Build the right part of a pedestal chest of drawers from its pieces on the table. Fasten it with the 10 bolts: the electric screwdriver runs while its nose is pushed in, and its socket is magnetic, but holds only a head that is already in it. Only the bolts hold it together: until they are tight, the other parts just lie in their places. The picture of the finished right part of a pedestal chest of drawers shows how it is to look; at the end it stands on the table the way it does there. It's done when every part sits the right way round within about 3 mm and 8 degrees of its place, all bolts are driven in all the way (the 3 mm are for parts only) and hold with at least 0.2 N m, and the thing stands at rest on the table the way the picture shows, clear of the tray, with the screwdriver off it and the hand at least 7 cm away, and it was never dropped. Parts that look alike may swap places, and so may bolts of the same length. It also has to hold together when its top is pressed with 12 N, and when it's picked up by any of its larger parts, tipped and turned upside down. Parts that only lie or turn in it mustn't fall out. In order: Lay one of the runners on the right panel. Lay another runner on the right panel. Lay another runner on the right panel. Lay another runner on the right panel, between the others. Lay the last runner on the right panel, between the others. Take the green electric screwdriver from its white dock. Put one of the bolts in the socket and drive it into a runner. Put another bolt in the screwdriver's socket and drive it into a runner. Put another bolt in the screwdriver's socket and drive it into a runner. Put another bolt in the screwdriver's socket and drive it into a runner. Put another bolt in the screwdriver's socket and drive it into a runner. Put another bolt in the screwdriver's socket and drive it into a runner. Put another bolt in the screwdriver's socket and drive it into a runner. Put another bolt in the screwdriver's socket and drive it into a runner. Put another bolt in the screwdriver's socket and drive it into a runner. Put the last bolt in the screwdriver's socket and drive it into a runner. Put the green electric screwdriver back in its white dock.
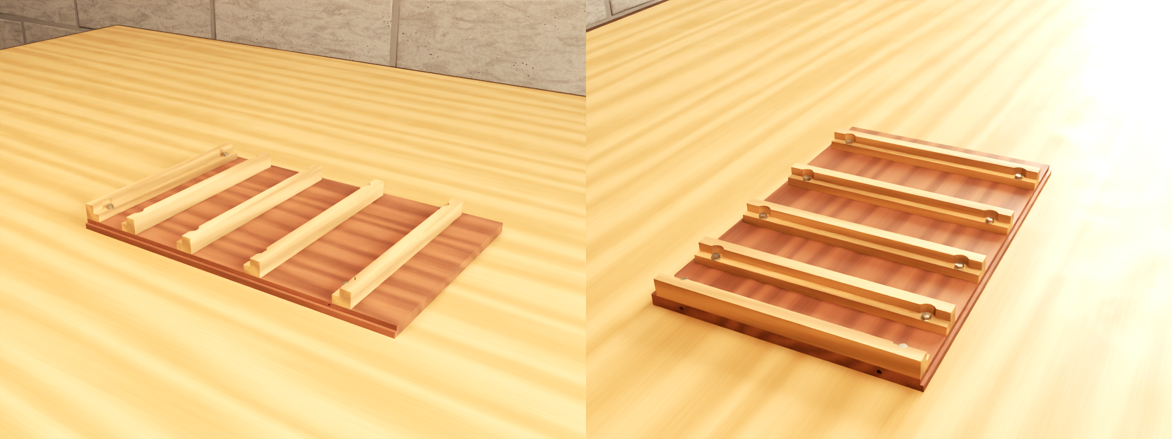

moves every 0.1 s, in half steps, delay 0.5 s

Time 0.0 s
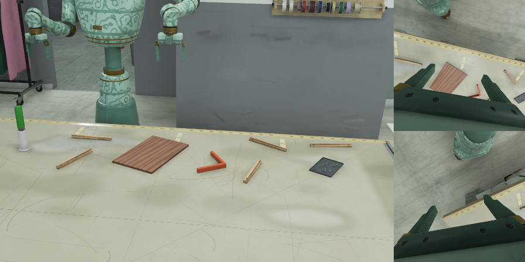C524 R291652838499600499592501461110e317623900 L472633763503600499599497486110e496573829

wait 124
B500500506
B500500520
B500500537
B500500551
B500500559
B500500559
B500500552
B500500538
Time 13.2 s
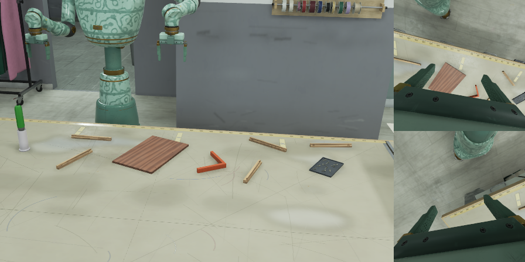C524 R293652835499600499593500464110e317623896 L477633766503600500599497490110e500573836

R498500500 B500500521
B501502506
L498498500 B504506500
B508510500
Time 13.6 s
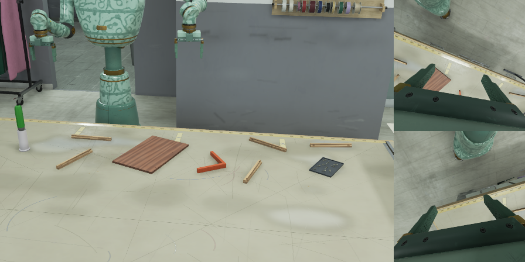C524 R305652821499600499598501481110e318623885 L498633785503600500600497507110e509573857

B512516500
B515521500
B519526500
B522530500
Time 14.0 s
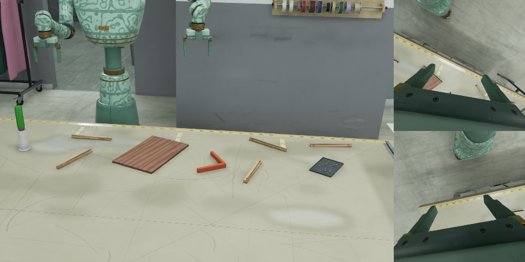C524 R309652817499600499599501486110e319623883 L504633791503600500599497512110e510573861

B525534500
B527537500
B530541500
B532544500
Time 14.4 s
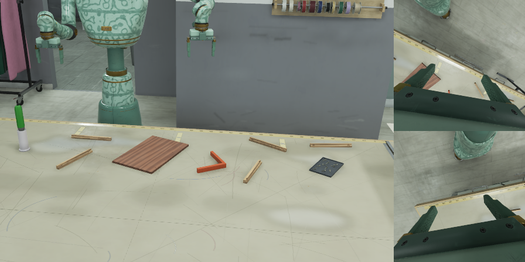C524 R316652810499600499599501486110e327623875 L511633784503600500599497512110e519572854

B533546501
B534547501
B535548500
B536549500
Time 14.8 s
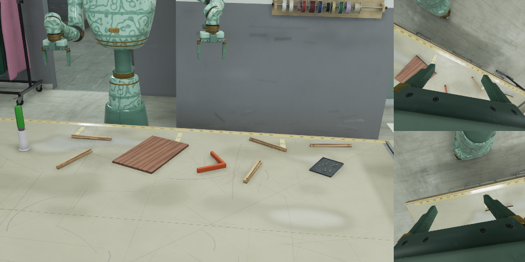C524 R330652797499600499599500486110e342623861 L524633771503600500599497512110e533572840

B535548501
B535548501
B534547500
B532544500
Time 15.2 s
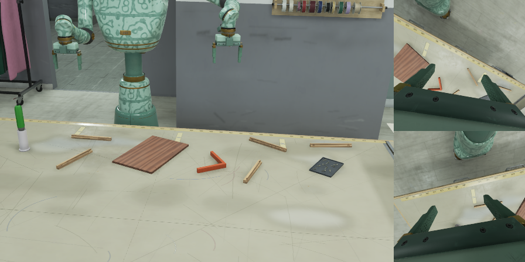C524 R348652780499600499599501486110e360623844 L543633755503600500599497512110e551572823

B531542501
B529539501
B526536500
B523532500
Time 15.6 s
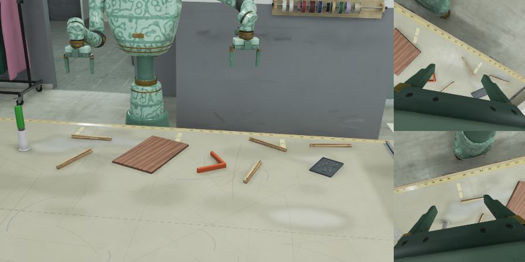C524 R367652762499600499599501486110e378623826 L561633737503600500599497512110e570572806

B520528500
B517523500
B513518500
B510513500
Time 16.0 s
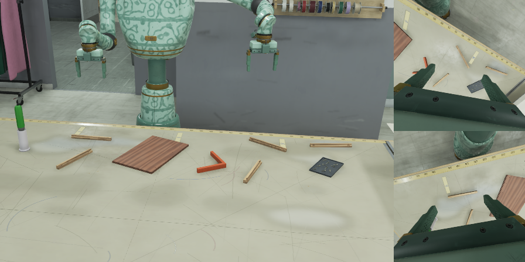C524 R383652747499600499599501486110e394623811 L578633722503600500599497512110e585572791

B506509500
hold
hold
hold
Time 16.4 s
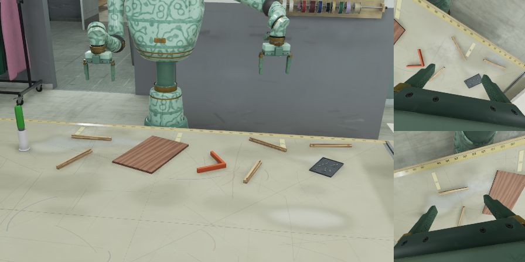C524 R394652737499600499599501486110e403623803 L588633712503600500599497512110e595572782

hold
hold
hold
hold
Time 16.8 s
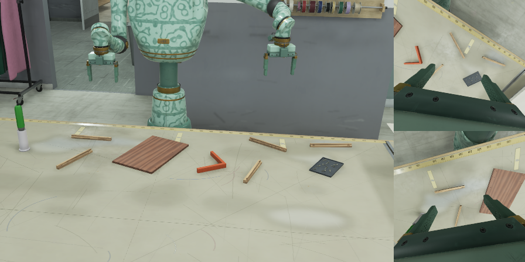C524 R396652735499600499599501486110e405623801 L591633710503600500599497512110e597573781

hold
hold
L500500500
hold
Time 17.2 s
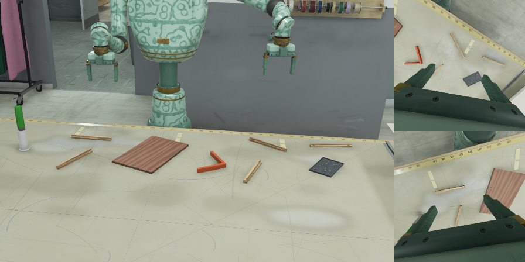C524 R396652735499600499599501486110e405623801 L591633710503600500599497512110e597572781

hold
hold
hold
hold
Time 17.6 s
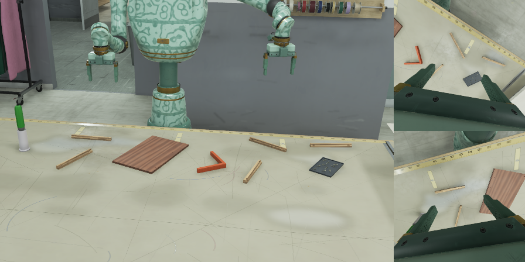C524 R396652735499600499599501486110e405623801 L590633710503600500599497512110e597572781

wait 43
L500500496498502498500
L497502488495504494500
L496504478491504493500e497498492
L493504471487508491500
L494504462483510488500e499498490
L489504453481514486500e499496486
L484498443476518482500e496496484
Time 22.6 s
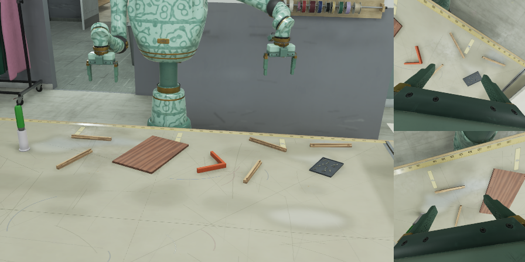C524 R396652735499600499599501486110e405623801 L591633709504600499599496512110e596573780

L477494434470524481500e494496484
L471490425466530479500e494496482
L462484419464536477500e494494480
L456478420461542476500e494494480
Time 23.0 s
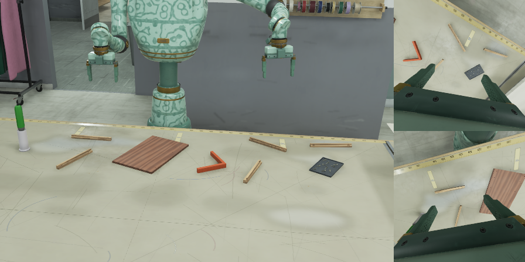C524 R396652735499600499599501486110e405623801 L589635702511599489599490506110e596573778

L457478426461548472500e497492486
L466486441464556463500e501492494
L478500462471564455500
L488514483477572448500e509490513
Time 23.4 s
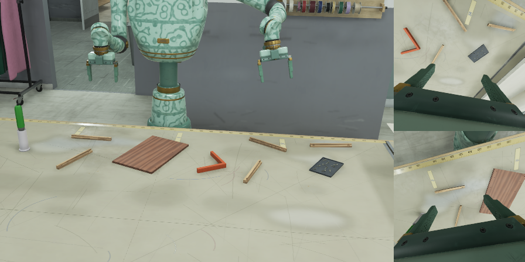C524 R396652735499600499599501486110e405623801 L584634688520591465596475491110e594572773

L492524501482578443500
L485526512484582441500
L469518515485580449500e512484515
L451496509480576464500
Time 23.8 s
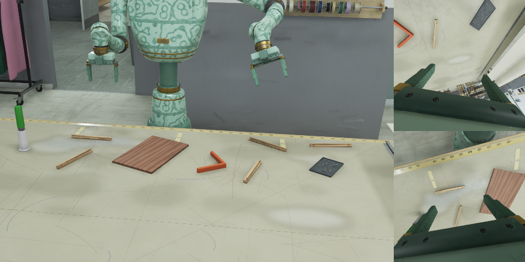C524 R396652735499600499599501486110e405623801 L576631673521573435579448466110e594572772

L440470502480568480500e508476503
L432458503483564494500
L435454508492560499500
L442464522500558498500e506468495
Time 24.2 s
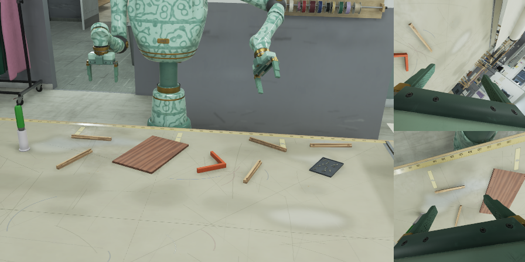C524 R396652735499600499599501486110e405623801 L575635673508559420532422446110e595570775

L457476536509554493500e506472499
L477498552521548488500
L500512560527540483500
L518520565530534479500
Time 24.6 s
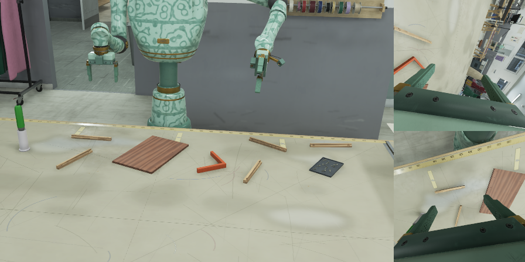C524 R396652735499600499599501486110e405623801 L562630673470548418487412453110e598564775

L537526567535528472500
L553526565537520470500
L564524562535512468500
L574520559535504466500
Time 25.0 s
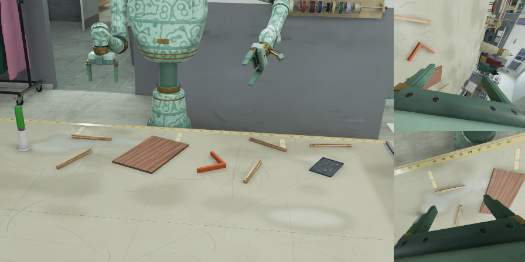C524 R396652735499600499599501486110e405623801 L554627681446557438464418455110e599558776

L580514555533498467500
L579510549529494467500
L575506543527492467500
L570500539523490470500
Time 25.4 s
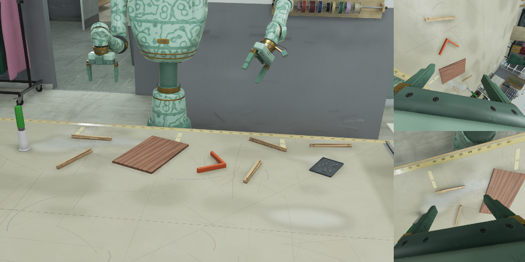C524 R396652735499600499599501486110e405623801 L561631693450577462443437448110e600555777

L562496534520490474500e502488504
Re500498500 L553494527516490478500
L544494522512490481500
L534496519509492485500
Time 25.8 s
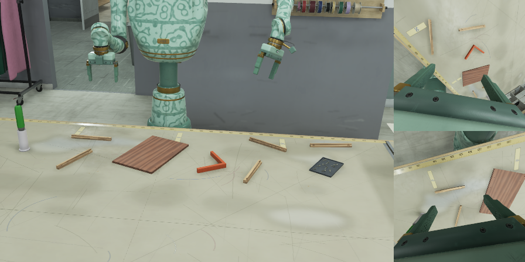C524 R396652735499600499599501486110e405623801 L579635705473595483430469435110e601552779

L523494512505496491500
L513496507504498496500
hold
hold
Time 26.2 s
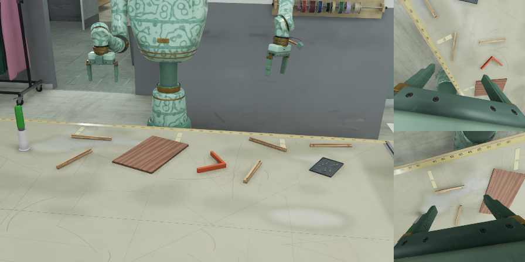C524 R396652735499600499599501487110e405623801 L592634712492600495432491428110e601551780

hold
hold
hold
hold
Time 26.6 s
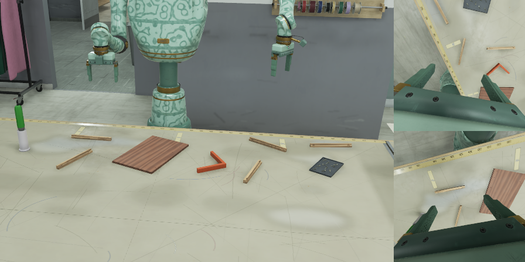C524 R396652735499600499599501487110e405623801 L596633714497600498433497426110e601551781

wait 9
R496498498500498504500
R485498495499492510500
R473496493500484520500
R461490488501476530500e485498491
R446482481502468540500
R435472476505460552500e477494486
R425456469510454563500
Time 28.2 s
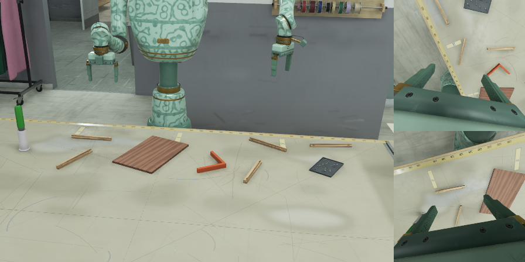C524 R395652735497600499599503488110e404623801 L596633714498600498433497425110e601551781

R418436462513448573500
R418414458520444584500
R425388453527444596500
R441360448535446609500e454484478
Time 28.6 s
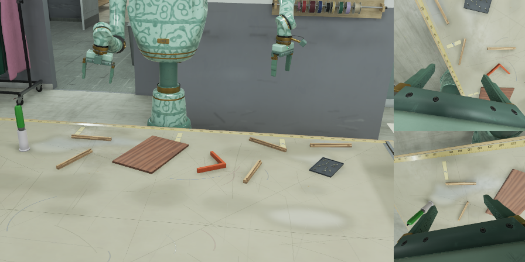C524 R385649732473596498596527508110e400622798 L596633714498600498433497425110e601551781

R466336445542450622500e444480477
R501320448547460634500e442476480
R546316457550474646500e440472480
R599324468550488660500e436466482
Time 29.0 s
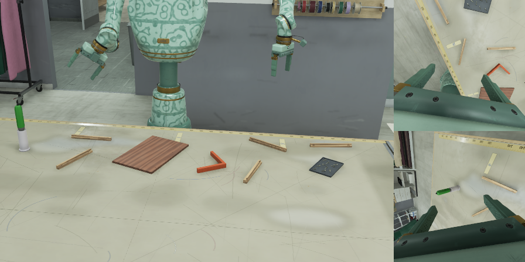C524 R367633723427567488556569547110e392620794 L596633714498600498433497425110e601551781

R649346483545508674500e432460483
R691380499536532687500e430454481
R708434510519558693500e434450478
R704498514495576691500e438446480
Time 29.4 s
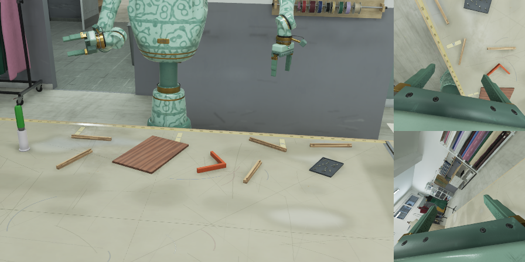C524 R363597711405491469469557576110e380615789 L596633714498600498433497425110e601551781

R684564512466586688500e440442482
R654626513436584689500e440436482
R609656522413564675500e444432481
R568638540407526640500
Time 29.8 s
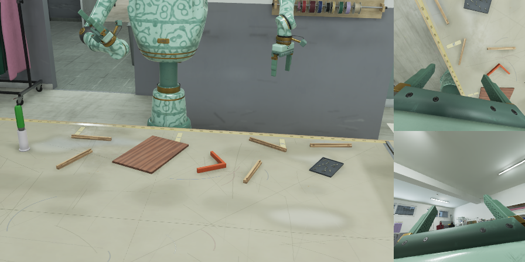C524 R398567708471414459464470588110e367606785 L596633714498600498433497425110e601551781

R546592564421484598500
R538556585445458572500
R527542594460446560500e485446469
R509544590467446557500
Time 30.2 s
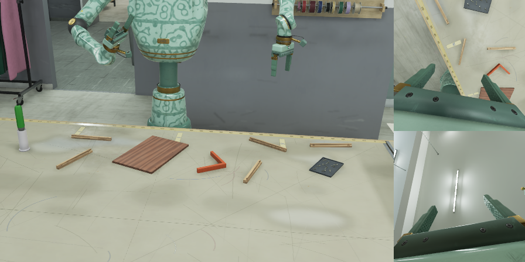C524 R435585710569434470551515585110e356594782 L596633714498600498433497425110e601551781

R489552577471450557500e491454475
R470556561472454559500
R454560545472460561500e494454480
R442558528470466561500
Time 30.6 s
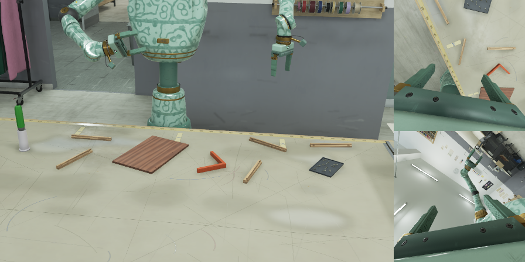C524 R445603722598481499516576563110e351585778 L596633714498600498433497425110e601551781

R435552510470472559500e495458486
R427544497471478557500
R426536485471482553500e497462490
R425526475471486551500
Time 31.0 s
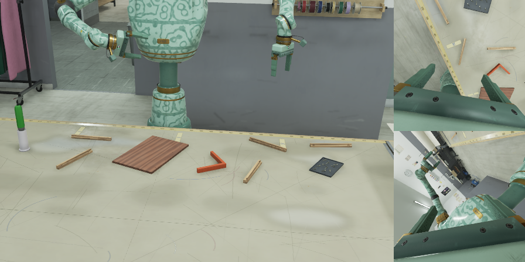C524 R442616739588532536455582536110e348572772 L596633714498600498433497425110e601551781

R427518469470490547500
R432510464472492543500e496470496
R438502464474494539500
R444496463475496535500
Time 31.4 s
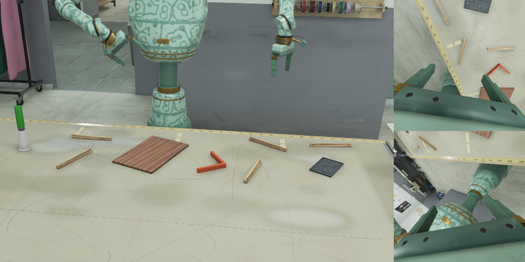C524 R427627741558572538420560509110e347563770 L596633714498600498433497425110e601551781

R453490466477498528500
R461490472480498524500
R467490475482498520500
R474490478485500515500
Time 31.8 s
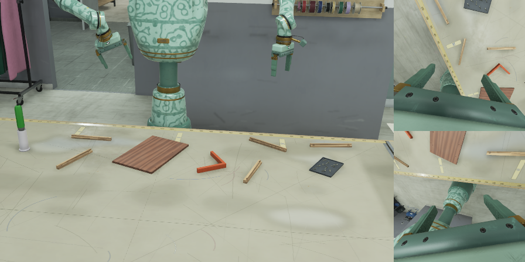C524 R412631734528593523405531493110e346557770 L596633714498600498433497425110e601551781

R481492486491500511500
R489494491495500507500
R496496496
hold
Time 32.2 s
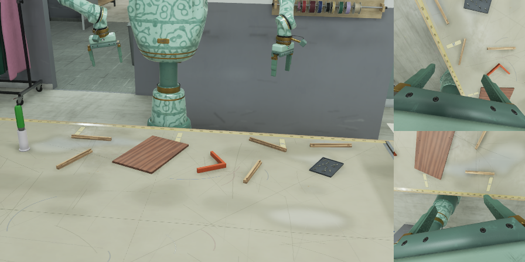C524 R401630727508599508401509488110e345552769 L596633714498600498433497425110e601551781

hold
hold
hold
hold
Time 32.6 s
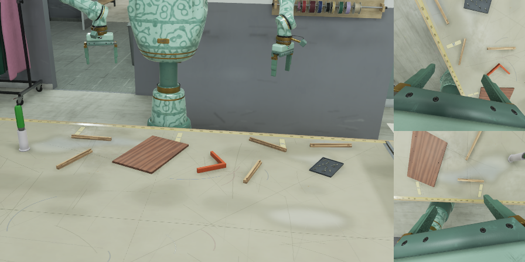C524 R398628724502600502401502487110e345550769 L596633714498600498433497425110e601551781

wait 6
L500498500
R500498500e498510502 Le500508504
hold
R500498502e496514502 L500498502e503520510
Le503526512
Re494520503 Le503532512
Re496518502 Le503530510
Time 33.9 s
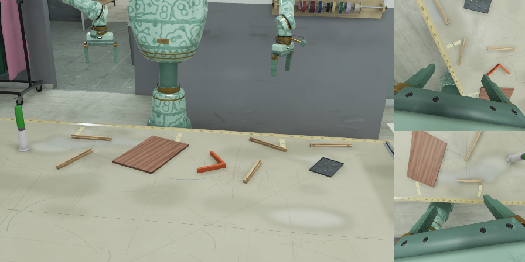C524 R398628724501600502401502487110e345551770 L596633714498600498433497425110e601551781

Re496520502 Le503532510
Re496522502 Le503536508
Re496522502 Le503536508
Re496522502 Le503536508
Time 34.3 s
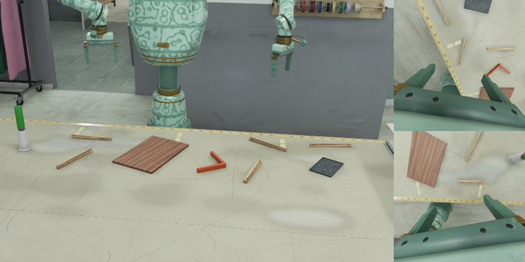C524 R398628724501600501401502488110e344555770 L596633714498600498433497425110e602557783

Re496520500 Le501536506
Re498520500 L500500500e500534504
R500500500 Le500528502
L500500500e500524502
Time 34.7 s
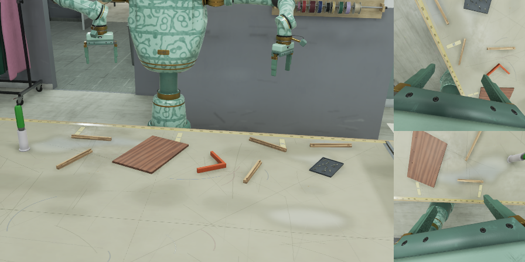C524 R398628724502600501401502487110e343559771 L596633714498600498433497425110e603564785

R500502502
R500502502 Le500514500
hold
hold
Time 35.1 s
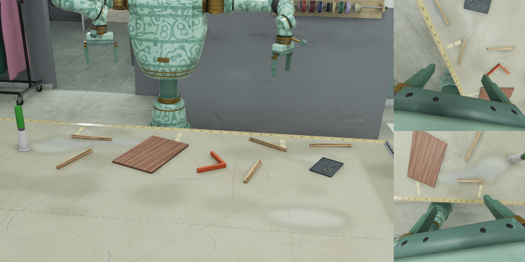C524 R398628724501600501401502487110e342563771 L596633714498600498433497425110e603570786

L500500500
hold
hold
hold
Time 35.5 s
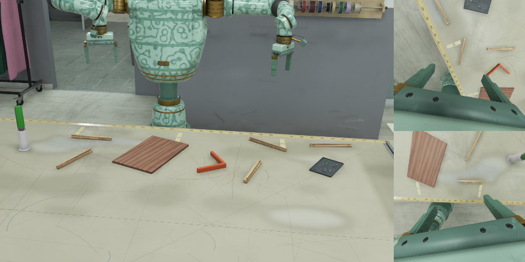C524 R398628724501600502401502487110e342566771 L596633714498600498433497425110e603574786

hold
hold
hold
hold
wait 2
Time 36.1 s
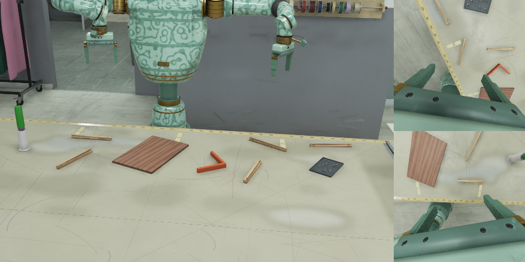C524 R398628724501600502401502487110e342565771 L596633714498600498433497425110e603574786

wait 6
R500506500 L500506502
R500514500e498522498 L500514500e500514500
R500524500e498536498 L500524500e500526500
R498532500e496542498 L500532500e500534500
R498538500e496546496 L498538500e500536500
R500548502e495556494 L498546500e500544498
R500556502e495564492 L500554500e500550498
R500562500e495570492 L500560500e500554498
R500564500e493574491 L500564500e500556498
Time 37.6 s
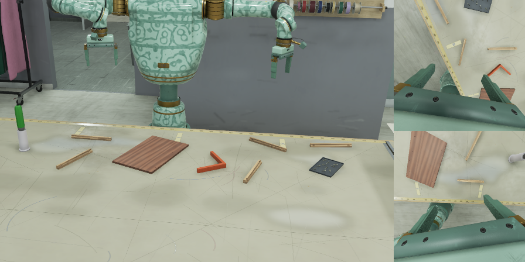C524 R398632724501600502401502487110e342572770 L596637714498600498433497425110e603579786

R500568500e493580489 L500570502e500560498
R500572500e491582487 L500572502500500498500e500562498
R500576500e488586483 L500576500e498562496
R500578500e486588481 L500576500e498560496
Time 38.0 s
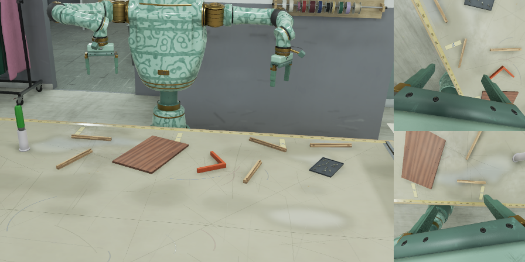C524 R398643724501600502401502487110e341585769 L596648714498600498433497425110e603589786

R498576500e484588477 L500576500e498556496
R498576502500500500500e481588474 L500574502e496552496
R500572502e477586468 L500570502e493548495
R500568502e474584464 L500568502e491544495
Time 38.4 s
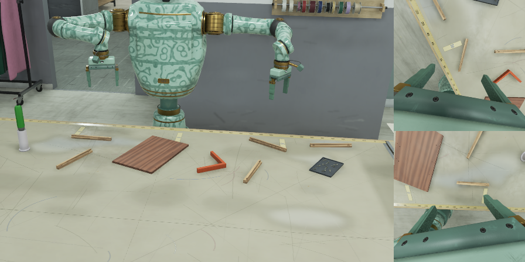C524 R398659723501600502401502487110e340603768 L596664714499600498433498425110e603602785

R500564502e472582461 L500564500e487538493
R498556502e468576459 L500556500e485530493
R498550502e465570455 L500550502e481524494
R498544502e465564453 L500544502e479518494
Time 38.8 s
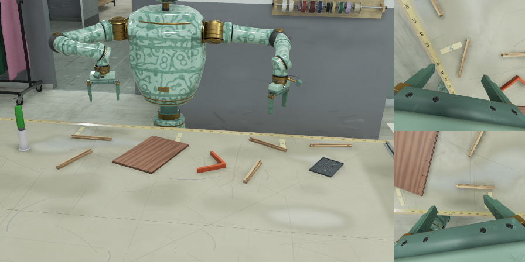C524 R398675723501600502401501487110e340621767 L596680714499600499433498425110e603613784

R498536502e465556453 L500536500e475512494
R500528502e467548455 L498528502e473508495
R500518502498500498500e468538457 L500518502e472502497
R498508502e470526463 Le470494499
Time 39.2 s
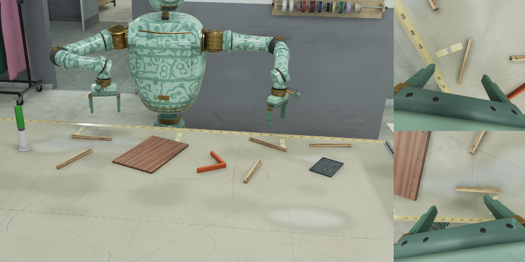C524 R398689723501600502401501487110e339635766 L596694714499600499433498425110e603620783

Re475516466 Le472492499
Re479508472 Le474496501
Re484504479 Le478502502
Re488502485 Le484504504
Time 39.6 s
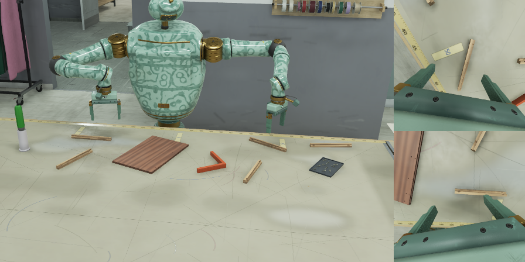C524 R398696724501600502401501487110e337644763 L596701714499600498433498425110e602622782

hold
hold
hold
hold
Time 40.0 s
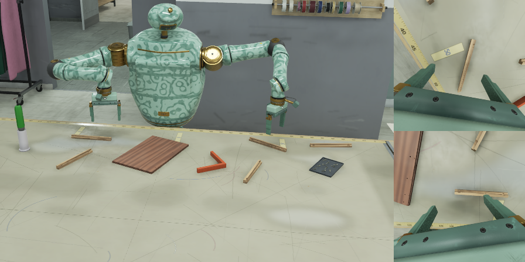C524 R398697724501600501401501487110e336646761 L596701714499600498433498425110e600620781

hold
hold
hold
hold
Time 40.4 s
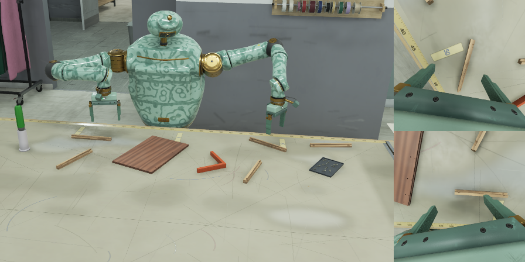C524 R398696724501600501401501487110e334646760 L596701714499600498433498425110e599621782

hold
hold
hold
hold
hold
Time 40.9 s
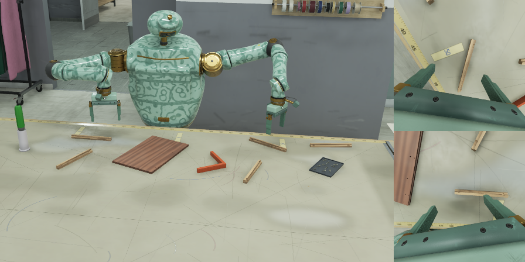C524 R398697724501600501401501487110e334646760 L596701714499600498433498425110e599621782

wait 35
Le501514506
Le505530512
Le507538513
Le509538511
Le507538509
Le507534507
Le505534508
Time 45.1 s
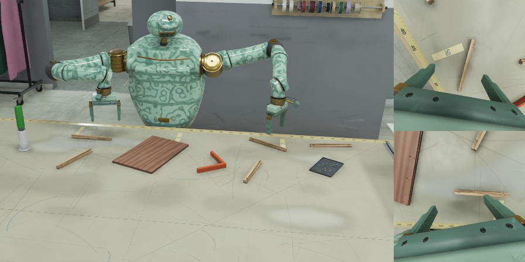C524 R398697724501600502401501487110e334647759 L596702714499600498433498425110e599624783

Le505532506
Le503534506
Le503530506
Le500532504
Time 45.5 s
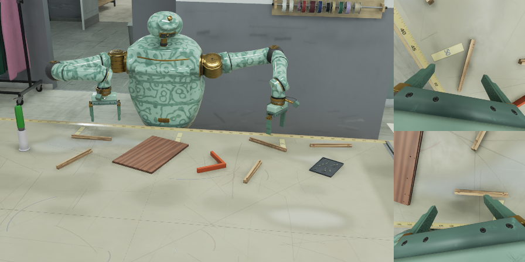C524 R398697724501600501401501487110e334647759 L596701714498600498434498425110e600630784

Re500496500 Le500528504
Le500530504
Le500528502
hold
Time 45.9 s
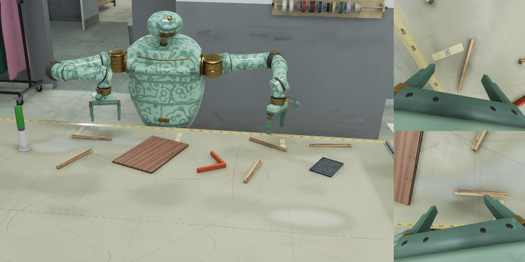C524 R398697724501600502401501487110e334647759 L596702714499600498433498425110e601639786

hold
hold
hold
hold
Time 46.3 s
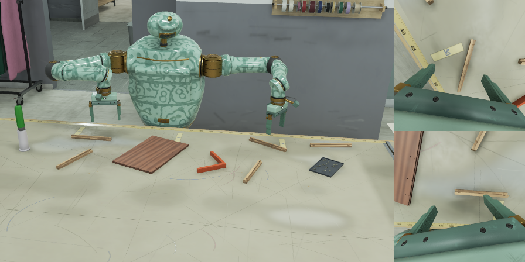C524 R398697724501600502401501487110e334647759 L596702714499600498433498425110e601645786

hold
hold
hold
hold
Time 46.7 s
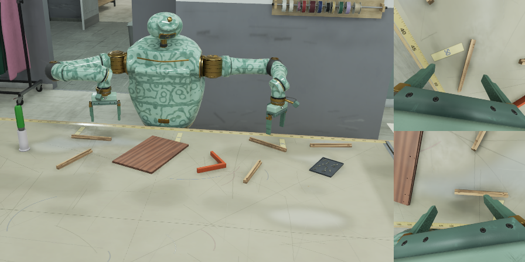C524 R398697724501600501401501487110e334647759 L596701714499600498433498425110e601646786

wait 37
L500500502500500500460
L496502502500500500460
L492504503500500500460
L481510508500500502461
L465520513500498502500
L450532519498498500500
L438542524
L440548524
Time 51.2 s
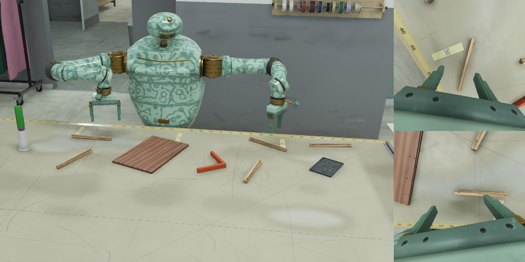C524 R398697724501600501401501487110e334647759 L595702714499600498433498425058e601646786

L454550519500498502500
L471548513e500510496
L488538505
L498524500
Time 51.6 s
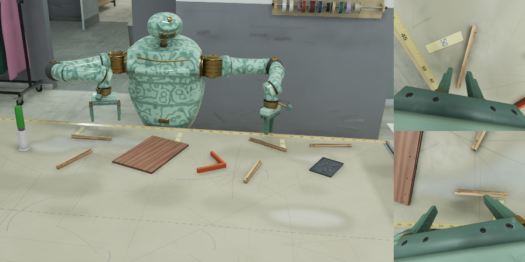C524 R398697724501600501401501487110e334647759 L585709718498600498434497425031e601646788

L500512500
L500506502
hold
hold
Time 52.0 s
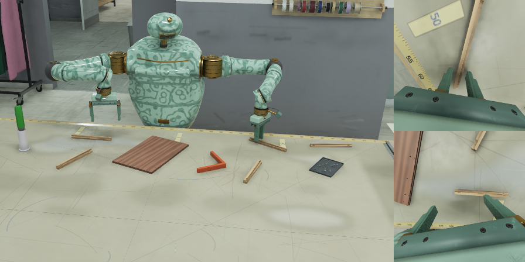C524 R398697724501600501401501487110e334647759 L579719721498600498435497424031e601648788

L500500500500500500469
hold
hold
hold
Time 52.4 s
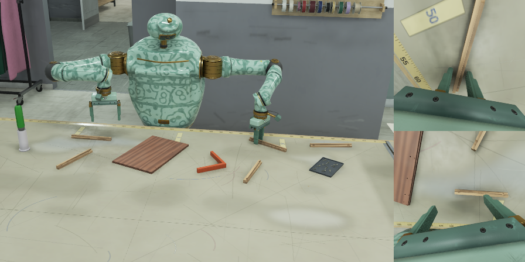C524 R398697724501600501401501487110e334647759 L579721721498600498435497424031e601648787

hold
hold
hold
hold
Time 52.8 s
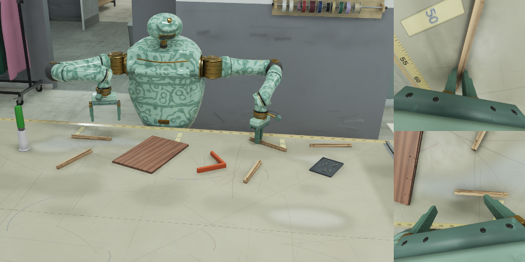C524 R398697724501600501401501487110e334647759 L579721721498600498435497424013e601648787

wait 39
R500498502500500500460 L500498502
R504498500500500500460 L500494502
R510498495500500498460 L498488500
R523496488501500492460 L496472500
R540494478501500488464 L494454501500502500500
R563490466502500484500 L475448494499506506500
R582488456504500478500 L450454487497512512500
R590488451503500474500 L428466479498516518500
R590488451501500474500 L409478477496520520500
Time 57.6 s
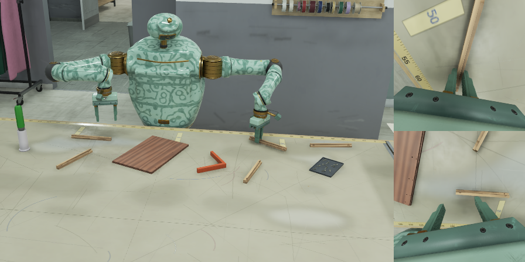C524 R399696723502600502401503487055e334647758 L578719721498600498435497424013e601648787

R590486451501500474500 L403484477494522523500
R594486451503500474500 L402484479492522525500
R591486449503502474500 L404484479490522525500
R591484449503502474500 L401484477488522525500
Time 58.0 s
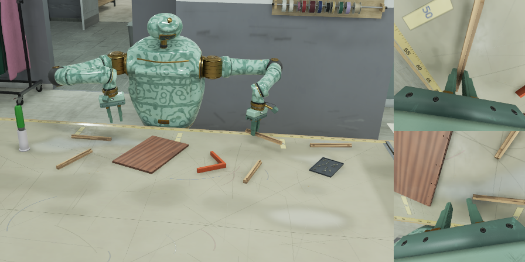C524 R416694713519598504403519488034e343651746 L569708718490599497430491430013e601647785

R591484449501500474500 L399484478488520525500
R592484451501500474500 L399484478488520525500
R592484451501500472500 L399484478488520523500e490490439
R588484451501502472500 L399482478486520523500
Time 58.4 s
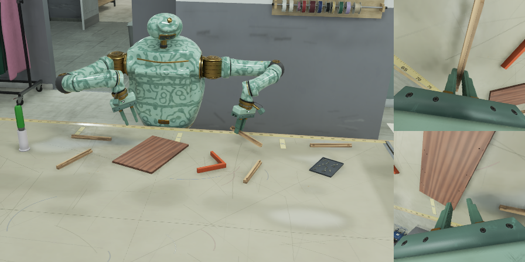C524 R436691702536593507408537489034e355656735 L548705713473596495422475443013e601647775

R586486453501502474500 L399482478484520524500e482486435
R586488455504500476500 L397482476484520526500
R578492460502500478500 L399482476484518524500
R568500471500502482500 L402484479482516524500e472496436
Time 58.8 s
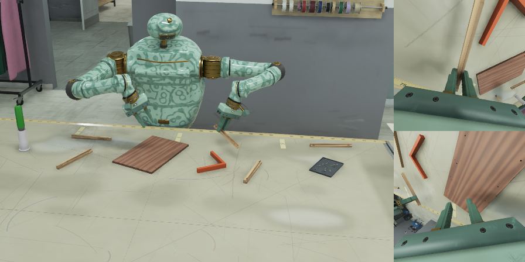C524 R456688691554584510417554490034e369661727 L526702708456590494420458458013e600646762

R549508485499502490500 L412482482482514522500
R534514497 L426484483486512519500
R518512502 L446488487489510515500
R508510501 L463492492491506509500
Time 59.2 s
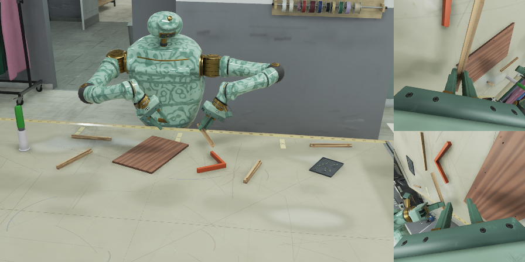C524 R474685682567573512428568491034e384663723 L504699704441580493423441475013e594644747

L477494494493504507500
L488498497
L494498499
hold
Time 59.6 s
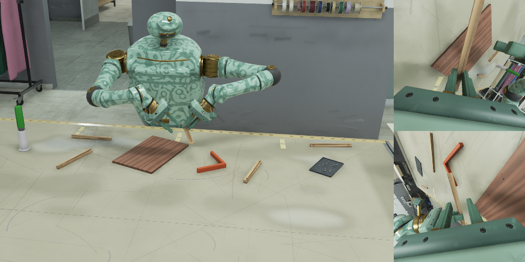C524 R482688680571570511431571492034e390666722 L488696700430571492430429489013e589644737

hold
hold
hold
hold
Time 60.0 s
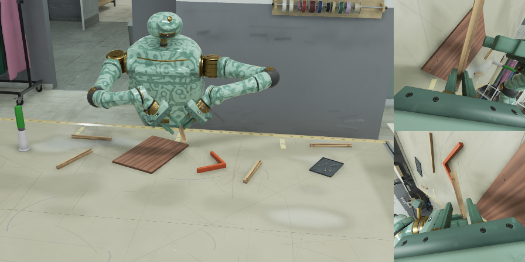C524 R482688680571570511431571492034e390666722 L485695699428568491432427492013e587644735

R500498502
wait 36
R500500502
R504504502
R508508501
R518516504
R525524506
R525526506
R520520504
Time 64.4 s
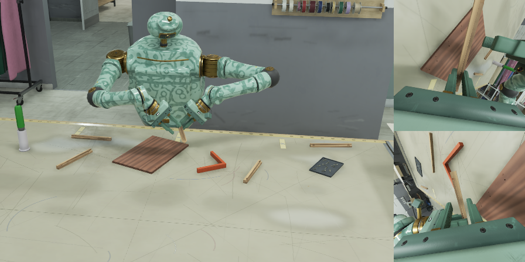C524 R482688680571570511431571492034e390666722 L485695699428568491432427492013e587644735

R513512505
R506506503
R504502502
R502500500
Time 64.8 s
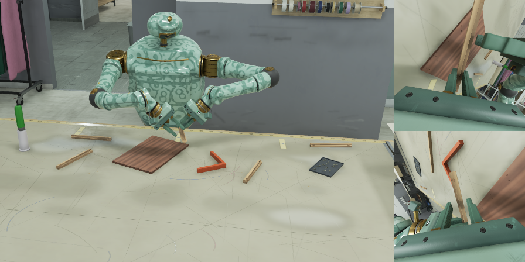C524 R485692680571570511430571492034e393668722 L485695699428568491432427492013e587644735

hold
R498498500500500498466
hold
hold
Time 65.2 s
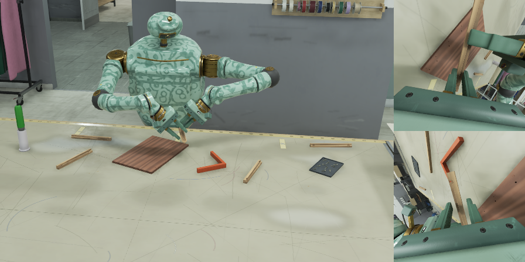C524 R489695681571570511431571492034e395670722 L484695699428568491432427492013e587644735

R500498502
hold
hold
hold
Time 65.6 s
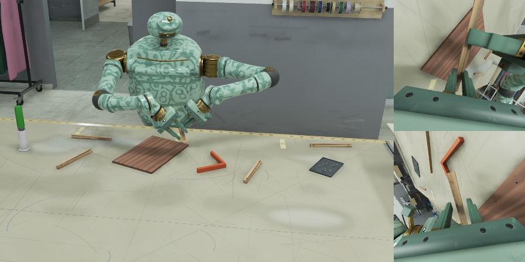C524 R489695681571569511431572492015e395670722 L485695699428568491432427492013e587644735

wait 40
L500500500500500500525
hold
hold
hold
hold
hold
hold
hold
L500498502
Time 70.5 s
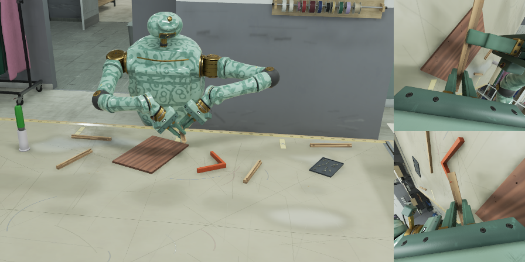C524 R489695680571569511431572492014e395670722 L485695699428568491432427492013e587644735

L502496502
L508492503
L518482504
L529472505500500496505
R498500500498498502500 L531474505503500486500
R494500497496496504500 L524482502505500471497
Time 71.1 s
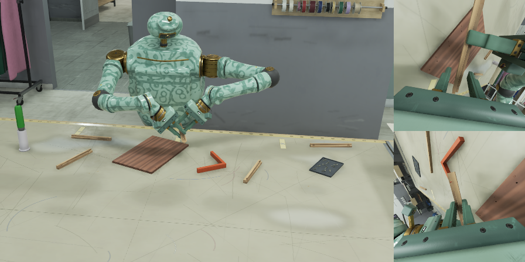C524 R489695681571569511431572492014e395670722 L485695699428568491432427492038e587644735

R483500490491492509500 L512500497506502459500e467460453
R472502483485488513500 L501516492507500451500
R457504472480480520500 L499522490509500445500
R442504465474472527500 L497520490508500441500
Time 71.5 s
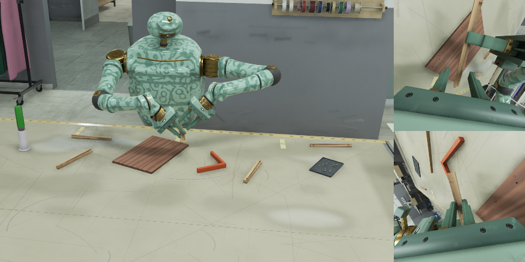C524 R489695681571570511431572491014e395670722 L490690700431572491429430491043e590642739

R436504464473468531500 L497518492507500447500
R432502460475466531500 L497514492506500455500
R432502460477464532500 L499510494503500468500
R432506460479462534500 L500506498502500478500
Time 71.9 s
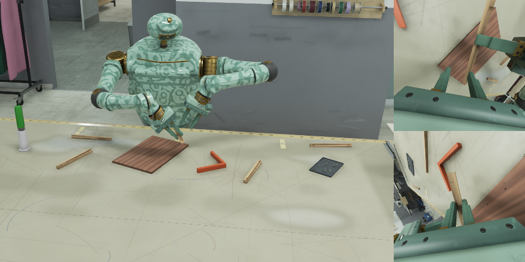C524 R483696677563577510426563477014e394665720 L492692698458591495410458489040e580634727

R430512467481460534500 L500502500501500486500
R431522475483460534500 L500500500501500492500
R434534484485462532500
R441542492489464531500 L500500502
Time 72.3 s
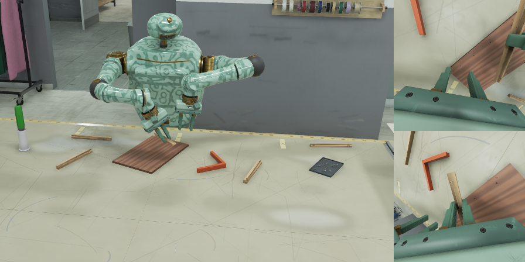C524 R468697668541591507424539448014e395653718 L491695696490599499401490488040e563625715

R453546497493472527500
R466544497496480518500
R480538498499488510500
R492530501500494504500
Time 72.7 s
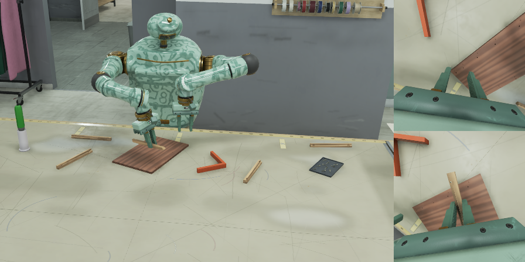C524 R454703663516599504437513424014e397646717 L491696696497600500401497488040e558623713

R500520502
R502510502498500500500
R500504502
hold
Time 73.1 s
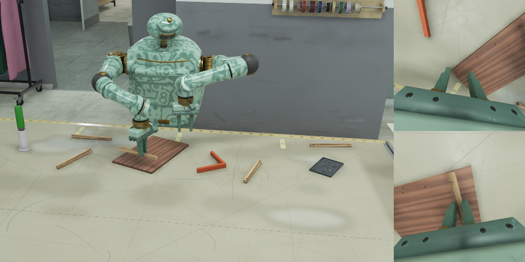C524 R446712662501600502449502414014e398648717 L491696696497600500401497488040e559623713

hold
hold
hold
hold
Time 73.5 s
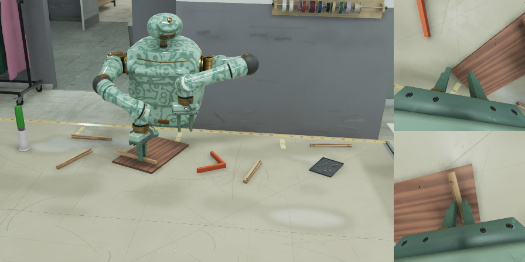C524 R446716662500600501450501414014e398650717 L491696696497600500401497488040e559623713

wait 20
R502502500
R502510500
R502516500
R502518500
R500516500
R500510500
R500506500
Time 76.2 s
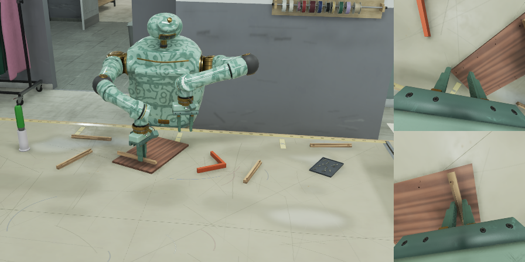C524 R446717662500600502450502414014e399651717 L491696696497600500401497488040e559623713

R500506502500500500500
hold
hold
hold
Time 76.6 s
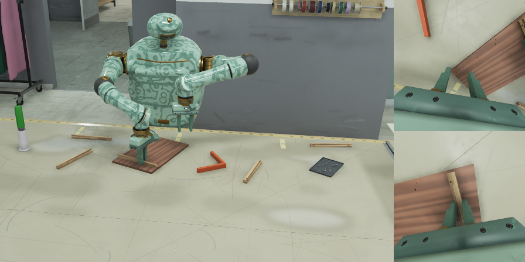C524 R446720662500600502450501414014e400652717 L491696696497600500401497488040e559623714

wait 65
R500504502500500500514
R500504500500500500511
R500500500
hold
hold
R500494502
R500488502
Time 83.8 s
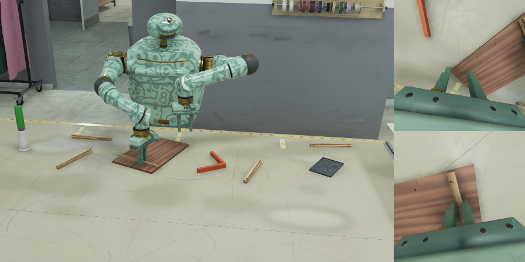C524 R446720662500600502450501413028e400653717 L491696696497600500401497488040e559624713

R498470500
R492456501500504500529
R472456505500514500500
R453464509500526500500
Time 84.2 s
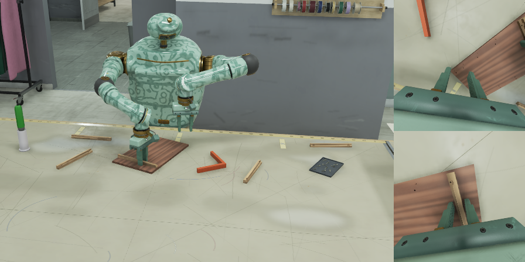C524 R446720662500600502450501413025e400652717 L491696696497600500401497488040e559623713

R435476510500538500500
R423486512502544500500e429500515
R415490512502548500500
R411492513500548500500
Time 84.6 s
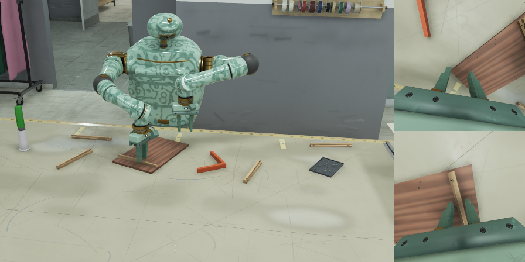C524 R445713662500600501448501415053e396648717 L491696696497600500401497488040e559623713

R413494511500550500500
R414494508500550500500
R413492511502550500500
R413490513502548500500
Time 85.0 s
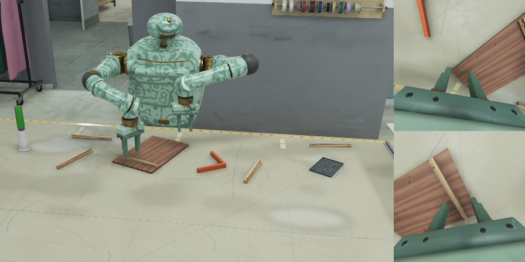C524 R430709664501600502426502433054e381646720 L491696696497600500401497488040e559623714

R415492512500548500500
R413492513500550502500
R413494515500550502500
R411494513500550500500
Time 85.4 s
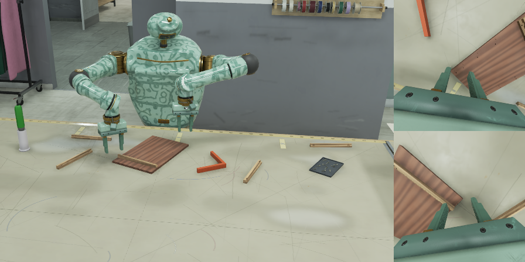C524 R411707666501600501406502465054e366646726 L491696696497600500401497488040e559623714

R413494513500548500500
R415494512502548500500
R425494511502542500500
R437494510500534502500
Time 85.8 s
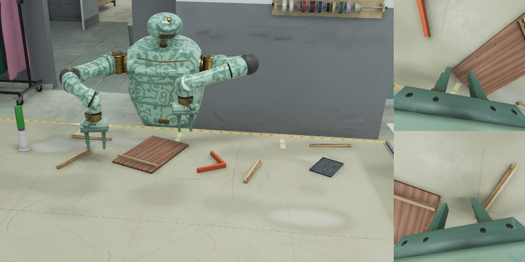C524 R392706668502600501400502502054e355646734 L491696696497600500401497488040e559623714

R455494508500524502500
R468494505500518500500
R480496504500512500500
R488498503
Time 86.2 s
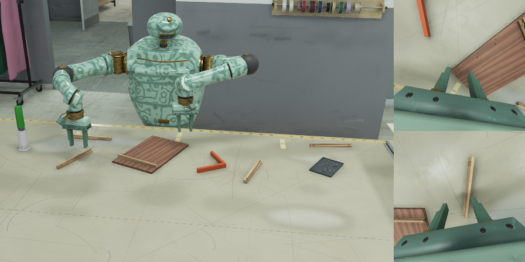C524 R373705671502600501407502537054e347646741 L491696696497600500401497488040e559623714

hold
hold
hold
hold
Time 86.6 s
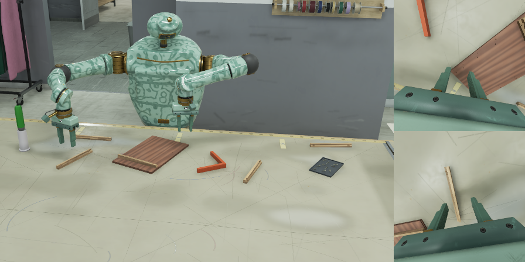C524 R363704673502600500415502553054e345646744 L491696696497600500401497488040e559623714

hold
hold
hold
hold
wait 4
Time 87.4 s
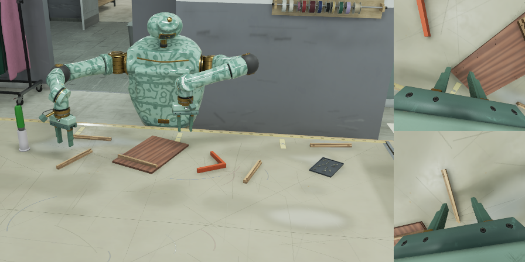C524 R363704673502600500416501554054e344646744 L491696696497600500401497488040e558623714

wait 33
R502500502500502500477
R504502504
R513508511
R524518522
R537528531
R548538540
R548544542500502500500
R538546535
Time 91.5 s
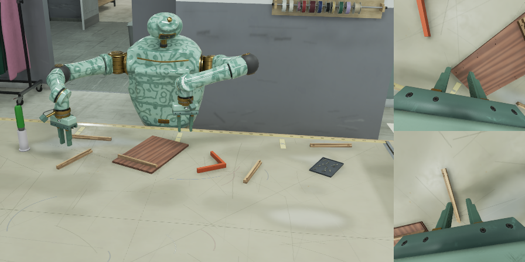C524 R364704674502600500416501554031e344647744 L491696696497600500401497488040e558623714

R524544522
R511538511
R504528504
R500516502
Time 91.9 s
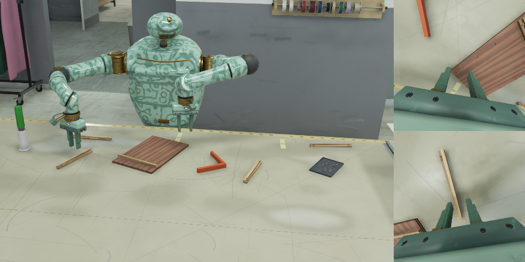C524 R373712681501600500416501555031e342651747 L491696696497600500401497488040e558623714

R500506500
hold
hold
R500500502500500500469
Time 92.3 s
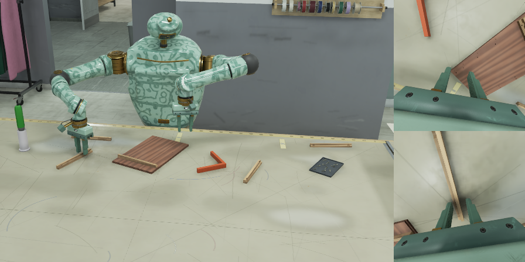C524 R376721684502600500417501555031e342655748 L491696696497600500401497488040e558623714

hold
hold
hold
hold
hold
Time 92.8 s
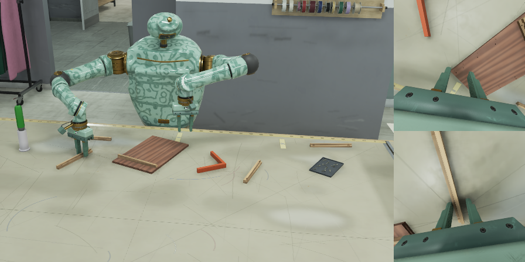C524 R376722684502600500417501555031e342656748 L491696696497600500401497488040e558623714

hold
hold
hold
hold
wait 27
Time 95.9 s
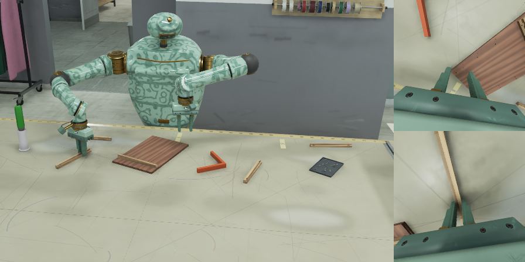C524 R376722684502600500417501555013e342656748 L491696696497600500401497488040e558623714

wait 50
R500498500 L500498500500500500494
R500496500 L496498500
R500490502 L490496499500502502500
R502474502 L472494499501504506500
R504458502500498498500 L453488497501504510500
R513450509499496490500 L431484491501506514500
R526448516496492480500 L408480487500510518500
R541460524495488470500 L398478486500512520500e443506475
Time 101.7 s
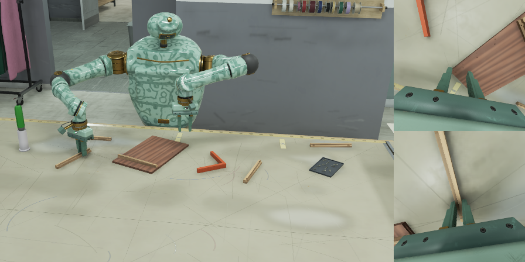C524 R376721684502600501417501555013e342656748 L490696696497600500401497488034e558623713

R551476531494484462500 L396478486500512522500
R560482534492484457500 L396476484500512522500
R564478536490484455500 L396470484498510522500
R564478538487482453500 L398470486498510522500
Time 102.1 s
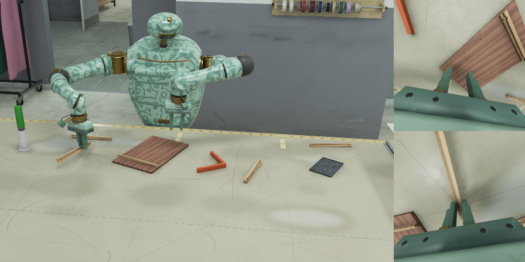C524 R379711685509600499415508552013e340652750 L475693694487599502401487493034e550625709

R562478536487484453500 L400472486498512524500
R562476536485484453500 L400476488498510522500
R562474534484486455500 L406478489498508520500
R562474536484486455500 L419486492498508518500
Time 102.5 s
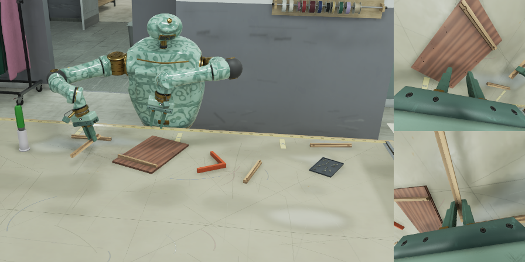C524 R392706692538593495416536541013e335657758 L453688691473596504404472502034e537627705

R558474537482488456500 L433498492498506516500
R549478531482490462500 L455512496497504510500
R541482526485492467500 L472520499
R532488519490494475500 L486518501
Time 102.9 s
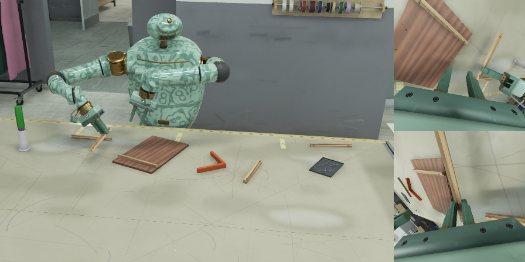C524 R406701699566575492429566526013e332661767 L432683688459591506409458509034e523630703

R521492512492498483500 L494512503
R513494509495498488500 L498504502
R507496507
R502498504500500498500
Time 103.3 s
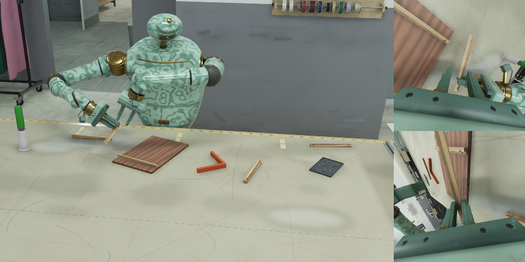C524 R417696706585552490449585511013e331666773 L421685688452588507413452512034e516634703

hold
hold
hold
hold
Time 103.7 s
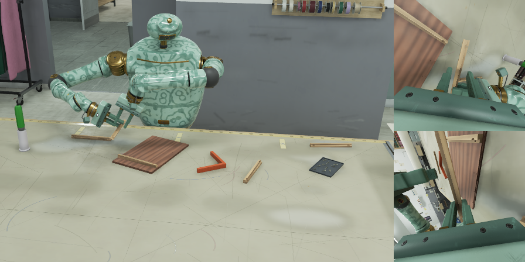C524 R420695708589544490457590507013e331667775 L420686688452588506413452512034e515635702

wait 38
L500500500
L498504500
L496510500
L490522503
L484530504
L482530504
L486526501
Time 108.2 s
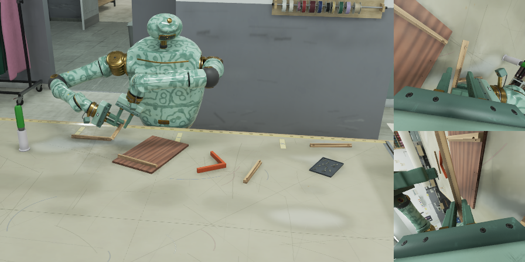C524 R420695708589544489457590507013e331667775 L420686688452588506413452512034e515636702

L490516501
L494508503
hold
hold
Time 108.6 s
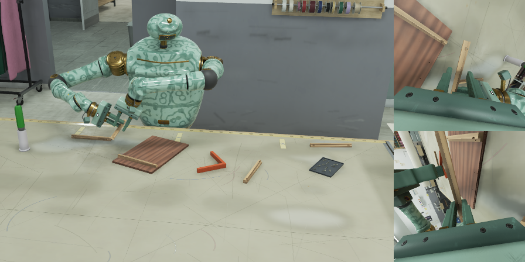C524 R420695708589544489457590507013e331667775 L417692688452588507413452512034e512639702

L500498500500500500466
hold
hold
hold
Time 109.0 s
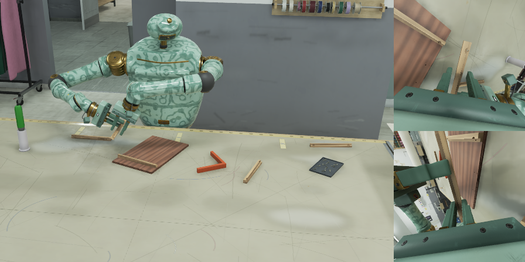C524 R420695708589544489457590507013e331667775 L416695688452588506413452512034e510641703

hold
hold
hold
hold
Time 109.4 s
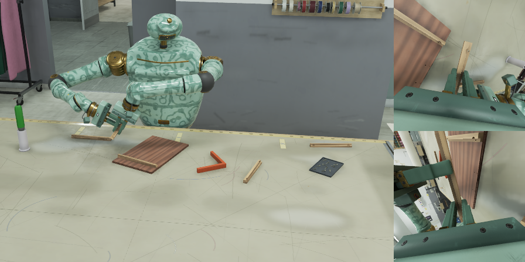C524 R420695708589544490457590507013e331667775 L416695688452588507413452513014e510641703

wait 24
L500500502500500500500
hold
hold
hold
hold
hold
hold
hold
hold
hold
hold
hold
hold
hold
hold
R502498500498500500525
hold
R500500502500500500500
R500500502
hold
hold
hold
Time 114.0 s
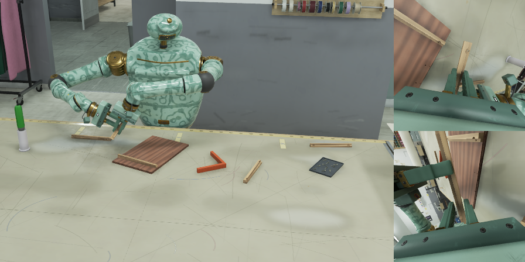C524 R420695708589543489457590507038e331667775 L416695688452588507413452513014e510641703

R498498502
R492494503
R478488504
R462482506498498502516
R451484509489494511500 L502498500498502500500
R447490511478486522500 L504500500496506498500
R453502517469476533500 L512504501492518497500
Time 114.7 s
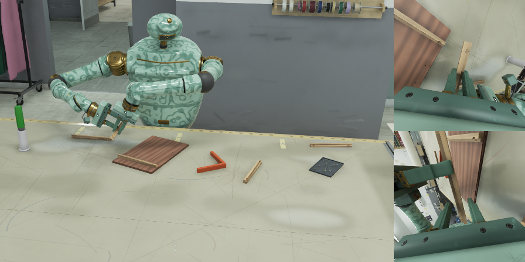C524 R420695708589544489457590507038e330667776 L415695688452588507413452513014e510641703

R460512518464470542500 L518508500485532493500
R464518518462464546500 L528512497477548490500
R464518520462458548500 L536516498470566485500
R464518520466454547500 L540518498468576483500
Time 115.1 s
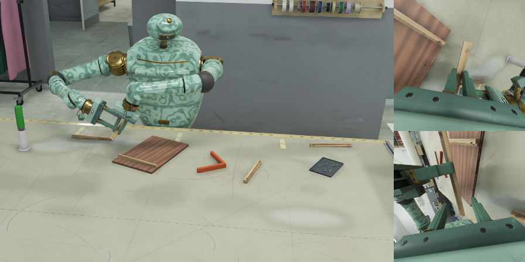C524 R411692709587548490452588500054e328662781 L416695688452588506414452514014e510641703

R464518518468450547500 L540518498470580483500
R464516520473448549500 L540518496472582483500
R462516520477446549500 L542520496476582482500
R460516520483444548500 L544518496480584482500
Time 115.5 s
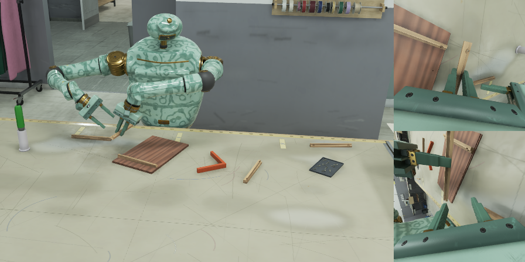C524 R402695713571570493432565465054e327657782 L420697687459591507420461544014e511638703

R458516518488442545500 L544518496482584482500
R462512518494446543500 L544518496486582481500
R469510515498452536500 L542516496488580481500
R477508512499462528500 L534518497492570483500
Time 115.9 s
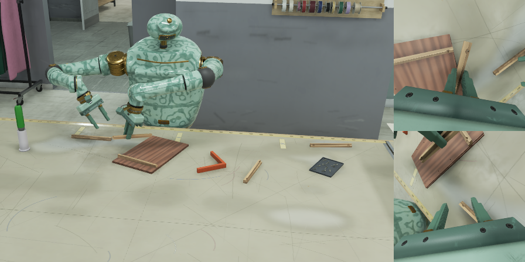C524 R394699717544590496435528429054e327655779 L427701687475597506458484589014e511635703

R485504510500474520500 L528522499497556486500
R491502507501484512500 L518526500497534490500
R496500504501490506500 L510530501498516496500
R498500502500496504500 L504526502
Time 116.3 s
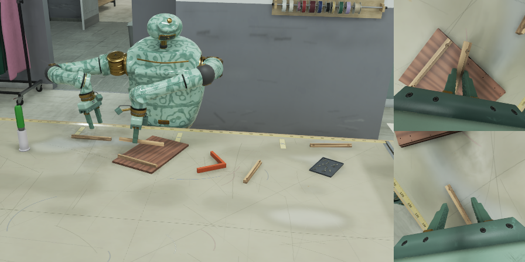C524 R386702721517599499460506408054e328654776 L435705686489599504509497600014e510633704

L500514500
L500506500500500500500
hold
hold
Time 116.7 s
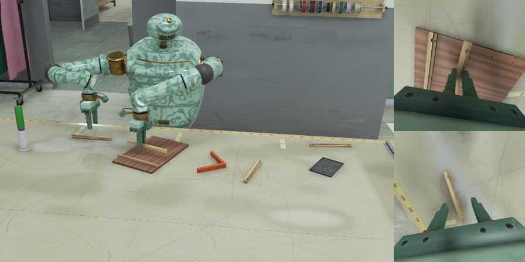C524 R383703723501600501481501402054e328653773 L441711686501600502549498587014e509633704

hold
hold
hold
hold
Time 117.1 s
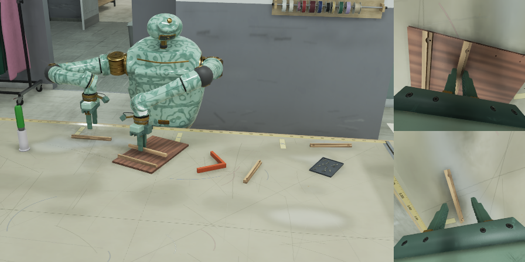C524 R382704723500600501482501402054e329653773 L441714686501600502550498586014e509635704

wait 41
Re500490500
Re498476500
Re498470500
Re498470500
Re500468500
Re500468500
Re502468498
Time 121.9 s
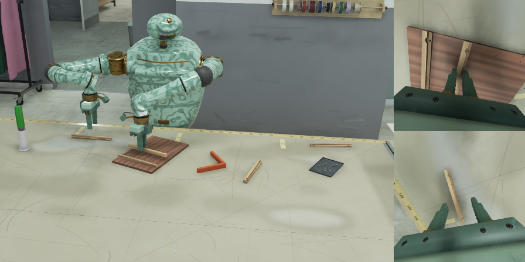C524 R382704723500600501482501402054e328651773 L441714686501600502550498586014e509635704

Re502468498
Re504466498
Re504466498
Re504470498
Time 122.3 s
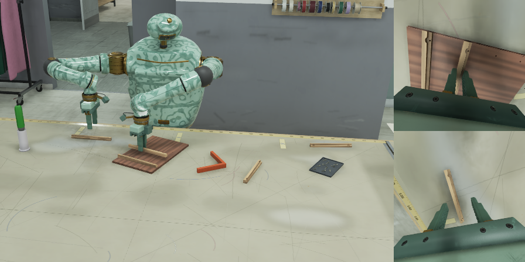C524 R382703723500600501482501402054e328644772 L441714686501600502550498586014e508635704

hold
hold
hold
hold
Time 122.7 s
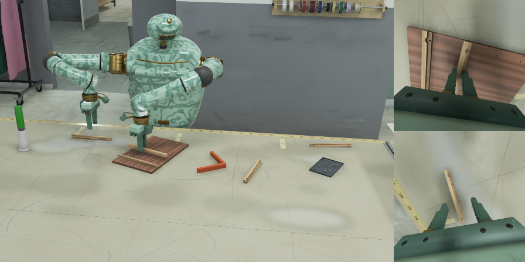C524 R382704723500600501482501402054e329637772 L441714686501600502550498586014e509635703

hold
hold
hold
hold
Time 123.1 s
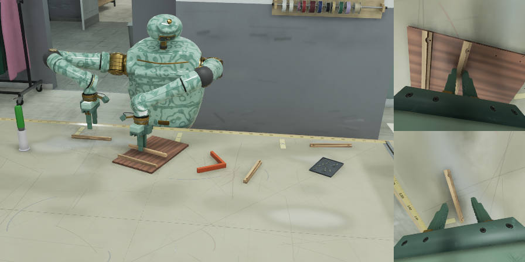C524 R382704723500600501482501402054e329635772 L441714686501600502550498586014e509635703

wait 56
R502502502500500500478 L500502502
R502506504 L500506502
R505518508 L500512502
R509534513500498500500 L502518502
R514550517 L502518502
R512560517 L502512500500498500500
R507556513 L500506500
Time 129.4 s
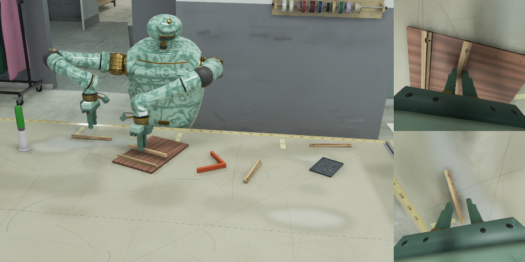C524 R383704724500600501482501402032e329635772 L441715686501600502550498586014e509635703

R505542508
R502528502
R500516500
R500508500
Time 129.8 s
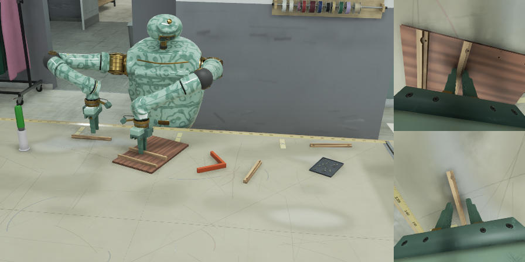C524 R385714726499600502483502402032e329639770 L442718686501600502550498587014e508637703

hold
hold
R500498500500500500468
hold
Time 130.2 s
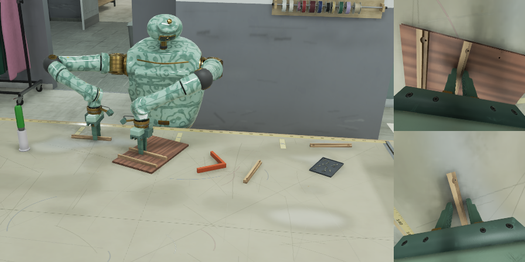C524 R385721727499600502483502402032e330642768 L442718686501600502550497587014e508638703

hold
hold
hold
hold
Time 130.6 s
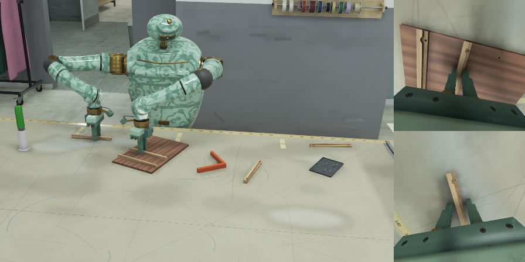C524 R385722727500600502483501402018e330642768 L442718686501600502550497587014e508638703

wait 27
L500504502500500500514
R500496502 L500502500500500500511
R500488502 L500500500
R502472500
R508454499e502476502
R528452497500502500500 L500494500
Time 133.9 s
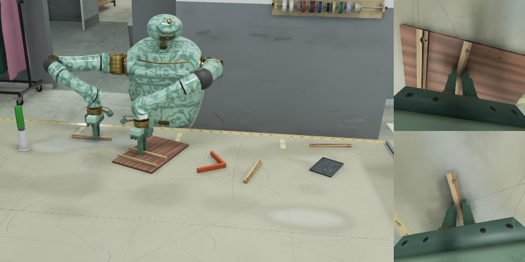C524 R385722727500600502483501402014e330642768 L442718686501600502550497587020e508638703

R554460497500506500500 L500488502
R578476494500508500500 L502476502
R596486493500510500500 L506458501500500500509
R604492494500510500500 L524446504500498500500
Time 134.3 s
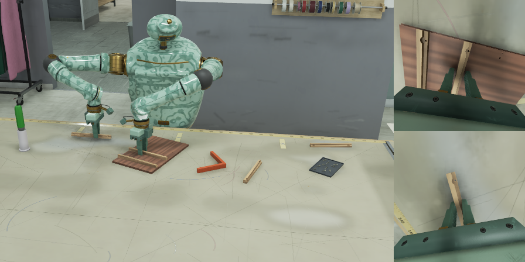C524 R386716727500600501483501402014e330639769 L441719686502600502550497587025e508637703

R608498493500510498500 L545444510500496500500
R606500494500512498500 L567450511500494500500
R604498494500512498500e585502421 L584454514500492500500
R604496492498512498500 L592456515502492500500
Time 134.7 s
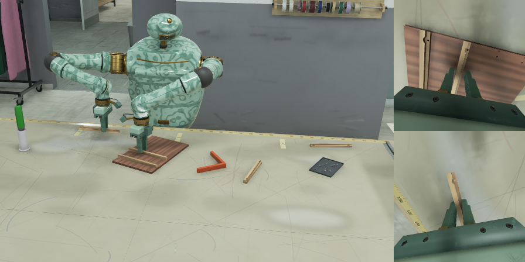C524 R401710725499600501477501403014e337635754 L442713686501600502550497587034e509634704

R604496490498512498500 L592456513502492500500
R605498490500512498500 L592456511502492498500
R610500491500512498500 L594458513502492498500
R612500493500512500500 L596458515500492498500
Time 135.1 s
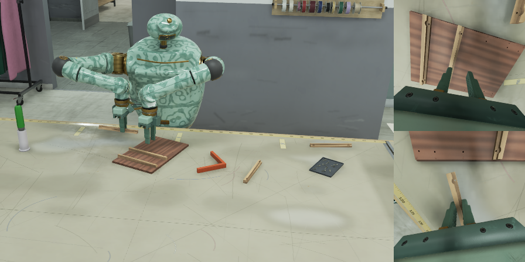C524 R423710724499600502469502405014e354635735 L455702688501600501546498589034e524625704

R610500493498510500500 L596460515500490500500
R602500492498510498500 L594460515502490500500
R594500491498510498500 L594460515502492498500e578480555
R579504490498508498500 L582462514502494498500
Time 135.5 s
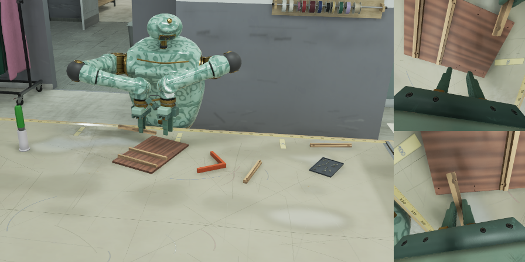C524 R446709721499600502461502408014e375637722 L475693690501600502541498591034e544618709

R564512492498508498500 L566466514502494498500
R537522492 L547478509502494498500
R516526494 L533484505
R504520500 L520490504
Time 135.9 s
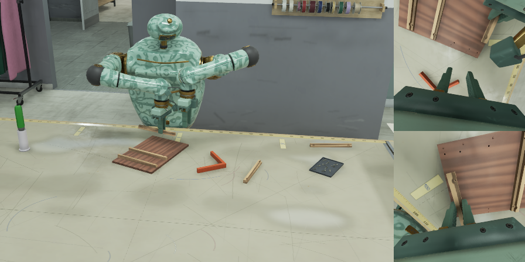C524 R468710720499600502454501411014e397639717 L495684693500600502535498594034e563615720

R500512502 L512494503
L506498501
hold
hold
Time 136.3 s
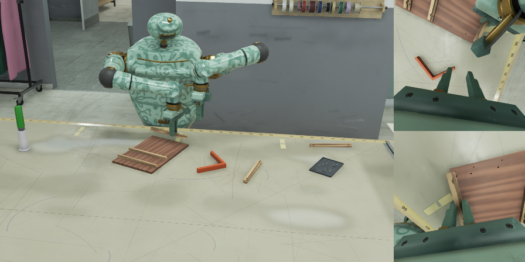C524 R478714718499600501450501413014e406642717 L506679694500600502531498595034e572614727

L500498502
hold
hold
hold
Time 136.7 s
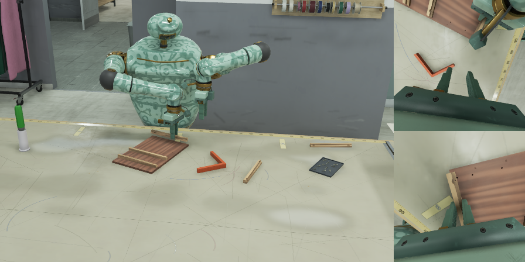C524 R478715718500600501450501413014e406644717 L508678694501600503531497595034e573614728

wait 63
R500504500
R500510498
R502516498
R502520498
R500518500
R498512502
hold
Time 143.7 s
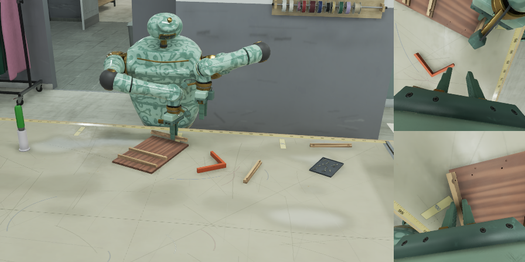C524 R478716718500600501451501413014e406644717 L508678695501600503531497595034e573613728

hold
hold
hold
hold
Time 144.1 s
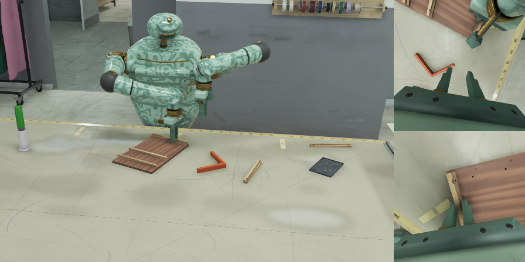C524 R478720718499600501450500413014e407646717 L508678695501600503531497595034e573613728

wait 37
R500506502502500500515 L500500500500498500520
R500504502502500500511 L502502496500496500500
R500502502 L507506489500492500500
L512510481500482500500
L517516468500470500500
R500494500 L523524451498458500500
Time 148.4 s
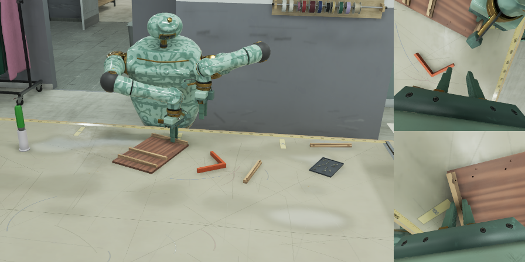C524 R478720718499600501450501413016e407646717 L508678695501600503531497595049e573613728

R498484498 L530530439498448500500
R496466498 L534530436500444500500
R486454497500500500509 L536530436500444498500
R463456492 L538532436498444498500
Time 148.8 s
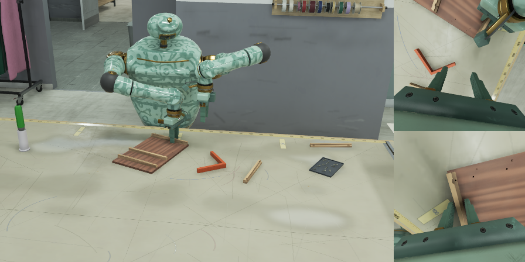C524 R478720718499600502450501413025e407646717 L510681690501600503518497598054e573615727

R441462488 L540534434498442500500
R420468484 L538534432498444500500
R406474483 L536532432498444498500
R400476484 L536530432498444498500e473518474
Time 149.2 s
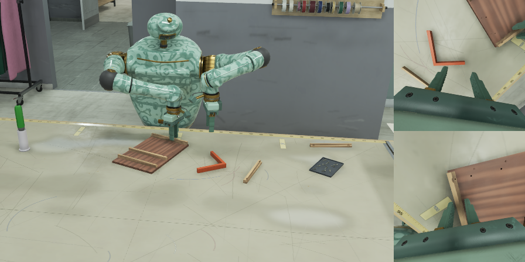C524 R476714717500600502450501413034e405642717 L518687676500600503478497597054e572620724

R400478482 L536530436498446500500
R400478484e405488531 L531526445498452500500
R398478484 L526522455498462500500
R398480484 L519516466498474498500
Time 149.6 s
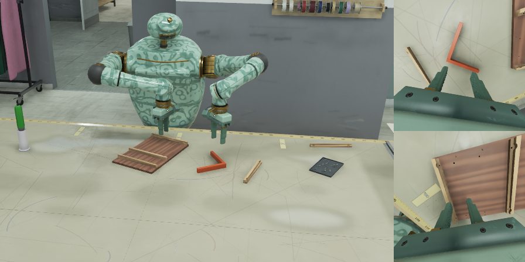C524 R460707714500600501450501413034e389636719 L526695661499600503440497580054e568625719

R404478485 L514506479498482498500
R416482488 L509502489498488500500
R433486490 L505502493
R453490493
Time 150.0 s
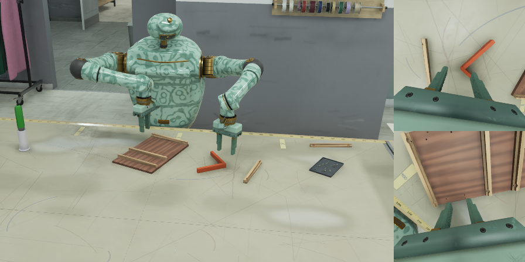C524 R442703711500600501450501413034e373634724 L533700650498600502417497556054e564629715

R469492495
R482496498
R492498499500500500500
hold
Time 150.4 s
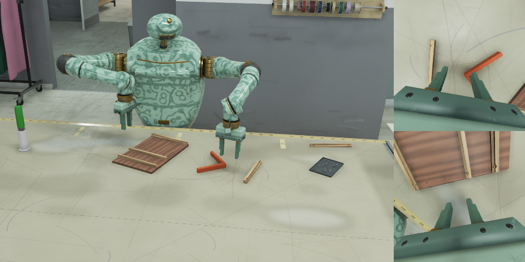C524 R421698708500600501450501413034e354631736 L536702645497600501411497545054e561632713

hold
hold
hold
hold
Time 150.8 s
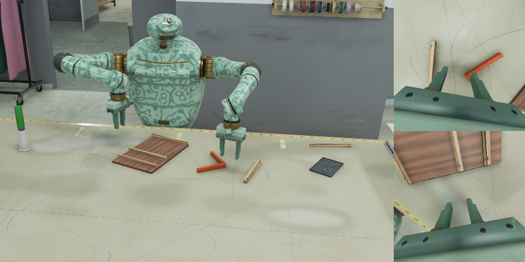C524 R416697707500600502450501413034e351630739 L536702645498600501411497546054e561632713

hold
B500504500
B501515500
B502530500
B502543501
R504498500 B502549501
B502547500
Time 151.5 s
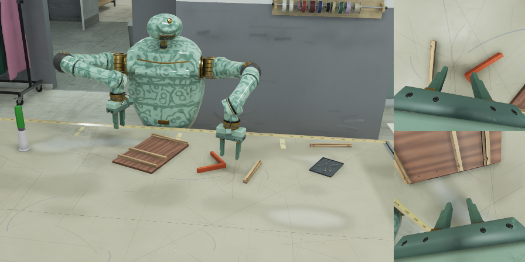C524 R417697707500600502450502413034e352630738 L536702645498600501411498546054e562632713

B502539500
B501527500
hold
hold
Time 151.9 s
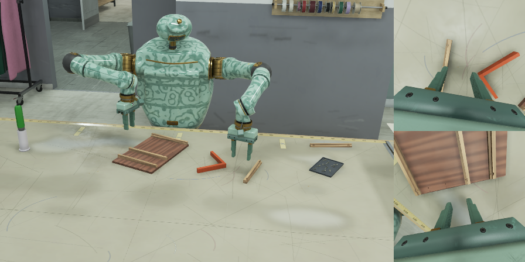C524 R434697704500600502451501413034e368630735 L553703642498600501411497545054e578632710

hold
hold
hold
hold
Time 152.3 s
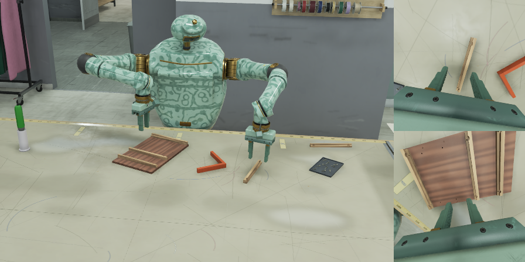C524 R445697702500600502450501413034e380630733 L565703640497600501411497546054e590632708

hold
hold
hold
hold
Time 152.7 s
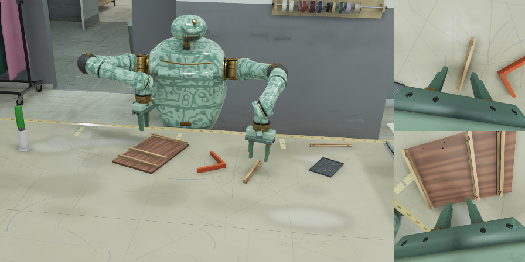C524 R445697702500600502451501413034e380630733 L565702640497600501411497545054e590632708

hold
hold
hold
hold
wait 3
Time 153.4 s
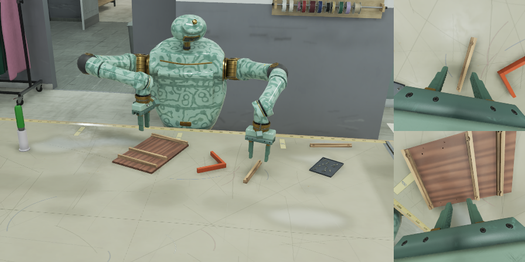C524 R445697702500600502450501413034e380630733 L564702640498600501411497545054e590632708

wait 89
L498500500500500500478
L496506500
L490518501
L478534502
L472550501
L474560499
L484558500
L492544501
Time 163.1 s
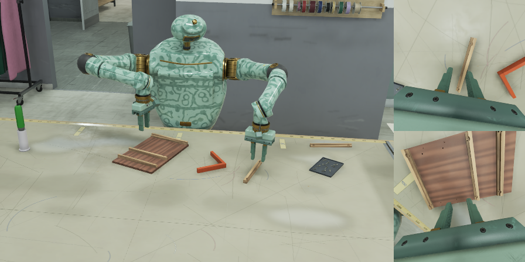C524 R445697702500600502450501413034e380630733 L563704640498600501411497545032e589633707

L496526500
L498514500
L500506500
hold
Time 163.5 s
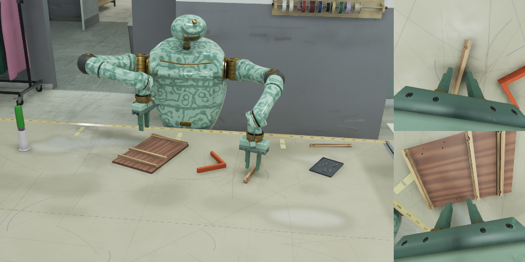C524 R445697702500600502450501413034e380630733 L558716640498600502411497545032e586640705

hold
L500498502500500500468
hold
hold
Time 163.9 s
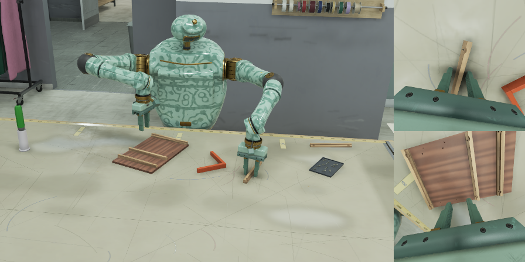C524 R445697702500600502451501413034e380630733 L558721640498600501411497545032e585642704

hold
hold
hold
hold
hold
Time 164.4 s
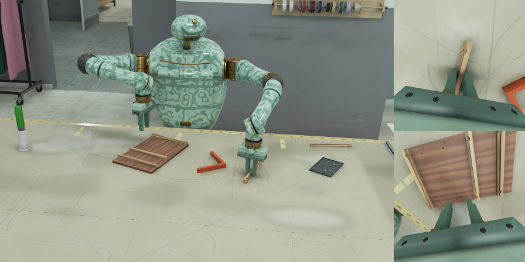C524 R445697702500600502450501413034e380630733 L558721640498600501411497545014e585642704

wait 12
R498496502 L500494500
R494492501 L500488500
R484484502 L498472502
R472476505 L496454504500498500500
R457462510 L481448514500490500500
R443448512 L458456526500482500500
R443448510 L437472536502472498500
R450456507 L426488541502466500500
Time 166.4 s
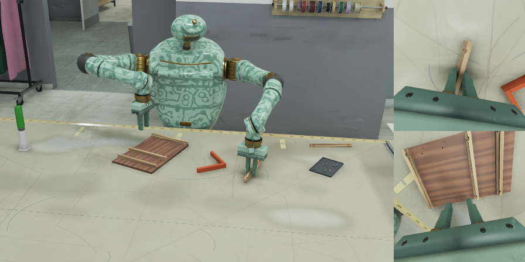C524 R443696701500600502450501413034e378629735 L558718640498600501411497546014e586641704

R462466504 L418498544500462500500
R474474503 L414500545500460500500
R482484502 L412498547500460500500
R490490499 L413498551500462502500
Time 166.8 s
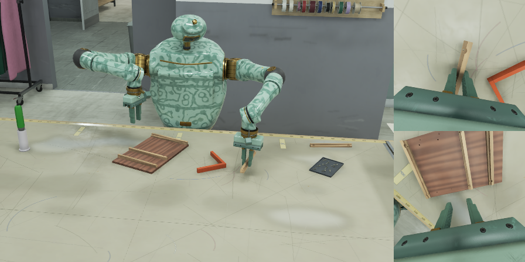C524 R434687703500600501451501413034e373627742 L552710644498600501407498536014e587636706

R496494500 L412496549500462502500e465492487
L414496547502460502500
L414496547502460500500
L414498549500460500500
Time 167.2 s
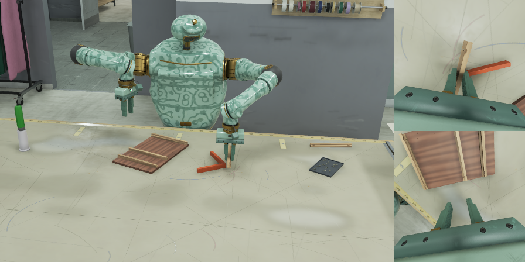C524 R426680704500600501451501413034e368624749 L532709655498600500400498505014e582633704

L415500551500460500500
L412498549500460502500
L412498549500460502500
L412498549500460500500
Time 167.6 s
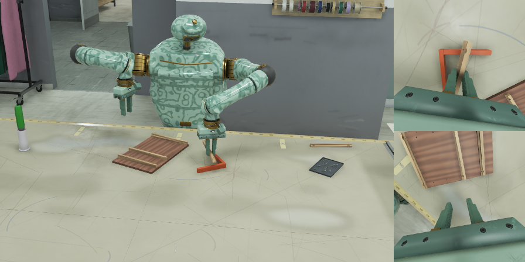C524 R425680704500600502451501413034e368624750 L514708665498600500403498476014e573632701

L414498549500460500500
L414496547500460500500
L416496546500462502500
L422498546500464502500
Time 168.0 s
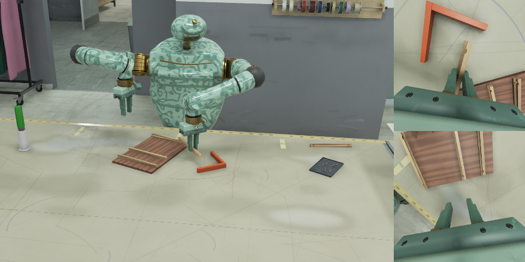C524 R426680704500600502451501413034e368624750 L495708676498600499415498448014e560634698

L433504539500468500500
L448510527500476500500
L468518517500486502500
L487526509500494502500
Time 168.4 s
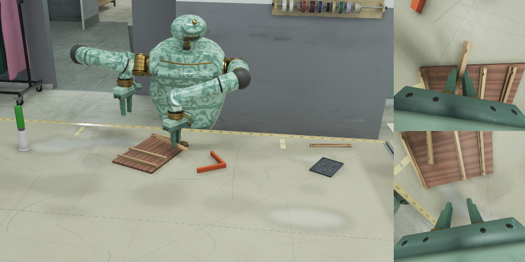C524 R425680704500600502451501413034e368624750 L477708687499600499434498425014e545635697

L498522502
L500514500
L500506502
hold
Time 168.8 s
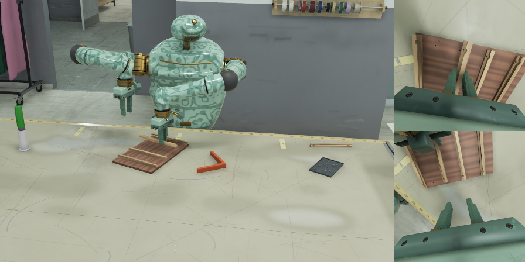C524 R425680704500600502451501413034e368624750 L465710694499600499448498414014e534639699

hold
hold
hold
hold
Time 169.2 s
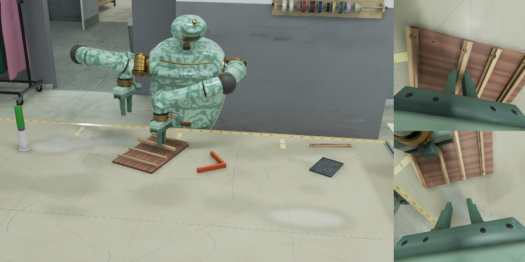C524 R425680704500600502451501413034e368624750 L465714694498600499449498414014e533641699

hold
hold
hold
hold
L500500500
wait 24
L500498502500498500500
L500502502
L502508502
L502516502
L502520504498498500500
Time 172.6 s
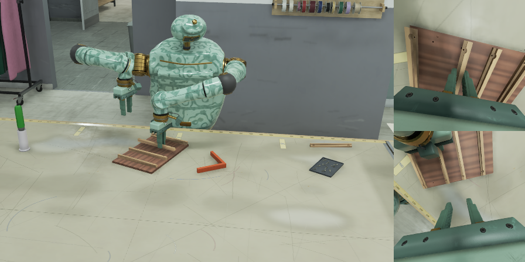C524 R425680704500600502451501413034e368624750 L465714694498600499449498414014e533641699

L500518504
L500512502
hold
R500500500
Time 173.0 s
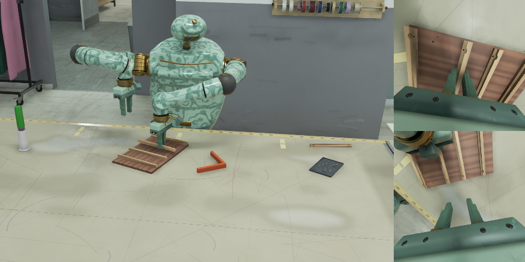C524 R425680704500600502451501413034e368624750 L465716694498600499450498414014e533642699

hold
hold
hold
hold
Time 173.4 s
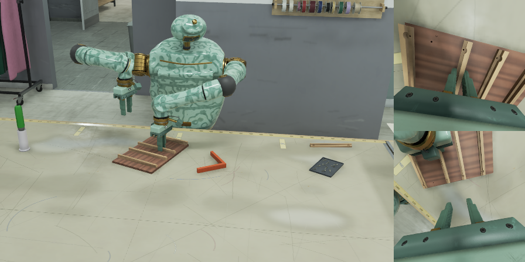C524 R425680704500600502451501413034e368624750 L465718695498600498450497413014e533644699

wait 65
L500504500500500500515
L500502500500500500511
hold
L500498502
hold
L500492502
L502482502
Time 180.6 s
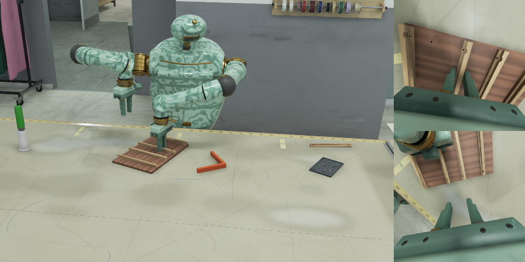C524 R425680704500600502451501413034e368624750 L465719694498600498450497413025e533644699

L506464501
L516454502500498500529
L541460506502496500500
L565474510502494500500
L584486512500494500500e580476496
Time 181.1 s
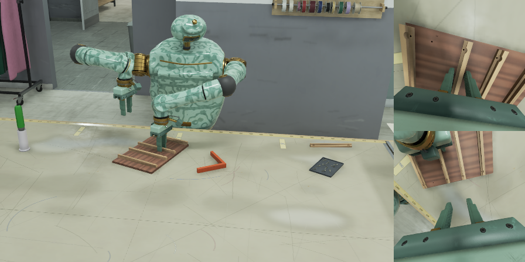C524 R425680704500600502451501413034e368624750 L465718695498600498450497413025e533643699

L596492515500494500500
L602494514500492498500
L604498512502492498500
L603498510502492498500
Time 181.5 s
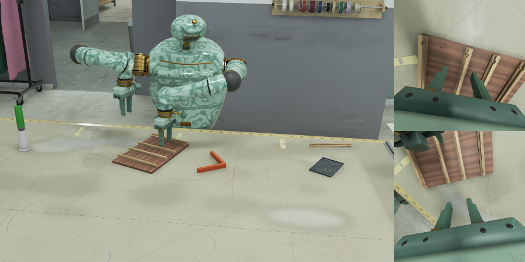C524 R425680704500600502451501413034e368624750 L474709696498600498453498412054e543637698

L605496510500492498500
L608496514500492498500
L610496515502492500500
L608496518502492500500
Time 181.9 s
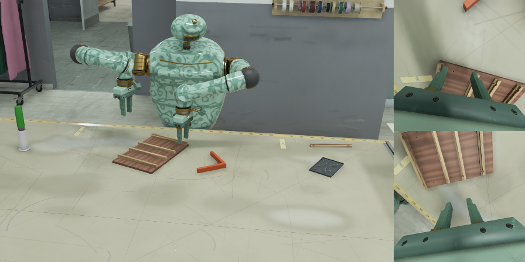C524 R425680704500600502451501413034e368623750 L495708698498600498457497410054e563634698

L606496516500492498500e594494561
L606496514500492498500
L606496514502492498500
L610498511502492498500
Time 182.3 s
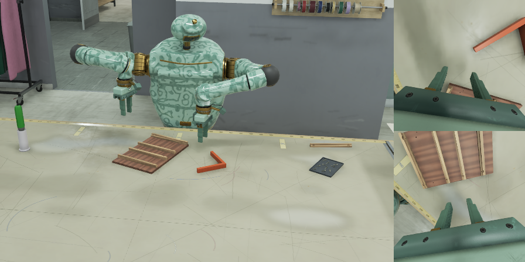C524 R425680704500600502451501413034e368623750 L517707700498600498463497407054e586633706

L609500509500492498500
L608500514500492498500
L608500516500492498500
L606498516502492498500
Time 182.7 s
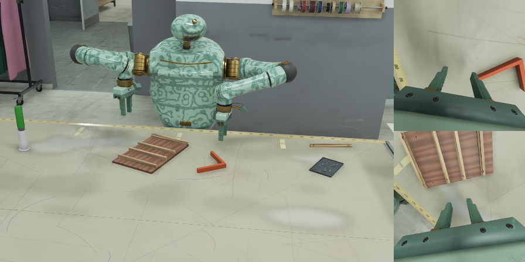C524 R425680704500600502451501413034e368623750 L540706703498600498468497405054e607633721

L608498516502492498500
L608498516500492498500
L608498516500492498500
L608498514502492498500
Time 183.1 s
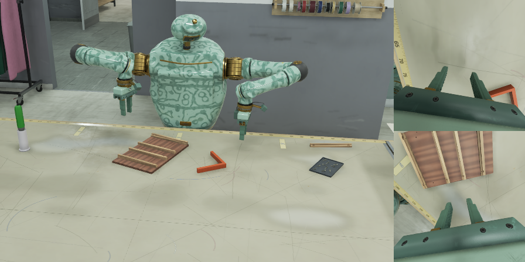C524 R425680704500600502451501413034e368623750 L563706705498600497474497404054e623639743

L608498512502492496500e501534568
L610498513500492496500
L606496514500492498500
L608496514502492498500
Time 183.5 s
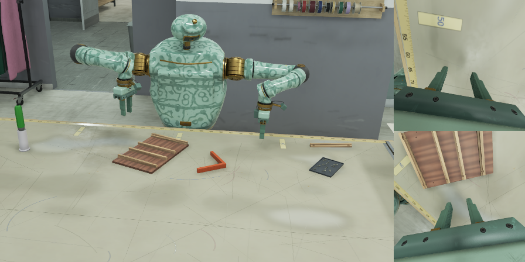C524 R426680704500600502451501413034e368623750 L586705708498600497479497402054e629650765

L610496513502492498500e497506530
L606494516500492498500
L606494516500492498500
L608494516500492498500
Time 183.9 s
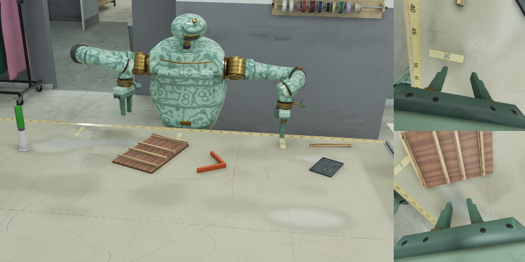C524 R426680704500600502451501413034e368623750 L608705710499600497485497401054e629656779

L610498515502492498500e500496500
L608498514502492498500
L602496512500492498500
L590494513500494498500
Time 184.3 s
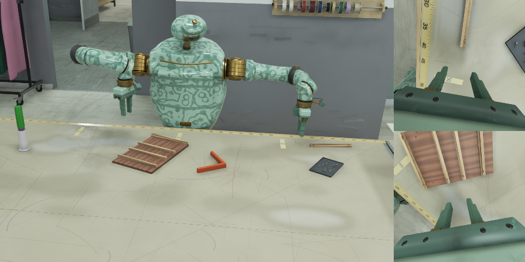C524 R425680704500600502451501413034e368624750 L631703713499600497491497400054e629656785

L573496511500494498500
L553498507
L537498504500498496500
L522498504
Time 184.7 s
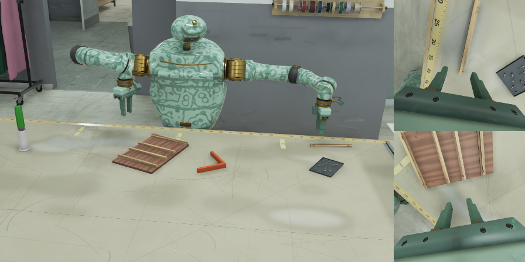C524 R425680704500600502451501413034e368624750 L651703715499600498496498400054e629655784

L512498503
hold
hold
hold
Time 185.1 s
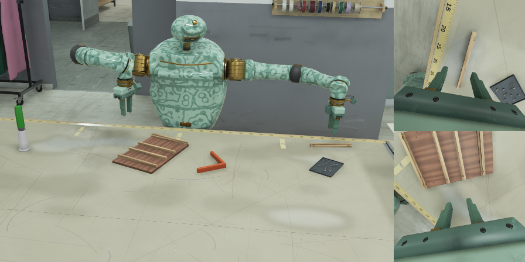C524 R426680704500600502451501413034e368624750 L665702717499600497499497400054e630652780

hold
hold
hold
hold
hold
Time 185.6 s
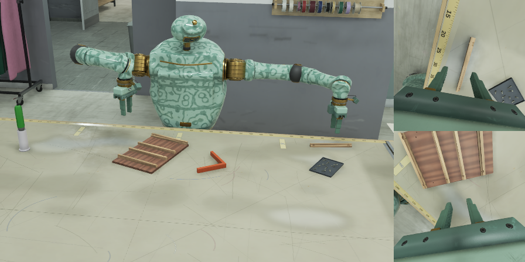C524 R425680704500600502451501413034e368624750 L667702717500600497499497400054e630652780

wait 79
L500500500500500500477
L496502498
L483508494e500510500
Re500494502 L469518491
L454528484e499514506
L444536481
L444546479
L456548482
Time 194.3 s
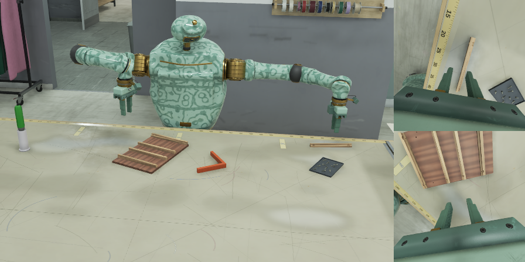C524 R426680704500600502451501413034e368624750 L667703717500600497499497400031e630652779

L473546491
L490536497
L498526500e498510498
L500514502
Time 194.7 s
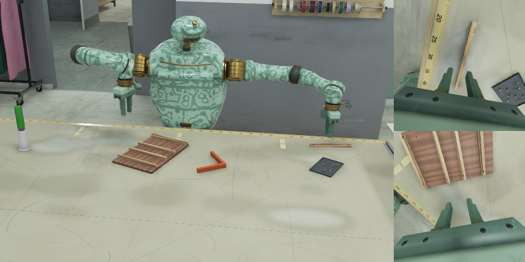C524 R426680704500600502451501413034e368624750 L656710713501600497499497400031e629655781

L500506502
hold
hold
L500498502500500500469
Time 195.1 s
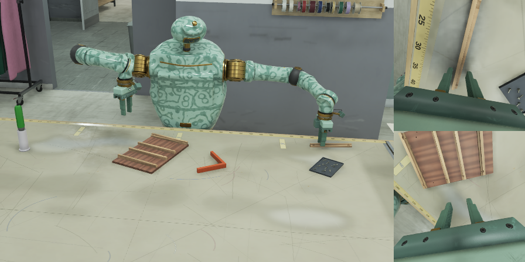C524 R426680704500600502451501413034e368624750 L651719711500600498499498400031e629657780

hold
hold
hold
hold
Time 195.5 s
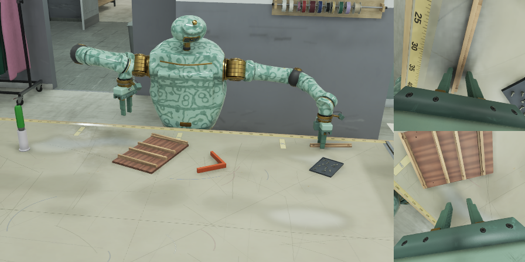C524 R425680704500600502451501413034e368624750 L651721711500600497499497400031e629657780

hold
hold
hold
hold
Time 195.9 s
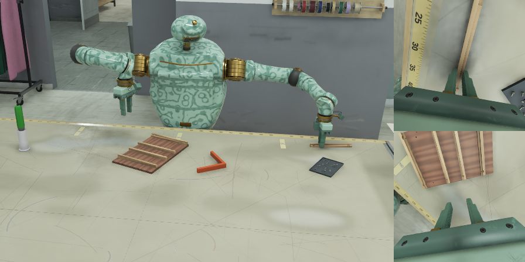C524 R425680704500600502451501413034e368624750 L651720711500600497499497400013e629657780

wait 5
L500498500
R504500500500502500500 L498492500
R514500499500506498500 L498484502
R532498497499514494500 L498468502
R552498493499520492500 L492454501500504504500
R573500489499528488500 L470446501501510508500
R589502487500536484500 L448448499501518512500
R593502485502538484500 L429458497502526516500e500498500
R595502485502538484500 L417466496500530520500
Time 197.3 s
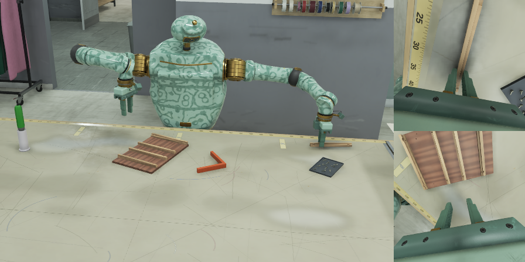C524 R428680704501600502448502415034e370624748 L651718712500600497499497400013e629657781

R597502483502540484500 L409468495498532522500
R595500483504540482500e548512457 L407470499498532524500
R597500484506538481500 L407470499496532524500e499504492
R597502484506538481500 L407470497494532525500
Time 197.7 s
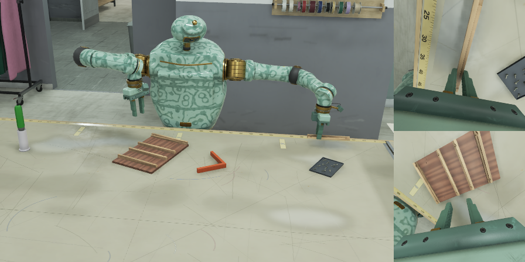C524 R444680701510599501430508429034e377626738 L643707711494600498490497401013e629655781

R599502484508538481500 L407472495494532523500
R599498484508538481500 L407470497492532523500
R597498486508538483500 L407468499490532525500
R595500487510536483500 L409468499490530525500e500506484
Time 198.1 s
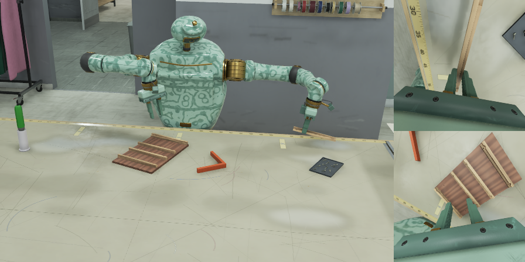C524 R464680696522598499414519452034e388629727 L624701710478598500468493406013e629654781

R593502485512534483500 L409470497488530525500
R587504485510532483500 L409474497486530525500
R573506489507526485500 L407482497484530526500
R556514493505518489500 L407492497484528526500
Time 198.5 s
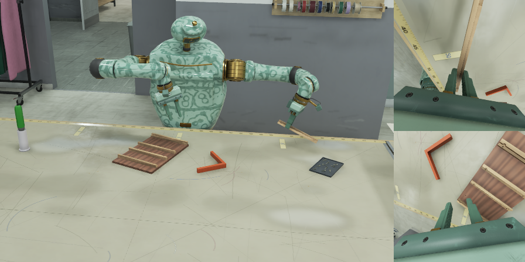C524 R485681693533594498408532480034e401634719 L605695710463593502449482416013e630654778

R535522493503510494500e526516499 L405502495484528526500
R518522496 L405506495482526526500e500498476
R508514501e508508501 L405508497478524526500
R504512500 L407510495479524528500e497494470
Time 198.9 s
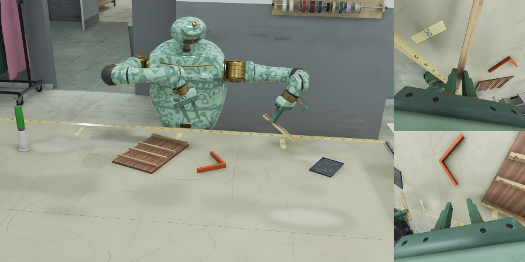C524 R505682690543590497410543505034e413639713 L585689709448585505436465432013e630655774

R502498500 L407506499478524526500
L410510501478522526500
L409508497476522526500
L409508497474520527500
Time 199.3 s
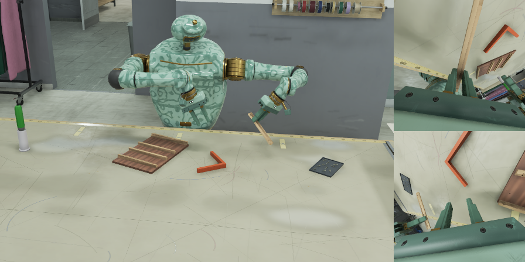C524 R511686689546589496412546512034e417643713 L565691708435576507431446451013e630652768

L409506497474518527500
L415506498474516525500
L426506499478512522500
L441504498482510518500
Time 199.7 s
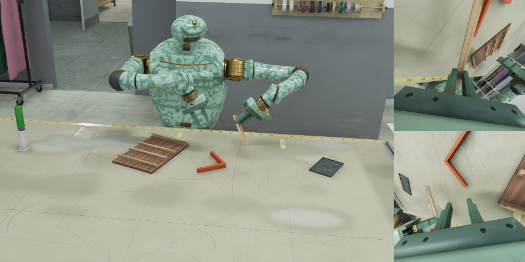C524 R512687688546588496412547512034e417643713 L545692707423563510437427473013e628648758

L458502498487506513500
L472502499491504509500
L484502500494502505500
L492500501496500502500
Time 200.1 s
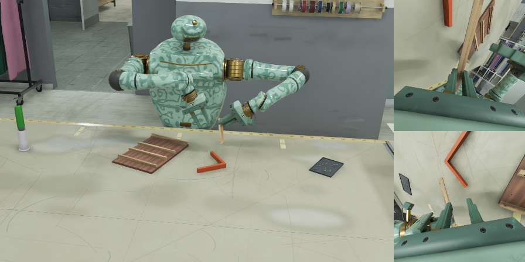C524 R512687688546588496412547512034e417643713 L526694707414550511449414496013e624646746

L496500500498500502500
hold
hold
hold
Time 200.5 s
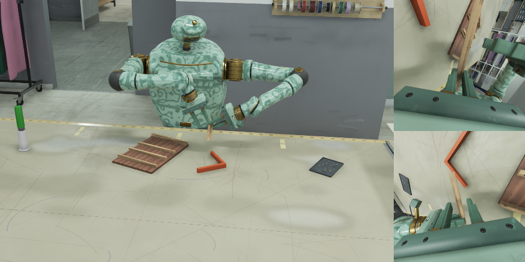C524 R512687688546588496412547512034e417643713 L518695706411544512457410505013e622646740

hold
hold
hold
hold
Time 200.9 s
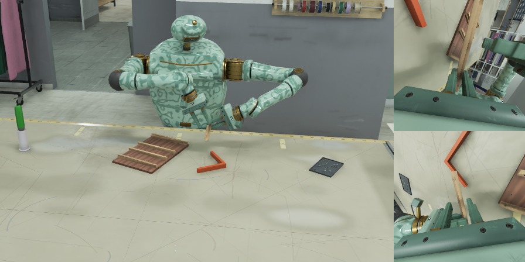C524 R512687688546588496412547512034e417643713 L517695706410543511458410506013e622647740

L500498502
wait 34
R500502500
R502506500
R506516499
R512528499
R516534498
R516530498500502500500
R512522501
R506512499
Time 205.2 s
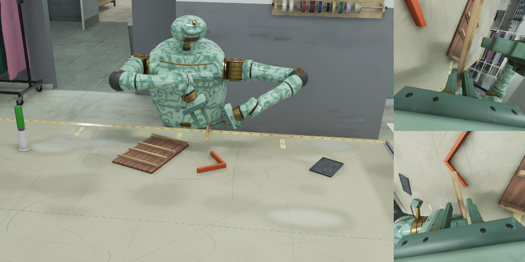C524 R512688688546588496412547512034e418644712 L517695706410543512458410506013e622646740

R502506500
hold
hold
R500498500500500500466
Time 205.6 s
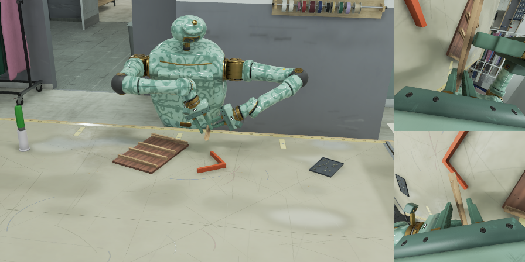C524 R515695688546588496412547513034e421648712 L517695706410543512458410506013e622646740

hold
hold
hold
hold
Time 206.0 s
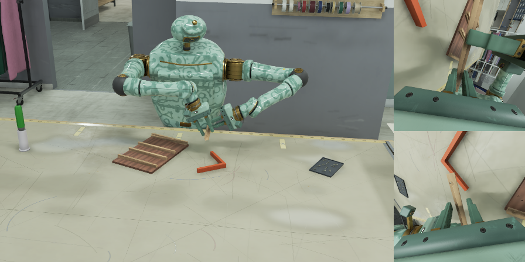C524 R516696688546588496412547513034e421648712 L517695706410543512458410506013e622646740

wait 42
L500500502500500500525
hold
hold
hold
L500498500
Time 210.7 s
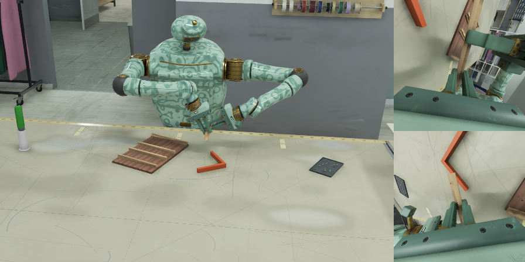C524 R516696687547588496413547513014e421648712 L517695706410543511458410506013e622647740

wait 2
L506496501
L516492500500500498500
L532484497
R498500502 L543480492499500492505
R494500505498496502500 L547486485498502478500e508482519
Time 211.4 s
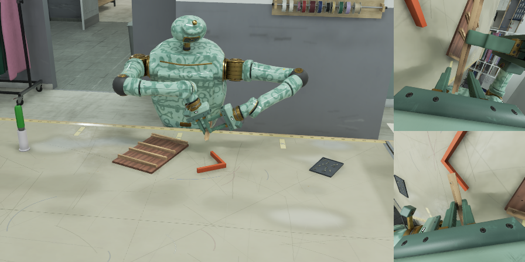C524 R516696687546588496412547513014e421648712 L517695706410543511458410506038e622647740

R489502507496492504500 L540496480496502462497
R479506510495486507500 L528506475495500450500
R467512513491476511500 L523516470494500442500
R452514523486464517500 L521516468492500438500
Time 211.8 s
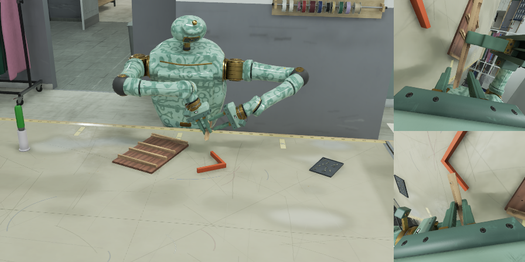C524 R516696687546588496412547513014e421648712 L524692705412545511455411507043e624646745

R439518530484456522500 L523512468492500438500
R433520533484450524500 L523510468492500436500e443428433
R431520533488448523500 L523510470492500438500
R427520533490448523500 L523506472493500444500e440450444
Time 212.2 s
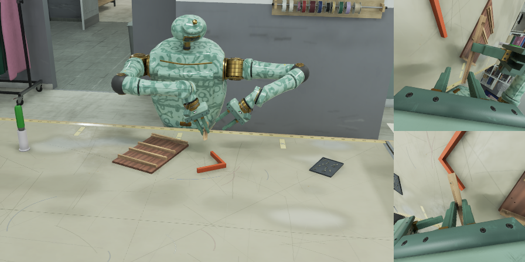C524 R511698689542591496409542500014e419647712 L531693700431572510429431510040e622640741

R427518535490448523500 L520502478494500454500
R429518533492446525500 L513502485497500466500
R430520529494448525500 L507502489498500478500
R436518526498452520500 L503502494499500488500
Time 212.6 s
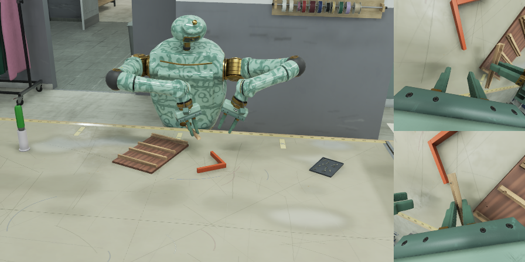C524 R498702696528596498410525464014e412641714 L535695693469595504406469513040e611626728

R444518524500456518500 L504500498497500492500
R456522520500464516500
R470528517501476510500 L500498502500500500500
R483528510501488506500
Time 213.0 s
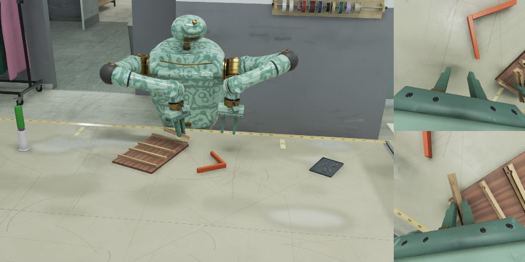C524 R483706703512599500429508430014e406635716 L538696689494600501401494514040e602620720

R492526505
R498516502
R500508502
hold
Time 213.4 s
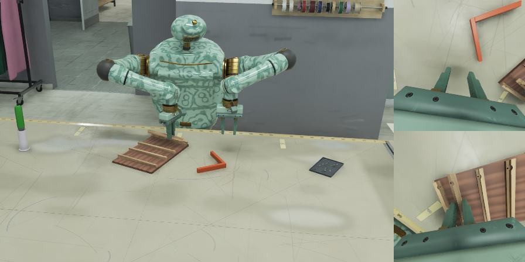C524 R473712708501600501449502414014e404633718 L539696688498600500401498514040e600619720

hold
hold
hold
hold
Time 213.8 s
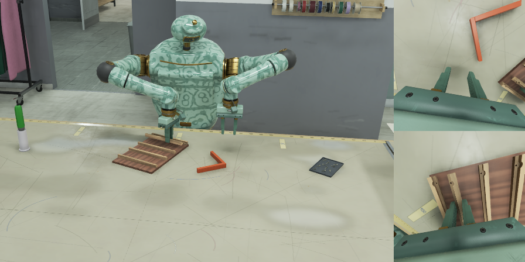C524 R472716708500600501450501413014e404635717 L539696688497600501401497514040e600619720

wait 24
R500502500
R502506500
R502512500
R502518498
R500518500
R500512502
R500506502
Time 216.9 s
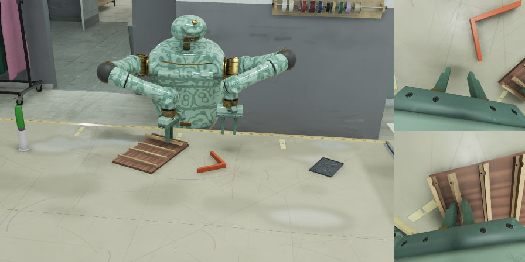C524 R472716708500600501450501413014e404636717 L539696688497600501401497514040e600619720

hold
L500500500
hold
hold
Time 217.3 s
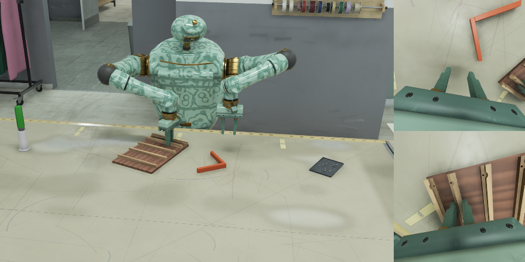C524 R473720708500600501450501413014e405638717 L539696688497600501401497514040e600619720

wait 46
R500504502500500500514 L502500500500500500472
R500502502500500500511 L506500499500498500500
R502498500 L516500500500494500500
L532502503500488500500e530520517
R500496502 L553506503500480500500
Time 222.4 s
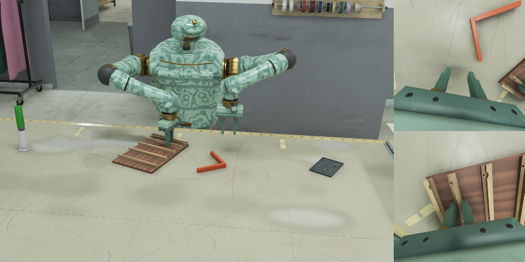C524 R473720708500600501450501413014e405638717 L539696688497600501401497514040e600619720

R500492502 L575510505500472500500e557544547
R498486500 L591514503500466498500
R495464494 L598510498500462498500e561554566
R487444493500498500535e485460513 L599504504500462500500
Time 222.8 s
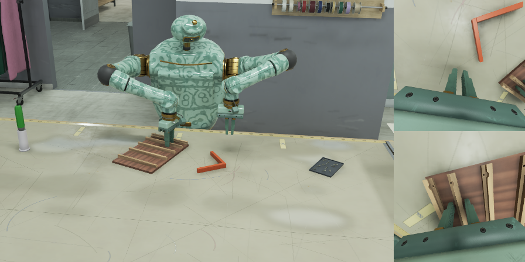C524 R473720708500600502450501413025e405637717 L541696688497600501401497511012e604621722

R467442489500492500500 L599508508500462500500e545546568
R446444477500488500500 L597510505500464498500
R428452467502486500500 L595514505502464498500
R420448460500484500500 L597508501500462498500
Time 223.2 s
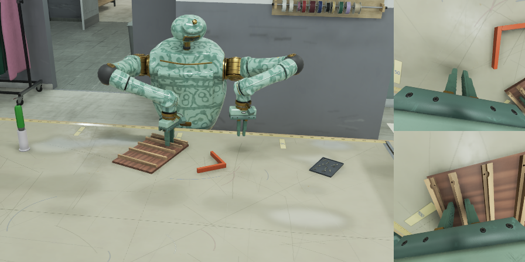C524 R472718707500600501450501413025e404636717 L558698688497600500401497489012e616631733

R418450462500484502500 L597506503500462498500
R418450458500484502500 L599506500500464498500e512520543
R417450456500484500500 L600508498500464498500
R418450460500484500500 L600508500500462498500
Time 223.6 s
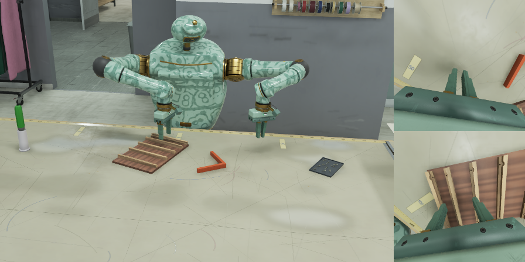C524 R464705704500600501456501410060e394628723 L580701689497600499408497462012e625641748

R416452460500482502500 L599508502500462498500
R418452460500482502500 L593508501500464498500
R416452460500484502500 L582506500500470498500
R416450462500484502500 L568504501500476498500
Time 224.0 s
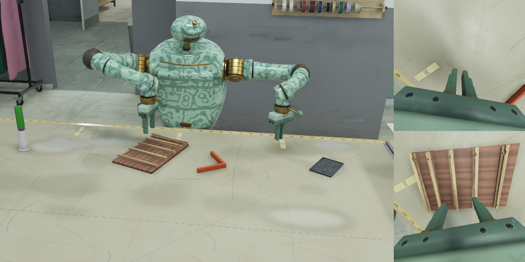C524 R448696696500600501466501406060e386623731 L598702689497600499420497441012e628646756

R414448460500484502500 L550502501500482498500
R414448458500484502500 L532500499500488498500
R416450458498484502500 L516500498500492498500
R422452459498484502500 L508502499
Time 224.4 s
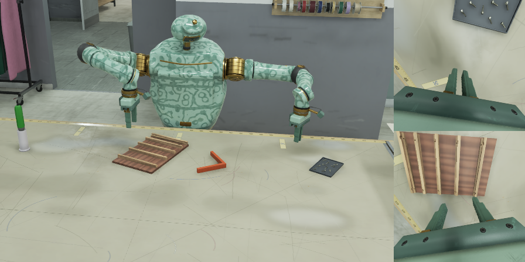C524 R431685687500600501478501402060e379619739 L619704690497600498439497421012e629649762

R430456465500486502500
R443466471500488502500
R458476478500490502500
R473484487
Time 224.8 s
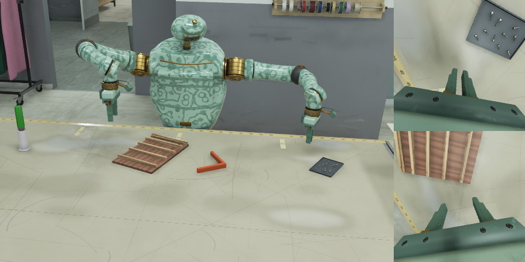C524 R410673678500600501492501400060e377615743 L631705690498600498451498413012e629649762

R485490493498498502500
R494494497
hold
hold
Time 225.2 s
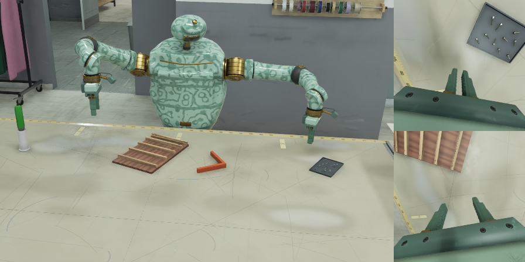C524 R396665671500600501502501400060e380613742 L632706690499600498452498412012e629649762

hold
hold
hold
hold
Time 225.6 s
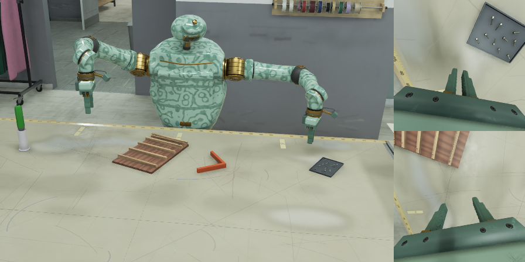C524 R393663670499600501504501400060e380612741 L631706690499600498452498412012e629649762

B500499499
B501492496
B502480491
R492502501 B502467485
B502455479
B503446475
B504440472
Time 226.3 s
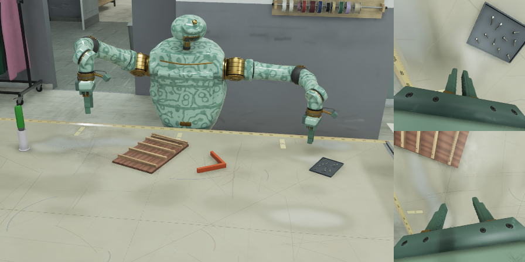C524 R393663670499600501503501400060e379612742 L631706689499600498452498412012e627649761

B504438471
B503438472
B503443474
B503451477
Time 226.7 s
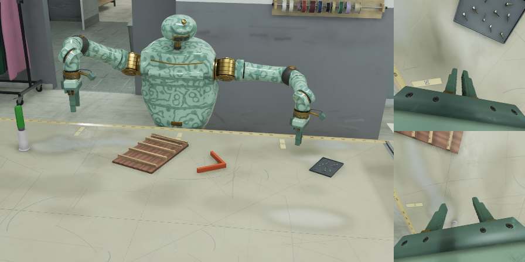C524 R369663676499600501498501400060e357612750 L609706684498600498447498415012e606649755

B503461481
B502474487
B501487494
hold
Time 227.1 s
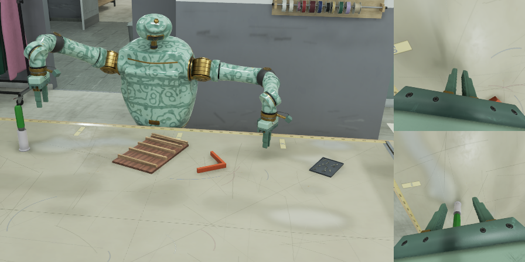C524 R332663690499600501490501401060e326612764 L571705677499600498440498420012e575649748

hold
hold
hold
hold
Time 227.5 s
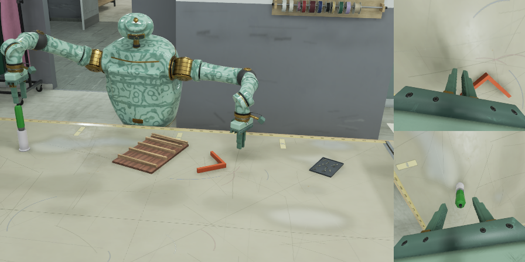C524 R311663699500600501485501401060e312612772 L549705674499600498437498423012e560649746

hold
hold
hold
hold
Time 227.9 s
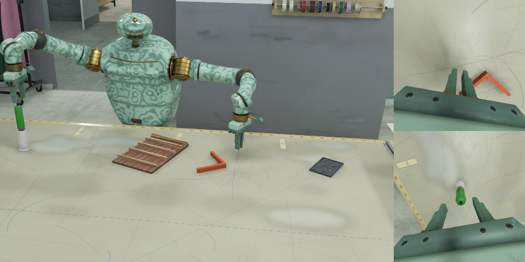C524 R311663699499600501485501401060e312612772 L549706674498600498437498423012e560649746

hold
hold
hold
hold
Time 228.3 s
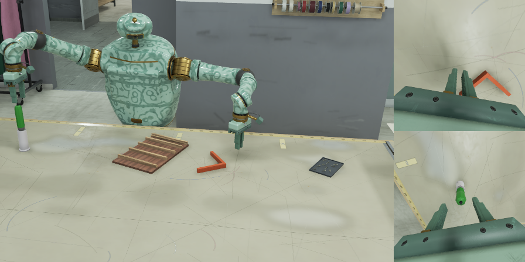C524 R311663699499600501485501401060e312612771 L550706674498600498437498423012e560649746

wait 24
R500500502500500500490
R498502500500496500500
R496508500500490500500
R492520501500478500500
R488534501500472502500
R490550501502476502500
R492560501502484500500
R496564500
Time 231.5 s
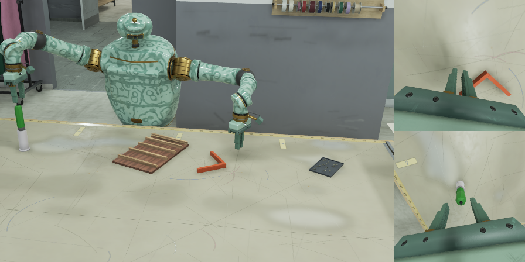C524 R311664699499600501487501401050e312613771 L550706674498600498437498423012e561649746

R498560500
R500546500498500500500
R500534502
R500520502
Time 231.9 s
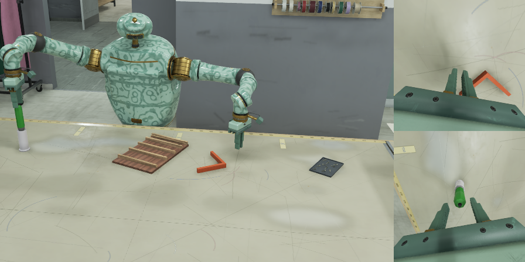C524 R309672699498600502504502400050e310617771 L550706674498600498437498423012e561649746

R500510502
hold
hold
R500498500500500500460
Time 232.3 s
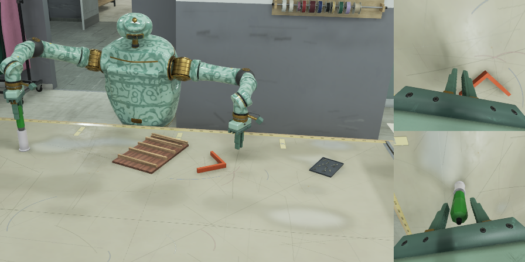C524 R309684699499600501506501400050e308623771 L550706674498600498437498423012e561649746

R500498500500500500460
R500500502500500500460
R500500502500500500471
hold
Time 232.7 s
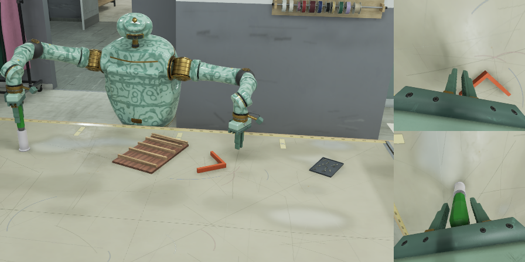C524 R309686699499600501506501400050e308623771 L550706674498600498437498423012e561649746

hold
hold
hold
hold
hold
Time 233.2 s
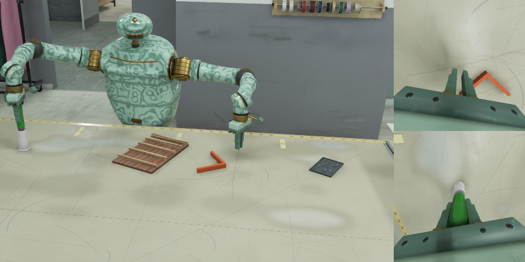C524 R309686699499600501506501400029e308623771 L550706674498600498437498423012e561649746

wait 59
R500498502 L500500502
R502494504 L500506504
R502480504 L500510504
R500460504 L502510504
R500440502 L502506504498500500500
R500430502
R500424500
R500422500
R502424500
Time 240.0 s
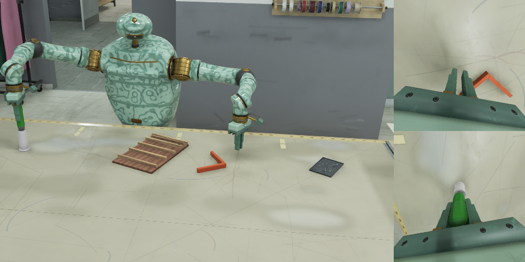C524 R309683699499600501506501400029e308622771 L550707675499600498437498423012e561650746

R504430500
R512444501502502496500
R526466499503504490500
R540488498505504485500
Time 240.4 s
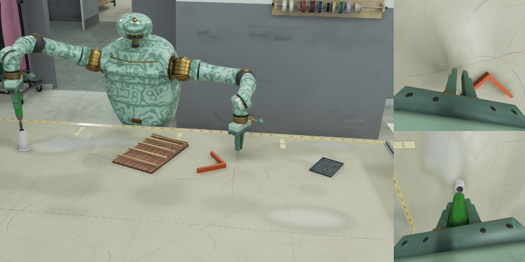C524 R309669699499600501506501400029e310617772 L550708675498600498437497423012e561650747

R550500497504504482500
R556506497504504480500
R558510496506506479500
R558512496506506479500
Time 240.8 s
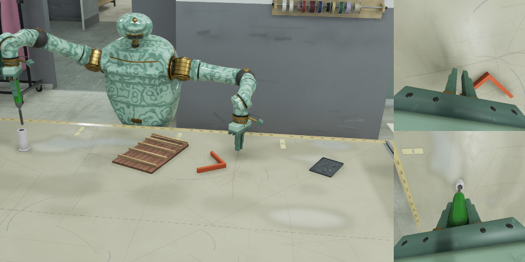C524 R312656699502600502505502400029e315610770 L550708675498600498437497423012e561650747

R560514496506506477500
R560514496506506477500
R560516494506506477500
R560518494506506477500
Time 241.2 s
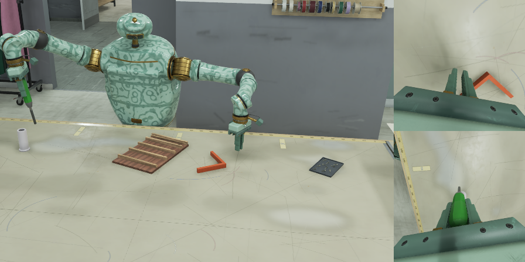C524 R323657697517598505502505400029e316612767 L550708675498600498437497423012e561650747

R558518496506504479500
R558518498508504479500
R560520496508506477500
R562522496508506477500e501526488
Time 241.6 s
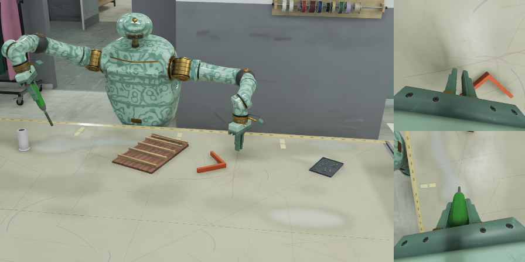C524 R336661696533594509499510400029e316616764 L550708675498600498437497423012e561650747

R560522498506504479500
R560522500506504479500
R562526500508506477500
R560524498508504479500
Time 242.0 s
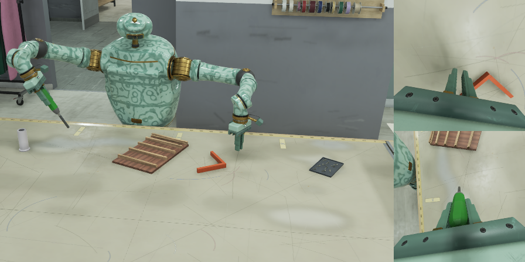C524 R347665695546588512498515401029e316620761 L550708675498600498437497423012e561650747

R552520499506504481500
R542516500505504485500
R530510499503502490500
R520506500503500494500
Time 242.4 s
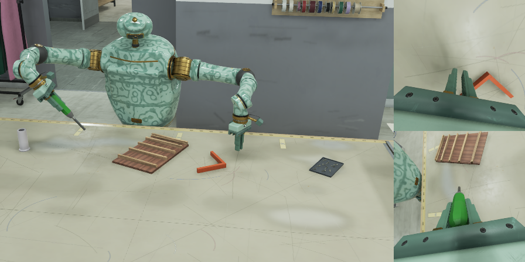C524 R362671694561578515497521402029e316629758 L550708675498600498437497423012e561649747

R512502501502500496500
R506500501
hold
hold
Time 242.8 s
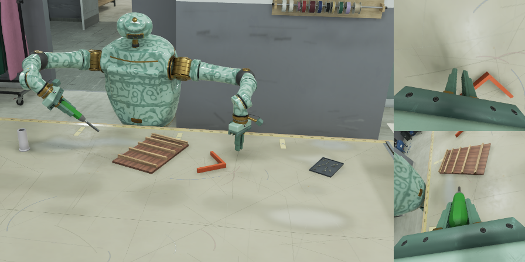C524 R372675693570570516497525403029e317634756 L550708675498600498437497423012e561649747

hold
hold
hold
hold
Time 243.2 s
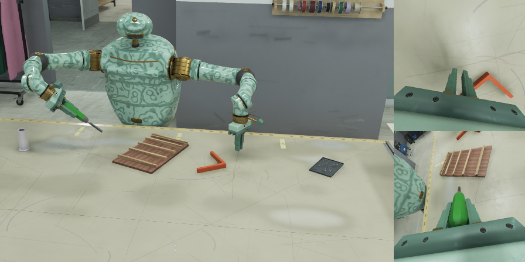C524 R374676693571569517497526404029e317635755 L550708675498600498437497423012e561649747

B499503500
B498509500
B497517500
B496524500
B494530500
B493536501
B492542501
B492546500
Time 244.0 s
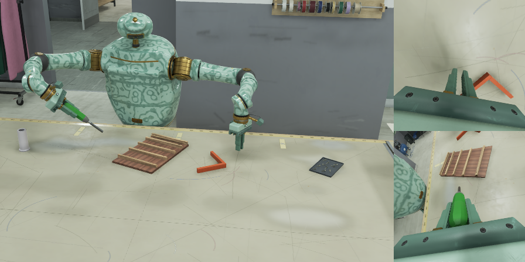C524 R376676693571569517497526404029e321635755 L552708675499600498437497423012e565649746

B491549500
B490552501
B490554501
B490554501
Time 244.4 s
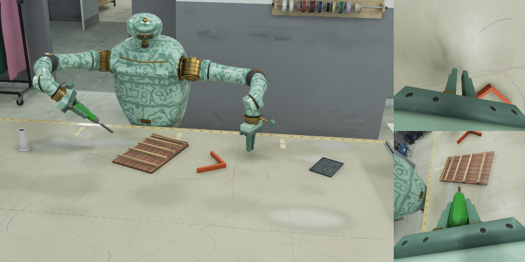C524 R390676691571569517498526404029e336635753 L566708673499600498437497423012e580649745

B490553500
B490552500
R498496502500502498500 B490550500
B491546501
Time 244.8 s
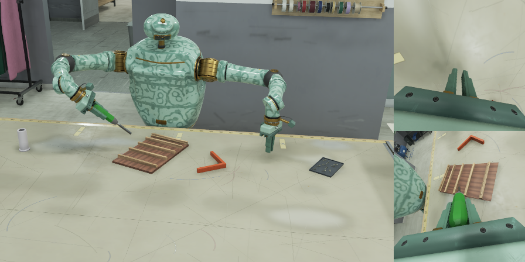C524 R412676688571569517498526404029e359635749 L589708671499600498437497423012e603649742

B492541501
B493536500
B495530500
B496523500
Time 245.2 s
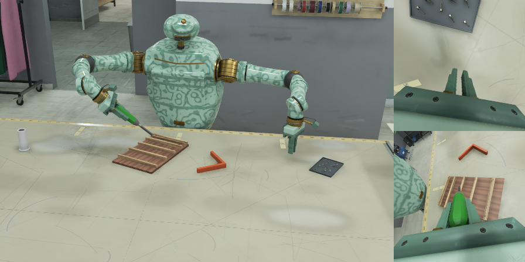C524 R436676685571569517498526404029e381635747 L612708668498600498437497422012e625649739

B497517501
B498510500
hold
hold
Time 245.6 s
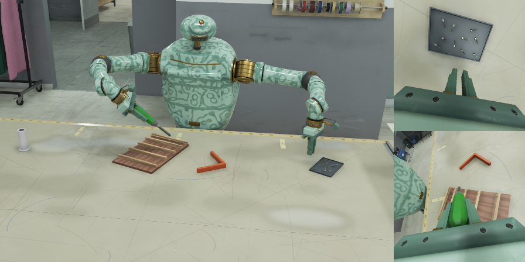C524 R453675683571568517497526404029e397635745 L629708666498600498437497422012e641649738

hold
hold
hold
hold
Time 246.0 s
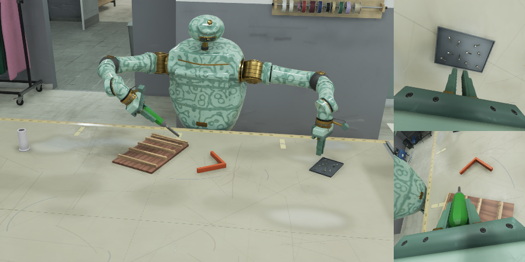C524 R460675682571569517497526404029e402635744 L636708665498600498437497422012e646649737

hold
hold
hold
hold
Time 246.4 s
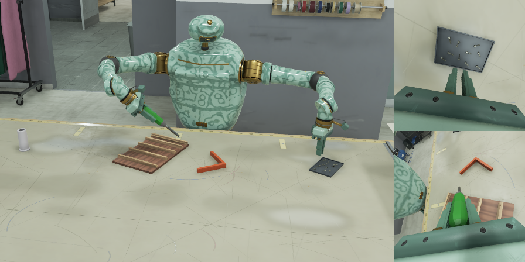C524 R459675682571568517497526404029e402635744 L636708665498600498437497422012e646649737

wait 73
L500498502500500500503
L500500498500496500500
L501502494500490500496
L501506486500478500500
L500510478500464500500
L502516464500448500500
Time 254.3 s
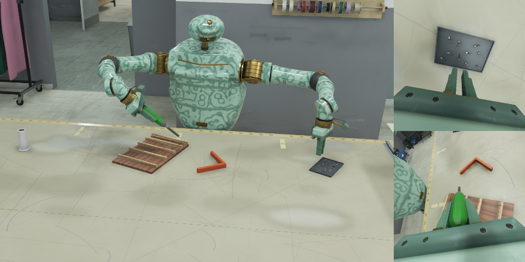C524 R459675682571568517497526404029e402635744 L635708665498600498437497422012e646649737

L503518451500434500500
L501518452500434500500
L500516460498442500500
L499512470498456500500
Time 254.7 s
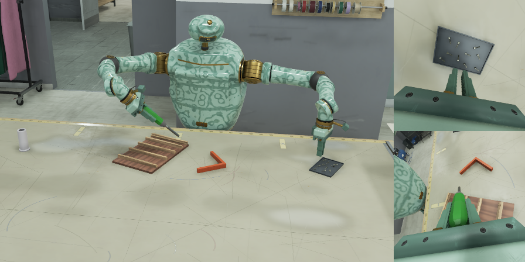C524 R459675682571568517497526404029e402635744 L635709663499600498447497415011e645648734

L498508480498470500500
L499504488500482500500
L499500494500490500500
hold
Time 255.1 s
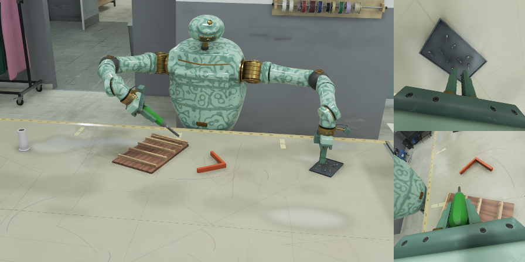C524 R459675682571568517497526404029e402635744 L636713655499600498484498401011e641644725

hold
hold
hold
hold
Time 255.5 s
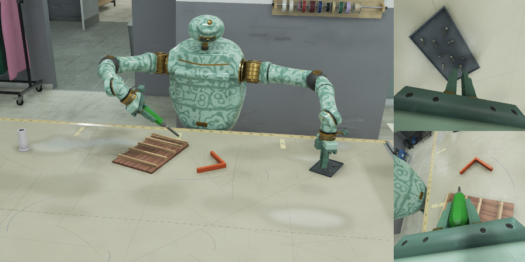C524 R459675682571568517497526404029e402635744 L635715650500600498511498401011e637643719

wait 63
L500500502500500500503
L500506502
L500514504500502500495
L500524504
L500524504
L498516502
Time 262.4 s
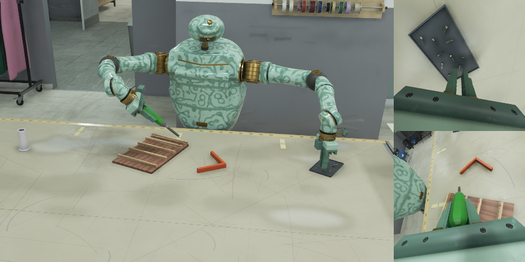C524 R459675682571568517497526404029e402635744 L635715650500600498511498401012e637643719

L498506502
L500504502
hold
L500504502500502500497
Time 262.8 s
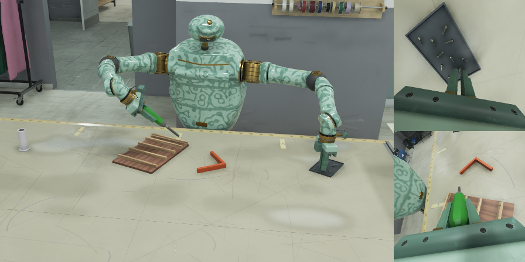C524 R459675682571568517497526404029e402636744 L635719650500600498510498401008e637644719

hold
L500504502500500500500
L500504502500500500497
hold
hold
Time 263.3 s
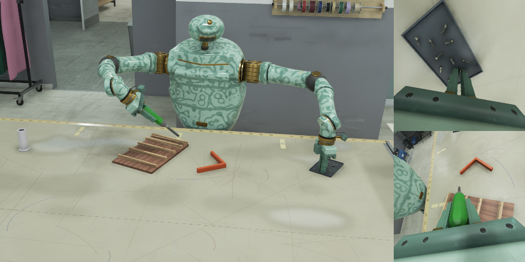C524 R459675682571568517497526404029e402636744 L635720650500600497510497401008e637644719

L500504502500500500504
hold
hold
hold
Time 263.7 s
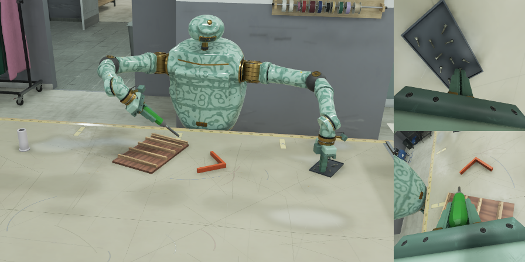C524 R459675682571568517497526404029e402636744 L635720651500600497510497401002e637645719

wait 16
R502500500 L500498502
R504502498 L500492502
R512506499500500500500 L498476502
R518514502 L494460503500504500500
R521516506 L478460506498514502500
R517514504500500500500 L457472512499526506500
R511508505 L439486516497536508500
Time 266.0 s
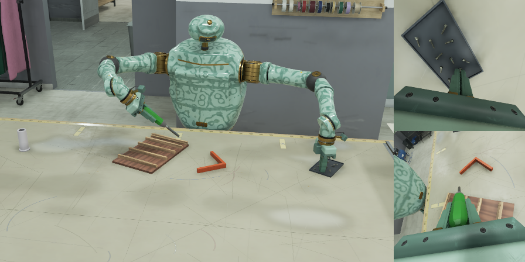C524 R459676682571568517497526404029e402636744 L635720650500600497510497401002e637644719

R506504503 L427496517497542510500
L424498522495544511500
L428496523495544511500
L428496523493546511500
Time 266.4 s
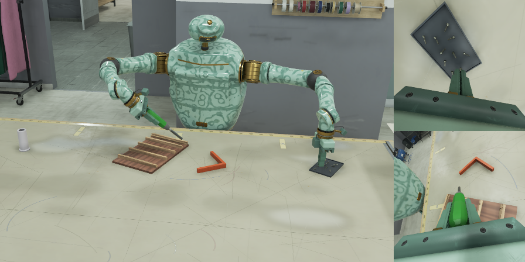C524 R463679682571569517497526404029e403637743 L630713652498600496499496400002e639644722

L426498521493546511500
L426496521493544509500
L428496523491544509500
L428494521489544509500
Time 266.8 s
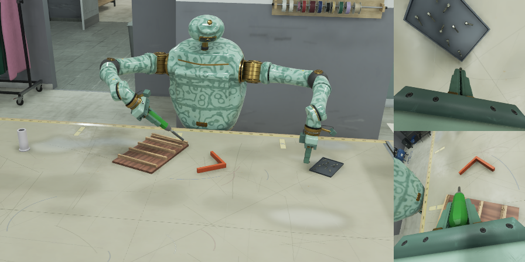C524 R464680682571569517497526404029e403638743 L615712656490599495468492406002e641644725

L428494521489544509500
L428496521489542509500
L426498521489542509500e493490487
L426498519487544509500
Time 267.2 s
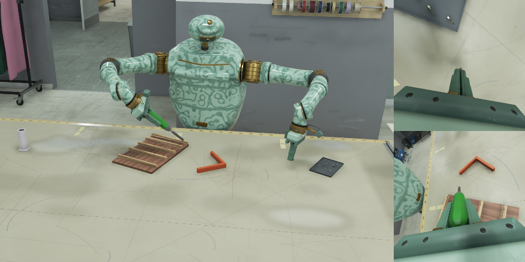C524 R464680682571569517497526404029e403638743 L599712660482598494439484422002e641645725

L428498519485544510500
L432500521485542508500
L432498521485542508500
L432498521483542508500
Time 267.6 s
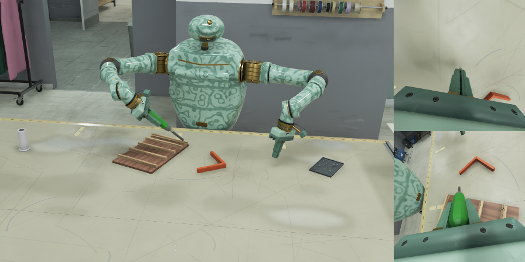C524 R464680682571569517497526404029e403638743 L583711664474596493419474447002e640644723

L429498517483542508500e481490474
L429496517483542508500
L430494521481542508500
L430494521478540506500
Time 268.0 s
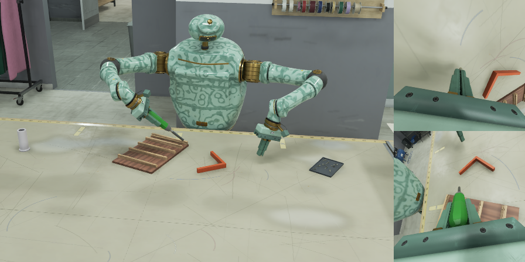C524 R464680682571569517497526404029e403638743 L567711668466594493409465479002e637643719

L428494521478540506500
L426496521478540506500e468492463
L426498521478540506500
L428496519478540506500
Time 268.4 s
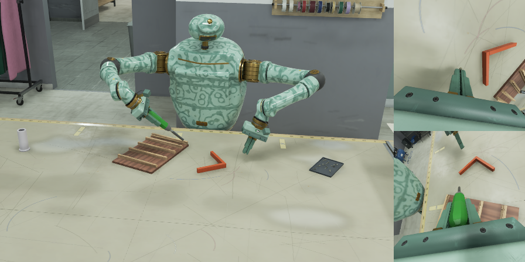C524 R464680682571569517497526404029e403637743 L552710672459591492409460514002e633642713

L428492519477538506500
L428496521475538507500
L430498519475538507500
L428498519474538505500e449496467
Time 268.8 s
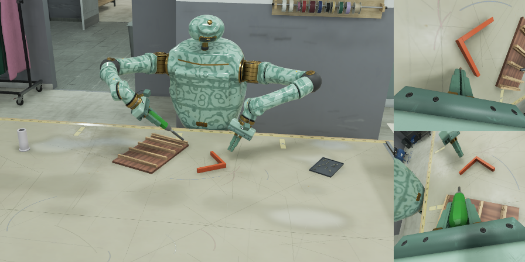C524 R464681682571569517497526404029e402639743 L536710676453588491420461546002e626641705

L426494519474538505500
L428494521472536505500
L430498519472536505500e443502471
L433498517474532505500
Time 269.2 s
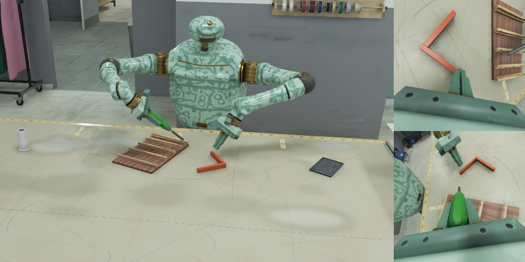C524 R464680682571569517497526404029e402638743 L520709680446584491439469573002e616640698

L443496516476528504500
L457496514480522504500
L471498509486514503500
L482498506492508503500
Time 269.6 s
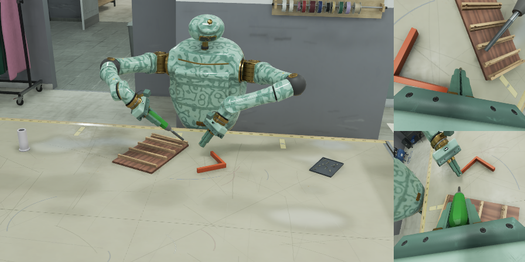C524 R464680682571569517497526404029e403638743 L503708685441580490463484592002e603640691

L490498503496506500500
L496498502e492492497
hold
hold
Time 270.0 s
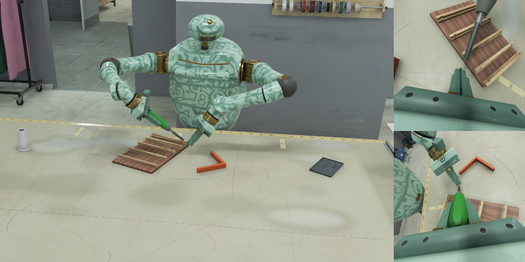C524 R464680682571569517497526404029e403638743 L493708688437577489479497598002e595641688

hold
hold
hold
hold
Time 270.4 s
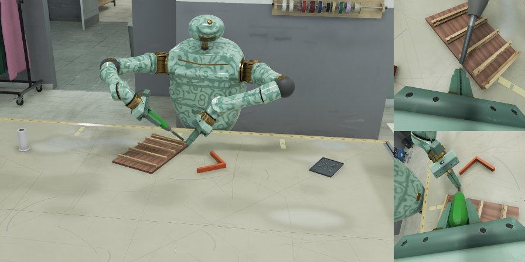C524 R464680682571569517497526404029e403638743 L492707688437577489482499598002e594640688

hold
hold
hold
hold
hold
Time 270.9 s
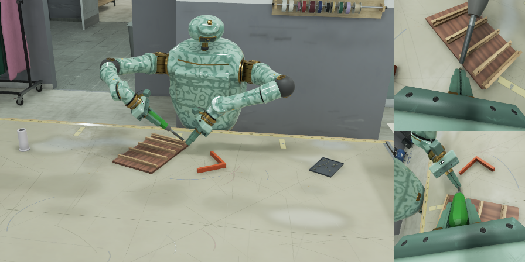C524 R464680682571569517497526404029e403638743 L492707688437577489482499598002e594640688

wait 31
R500498502
R502500504
R504504504
R507506505
R507506505
R506504503
R504502504
R506502503
R504502504
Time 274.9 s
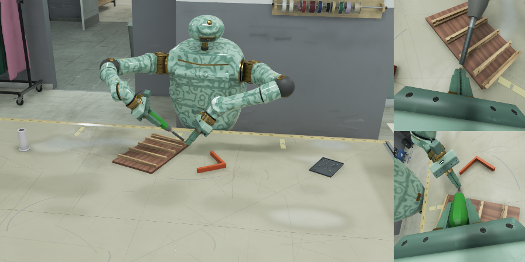C524 R465681683571569517497526404029e402639743 L492707688437577489482499598002e594640688

R506502503
R508504503
R510504503
R508504503
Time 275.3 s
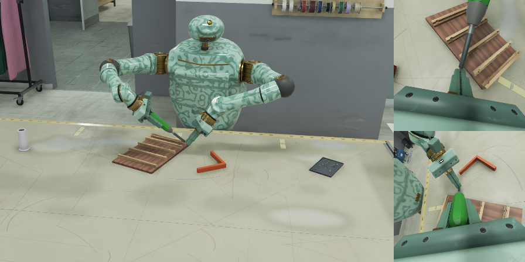C524 R466683683571569517497526404029e402639743 L492707688437577489482499598002e594640688

R507504505
R507504505
R506506503
hold
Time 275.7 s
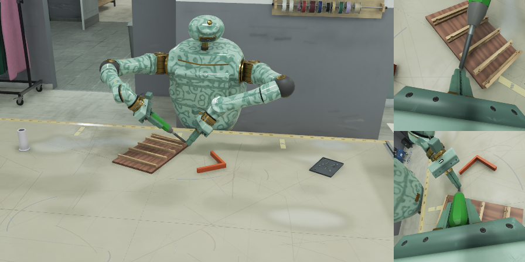C524 R467683683571569517497526404029e402640743 L492708688438577489482499598002e594640688

R506504503
R509502505 L496492500
R511504505
R513504505
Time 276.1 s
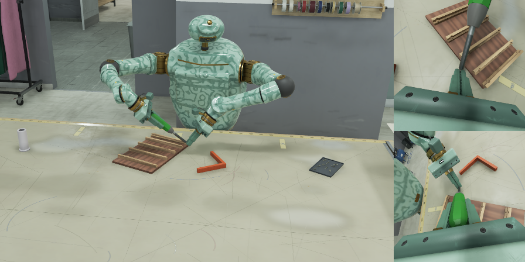C524 R467684684571569516497526404029e402640743 L492708688438577489482499598001e594640687

hold
R508504503
hold
hold
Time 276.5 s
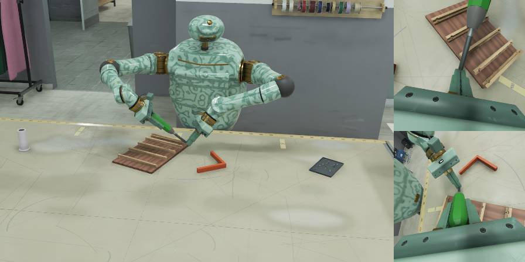C524 R468684684571569516497526404029e402640743 L493708688438578490482498598002e594640688

R504500504
R500496502
R498494500
R498496500
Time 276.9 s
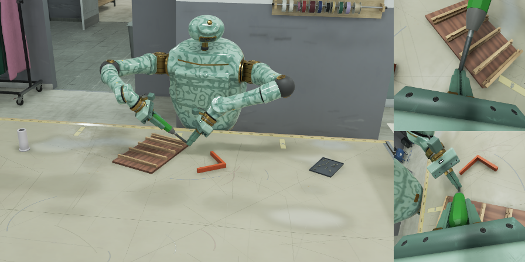C524 R468684684571569517497526404029e402640743 L493708689438578490482498598002e594640688

R500498502
hold
hold
hold
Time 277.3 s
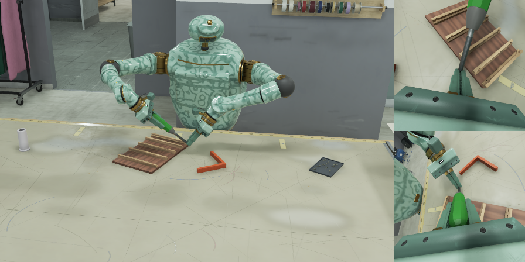C524 R468684684571569517497526404029e402640743 L493708688438578490482498598002e594640688

hold
hold
hold
hold
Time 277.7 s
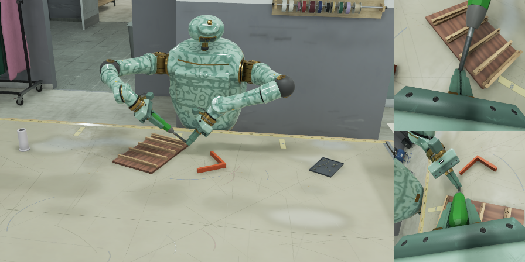C524 R467683684571569517497526404029e402640743 L492708688437577489482499598002e594640688

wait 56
R500498502
R498496500
R496496500
R496498500
R498500500
R502502500
R504504500
R506504501
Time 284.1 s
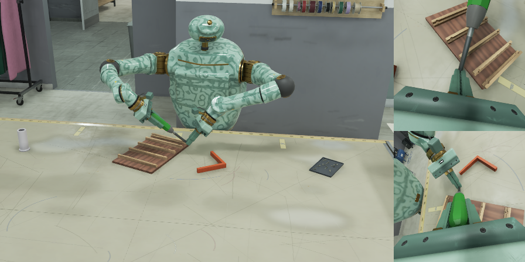C524 R467683683571568517497526404029e402640743 L492707688437577489482499598002e594640687

R506506501
R506506503
hold
R504504502
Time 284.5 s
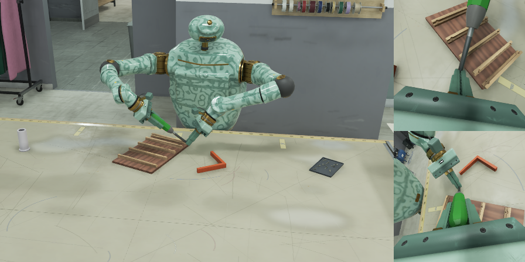C524 R467684683571568517498527404029e403640743 L492708688437577489482499598002e594640687

R506504501
hold
R506502503
R506502503
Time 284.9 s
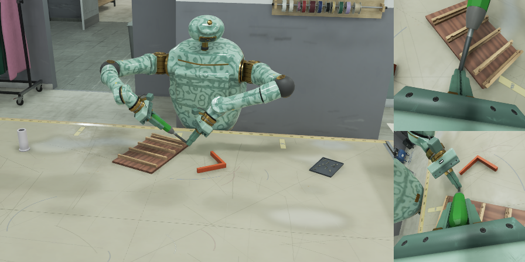C524 R467684683571568517498527404029e403641743 L492708688438578489482499598002e594640687

R509502505
R511502505
hold
R508504503
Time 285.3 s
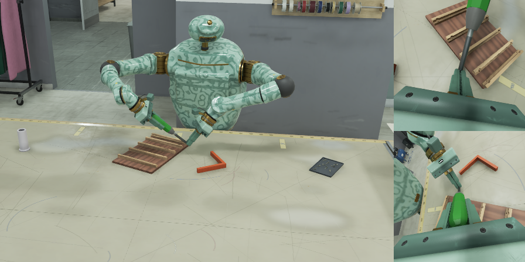C524 R468684683571568517498527404029e403641743 L493708688438578490482498598002e594640687

R508506503
R508504503
R506500503
R502496502
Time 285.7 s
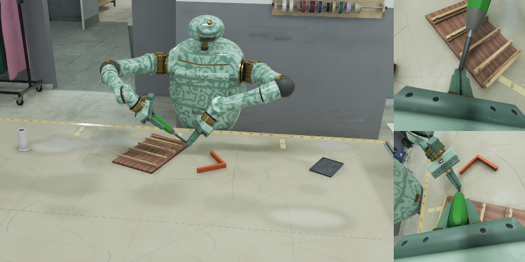C524 R468684684570569517497526404029e402640743 L493708688438578490482498598002e594640688

R498496502
R498494502
R498496502
hold
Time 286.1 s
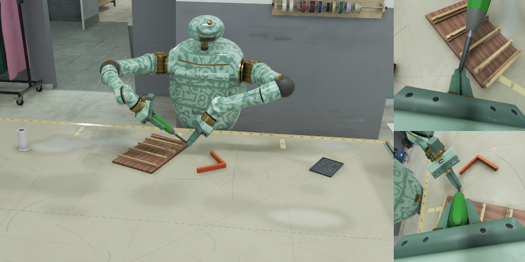C524 R468684684570569517497526404029e403640743 L493708688438578490482498598002e594640688

hold
hold
hold
hold
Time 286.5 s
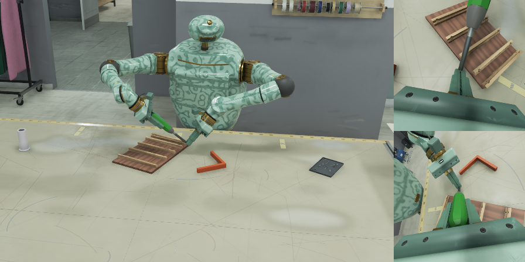C524 R467683684571569517497526404029e402640743 L492708688437577489482499598001e594640688

hold
hold
hold
hold
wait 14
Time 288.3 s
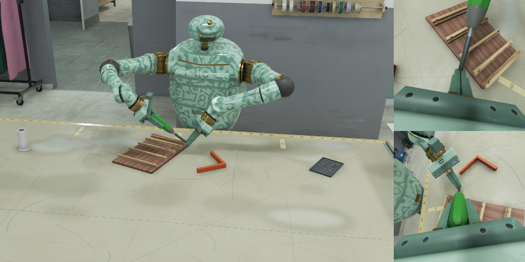C524 R467683684571569517497526404029e402640743 L492708688437577489482499598001e594640688

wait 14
L498498500500500502514
L498498500500500502511
hold
hold
hold
hold
R500494500 L502498502
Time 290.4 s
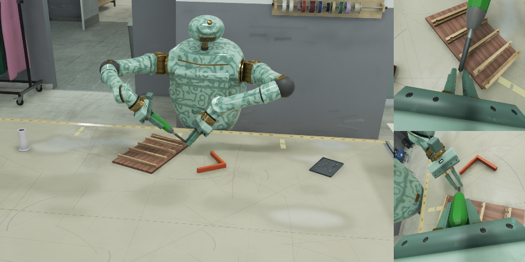C524 R467684684571569517497526404029e402640743 L492707688437577490482498598012e594640687

R496492500 L504494504
R492488501 L508486503
R482482500 L518472504500498500500
R478474502498500502500 L533464505504494500503
R483470516497500508500 L549470503514484499500
R493468533496500517500 L562482498524472498496e555484527
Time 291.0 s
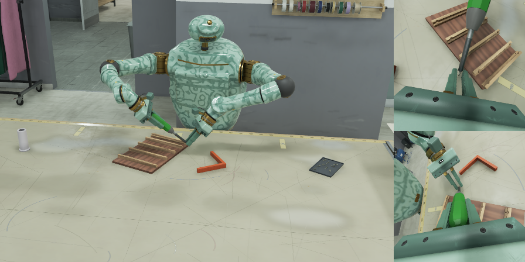C524 R467683683571569517497526404029e402640743 L492707688437577490482498598012e594640688

R501462550496500524500 L571496491530462497500
R508458562495500531500e485438536 L579502488534456497500
R524462562492500537500 L583506488536454496500
R542470556490500541500 L583504488536452496500
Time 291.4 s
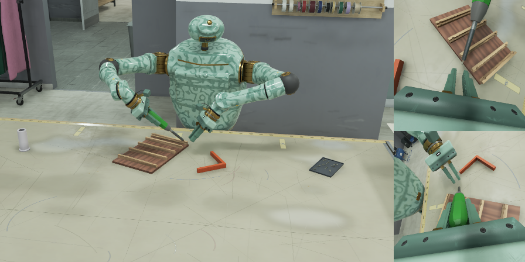C524 R463680684569570516497526403029e402638744 L497702689437577489478496598015e599637689

R557484549490500543500 L583504488534452495500
R564492542490500545500 L583504488534450495500
R568498540490498545500 L581506490532450495500e549504547
R568502538492500541500 L583506490532448495500
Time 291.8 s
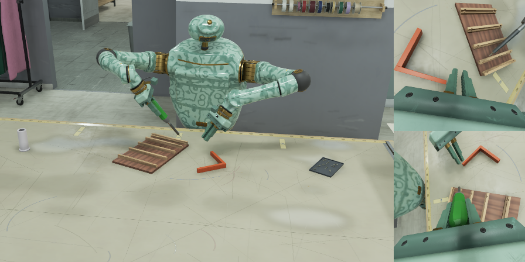C524 R465672696550586512491519402029e398624752 L516701686442581490448473581011e616637698

R557510531493500533500 L585506490529448493500
R542518522494500523500 L587508489529448493500
R523522514497500512500 L587506487527448493500
R509520507 L587504487527446493500
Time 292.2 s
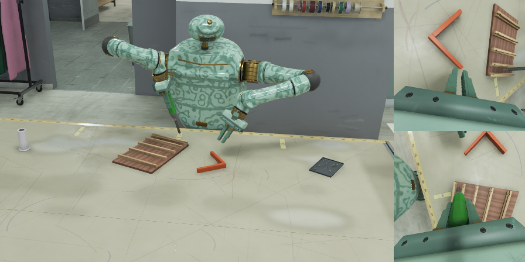C524 R478671705518598505486508401029e410610748 L534703683449585491422458548011e628639709

R500514504 L585502488525446493500
R498506500 L583504488523446492500
L583506486523446492500
R500498502 L583508486523446492500
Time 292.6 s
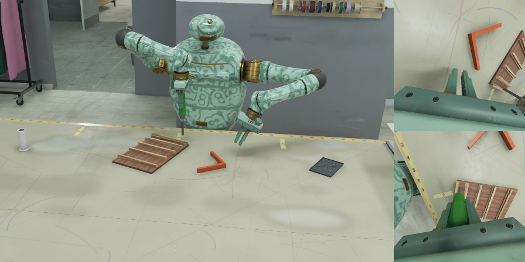C524 R488675710499600501485501401029e424604742 L553705680456589491410456505011e638642720

R500498502 L585506486521444492500
L585504486519444490500e511516527
R500498502500500502500e506494503 L583504486517444490500
L581504486517442490500
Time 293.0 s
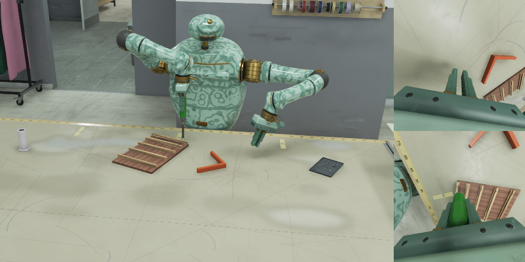C524 R488677710499600501485501401029e424605741 L571706677463593492415463462011e643645730

L585504488517442490500
L585504488515442490500
L583506488513442489500
L583504488513442489500
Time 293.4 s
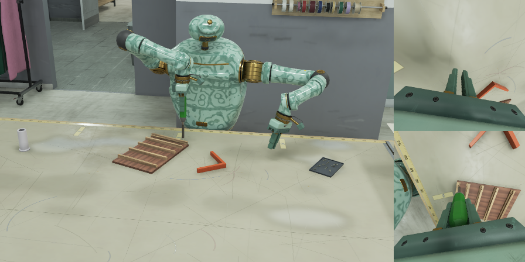C524 R488677710499600502485502401029e424605741 L589707675472596492437476426011e646649736

L581502490511442489500
L582502492511442489500
L585504490509442489500
R500496500 L585504490507442489500e500506500
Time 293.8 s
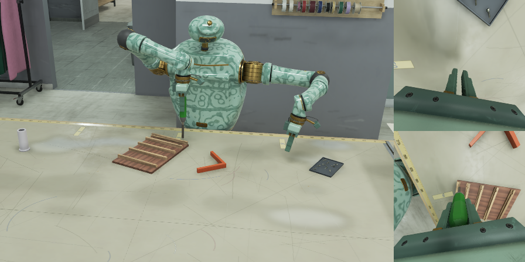C524 R488677710499600502485501401029e424604742 L607708673481598494474489404011e647650740

L583504490505444487500
L575504489505448487500
L561506490503458490500
L548510493501468492500
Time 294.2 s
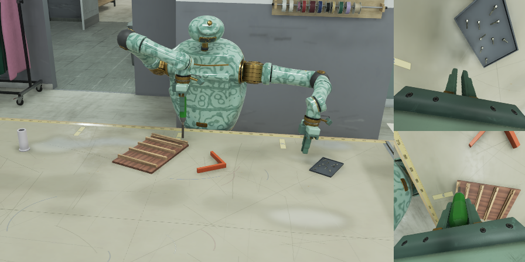C524 R488677710499600502485501401029e424604742 L624709671490599496516497401011e647649741

L528518497502480496500
L512524499
L504518500500498498500
L500508500
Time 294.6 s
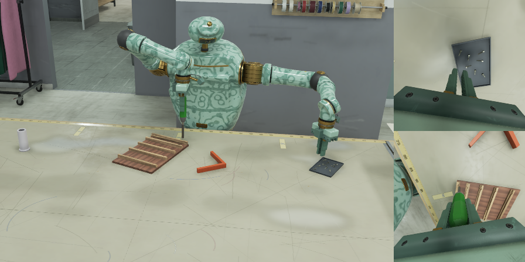C524 R488677710499600502485501401029e424604742 L640710669499600497552498414011e647650740

hold
L500500500
L500500500
hold
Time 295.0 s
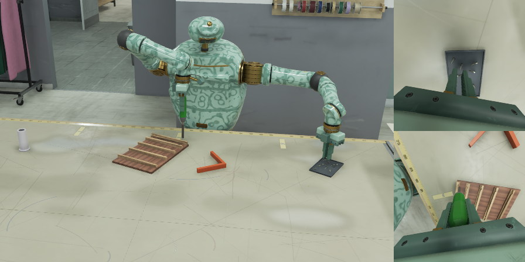C524 R488677710499600502485501401029e424605742 L644714668501600498559498420011e647650738

hold
hold
hold
hold
hold
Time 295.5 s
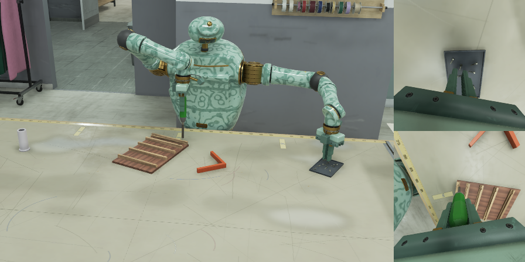C524 R488677710499600502485501401029e424605742 L644715668502600498559497420011e646650738

hold
hold
hold
hold
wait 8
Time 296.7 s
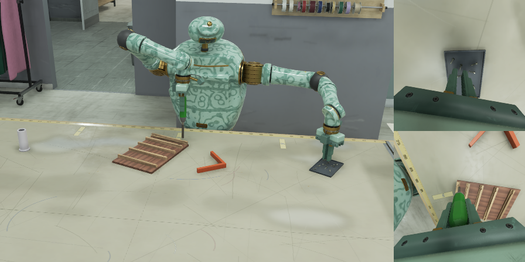C524 R488677710499600502485501401029e424605742 L644715668502600498559497420011e647650738

hold
hold
hold
hold
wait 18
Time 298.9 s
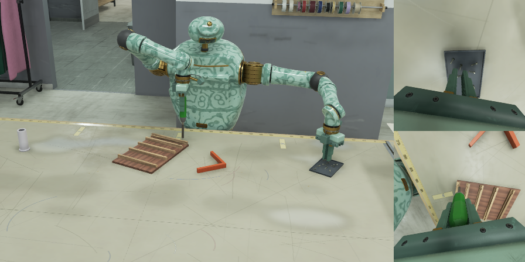C524 R488677710499600502485501401029e424605742 L644715668502600498559497420011e647650738

hold
hold
hold
hold
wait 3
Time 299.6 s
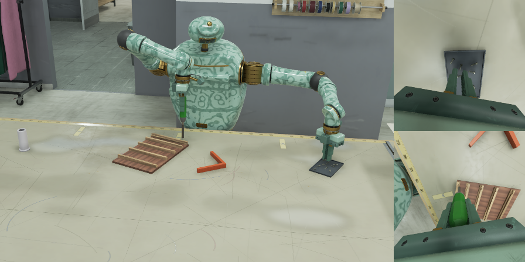C524 R488677710499600502485501401029e424605742 L644715668502600498559497420011e647650738

hold
hold
hold
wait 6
R500498502 L500500502
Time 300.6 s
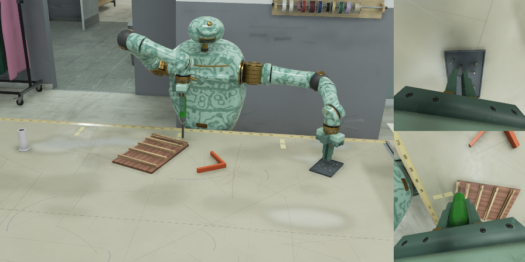C524 R488677710499600502485501401029e424605742 L644715668502600498559497420011e647650738

R502502502 L500506502
R504508500 L502514502
R506510499 L502522500
R504510500 L500524498
R502510502 L500518500
R502510502 L500508502500500500496
R500506502
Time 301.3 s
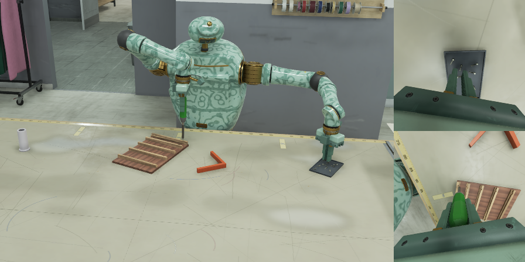C524 R488678710499600502485501401029e425605741 L644717668502600498559497420011e646650738

R500504502
hold
hold
L500504500500502500497
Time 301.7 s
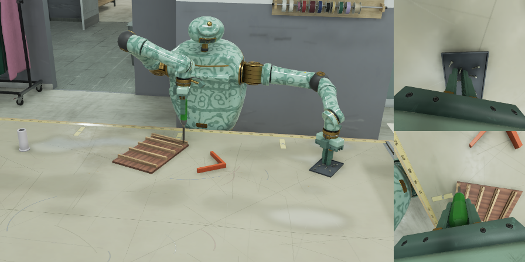C524 R489681710499600502485501401029e425606740 L644720668502600498559497420011e646650737

hold
hold
hold
hold
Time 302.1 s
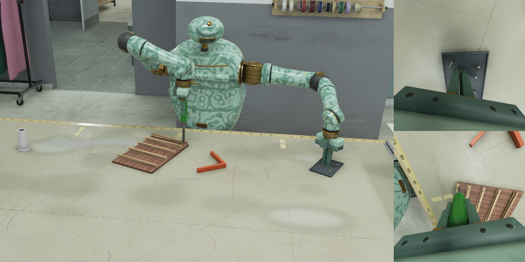C524 R489682710499600501485501401029e425607739 L644720668502600498559497420005e646650737

L502504502500500500504
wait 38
R500502502 L502498500
R500508502 L502490500
R500510502 L496472500
R498510502 L488456503498506502500
R498508500 L472458503498518504500
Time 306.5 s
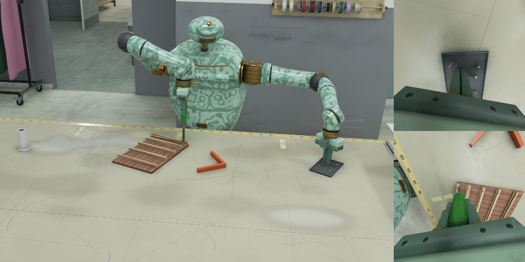C524 R489682710499600501485501401029e425607739 L644720668502600498559497419002e646650737

L454466500501528506500
R500508500 L433476496501538508500
L421484496499546510500
L417484496497550510500
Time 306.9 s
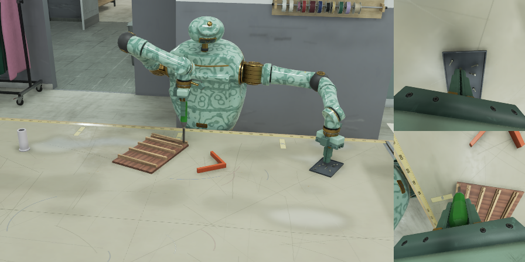C524 R489683710498600501485501401029e425607739 L643715668501600497557497418002e647650738

R500506502 L415482496495552511500
L411482497495552513500
L411484497493552513500
R500508502 L411486499493550511500
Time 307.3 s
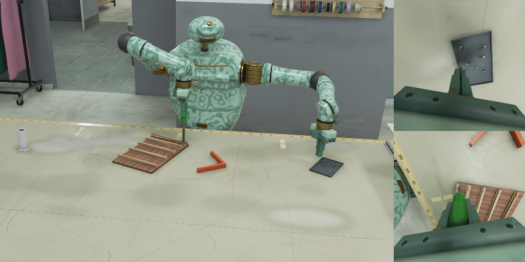C524 R489683710498600501485501401029e425607739 L630710667495600497534499406002e646649737

L411484499491550511500
L411484499489550511500
L416486500489550511500
L416486500489550511500
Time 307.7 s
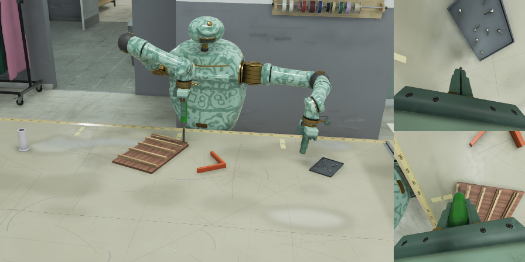C524 R489683710498600501485501401029e425607739 L612706666486599497495497400002e645648733

L415484498489550511500e483488466
R500508502 L415484498487550511500
L414482500485548512500
L415484498485548512500
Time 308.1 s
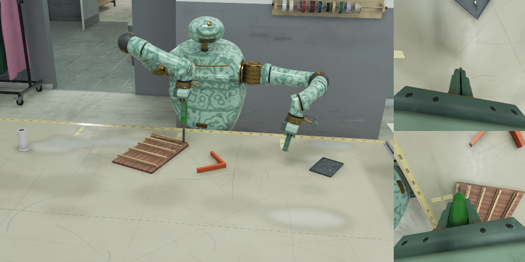C524 R489683710498600501485501401029e425607739 L593703666478597497459488409002e642647727

L415484496483548512500e474488462
L415486498481548512500
R498508502 L416488502481548510500
L414496506481550510500
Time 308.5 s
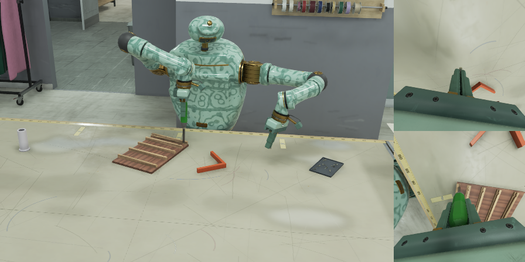C524 R489684710498600501485501401029e426607739 L575700665469595498431476432002e638645719

L417504510479548512500
L417508512477548512500
L417512516477548512500
R500508500 L417514516477546510500e462502465
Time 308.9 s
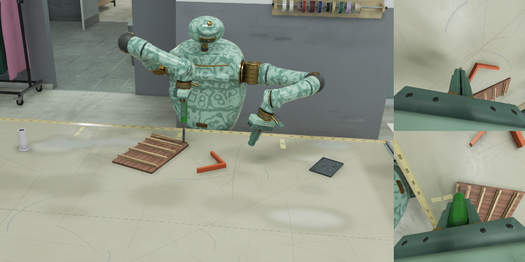C524 R489684710498600501485501401029e426607739 L558698665462593498415465461002e633644713

L415514516475546510500
L415512516473546511500
L417512516473546513500
L417512516473546511500
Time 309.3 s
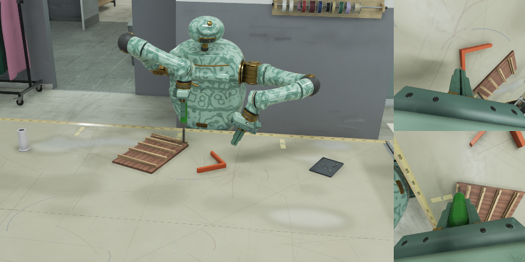C524 R489684710498600501485501401029e425607739 L538699667454589500411454505002e624645704

L417512514471544511500
R498508500 L417512514469542511500
L417512514469542511500e443510473
L415512512469544511500
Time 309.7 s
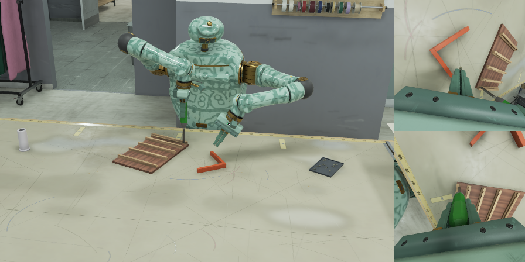C524 R489684710498600501485501401029e425608739 L519702671447585501424452543002e614646696

L415510510467542511500
R500508502 L417512510467540511500
L419514512467540511500
L423512512467538509500
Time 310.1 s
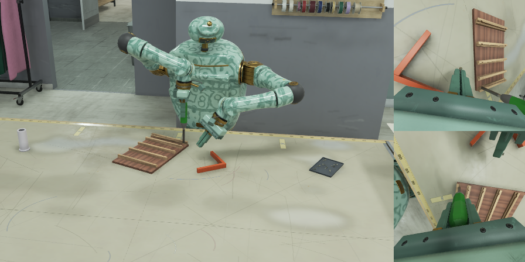C524 R489684710498600502485501401029e425608739 L500704675441581501447460575002e602649690

L429512511467534509500e443506490
L440510508473528509500
R500508502 L456512504478520506500
L474524503486512503500
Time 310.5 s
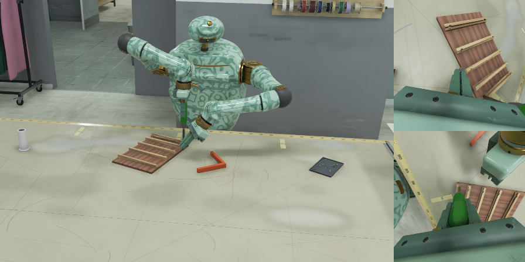C524 R489684710498600501485501401029e425608739 L482707678435576503477477595002e588652686

L488534501494506503500
L496536500
R498508502 L500528500
L500518502
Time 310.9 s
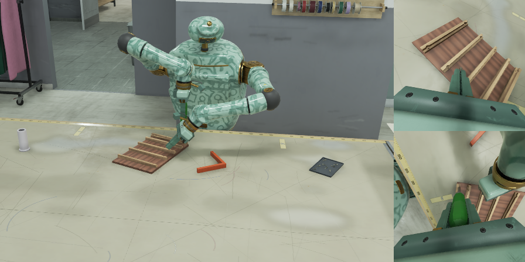C524 R489684710498600501485501401029e425608739 L468709681431573502499496600002e577654684

L502510500
hold
hold
hold
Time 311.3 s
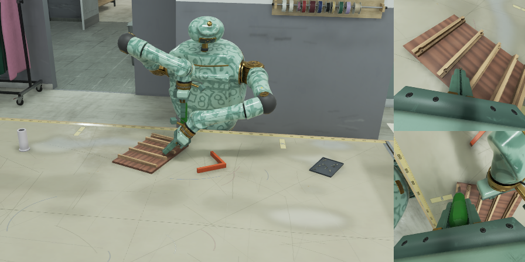C524 R489685710498600501485501401029e425608739 L467716681431572502502499600002e575659685

hold
hold
hold
hold
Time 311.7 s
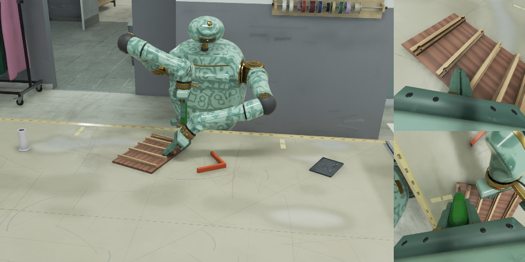C524 R489685710499600501485501401029e425608739 L467716681430571502502499600002e575659685

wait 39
R500504500
R500498500
R500490502
R500480502
R496466498502500498500
R491458493501500494500
R478464482503500486500 L502506500
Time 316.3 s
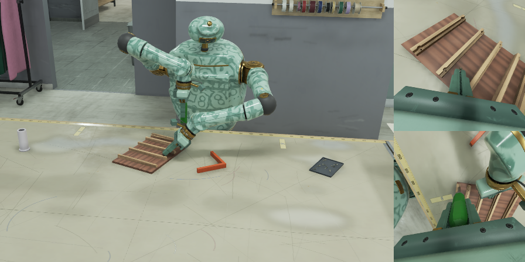C524 R489684710498600501485501401029e425608739 L467716681430571502502499600002e575659685

R462476465505500473500 L502500500
R447486453508500463500 L504486502
R438488446510500457500 L508468503
R436492444510500455500 L523462510
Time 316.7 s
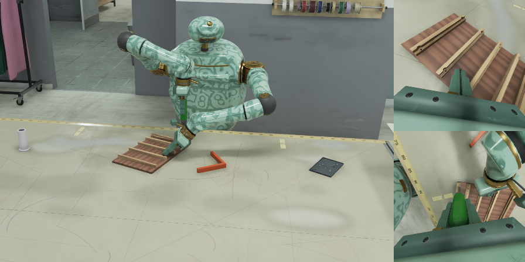C524 R488678710501600502485502401029e423606741 L467716681430571502502499600002e575659685

R438498442509500453500 L542472518
R440504442511500453500 L560480522500496498500
R444508445510500455500 L573488525502488496500
R456514456508502461500 L573492525501484494500e559484512
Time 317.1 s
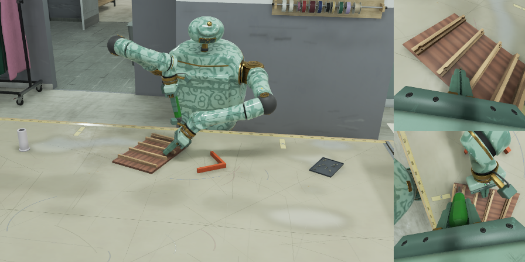C524 R478674700526596508487511401029e409615746 L468713681430572502502499600002e577657684

R473518467507502467500 L562494520501480492500
R494520478504500478500 L548496513501480492500
R511524493 L533498509501484494500
R518520502500500498500 L521498508500490496500
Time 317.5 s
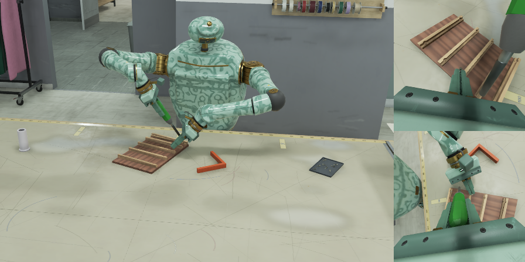C524 R465674688557581514493522403029e401630747 L480708685431573499498499600002e588654686

R513510505 L513498505500494498500
R506502501
L502500502
hold
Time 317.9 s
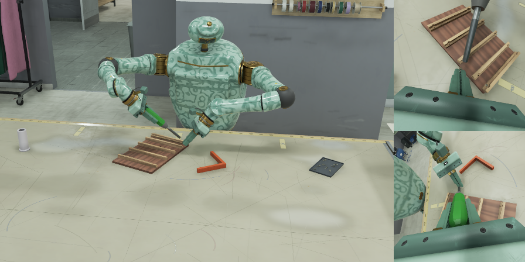C524 R462679683570569516497526404029e401638744 L490708688436576491484499599002e596652688

hold
hold
hold
hold
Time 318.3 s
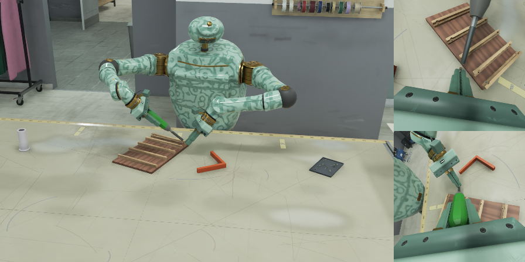C524 R464681683570569516497526404029e401639744 L492707688437577489482499598002e597652688

R500498502500500498500
hold
hold
hold
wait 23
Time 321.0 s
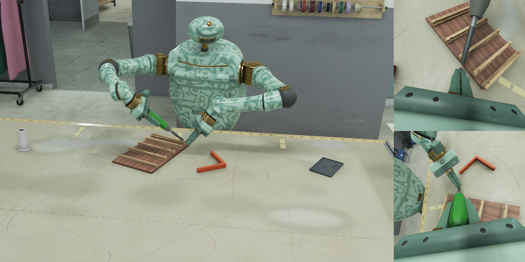C524 R464681683571569516497526404029e401639744 L492707688437577489482499598002e597652688

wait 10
R502498502
R504500502
R506504501
R506506501
R506506501
R506504503
R506502503
R504500504
R506502503
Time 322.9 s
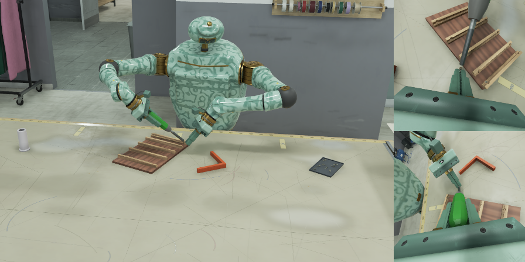C524 R465682683571569516497526404029e401640743 L492708688437577489482499598002e597652688

R508504503 L500496500
R508506503
R508504503
R508504503
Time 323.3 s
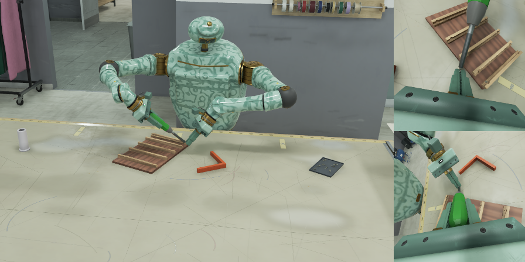C524 R466683683571569516497526404029e401641743 L492708688437577489482499598002e597652688

hold
hold
R508504503
hold
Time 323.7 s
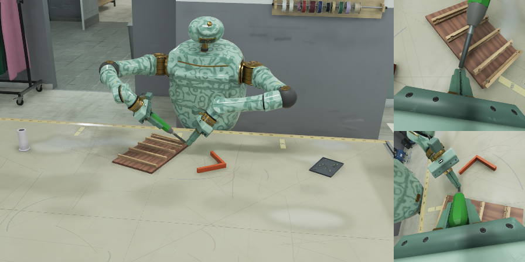C524 R466684683571569516497526404029e401641743 L493708688437577489481498598002e597652688

R506504503
R508504503e502494500 L496492500
R511504505
R511504505
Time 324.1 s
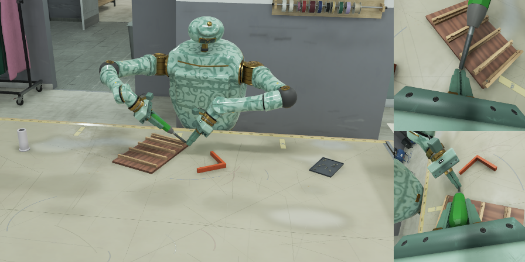C524 R467684683571568517497527404029e402641743 L493708688437577489481498598002e597652688

hold
R508504503
hold
R506500503
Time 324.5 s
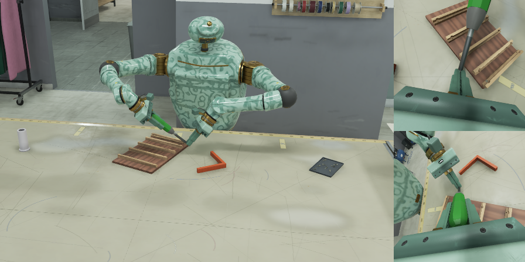C524 R468684684571569517497526404029e402640743 L492708688438577489481498598002e597652688

R500498502
R498496500
R496496500
R498496500
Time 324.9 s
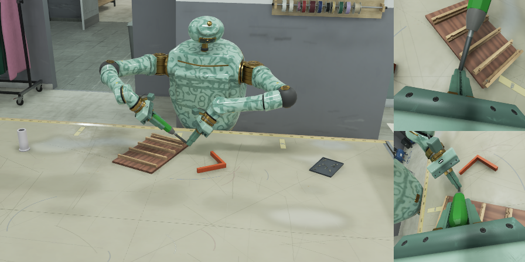C524 R468685684571569516497526404029e402641743 L493708689438578490481498598002e597652688

hold
R502498502
hold
hold
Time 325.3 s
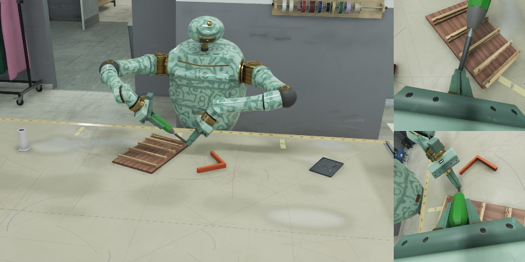C524 R467684684571569517497526404029e402640743 L492708688437577489482499598001e597652688

hold
hold
hold
hold
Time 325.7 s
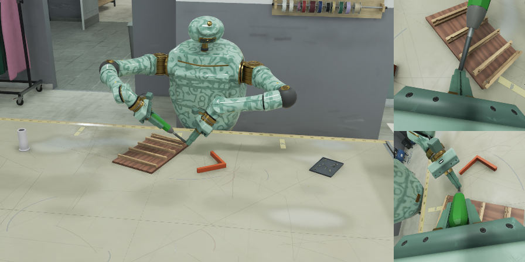C524 R467683684571569516497526404029e402640743 L492708688437577489482499598001e597652688

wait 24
L498498500500500500514
L498498500500500500511
hold
hold
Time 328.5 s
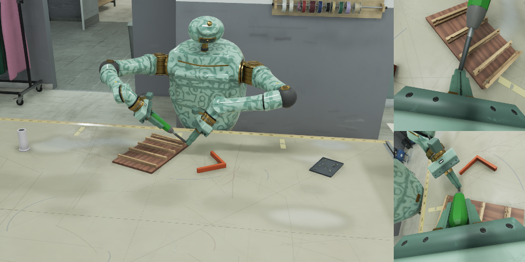C524 R467683684571569516497526404029e402640743 L492708688437577489482499598001e597652688

hold
hold
R498496500 L502496502
R494492501 L506492503
R488486501 L513482505
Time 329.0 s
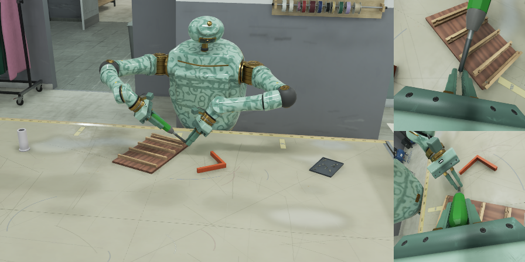C524 R467684684571569516497526404029e402640743 L492707688437577489482499598012e597652688

R480478500 L523470506502498500500
R475474509500500502500 L536466502508490499503
R474476525499500506500 L552474497516480500500
R474476543497500512500 L565486492526468499496
R472474559495500515500 L577498486534458497500
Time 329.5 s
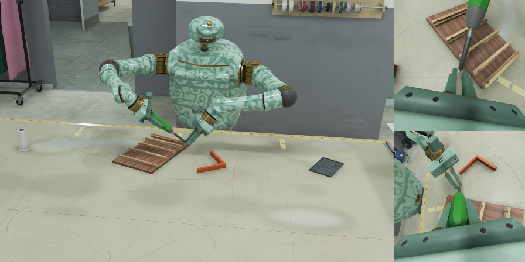C524 R466683683571569516497526404029e402640743 L493706689437577489482499598012e598651688

R469470569496500517500 L581502484536454496500e562494538
R467470574498500518500 L583504482536452496506
R467472574498498520500 L580504480536450496500
R471474575496498522500 L580504478536450495500
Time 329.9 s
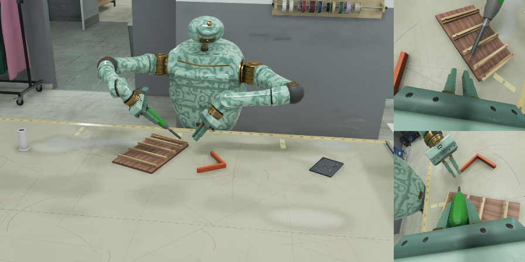C524 R461679687568571516496525403029e399637746 L502701688438578489471490595015e606648691

R477478573495500527500e481466556 L578504478534448495500
R488484563493500533500 L578506478534448495500
R499490554492500537500 L578508480532448495500
R503496550492500539500 L581508482530446495500
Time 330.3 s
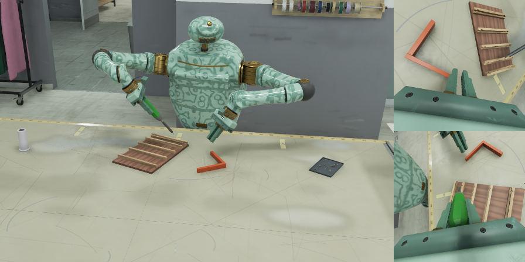C524 R453673703556582513492521403029e390630762 L521702683444582490437466570011e622648702

R505498550492500539500 L581504482527446493500
R505500552492498537500 L583506484527446493500
R504506546493498533500e518462500 L585506482527446493500
R505512536495500527500 L582504480525446493500
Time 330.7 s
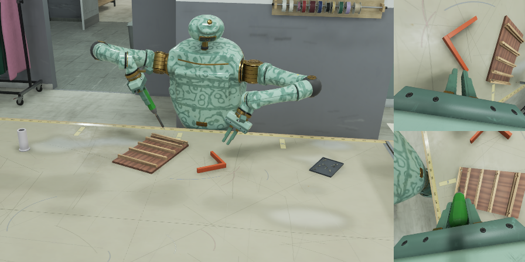C524 R451670717535593508488513402029e387622772 L539703678451587491416456531011e631647711

R505516526498500518500 L580504480525444493500
R502520516499500510500 L581504482523442492500
R501518508 L581506484521444492500
R500512502 L581504484521444492500
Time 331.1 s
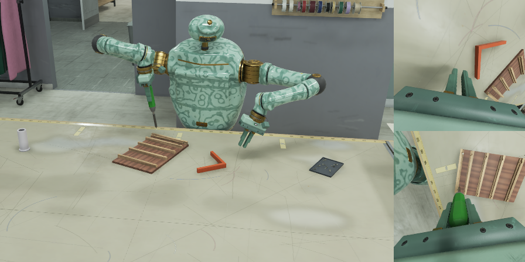C524 R451671727508600502486503401029e390615773 L557705674458591491411458486011e638647720

R500506502 L581504484519444492500
L581504482517442492500
L578504480517442490500
L580506480517442490500
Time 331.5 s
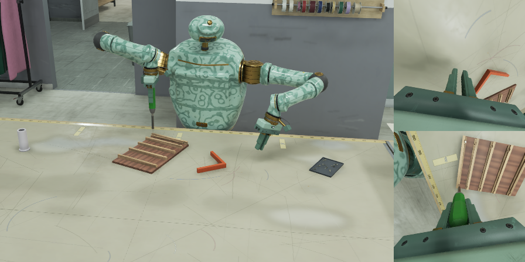C524 R452676731499600501486501401029e391613771 L575706670467594492424468443011e641647726

L579506482515442490500
L581506484513440491500
L581506482511442491500
L581506482511442489500
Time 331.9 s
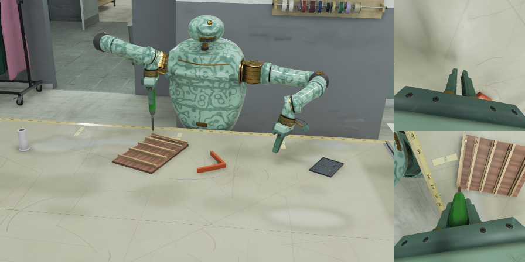C524 R452677731499600501486501401029e391614771 L593707666475597493455482413011e643647730

L581504482509440489500
L581504482507440489500
L581502484507442489500
L575502485507444489500
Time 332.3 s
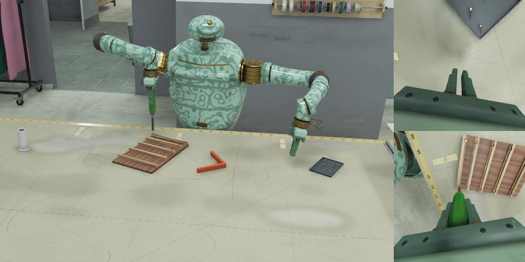C524 R452677731499600501486501401029e391614771 L610709663484599494496494400011e644647731

L567502483505450489500
L555504489501460492500
L537512492501472494500
L522520496500484496500
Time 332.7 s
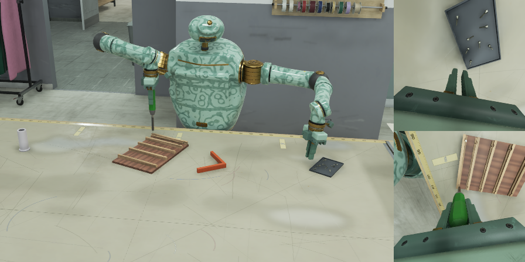C524 R452677731499600501486501401029e391614771 L625710660493600496535498406011e643647730

L508522497500494496500
L502516502500498498500
L500508502
hold
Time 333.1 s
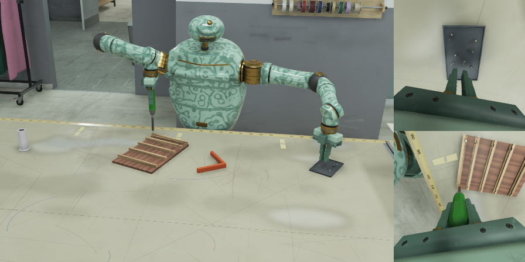C524 R452677731499600501486501401029e391614771 L638711657500600498566498425011e642648727

hold
hold
hold
hold
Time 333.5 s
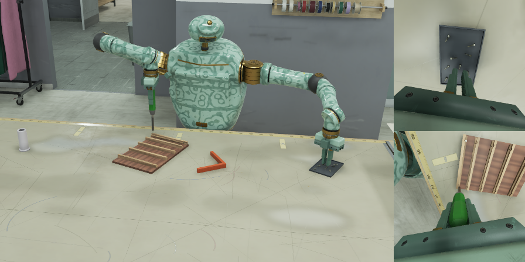C524 R452677731499600501486501401029e391614771 L639715656502600498568497427011e642649726

hold
hold
hold
hold
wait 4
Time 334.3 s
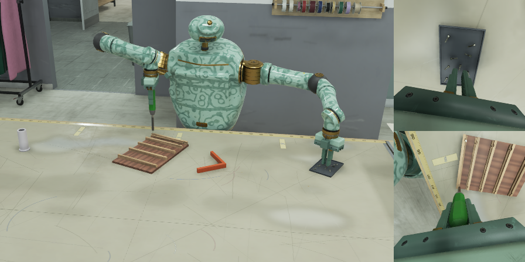C524 R452677731499600501486501401029e391614771 L639715656502600498568497427011e642649726

hold
hold
hold
hold
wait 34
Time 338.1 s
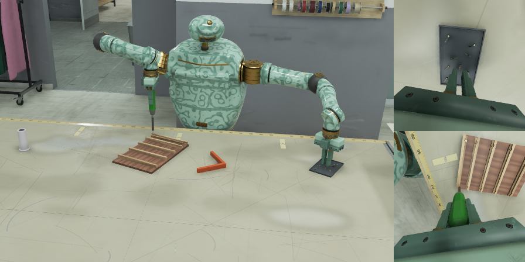C524 R452677731499600501486501401029e391614771 L639715656502600498568497427011e642649726

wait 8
R502502500 L498504500500502500500
R506506499 L498512500
R506510499 L498520500500502500500
R506512501 L500524500500502500500
R502512502 L500520500
R500508500 L500510502500500500496
R500506500
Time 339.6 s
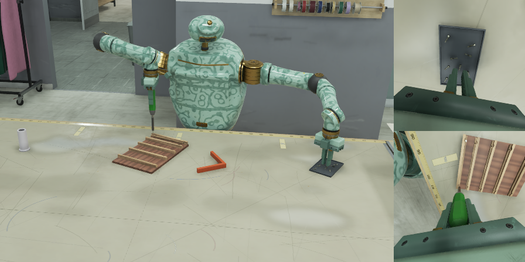C524 R452677731499600501485501401029e391614770 L639716656502600498568497426011e641649726

R500504500 L500502502498500500497
hold
hold
hold
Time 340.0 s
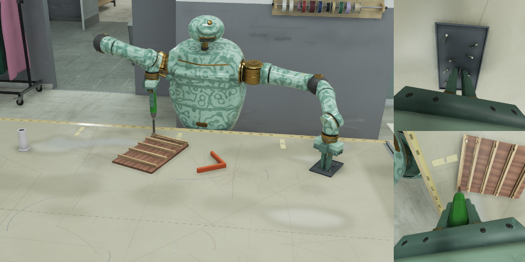C524 R453680730499600501486501401029e391615769 L639720656502600498567497426011e641650725

L500500500502500500497
R500498502
hold
L500500502498500500504
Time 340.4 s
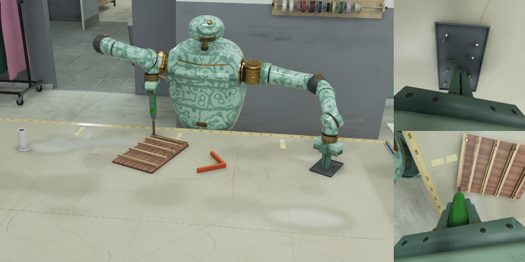C524 R453682730499600501486501401029e391616769 L639720656502600497567497426002e641650726

hold
hold
hold
hold
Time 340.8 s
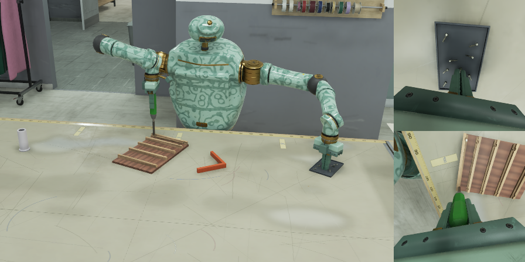C524 R453682730499600501486501401029e391616769 L639720656502600498567497426001e641650725

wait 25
R500502500 L500496502
R500508502 L500488502
R500510502 L496472502500502500500
R500510502 L490458503500508502500
L473462507500518504500
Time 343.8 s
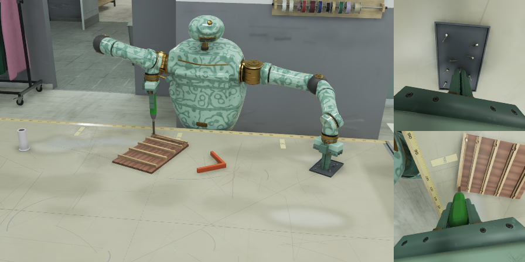C524 R453682730499600501486501401029e391616769 L639720656502600497567497426002e641650725

L455474512500530504500
R498506502 L437488516499540506500
L424496520499548508500
L418500522499552508500
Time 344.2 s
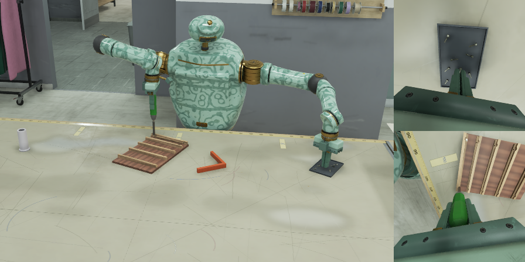C524 R453683730499600501486501401029e391616768 L638715656501600497565497424002e642649727

R500506500 L420498522497554508500
R500508500 L420498522497554508500
R498508502 L418498522495552511500
L418500520495552511500
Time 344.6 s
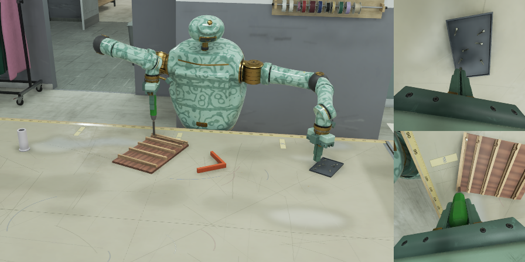C524 R453683730499600501486501401029e391617768 L626712660496600497541499409002e643648729

L418500520493554509500
R500508502 L418498520493554509500
L418498520493554509500
L416498520491552509500
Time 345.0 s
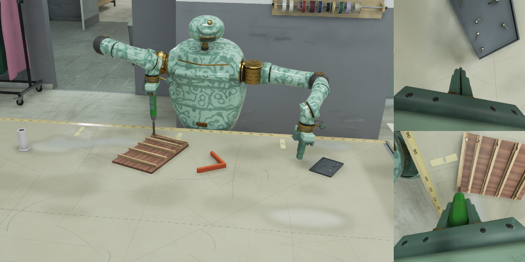C524 R453683730499600501486501401029e391617768 L609712664489599497502497400002e643648729

R500506502 L414498522489552509500
L416498522489552509500e486500475
R500506502 L416498520489554509500
L417498518487552509500
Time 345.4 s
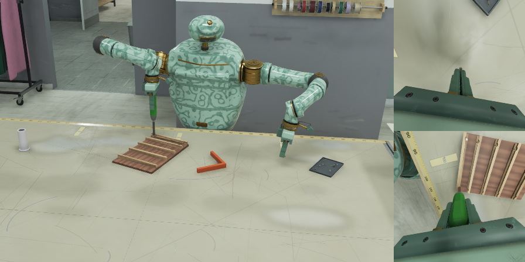C524 R453683730499600501486501401029e391617768 L593712668483599497468492406002e642649727

L419498518487552509500
L419498518487552509500
R500506502500500500500 L418498520485550508500e472504461
R500508502 L418498522483550508500
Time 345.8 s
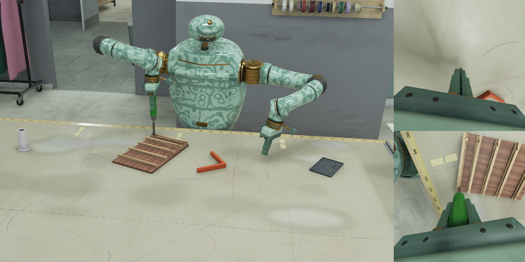C524 R453683731499600501486501401029e391616768 L573712672475597498431481430002e638650720

L418496522483552510500
L418496522483550510500
L418496522483550508500
L416496520481550508500
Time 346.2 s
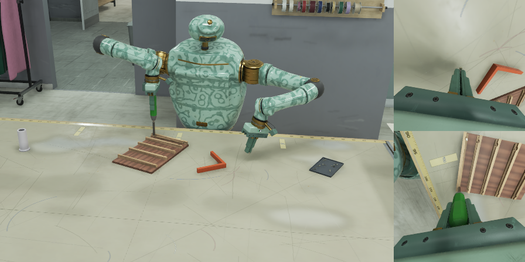C524 R453684730499600501486501401029e391617768 L555712676469595499412471463002e632651712

R500508502 L416498520481550508500
L416498522479550508500
L416498522479550510500e444502465
R498508500 L418498524479548510500
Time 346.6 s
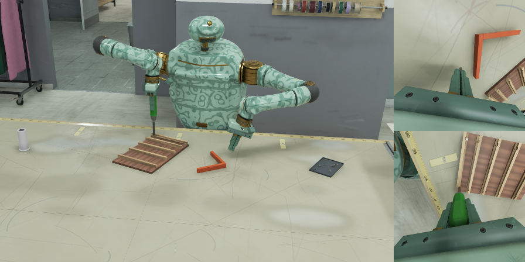C524 R453684731498600501486500401029e391617768 L537711681463593500407463503002e624653704

L418496524477548508500
L418500524477548508500
L420500522477546508500
L420498522475548509500
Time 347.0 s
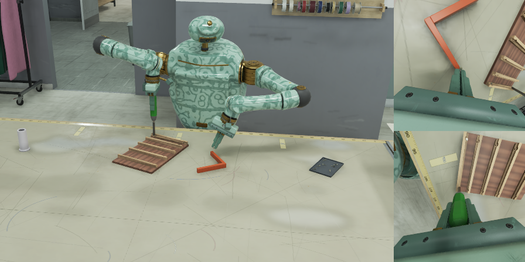C524 R453684731498600501486500401029e391617768 L518710685458591501418461543002e612655695

L420496520473546509500
R500508502 L418496522473546509500e428494481
L416496520473546509500
L420496520475542509500
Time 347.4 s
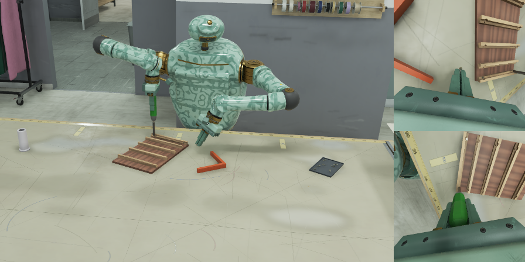C524 R453684730499600501486501401029e391617768 L500710691453588502442467575002e597656689

R500508502 L428498519475538509500
L441500516478532506500
L455506510484526504500
L474520505490514503500
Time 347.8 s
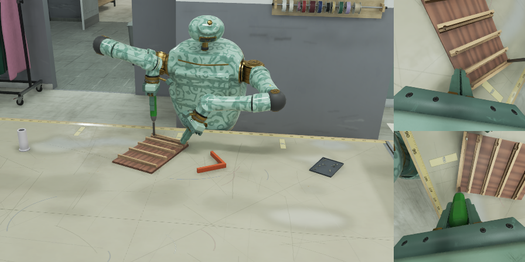C524 R453684730499600501486501401029e391617768 L482709696448586502474482595002e581655685

R498508500 L490534503496506502500
L500534500498502502500
L502528500
L500518498
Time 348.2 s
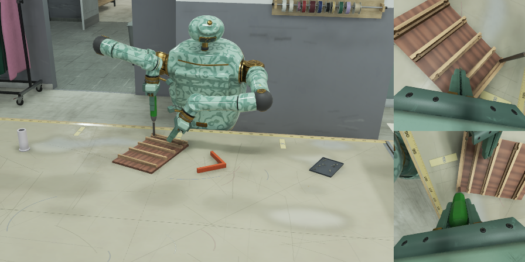C524 R453684731498600501486501401029e391617767 L468710700445584503499497600002e569655685

L500510500
L500510498
hold
hold
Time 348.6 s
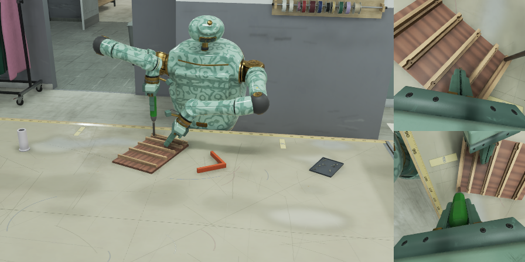C524 R453684730499600501486501401029e391617768 L467716700444583502502499600002e568659685

hold
hold
hold
hold
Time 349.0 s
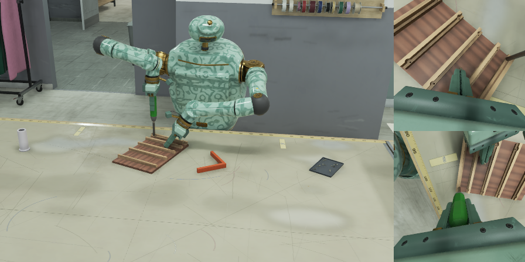C524 R453684731499600501486501401029e391617768 L467717700443582502502499600002e568660685

hold
hold
hold
hold
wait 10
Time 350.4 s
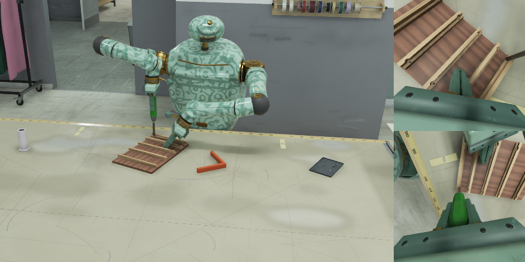C524 R453684731499600501486501401029e391617768 L467717700443582502502499600002e568660685

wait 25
R500504500
R498500502
R498492502
R498482500
R500470498
R501460494502500498500
R502464484503500492500 L500508498
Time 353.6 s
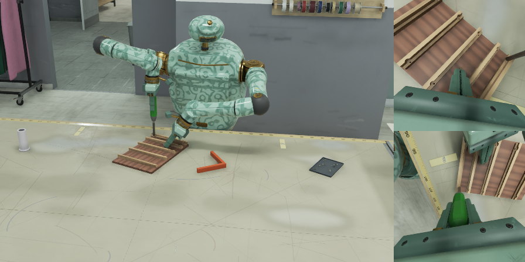C524 R453684731499600501486501401029e391617768 L467717700443582502502499600002e568660685

R503476466502500484500 L500502498
R503486449504500478500 L502490498
R506490437507500471500 L506472495500498500500
R507490431507500467500e502522478 L517462492500496502500e520470496
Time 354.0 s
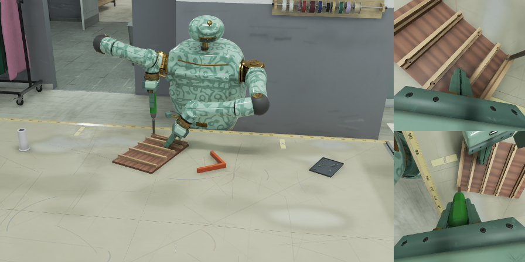C524 R453678730499600501486501401029e392615769 L467717700443582502502499600002e568660685

R509492429507500467500 L535470485498492504500
R509496427507500467500 L552482475499486506500
R509498427507500467500 L565490469499484506500
R509500429507502467500 L571492469499484508500
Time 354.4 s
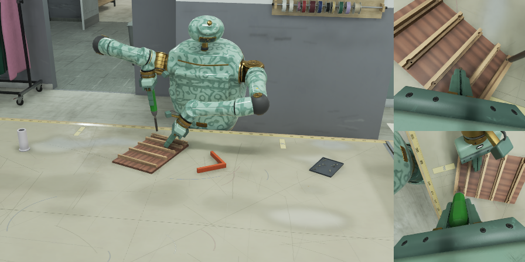C524 R454675720516599505486508401029e391618767 L468714700444583502501499600002e569658685

R509504431507502465500 L568490471499484508500
R511506433507500467500 L554492479501488506500
R512508435505500469500 L539494484500492504500
R514510442505502471500 L525496491500494504500
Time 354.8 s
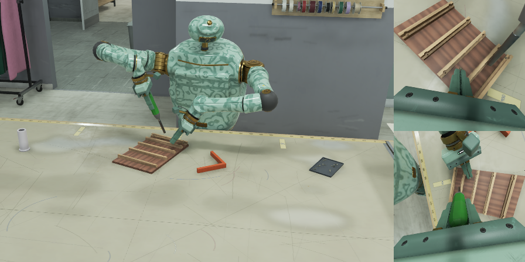C524 R455673704540591511490516402029e393624760 L478709695441580496493500600002e581655685

R520516456506502475500 L514498495500496502500
R524520474502500484500 L506500497
R525522491501500492500
R520518502
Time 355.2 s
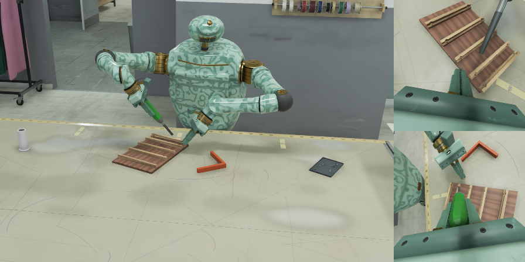C524 R457674689561578515494523403029e398632750 L490708689437577490483499599002e596656688

R515510505
R508504503
hold
R500498502500500498500
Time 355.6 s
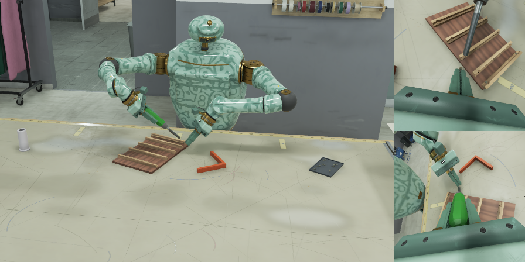C524 R461678682570570517497526404029e402638744 L492707688437577489482499598002e598657689

hold
hold
hold
hold
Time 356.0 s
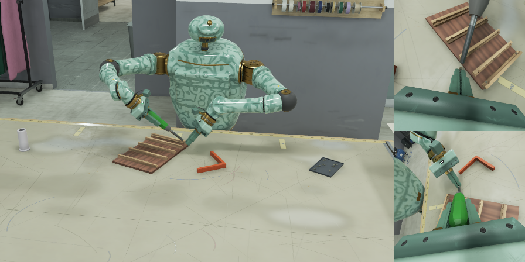C524 R464680683570569517497527404029e402640743 L492707688437577489482499598002e598657689

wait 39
R502500502
R504502504
R506504503
R508506503 L502496502
R508506503
R506504503
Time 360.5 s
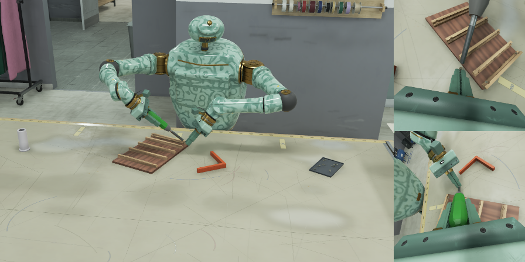C524 R464680683571569517497526404029e402640743 L492708688437577489482499598002e598657689

R504502504
R504502504
R506504503
R508506503
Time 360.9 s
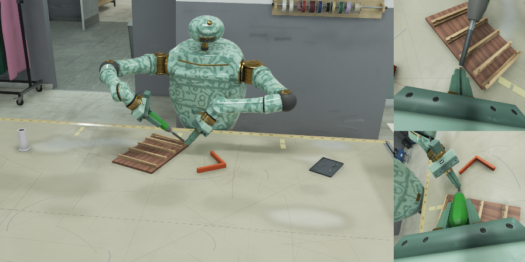C524 R465682683571569517497527404029e402641743 L492707688437577489482499598002e598656689

R508508503
R508506503 L496494500
R508506503e504496498
R508504503
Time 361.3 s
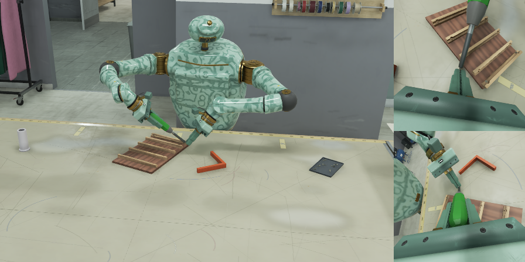C524 R466683683571569516497526404029e402641743 L492708688437577489482499598002e598656689

R508504503
hold
R506504501
R508502501
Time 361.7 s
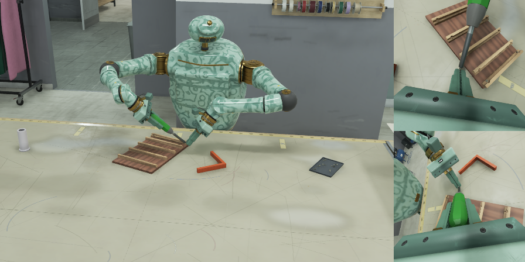C524 R466684683571569517497527404029e402641743 L493708688438578489481498598002e598656689

R510504503
R511506505
hold
R508504503
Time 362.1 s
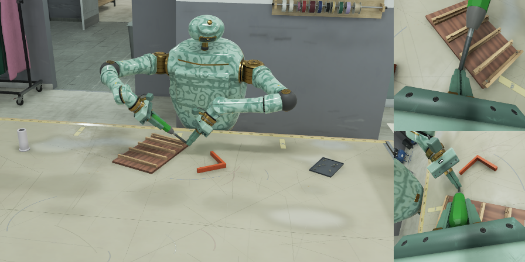C524 R467684683571568517497527404029e402641743 L492708688438578489481499598001e598656689

R508504503
hold
R504502502
R500498502
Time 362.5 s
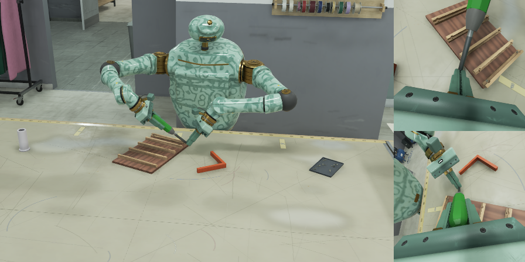C524 R468685684571569517497527404029e402641743 L493708688438578490481498598002e598656689

R498496500
R498494500
R498496500
hold
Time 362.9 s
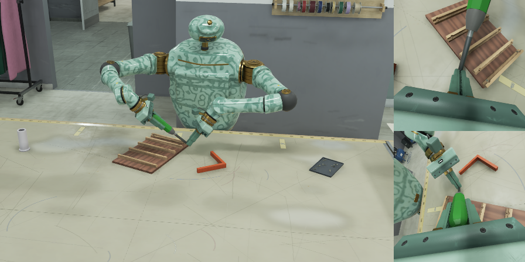C524 R468685684571569517497527404029e403641743 L493708688438578490481498598002e598656689

hold
hold
hold
hold
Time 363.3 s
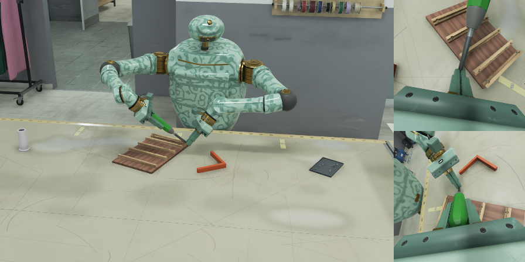C524 R467684683571569517497527404029e403641743 L492708688437577489482499598002e598656689

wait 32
L498498502498500502514
L498498502498500502510
hold
hold
hold
hold
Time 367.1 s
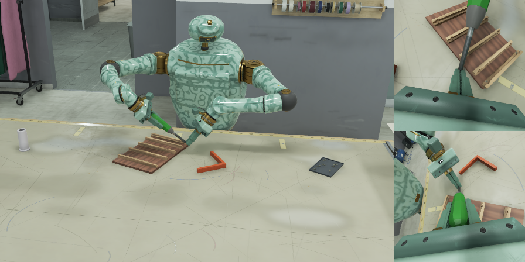C524 R467684683571569517497527404029e402641743 L492708688437577489482499598002e598656689

hold
R498494500 L502494502
R494490501 L508486503
R486480499498500500500 L518474504
R484472500498500504500 L530464503500502498500
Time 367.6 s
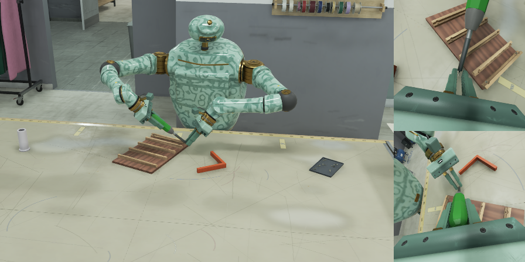C524 R467684683571569517497527404029e402641743 L492707688437577489482499598012e598657689

R508468501497500510500 L550468499499504494500
R541466504496500518500 L569480491497506490500e559466524
R565460510495500527500 L589494487495510488500
R574456515491500535500 L601500486494512484500
R557462527490500539500 L603504484494512484500
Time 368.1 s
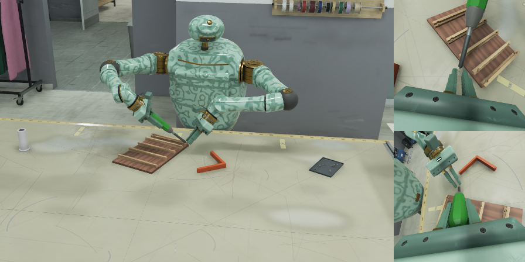C524 R465681683570569516497526403029e402639743 L495704689437577489482499598012e602653691

R534474541490500541500 L603506484496514484500
R517484549490500541500 L603508484496514482500
R511492551490500541500 L603506484496514482500
R509496551492500541500e535436511 L603506484496514482500
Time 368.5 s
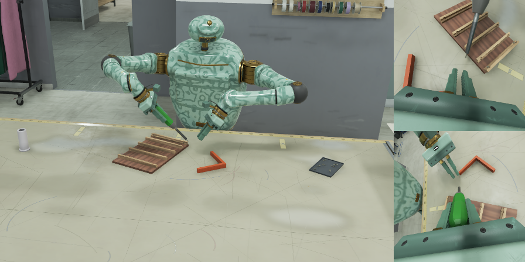C524 R474674684558580514493522403029e408628740 L511701686442581490487503599012e617648698

R509500549492500539500 L605504482496514484500
R508508539493500531500 L603504482496512484500
R507516529496500522500 L601508480496512482500
R504522518499500514500 L601510480498514482500
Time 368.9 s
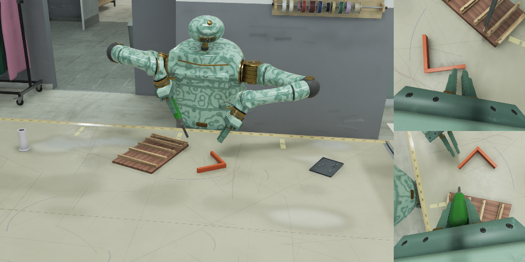C524 R481670692530595507487511401029e414614742 L532702683451587492497508600012e631646710

R503522508 L603508482498514484500
R500516504 L603508484498514484500
R498508500 L603508482498514482500
R498502500 L605508482498516482500
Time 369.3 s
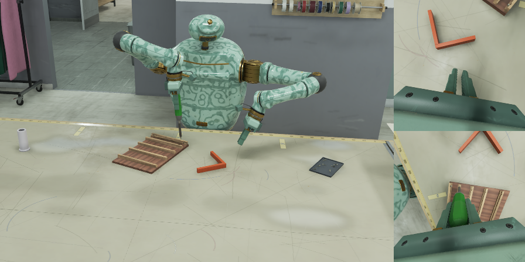C524 R483672702503600501485502401029e422605742 L554703679460591494508511599012e639646722

L605508482498516484500
L605508482500514484500
L603508482500514484500e505508514
L603506480500514484500
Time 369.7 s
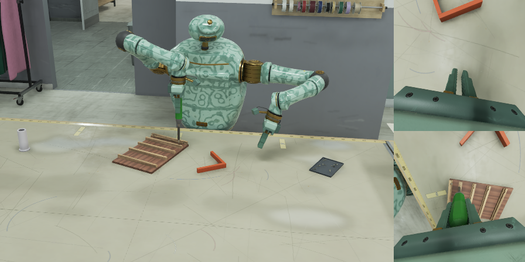C524 R483677703499600501485501401029e423606741 L573705675468595496518511598012e643646729

L605504480500514482500
L605502482500516484500
L605506486500516484500
L599506484502514484500
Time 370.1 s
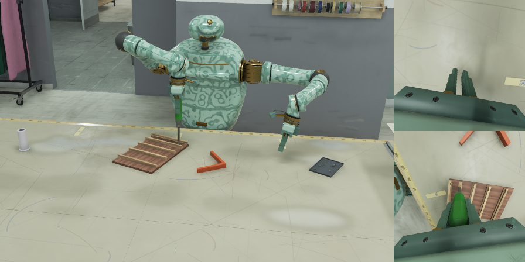C524 R483677703499600501485501401029e422607741 L597707670480598498532508594012e646647736

L593506483502514484500
L577506484501512488500
L561510490501508490500
L538520494
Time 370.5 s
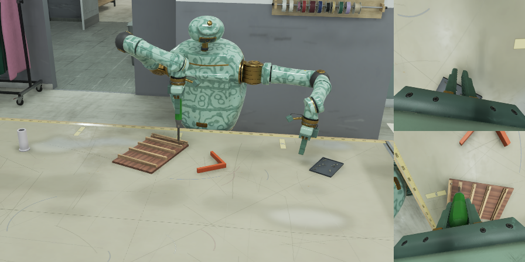C524 R483677703499600501485501401029e422607741 L619708666490600500543504590012e646647737

L516526498500502496500
L506520501
L502508502
hold
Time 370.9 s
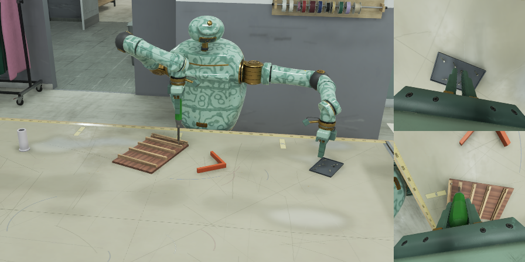C524 R483677703499600502485501401029e422607741 L637710663499600502551499586012e645648734

L500500500
hold
hold
hold
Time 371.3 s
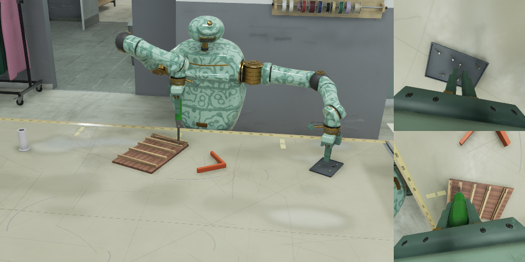C524 R483677703499600502485501401029e422607741 L640714662501600502552498585012e645648734

hold
hold
hold
hold
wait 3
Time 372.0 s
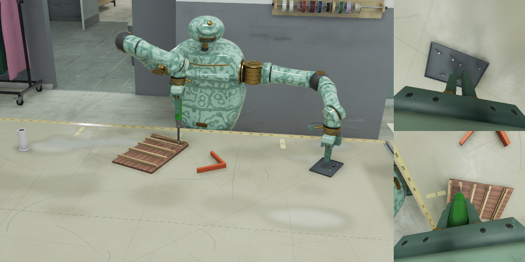C524 R483677703499600502485501401029e422607741 L640715662502600502552498585012e645648733

hold
hold
hold
hold
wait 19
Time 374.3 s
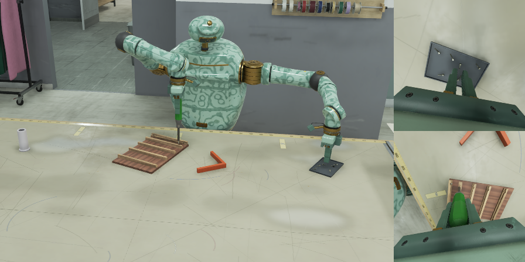C524 R483677703499600502485501401029e422607741 L640715662502600502552498585012e645648733

hold
hold
hold
hold
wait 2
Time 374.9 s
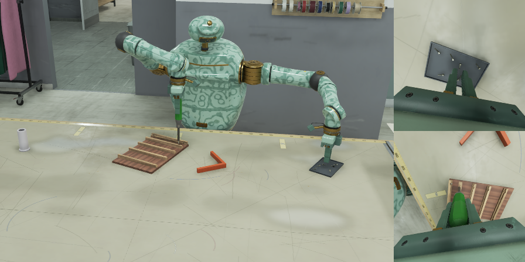C524 R483677703499600502485501401029e422607741 L640715662502600502552498585012e645648733

hold
hold
hold
hold
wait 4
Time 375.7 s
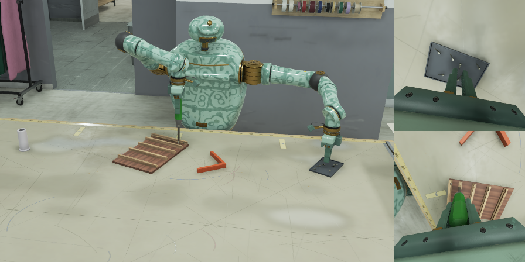C524 R483677703499600502485501401029e422607741 L640715662502600502552498585012e645648733

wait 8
R500498502 L500500502
R504502500 L500506502
R506506499 L498514502
R504510500 L498524500
R502512502 L498526500
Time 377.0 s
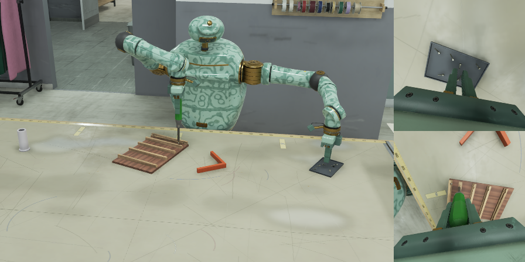C524 R483677703499600502485501401029e422607741 L640715662502600502552498585012e645648733

R502510502 L498518502
R502508502 L498510502500500500496
R500506502
R500504500 L498504500500500500497
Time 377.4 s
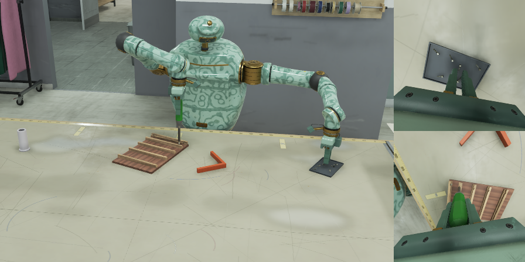C524 R484679703499600502485501401029e423608740 L640718662502600502552497585012e645648733

R500502500
hold
hold
hold
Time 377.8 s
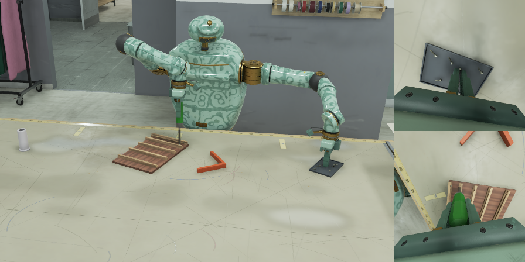C524 R484681703499600501485501401029e423609739 L640720662502600502552497585006e644649732

hold
hold
hold
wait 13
L500504502
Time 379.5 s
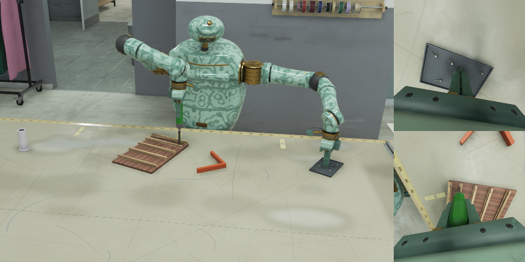C524 R484682703499600502485501401029e423609739 L640720662502600502552498585002e644649732

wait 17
R500502500 L500498500
R500506500 L498490500
R500508500 L494472501
R500512502 L486456501500500502500
R500510500 L464460504502500504500
L438474506505500508500
L416488508507500509500
R500506502498500500500 L403494512507500511500
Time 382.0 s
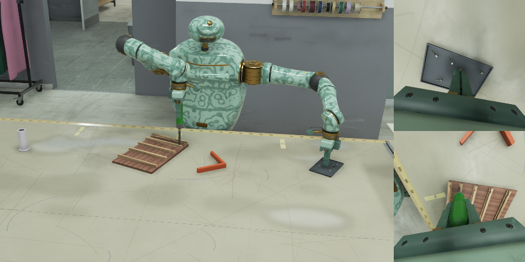C524 R484683703499600502485502401029e423610739 L639718662502600502552498585002e645648733

R498506500 L397500514507500511500
R498506500 L395500514507500513500
L393498512507500513500
L393496512505500514500
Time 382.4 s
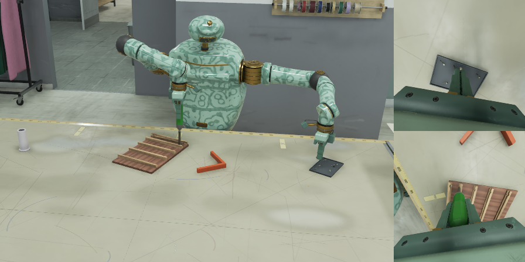C524 R484683703499600502485502401029e423610738 L627712663497600504552498585002e644648733

L393496512505498514500
L393496511507498513500
R500508500 L392496509507500513500e476500456
L392496509505500514500
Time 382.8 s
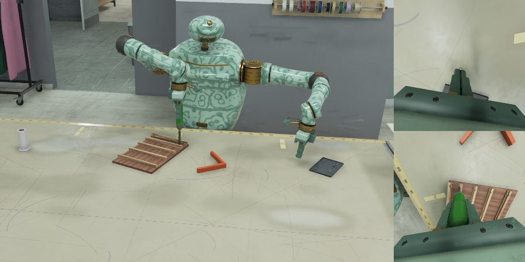C524 R484683703499600501485501401029e423610738 L605711667489599510553498585002e642648728

L395496510505500514500
L395500512507500513500
L396498508507500513500
L394496506505500514500
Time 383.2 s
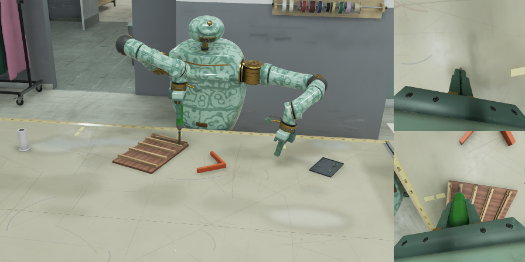C524 R484683703499600501485501401029e423610738 L585711669481597514552498585002e639649722

L394496506505498512500
L395498510505498514500
R498508500 L397500512507500513500
L397500512507500513500
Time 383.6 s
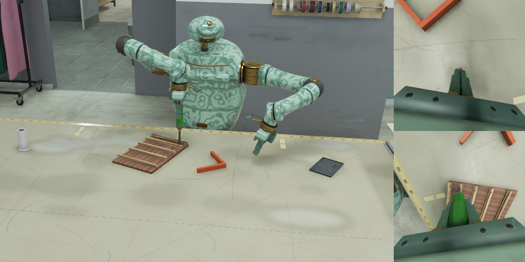C524 R484683703499600501485501401029e423610738 L560710672472594519552498585002e630651710

L396498510505500514500
L396496508505498514500
L395496510505498512500
R500508500 L395498512505498512500
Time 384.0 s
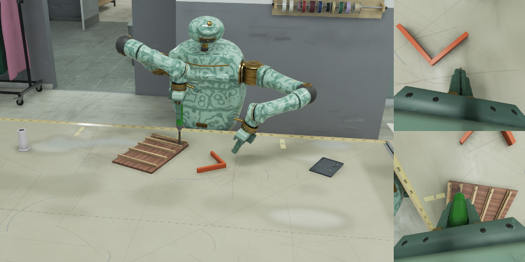C524 R484684703499600501485501401029e423610738 L540710674465591523552499585002e623653703

L395498512505500514500e429516475
L395496512505500514500
L395496512505498514500
L398498510505498514500
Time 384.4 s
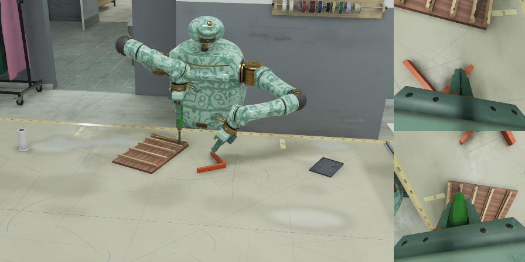C524 R484684703499600501485501401029e423611738 L515709677456585528552498585002e606659693

L400498508505498514500
L406498507505498512500
L418500506505498510500
R500508500 L436504502503500508500
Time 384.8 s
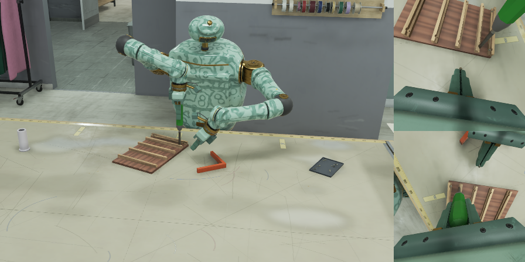C524 R484684703499600501485501401029e423610738 L495708680450580532552499585002e594661689

L462520498
L482536498
L494540499
L498530498
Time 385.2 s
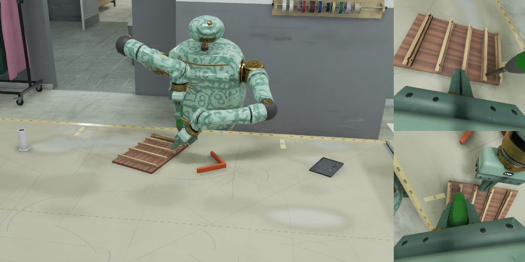C524 R484684703499600501485501401029e423610738 L472708682443574536552498586002e574667687

L500520498
L500512498
R498508500
L502508498500498500500
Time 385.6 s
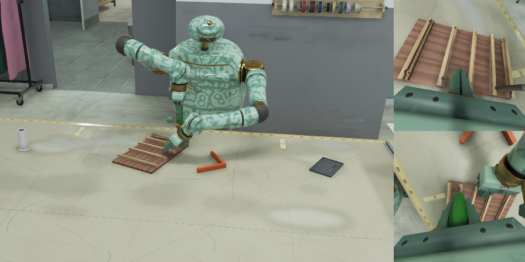C524 R484684703499600501485501401029e423610738 L467714683441572537552499585002e568671688

hold
hold
hold
hold
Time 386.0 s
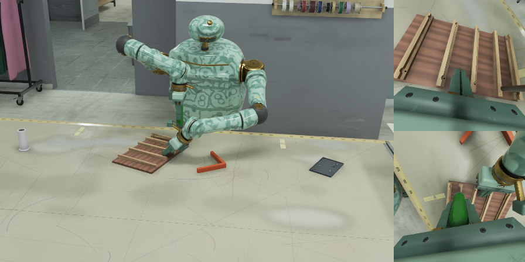C524 R484684703499600501485501401029e423610738 L467716682441572537552499585002e568672688

hold
R498508500
hold
hold
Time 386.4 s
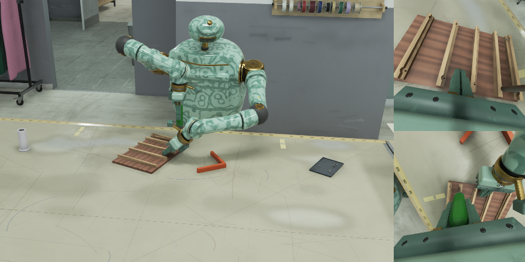C524 R484684703499600501485501401029e423611738 L467716682440571536551499586002e569673688

hold
hold
hold
hold
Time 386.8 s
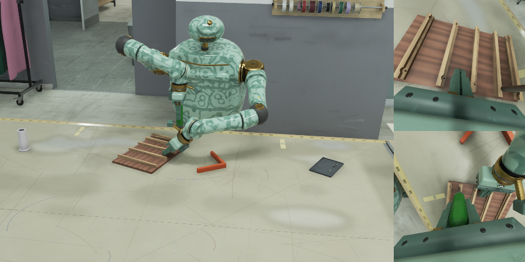C524 R484684703499600501485501401029e423611738 L467716682440571536551499586002e569673688

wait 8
R500504500
R500500498
R500492498
R498480500
R496470500
R490460499500498498500
R473466495503500490500 L502506498
R451480491506500479500 L500502498
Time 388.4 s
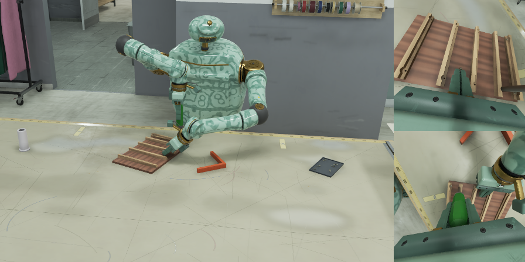C524 R484683703499600501485501401029e423610738 L467716682440571536551499586002e569673688

R424492485507500471500 L502490498
R404498483508500463500 L502472498
R404500479510500459500 L508464501498492498500
R419502472510500457500 L521472508499484494500
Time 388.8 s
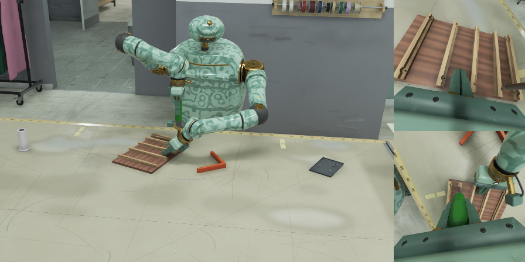C524 R481677702502600502486502401029e420608742 L467716682440571536551499586002e569672688

R448500461510500457500 L535482511499474492500
R479500454508500459500 L542490514499466492500
R503500451506500463500 L546494516499462492500
R514500454507500467500 L550496515499460492500
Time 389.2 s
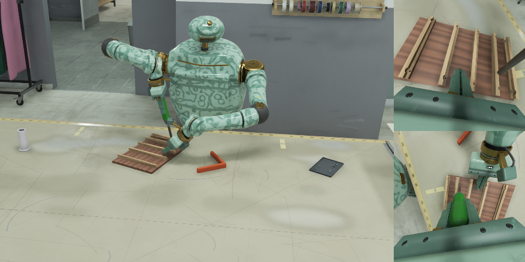C524 R463676699528596508488511401029e401619752 L467712682440573534549499587002e570670687

R518504462507500471500 L550496515500460496500
R523514472506502475500 L550494517500460498500
R527518485502502484500 L546494516500462500500
R524518498 L537494512500466500500
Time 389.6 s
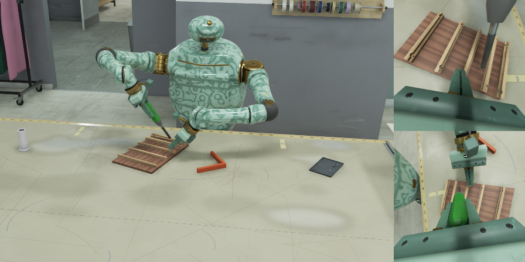C524 R456676689556581513493521402029e398630750 L476709684438576519527498596002e582667687

R518514502 L529494509500474502500
R512508503 L521496508498482502500
R508504503 L515498507500488500500
L509498505500494500500
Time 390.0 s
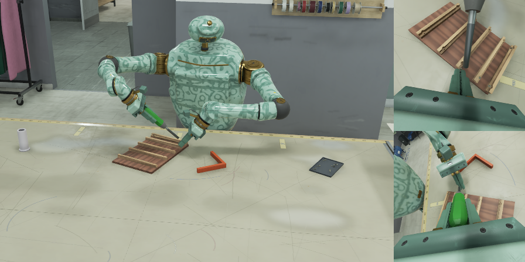C524 R461678682570570516497526403029e401637744 L486708687437577500498499600002e594666690

L504500502
R500496502502500498500
hold
R500498500
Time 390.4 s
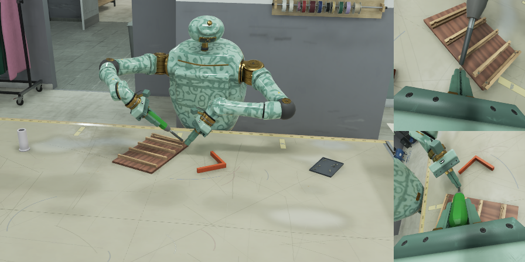C524 R464681683570569516496526403029e402639744 L491707688437577490483499599002e599667692

hold
R500498502
L500498502
hold
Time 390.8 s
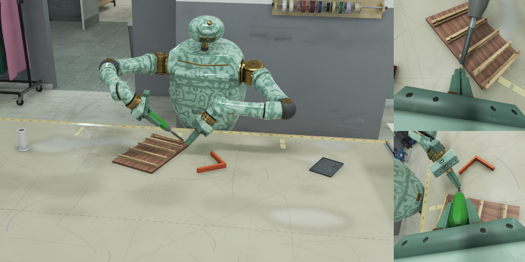C524 R464681683571569516497526404029e402639744 L492707688437577489482499598002e599667692

hold
hold
L500500502
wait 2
L500498500
hold
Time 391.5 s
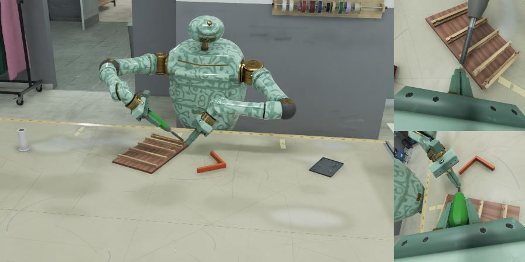C524 R464681683571569516497526404029e402639743 L492707688437577489482499598002e599667692

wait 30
R502500502
R506504503
R509506505
R507504505
R506502503
R506502501
R508502501 L500498502
R508504501
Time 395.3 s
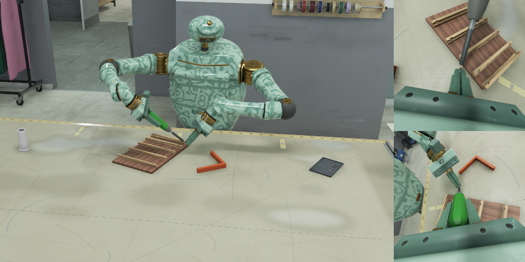C524 R465682683571569516497526404029e402640743 L492707688437577489482499598002e599667692

R508506503
R508506503
Re500496500
R508504503
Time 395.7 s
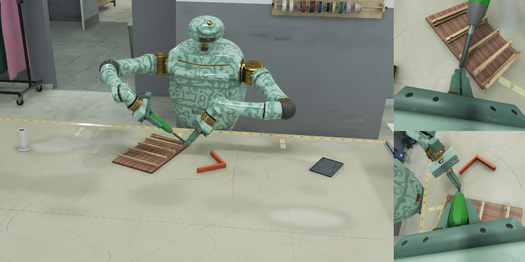C524 R466683683571569517497527404029e402640743 L492708688437577489482499598002e599667692

hold
R508504503 L496492500498500504497
L496492500498500504504
R508504503
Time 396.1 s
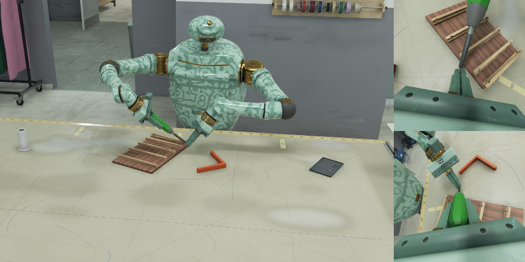C524 R466684683571569517497527404029e402640743 L492708688438577489482499598002e599667692

R508506503 L494492501498500502500
R511506505
hold
R508504503
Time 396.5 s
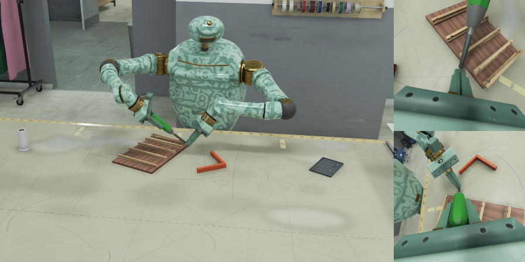C524 R467684683571569517497527404029e402640743 L493708688437577489481499598001e599667692

hold
hold
R504502502
R500498502
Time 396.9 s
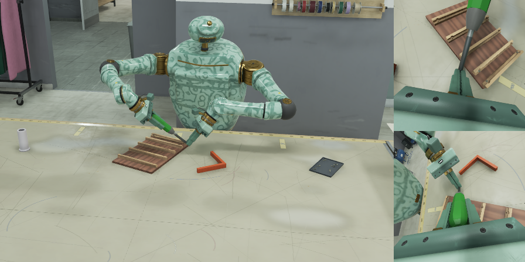C524 R468684684571569517497526404029e402640743 L493708688438578489481499598002e599667692

R498496500
R496494500
hold
hold
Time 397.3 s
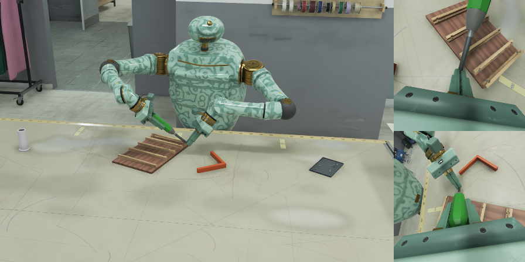C524 R468684684571569517497527404029e402640743 L493708688438578489481499598002e599667692

hold
hold
hold
hold
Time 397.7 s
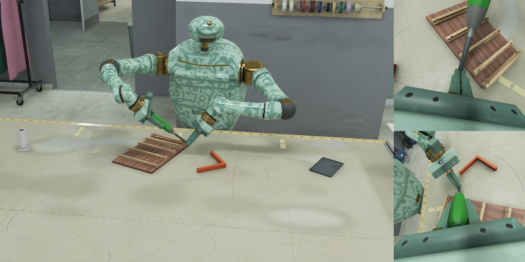C524 R467683683571569517497527404029e402639743 L492708688437577489481499598002e599667692

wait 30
L498498500500500502514
L498498500500500502511
hold
L500498502
hold
hold
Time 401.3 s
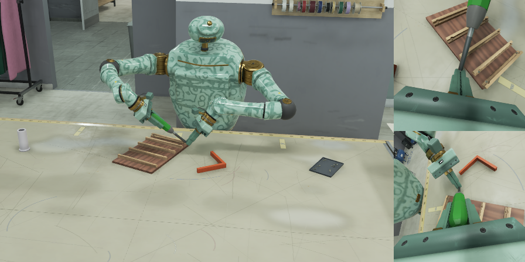C524 R467683683571569517497527404029e402639743 L492708688437577489481499598003e599667692

R498496500 L502498502
R494492501 L504494502
R490488501 L508486501
R484480500 L520474502
R482474504498500502500 L535466505504496498503
R492470517497500510500 L554470501510490497500
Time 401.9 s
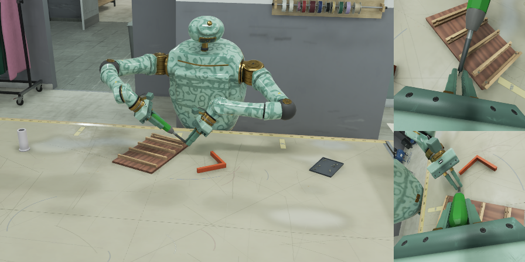C524 R467684683571569516497526404029e402640743 L492707688437576489481499598012e599668692

R501466534496500518500 L572480495516482494500
R509458551494500525500 L585494488520476494496
R510454561493498531500 L593502483523472494500
R500464564493498533500 L595506485525470491500
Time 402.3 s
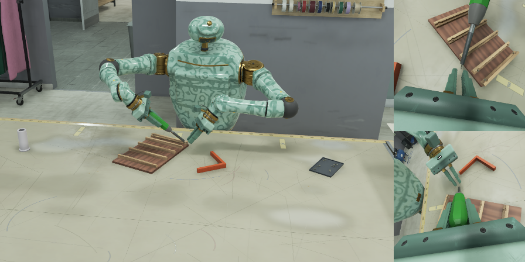C524 R464680683570569516496526403029e401638744 L496703688437577489480498598012e603664693

R486474560493500531500 L597506483525468491500e561474548
R473484553495500529500 L597506484523468490500
R466490547495500529500 L599506486521468490500
R464496546495500529500 L599508484521468490500
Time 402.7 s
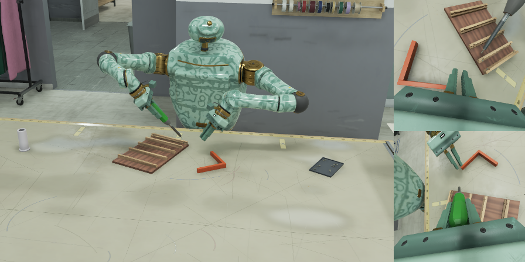C524 R465673693556582513492521402029e398628750 L514701685442581490464486592011e617661700

R464496546495500527500e494468537 L597508483521466490500
R464500548495500527500 L597508484519466490500
R466502547495500527500 L597508488519466490500
R466502545495500527500 L599508486519466490500
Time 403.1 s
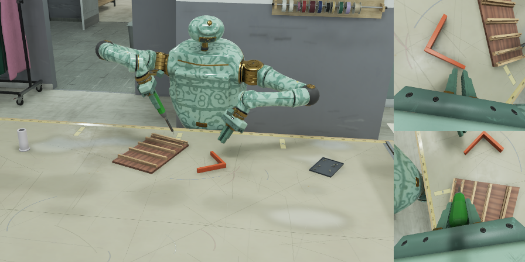C524 R460670705536593509488514402029e396618759 L535702681450586491442474577011e631656711

R470506543496500524500 L599510482517466490500
R477512536498500520500 L599508480515464488500
R483518528498500516500 L597504483515464488500
R492520517 L597502484515464488500
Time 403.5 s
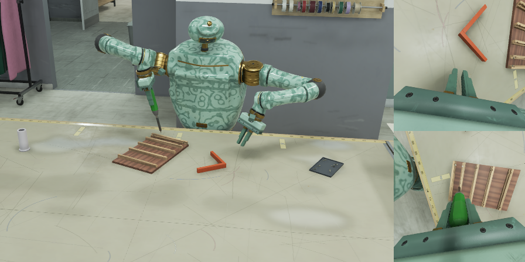C524 R453670714516599504486506401029e394613767 L556704678458590493423469556011e639652722

R499520506500500504500 L597504484513464489500
R500514502 L599506484513464489500
R500506500 L599506484513464489500
R500500500 L599504484511464487500
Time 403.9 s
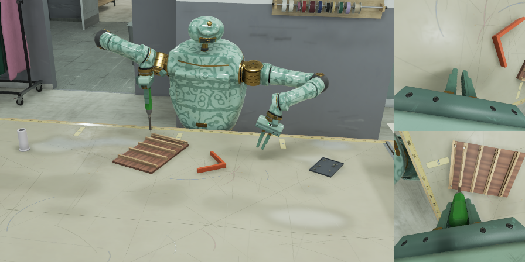C524 R448673722502600501485502401029e393611771 L574706674465594494411469533011e643649729

L599504484509464487500
L595504483509462487500
L595502483509462487500
L595504485507464487500
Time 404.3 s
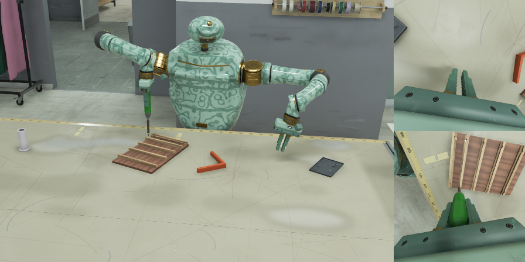C524 R447677723499600501485501401029e393612770 L598707670475597496403475502011e646646736

L597504484507464487500
L595504485505464487500
L587506487505466487500
L573510489503472488500
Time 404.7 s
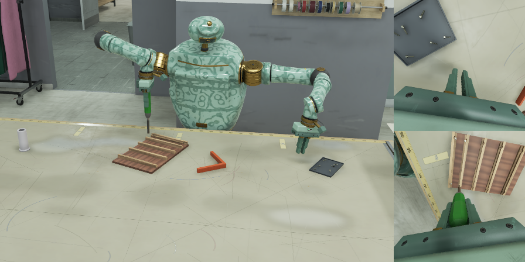C524 R447677723499600501485501401029e393612770 L619708666484599497405484473011e646645737

L553514491501480492500
R500498502 L531520493499488494500
L514524495
L504518498500498498500
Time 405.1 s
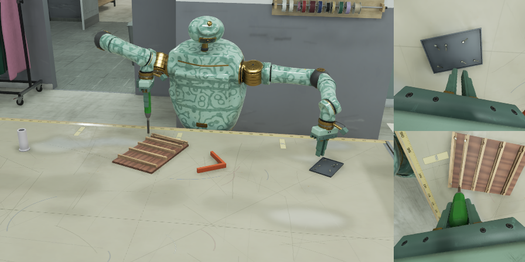C524 R447677723499600501485501401029e393612770 L640709663493600498415493448011e646646736

L500510500
L500504502
hold
hold
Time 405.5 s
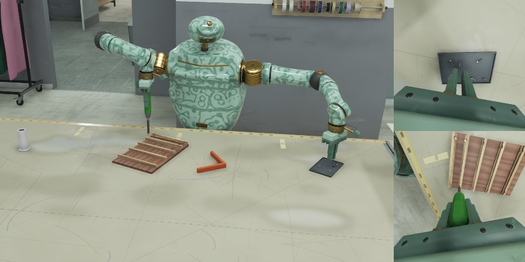C524 R447677723499600501485501401029e393612770 L648713661498600498420497440011e645647733

hold
hold
hold
hold
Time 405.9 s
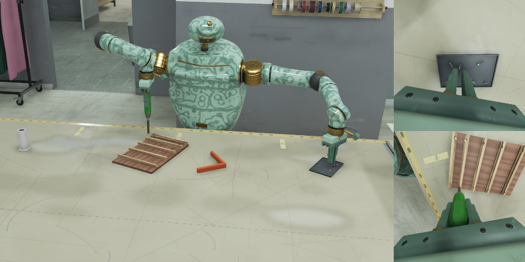C524 R447677723499600501485501401029e393612770 L648715661498600499421498439011e645648733

hold
hold
hold
hold
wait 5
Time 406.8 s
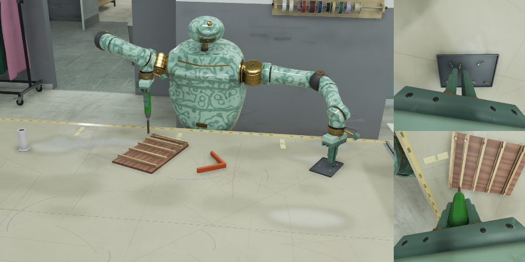C524 R447677723499600501485501401029e393612770 L648715661498600499421498439011e645648733

hold
hold
hold
hold
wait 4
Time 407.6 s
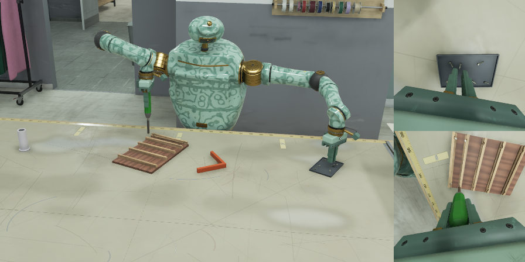C524 R447677723499600501485501401029e393612770 L648715661498600499421498439011e645648733

hold
hold
hold
hold
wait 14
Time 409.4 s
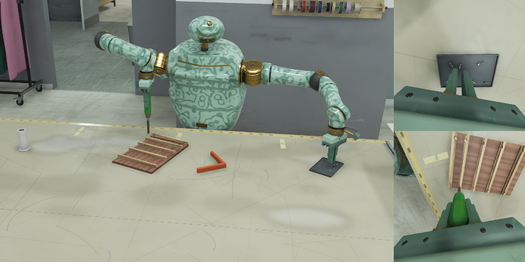C524 R447677723499600501485501401029e393612770 L648715661498600499421498439011e645648733

hold
hold
hold
hold
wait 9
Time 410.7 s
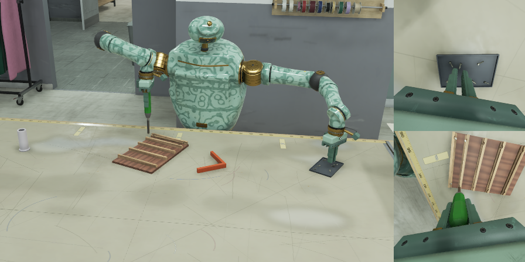C524 R447677723499600501485501401029e393612770 L648715661498600499421498439011e645648733

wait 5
R502498502 L500502500500500500503
R504502502 L502508500
R506506501 L502514500500500500496
R506510501 L502522500
R504510502 L500522500
R502508502 L500514500
R500508502 L500506502500500500497
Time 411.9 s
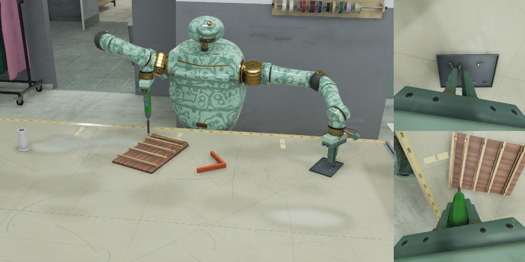C524 R448678723499600501485501401029e393612770 L648716661498600499421498439014e645648733

R500506502 L500502502
R500502502 L502502502500500500497
R500500502
hold
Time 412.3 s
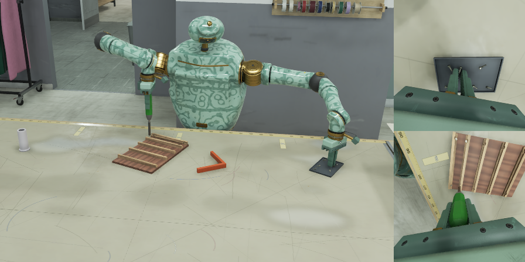C524 R448680723499600501485501401029e393613769 L648720661498600499421498439007e644649732

L500502502500500500504
hold
hold
hold
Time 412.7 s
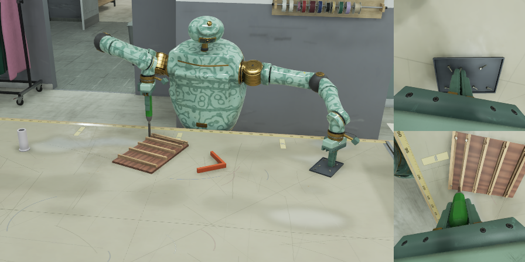C524 R448681723499600501485501401029e393614768 L648720661498600499421497439001e644649732

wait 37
R500502502 L500498500
R500508502 L500490500
R500510502 L496470500500502500500
R500510502 L488456503500504502500
R498510502 L464462505498512504500
L442476508499520506500
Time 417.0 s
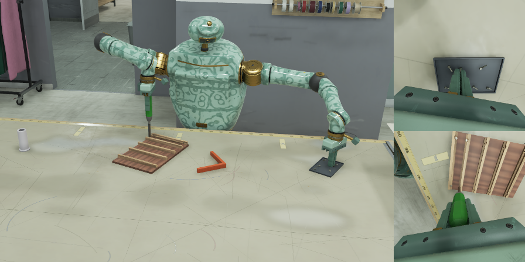C524 R448682723499600501485501401029e393614768 L648720661498600499421498439002e644649732

L423490510499528510500
L409498511499532512500
R500506502 L401500512499532512500
L399496512497534512500
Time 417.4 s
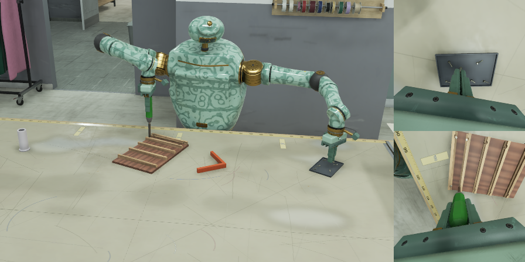C524 R448683723499600501485501401029e392614768 L645713661496600498418496443002e645647734

R500506500 L396496510495534515500
L398496510495534515500
R500508500 L401496514495534513500
L399496516493534513500
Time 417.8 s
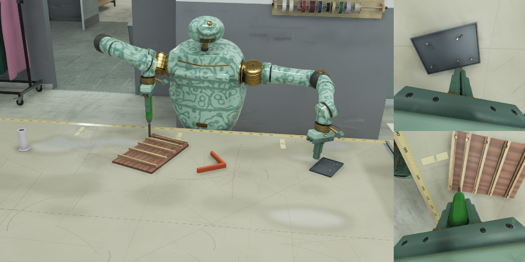C524 R448683723499600501485500401029e392614768 L626712663489599499408490462002e645647734

L397496514493534513500
L397498512493534513500
L396498510491532513500
L396496510489532513500
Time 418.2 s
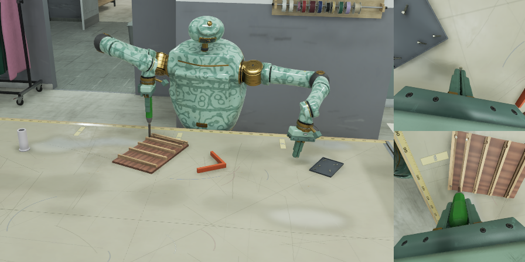C524 R449683723499600501485501401029e393614768 L604712666480598500403480487002e644648732

L398496510489532513500e478516462
R500508500 L399498512489532513500
L401498512489532511500
L401500512487532511500
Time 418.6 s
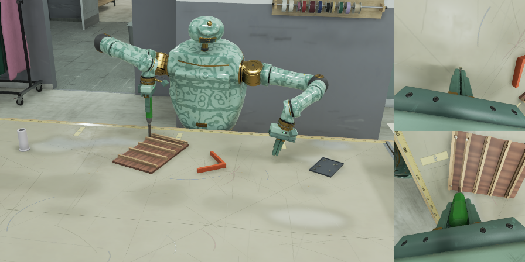C524 R449683723499600501485501401029e393614768 L582711669471596500405472513002e641652726

L400500510487532513500
L402498510487530513500
L400496510485530512500
L400496508483530512500
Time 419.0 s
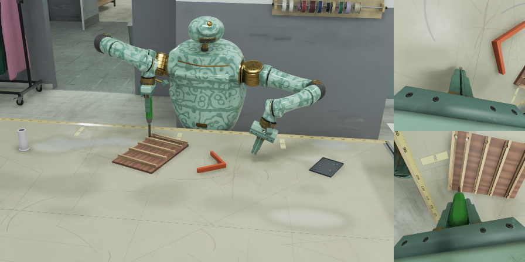C524 R449684723498600501485501401029e393615767 L560711671463593501414466538002e636657717

R500508502 L400498510483530512500
L399500514483530514500
L401500516483530514500
R498508502 L401498514483528512500
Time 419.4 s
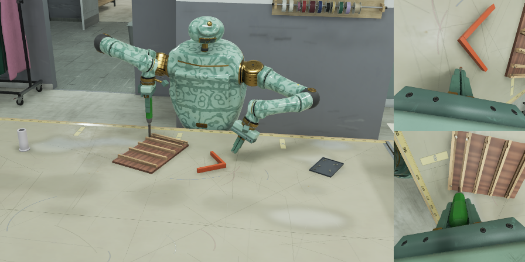C524 R449684723498600501485501401029e393615767 L538710674456590501429464560002e626663708

L401494514481528512500
L399492514479528512500
L400494510479528512500
L398496510479528512500
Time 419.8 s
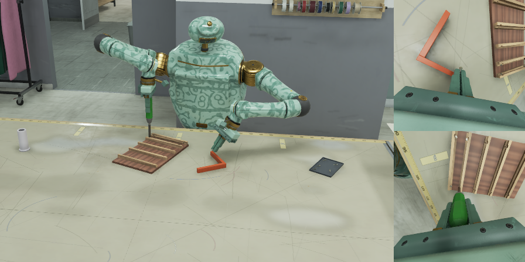C524 R449684723498600501485501401029e393615767 L516710677448585502448467579002e613669699

R500508500 L400498510479526512500
L399498512479526512500e422506485
L403498512479524512500
L410496509479522512500
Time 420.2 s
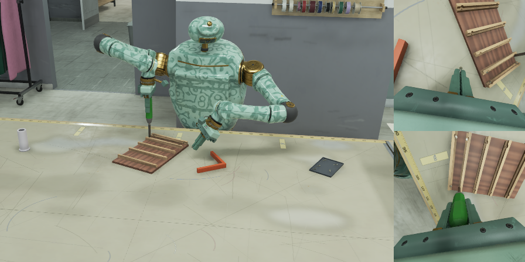C524 R448684723499600501485501401029e392615768 L497709680442581502466474590002e602672694

L428500505481518510500
L444504503485514508500
R500508502 L466520501490508505500
L484536502494504503500
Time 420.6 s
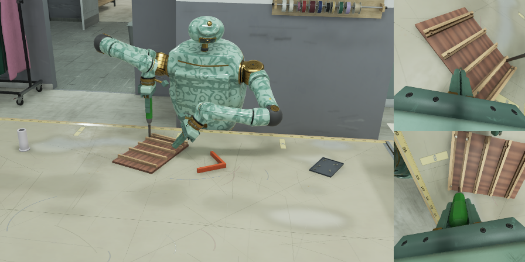C524 R449684723499600501485501401029e393615768 L472708684435576503490488599002e580675689

L496538500
L502530500500500500500
L502518500
L502512500
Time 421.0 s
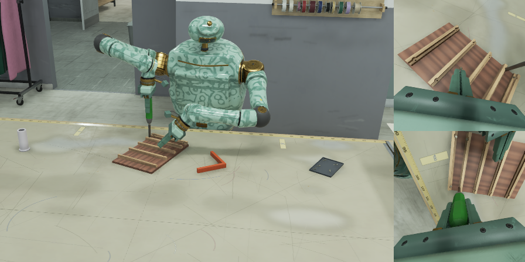C524 R448684723499600501485501401029e393615768 L460710685431572502501498600002e570677690

hold
hold
hold
hold
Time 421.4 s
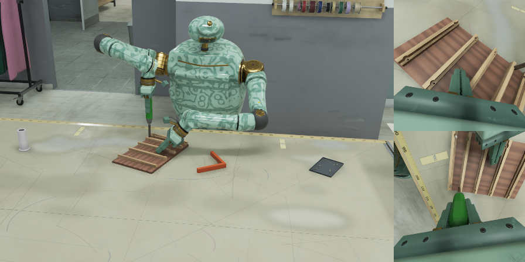C524 R449684723499600501485501401029e392615768 L459716685431572502502499600002e570680691

hold
hold
hold
hold
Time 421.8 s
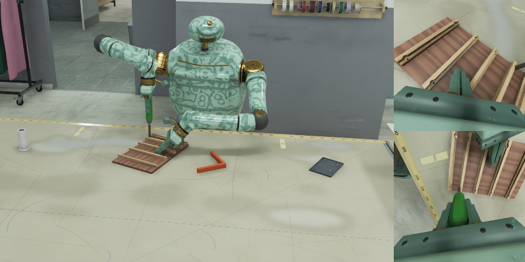C524 R449684723499600501485500401029e392615768 L459716685430571502502500600002e570680691

hold
hold
hold
hold
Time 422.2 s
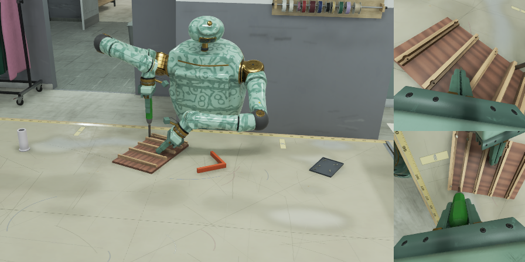C524 R449684723499600501486500401029e392615768 L459716685430571502502500600002e570680691

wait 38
R498502502
R498498502
R500490500
R500478500
R500464498
R501458494500500498500
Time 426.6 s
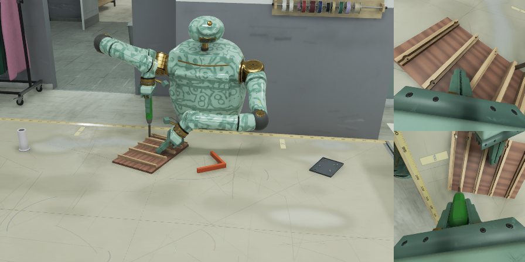C524 R448684723499600501485500401029e392615768 L459716685430571502502500600002e570680691

R502466484501500490500 L500504500
R505478467504500482500 L500500500
R507486453506500475500 L502486500
R513490445505500471500 L504468500
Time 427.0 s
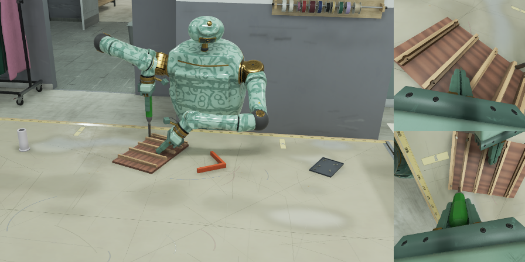C524 R448680723499600501485501401029e393613769 L459716685430571502502499600002e570680691

R512494441507500467500 L518464502500498498500
R512496441507500465500 L539470506500494498500
R512498443507500465500 L557482508502490496500
R514498442507500467500 L569492509502488496500
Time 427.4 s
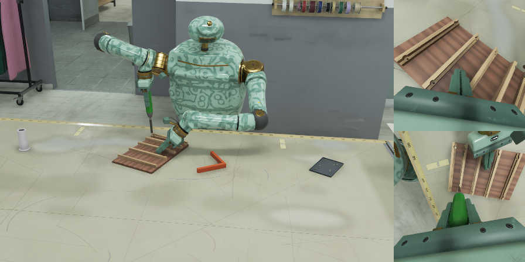C524 R449675716511599504486506401029e393614768 L459715685431572502502499600002e570680691

R516502440507500467500 L577496509501486494500
R518506440507500465500e518534458 L579496508501486494500
R518508442507502465500 L573496509501486494500
R519508444507502467500 L565498510502488496500
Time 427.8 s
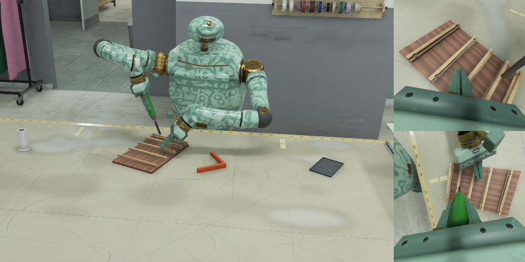C524 R452673704536593510489515402029e393621761 L466709686432573499497499600002e577676690

R523512451505500473500 L553498509500492498500
R529518465504500480500 L537498504500494498500
R528520483503500486500 L522498504
R524520498 L512498503500498498500
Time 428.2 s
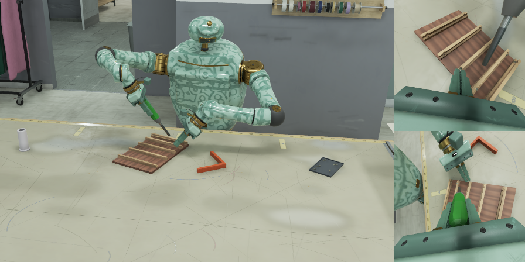C524 R455674690558580514493522403029e397629751 L483708687435576492487499599002e591674691

R520516504 L506498501
R515508505
hold
R500498502500500498500
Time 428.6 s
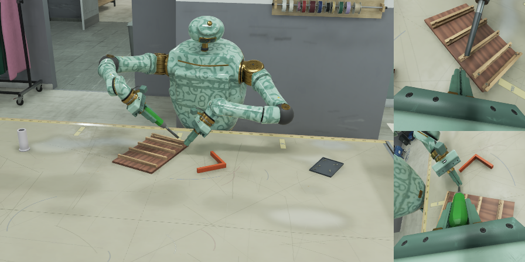C524 R461678682570570517497526404029e402636744 L491708688436576489482499598002e598674693

R500498502 L502498502
hold
hold
hold
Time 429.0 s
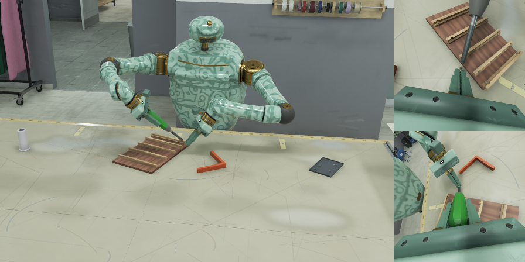C524 R464681683570569517497526404029e402638743 L492708688437577489482499598002e599673693

hold
hold
hold
hold
hold
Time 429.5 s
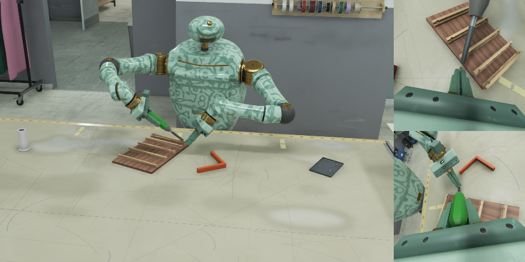C524 R464681683571569517497526404029e402638743 L492708688437577489482499598002e599673694

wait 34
R502500502
R506502501
R510504501
R510506503
R508504503
R504502502
R504502502
R504504504 L498496500
R506506503
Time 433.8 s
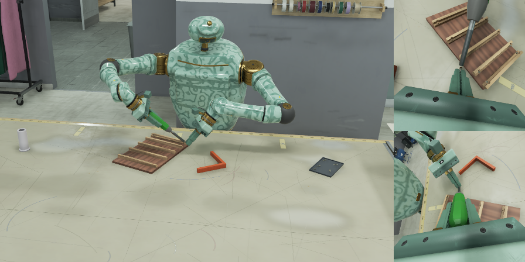C524 R465682683571569517497526404029e402639743 L492708688437577489482499598002e599673694

R508506503
R508506503
R508506503
R509506505
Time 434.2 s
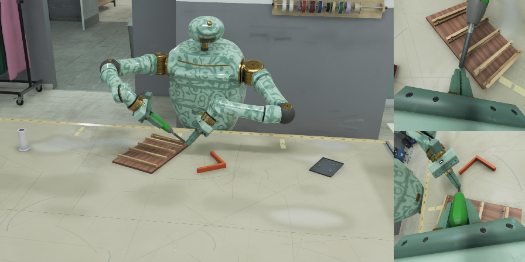C524 R466683683571569517497526404029e403639743 L492708688437577489482499598002e599673693

hold
R508504503
hold
R506504503
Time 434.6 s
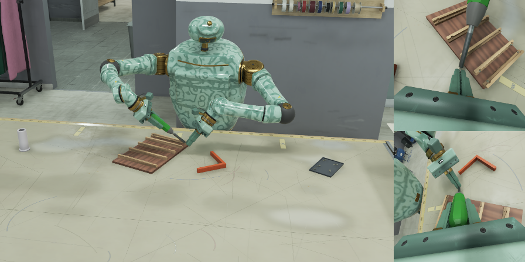C524 R467684683570569517497526404029e403639742 L492708688438578489481499598002e599673693

R508504503
R508504503
R510506503
R511506505
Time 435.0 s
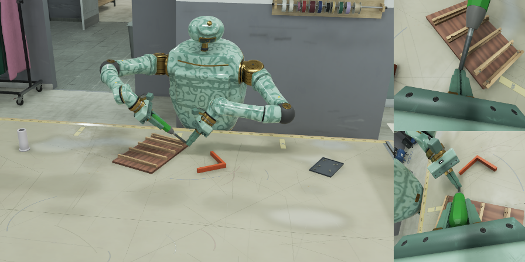C524 R467684683571569517498526404029e403640742 L492708688438578489481499598001e599673693

R509506505
hold
hold
R502500502
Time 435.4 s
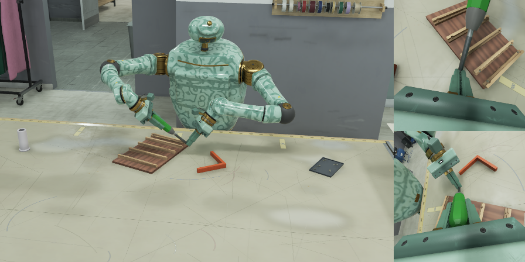C524 R468684683571569517498526404029e403640742 L493708688438578489481499598002e599673693

R498496502
R498496502
R498496502
hold
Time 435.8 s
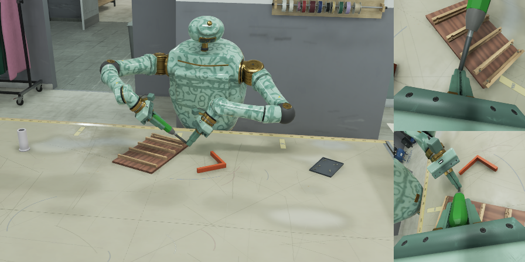C524 R468685683571569517498526404029e403640742 L493708688438578489481499598002e599673693

hold
hold
hold
hold
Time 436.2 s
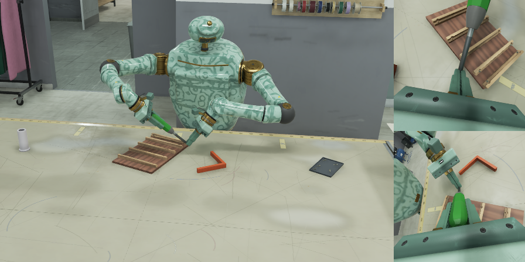C524 R467683683571569517497526403029e402640743 L492708688437577489482499598001e599673693

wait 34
L498498502500500502514
L498498500500500502511
hold
L500498502
hold
hold
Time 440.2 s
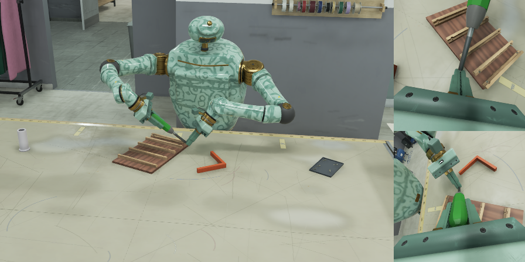C524 R467683683571569517497526404029e402640743 L492708688437577489481499598006e599673694

hold
R496494502 L504494502
R492490501 L506488501
R488482499 L517476504
R486476497500500502500 L531466505502496500503
R503468506497500508500 L550466501510488499500
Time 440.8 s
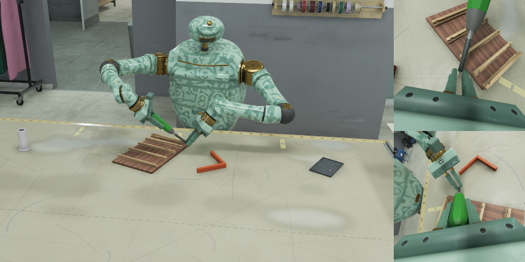C524 R467684683571569517497526404029e402640743 L492708688437577489482499598012e599673694

R528464517496500517500 L566478496518480496496
R551458527495500527500e514440503 L580490492524472496500
R561456530493500533500 L589500489528468495500
R549460527490500539500 L595504489529464493500
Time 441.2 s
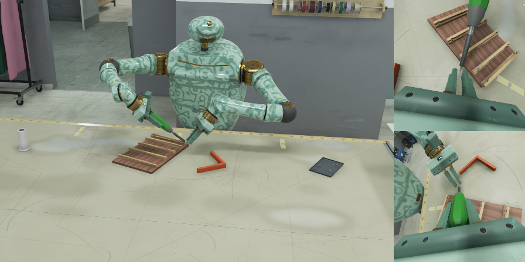C524 R465681683570569517497526404029e402638743 L495703688437577489480498598015e602671694

R526474518490500541500 L593504489527462493500
R507484507490500541500 L591504489527462493500
R496492502490500539500 L591504487527460493500
R494496501492500539500 L593506485525460493500
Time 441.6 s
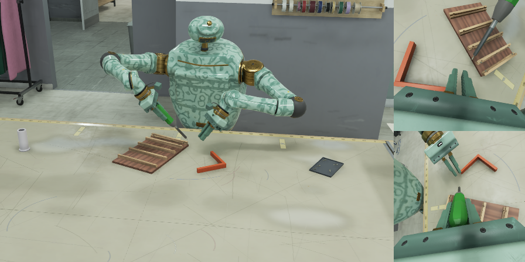C524 R474673687556582514492521403029e405626743 L512701686441580490462483591011e616666700

R494502501492500539500 L595506487525460491500
R496508498491500533500 L595506487525460491500
R496514500495500527500 L593506487523460492500
R496518502498500516500 L593506487521458492500
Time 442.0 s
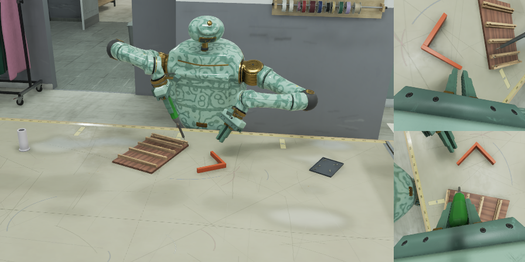C524 R477670689527596507487511401029e414613742 L532702683448585491437469571011e629661711

R500520502 L591506487521458492500
R500518502498500500500 L591506487519458492500
R500512500 L591506487519458490500
Re506496501 L591506487517456490500
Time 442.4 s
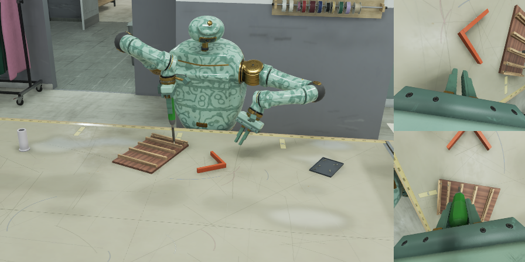C524 R475673689502600502485502401029e423606741 L553704679455589492417462542011e639654722

R500498502500500502500 L595506485517456490500
L593504485517458490500
L593502487515456490500
L591504489513454491500
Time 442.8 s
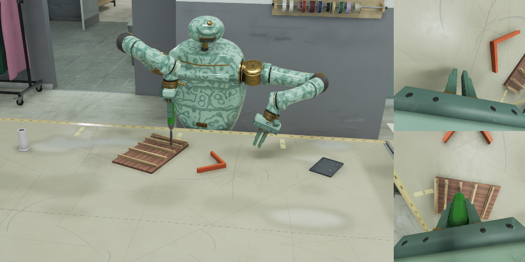C524 R475677689500600501485501401029e424608740 L573705676463593493407464508011e644648731

L591504489513454489500
L595504487513456489500
L593504487511456489500
L595504487511454489500
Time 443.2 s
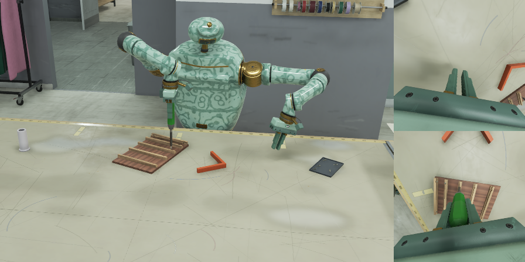C524 R475677689499600501485501401029e425607740 L594707673471596494408471473011e646645737

L595504487509454489500
L593504487507456489500e500508498
L591504487507454487500
L587504487507456487500
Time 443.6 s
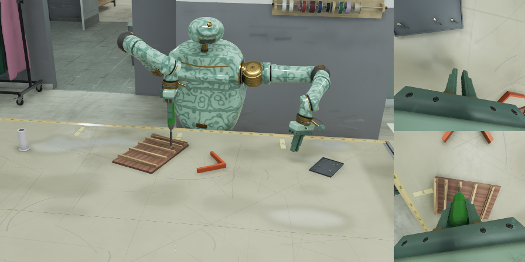C524 R475677689499600501485501401029e425607740 L614708670480598495421481441011e647642740

L583504488505458487500
L571506489503464490500
L555512491503472492500
L536518495501482494500
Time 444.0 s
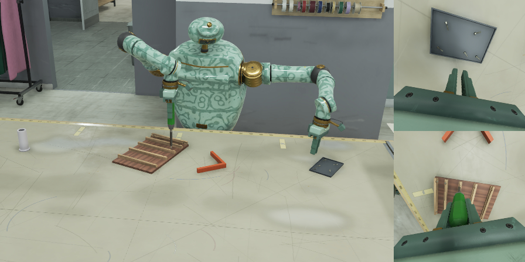C524 R475677689499600501485501401029e425607740 L632708667488599496442490419011e647642740

L516524496500492496500
L506520499
L500512500
hold
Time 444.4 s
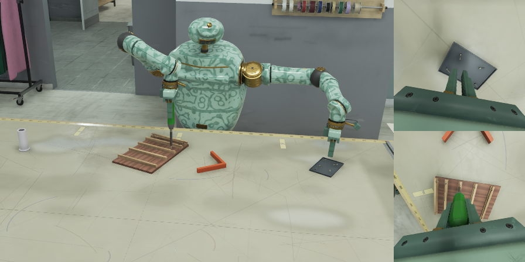C524 R475677689499600501485501401029e425607740 L650710665497600498469497405011e646645736

L498500500
hold
hold
hold
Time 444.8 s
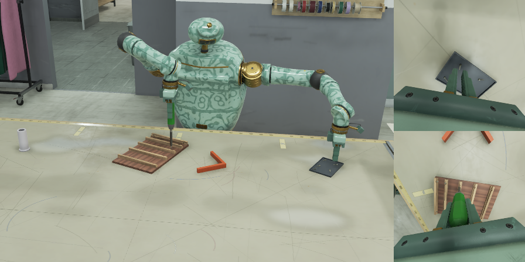C524 R475677689499600501485501401029e425607740 L652714664499600498473498404011e645647735

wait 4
Le500508502
Re498500500
Le500508502
Re502494502 L502496504
Le500514502
Re502492502
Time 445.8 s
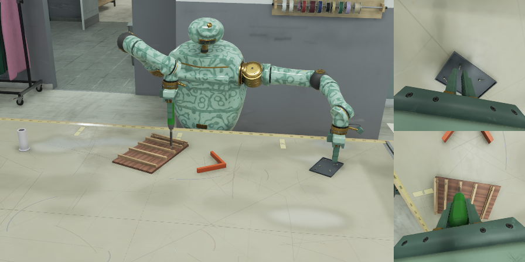C524 R475677689499600501485501401029e424607740 L652715664499600498473497404011e645647735

Le500510502
Re502492502
Le500510500
Re502492502
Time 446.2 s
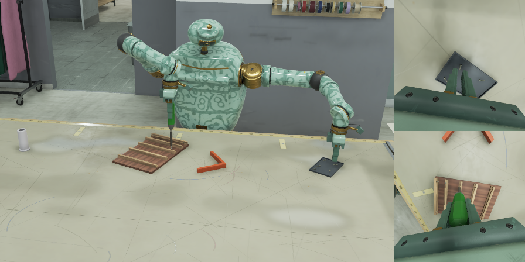C524 R475677689499600501485501401029e424608740 L652714664499600497473497404011e646648735

Le500508500
Re502490502
Le500508500
Re502492502
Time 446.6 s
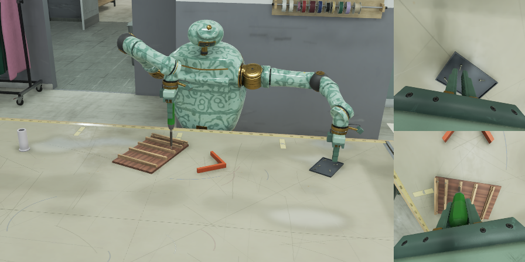C524 R475677689499600501485501401029e424608740 L652714664499600497473497404011e646649735

hold
hold
hold
hold
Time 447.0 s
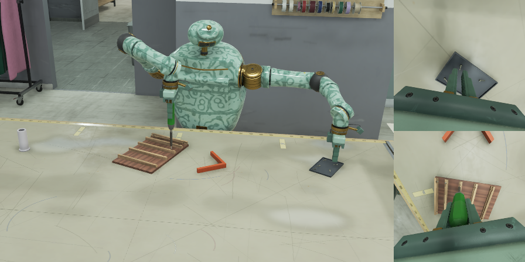C524 R475677689499600501485501401029e424607740 L652714664499600497473497404011e646649735

hold
hold
hold
hold
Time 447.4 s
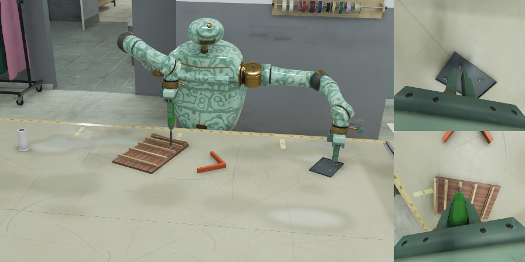C524 R475677689499600501485501401029e425607740 L652715664499600497473497404011e646648735

hold
hold
hold
hold
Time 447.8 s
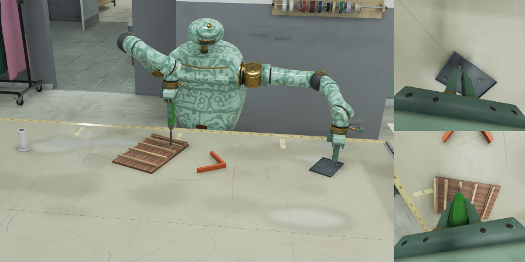C524 R475677689499600501485501401029e425607740 L652715664499600498473497404011e646648735

hold
hold
hold
hold
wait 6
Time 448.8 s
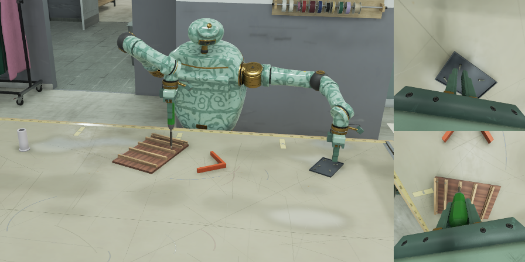C524 R475677689499600501485501401029e425607740 L652715664499600498473497404011e646648735

hold
hold
hold
hold
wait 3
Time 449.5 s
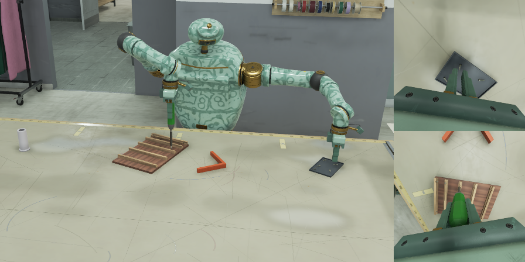C524 R475677689499600501485501401029e425607740 L652715664499600498473497404011e646648735

hold
hold
hold
hold
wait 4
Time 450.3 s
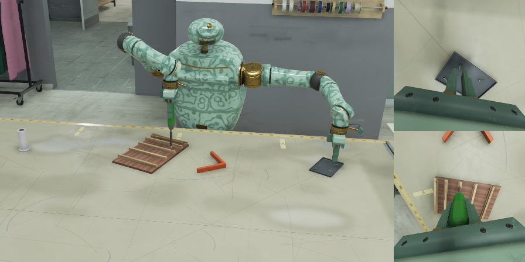C524 R475677689499600501485501401029e425607740 L652715664499600498473497404011e646648735

hold
hold
hold
hold
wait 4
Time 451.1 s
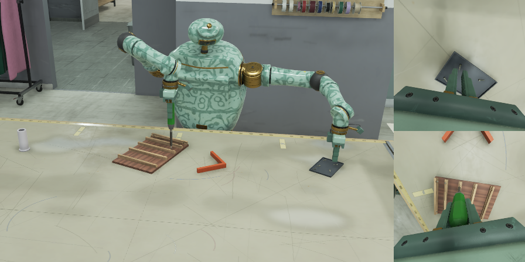C524 R475677689499600501485501401029e425607740 L652715664499600498473497404011e646648735

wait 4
R500498500 L500500502
R504502500 L500506502
R506506501 L500514502
R506510501 L500522502
R506512501 L500524502
R504510502 L500518500
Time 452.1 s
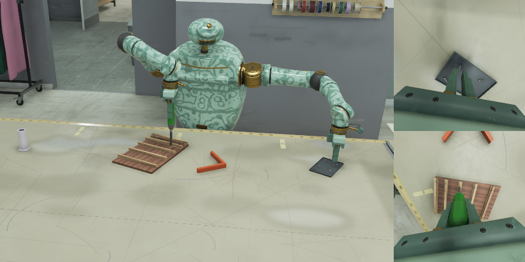C524 R475677689499600501485501401029e425607740 L652715664499600498473497404011e646648735

R502508500 L500510500500500500496
R500506500
R500504500
L500502502500500500497
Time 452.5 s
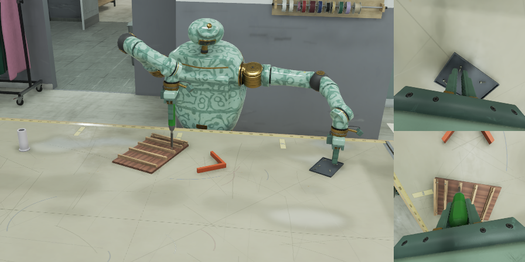C524 R476679689499600501485501401029e425609739 L652719664499600498473498404011e645649735

hold
hold
hold
hold
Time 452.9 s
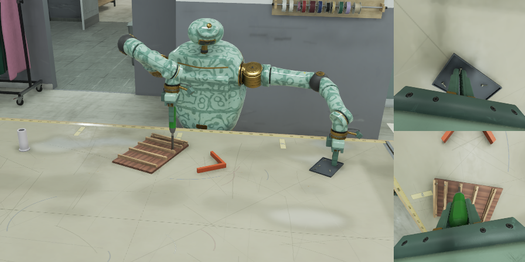C524 R477682689499600501485501401029e425609738 L652720664499600498473497404005e645649734

L500502502500500500504
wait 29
R500498502
R500504502 L500498502
R500508502 L498488502
R500510502 L494466503500502500500
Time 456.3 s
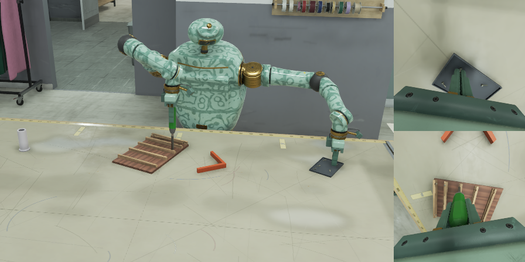C524 R477682689499600501485501401029e425610738 L652720664499600497473497404002e645649734

R500512502 L484454502500508502500
R500510500 L464464500500518504500
L444480499502528504500
R500508500 L424490499503536506500
L411496499503544508500
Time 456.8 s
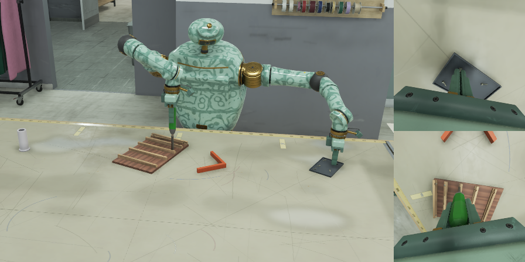C524 R477683689498600501485501401029e425610738 L652717665499600498472497404002e646648735

L409500499503546510500
L407500499501546510500
L408498501501546510500
L404498501501548510500
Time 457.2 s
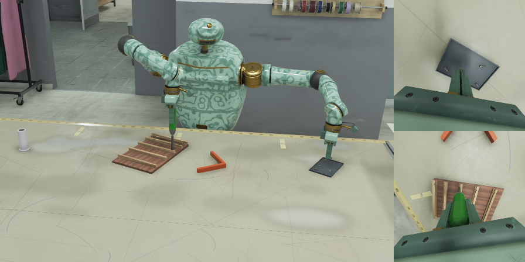C524 R477683689498600501485501401029e425610737 L640712664496600499454497411002e646648735

R498508502 L405498499499548510500
L407500499499546512500
L410498501499546512500
R500506500 L409496499497546512500
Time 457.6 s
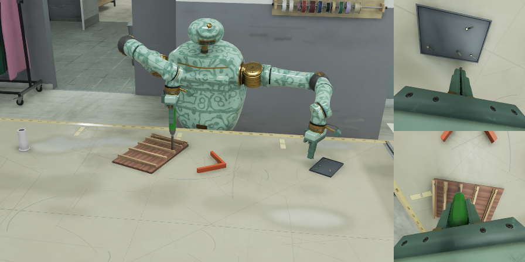C524 R477683689498600501485501401029e425610737 L621712664490599503427495432002e644650731

L409496497495546513500
L409496499497544512500e474514458
R500508502 L408496501497544512500
L408498501495546513500
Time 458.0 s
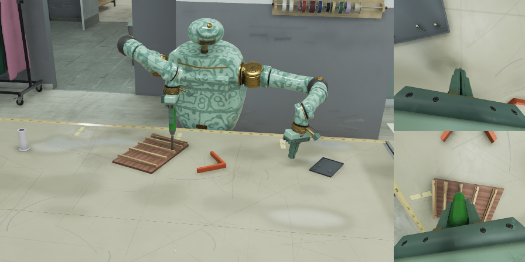C524 R477683689499600501485500401029e425610738 L603712664485599507410489458002e642653726

L407500499493546513500
R500508500 L409500497493544513500
L407500497493544515500
L405500497491544515500
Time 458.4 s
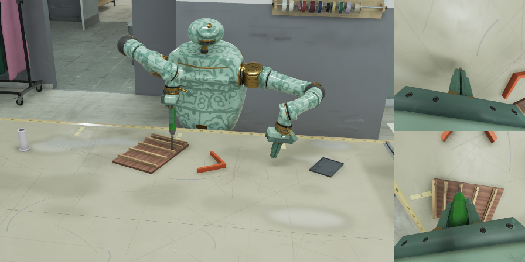C524 R477683689499600501485501401029e425610738 L580711663478597511402479495002e635658715

L405500499491544515500
R500508502 L406498501489544515500
L410496501489544515500
L412494503489544515500
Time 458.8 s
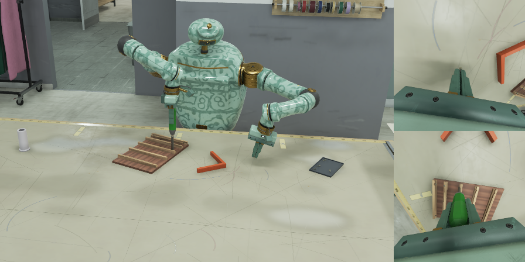C524 R477683689499600501485501401029e425610738 L562711663475596514407472525002e628661708

L410496501489542515500
R498508500 L406498501488542517500
L408500501488542517500
R500508500 L411500499488542517500
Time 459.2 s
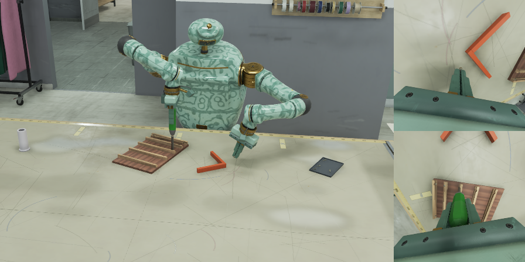C524 R477684689498600501485500401029e425611737 L539711663469593518427465559002e614666697

R500510500 L411498499488542517500
L409498497486542517500
L407498497486542517500
L407500499484540518500
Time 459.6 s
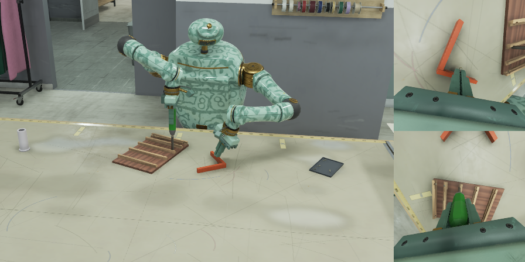C524 R477684689499600501485501401029e425611737 L519710664465591521455463581002e600668691

R500508502 L406498501484540520500
L408496501484540520500
L407496499482540520500
R500508500 L411496499482538518500
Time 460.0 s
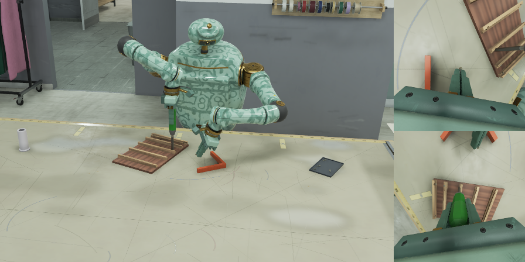C524 R477684689499600501485501401029e425611737 L501710664462589525483467593002e589669687

L414496500484536518500
L422496500484534518500
R500508502 L436498498485528515500
L452506499489520511500
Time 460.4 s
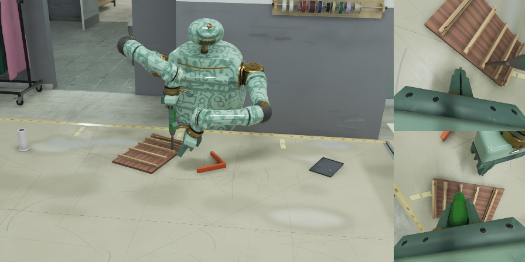C524 R477684689499600501485501401029e425611737 L478709665457586528521480596002e567668685

R500508502 L472524499495510507500
L488538499496504504500
R500510500 L498536498
L500526500
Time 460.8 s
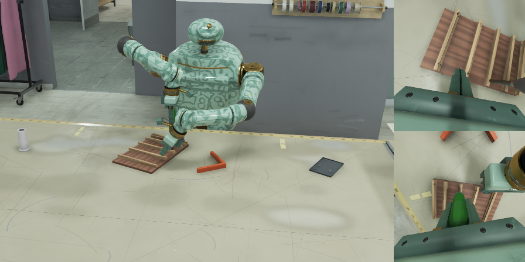C524 R477684689499600501485501401029e425611737 L461709666454584530547495588002e551667688

L500516500
L500510500
hold
hold
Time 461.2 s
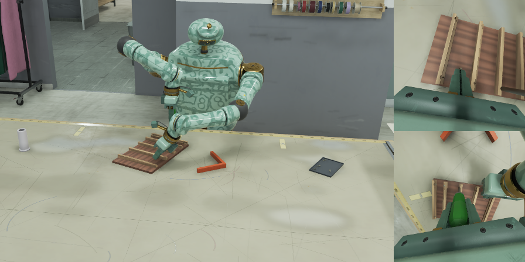C524 R477684689499600501485501401029e425611737 L458715666452583529551499586002e547669690

hold
hold
hold
hold
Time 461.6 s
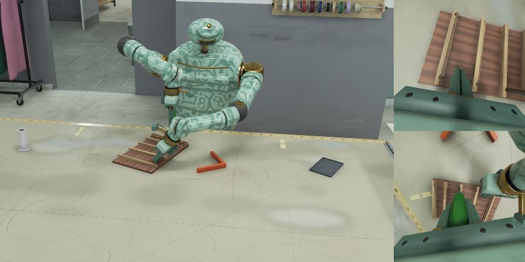C524 R477684689499600501485500401029e425611737 L457717666452583529551499586002e546670690

hold
hold
hold
hold
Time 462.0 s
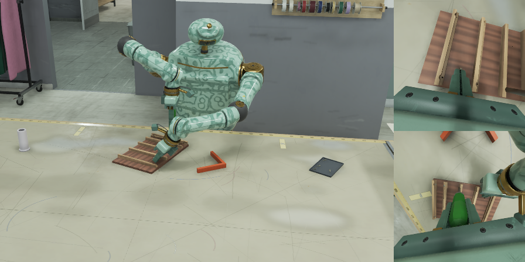C524 R477684689499600501485500401029e425611737 L457717666452583529551499586002e546670690

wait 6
R500506500
R500500500
R500492500
R500482502
R500474502
R500464502
R498468498502500496500 L500504500
R493474495501500490500 L500500500
R483478494504500482500 L500488500
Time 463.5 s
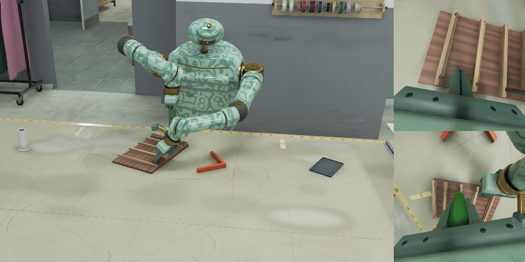C524 R477683689499600501485501401029e425610738 L457717666452583530552499586002e546670690

R471480489507500469500 L502470502500498498500
R463482488510500457500 L511462507500492498500
R458486486511500451500 L524472518500486500500
R458490484511500451500 L539486526500478500500
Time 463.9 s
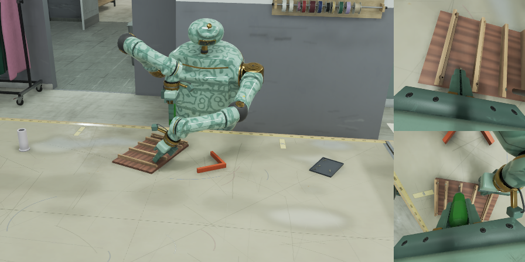C524 R476677689501600501485502401029e424608740 L457717666452583530551499586002e546670690

R462496484511500453500 L547494534500472500500e584532496
R467500487509500453500 L552496539500468502500
R471506489508500459500 L552494541500466502500
R479508492509500465500 L554494541500466504500
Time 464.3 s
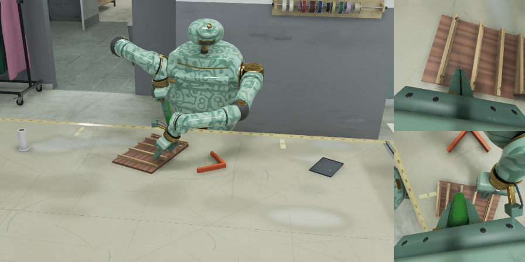C524 R470673686527596507487511401029e411617743 L459711666452583527548499588002e553669688

R487510493507500473500 L554496539501468506500
R498516498505500485500 L556498539501468506500
R508526503501500494500 L554496539503468506500
R517528506 L552494537503470508500
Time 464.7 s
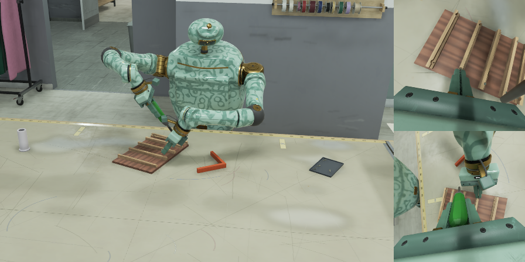C524 R462672683558580513493521403029e403629744 L469709673446583515528500596002e571675687

R521522506 L545494530501474508500
R517514506 L534496523501480506500
R511506505e502496500 L524498518500486504500
R504502502 L515498513500490502500
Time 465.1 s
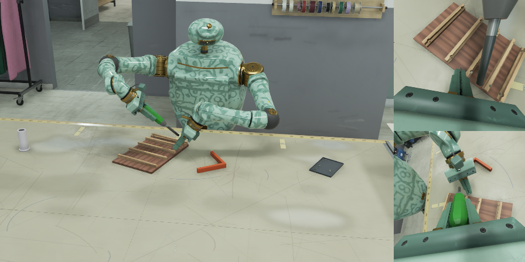C524 R460675682571569517497526404029e401636744 L481709681441581501503501600002e587679690

L511498509500494502500
hold
hold
L500500502
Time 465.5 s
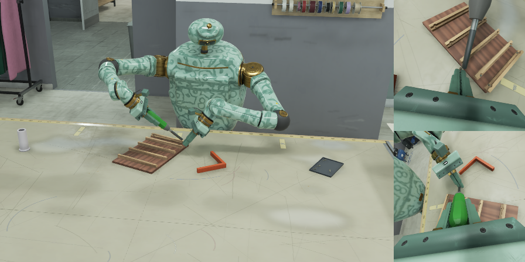C524 R463680683571568517497526404029e401638743 L490707687437577491485500599002e596682694

hold
hold
hold
hold
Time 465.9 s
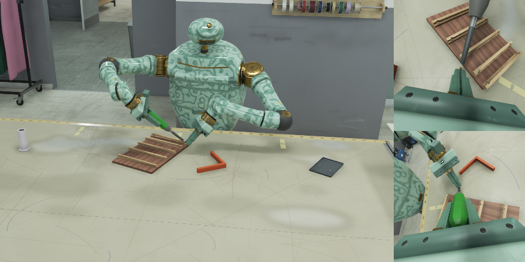C524 R464681683571569517497526404029e402637743 L492707688437577489481499598002e598682695

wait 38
R502498502
R504502502
R506504503
R508504503 L500496502
R508504503
R506502503
R504502504
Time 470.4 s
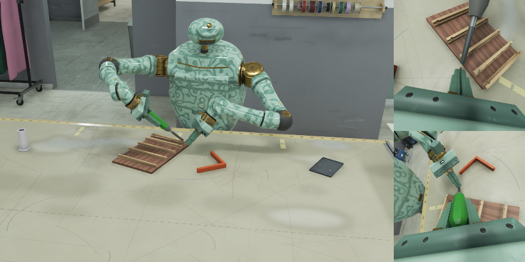C524 R464681683571569517497526404029e402638743 L492708688437577489482499598002e598682695

R504502504
R506504503 L500498500
R508504503
R510506503
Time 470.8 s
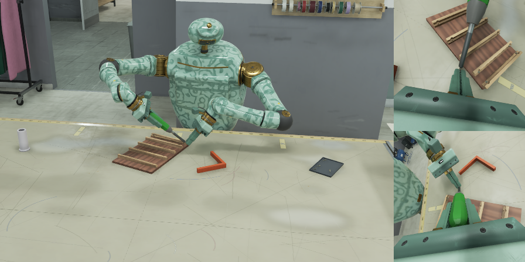C524 R466682683571569517497526404029e402638743 L492707688437577489482499598002e598682695

hold
R508504503
R508504503
R508506501
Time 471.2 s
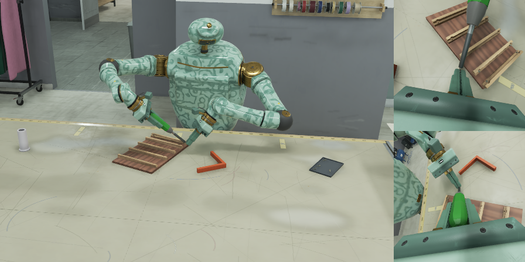C524 R466683683571569516497526404029e402639743 L492708688437577489482499598002e598682695

R506504501
R506504501
hold
R506504503
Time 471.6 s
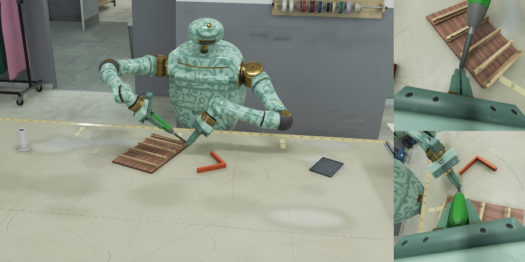C524 R467684683571568517497527404029e402639742 L492708688437577489481499598001e598682695

R511504505
R511504505
R510504503
hold
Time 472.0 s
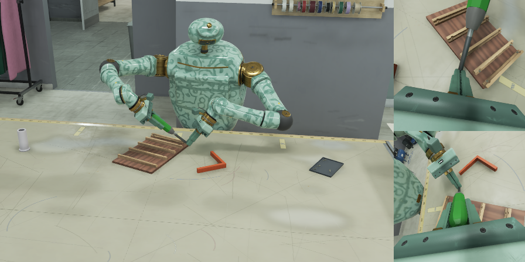C524 R467684683571568517498527404029e402639742 L493708688438577489481499598002e598682695

hold
R504502504
R500498502
R498496502
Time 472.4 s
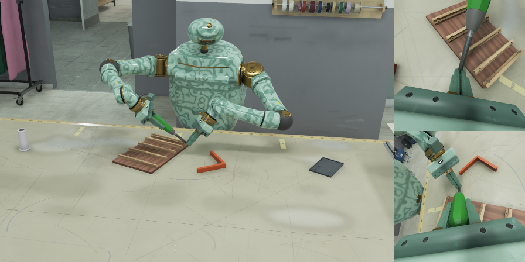C524 R468684683571569517497526404029e402639742 L493708688438578489481499598002e598682695

R498496500
R500496502
R502498502
hold
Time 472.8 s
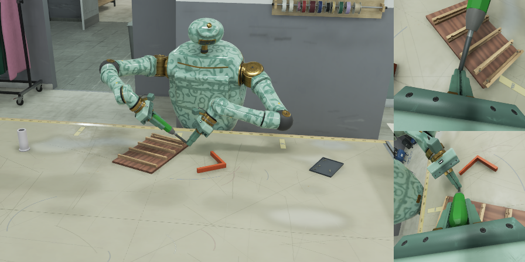C524 R468684683571568517497527404029e402639742 L493708688438577489481499598002e598682695

R502500502
hold
hold
hold
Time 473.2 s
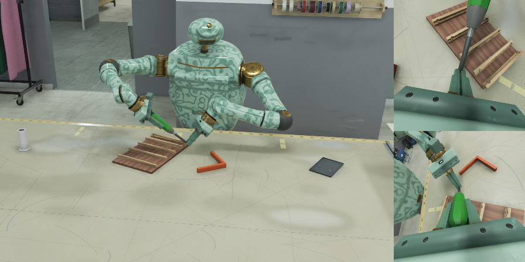C524 R467683683571568517497526404029e402639743 L492708688437577489481499598002e598682695

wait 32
L498496500500500502514
L498496500500500502510
hold
hold
hold
L500500502
R498494500 L502498502
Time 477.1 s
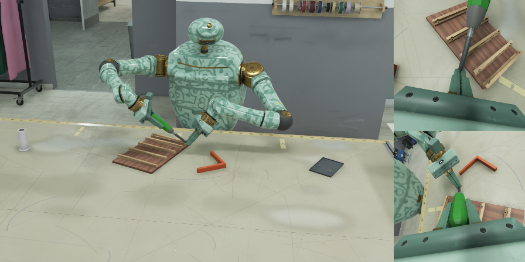C524 R467684683571568517497526404029e402639743 L492707688437577489481499598014e598682695

R494490501 L504492502
R486484499 L510482503
R478476498498500502500 L523470506502498500500
R476466498497500510500 L536466502508490499500
R478456500494500521500 L550472495518478498500
R480452506493500529500 L561486490528466499500
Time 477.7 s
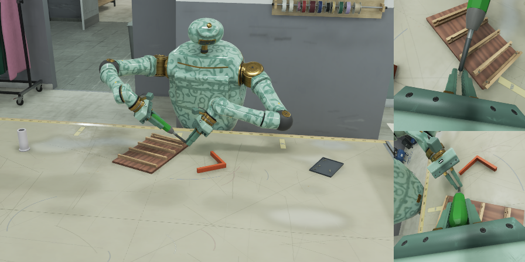C524 R467683683571568517497527404029e402639743 L492707688437577489481499598012e598682695

R477456514491500535500 L567496485534458499500
R472466525492500537500 L570502481538452498500
R463478538493500533500 L572504479538450498500
R460488546493500531500 L574506479536448498500
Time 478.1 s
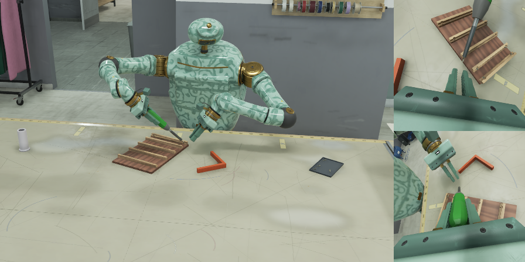C524 R462677683565574515495524403029e402633744 L500701688438578489474492596012e604678696

R461492552495500529500e484460546 L574506481536448496500
R461494552495500529500 L574506481536448496500
R463498550495500531500 L574504479534448497500
R463500550493500531500 L574504479532446497500
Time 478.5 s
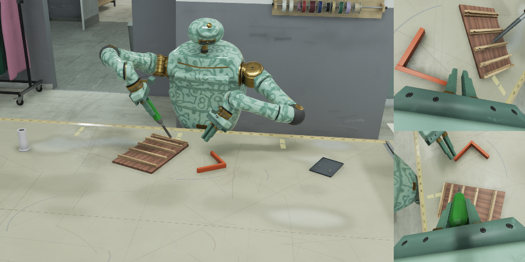C524 R457671686546588511490517402029e402624747 L513701684442581490447471580012e612677700

R465500550493500529500 L574504481532446495500
R470504545494500525500 L572504481532444495500
R475510537498500520500 L572504481530444495500
R482516526499500514500 L574504479530444495500
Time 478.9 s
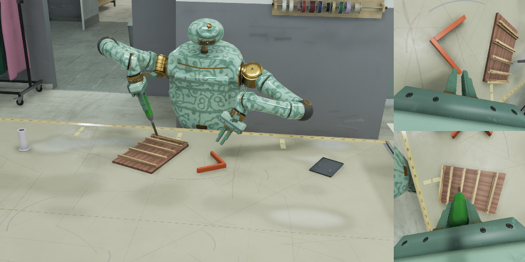C524 R447670698522597506486509401029e398614759 L532703678448585490419454538012e625674709

R491524515499500508500 L574504481528444495500
R497524508 L574504481526442495500
R500514504 L576504480526442495500
R502504502 L576504480526442495500
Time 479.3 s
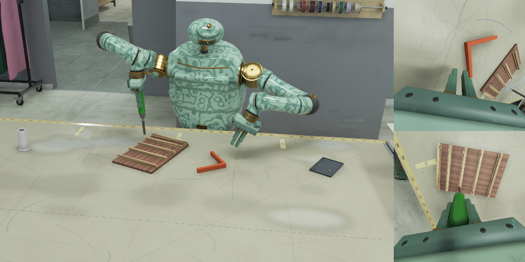C524 R440672707503600501485502401029e396610767 L548704674454588490412454491012e632669715

R502500500 L576506480523440494500
L574506481522440494500
L572504481522442494500
L572502481520442494500
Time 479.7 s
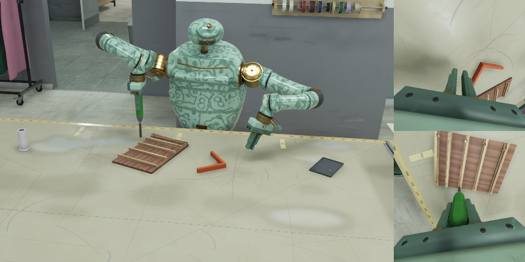C524 R439677709500600501485501401029e395612767 L564705669461592491425463446012e638663721

L572502481519440492500
L572500481517440492500
L572500481517440492500
L575504483515440492500
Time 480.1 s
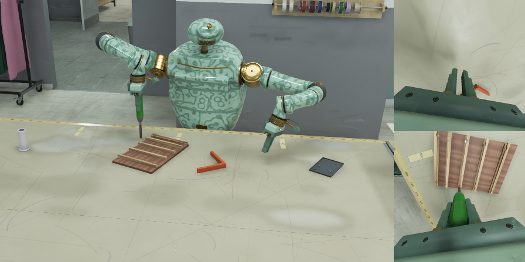C524 R439677709500600501485501401029e395612767 L579707666468594491451475416012e640659725

L574506481513440493500
R500498502500500502500 L576506478513438491500
L574506479513438491500
L574506481511438491500
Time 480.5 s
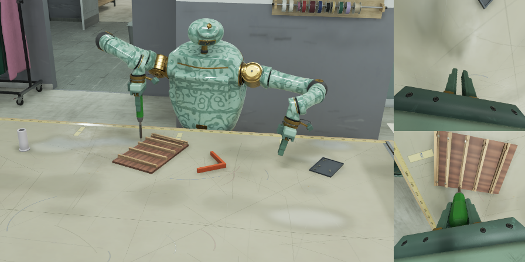C524 R439677709500600501485501401029e395612767 L596707661478597493498492400012e642656727

L572502481509438491500
R500496502 L574502479509438491500
L572504479507438491500
L572504479505438489500
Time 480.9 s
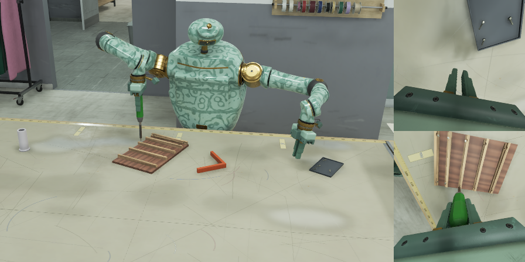C524 R439677709499600501485501401029e395612767 L612708657486599494543501410012e642656726

L569504481505442489500
L561504486503450492500
L547508487501460492500
L531514491501474494500
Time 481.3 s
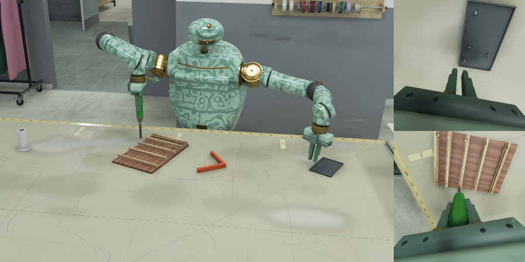C524 R439677709499600501485501401029e395612767 L627709652494600497579503439012e640658724

L518522494500486496500
L508520499
L502512502
L500506502500500500500
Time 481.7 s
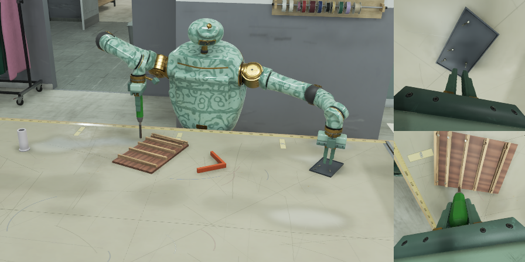C524 R439677709499600501485501401029e395612767 L640710649501600499596499473012e637661720

hold
hold
hold
hold
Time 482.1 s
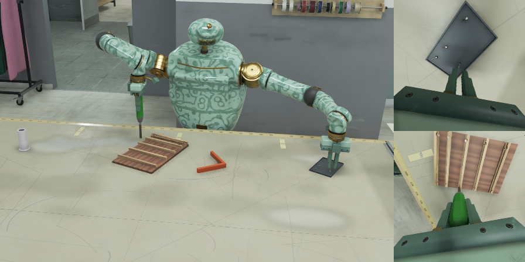C524 R439677709499600501485501401029e395612767 L642714648503600499598497480012e637662719

hold
L500498500
Le502490500
Le504480500
Le504476500
hold
Le502480500
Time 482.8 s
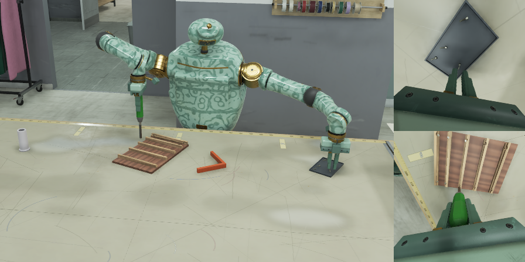C524 R439677709499600501485501401029e395612767 L642715648503600499598497480012e636663719

hold
Le502480500
hold
Le502480500
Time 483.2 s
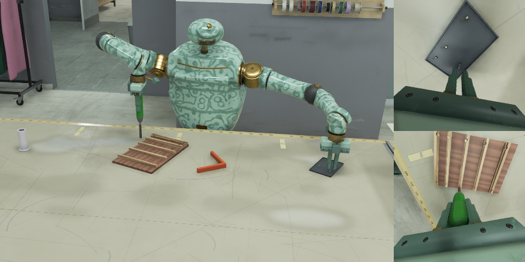C524 R439677709499600501485501401029e395612767 L642715648503600499598497480012e637659719

hold
Le500482498
hold
Le500482498
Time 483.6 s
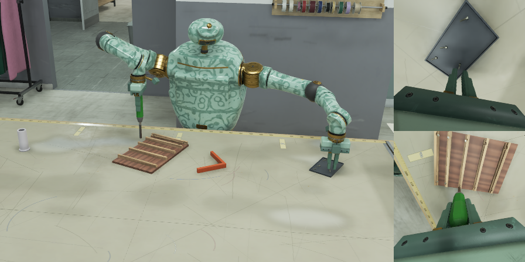C524 R439677709499600501485501401029e395612767 L642715648503600499598497480012e637655719

hold
Le498486498
hold
hold
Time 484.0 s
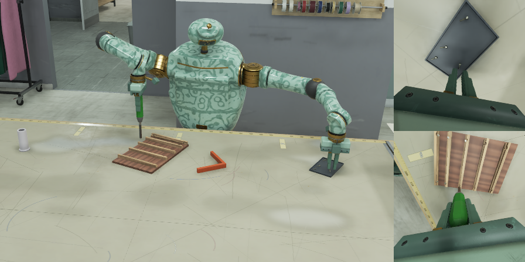C524 R439677709499600501485501401029e395611767 L642714648502600499598497480012e637652719

hold
hold
hold
hold
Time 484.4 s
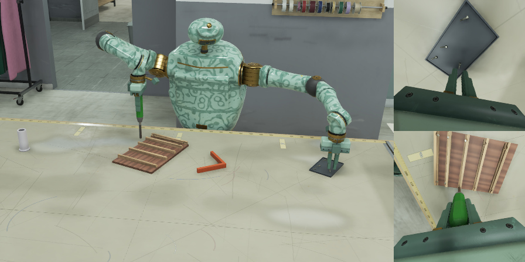C524 R439677709499600501485501401029e395611767 L642714648502600499598497480012e637649718

hold
hold
hold
hold
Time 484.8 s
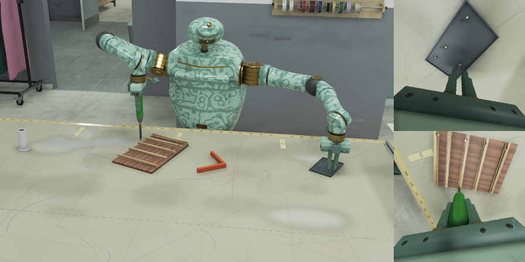C524 R439677709499600501485501401029e395611767 L642715648502600499598497480012e637649718

hold
hold
hold
hold
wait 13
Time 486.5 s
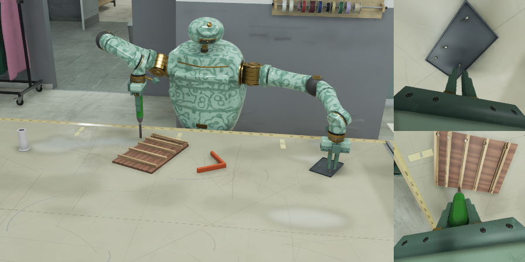C524 R439677709499600501485501401029e395611767 L642715648502600499598497480012e637649718

hold
hold
hold
hold
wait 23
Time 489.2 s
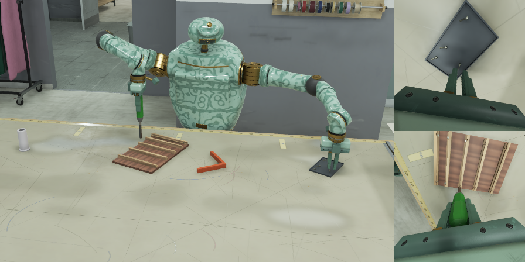C524 R439677709499600501485501401029e395611767 L642715648502600499598497480012e637649718

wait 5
R502500502 L501500506
R506504501 L501502512500502500500
R508508501 L504508522
R506510499 L505512530500502500500
R502508500 L503516526
R500508502 L501518514
R500508502 L501514506
R500506502 L500508502
hold
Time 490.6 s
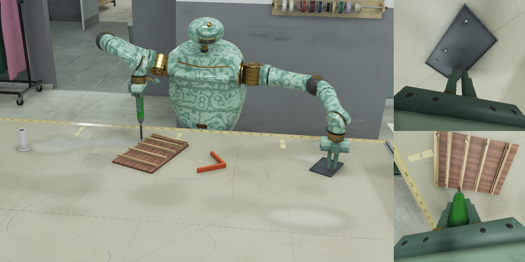C524 R440679709499600501485501401029e396612765 L642716651503600499598497479012e639649722

L500500502
L500500502500500500496
hold
L500498500500500500497
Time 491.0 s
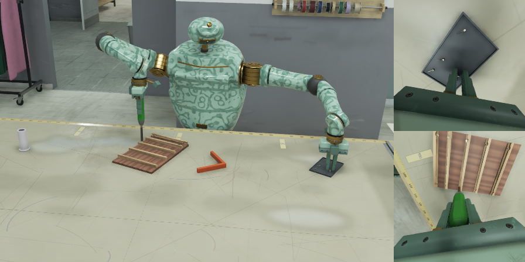C524 R441681709499600501485501401029e395613765 L642720654503600499598497478012e640650723

hold
hold
hold
L500498502500502500500
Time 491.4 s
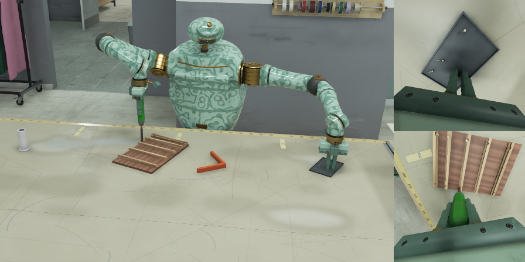C524 R441681709499600501485501401029e395613765 L642720654503600499598497478007e640650723

L500498502500504500500
L500498500500508500500
L500498500500516500500
L500500502500524500500
L500500502500526500500
L500500500500526500500
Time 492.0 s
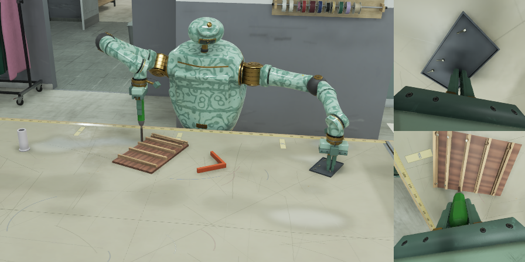C524 R441681709499600501485501401029e395613765 L642720654503600499597497477006e640650723

L500500500500526500500
L500500502500524500500
L500500502500516500500
L500498502500510500505
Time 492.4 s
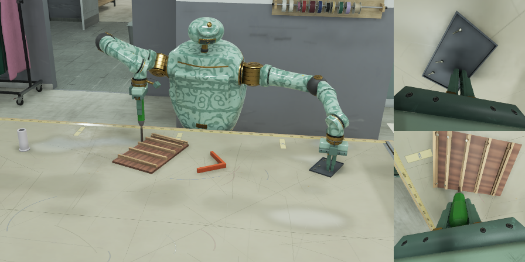C524 R441681709499600501485501401029e395613765 L643720654502600499593497465006e640650723

hold
hold
hold
L500500500
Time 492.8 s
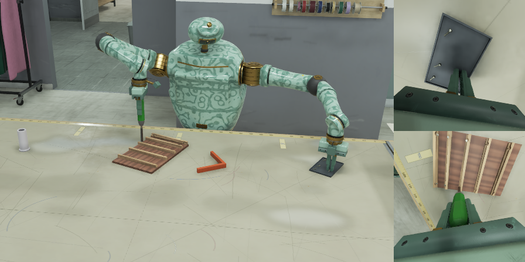C524 R441681709499600501485501401029e395613765 L643720654502600499586497448006e640650723

hold
hold
L498498496
L495500490
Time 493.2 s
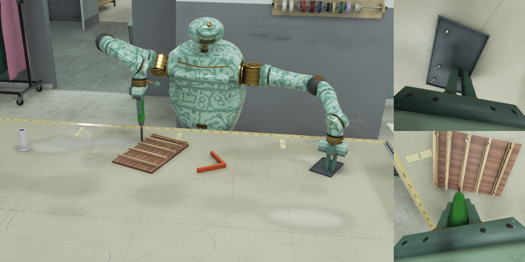C524 R441681709499600501485501401029e395613765 L643720654502600499584497446011e640650723

L490500485
L486500479
L488504481
L493504491
hold
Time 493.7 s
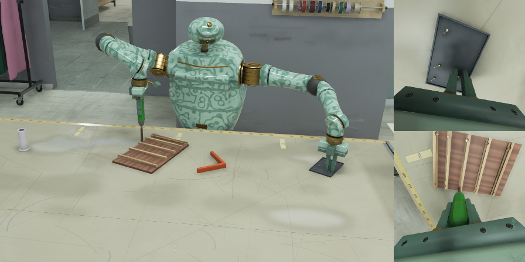C524 R441681709499600501485501401029e395613765 L642720653502600499584497446011e639650722

R502498500
L498506498498500500496
hold
L502506500500500500497
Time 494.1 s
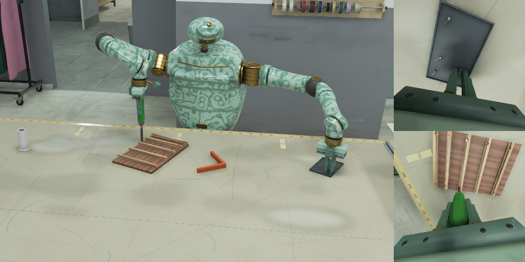C524 R441681709499600501485501401029e395613765 L640720650502600499584497446011e637650718

hold
hold
hold
hold
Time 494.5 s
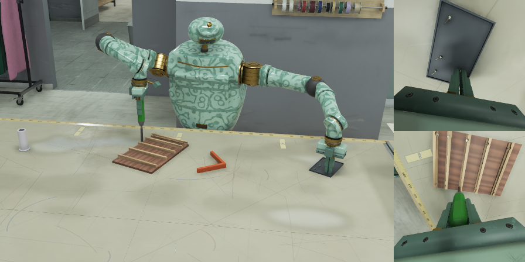C524 R441681709499600501485501401029e395613765 L640720649502600498584497446004e637650719

L502504500500500500504
hold
hold
hold
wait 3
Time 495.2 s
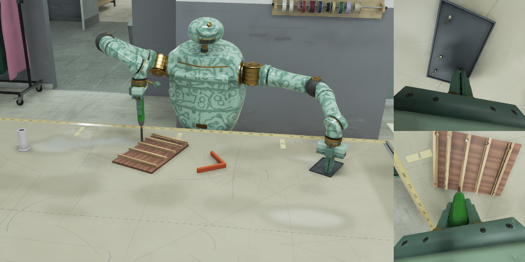C524 R441681709499600501485501401029e395613765 L640720649502600499584498446002e637650718

hold
hold
hold
hold
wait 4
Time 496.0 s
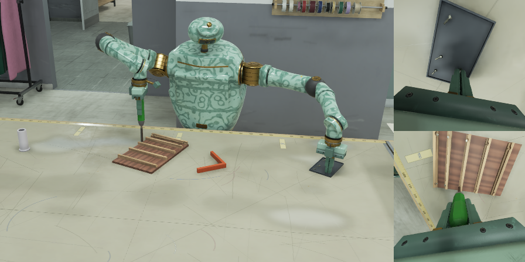C524 R441681709499600501485501401029e395613765 L640720649502600499584498446002e637650718

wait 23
R502500502 L502502502
R502506502 L502496502
R502508502 L500480502500502500500
R500510502 L494460503498504500500
R500510502 L480458506500514502500
R500508502 L461472512500528504500
L441486516501540506500
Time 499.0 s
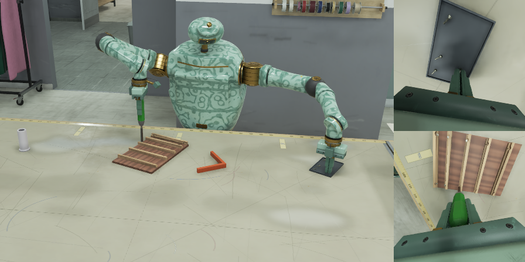C524 R441682709499600501485501401029e395613765 L640720649502600499584497446002e637650718

L426492521499550508500
L418496524497554508500
L418500526497556508500
R498508502 L418500528497558508500
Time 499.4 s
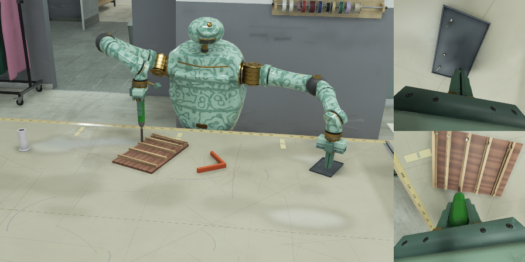C524 R441683709498600501485500401029e395613764 L637713650501600498580498440002e639649721

L418500528497556510500
L416500526495556511500
L414500522493556509500
R500508500 L414498522493558509500
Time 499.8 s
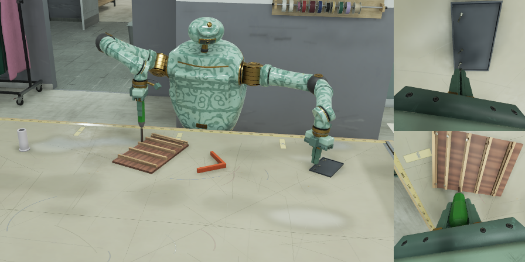C524 R441683709498600501485500401029e395613764 L622712655495600497552500415002e641649724

L414498522493556509500
L414498524491556509500
L416498526489556509500e490494485
L414498526489556509500
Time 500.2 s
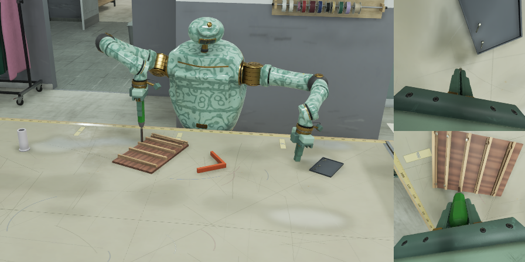C524 R441683709499600501485500401029e395613764 L605712660488599497512498401002e641649724

L416498524489554509500
R500508502 L416498524487556509500
L416496524487556509500
R500508502 L418494524485556510500e479496468
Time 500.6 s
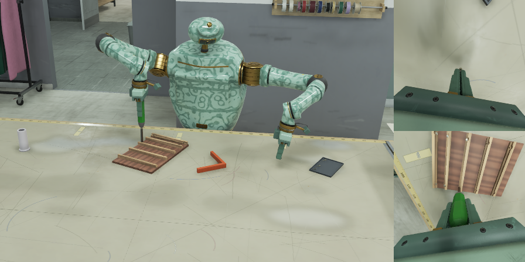C524 R441683709499600501485501401029e395613764 L587712665481598497470491405002e639649721

L420496524485554510500
L420496522485554508500
L416496524483554508500
L416498526481554510500
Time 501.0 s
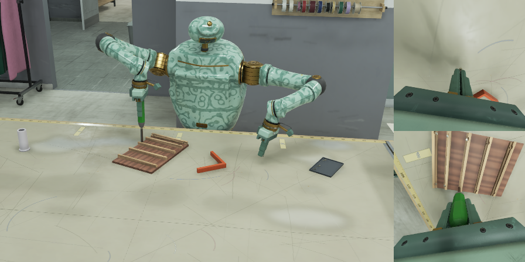C524 R441683709498600501485501401029e395613764 L568712670474596498435481427002e635649715

L418498526481554510500
L418498524481554508500
R500508502 L418496526481552508500
L418496526479552508500e448496463
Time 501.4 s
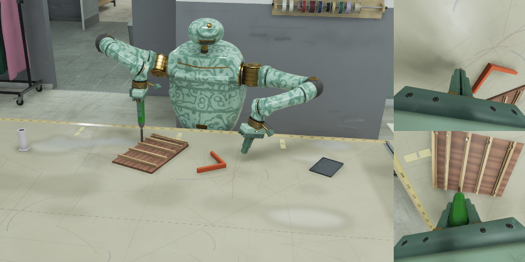C524 R441683709498600501485501401029e395614764 L551711675468595499413470462002e628649707

L418496524477552508500
L418498524477552508500
L418500524477550508500
R500508500 L416498524475550510500
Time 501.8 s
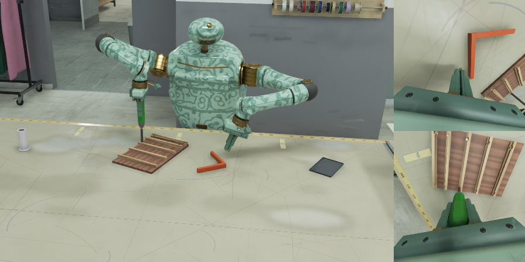C524 R441684709498600501485501401029e395614764 L532711680462592500408462504002e619649699

L416498524475552509500e433498470
L418498522475550509500
L418498522473550509500
R498508502 L418496522473550509500
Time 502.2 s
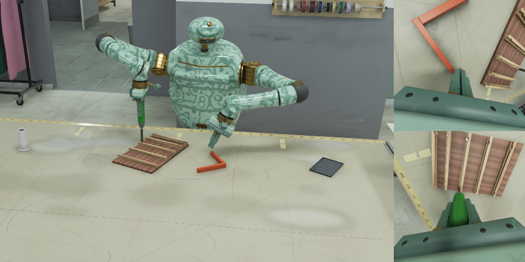C524 R441684709498600501485500401029e395614764 L514710686457590501420461545002e606649691

L418496522471548509500e426490485
R500508500 L420494522471546509500
R500508500 L422496524473544509500
L432498521475540507500
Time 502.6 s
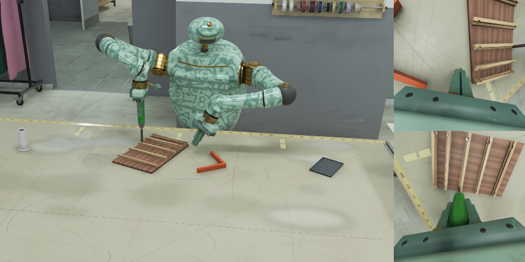C524 R441684709498600501485501401029e395614764 L495710691451587502446468578002e590649686

L445500515478532506500
L465512509486522505500
R500508502 L482532506492510503500
L494540503496504500500
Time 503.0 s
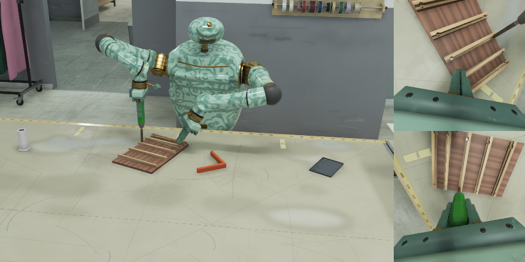C524 R441684709499600501485501401029e395614764 L478709697447585502480485597002e574647683

L498534500
L500524500
L502514498
hold
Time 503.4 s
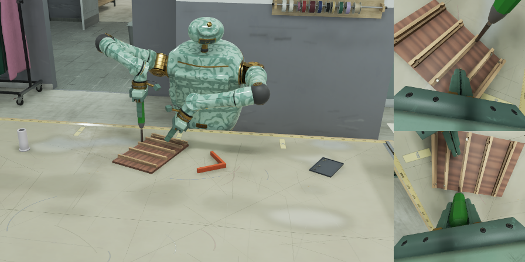C524 R441684709499600501485501401029e395614764 L467711700444583503501498600002e566649684

hold
hold
hold
hold
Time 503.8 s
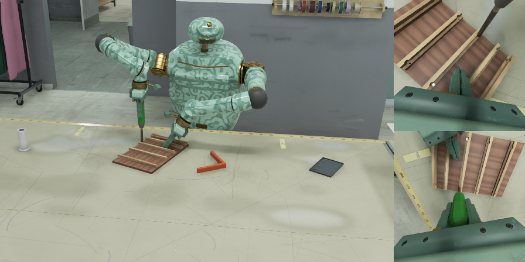C524 R441684709499600501485501401029e395614764 L467717701444583502502499600002e565653684

hold
hold
hold
hold
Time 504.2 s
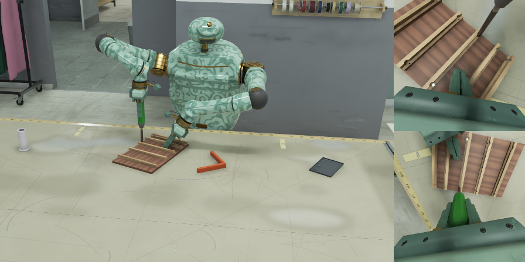C524 R441684709499600501486500401029e395614764 L467717701444583502502499600002e566653684

hold
hold
hold
hold
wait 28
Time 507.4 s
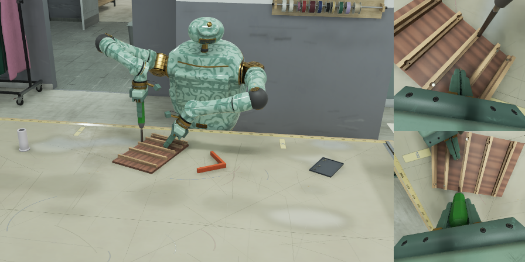C524 R441684709499600501485500401029e395614764 L467717701444583502502499600002e566653684

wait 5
R500504500
R502498500
R502488500
R500476500
R502464500500500496500
R504460496501500494500
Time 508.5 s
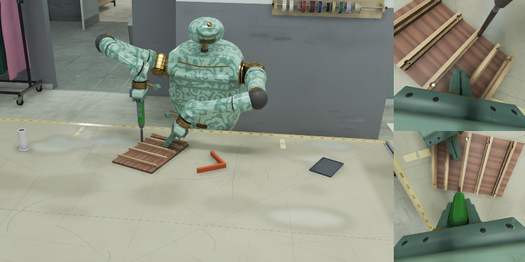C524 R441684709499600501485500401029e395614764 L467717701444583502502499600002e566653684

R509468485503500490500 L502504498
R514480475504500482500 L502498498
R519488466505500473500 L504480498500498500500
R520490462507500469500 L508460497
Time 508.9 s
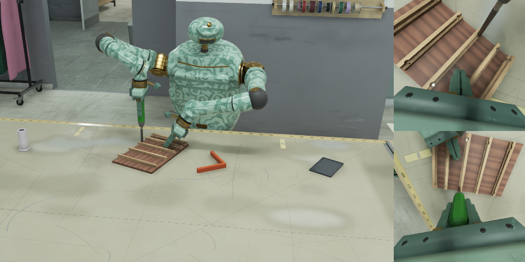C524 R441681709499600501485501401029e395612765 L467717701444583502502499600002e566653684

R522492462507500467500 L525462490500494502500e530472499
R524494459507500465500 L544474482500488504500
R528498459507500465500 L562486474499484508500
R528502461507500465500 L571492467499484508500
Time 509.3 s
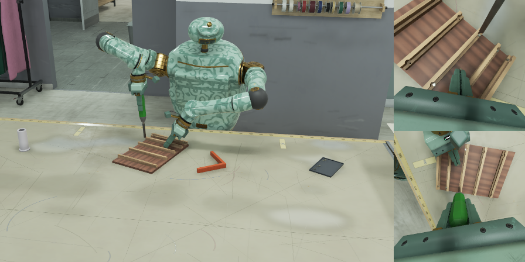C524 R443675705510599504486505401029e396614763 L467716700444583502502499600002e566652684

R529502463507500465500 L569494469499484508500
R528504461507500465500 L560492472499486506500
R528508461507500467500 L546494479501490506500e555498513
R531510465507500469500 L533496487500492504500
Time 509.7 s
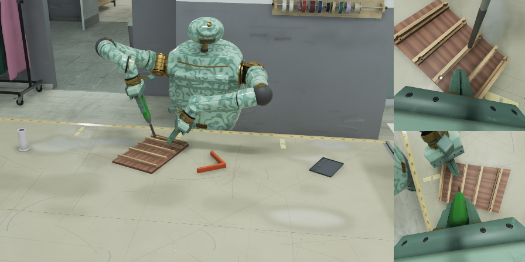C524 R448673696535593509488514402029e397620756 L474709697442581498496499600002e577648684

R532516473505500473500 L521498492
R532520483504502482500 L512498495
R532520495503502490500
R524518504e502508496 L502500500
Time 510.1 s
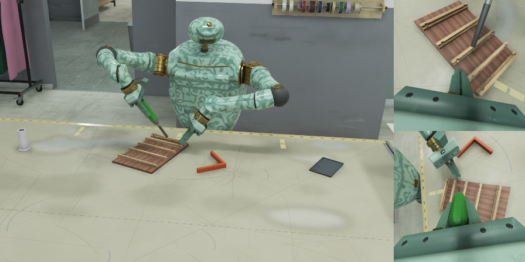C524 R454674687557581514493521403029e399629749 L488708690438578491485499599002e593649686

R517512506500500498500
R509504505
hold
R500498502
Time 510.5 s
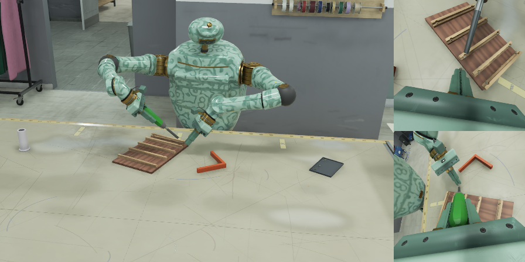C524 R461678682570569516497526404029e402636743 L492707688437577489482499598002e596649687

hold
hold
hold
hold
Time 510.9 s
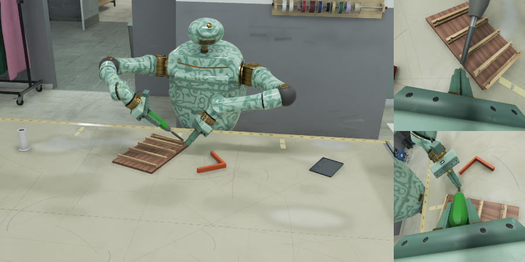C524 R464680683571569517497526404029e402637743 L492707688437577489482499598002e596649687

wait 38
R500498502
R502502502
R506506503
R508508503 L500498502
R506504503
R506502503
R508502503
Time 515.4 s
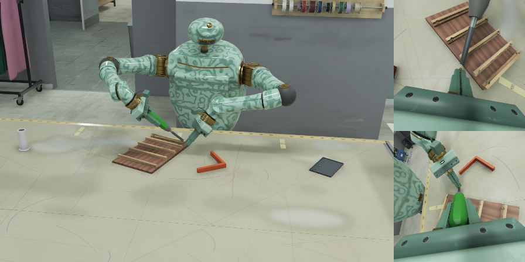C524 R464681683571569516497526404029e402637743 L492708688437577489482499598002e596650687

R508502503
R508504503
R508504503
R508504501500500498500 L498494500
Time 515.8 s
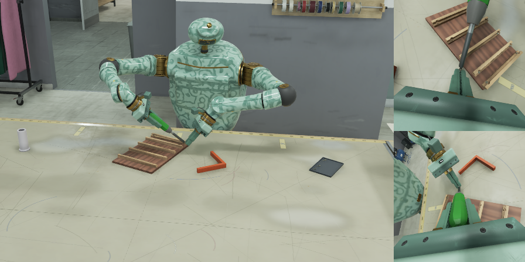C524 R465683683571569516497526404029e402638743 L492707688437577489482499598002e596650687

R508504501
R506504503 L496494500498500504500
R506504503
R508504503
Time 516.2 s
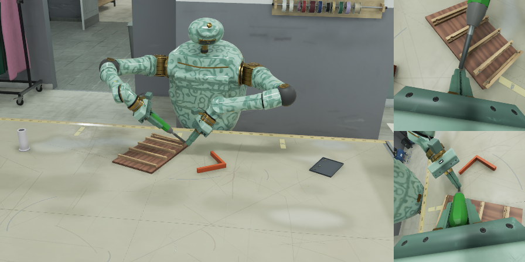C524 R466683683571569517497526404029e402638743 L492708688438578490482499598002e596649687

hold
R506504503
R509504505
R511504505
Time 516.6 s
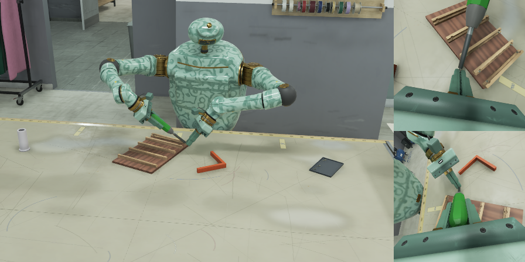C524 R467684683571569517497526404029e402638743 L492708688437577489481499598002e597650687

R510504503
R510506503
hold
R506504503 L494490501
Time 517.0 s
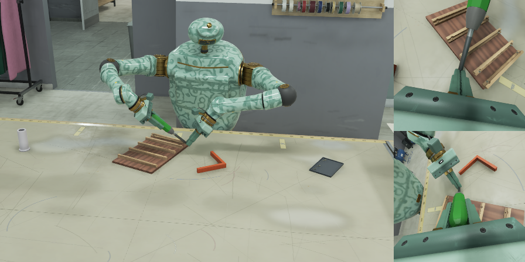C524 R467684683571569517497526404029e402639742 L492708688437577489482499598002e597650687

R502500504
R498498502
R498496500
R498496500
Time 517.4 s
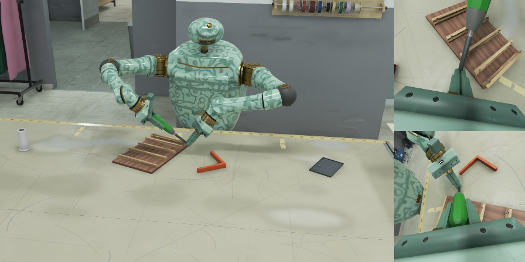C524 R468684683571569517497526404029e402639742 L493708688438578489481498598002e597650687

R500496502
hold
hold
hold
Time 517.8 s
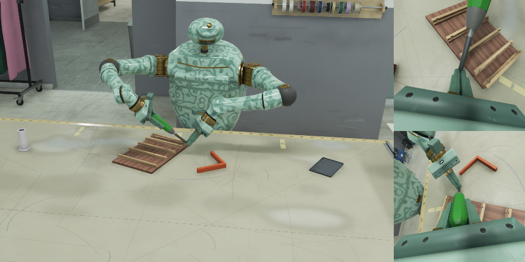C524 R467684683571568517497526404029e402639743 L492708688437577489482499598002e597650687

hold
hold
hold
hold
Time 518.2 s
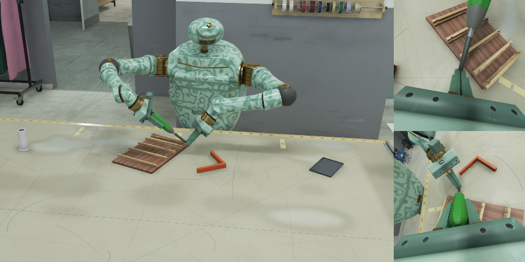C524 R467683683571568517497526404029e402638743 L492708688437577489482499598001e597650687

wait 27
L498498500500500500515
L498498500500500500511
R502500502
hold
L500498502
hold
R498496502 L502496502
R494492501 L504492502
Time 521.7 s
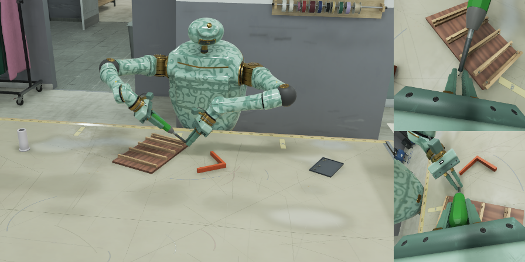C524 R467683683571568516497526404029e402638743 L492708688437577489482499598012e596650687

R488486499 L512482503
R482478498 L523470506500498500500
R487472493499500506500 L537464504506492499503
R505466485495500515500 L552472499514484499500
R522460476494500525500 L565486492522474498496e557486531
R531454471491500533500 L573498489530464497500
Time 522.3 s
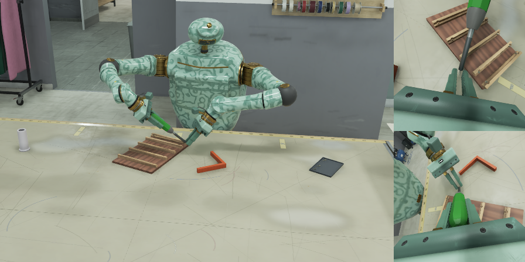C524 R466682683571568517497527404029e402638743 L493706688437577489482499598012e598649688

R528456473490500539500 L577506486534458495500
R514472481490500543500 L579512486534456495500
R501484488490500543500 L579508484532456495500
R494490497490500541500 L581504484531456493500
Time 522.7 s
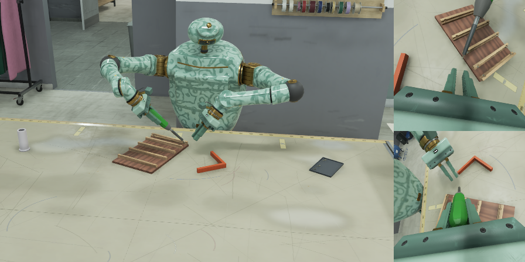C524 R466676680563576515494524403029e406631741 L503700687439578489470490595011e608645692

R492494499490500539500 L581502482529454493500
R494500499490500537500 L581502484529454493500
R496506498491500533500 L581504484527452493500
R496512498495500529500 L583504484527452493500
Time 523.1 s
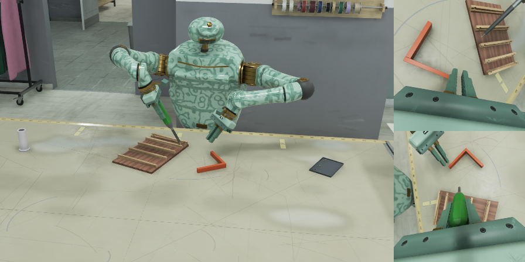C524 R469671675536593509489515402029e418619737 L521703683445583490441470575011e621646701

R496516500496500520500 L583504486525452491500
R500520500 L583506486525452491500
R500518502 L583508484523450492500
R500512502500500500500 L581508484521450492500
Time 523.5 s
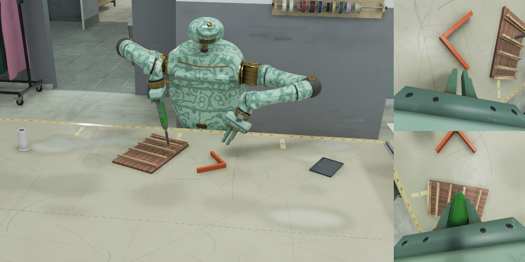C524 R467671674509600503486504401029e425611737 L539704679452587491419460543011e631647710

R500504502 L581506484521450490500
L583506482521450490500
L583506482519450490500
L583504484517448490500
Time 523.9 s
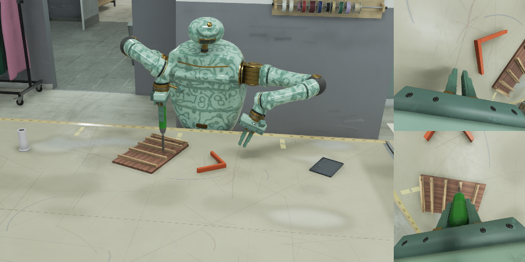C524 R467676674500600501486501401029e428611736 L555705676459591492409459508011e636648717

L583504486515448490500
L585504484515448488500
L583502482515448488500
L580500480513448489500
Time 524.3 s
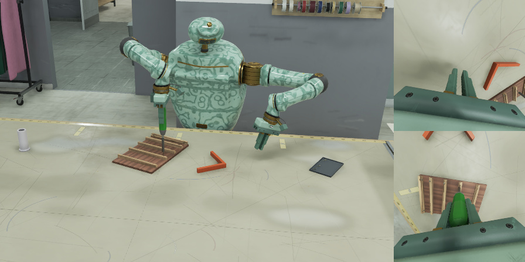C524 R467677674500600501486501401029e428612735 L575707672469595493413468463011e642649726

L580502480511446489500
L581506482511448489500
L581506482509446489500
L581504484507446487500
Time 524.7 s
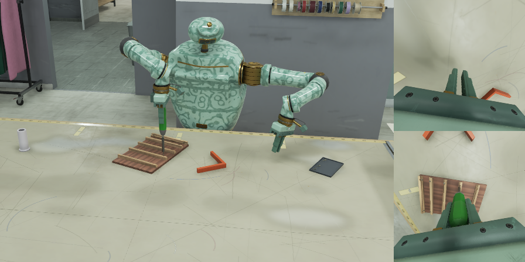C524 R467677674500600501486501401029e428612735 L593708669478597494433480429011e644649731

L581502486507448487500
L577504488505452489500
L567508489503458490500
L553510491503464490500
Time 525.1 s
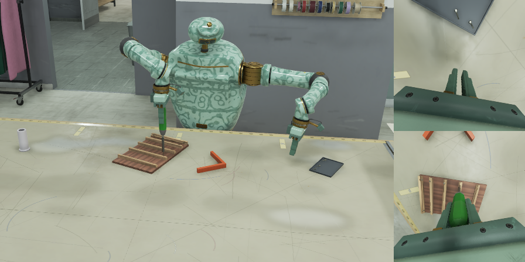C524 R467677674500600501486501401029e428612735 L611709665487599495465491407011e644649732

L537512490501476492500
L520518494500488496500
L506520499500496498500
L500514500
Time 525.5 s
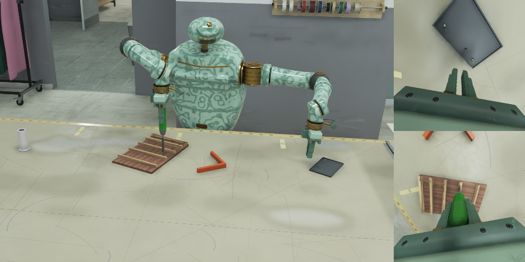C524 R467677674500600501486501401029e428612735 L627710662496600497501497400011e644649732

L500508500500500500500
hold
hold
hold
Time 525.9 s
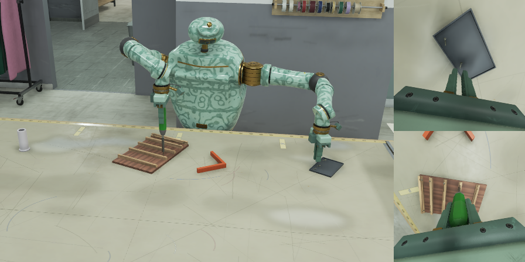C524 R467677674500600501486501401029e428612735 L632714661500600497513497401011e644649731

hold
hold
hold
hold
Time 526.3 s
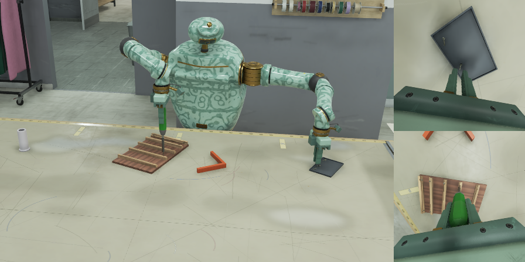C524 R467677674500600501486501401029e428612735 L632715661500600498513498401011e644649730

hold
hold
hold
hold
hold
hold
hold
hold
hold
L500498502
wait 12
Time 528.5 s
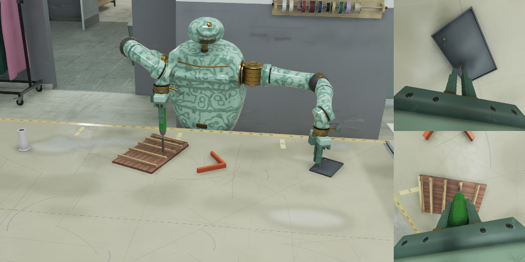C524 R467677674500600501486501401029e428612735 L632715661500600498513497401011e644649731

hold
hold
hold
hold
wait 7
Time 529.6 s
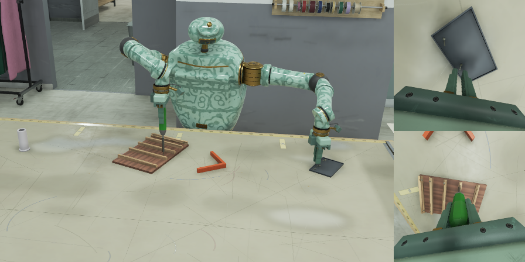C524 R467677674500600501486501401029e428612735 L632715661500600498513497401011e644649730

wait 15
R500498502 L502500502
R502502502 L506502501
R504506502 L514504503
R506510501 L524506504
R504510500 L529510505500498500500
R502508500 L518516504
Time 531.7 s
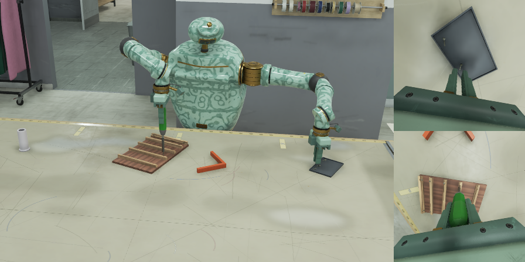C524 R467677674500600501486501401029e428612735 L632715661500600497513497401011e644649731

R498508502 L508516503
R498506502 L502512502
R498504502 L500506500
R500500502
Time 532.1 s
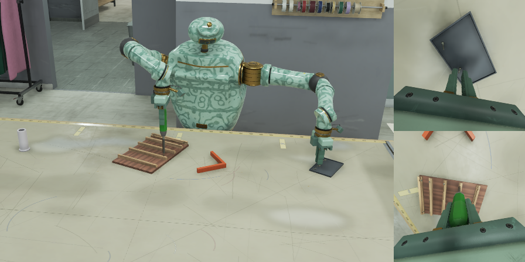C524 R468679674500600501486501401029e428613734 L636716661500600498513498401011e644650731

hold
L500498502498500500496
hold
hold
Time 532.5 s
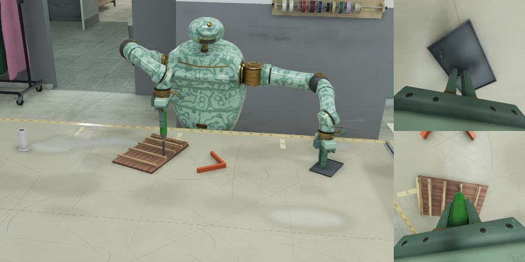C524 R468681674500600501486501401029e428614734 L637720662500600498513498401011e644650731

L500498500500500500497
hold
hold
hold
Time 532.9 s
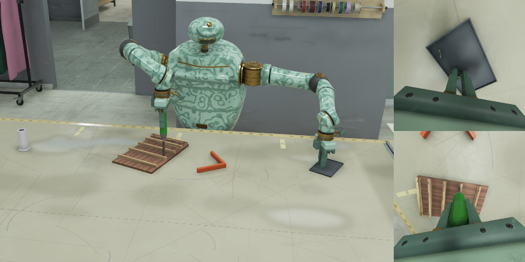C524 R468682674500600501486501401029e428614734 L637720662500600497513497401006e644650731

hold
hold
L500498502500496500500
L500498502500492500500
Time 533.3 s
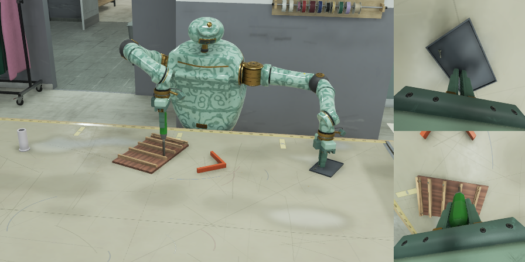C524 R468682674500600501486501401029e428614734 L637720661500600497513497401006e644650731

L500498502500484500500
L500498502500476500500
L500500502500472500500
L500500502500470500500
L500500500500472500500
L500498502500472500500
L500498502500472500500
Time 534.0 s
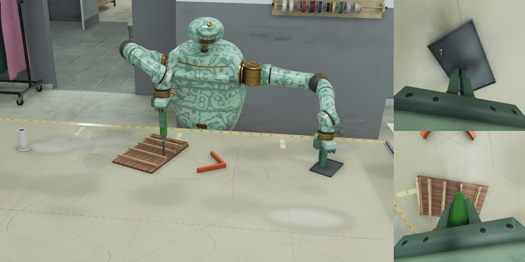C524 R468682674500600501486501401029e428614734 L637720662500600497522497403006e644650731

L502498502500472500500
L500498500500472500500
L498498500500472500500
L500498502500472500500
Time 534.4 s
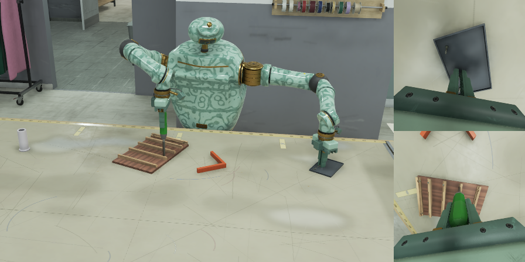C524 R468682674500600501486501401029e428614734 L637720662501600497543497410006e644650731

L500498502500474500500
L500498502500482500500
L500498502500490500505
hold
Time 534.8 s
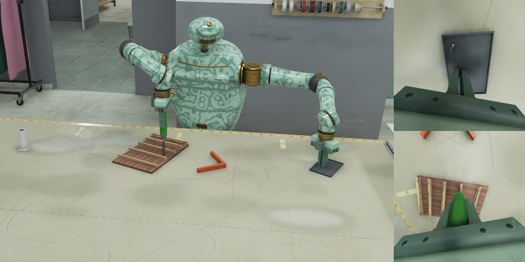C524 R468682674500600501486501401029e428614734 L637720662502600498561497421006e644650731

hold
hold
hold
hold
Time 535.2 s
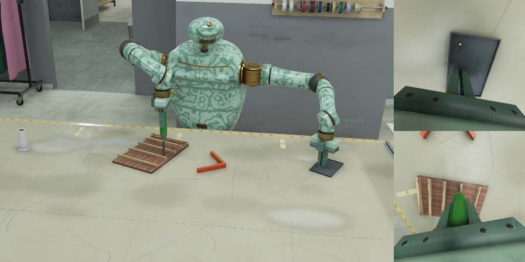C524 R468682674500600501486501401029e428614734 L637720662502600498573497432006e644650731

hold
hold
L500500500
L496500496
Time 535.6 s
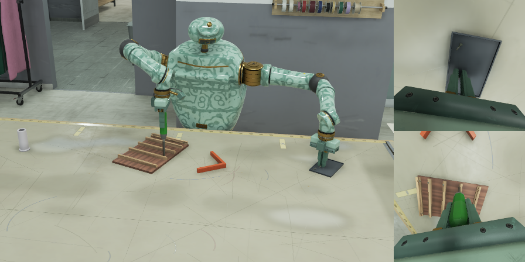C524 R468682674500600501486501401029e428614734 L637720662502600498574497432011e644650731

L491498493
L489498487
L484500483
L487502487
L493502495
L498502498
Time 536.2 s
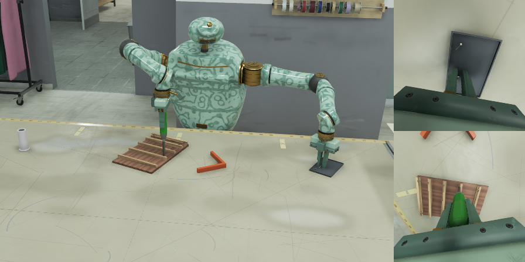C524 R468682674500600501486501401029e428614734 L636720661502600498574498432011e643650730

hold
hold
L498502500498500500496
hold
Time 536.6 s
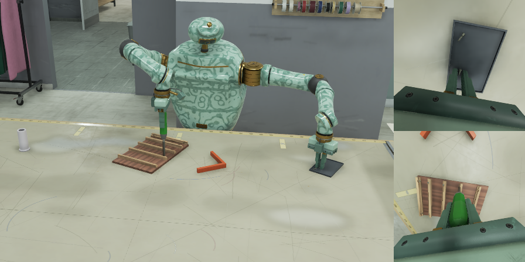C524 R468682674500600501486501401029e428614734 L634720659502600498574497432011e642651727

L500502500500500500497
hold
hold
hold
hold
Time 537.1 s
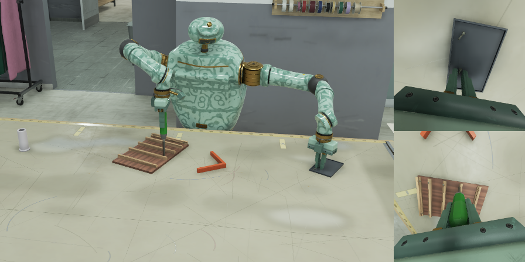C524 R468682674500600501486501401029e427614734 L633720658502600498574497432004e642651727

L500502500500498500504
R500496502500500502500
L500502502500500500500
L502502502
hold
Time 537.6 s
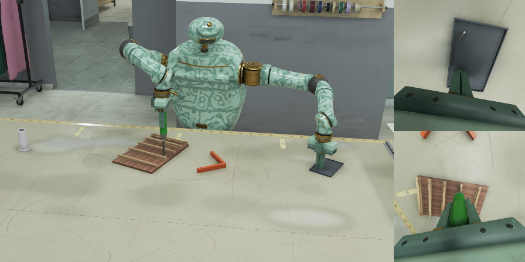C524 R468682674500600501486501401029e427614734 L633720658502600498574497432002e642651727

hold
hold
hold
hold
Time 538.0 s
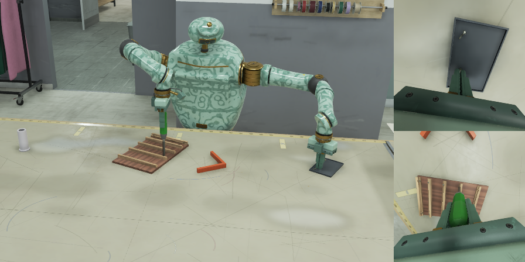C524 R468682674499600501486501401029e428614734 L633720658502600498574497433002e642651727

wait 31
R500502502 L500498502
R500506502 L500492502
R500508502 L498476502500502500500
R498512502 L494458503500506500500
R498512502 L477460506498516502500
R498510500 L457472510499528506500
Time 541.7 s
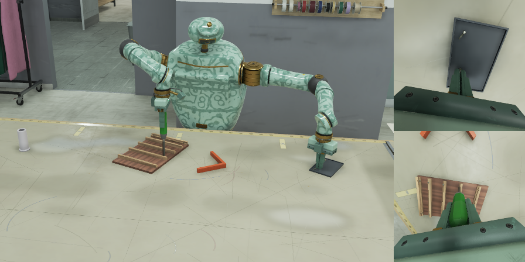C524 R468682674500600501486501401029e427614734 L633720658502600498574498433002e642651727

L441484514499542508500
L429494517499552510500
L421498518497556512500
L419498516495558513500
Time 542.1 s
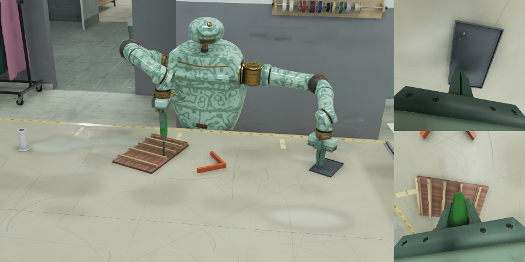C524 R468683674499600501486500401029e427614734 L633715659502600498573497431002e643650728

L419500516495558513500
L417500518493558511500
L418500520491556511500
R498508502 L422500522491556513500
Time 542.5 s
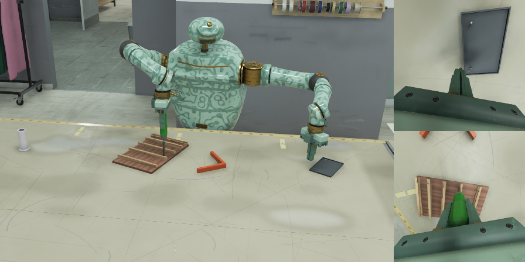C524 R468683674500600501486501401029e427615734 L619712662494600497545500411002e643649730

L422500520489558513500
L419498518487558511500
L417498518487556511500e490498481
L417498518487554511500
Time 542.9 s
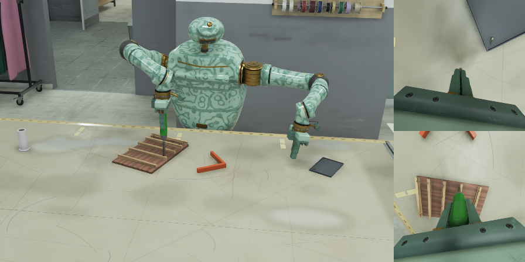C524 R468683674500600501486501401029e427615734 L602712665485599497503497400002e643650728

L419496518485554512500
L421498518483556512500
L421498518481554512500e485500473
R500508502 L420498520481554512500
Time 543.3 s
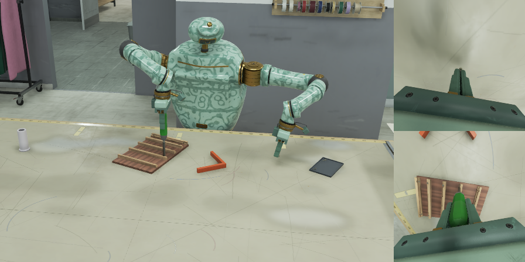C524 R468683674500600501486500401029e427615734 L587712669477597497466489407002e642650726

L417496518479554512500
L418496520479554512500
L418496520477554512500
R498508500 L420496520475552512500
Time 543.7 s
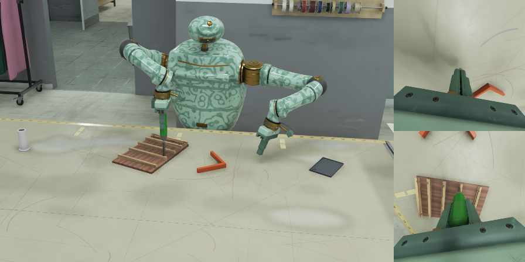C524 R468683674500600501486501401029e427615734 L568712673467594498429474434002e637651719

R498510500 L420496520475550510500
L419496518475550510500
L421498518473552511500e460504462
L421498518471552513500
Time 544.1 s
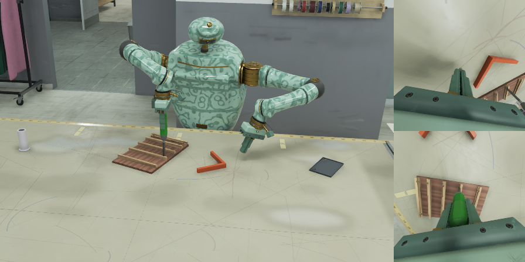C524 R468683674499600500486500401029e427615734 L550711677458591499413460472002e632652712

L421498518471550513500
L424500520469548511500
L424498520469548511500
R500508500 L420496520467548511500e447504467
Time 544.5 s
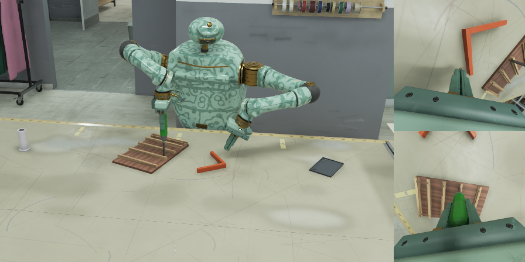C524 R468684674500600501486501401029e427615734 L532711681451587500414451515002e624654703

L419494518465546511500
L423496518465546511500
L423498518465546511500
L419496518465544511500
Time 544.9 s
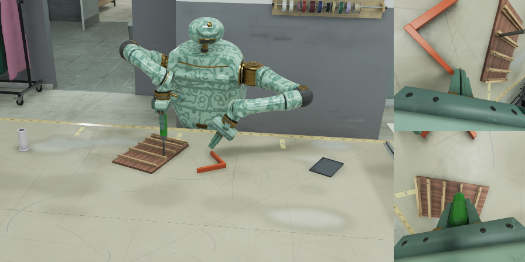C524 R468684674500600501486501401029e427615734 L515710685444583501432453556002e614656696

R498508502 L421496518465542511500e435498476
L427498515465540509500
L439500514469532509500
R500508500 L453502511477524506500
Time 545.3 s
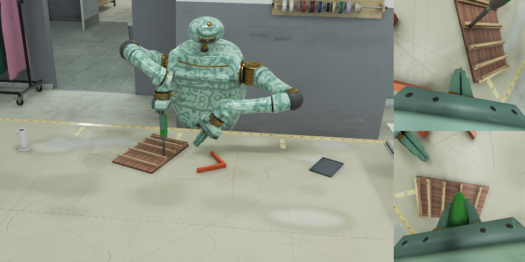C524 R468684674499600501486501401029e428615733 L497709690438578502461467586002e601657690

L473516507484514504500
L486532503492508503500
L496538502
L500532500
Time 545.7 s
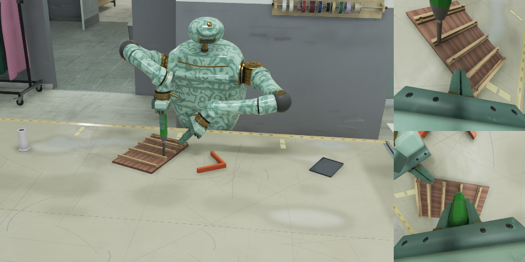C524 R468684674500600501486501401029e427615734 L480709694433574503492489599002e587657686

R498508502 L500522500
L500512500
R498508500
hold
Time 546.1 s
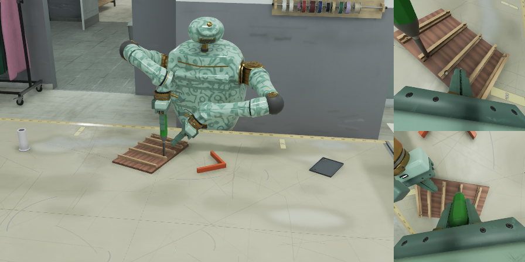C524 R468684674499600501486501401029e428615733 L475713696431572503503499600002e583661685

hold
hold
hold
hold
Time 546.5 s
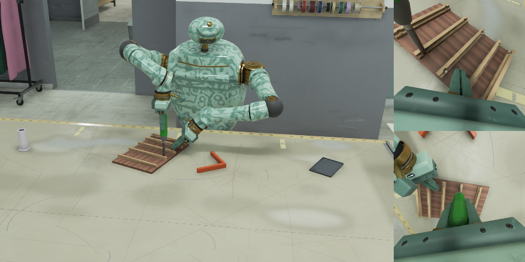C524 R468684674499600500486500401029e427615733 L475716696430571502503499600002e584663686

hold
hold
hold
hold
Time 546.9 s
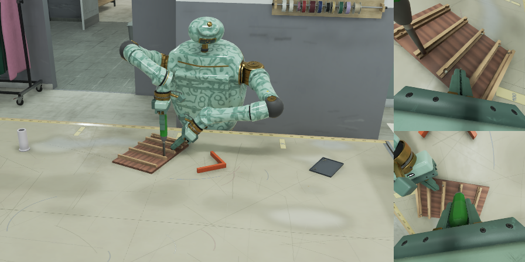C524 R468684674500600501486501401029e427615733 L475716696430571502503499600002e584663686

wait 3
R498506500
R498500502
R498492502
R498482502
R498470502502500500500
R496458502502500498500
R494462503503500490500 L502506500
R488472505506500477500 L500502500
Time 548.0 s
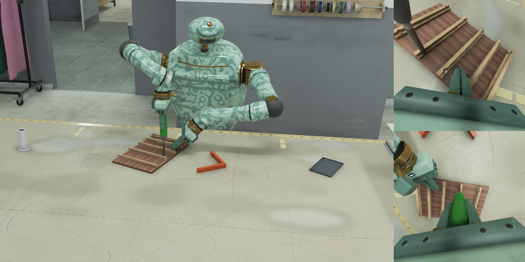C524 R468683674500600500486500401029e427615734 L475716696430571502503499600002e584663686

R483482512507500465500 L502490500500498498500
R479488516510500457500 L506470497500498498500e504472496
R478492518511500453500 L515458492500494498500
R479496516511500453500 L534468483502488496500
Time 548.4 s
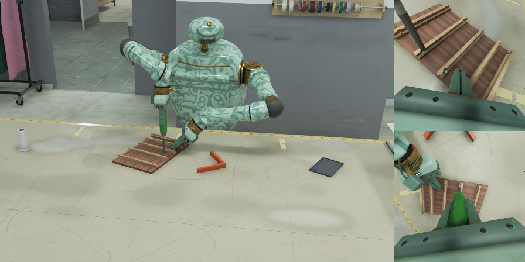C524 R467676674503600502486502401029e427612735 L475716696430571503503499600002e584663686

R481502516511500453500 L550480477501482494500
R485508515511500453500 L558486476501480492500
R490512517510502457500 L552490481501482492500
R498516516507502467500 L541494486499486494500
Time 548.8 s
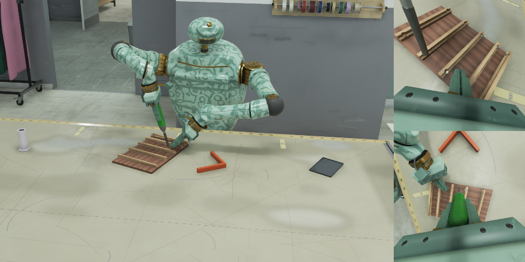C524 R463674677532594508488513402029e414619739 L476711695431572501500499600002e585658685

R507520513506500475500 L529496491500490498500
R517522510 L518496496500494498500
R519520506502500496500 L508498499
R515510505500500498500
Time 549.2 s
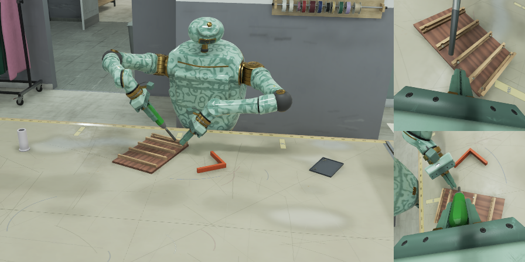C524 R460675680562577515494523403029e404631743 L487708690435576493487498599002e594655687

R507504505
hold
R500498502
hold
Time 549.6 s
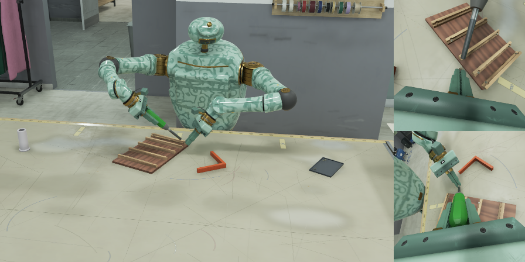C524 R463680682570569516497526404029e402637743 L492707688437577489482499598002e598654688

hold
hold
hold
hold
hold
R500498500500500498500
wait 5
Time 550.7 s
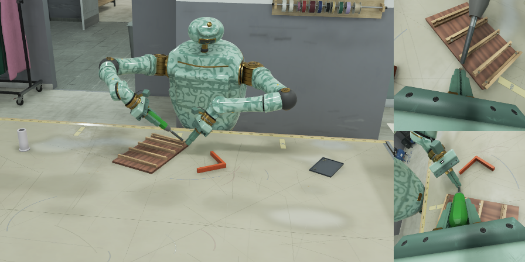C524 R463680683571569516497526404029e402638743 L492707688437577489482499598002e598654688

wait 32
R502498504
R504502504
R506504503
R508506503 L502498500
R508506503
hold
R504500502 L500498502
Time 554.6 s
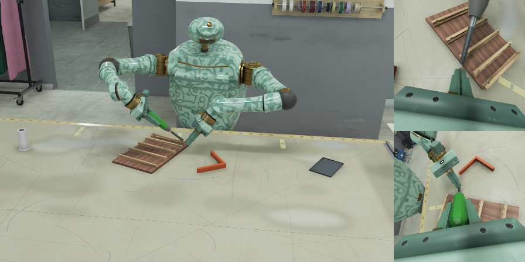C524 R464681683571568516497526403029e401638743 L492707688437577489482499598002e598654688

R506502503
R506504503
R508504503
R508504503
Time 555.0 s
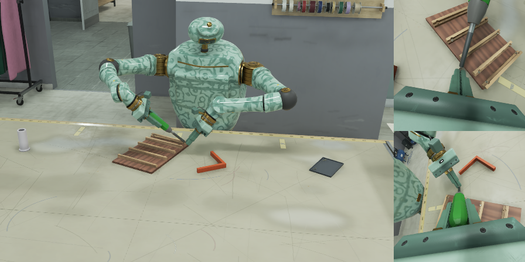C524 R465682683571568516497526404029e402639743 L492707688437577489482499598002e598654688

R509504505
R507504505
R506504503
R506506503
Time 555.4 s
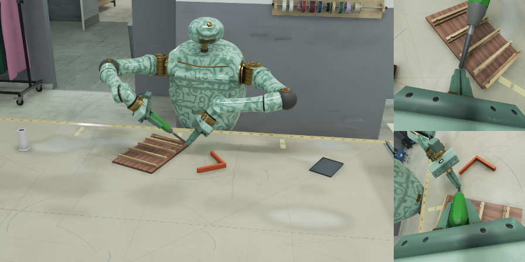C524 R466683683571568516497526403029e402639743 L492708688437577489482499598002e598654688

R506506501
R504504504
R506504503 L496492500
R508504503
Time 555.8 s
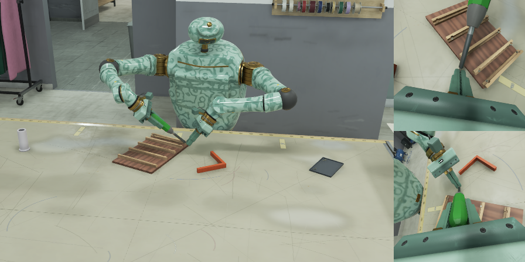C524 R467683683571568516497526403029e402639743 L493708688438578489482499598002e598654688

R511504505e504494498
R511504505
R511504505
hold
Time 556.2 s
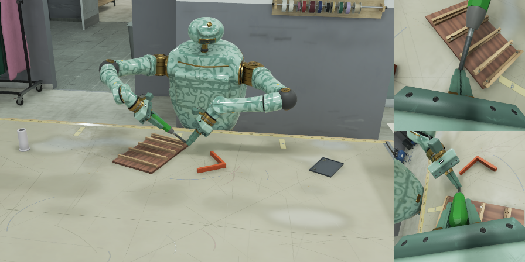C524 R467684683572568516497526403029e402640743 L492708688438578490482499598001e598654688

hold
R504502502 L494490499498500504500
R500498502
R498496500
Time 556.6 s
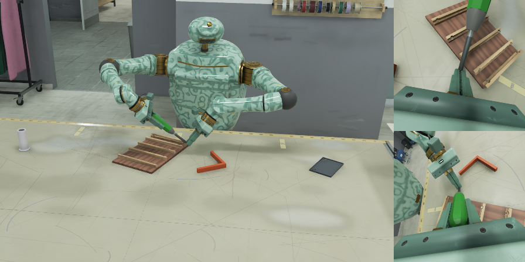C524 R468684684571569516497526403029e402639743 L493708688438578490482499598002e598654688

R498494500
R500496502 L496494500
hold
hold
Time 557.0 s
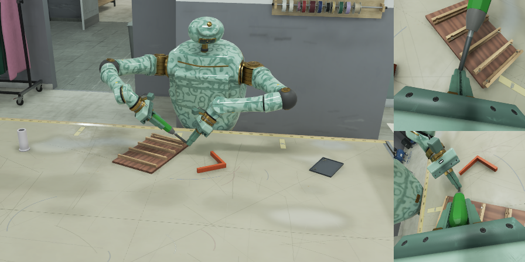C524 R468684684571568516497526403029e402639743 L492708688438578490482498598002e598654688

hold
hold
hold
hold
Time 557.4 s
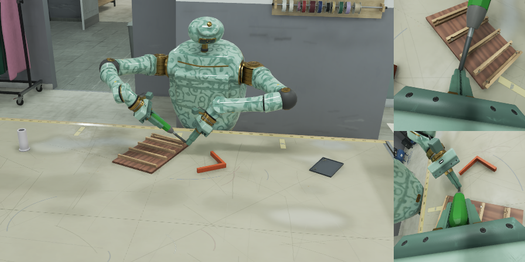C524 R467683683571568516497526403029e402638743 L492707688437577489482499598002e598654688

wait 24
L498496500498500502514
L498496500498500502510
hold
L500500502
hold
hold
hold
R498494502 L502496502
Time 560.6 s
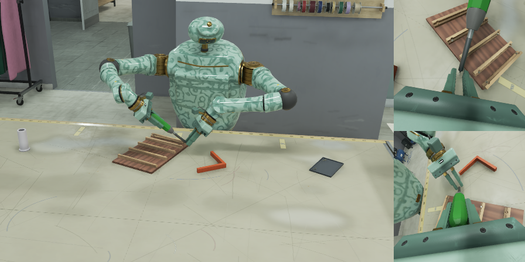C524 R467683683571568516497526403029e402638743 L492707688437577489482499598012e598654688

R494492501 L504490504
R486486499500500500500 L513478505502498500500
R480478498 L524466504504496500500e525470506
R476470502499500506500 L542466500510490499500
R479466510496500517500 L558476494518480496500
R478460518494500525500 L571488489526468495500
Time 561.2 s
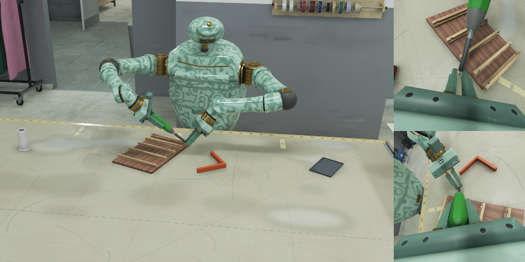C524 R466683683571568516497526404029e402638743 L492707688436576489482499598012e598654688

R474456523493500531500 L577500484532460495500
R468460521493500531500 L580508480534454495500
R462472518493500531500 L582508480536452495500
R455482514493500529500e502456522 L584506480536452495500
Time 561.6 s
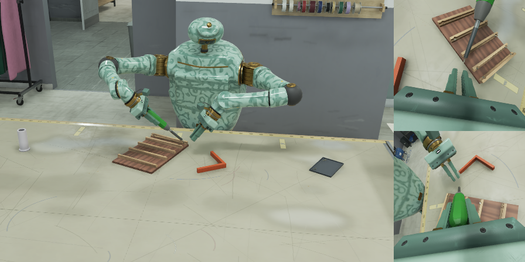C524 R462678684567573515496525403029e401634745 L501701687438578489473492596012e606649691

R453490515495500529500 L584504480533452493500e548492543
R453494513495500529500e500470520 L584506478531450493500
R453494515493498527500 L586504479529450493500e540490542
R453504513495500527500 L584510480529450491500
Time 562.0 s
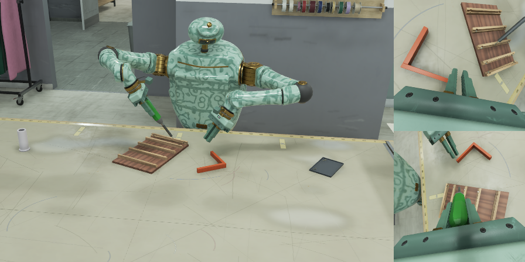C524 R455671688548587511490518402029e400623750 L518702683445583490444472578012e619650699

R453498511495500527500 L584508476527448491500
R457500512495500527500 L586508479525448491500
R459502512495500527500 L584504478523448492500
R465508509494500523500 L582504476523448492500
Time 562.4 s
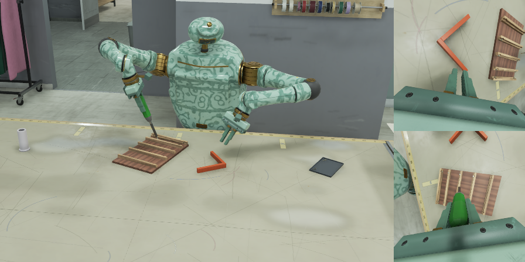C524 R445670691529596507488511401029e400616755 L537703678452587492420460544012e630649709

R473512507496500518500 L582508476523446490500
R484516506497500510500 L580508478521446490500
R494520503499500506500 L580506476519446490500
R498518502 L580504478519446490500
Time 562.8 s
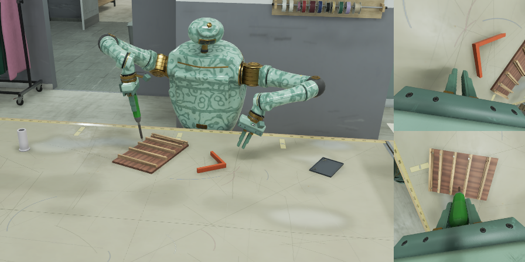C524 R435671693509600503486504401029e400612759 L555705673460591492408460502012e636649717

R500512502 L582504478517444488500
L582504478515444488500
L580504478515446488500
L584506478513444489500
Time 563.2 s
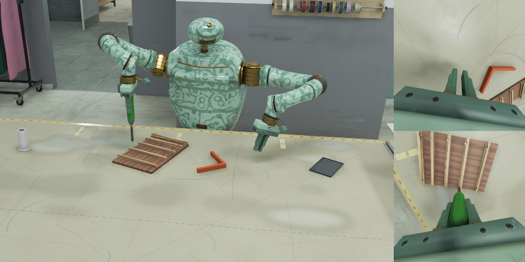C524 R431675694500600501485501401029e399612760 L573707668469595493414469459012e639649722

L584504476511444489500
R500498502 L584502478511444487500
L584504480509444487500
L583504482507446487500e500492498
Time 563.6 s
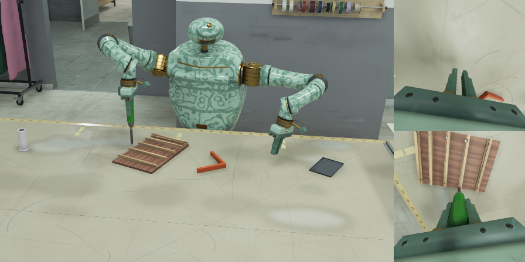C524 R431677694499600501485501401029e399613759 L591708663479598494437482425012e641649725

L581504482505448487500
L569504483503454490500
L555510487503462490500
L537516488501474494500
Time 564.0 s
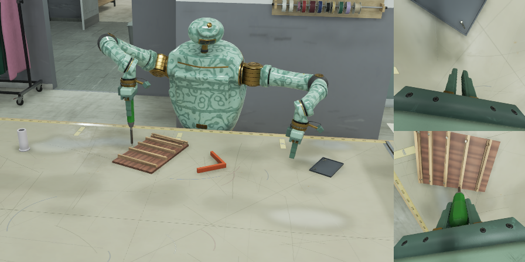C524 R431677694499600501485501401029e399613759 L609709658490599496473493404012e641649726

L520522496500488496500
L508522501500496498500
L502514502
L500506502
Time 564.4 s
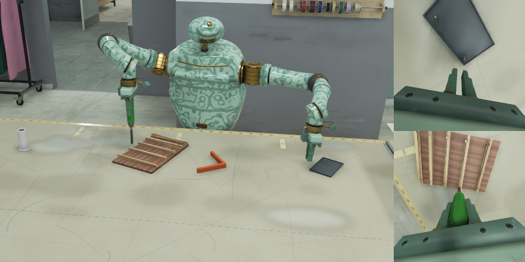C524 R431677694499600501485501401029e399612759 L624710655498600497507497400012e641649725

hold
hold
hold
hold
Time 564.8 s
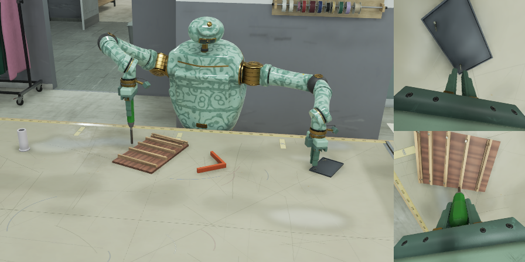C524 R431677694499600501485501401029e399612759 L626715654500600498513498401012e640649724

hold
hold
hold
hold
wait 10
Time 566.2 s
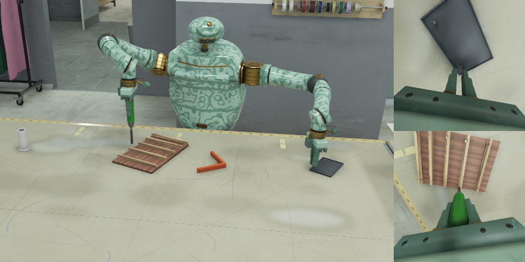C524 R431677694499600501485501401029e399612759 L626715655500600497513497401012e640649724

hold
hold
hold
hold
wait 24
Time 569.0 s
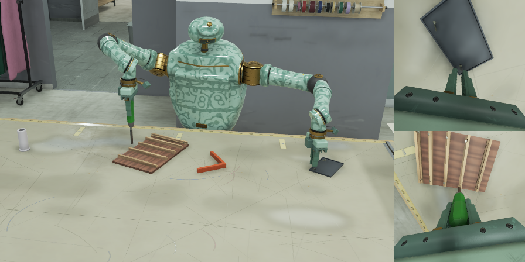C524 R431677694499600501485501401029e399612759 L626715655500600497513497401012e640649724

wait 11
R504500500 L502500502
R506504499 L506502501
R506508501 L516506502
R506510501 L525510506500502500500
R502510502 L521514506
R500510502 L512518503
R500508502 L504516502
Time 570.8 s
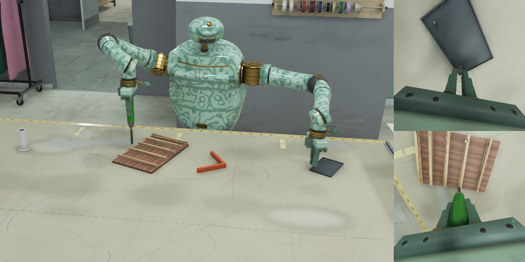C524 R431677694499600501485501401029e399612759 L627715655500600497513497401012e640649724

R500510502 L500508502
L500502500
hold
hold
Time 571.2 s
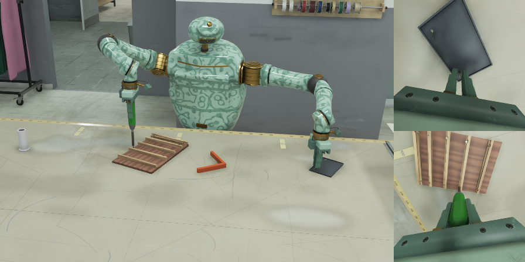C524 R432680694499600501485501401029e399614758 L631718655500600498512498401012e641650725

L500498502500500500496
hold
L500500502500500500497
hold
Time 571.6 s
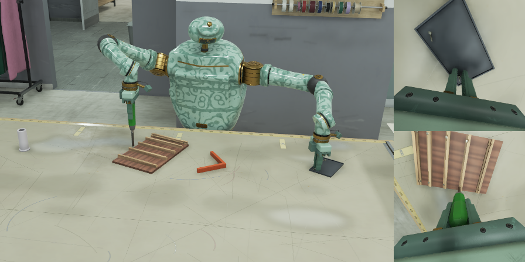C524 R432681694499600501485501401029e399614758 L631720655500600498512498401012e641650724

hold
L500498500500500500504
hold
L506498499
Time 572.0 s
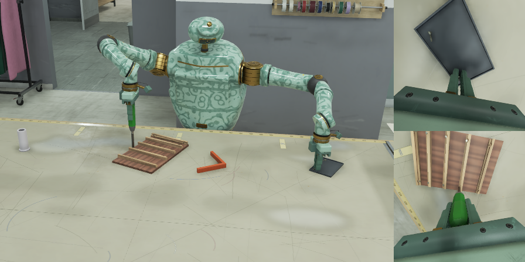C524 R432682694499600501485500401029e398614758 L631720655500600498512498401006e641650724

L512498501
L518498500
L524498500
L522498500
L514500501498500500514
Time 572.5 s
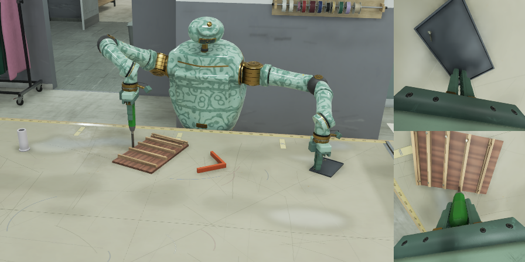C524 R432682694499600501485501401029e398614758 L631720655500600498512498401006e641650724

L506500499498500500505
hold
hold
hold
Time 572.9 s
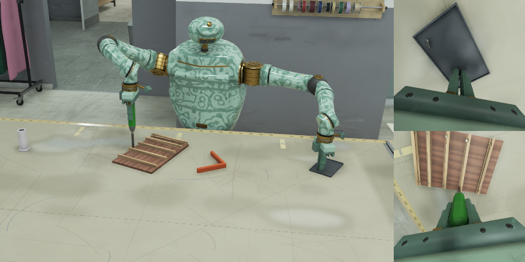C524 R432682694499600501485501401029e398614758 L636720655500600498512498401006e641650724

hold
hold
L496498502
L490498501
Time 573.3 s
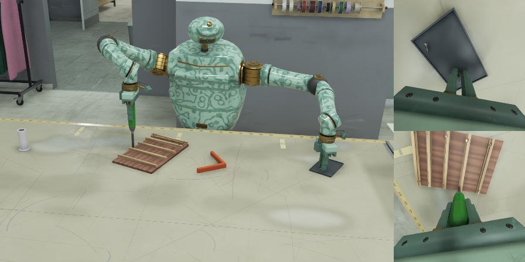C524 R432682694499600501485501401029e398614758 L636720655500600497512497401011e641650725

L482498500
L476500498
L480502498
L490504499
hold
L498502502
L498502502500500500496
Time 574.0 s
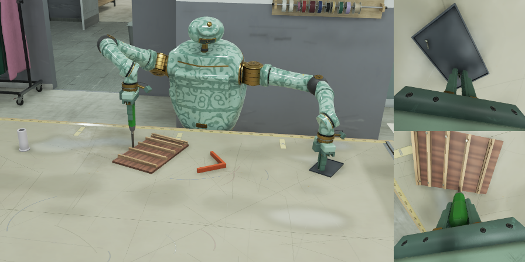C524 R432682694499600501485501401029e398614758 L633720654500600497512497401011e641650724

hold
L500502500500500500497
hold
hold
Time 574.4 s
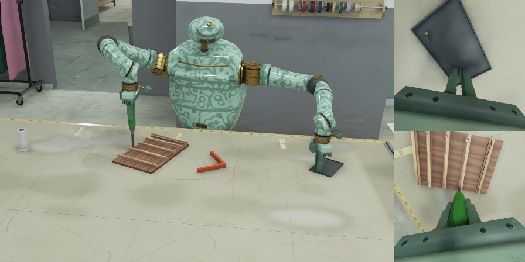C524 R432682694499600501485500401029e398614758 L632720654500600497512497401011e640650724

L500502500
L500502500500500500497
hold
hold
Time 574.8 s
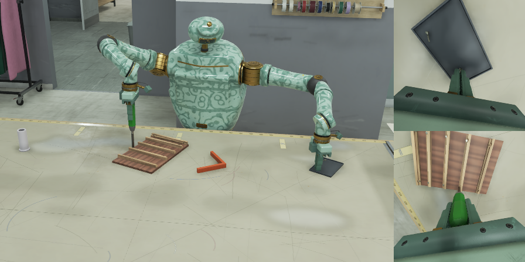C524 R432682694499600500485500401029e398614758 L631720654500600497512497401002e640650724

L500502500500500500504
hold
hold
hold
hold
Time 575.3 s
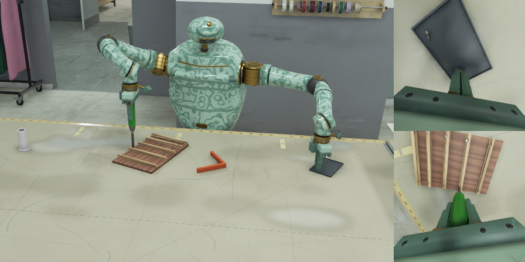C524 R432682694499600501485500401029e398614758 L631720654500600498512498401002e640650723

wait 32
R500498502
R500504502 L502496500
R500508502 L500486500
R500508502 L494466503500502500500
R500512502 L485456508500508502500
L467464511498520504500
R500508502 L445478515499532506500
L427488517499540508500
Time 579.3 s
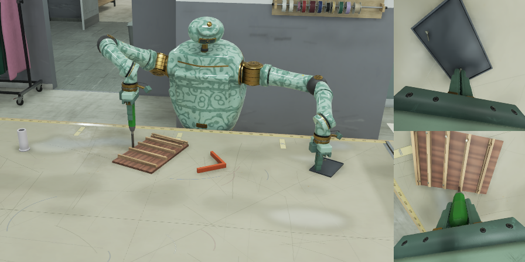C524 R432682694499600500485500401029e398615758 L631720654500600498512498401002e640650723

R500508502 L418494522499546508500
R500508500 L414498524499548508500
L412498525497550510500
L414500524495550511500
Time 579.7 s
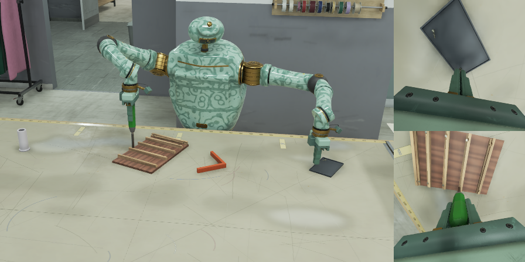C524 R432683694499600500485500401029e398615758 L626712656498600497502497400002e641649726

L414500524495550511500
R500508502 L412500525495550511500
L412500525493550511500e490494483
L416500524491550511500
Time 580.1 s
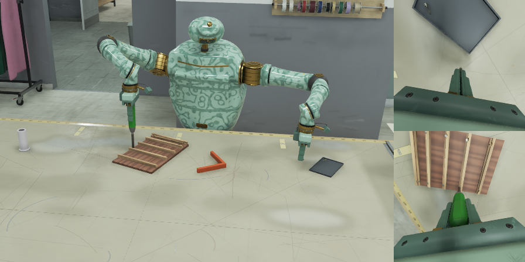C524 R432683694499600501485500401029e398615758 L609711660492600497468495405002e641649725

R500508502 L416498524491550509500
L414500524491550509500
R500508500502500498500 L410498523489550511500
R500508502 L410496525489548511500e479496466
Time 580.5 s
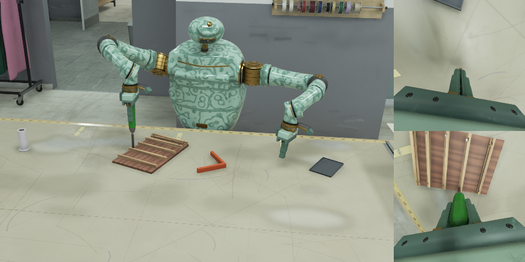C524 R432683694499600501485500401029e398615758 L590712665484599498436488424002e640649723

R500508502 L410496523487548509500
L412496521487548509500
L412498523487548509500
R500508502 L412498525485548510500
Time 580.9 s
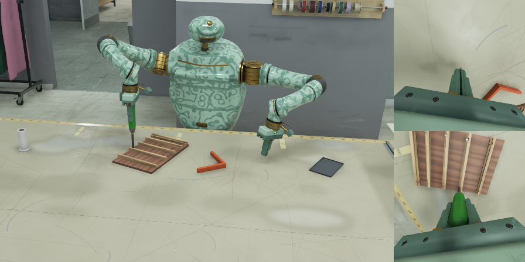C524 R432683694499600501485500401029e398615758 L572712670476597499414478454002e636650717

L412498525483548510500
L412498527483546510500
R500508500 L412496527483546510500e452500458
L410496525483546510500
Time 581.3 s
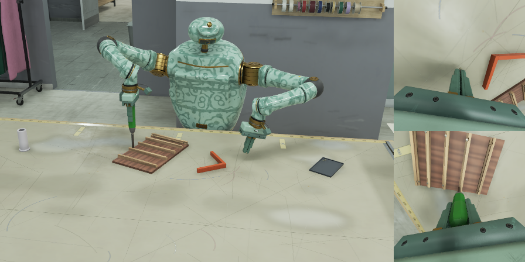C524 R432683694499600501485501401029e398615758 L552711675470595500405470490002e629649708

L410496523481546510500
R500508502 L410498525481546510500
L414500524481546510500
L414500524479544510500e435502468
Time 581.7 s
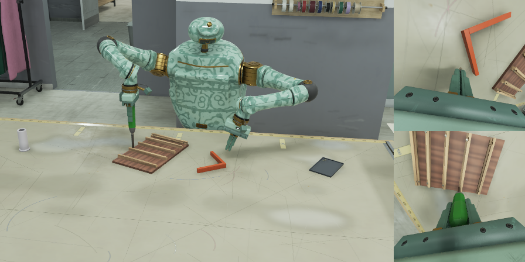C524 R432684694499600501485501401029e398615758 L533711681463593500411465528002e619650699

R500508500 L414500522477544510500
L412498523475544510500
L412496525475544509500
L414496522477544508500
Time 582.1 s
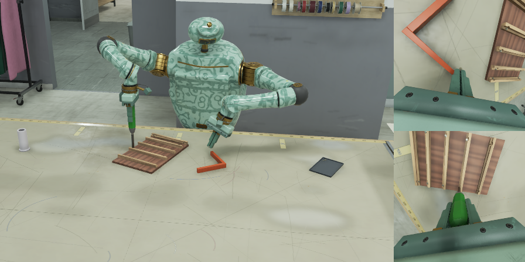C524 R432684694499600501485501401029e398616758 L513710686457590502429465561002e605651691

L414496522475544510500
R500508502 L418498520475540510500e427494491
L426498519477536508500
L437498514480530506500
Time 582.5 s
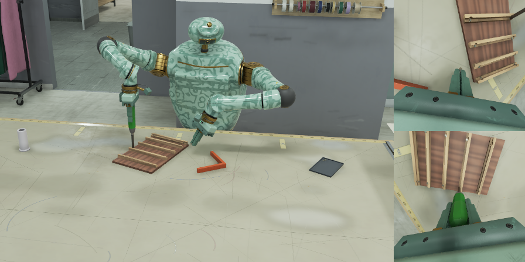C524 R432684694499600501485501401029e398616757 L494710692452587502456474586002e589652685

L455506510484522506500
R500508500 L474522505490512503500
L488534501496506502500
R500510502 L496534500
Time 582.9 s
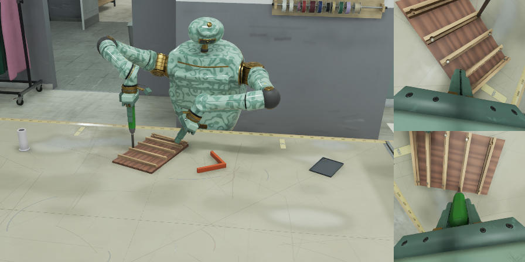C524 R432684694499600501485501401029e398616758 L476709698447584502487489599002e573651683

L500526500
L500516500
L500510500
hold
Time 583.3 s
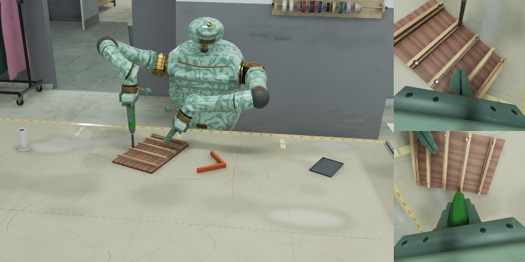C524 R432684694499600501485501401029e398616757 L467712700444583502502498600002e567653684

hold
hold
hold
hold
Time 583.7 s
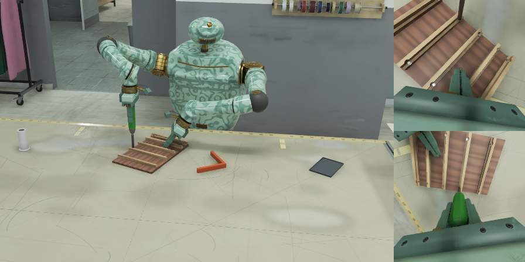C524 R432684694499600501486501401029e398616758 L467717700444583503502498600002e567656684

hold
hold
hold
hold
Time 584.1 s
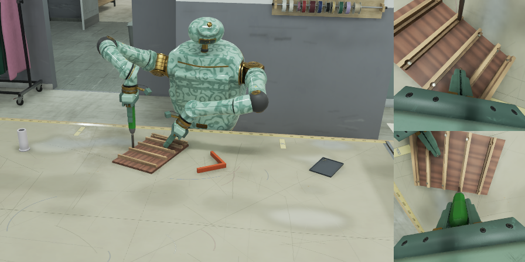C524 R432684694499600501486501401029e398616758 L467717700444583502502499600002e567656684

hold
hold
hold
hold
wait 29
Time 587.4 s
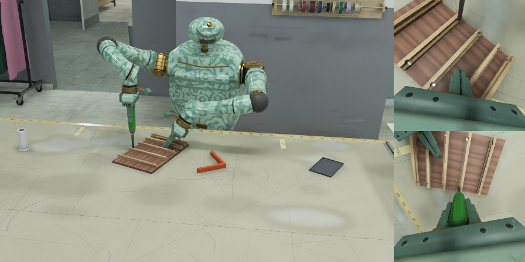C524 R432684694499600501486500401029e398616758 L467717700444583502502499600002e567656684

hold
hold
hold
hold
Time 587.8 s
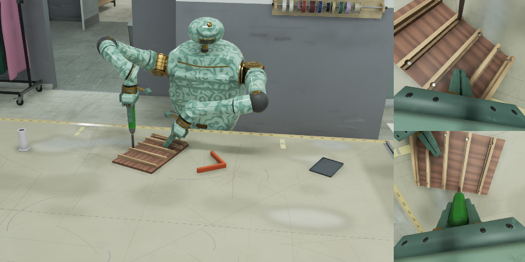C524 R432684694499600501486500401029e398616758 L467717700444583502502499600002e567656684

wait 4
R500502500
R500496500
R500486502
R500476502
R502464500502500498500
R506460497502500496500
R513470493503500488500 L500500500
R521482488504500480500 L502494500
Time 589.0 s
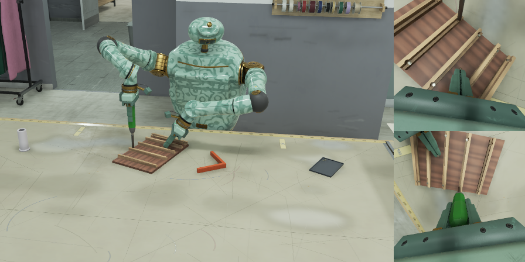C524 R432683694499600501486501401029e398615758 L467717700444583503502498600002e567656684

R529490485505500473500 L504476498500498500500
R534490483507500469500 L512462497
R536492482507500467500 L531466491498494502500
R536494482507500465500 L548478481498488504500
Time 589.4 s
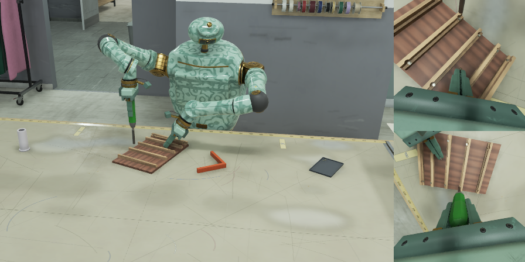C524 R433676693504600502486503401029e399613758 L467717700444583502502498600002e567656684

R539496484507500465500 L562486472499484508500
R541500486507500467500 L569490469499482508500e585500510
R541502486507500467500 L565494469501484508500
R541504486509500467500 L558496472501486508500
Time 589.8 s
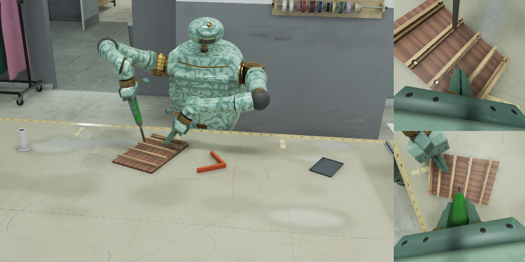C524 R440674689526596507487511401029e399618754 L470711699443582501500499600002e571653683

R541506486509500467500 L544496480499490506500
R543510486507500469500 L531496487498494502500
R541516490505502473500 L517498492500496502500
R538520496504502480500 L510498495
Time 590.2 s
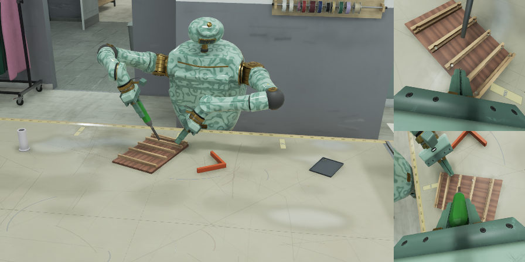C524 R449674686550586512491519402029e400625750 L484708692439579493487499599002e588653685

R530520501
R524518504500500496500e502506496
R517510504
R508506503 L500500502
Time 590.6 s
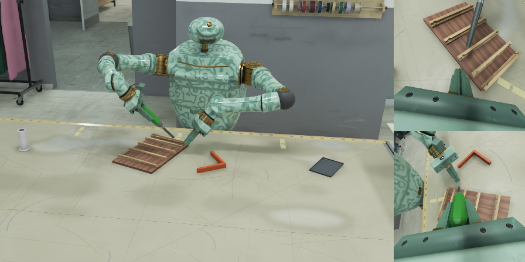C524 R458676682568572516496526403029e401634745 L491708689437577489482499598002e597654688

hold
hold
L500498502
R500498502
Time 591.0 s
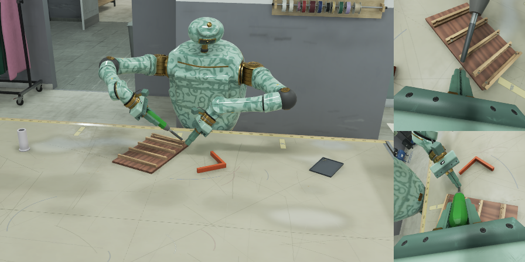C524 R463680683571568516497526404029e402637743 L491708688437577489482499598002e597654688

hold
hold
hold
hold
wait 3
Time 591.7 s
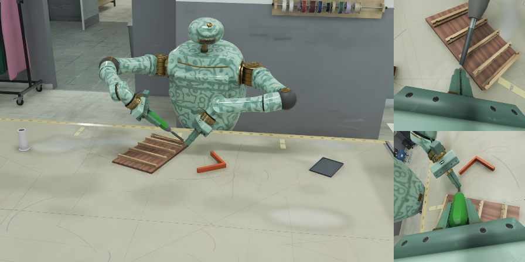C524 R464681683571568516497526404029e402637743 L491707688437577489482499598002e597654688

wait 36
R502500502
R504504504
R506504503
R506502503
R506502503
R506504503
R506504503
R508504503
R508504503
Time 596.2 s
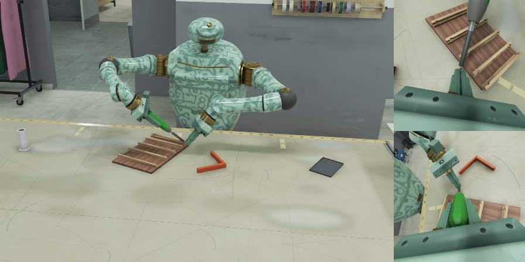C524 R465682683571568516497526404029e402637743 L491707688437577489482499598002e597654688

R508504503
R508504503
hold
R508504503
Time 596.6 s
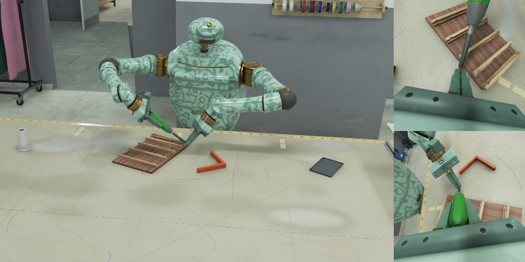C524 R466683683571569516497526404029e402638743 L492708688437577489482498598002e597654688

hold
R509504505
hold
R509504505
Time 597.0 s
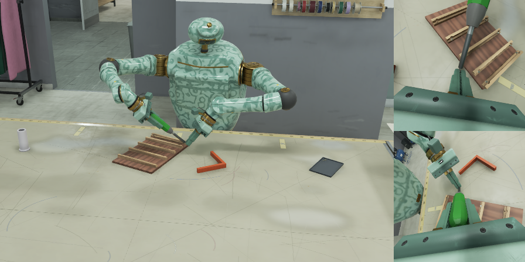C524 R466683683571569516497526404029e402638743 L492708688437577490482498598002e597654688

R510504503
R510504503
R510504503
hold
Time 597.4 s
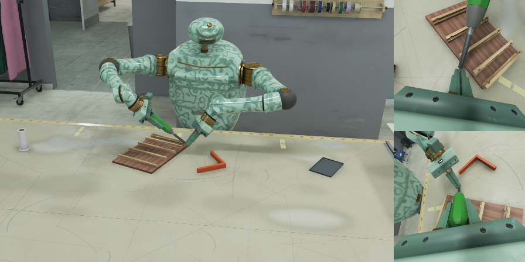C524 R466684683570569516497526404029e402638743 L492708688438577489481498598002e597654688

R506504503
R504502504
R500498502
R498494502
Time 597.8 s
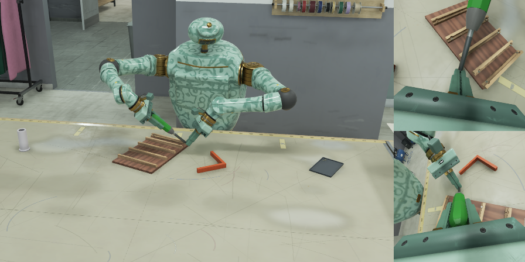C524 R467684684571569517497526404029e402638743 L492708688438577490482498598002e597654688

R498494500
R498496502
hold
hold
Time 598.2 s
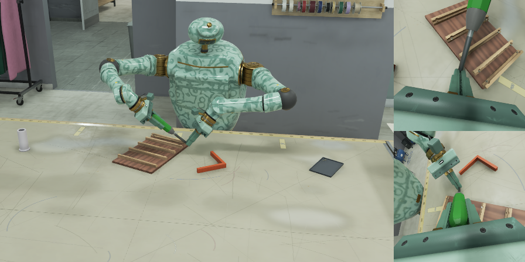C524 R467684684571568516497526404029e402638743 L492708688438577490482498598002e597654688

hold
hold
hold
hold
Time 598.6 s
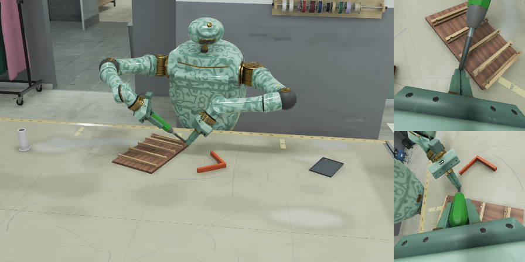C524 R466683684571568516497526404029e401638743 L492708688437577489482499598001e597654688

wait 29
L500498500500500500514
L500498500500500500511
hold
hold
L500500502
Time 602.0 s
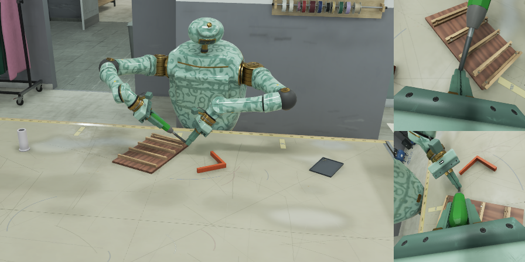C524 R466683684571568516497526404029e401638743 L492708688437577489482499598001e597654688

hold
R500496500 L500498502
R496492500 L504492502
R492488499 L508486503e508486503
R484480498 L520474504500498500500
R481472494498500504500 L535464505504494500503
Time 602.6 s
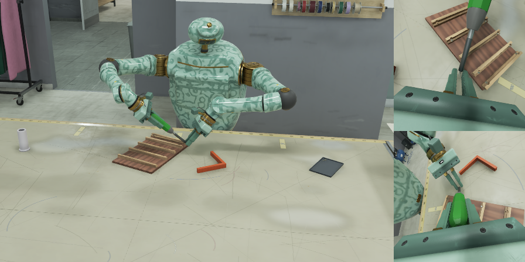C524 R467683684571568516497526404029e402638743 L491708688437577489482499598012e597654688

R491466491497500512500 L550468501514484499500
R507460485494500523500 L562478498522474498496
R516456476493500531500 L574492495530464497500
R515456466492500537500 L584502492534456497500e566494540
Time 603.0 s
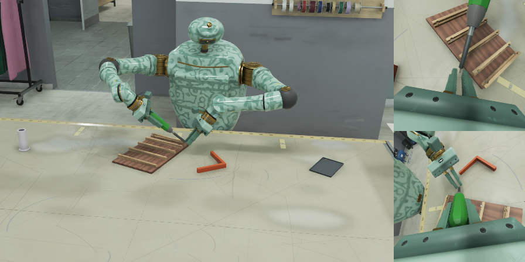C524 R465681683571568516497526404029e402637743 L494705689437577489481499598012e599652688

R504468461492500537500 L590506491536454496500
R492480461491500535500 L590506493534454495500
R484490459491500531500 L590508495534452495500
R480494460491500531500 L590508493532450495500
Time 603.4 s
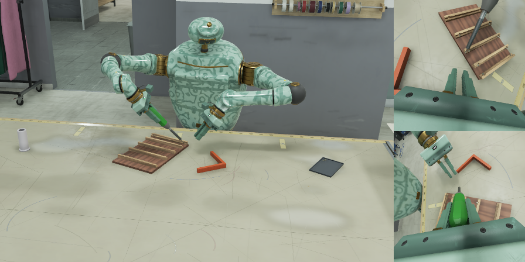C524 R465674680559579514493522403029e407628741 L506700688440579490464485592011e611649694

R480498460491500531500 L590506491531450493500
R482500460493500531500 L586506492531452493500
R482502460493500531500 L586506494529450493500
R484504461493500529500 L588508493527448493500
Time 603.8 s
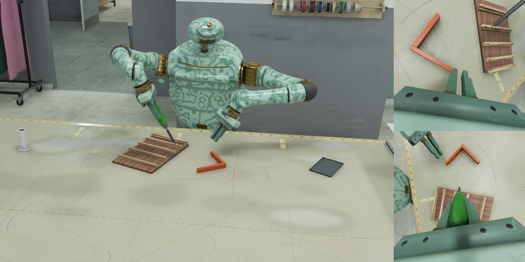C524 R463670671536593509488514402029e419620735 L526702685446584490434465567011e626649705

R487510471492500523500 L590506493527448491500
R490516479494500517500 L588506491525448491500
R493522487497500510500 L588506491523448492500
R498524496 L588506491523448492500
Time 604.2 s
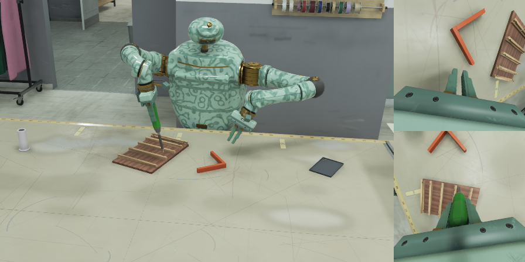C524 R459670662514599505486507401029e432618730 L545704683453588491414457530011e636649717

R500518502500500502500 L590504491521446492500
R500508502 L588504493521446492500
L588504493519446490500
L588504491519444490500
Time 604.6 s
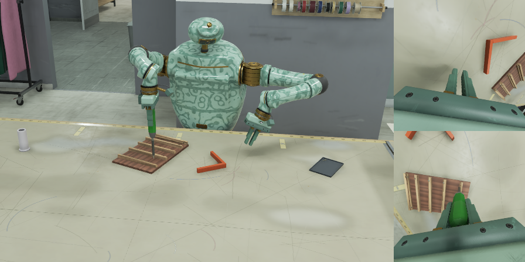C524 R457673657501600501485501401029e438619728 L562705681460591492409460492011e641649726

L587504489517444490500
L587504487515444488500
L587504489513444489500e504506518
Re502496502 L586504492513444489500
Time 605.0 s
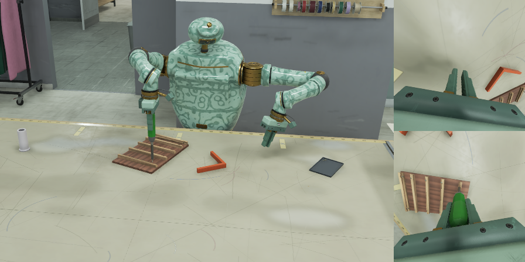C524 R457677656499600501485501401029e438621727 L584707680470595493421471446011e646649737

L584506492513446489500e503504512
L588504493511444489500
L588506493509444489500
L586504492507444487500
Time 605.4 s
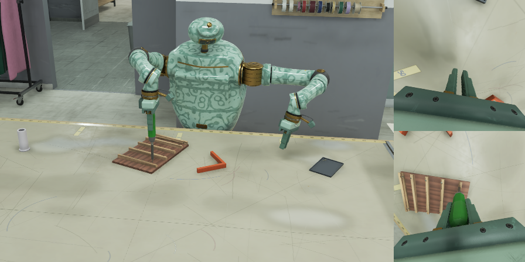C524 R457677656499600501485501401029e438621727 L603708678480598493450484415011e648649743

L582504492507446487500
L578502492505448489500
L567506491503456490500
L552510495501466492500
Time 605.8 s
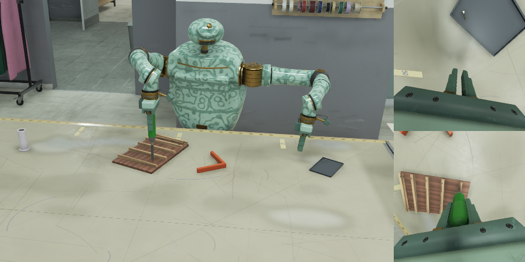C524 R457677656499600501485501401029e438621727 L621709676489599495488494401011e648649746

L530518497501480494500
L514522499500492498500
L504518500500498498500
L502510502
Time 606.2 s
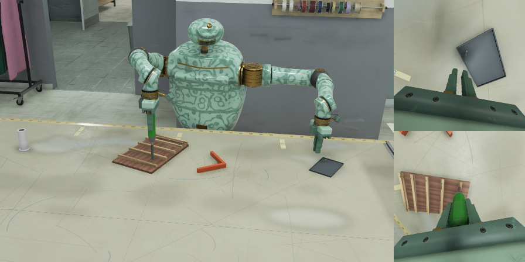C524 R457677656500600501485501401029e438621727 L638710675498600497525498403011e648648745

L500504500
hold
hold
hold
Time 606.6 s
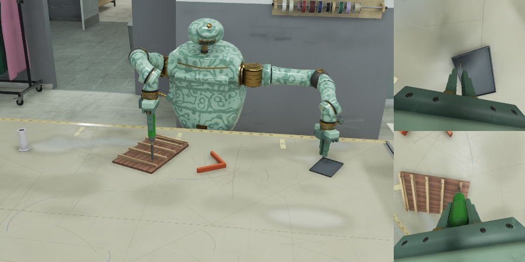C524 R457677656500600501485501401029e438621727 L642714674501600498535498406011e648649744

hold
hold
hold
hold
hold
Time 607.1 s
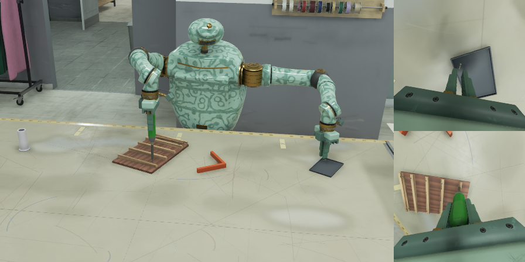C524 R457677656499600501485501401029e438621727 L642715674501600498535497406011e648649744

hold
hold
hold
hold
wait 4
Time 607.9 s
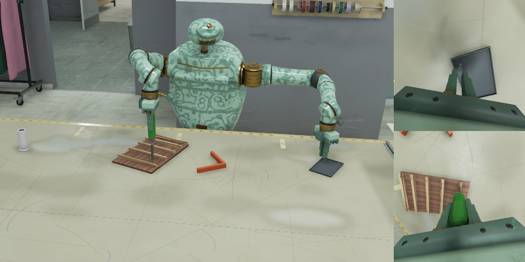C524 R457677656500600501485501401029e438621727 L642715674501600498534497406011e648649744

hold
hold
hold
hold
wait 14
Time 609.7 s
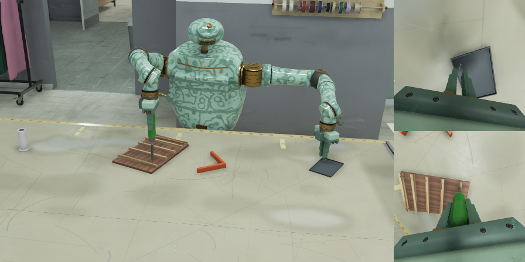C524 R457677656499600501485501401029e438621727 L642715674501600498534497406011e648649744

hold
hold
hold
hold
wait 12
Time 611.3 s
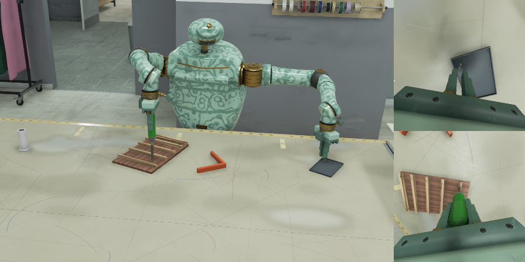C524 R457677656499600501485501401029e438621727 L642715674501600498534497406011e648649744

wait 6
L500498502500500500496
R502500502 L502500504
R504502502 L505500506500500500497
R506506501 L511504511
R506510499 L517508514
R504510502 L513512511
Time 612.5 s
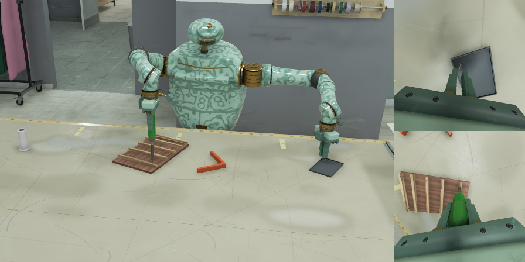C524 R457677656500600501485501401029e438621727 L642715674501600498534497406006e648649744

R500508502 L507514505
R498506502 L502512502
R500504500 L500508500
R500502500 L504502498
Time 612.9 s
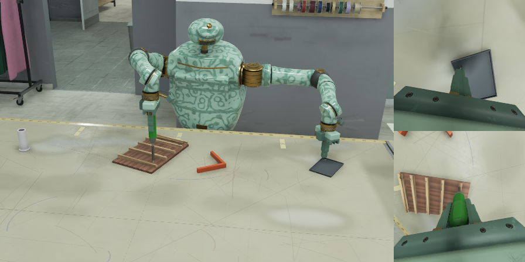C524 R458679656500600501485501401029e438622727 L644716676501600498535497406000e648649746

L507502493
L511502489
L511502487
L513500487
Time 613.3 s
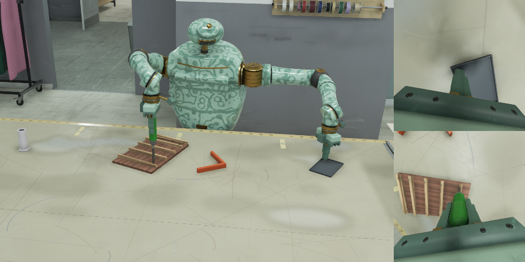C524 R458681656500600501485501401029e438623726 L645718676501600498534497406000e648649746

L513498489500500500511
L503492492
R500496502 L488482497
L476480498
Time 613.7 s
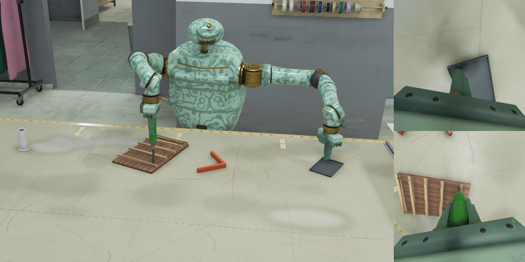C524 R458682656500600501485501401029e438623726 L647718674501600498534498406000e648649743

L472484499
L478490498
L486494499
L494496501
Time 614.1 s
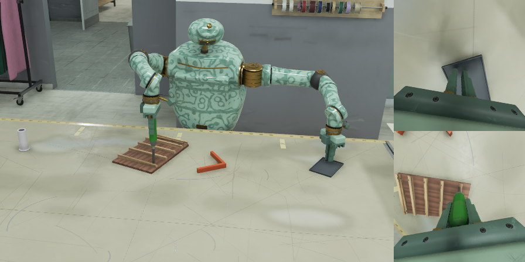C524 R458682656500600501485501401029e438623726 L647717672501600498534498406011e648649742

hold
L500498502
hold
hold
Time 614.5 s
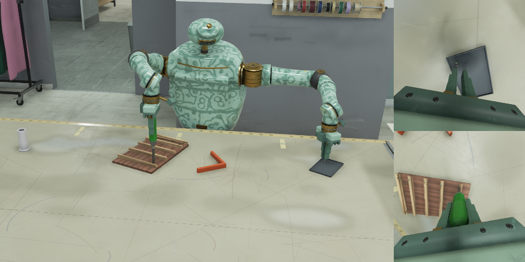C524 R458682656500600501485501401029e438623726 L642715671501600498534497406011e648649742

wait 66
L500498502500500500503
L500500502500496500500
L500500502498492500495
L502504504498482500500
L503506506500468500500
L503510506500456500500
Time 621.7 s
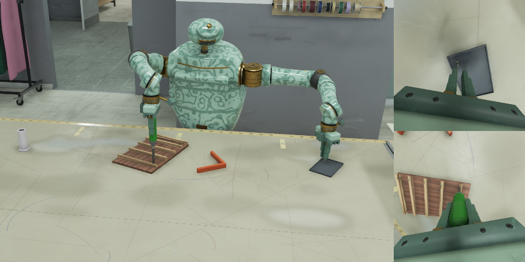C524 R458682656500600501485501401029e438623726 L642714671501600498534498406014e648649742

L505512508500450500500
L505510508500454500500
L504506504500462500500
L502510502500476500500
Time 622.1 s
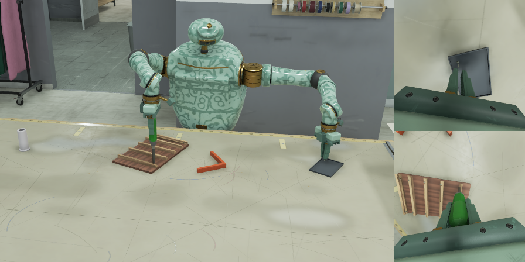C524 R458682656500600501485501401029e438623726 L642715672501600497547497412008e648649742

L500514502500488500500
L500512502
L500508502500500500497
hold
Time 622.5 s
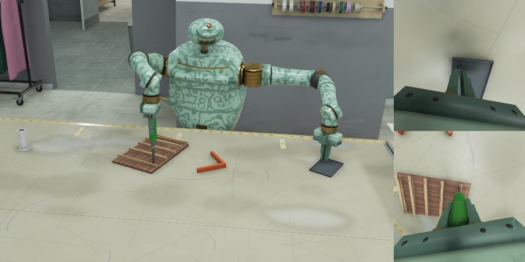C524 R458682656500600501485501401029e438623726 L643718673502600498572497430008e648649743

L500504502500500500497
hold
hold
hold
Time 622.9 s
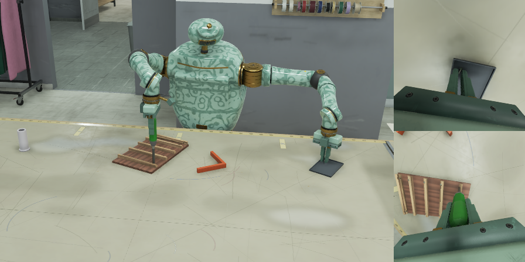C524 R458681656500600501485501401029e438623726 L643720673502600498577497437003e648649742

L500504502500502500504
hold
hold
hold
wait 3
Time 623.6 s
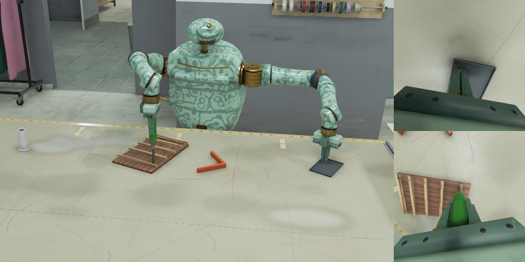C524 R458682656500600501485501401029e438623726 L643720673502600498577497437002e648649742

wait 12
R502500502 L502500502500500500500
R502504502 L502494502
R502508502 L500482500500502500500
R500510502 L494462501500504500500
R500512502 L478460502500514502500e503504508
L458470506501528506500
L442482508499540508500
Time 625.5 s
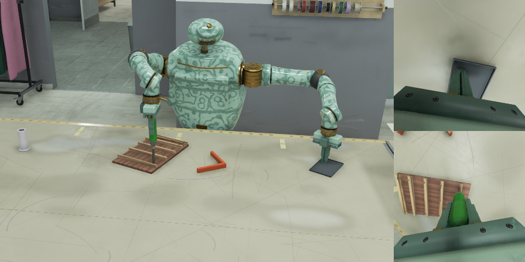C524 R458682656499600501485501401029e438623726 L643720673502600498577497437002e648649742

L429492509497550510500
R500508500 L419498510497556512500
L417498512497556512500
L415498514495558511500
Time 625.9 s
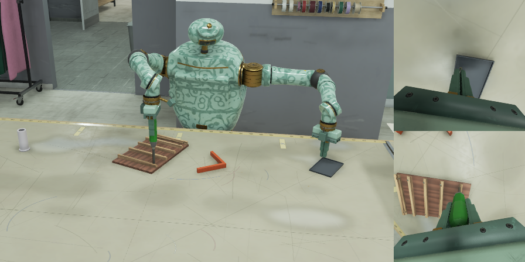C524 R458683657499600501485501401029e437623726 L638713674500600498570498428002e648649744

R500508502 L415498512493558511500
L415498510491558513500
L415498510491558513500
L417496510489558511500
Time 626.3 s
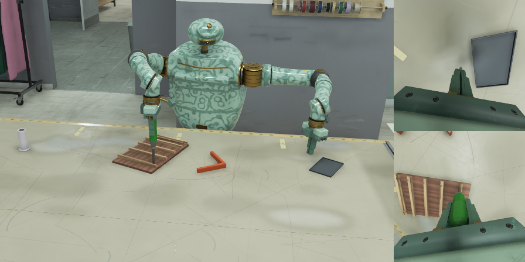C524 R458683656499600501485501401029e438624726 L623712676491600497537501407002e648649744

L417496510487556511500
R500508502 L415496510487556513500
L417496510485556513500
L419498510485556512500
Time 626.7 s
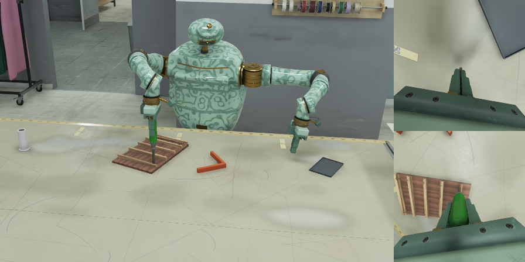C524 R458683656499600501485501401029e437623726 L605712678482598497494496400002e647649741

R500508502 L417498512483556512500
L417498512481556512500
R500508502 L417498512481554512500
L417498510479554512500e480504456
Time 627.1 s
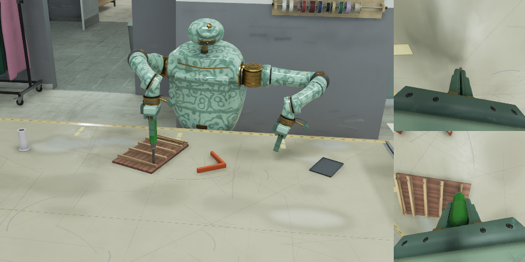C524 R458683657499600501485500401029e437623726 L587711680473596497454484413002e646650736

R500510500 L414498508479554510500
L412494509477554510500
L411496513477552512500
L413496513475552512500
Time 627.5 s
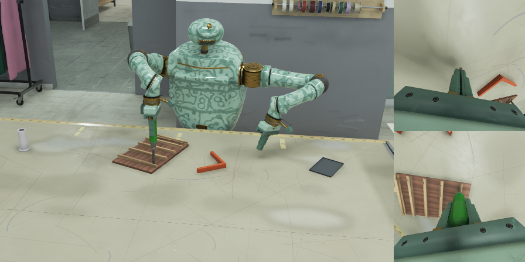C524 R458683657499600500485500401029e437623726 L569711682464593498424470442002e642651728

L415498512473552511500
L417498512473550511500e459506452
L415498512471550513500
L417498510471550513500
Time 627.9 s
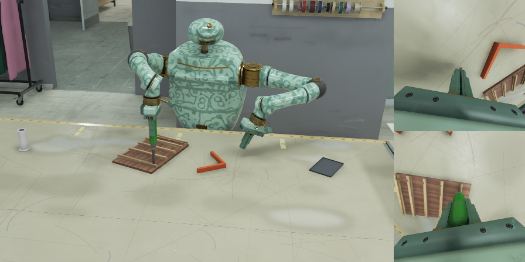C524 R458683656499600501485501401029e437624726 L552711684457590499412458477002e638652719

R500510502 L418500508469550511500
L416498508469550511500e445506453
L417496510467548511500
L417496510465546511500
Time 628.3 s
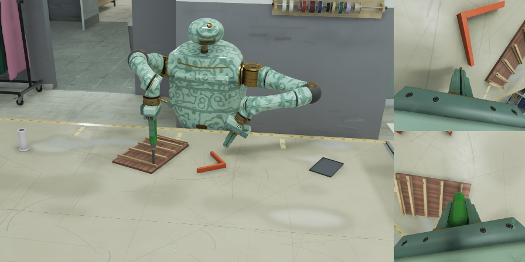C524 R458683656499600501485501401029e437623726 L531710687449586500417450526002e627655706

L414496508465546511500
R500510500 L414496506465546511500
L414498508465546511500e431500469
L417498510463544510500
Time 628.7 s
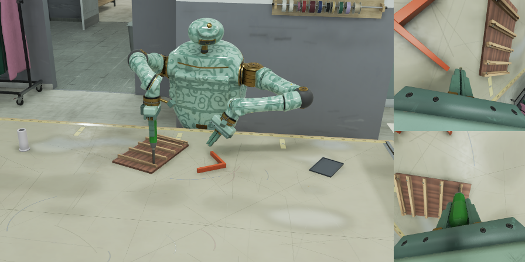C524 R458684657499600501485500401029e437624726 L512710690442582502438455565002e615657696

L421496510463540510500
L431498509467534509500
L444502505473528509500
R500510500 L462512504480520506500
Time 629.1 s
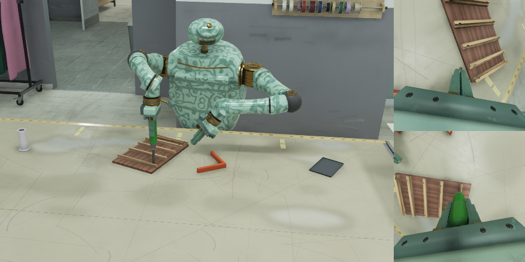C524 R458684656499600501485501401029e437624726 L496709692437577502465469588002e604658690

L482528500488510503500
L494536499
L498536498
L498524498500500500500
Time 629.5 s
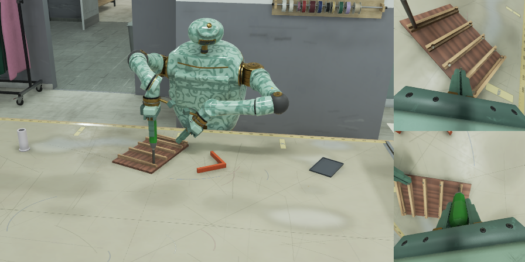C524 R458684656499600501485501401029e437624726 L479708695432573502494492599002e589658685

L500514498
L500508498
hold
hold
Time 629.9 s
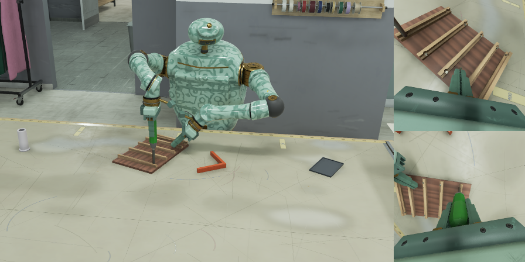C524 R458684656499600501485501401029e437624726 L475715696431572502501499600002e584663685

hold
hold
hold
hold
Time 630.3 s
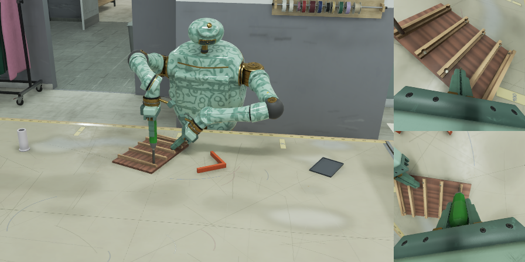C524 R458684656499600501485501401029e437624726 L475716695430571502502499600002e584664685

R500508500500500500500
hold
hold
hold
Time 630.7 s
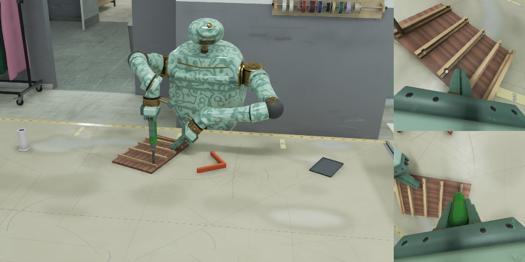C524 R458684656499600501486501401029e437624726 L475716695430571502502499600002e584664685

hold
hold
hold
hold
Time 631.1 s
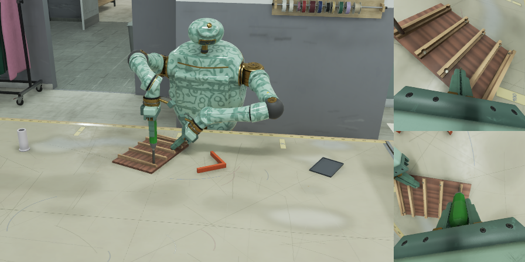C524 R458684657499600501486501401029e437624726 L475716695430571502502499600002e584664685

R500502500
R500494500
R500484502
R500474502
R499458506502500496500
R499458512503500492500 L502506500
R496470518504500483500 L502502500
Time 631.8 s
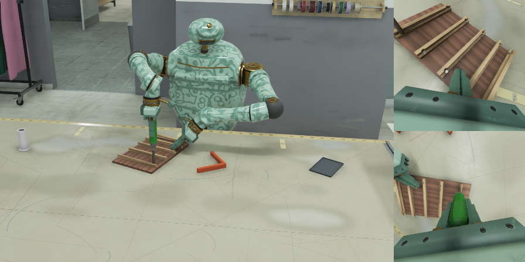C524 R458684656499600501486501401029e437624726 L475716695430571502502499600002e584664685

R497482526505500473500 L502494500e498486496
R498488536507500467500 L506476497
R498490540508500463500 L514460495500496498500
R498494544510500461500 L533464489502490496500
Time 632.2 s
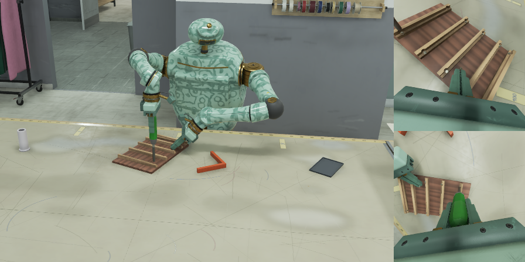C524 R458678657501600501486502401029e437621728 L475716695430571502502499600002e584664685

R498500544510500459500 L548478481501484494500
R498502544510500459500 L556486478501480492500
R500504546510500461500 L552490481501480492500
R504506546510500461500 L543492484499484494500
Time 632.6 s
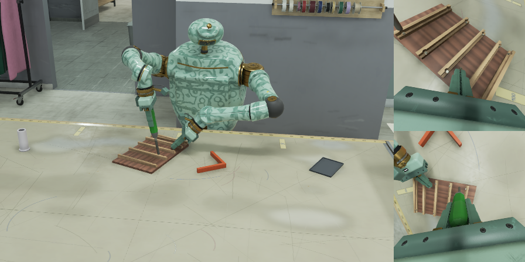C524 R458674662518598505487507401029e428620731 L475714695431572502502499600002e584662685

R508508541508500463500 L531494489500490496500
R513514535507500469500 L517498492500494498500
R519520530506500477500 L508498497
R522522520503500488500
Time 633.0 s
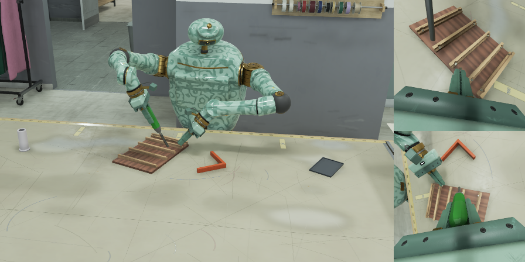C524 R457674672549586512491518402029e411627738 L486708690434575494489499599002e594657687

R521518512 L502498502
R515512505
R508506503
R502500502502500498500
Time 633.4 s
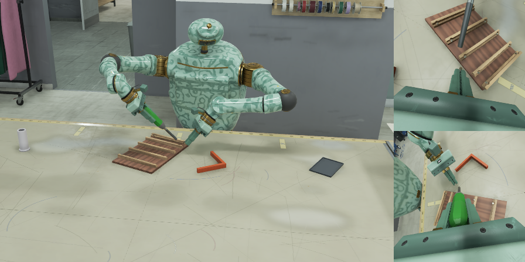C524 R460676680568571516496525403029e402635743 L492707688437577489482499598002e598656688

hold
hold
hold
hold
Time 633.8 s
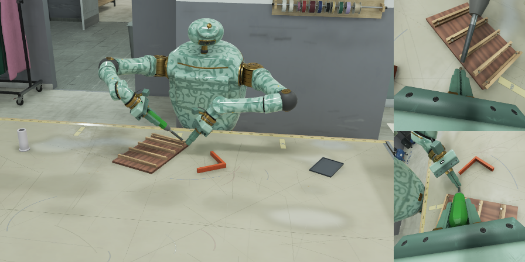C524 R464680682571569516497526403029e401638743 L492707688437577489482499598002e598656688

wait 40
R502498502
R504502502
R508506503
R511506505
R509504505
R506502503e502496500
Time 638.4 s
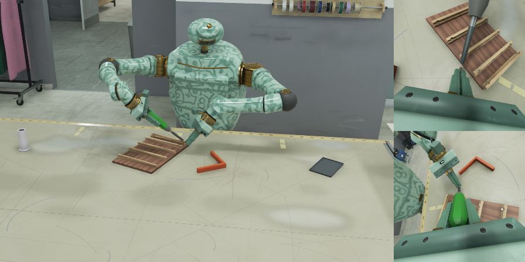C524 R464680682571568517497526404029e401638743 L492707688437577489482499598002e598656688

R506502503
R508504503
R508508503
R506508503
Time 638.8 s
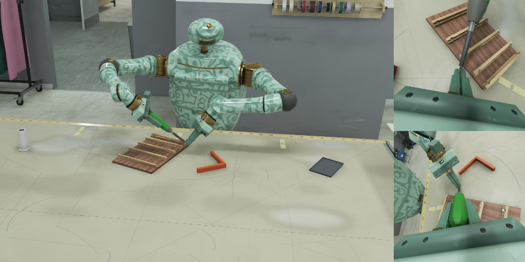C524 R465682683571568517497526404029e401639743 L492707688437577489482499598002e598656688

R506506503
hold
hold
R506504503
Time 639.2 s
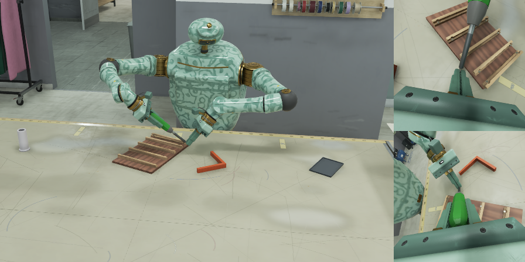C524 R466683683571568517497527404029e402638743 L492708688437577489482499598002e598656688

R508504503
hold
R508504503
R508504503
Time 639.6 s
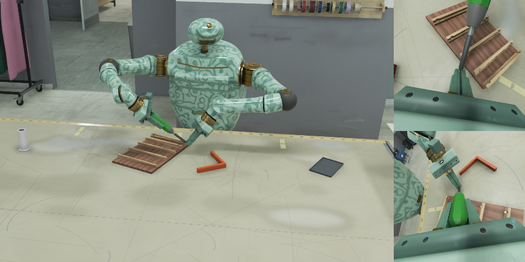C524 R467683683571568517497527404029e402639743 L492708688438577489482499598002e598655688

R511504505
R511506505
hold
hold
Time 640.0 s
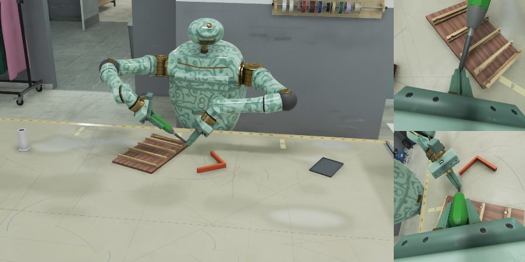C524 R467684683571568517497526404029e402639742 L492708688438577489482499598002e598655688

hold
R504500502
R500496502
R498494502
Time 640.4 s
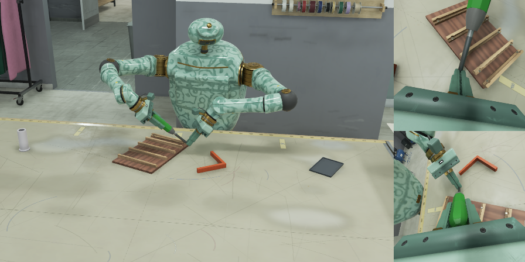C524 R468684683571569517497526404029e402639742 L493708688438578490482499598002e598655688

R498494502
R500496502
hold
hold
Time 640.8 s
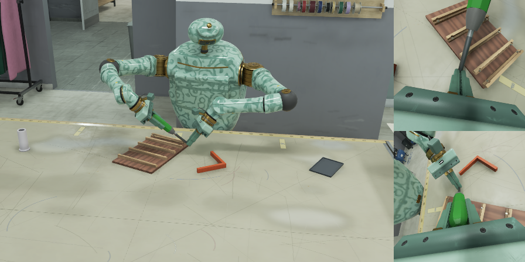C524 R468684683571568517497526404029e402639742 L493708688438577490482499598002e598655688

hold
R502500502
hold
hold
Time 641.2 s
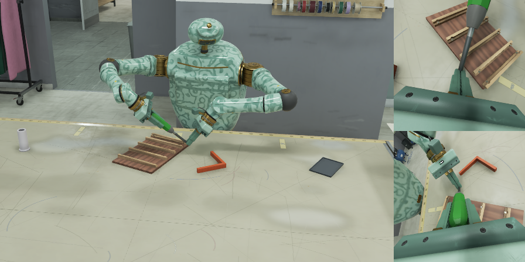C524 R467683683571568517497526404029e402638743 L492708688437577489482499598001e598655688

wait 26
L498498500500500500514
L498498500500500500511
hold
hold
hold
R496494500 L502494502
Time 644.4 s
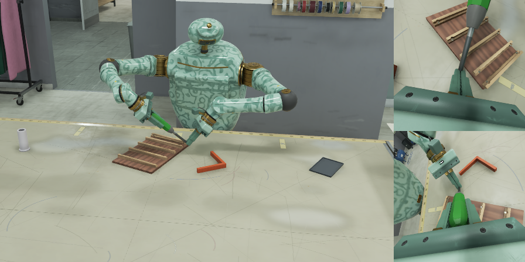C524 R467683683571568516497526404029e402638743 L492708688437577489482499598015e598655688

R492490501 L506488503
R484482498 L513478507
R473476493498500502500 L521466508500500500496e523476506
R464472485497500508500 L525466508
R460470480497500514500 L525474508500500500497
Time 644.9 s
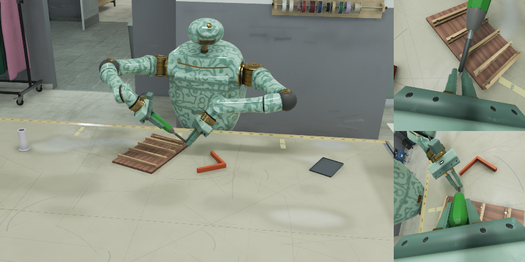C524 R467683683571568517497527404029e402638743 L492707688437577489482499598012e598655688

R457466470496500518500 L519482506
R454466462494500523500 L512490503
R452470464493500527500 L506496501
R451474471493500527500
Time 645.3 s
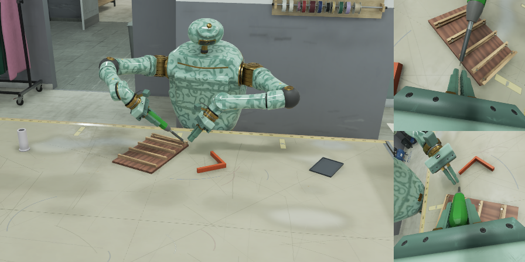C524 R461679681569570516496525403029e402636743 L496701689437577489482499598006e602651689

R450478487493500527500 L500498502
R448482499493500529500
R448488507493500531500
R451492509493500529500e498466518
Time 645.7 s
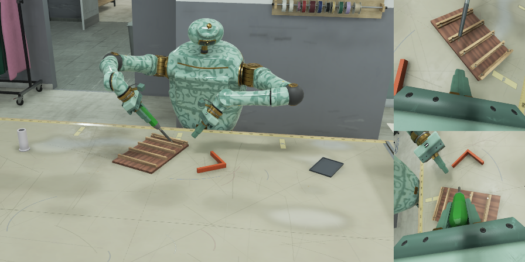C524 R451673674556582513492521403029e408629739 L499699689437577489482499598000e605650690

R451496509493500529500
R451496511493500529500
R451502513495500529500
R451502511495500529500
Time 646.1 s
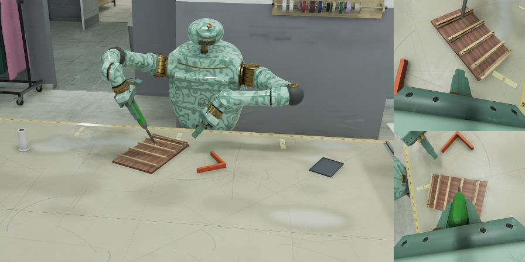C524 R440670673538592509489514402029e410622741 L499699690437577489482499598000e605650690

R459506510494500525500
R467508509494500521500
R478516506497500514500
R490522503499500506500
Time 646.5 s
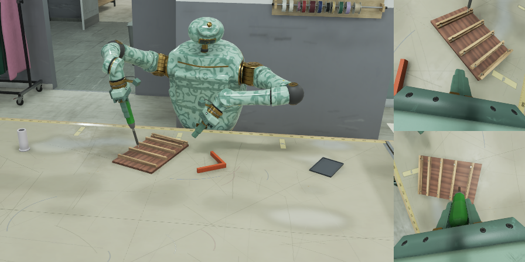C524 R431670675519598505487507401029e409617744 L499699690437577489482499598000e605649691

R498520502
R500512504500500500500
hold
hold
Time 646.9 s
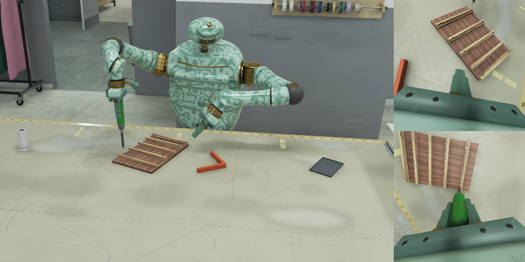C524 R422673676501600501486501401029e407615748 L499699690437577489482499598000e605649691

hold
hold
hold
hold
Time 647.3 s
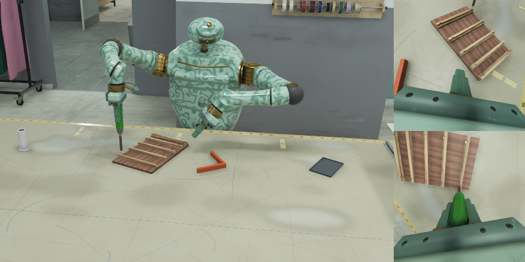C524 R421677677500600501486501401029e406616748 L499699690437577489482499598000e605649691

hold
hold
hold
hold
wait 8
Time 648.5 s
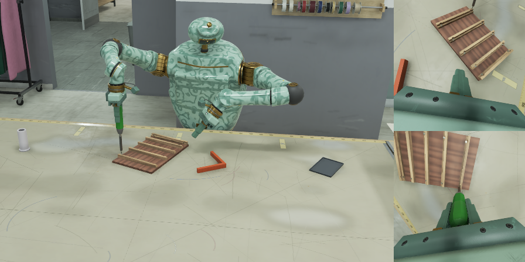C524 R421677677500600501486501401029e406616748 L499699690437577489482499598000e605649691

hold
hold
hold
hold
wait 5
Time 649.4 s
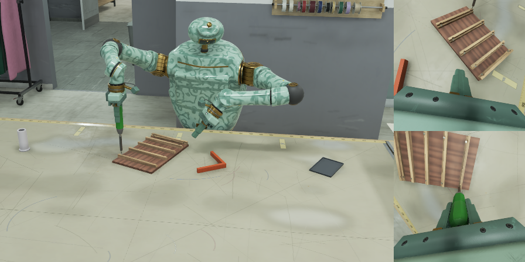C524 R421677677500600501486501401029e406616748 L499699690437577489482499598000e605649691

hold
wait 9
R502498502
R502502502
R504506502
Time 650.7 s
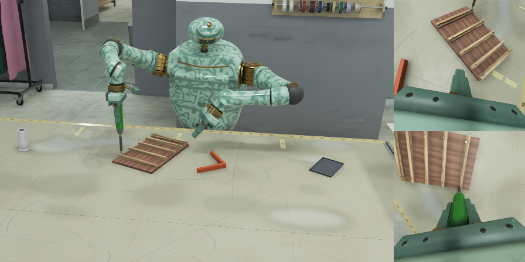C524 R421677677500600501486501401029e406616748 L499699690437577489482499598000e605649691

R504510502
R502510502
R500508504
R500506504
R500506502
hold
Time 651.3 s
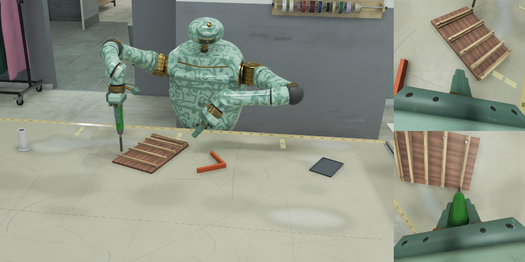C524 R422679677500600501486501401029e406617748 L499699690437577489482499598000e605649691

R500500502
R500498502500500502500
hold
hold
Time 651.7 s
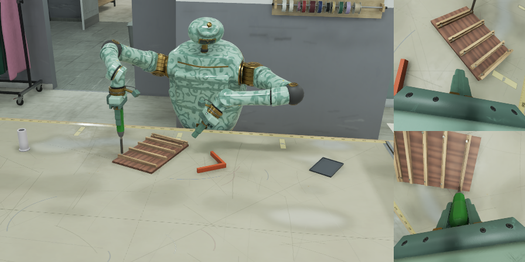C524 R422681677500600501486501401029e405618748 L499699690437577489482499598000e605649691

hold
hold
hold
hold
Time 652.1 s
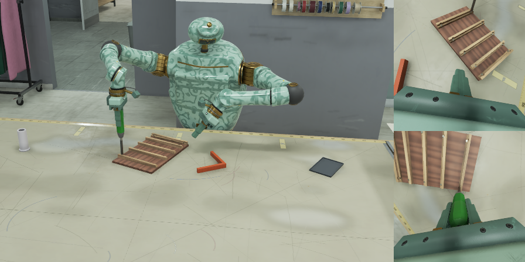C524 R422682677500600501486501401029e405618748 L499699690437577489482499598000e605649691

hold
hold
hold
hold
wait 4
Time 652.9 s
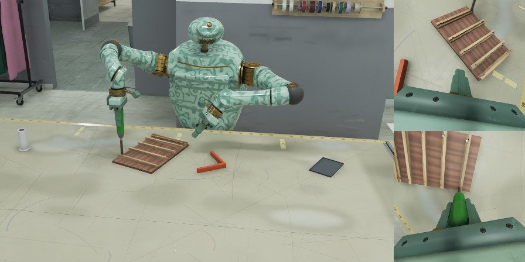C524 R422682677500600501486501401029e405618748 L499699690437577489482499598000e605649691

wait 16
R500500502 L498498502
R500504502 L492500505
R500508502 L481504508500502498500
R500512502 L465510511500506496500
R498512500 L445516515499510494500
R498510500 L424520524501514494500
L412524529501516492500
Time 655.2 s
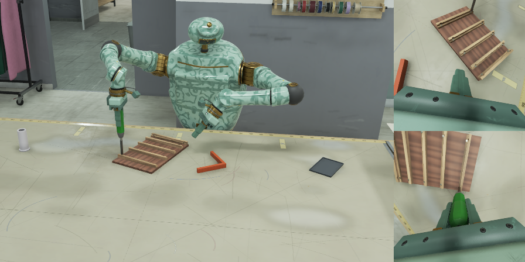C524 R422682677500600501486501401029e405618748 L498699690437577489482499598000e604650690

L411526531501516492500e394502482
L422526528501516494500
L438520522500512496500
L457524514500508498500
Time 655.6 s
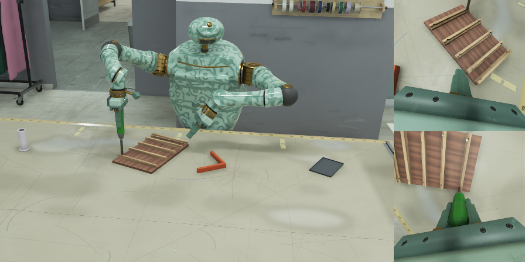C524 R422683677500600501486501401029e405619747 L489702693439579493487499599000e591651686

L477534506500504498500
R500508502 L490538503500502500500
L498532502
R498508502 L502524500
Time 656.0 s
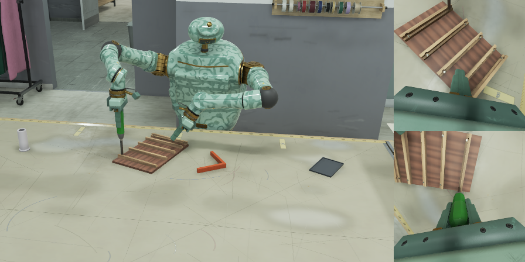C524 R422683677500600501486501401029e405619747 L471708699443582501499499600000e571652684

L502516500
hold
L500510498
hold
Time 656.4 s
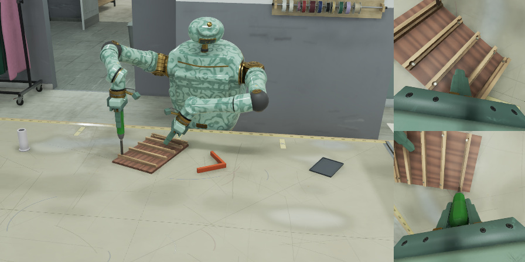C524 R422683677500600500486500401029e405619747 L467715701444583502502498600000e567657684

R500508500
hold
hold
R498510502
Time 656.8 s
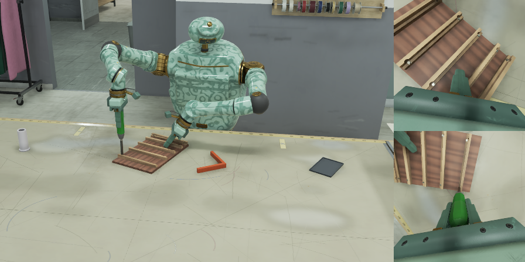C524 R422683677500600500486500401029e405619747 L467717701443582502502499600000e567658684

hold
hold
R500508500
hold
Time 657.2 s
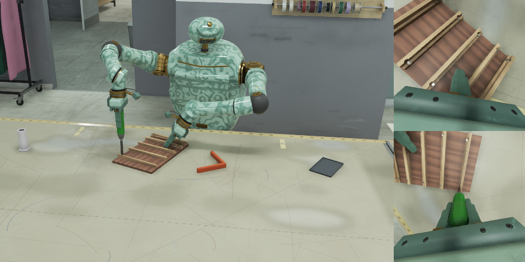C524 R422683677499600500486500401029e405619747 L467717701443582502502499600000e567658684

hold
hold
hold
R498510500
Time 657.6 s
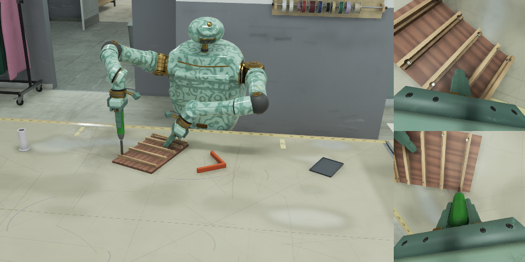C524 R422683677500600500486500401029e404619748 L467717701443582502502499600000e567658684

hold
hold
hold
hold
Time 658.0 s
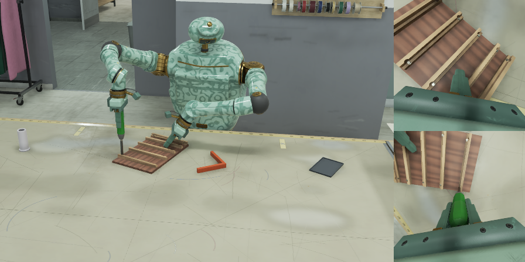C524 R422683677499600500486500401029e405619747 L467717701443582502502499600000e567658684

hold
hold
R498510500
hold
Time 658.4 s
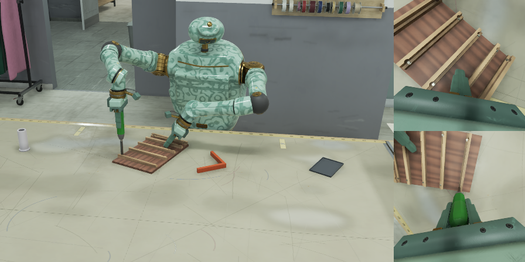C524 R422684677500600500486500401029e405619747 L467717701443582502502499600000e567658684

R498510500
hold
hold
hold
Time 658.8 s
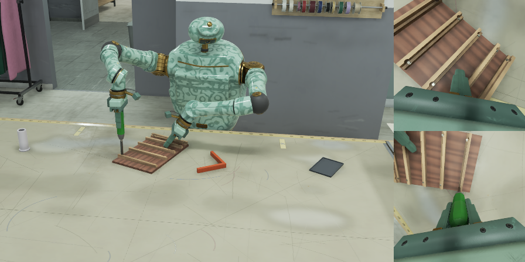C524 R422684677500600500486500401029e405619747 L467717701443582502502499600000e567658684

hold
R500510502
hold
hold
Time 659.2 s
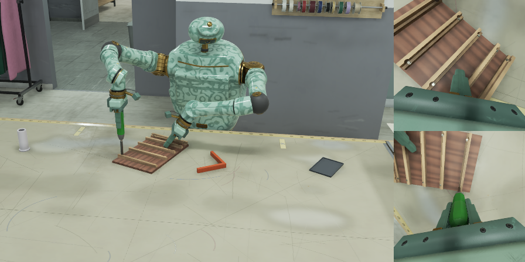C524 R422684677500600500486500401029e405619747 L467717701443582502502499600000e567658684

R498510500
hold
hold
hold
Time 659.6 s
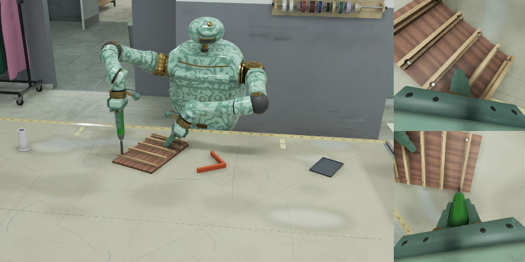C524 R422684677499600500486500401029e404619747 L467717701443582502502499600000e567658684

hold
hold
hold
hold
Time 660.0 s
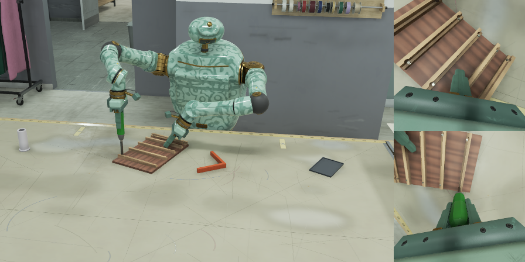C524 R422684677500600500486500401029e405619747 L467717701443582502502499600000e567658684

hold
hold
hold
hold
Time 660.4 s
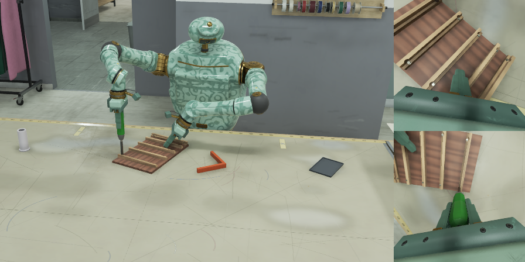C524 R422684677500600500486500401029e404619747 L467717701443582502502499600000e567658684

hold
hold
hold
hold
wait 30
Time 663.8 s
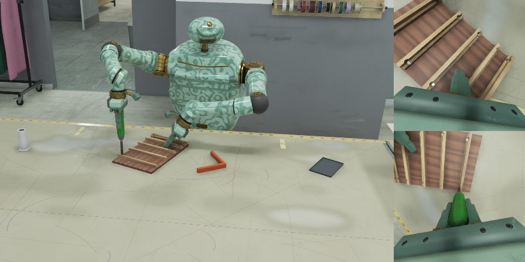C524 R422684677500600500486500401029e404619747 L467717701443582502502499600000e567658684

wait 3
R498506500
R498502500
R498494500
R498484500
R498474500
R498464502
R492462505 L500506498
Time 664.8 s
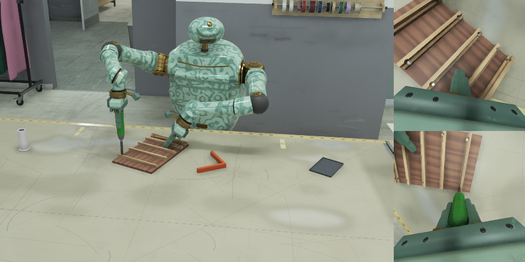C524 R422684677500600500486500401029e405619747 L467717701443582502502499600000e567658684

R481458508 L500502498
R463452516 L502490498
R450448523 L502474498
R442448528 L512456499500500496540
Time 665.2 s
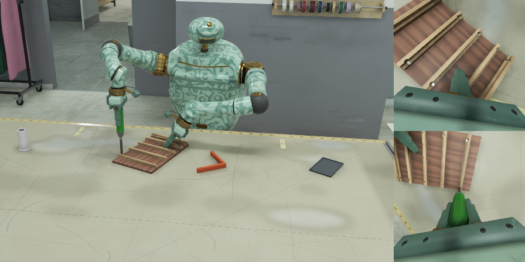C524 R422679677499600501486501401029e405617748 L467717701443582502502499600000e567658684

R439448530 L528448497499500490500
R440452526e484494526 L547448491501500486500
R448458523 L565454486502500480500e536438500
R460468518 L577458482502500476500
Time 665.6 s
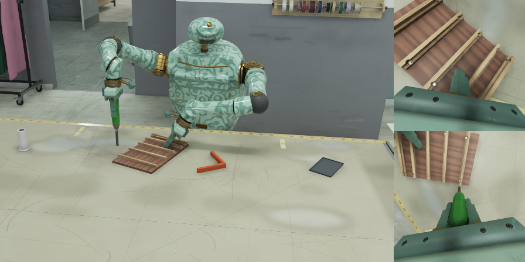C524 R414669680499600501486501401029e404613752 L467714700444583502502499600000e567656684

R473474515 L583456482500500476500
R483484510e494506505 L585458484500500476500
R490490505 L587456481501500474500
R494496503 L585454482501502472500
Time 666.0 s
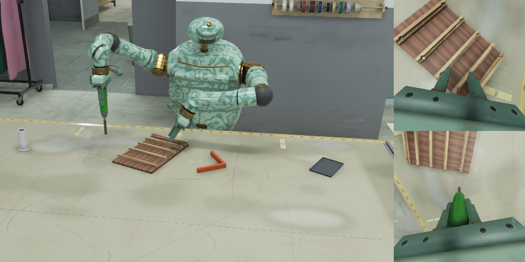C524 R402660686500600501486501401029e401611758 L476704698452588502501498600040e573645683

L585452484501500474500
L585452486501500474500
L583454484501500474500
L575460485500500476500
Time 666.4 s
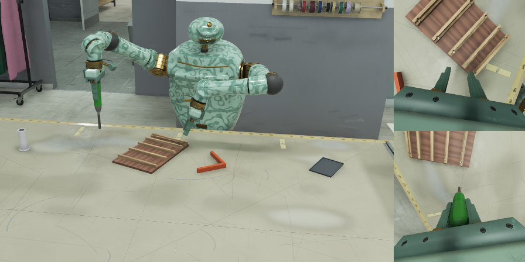C524 R397656688499600501486501401029e400611760 L494695694468595502501498600040e583634686

L563466490500500480500
L550472493500500484500
L534480495501500488500
L522488498501500492500
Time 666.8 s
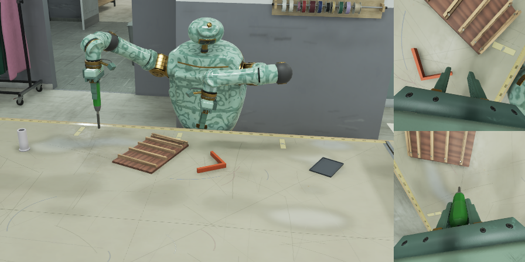C524 R397656688499600501486501401029e400610760 L511685690486599502501498600040e592624690

L514494499
L508496499500500496500
hold
R500496502
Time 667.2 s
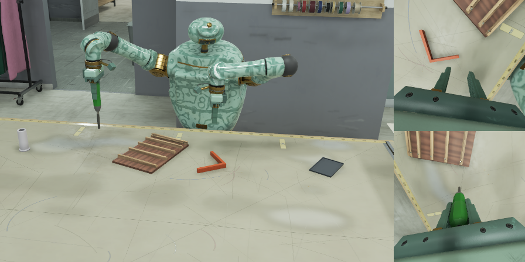C524 R397656688499600501486501401029e400610760 L522679687498600502501498600040e596619693

hold
hold
hold
hold
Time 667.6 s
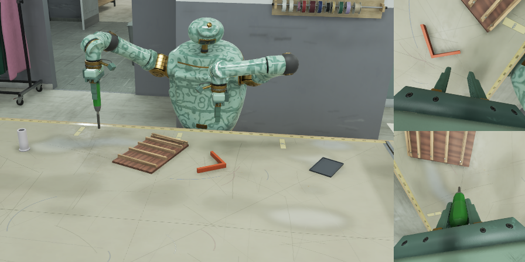C524 R397656688499600501486501401029e400610760 L523678687500600503501497600040e597618694

B501496500
B502487500
B504477500
B506467500
B508458499
B509450499
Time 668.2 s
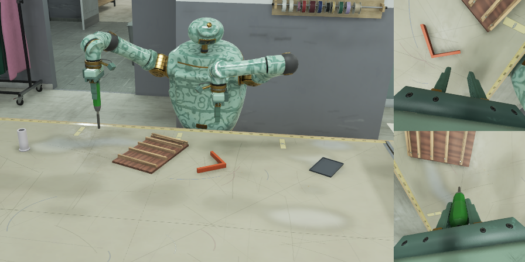C524 R397656688499600501486501401029e399610760 L523678687500600503501497600040e596618694

B510443500
B511437500
B512435499
B513434500
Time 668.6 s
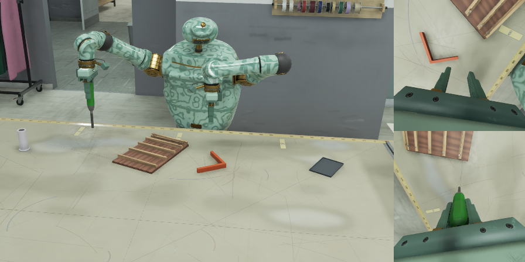C524 R386656689499600501486501401029e386610762 L512678689500600503501497600040e582618696

B512433500
B511436499
B511441499
B510446500
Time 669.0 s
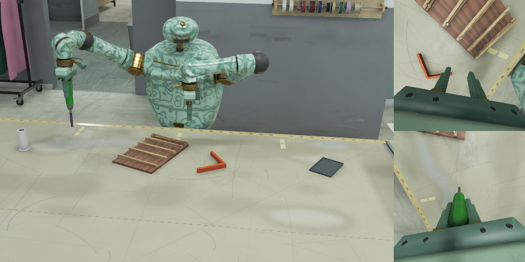C524 R363656692499600501486501401029e366610764 L490678691500600503501497600040e563618698

B509453500
B507463499
B505473499
B503483500
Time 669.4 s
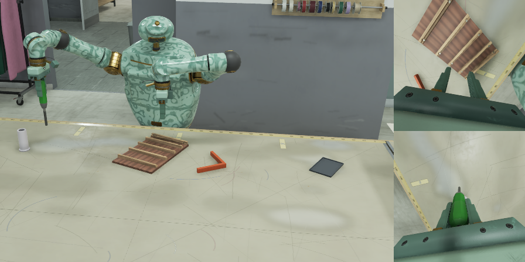C524 R334656696499600501485501401029e338610768 L461678695501600503501497600040e534618702

B501493500
hold
hold
hold
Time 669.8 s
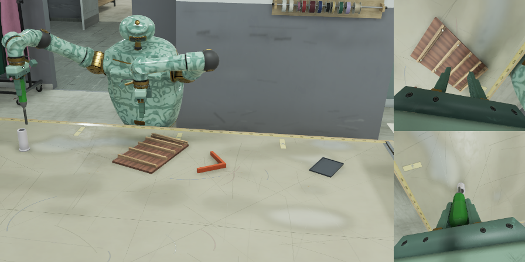C524 R312656699500600501485501401029e315610771 L438678698501600503501497600040e511618704

hold
hold
hold
hold
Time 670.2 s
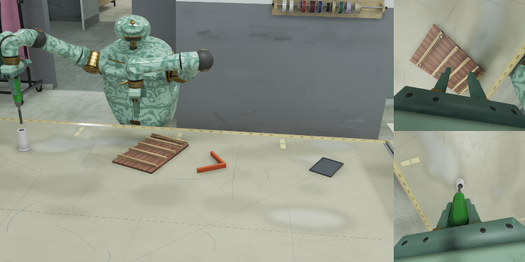C524 R310656700499600501485501401029e313610772 L436678698501600503501497600040e509618705

hold
hold
hold
hold
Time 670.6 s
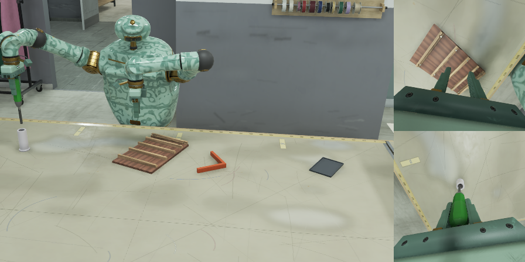C524 R310656700499600501485501401029e313610772 L436678698501600503501497600040e509618705

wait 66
R498502502
R496508500
R494526499
R492542499
R494554499
R498560498
R502562500
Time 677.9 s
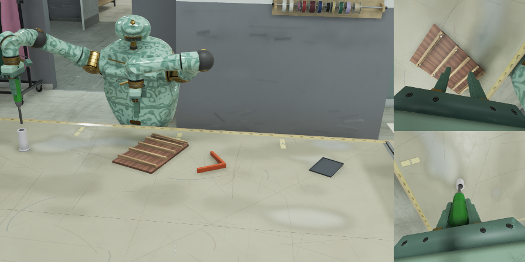C524 R309657700499600501485501401029e313611772 L436678698500600503501497600040e509618705

R502558504
R500548504
R500534504
R500520502
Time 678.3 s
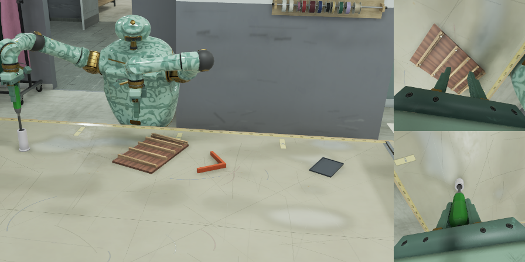C524 R308667699499600501485501401029e309617771 L436678698501600503501497600040e509618705

R500508502
R502502502
hold
hold
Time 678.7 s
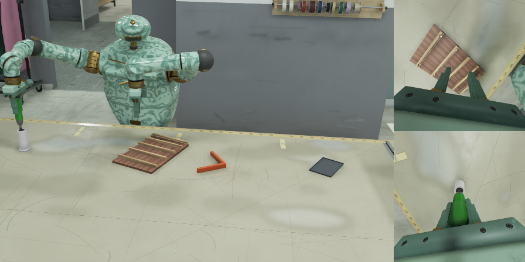C524 R308679699499600501485501401029e307622772 L436678698500600503501497600040e509618705

R500496502
hold
hold
hold
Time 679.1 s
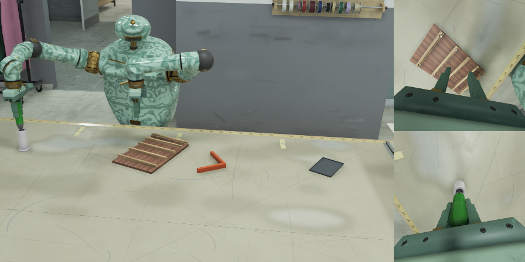C524 R308682699499600501485501401029e306623772 L436678698500600503501497600040e509618705

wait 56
R502496500
R506498497
R506500497
R504502500
R502502502
R502504502
R500504502
R500506502
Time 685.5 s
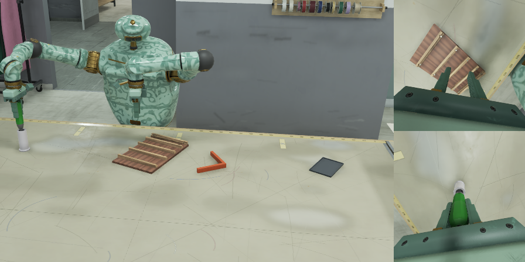C524 R309682699499600501485501401029e306623771 L436678698501600503501497600040e509618705

R500506500
R500508500
R500508500
R500506502
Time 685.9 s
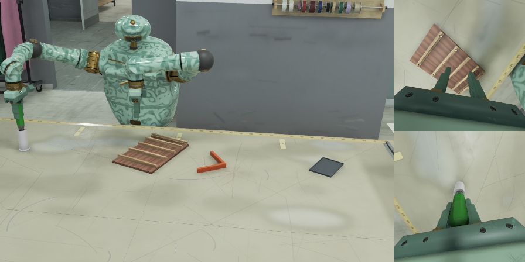C524 R309684698499600501485501401029e306624771 L436678698501600503501497600040e509618705

R500496502
hold
hold
hold
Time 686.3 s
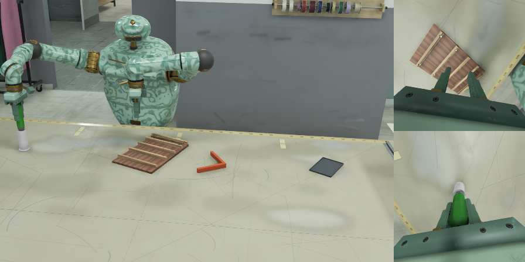C524 R309686698499600501485501401029e306625771 L436678698500600503501497600040e509618705

hold
hold
hold
hold
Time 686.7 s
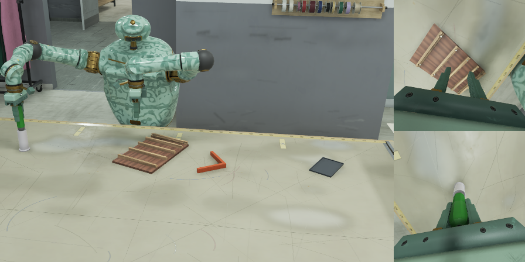C524 R309686698499600501485501401029e306625771 L436678698501600503501497600040e509618705

R500498500500500500529
hold
hold
R500500502
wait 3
R500494502
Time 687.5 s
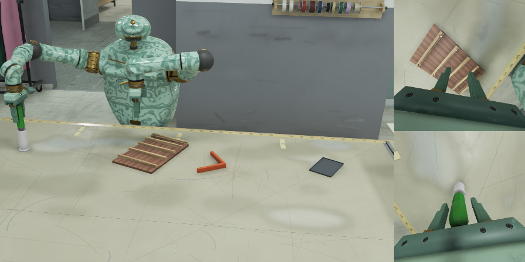C524 R309686698500600501485501401058e306625771 L436678698500600503501497600040e509618705

R500486502
R500472502
R502454502
R502436500
R502428500
R500430500
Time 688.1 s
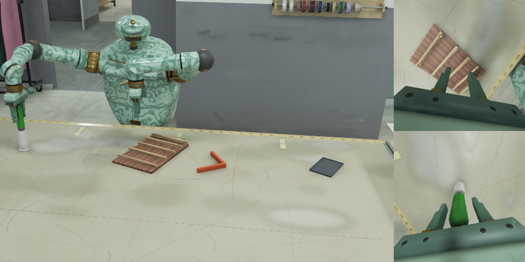C524 R309685698500600501485501401058e306624771 L436678698501600503501497600040e509618705

R500440500
R500454500
R502468502
R502482502
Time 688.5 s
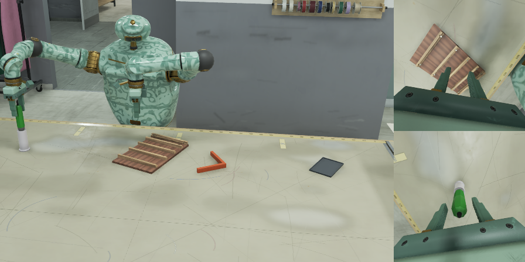C524 R309674698499600501485501401058e308619771 L436678698501600503501497600040e509618705

R500490502
hold
hold
hold
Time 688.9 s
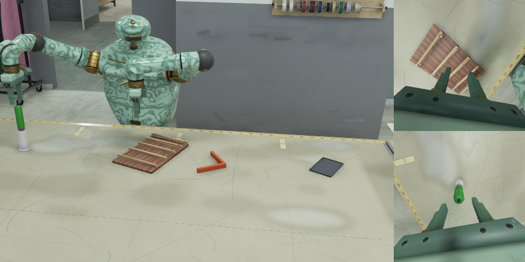C524 R309663698500600501485501401058e311614771 L436678698501600503501497600040e509618705

hold
hold
hold
hold
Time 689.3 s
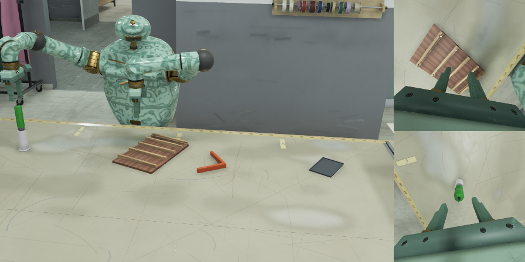C524 R309661698499600501485501401058e312613771 L436678698501600503501497600040e509618705

hold
hold
hold
hold
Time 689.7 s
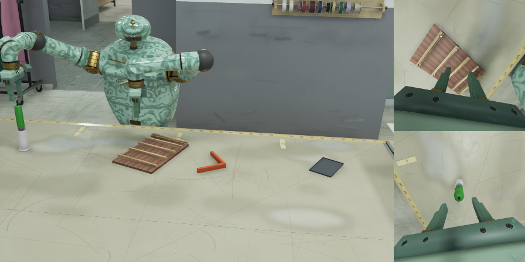C524 R309661698499600501485501401058e312613771 L436678698500600503501497600040e509618705

hold
hold
hold
hold
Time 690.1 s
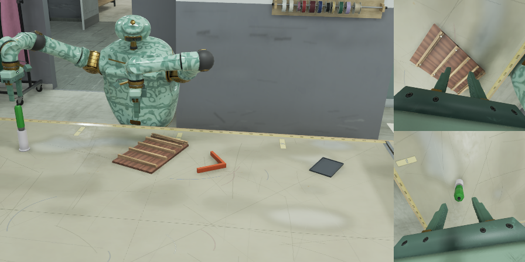C524 R309661698499600501485501401058e312613771 L436678698500600503501497600040e509618705

done
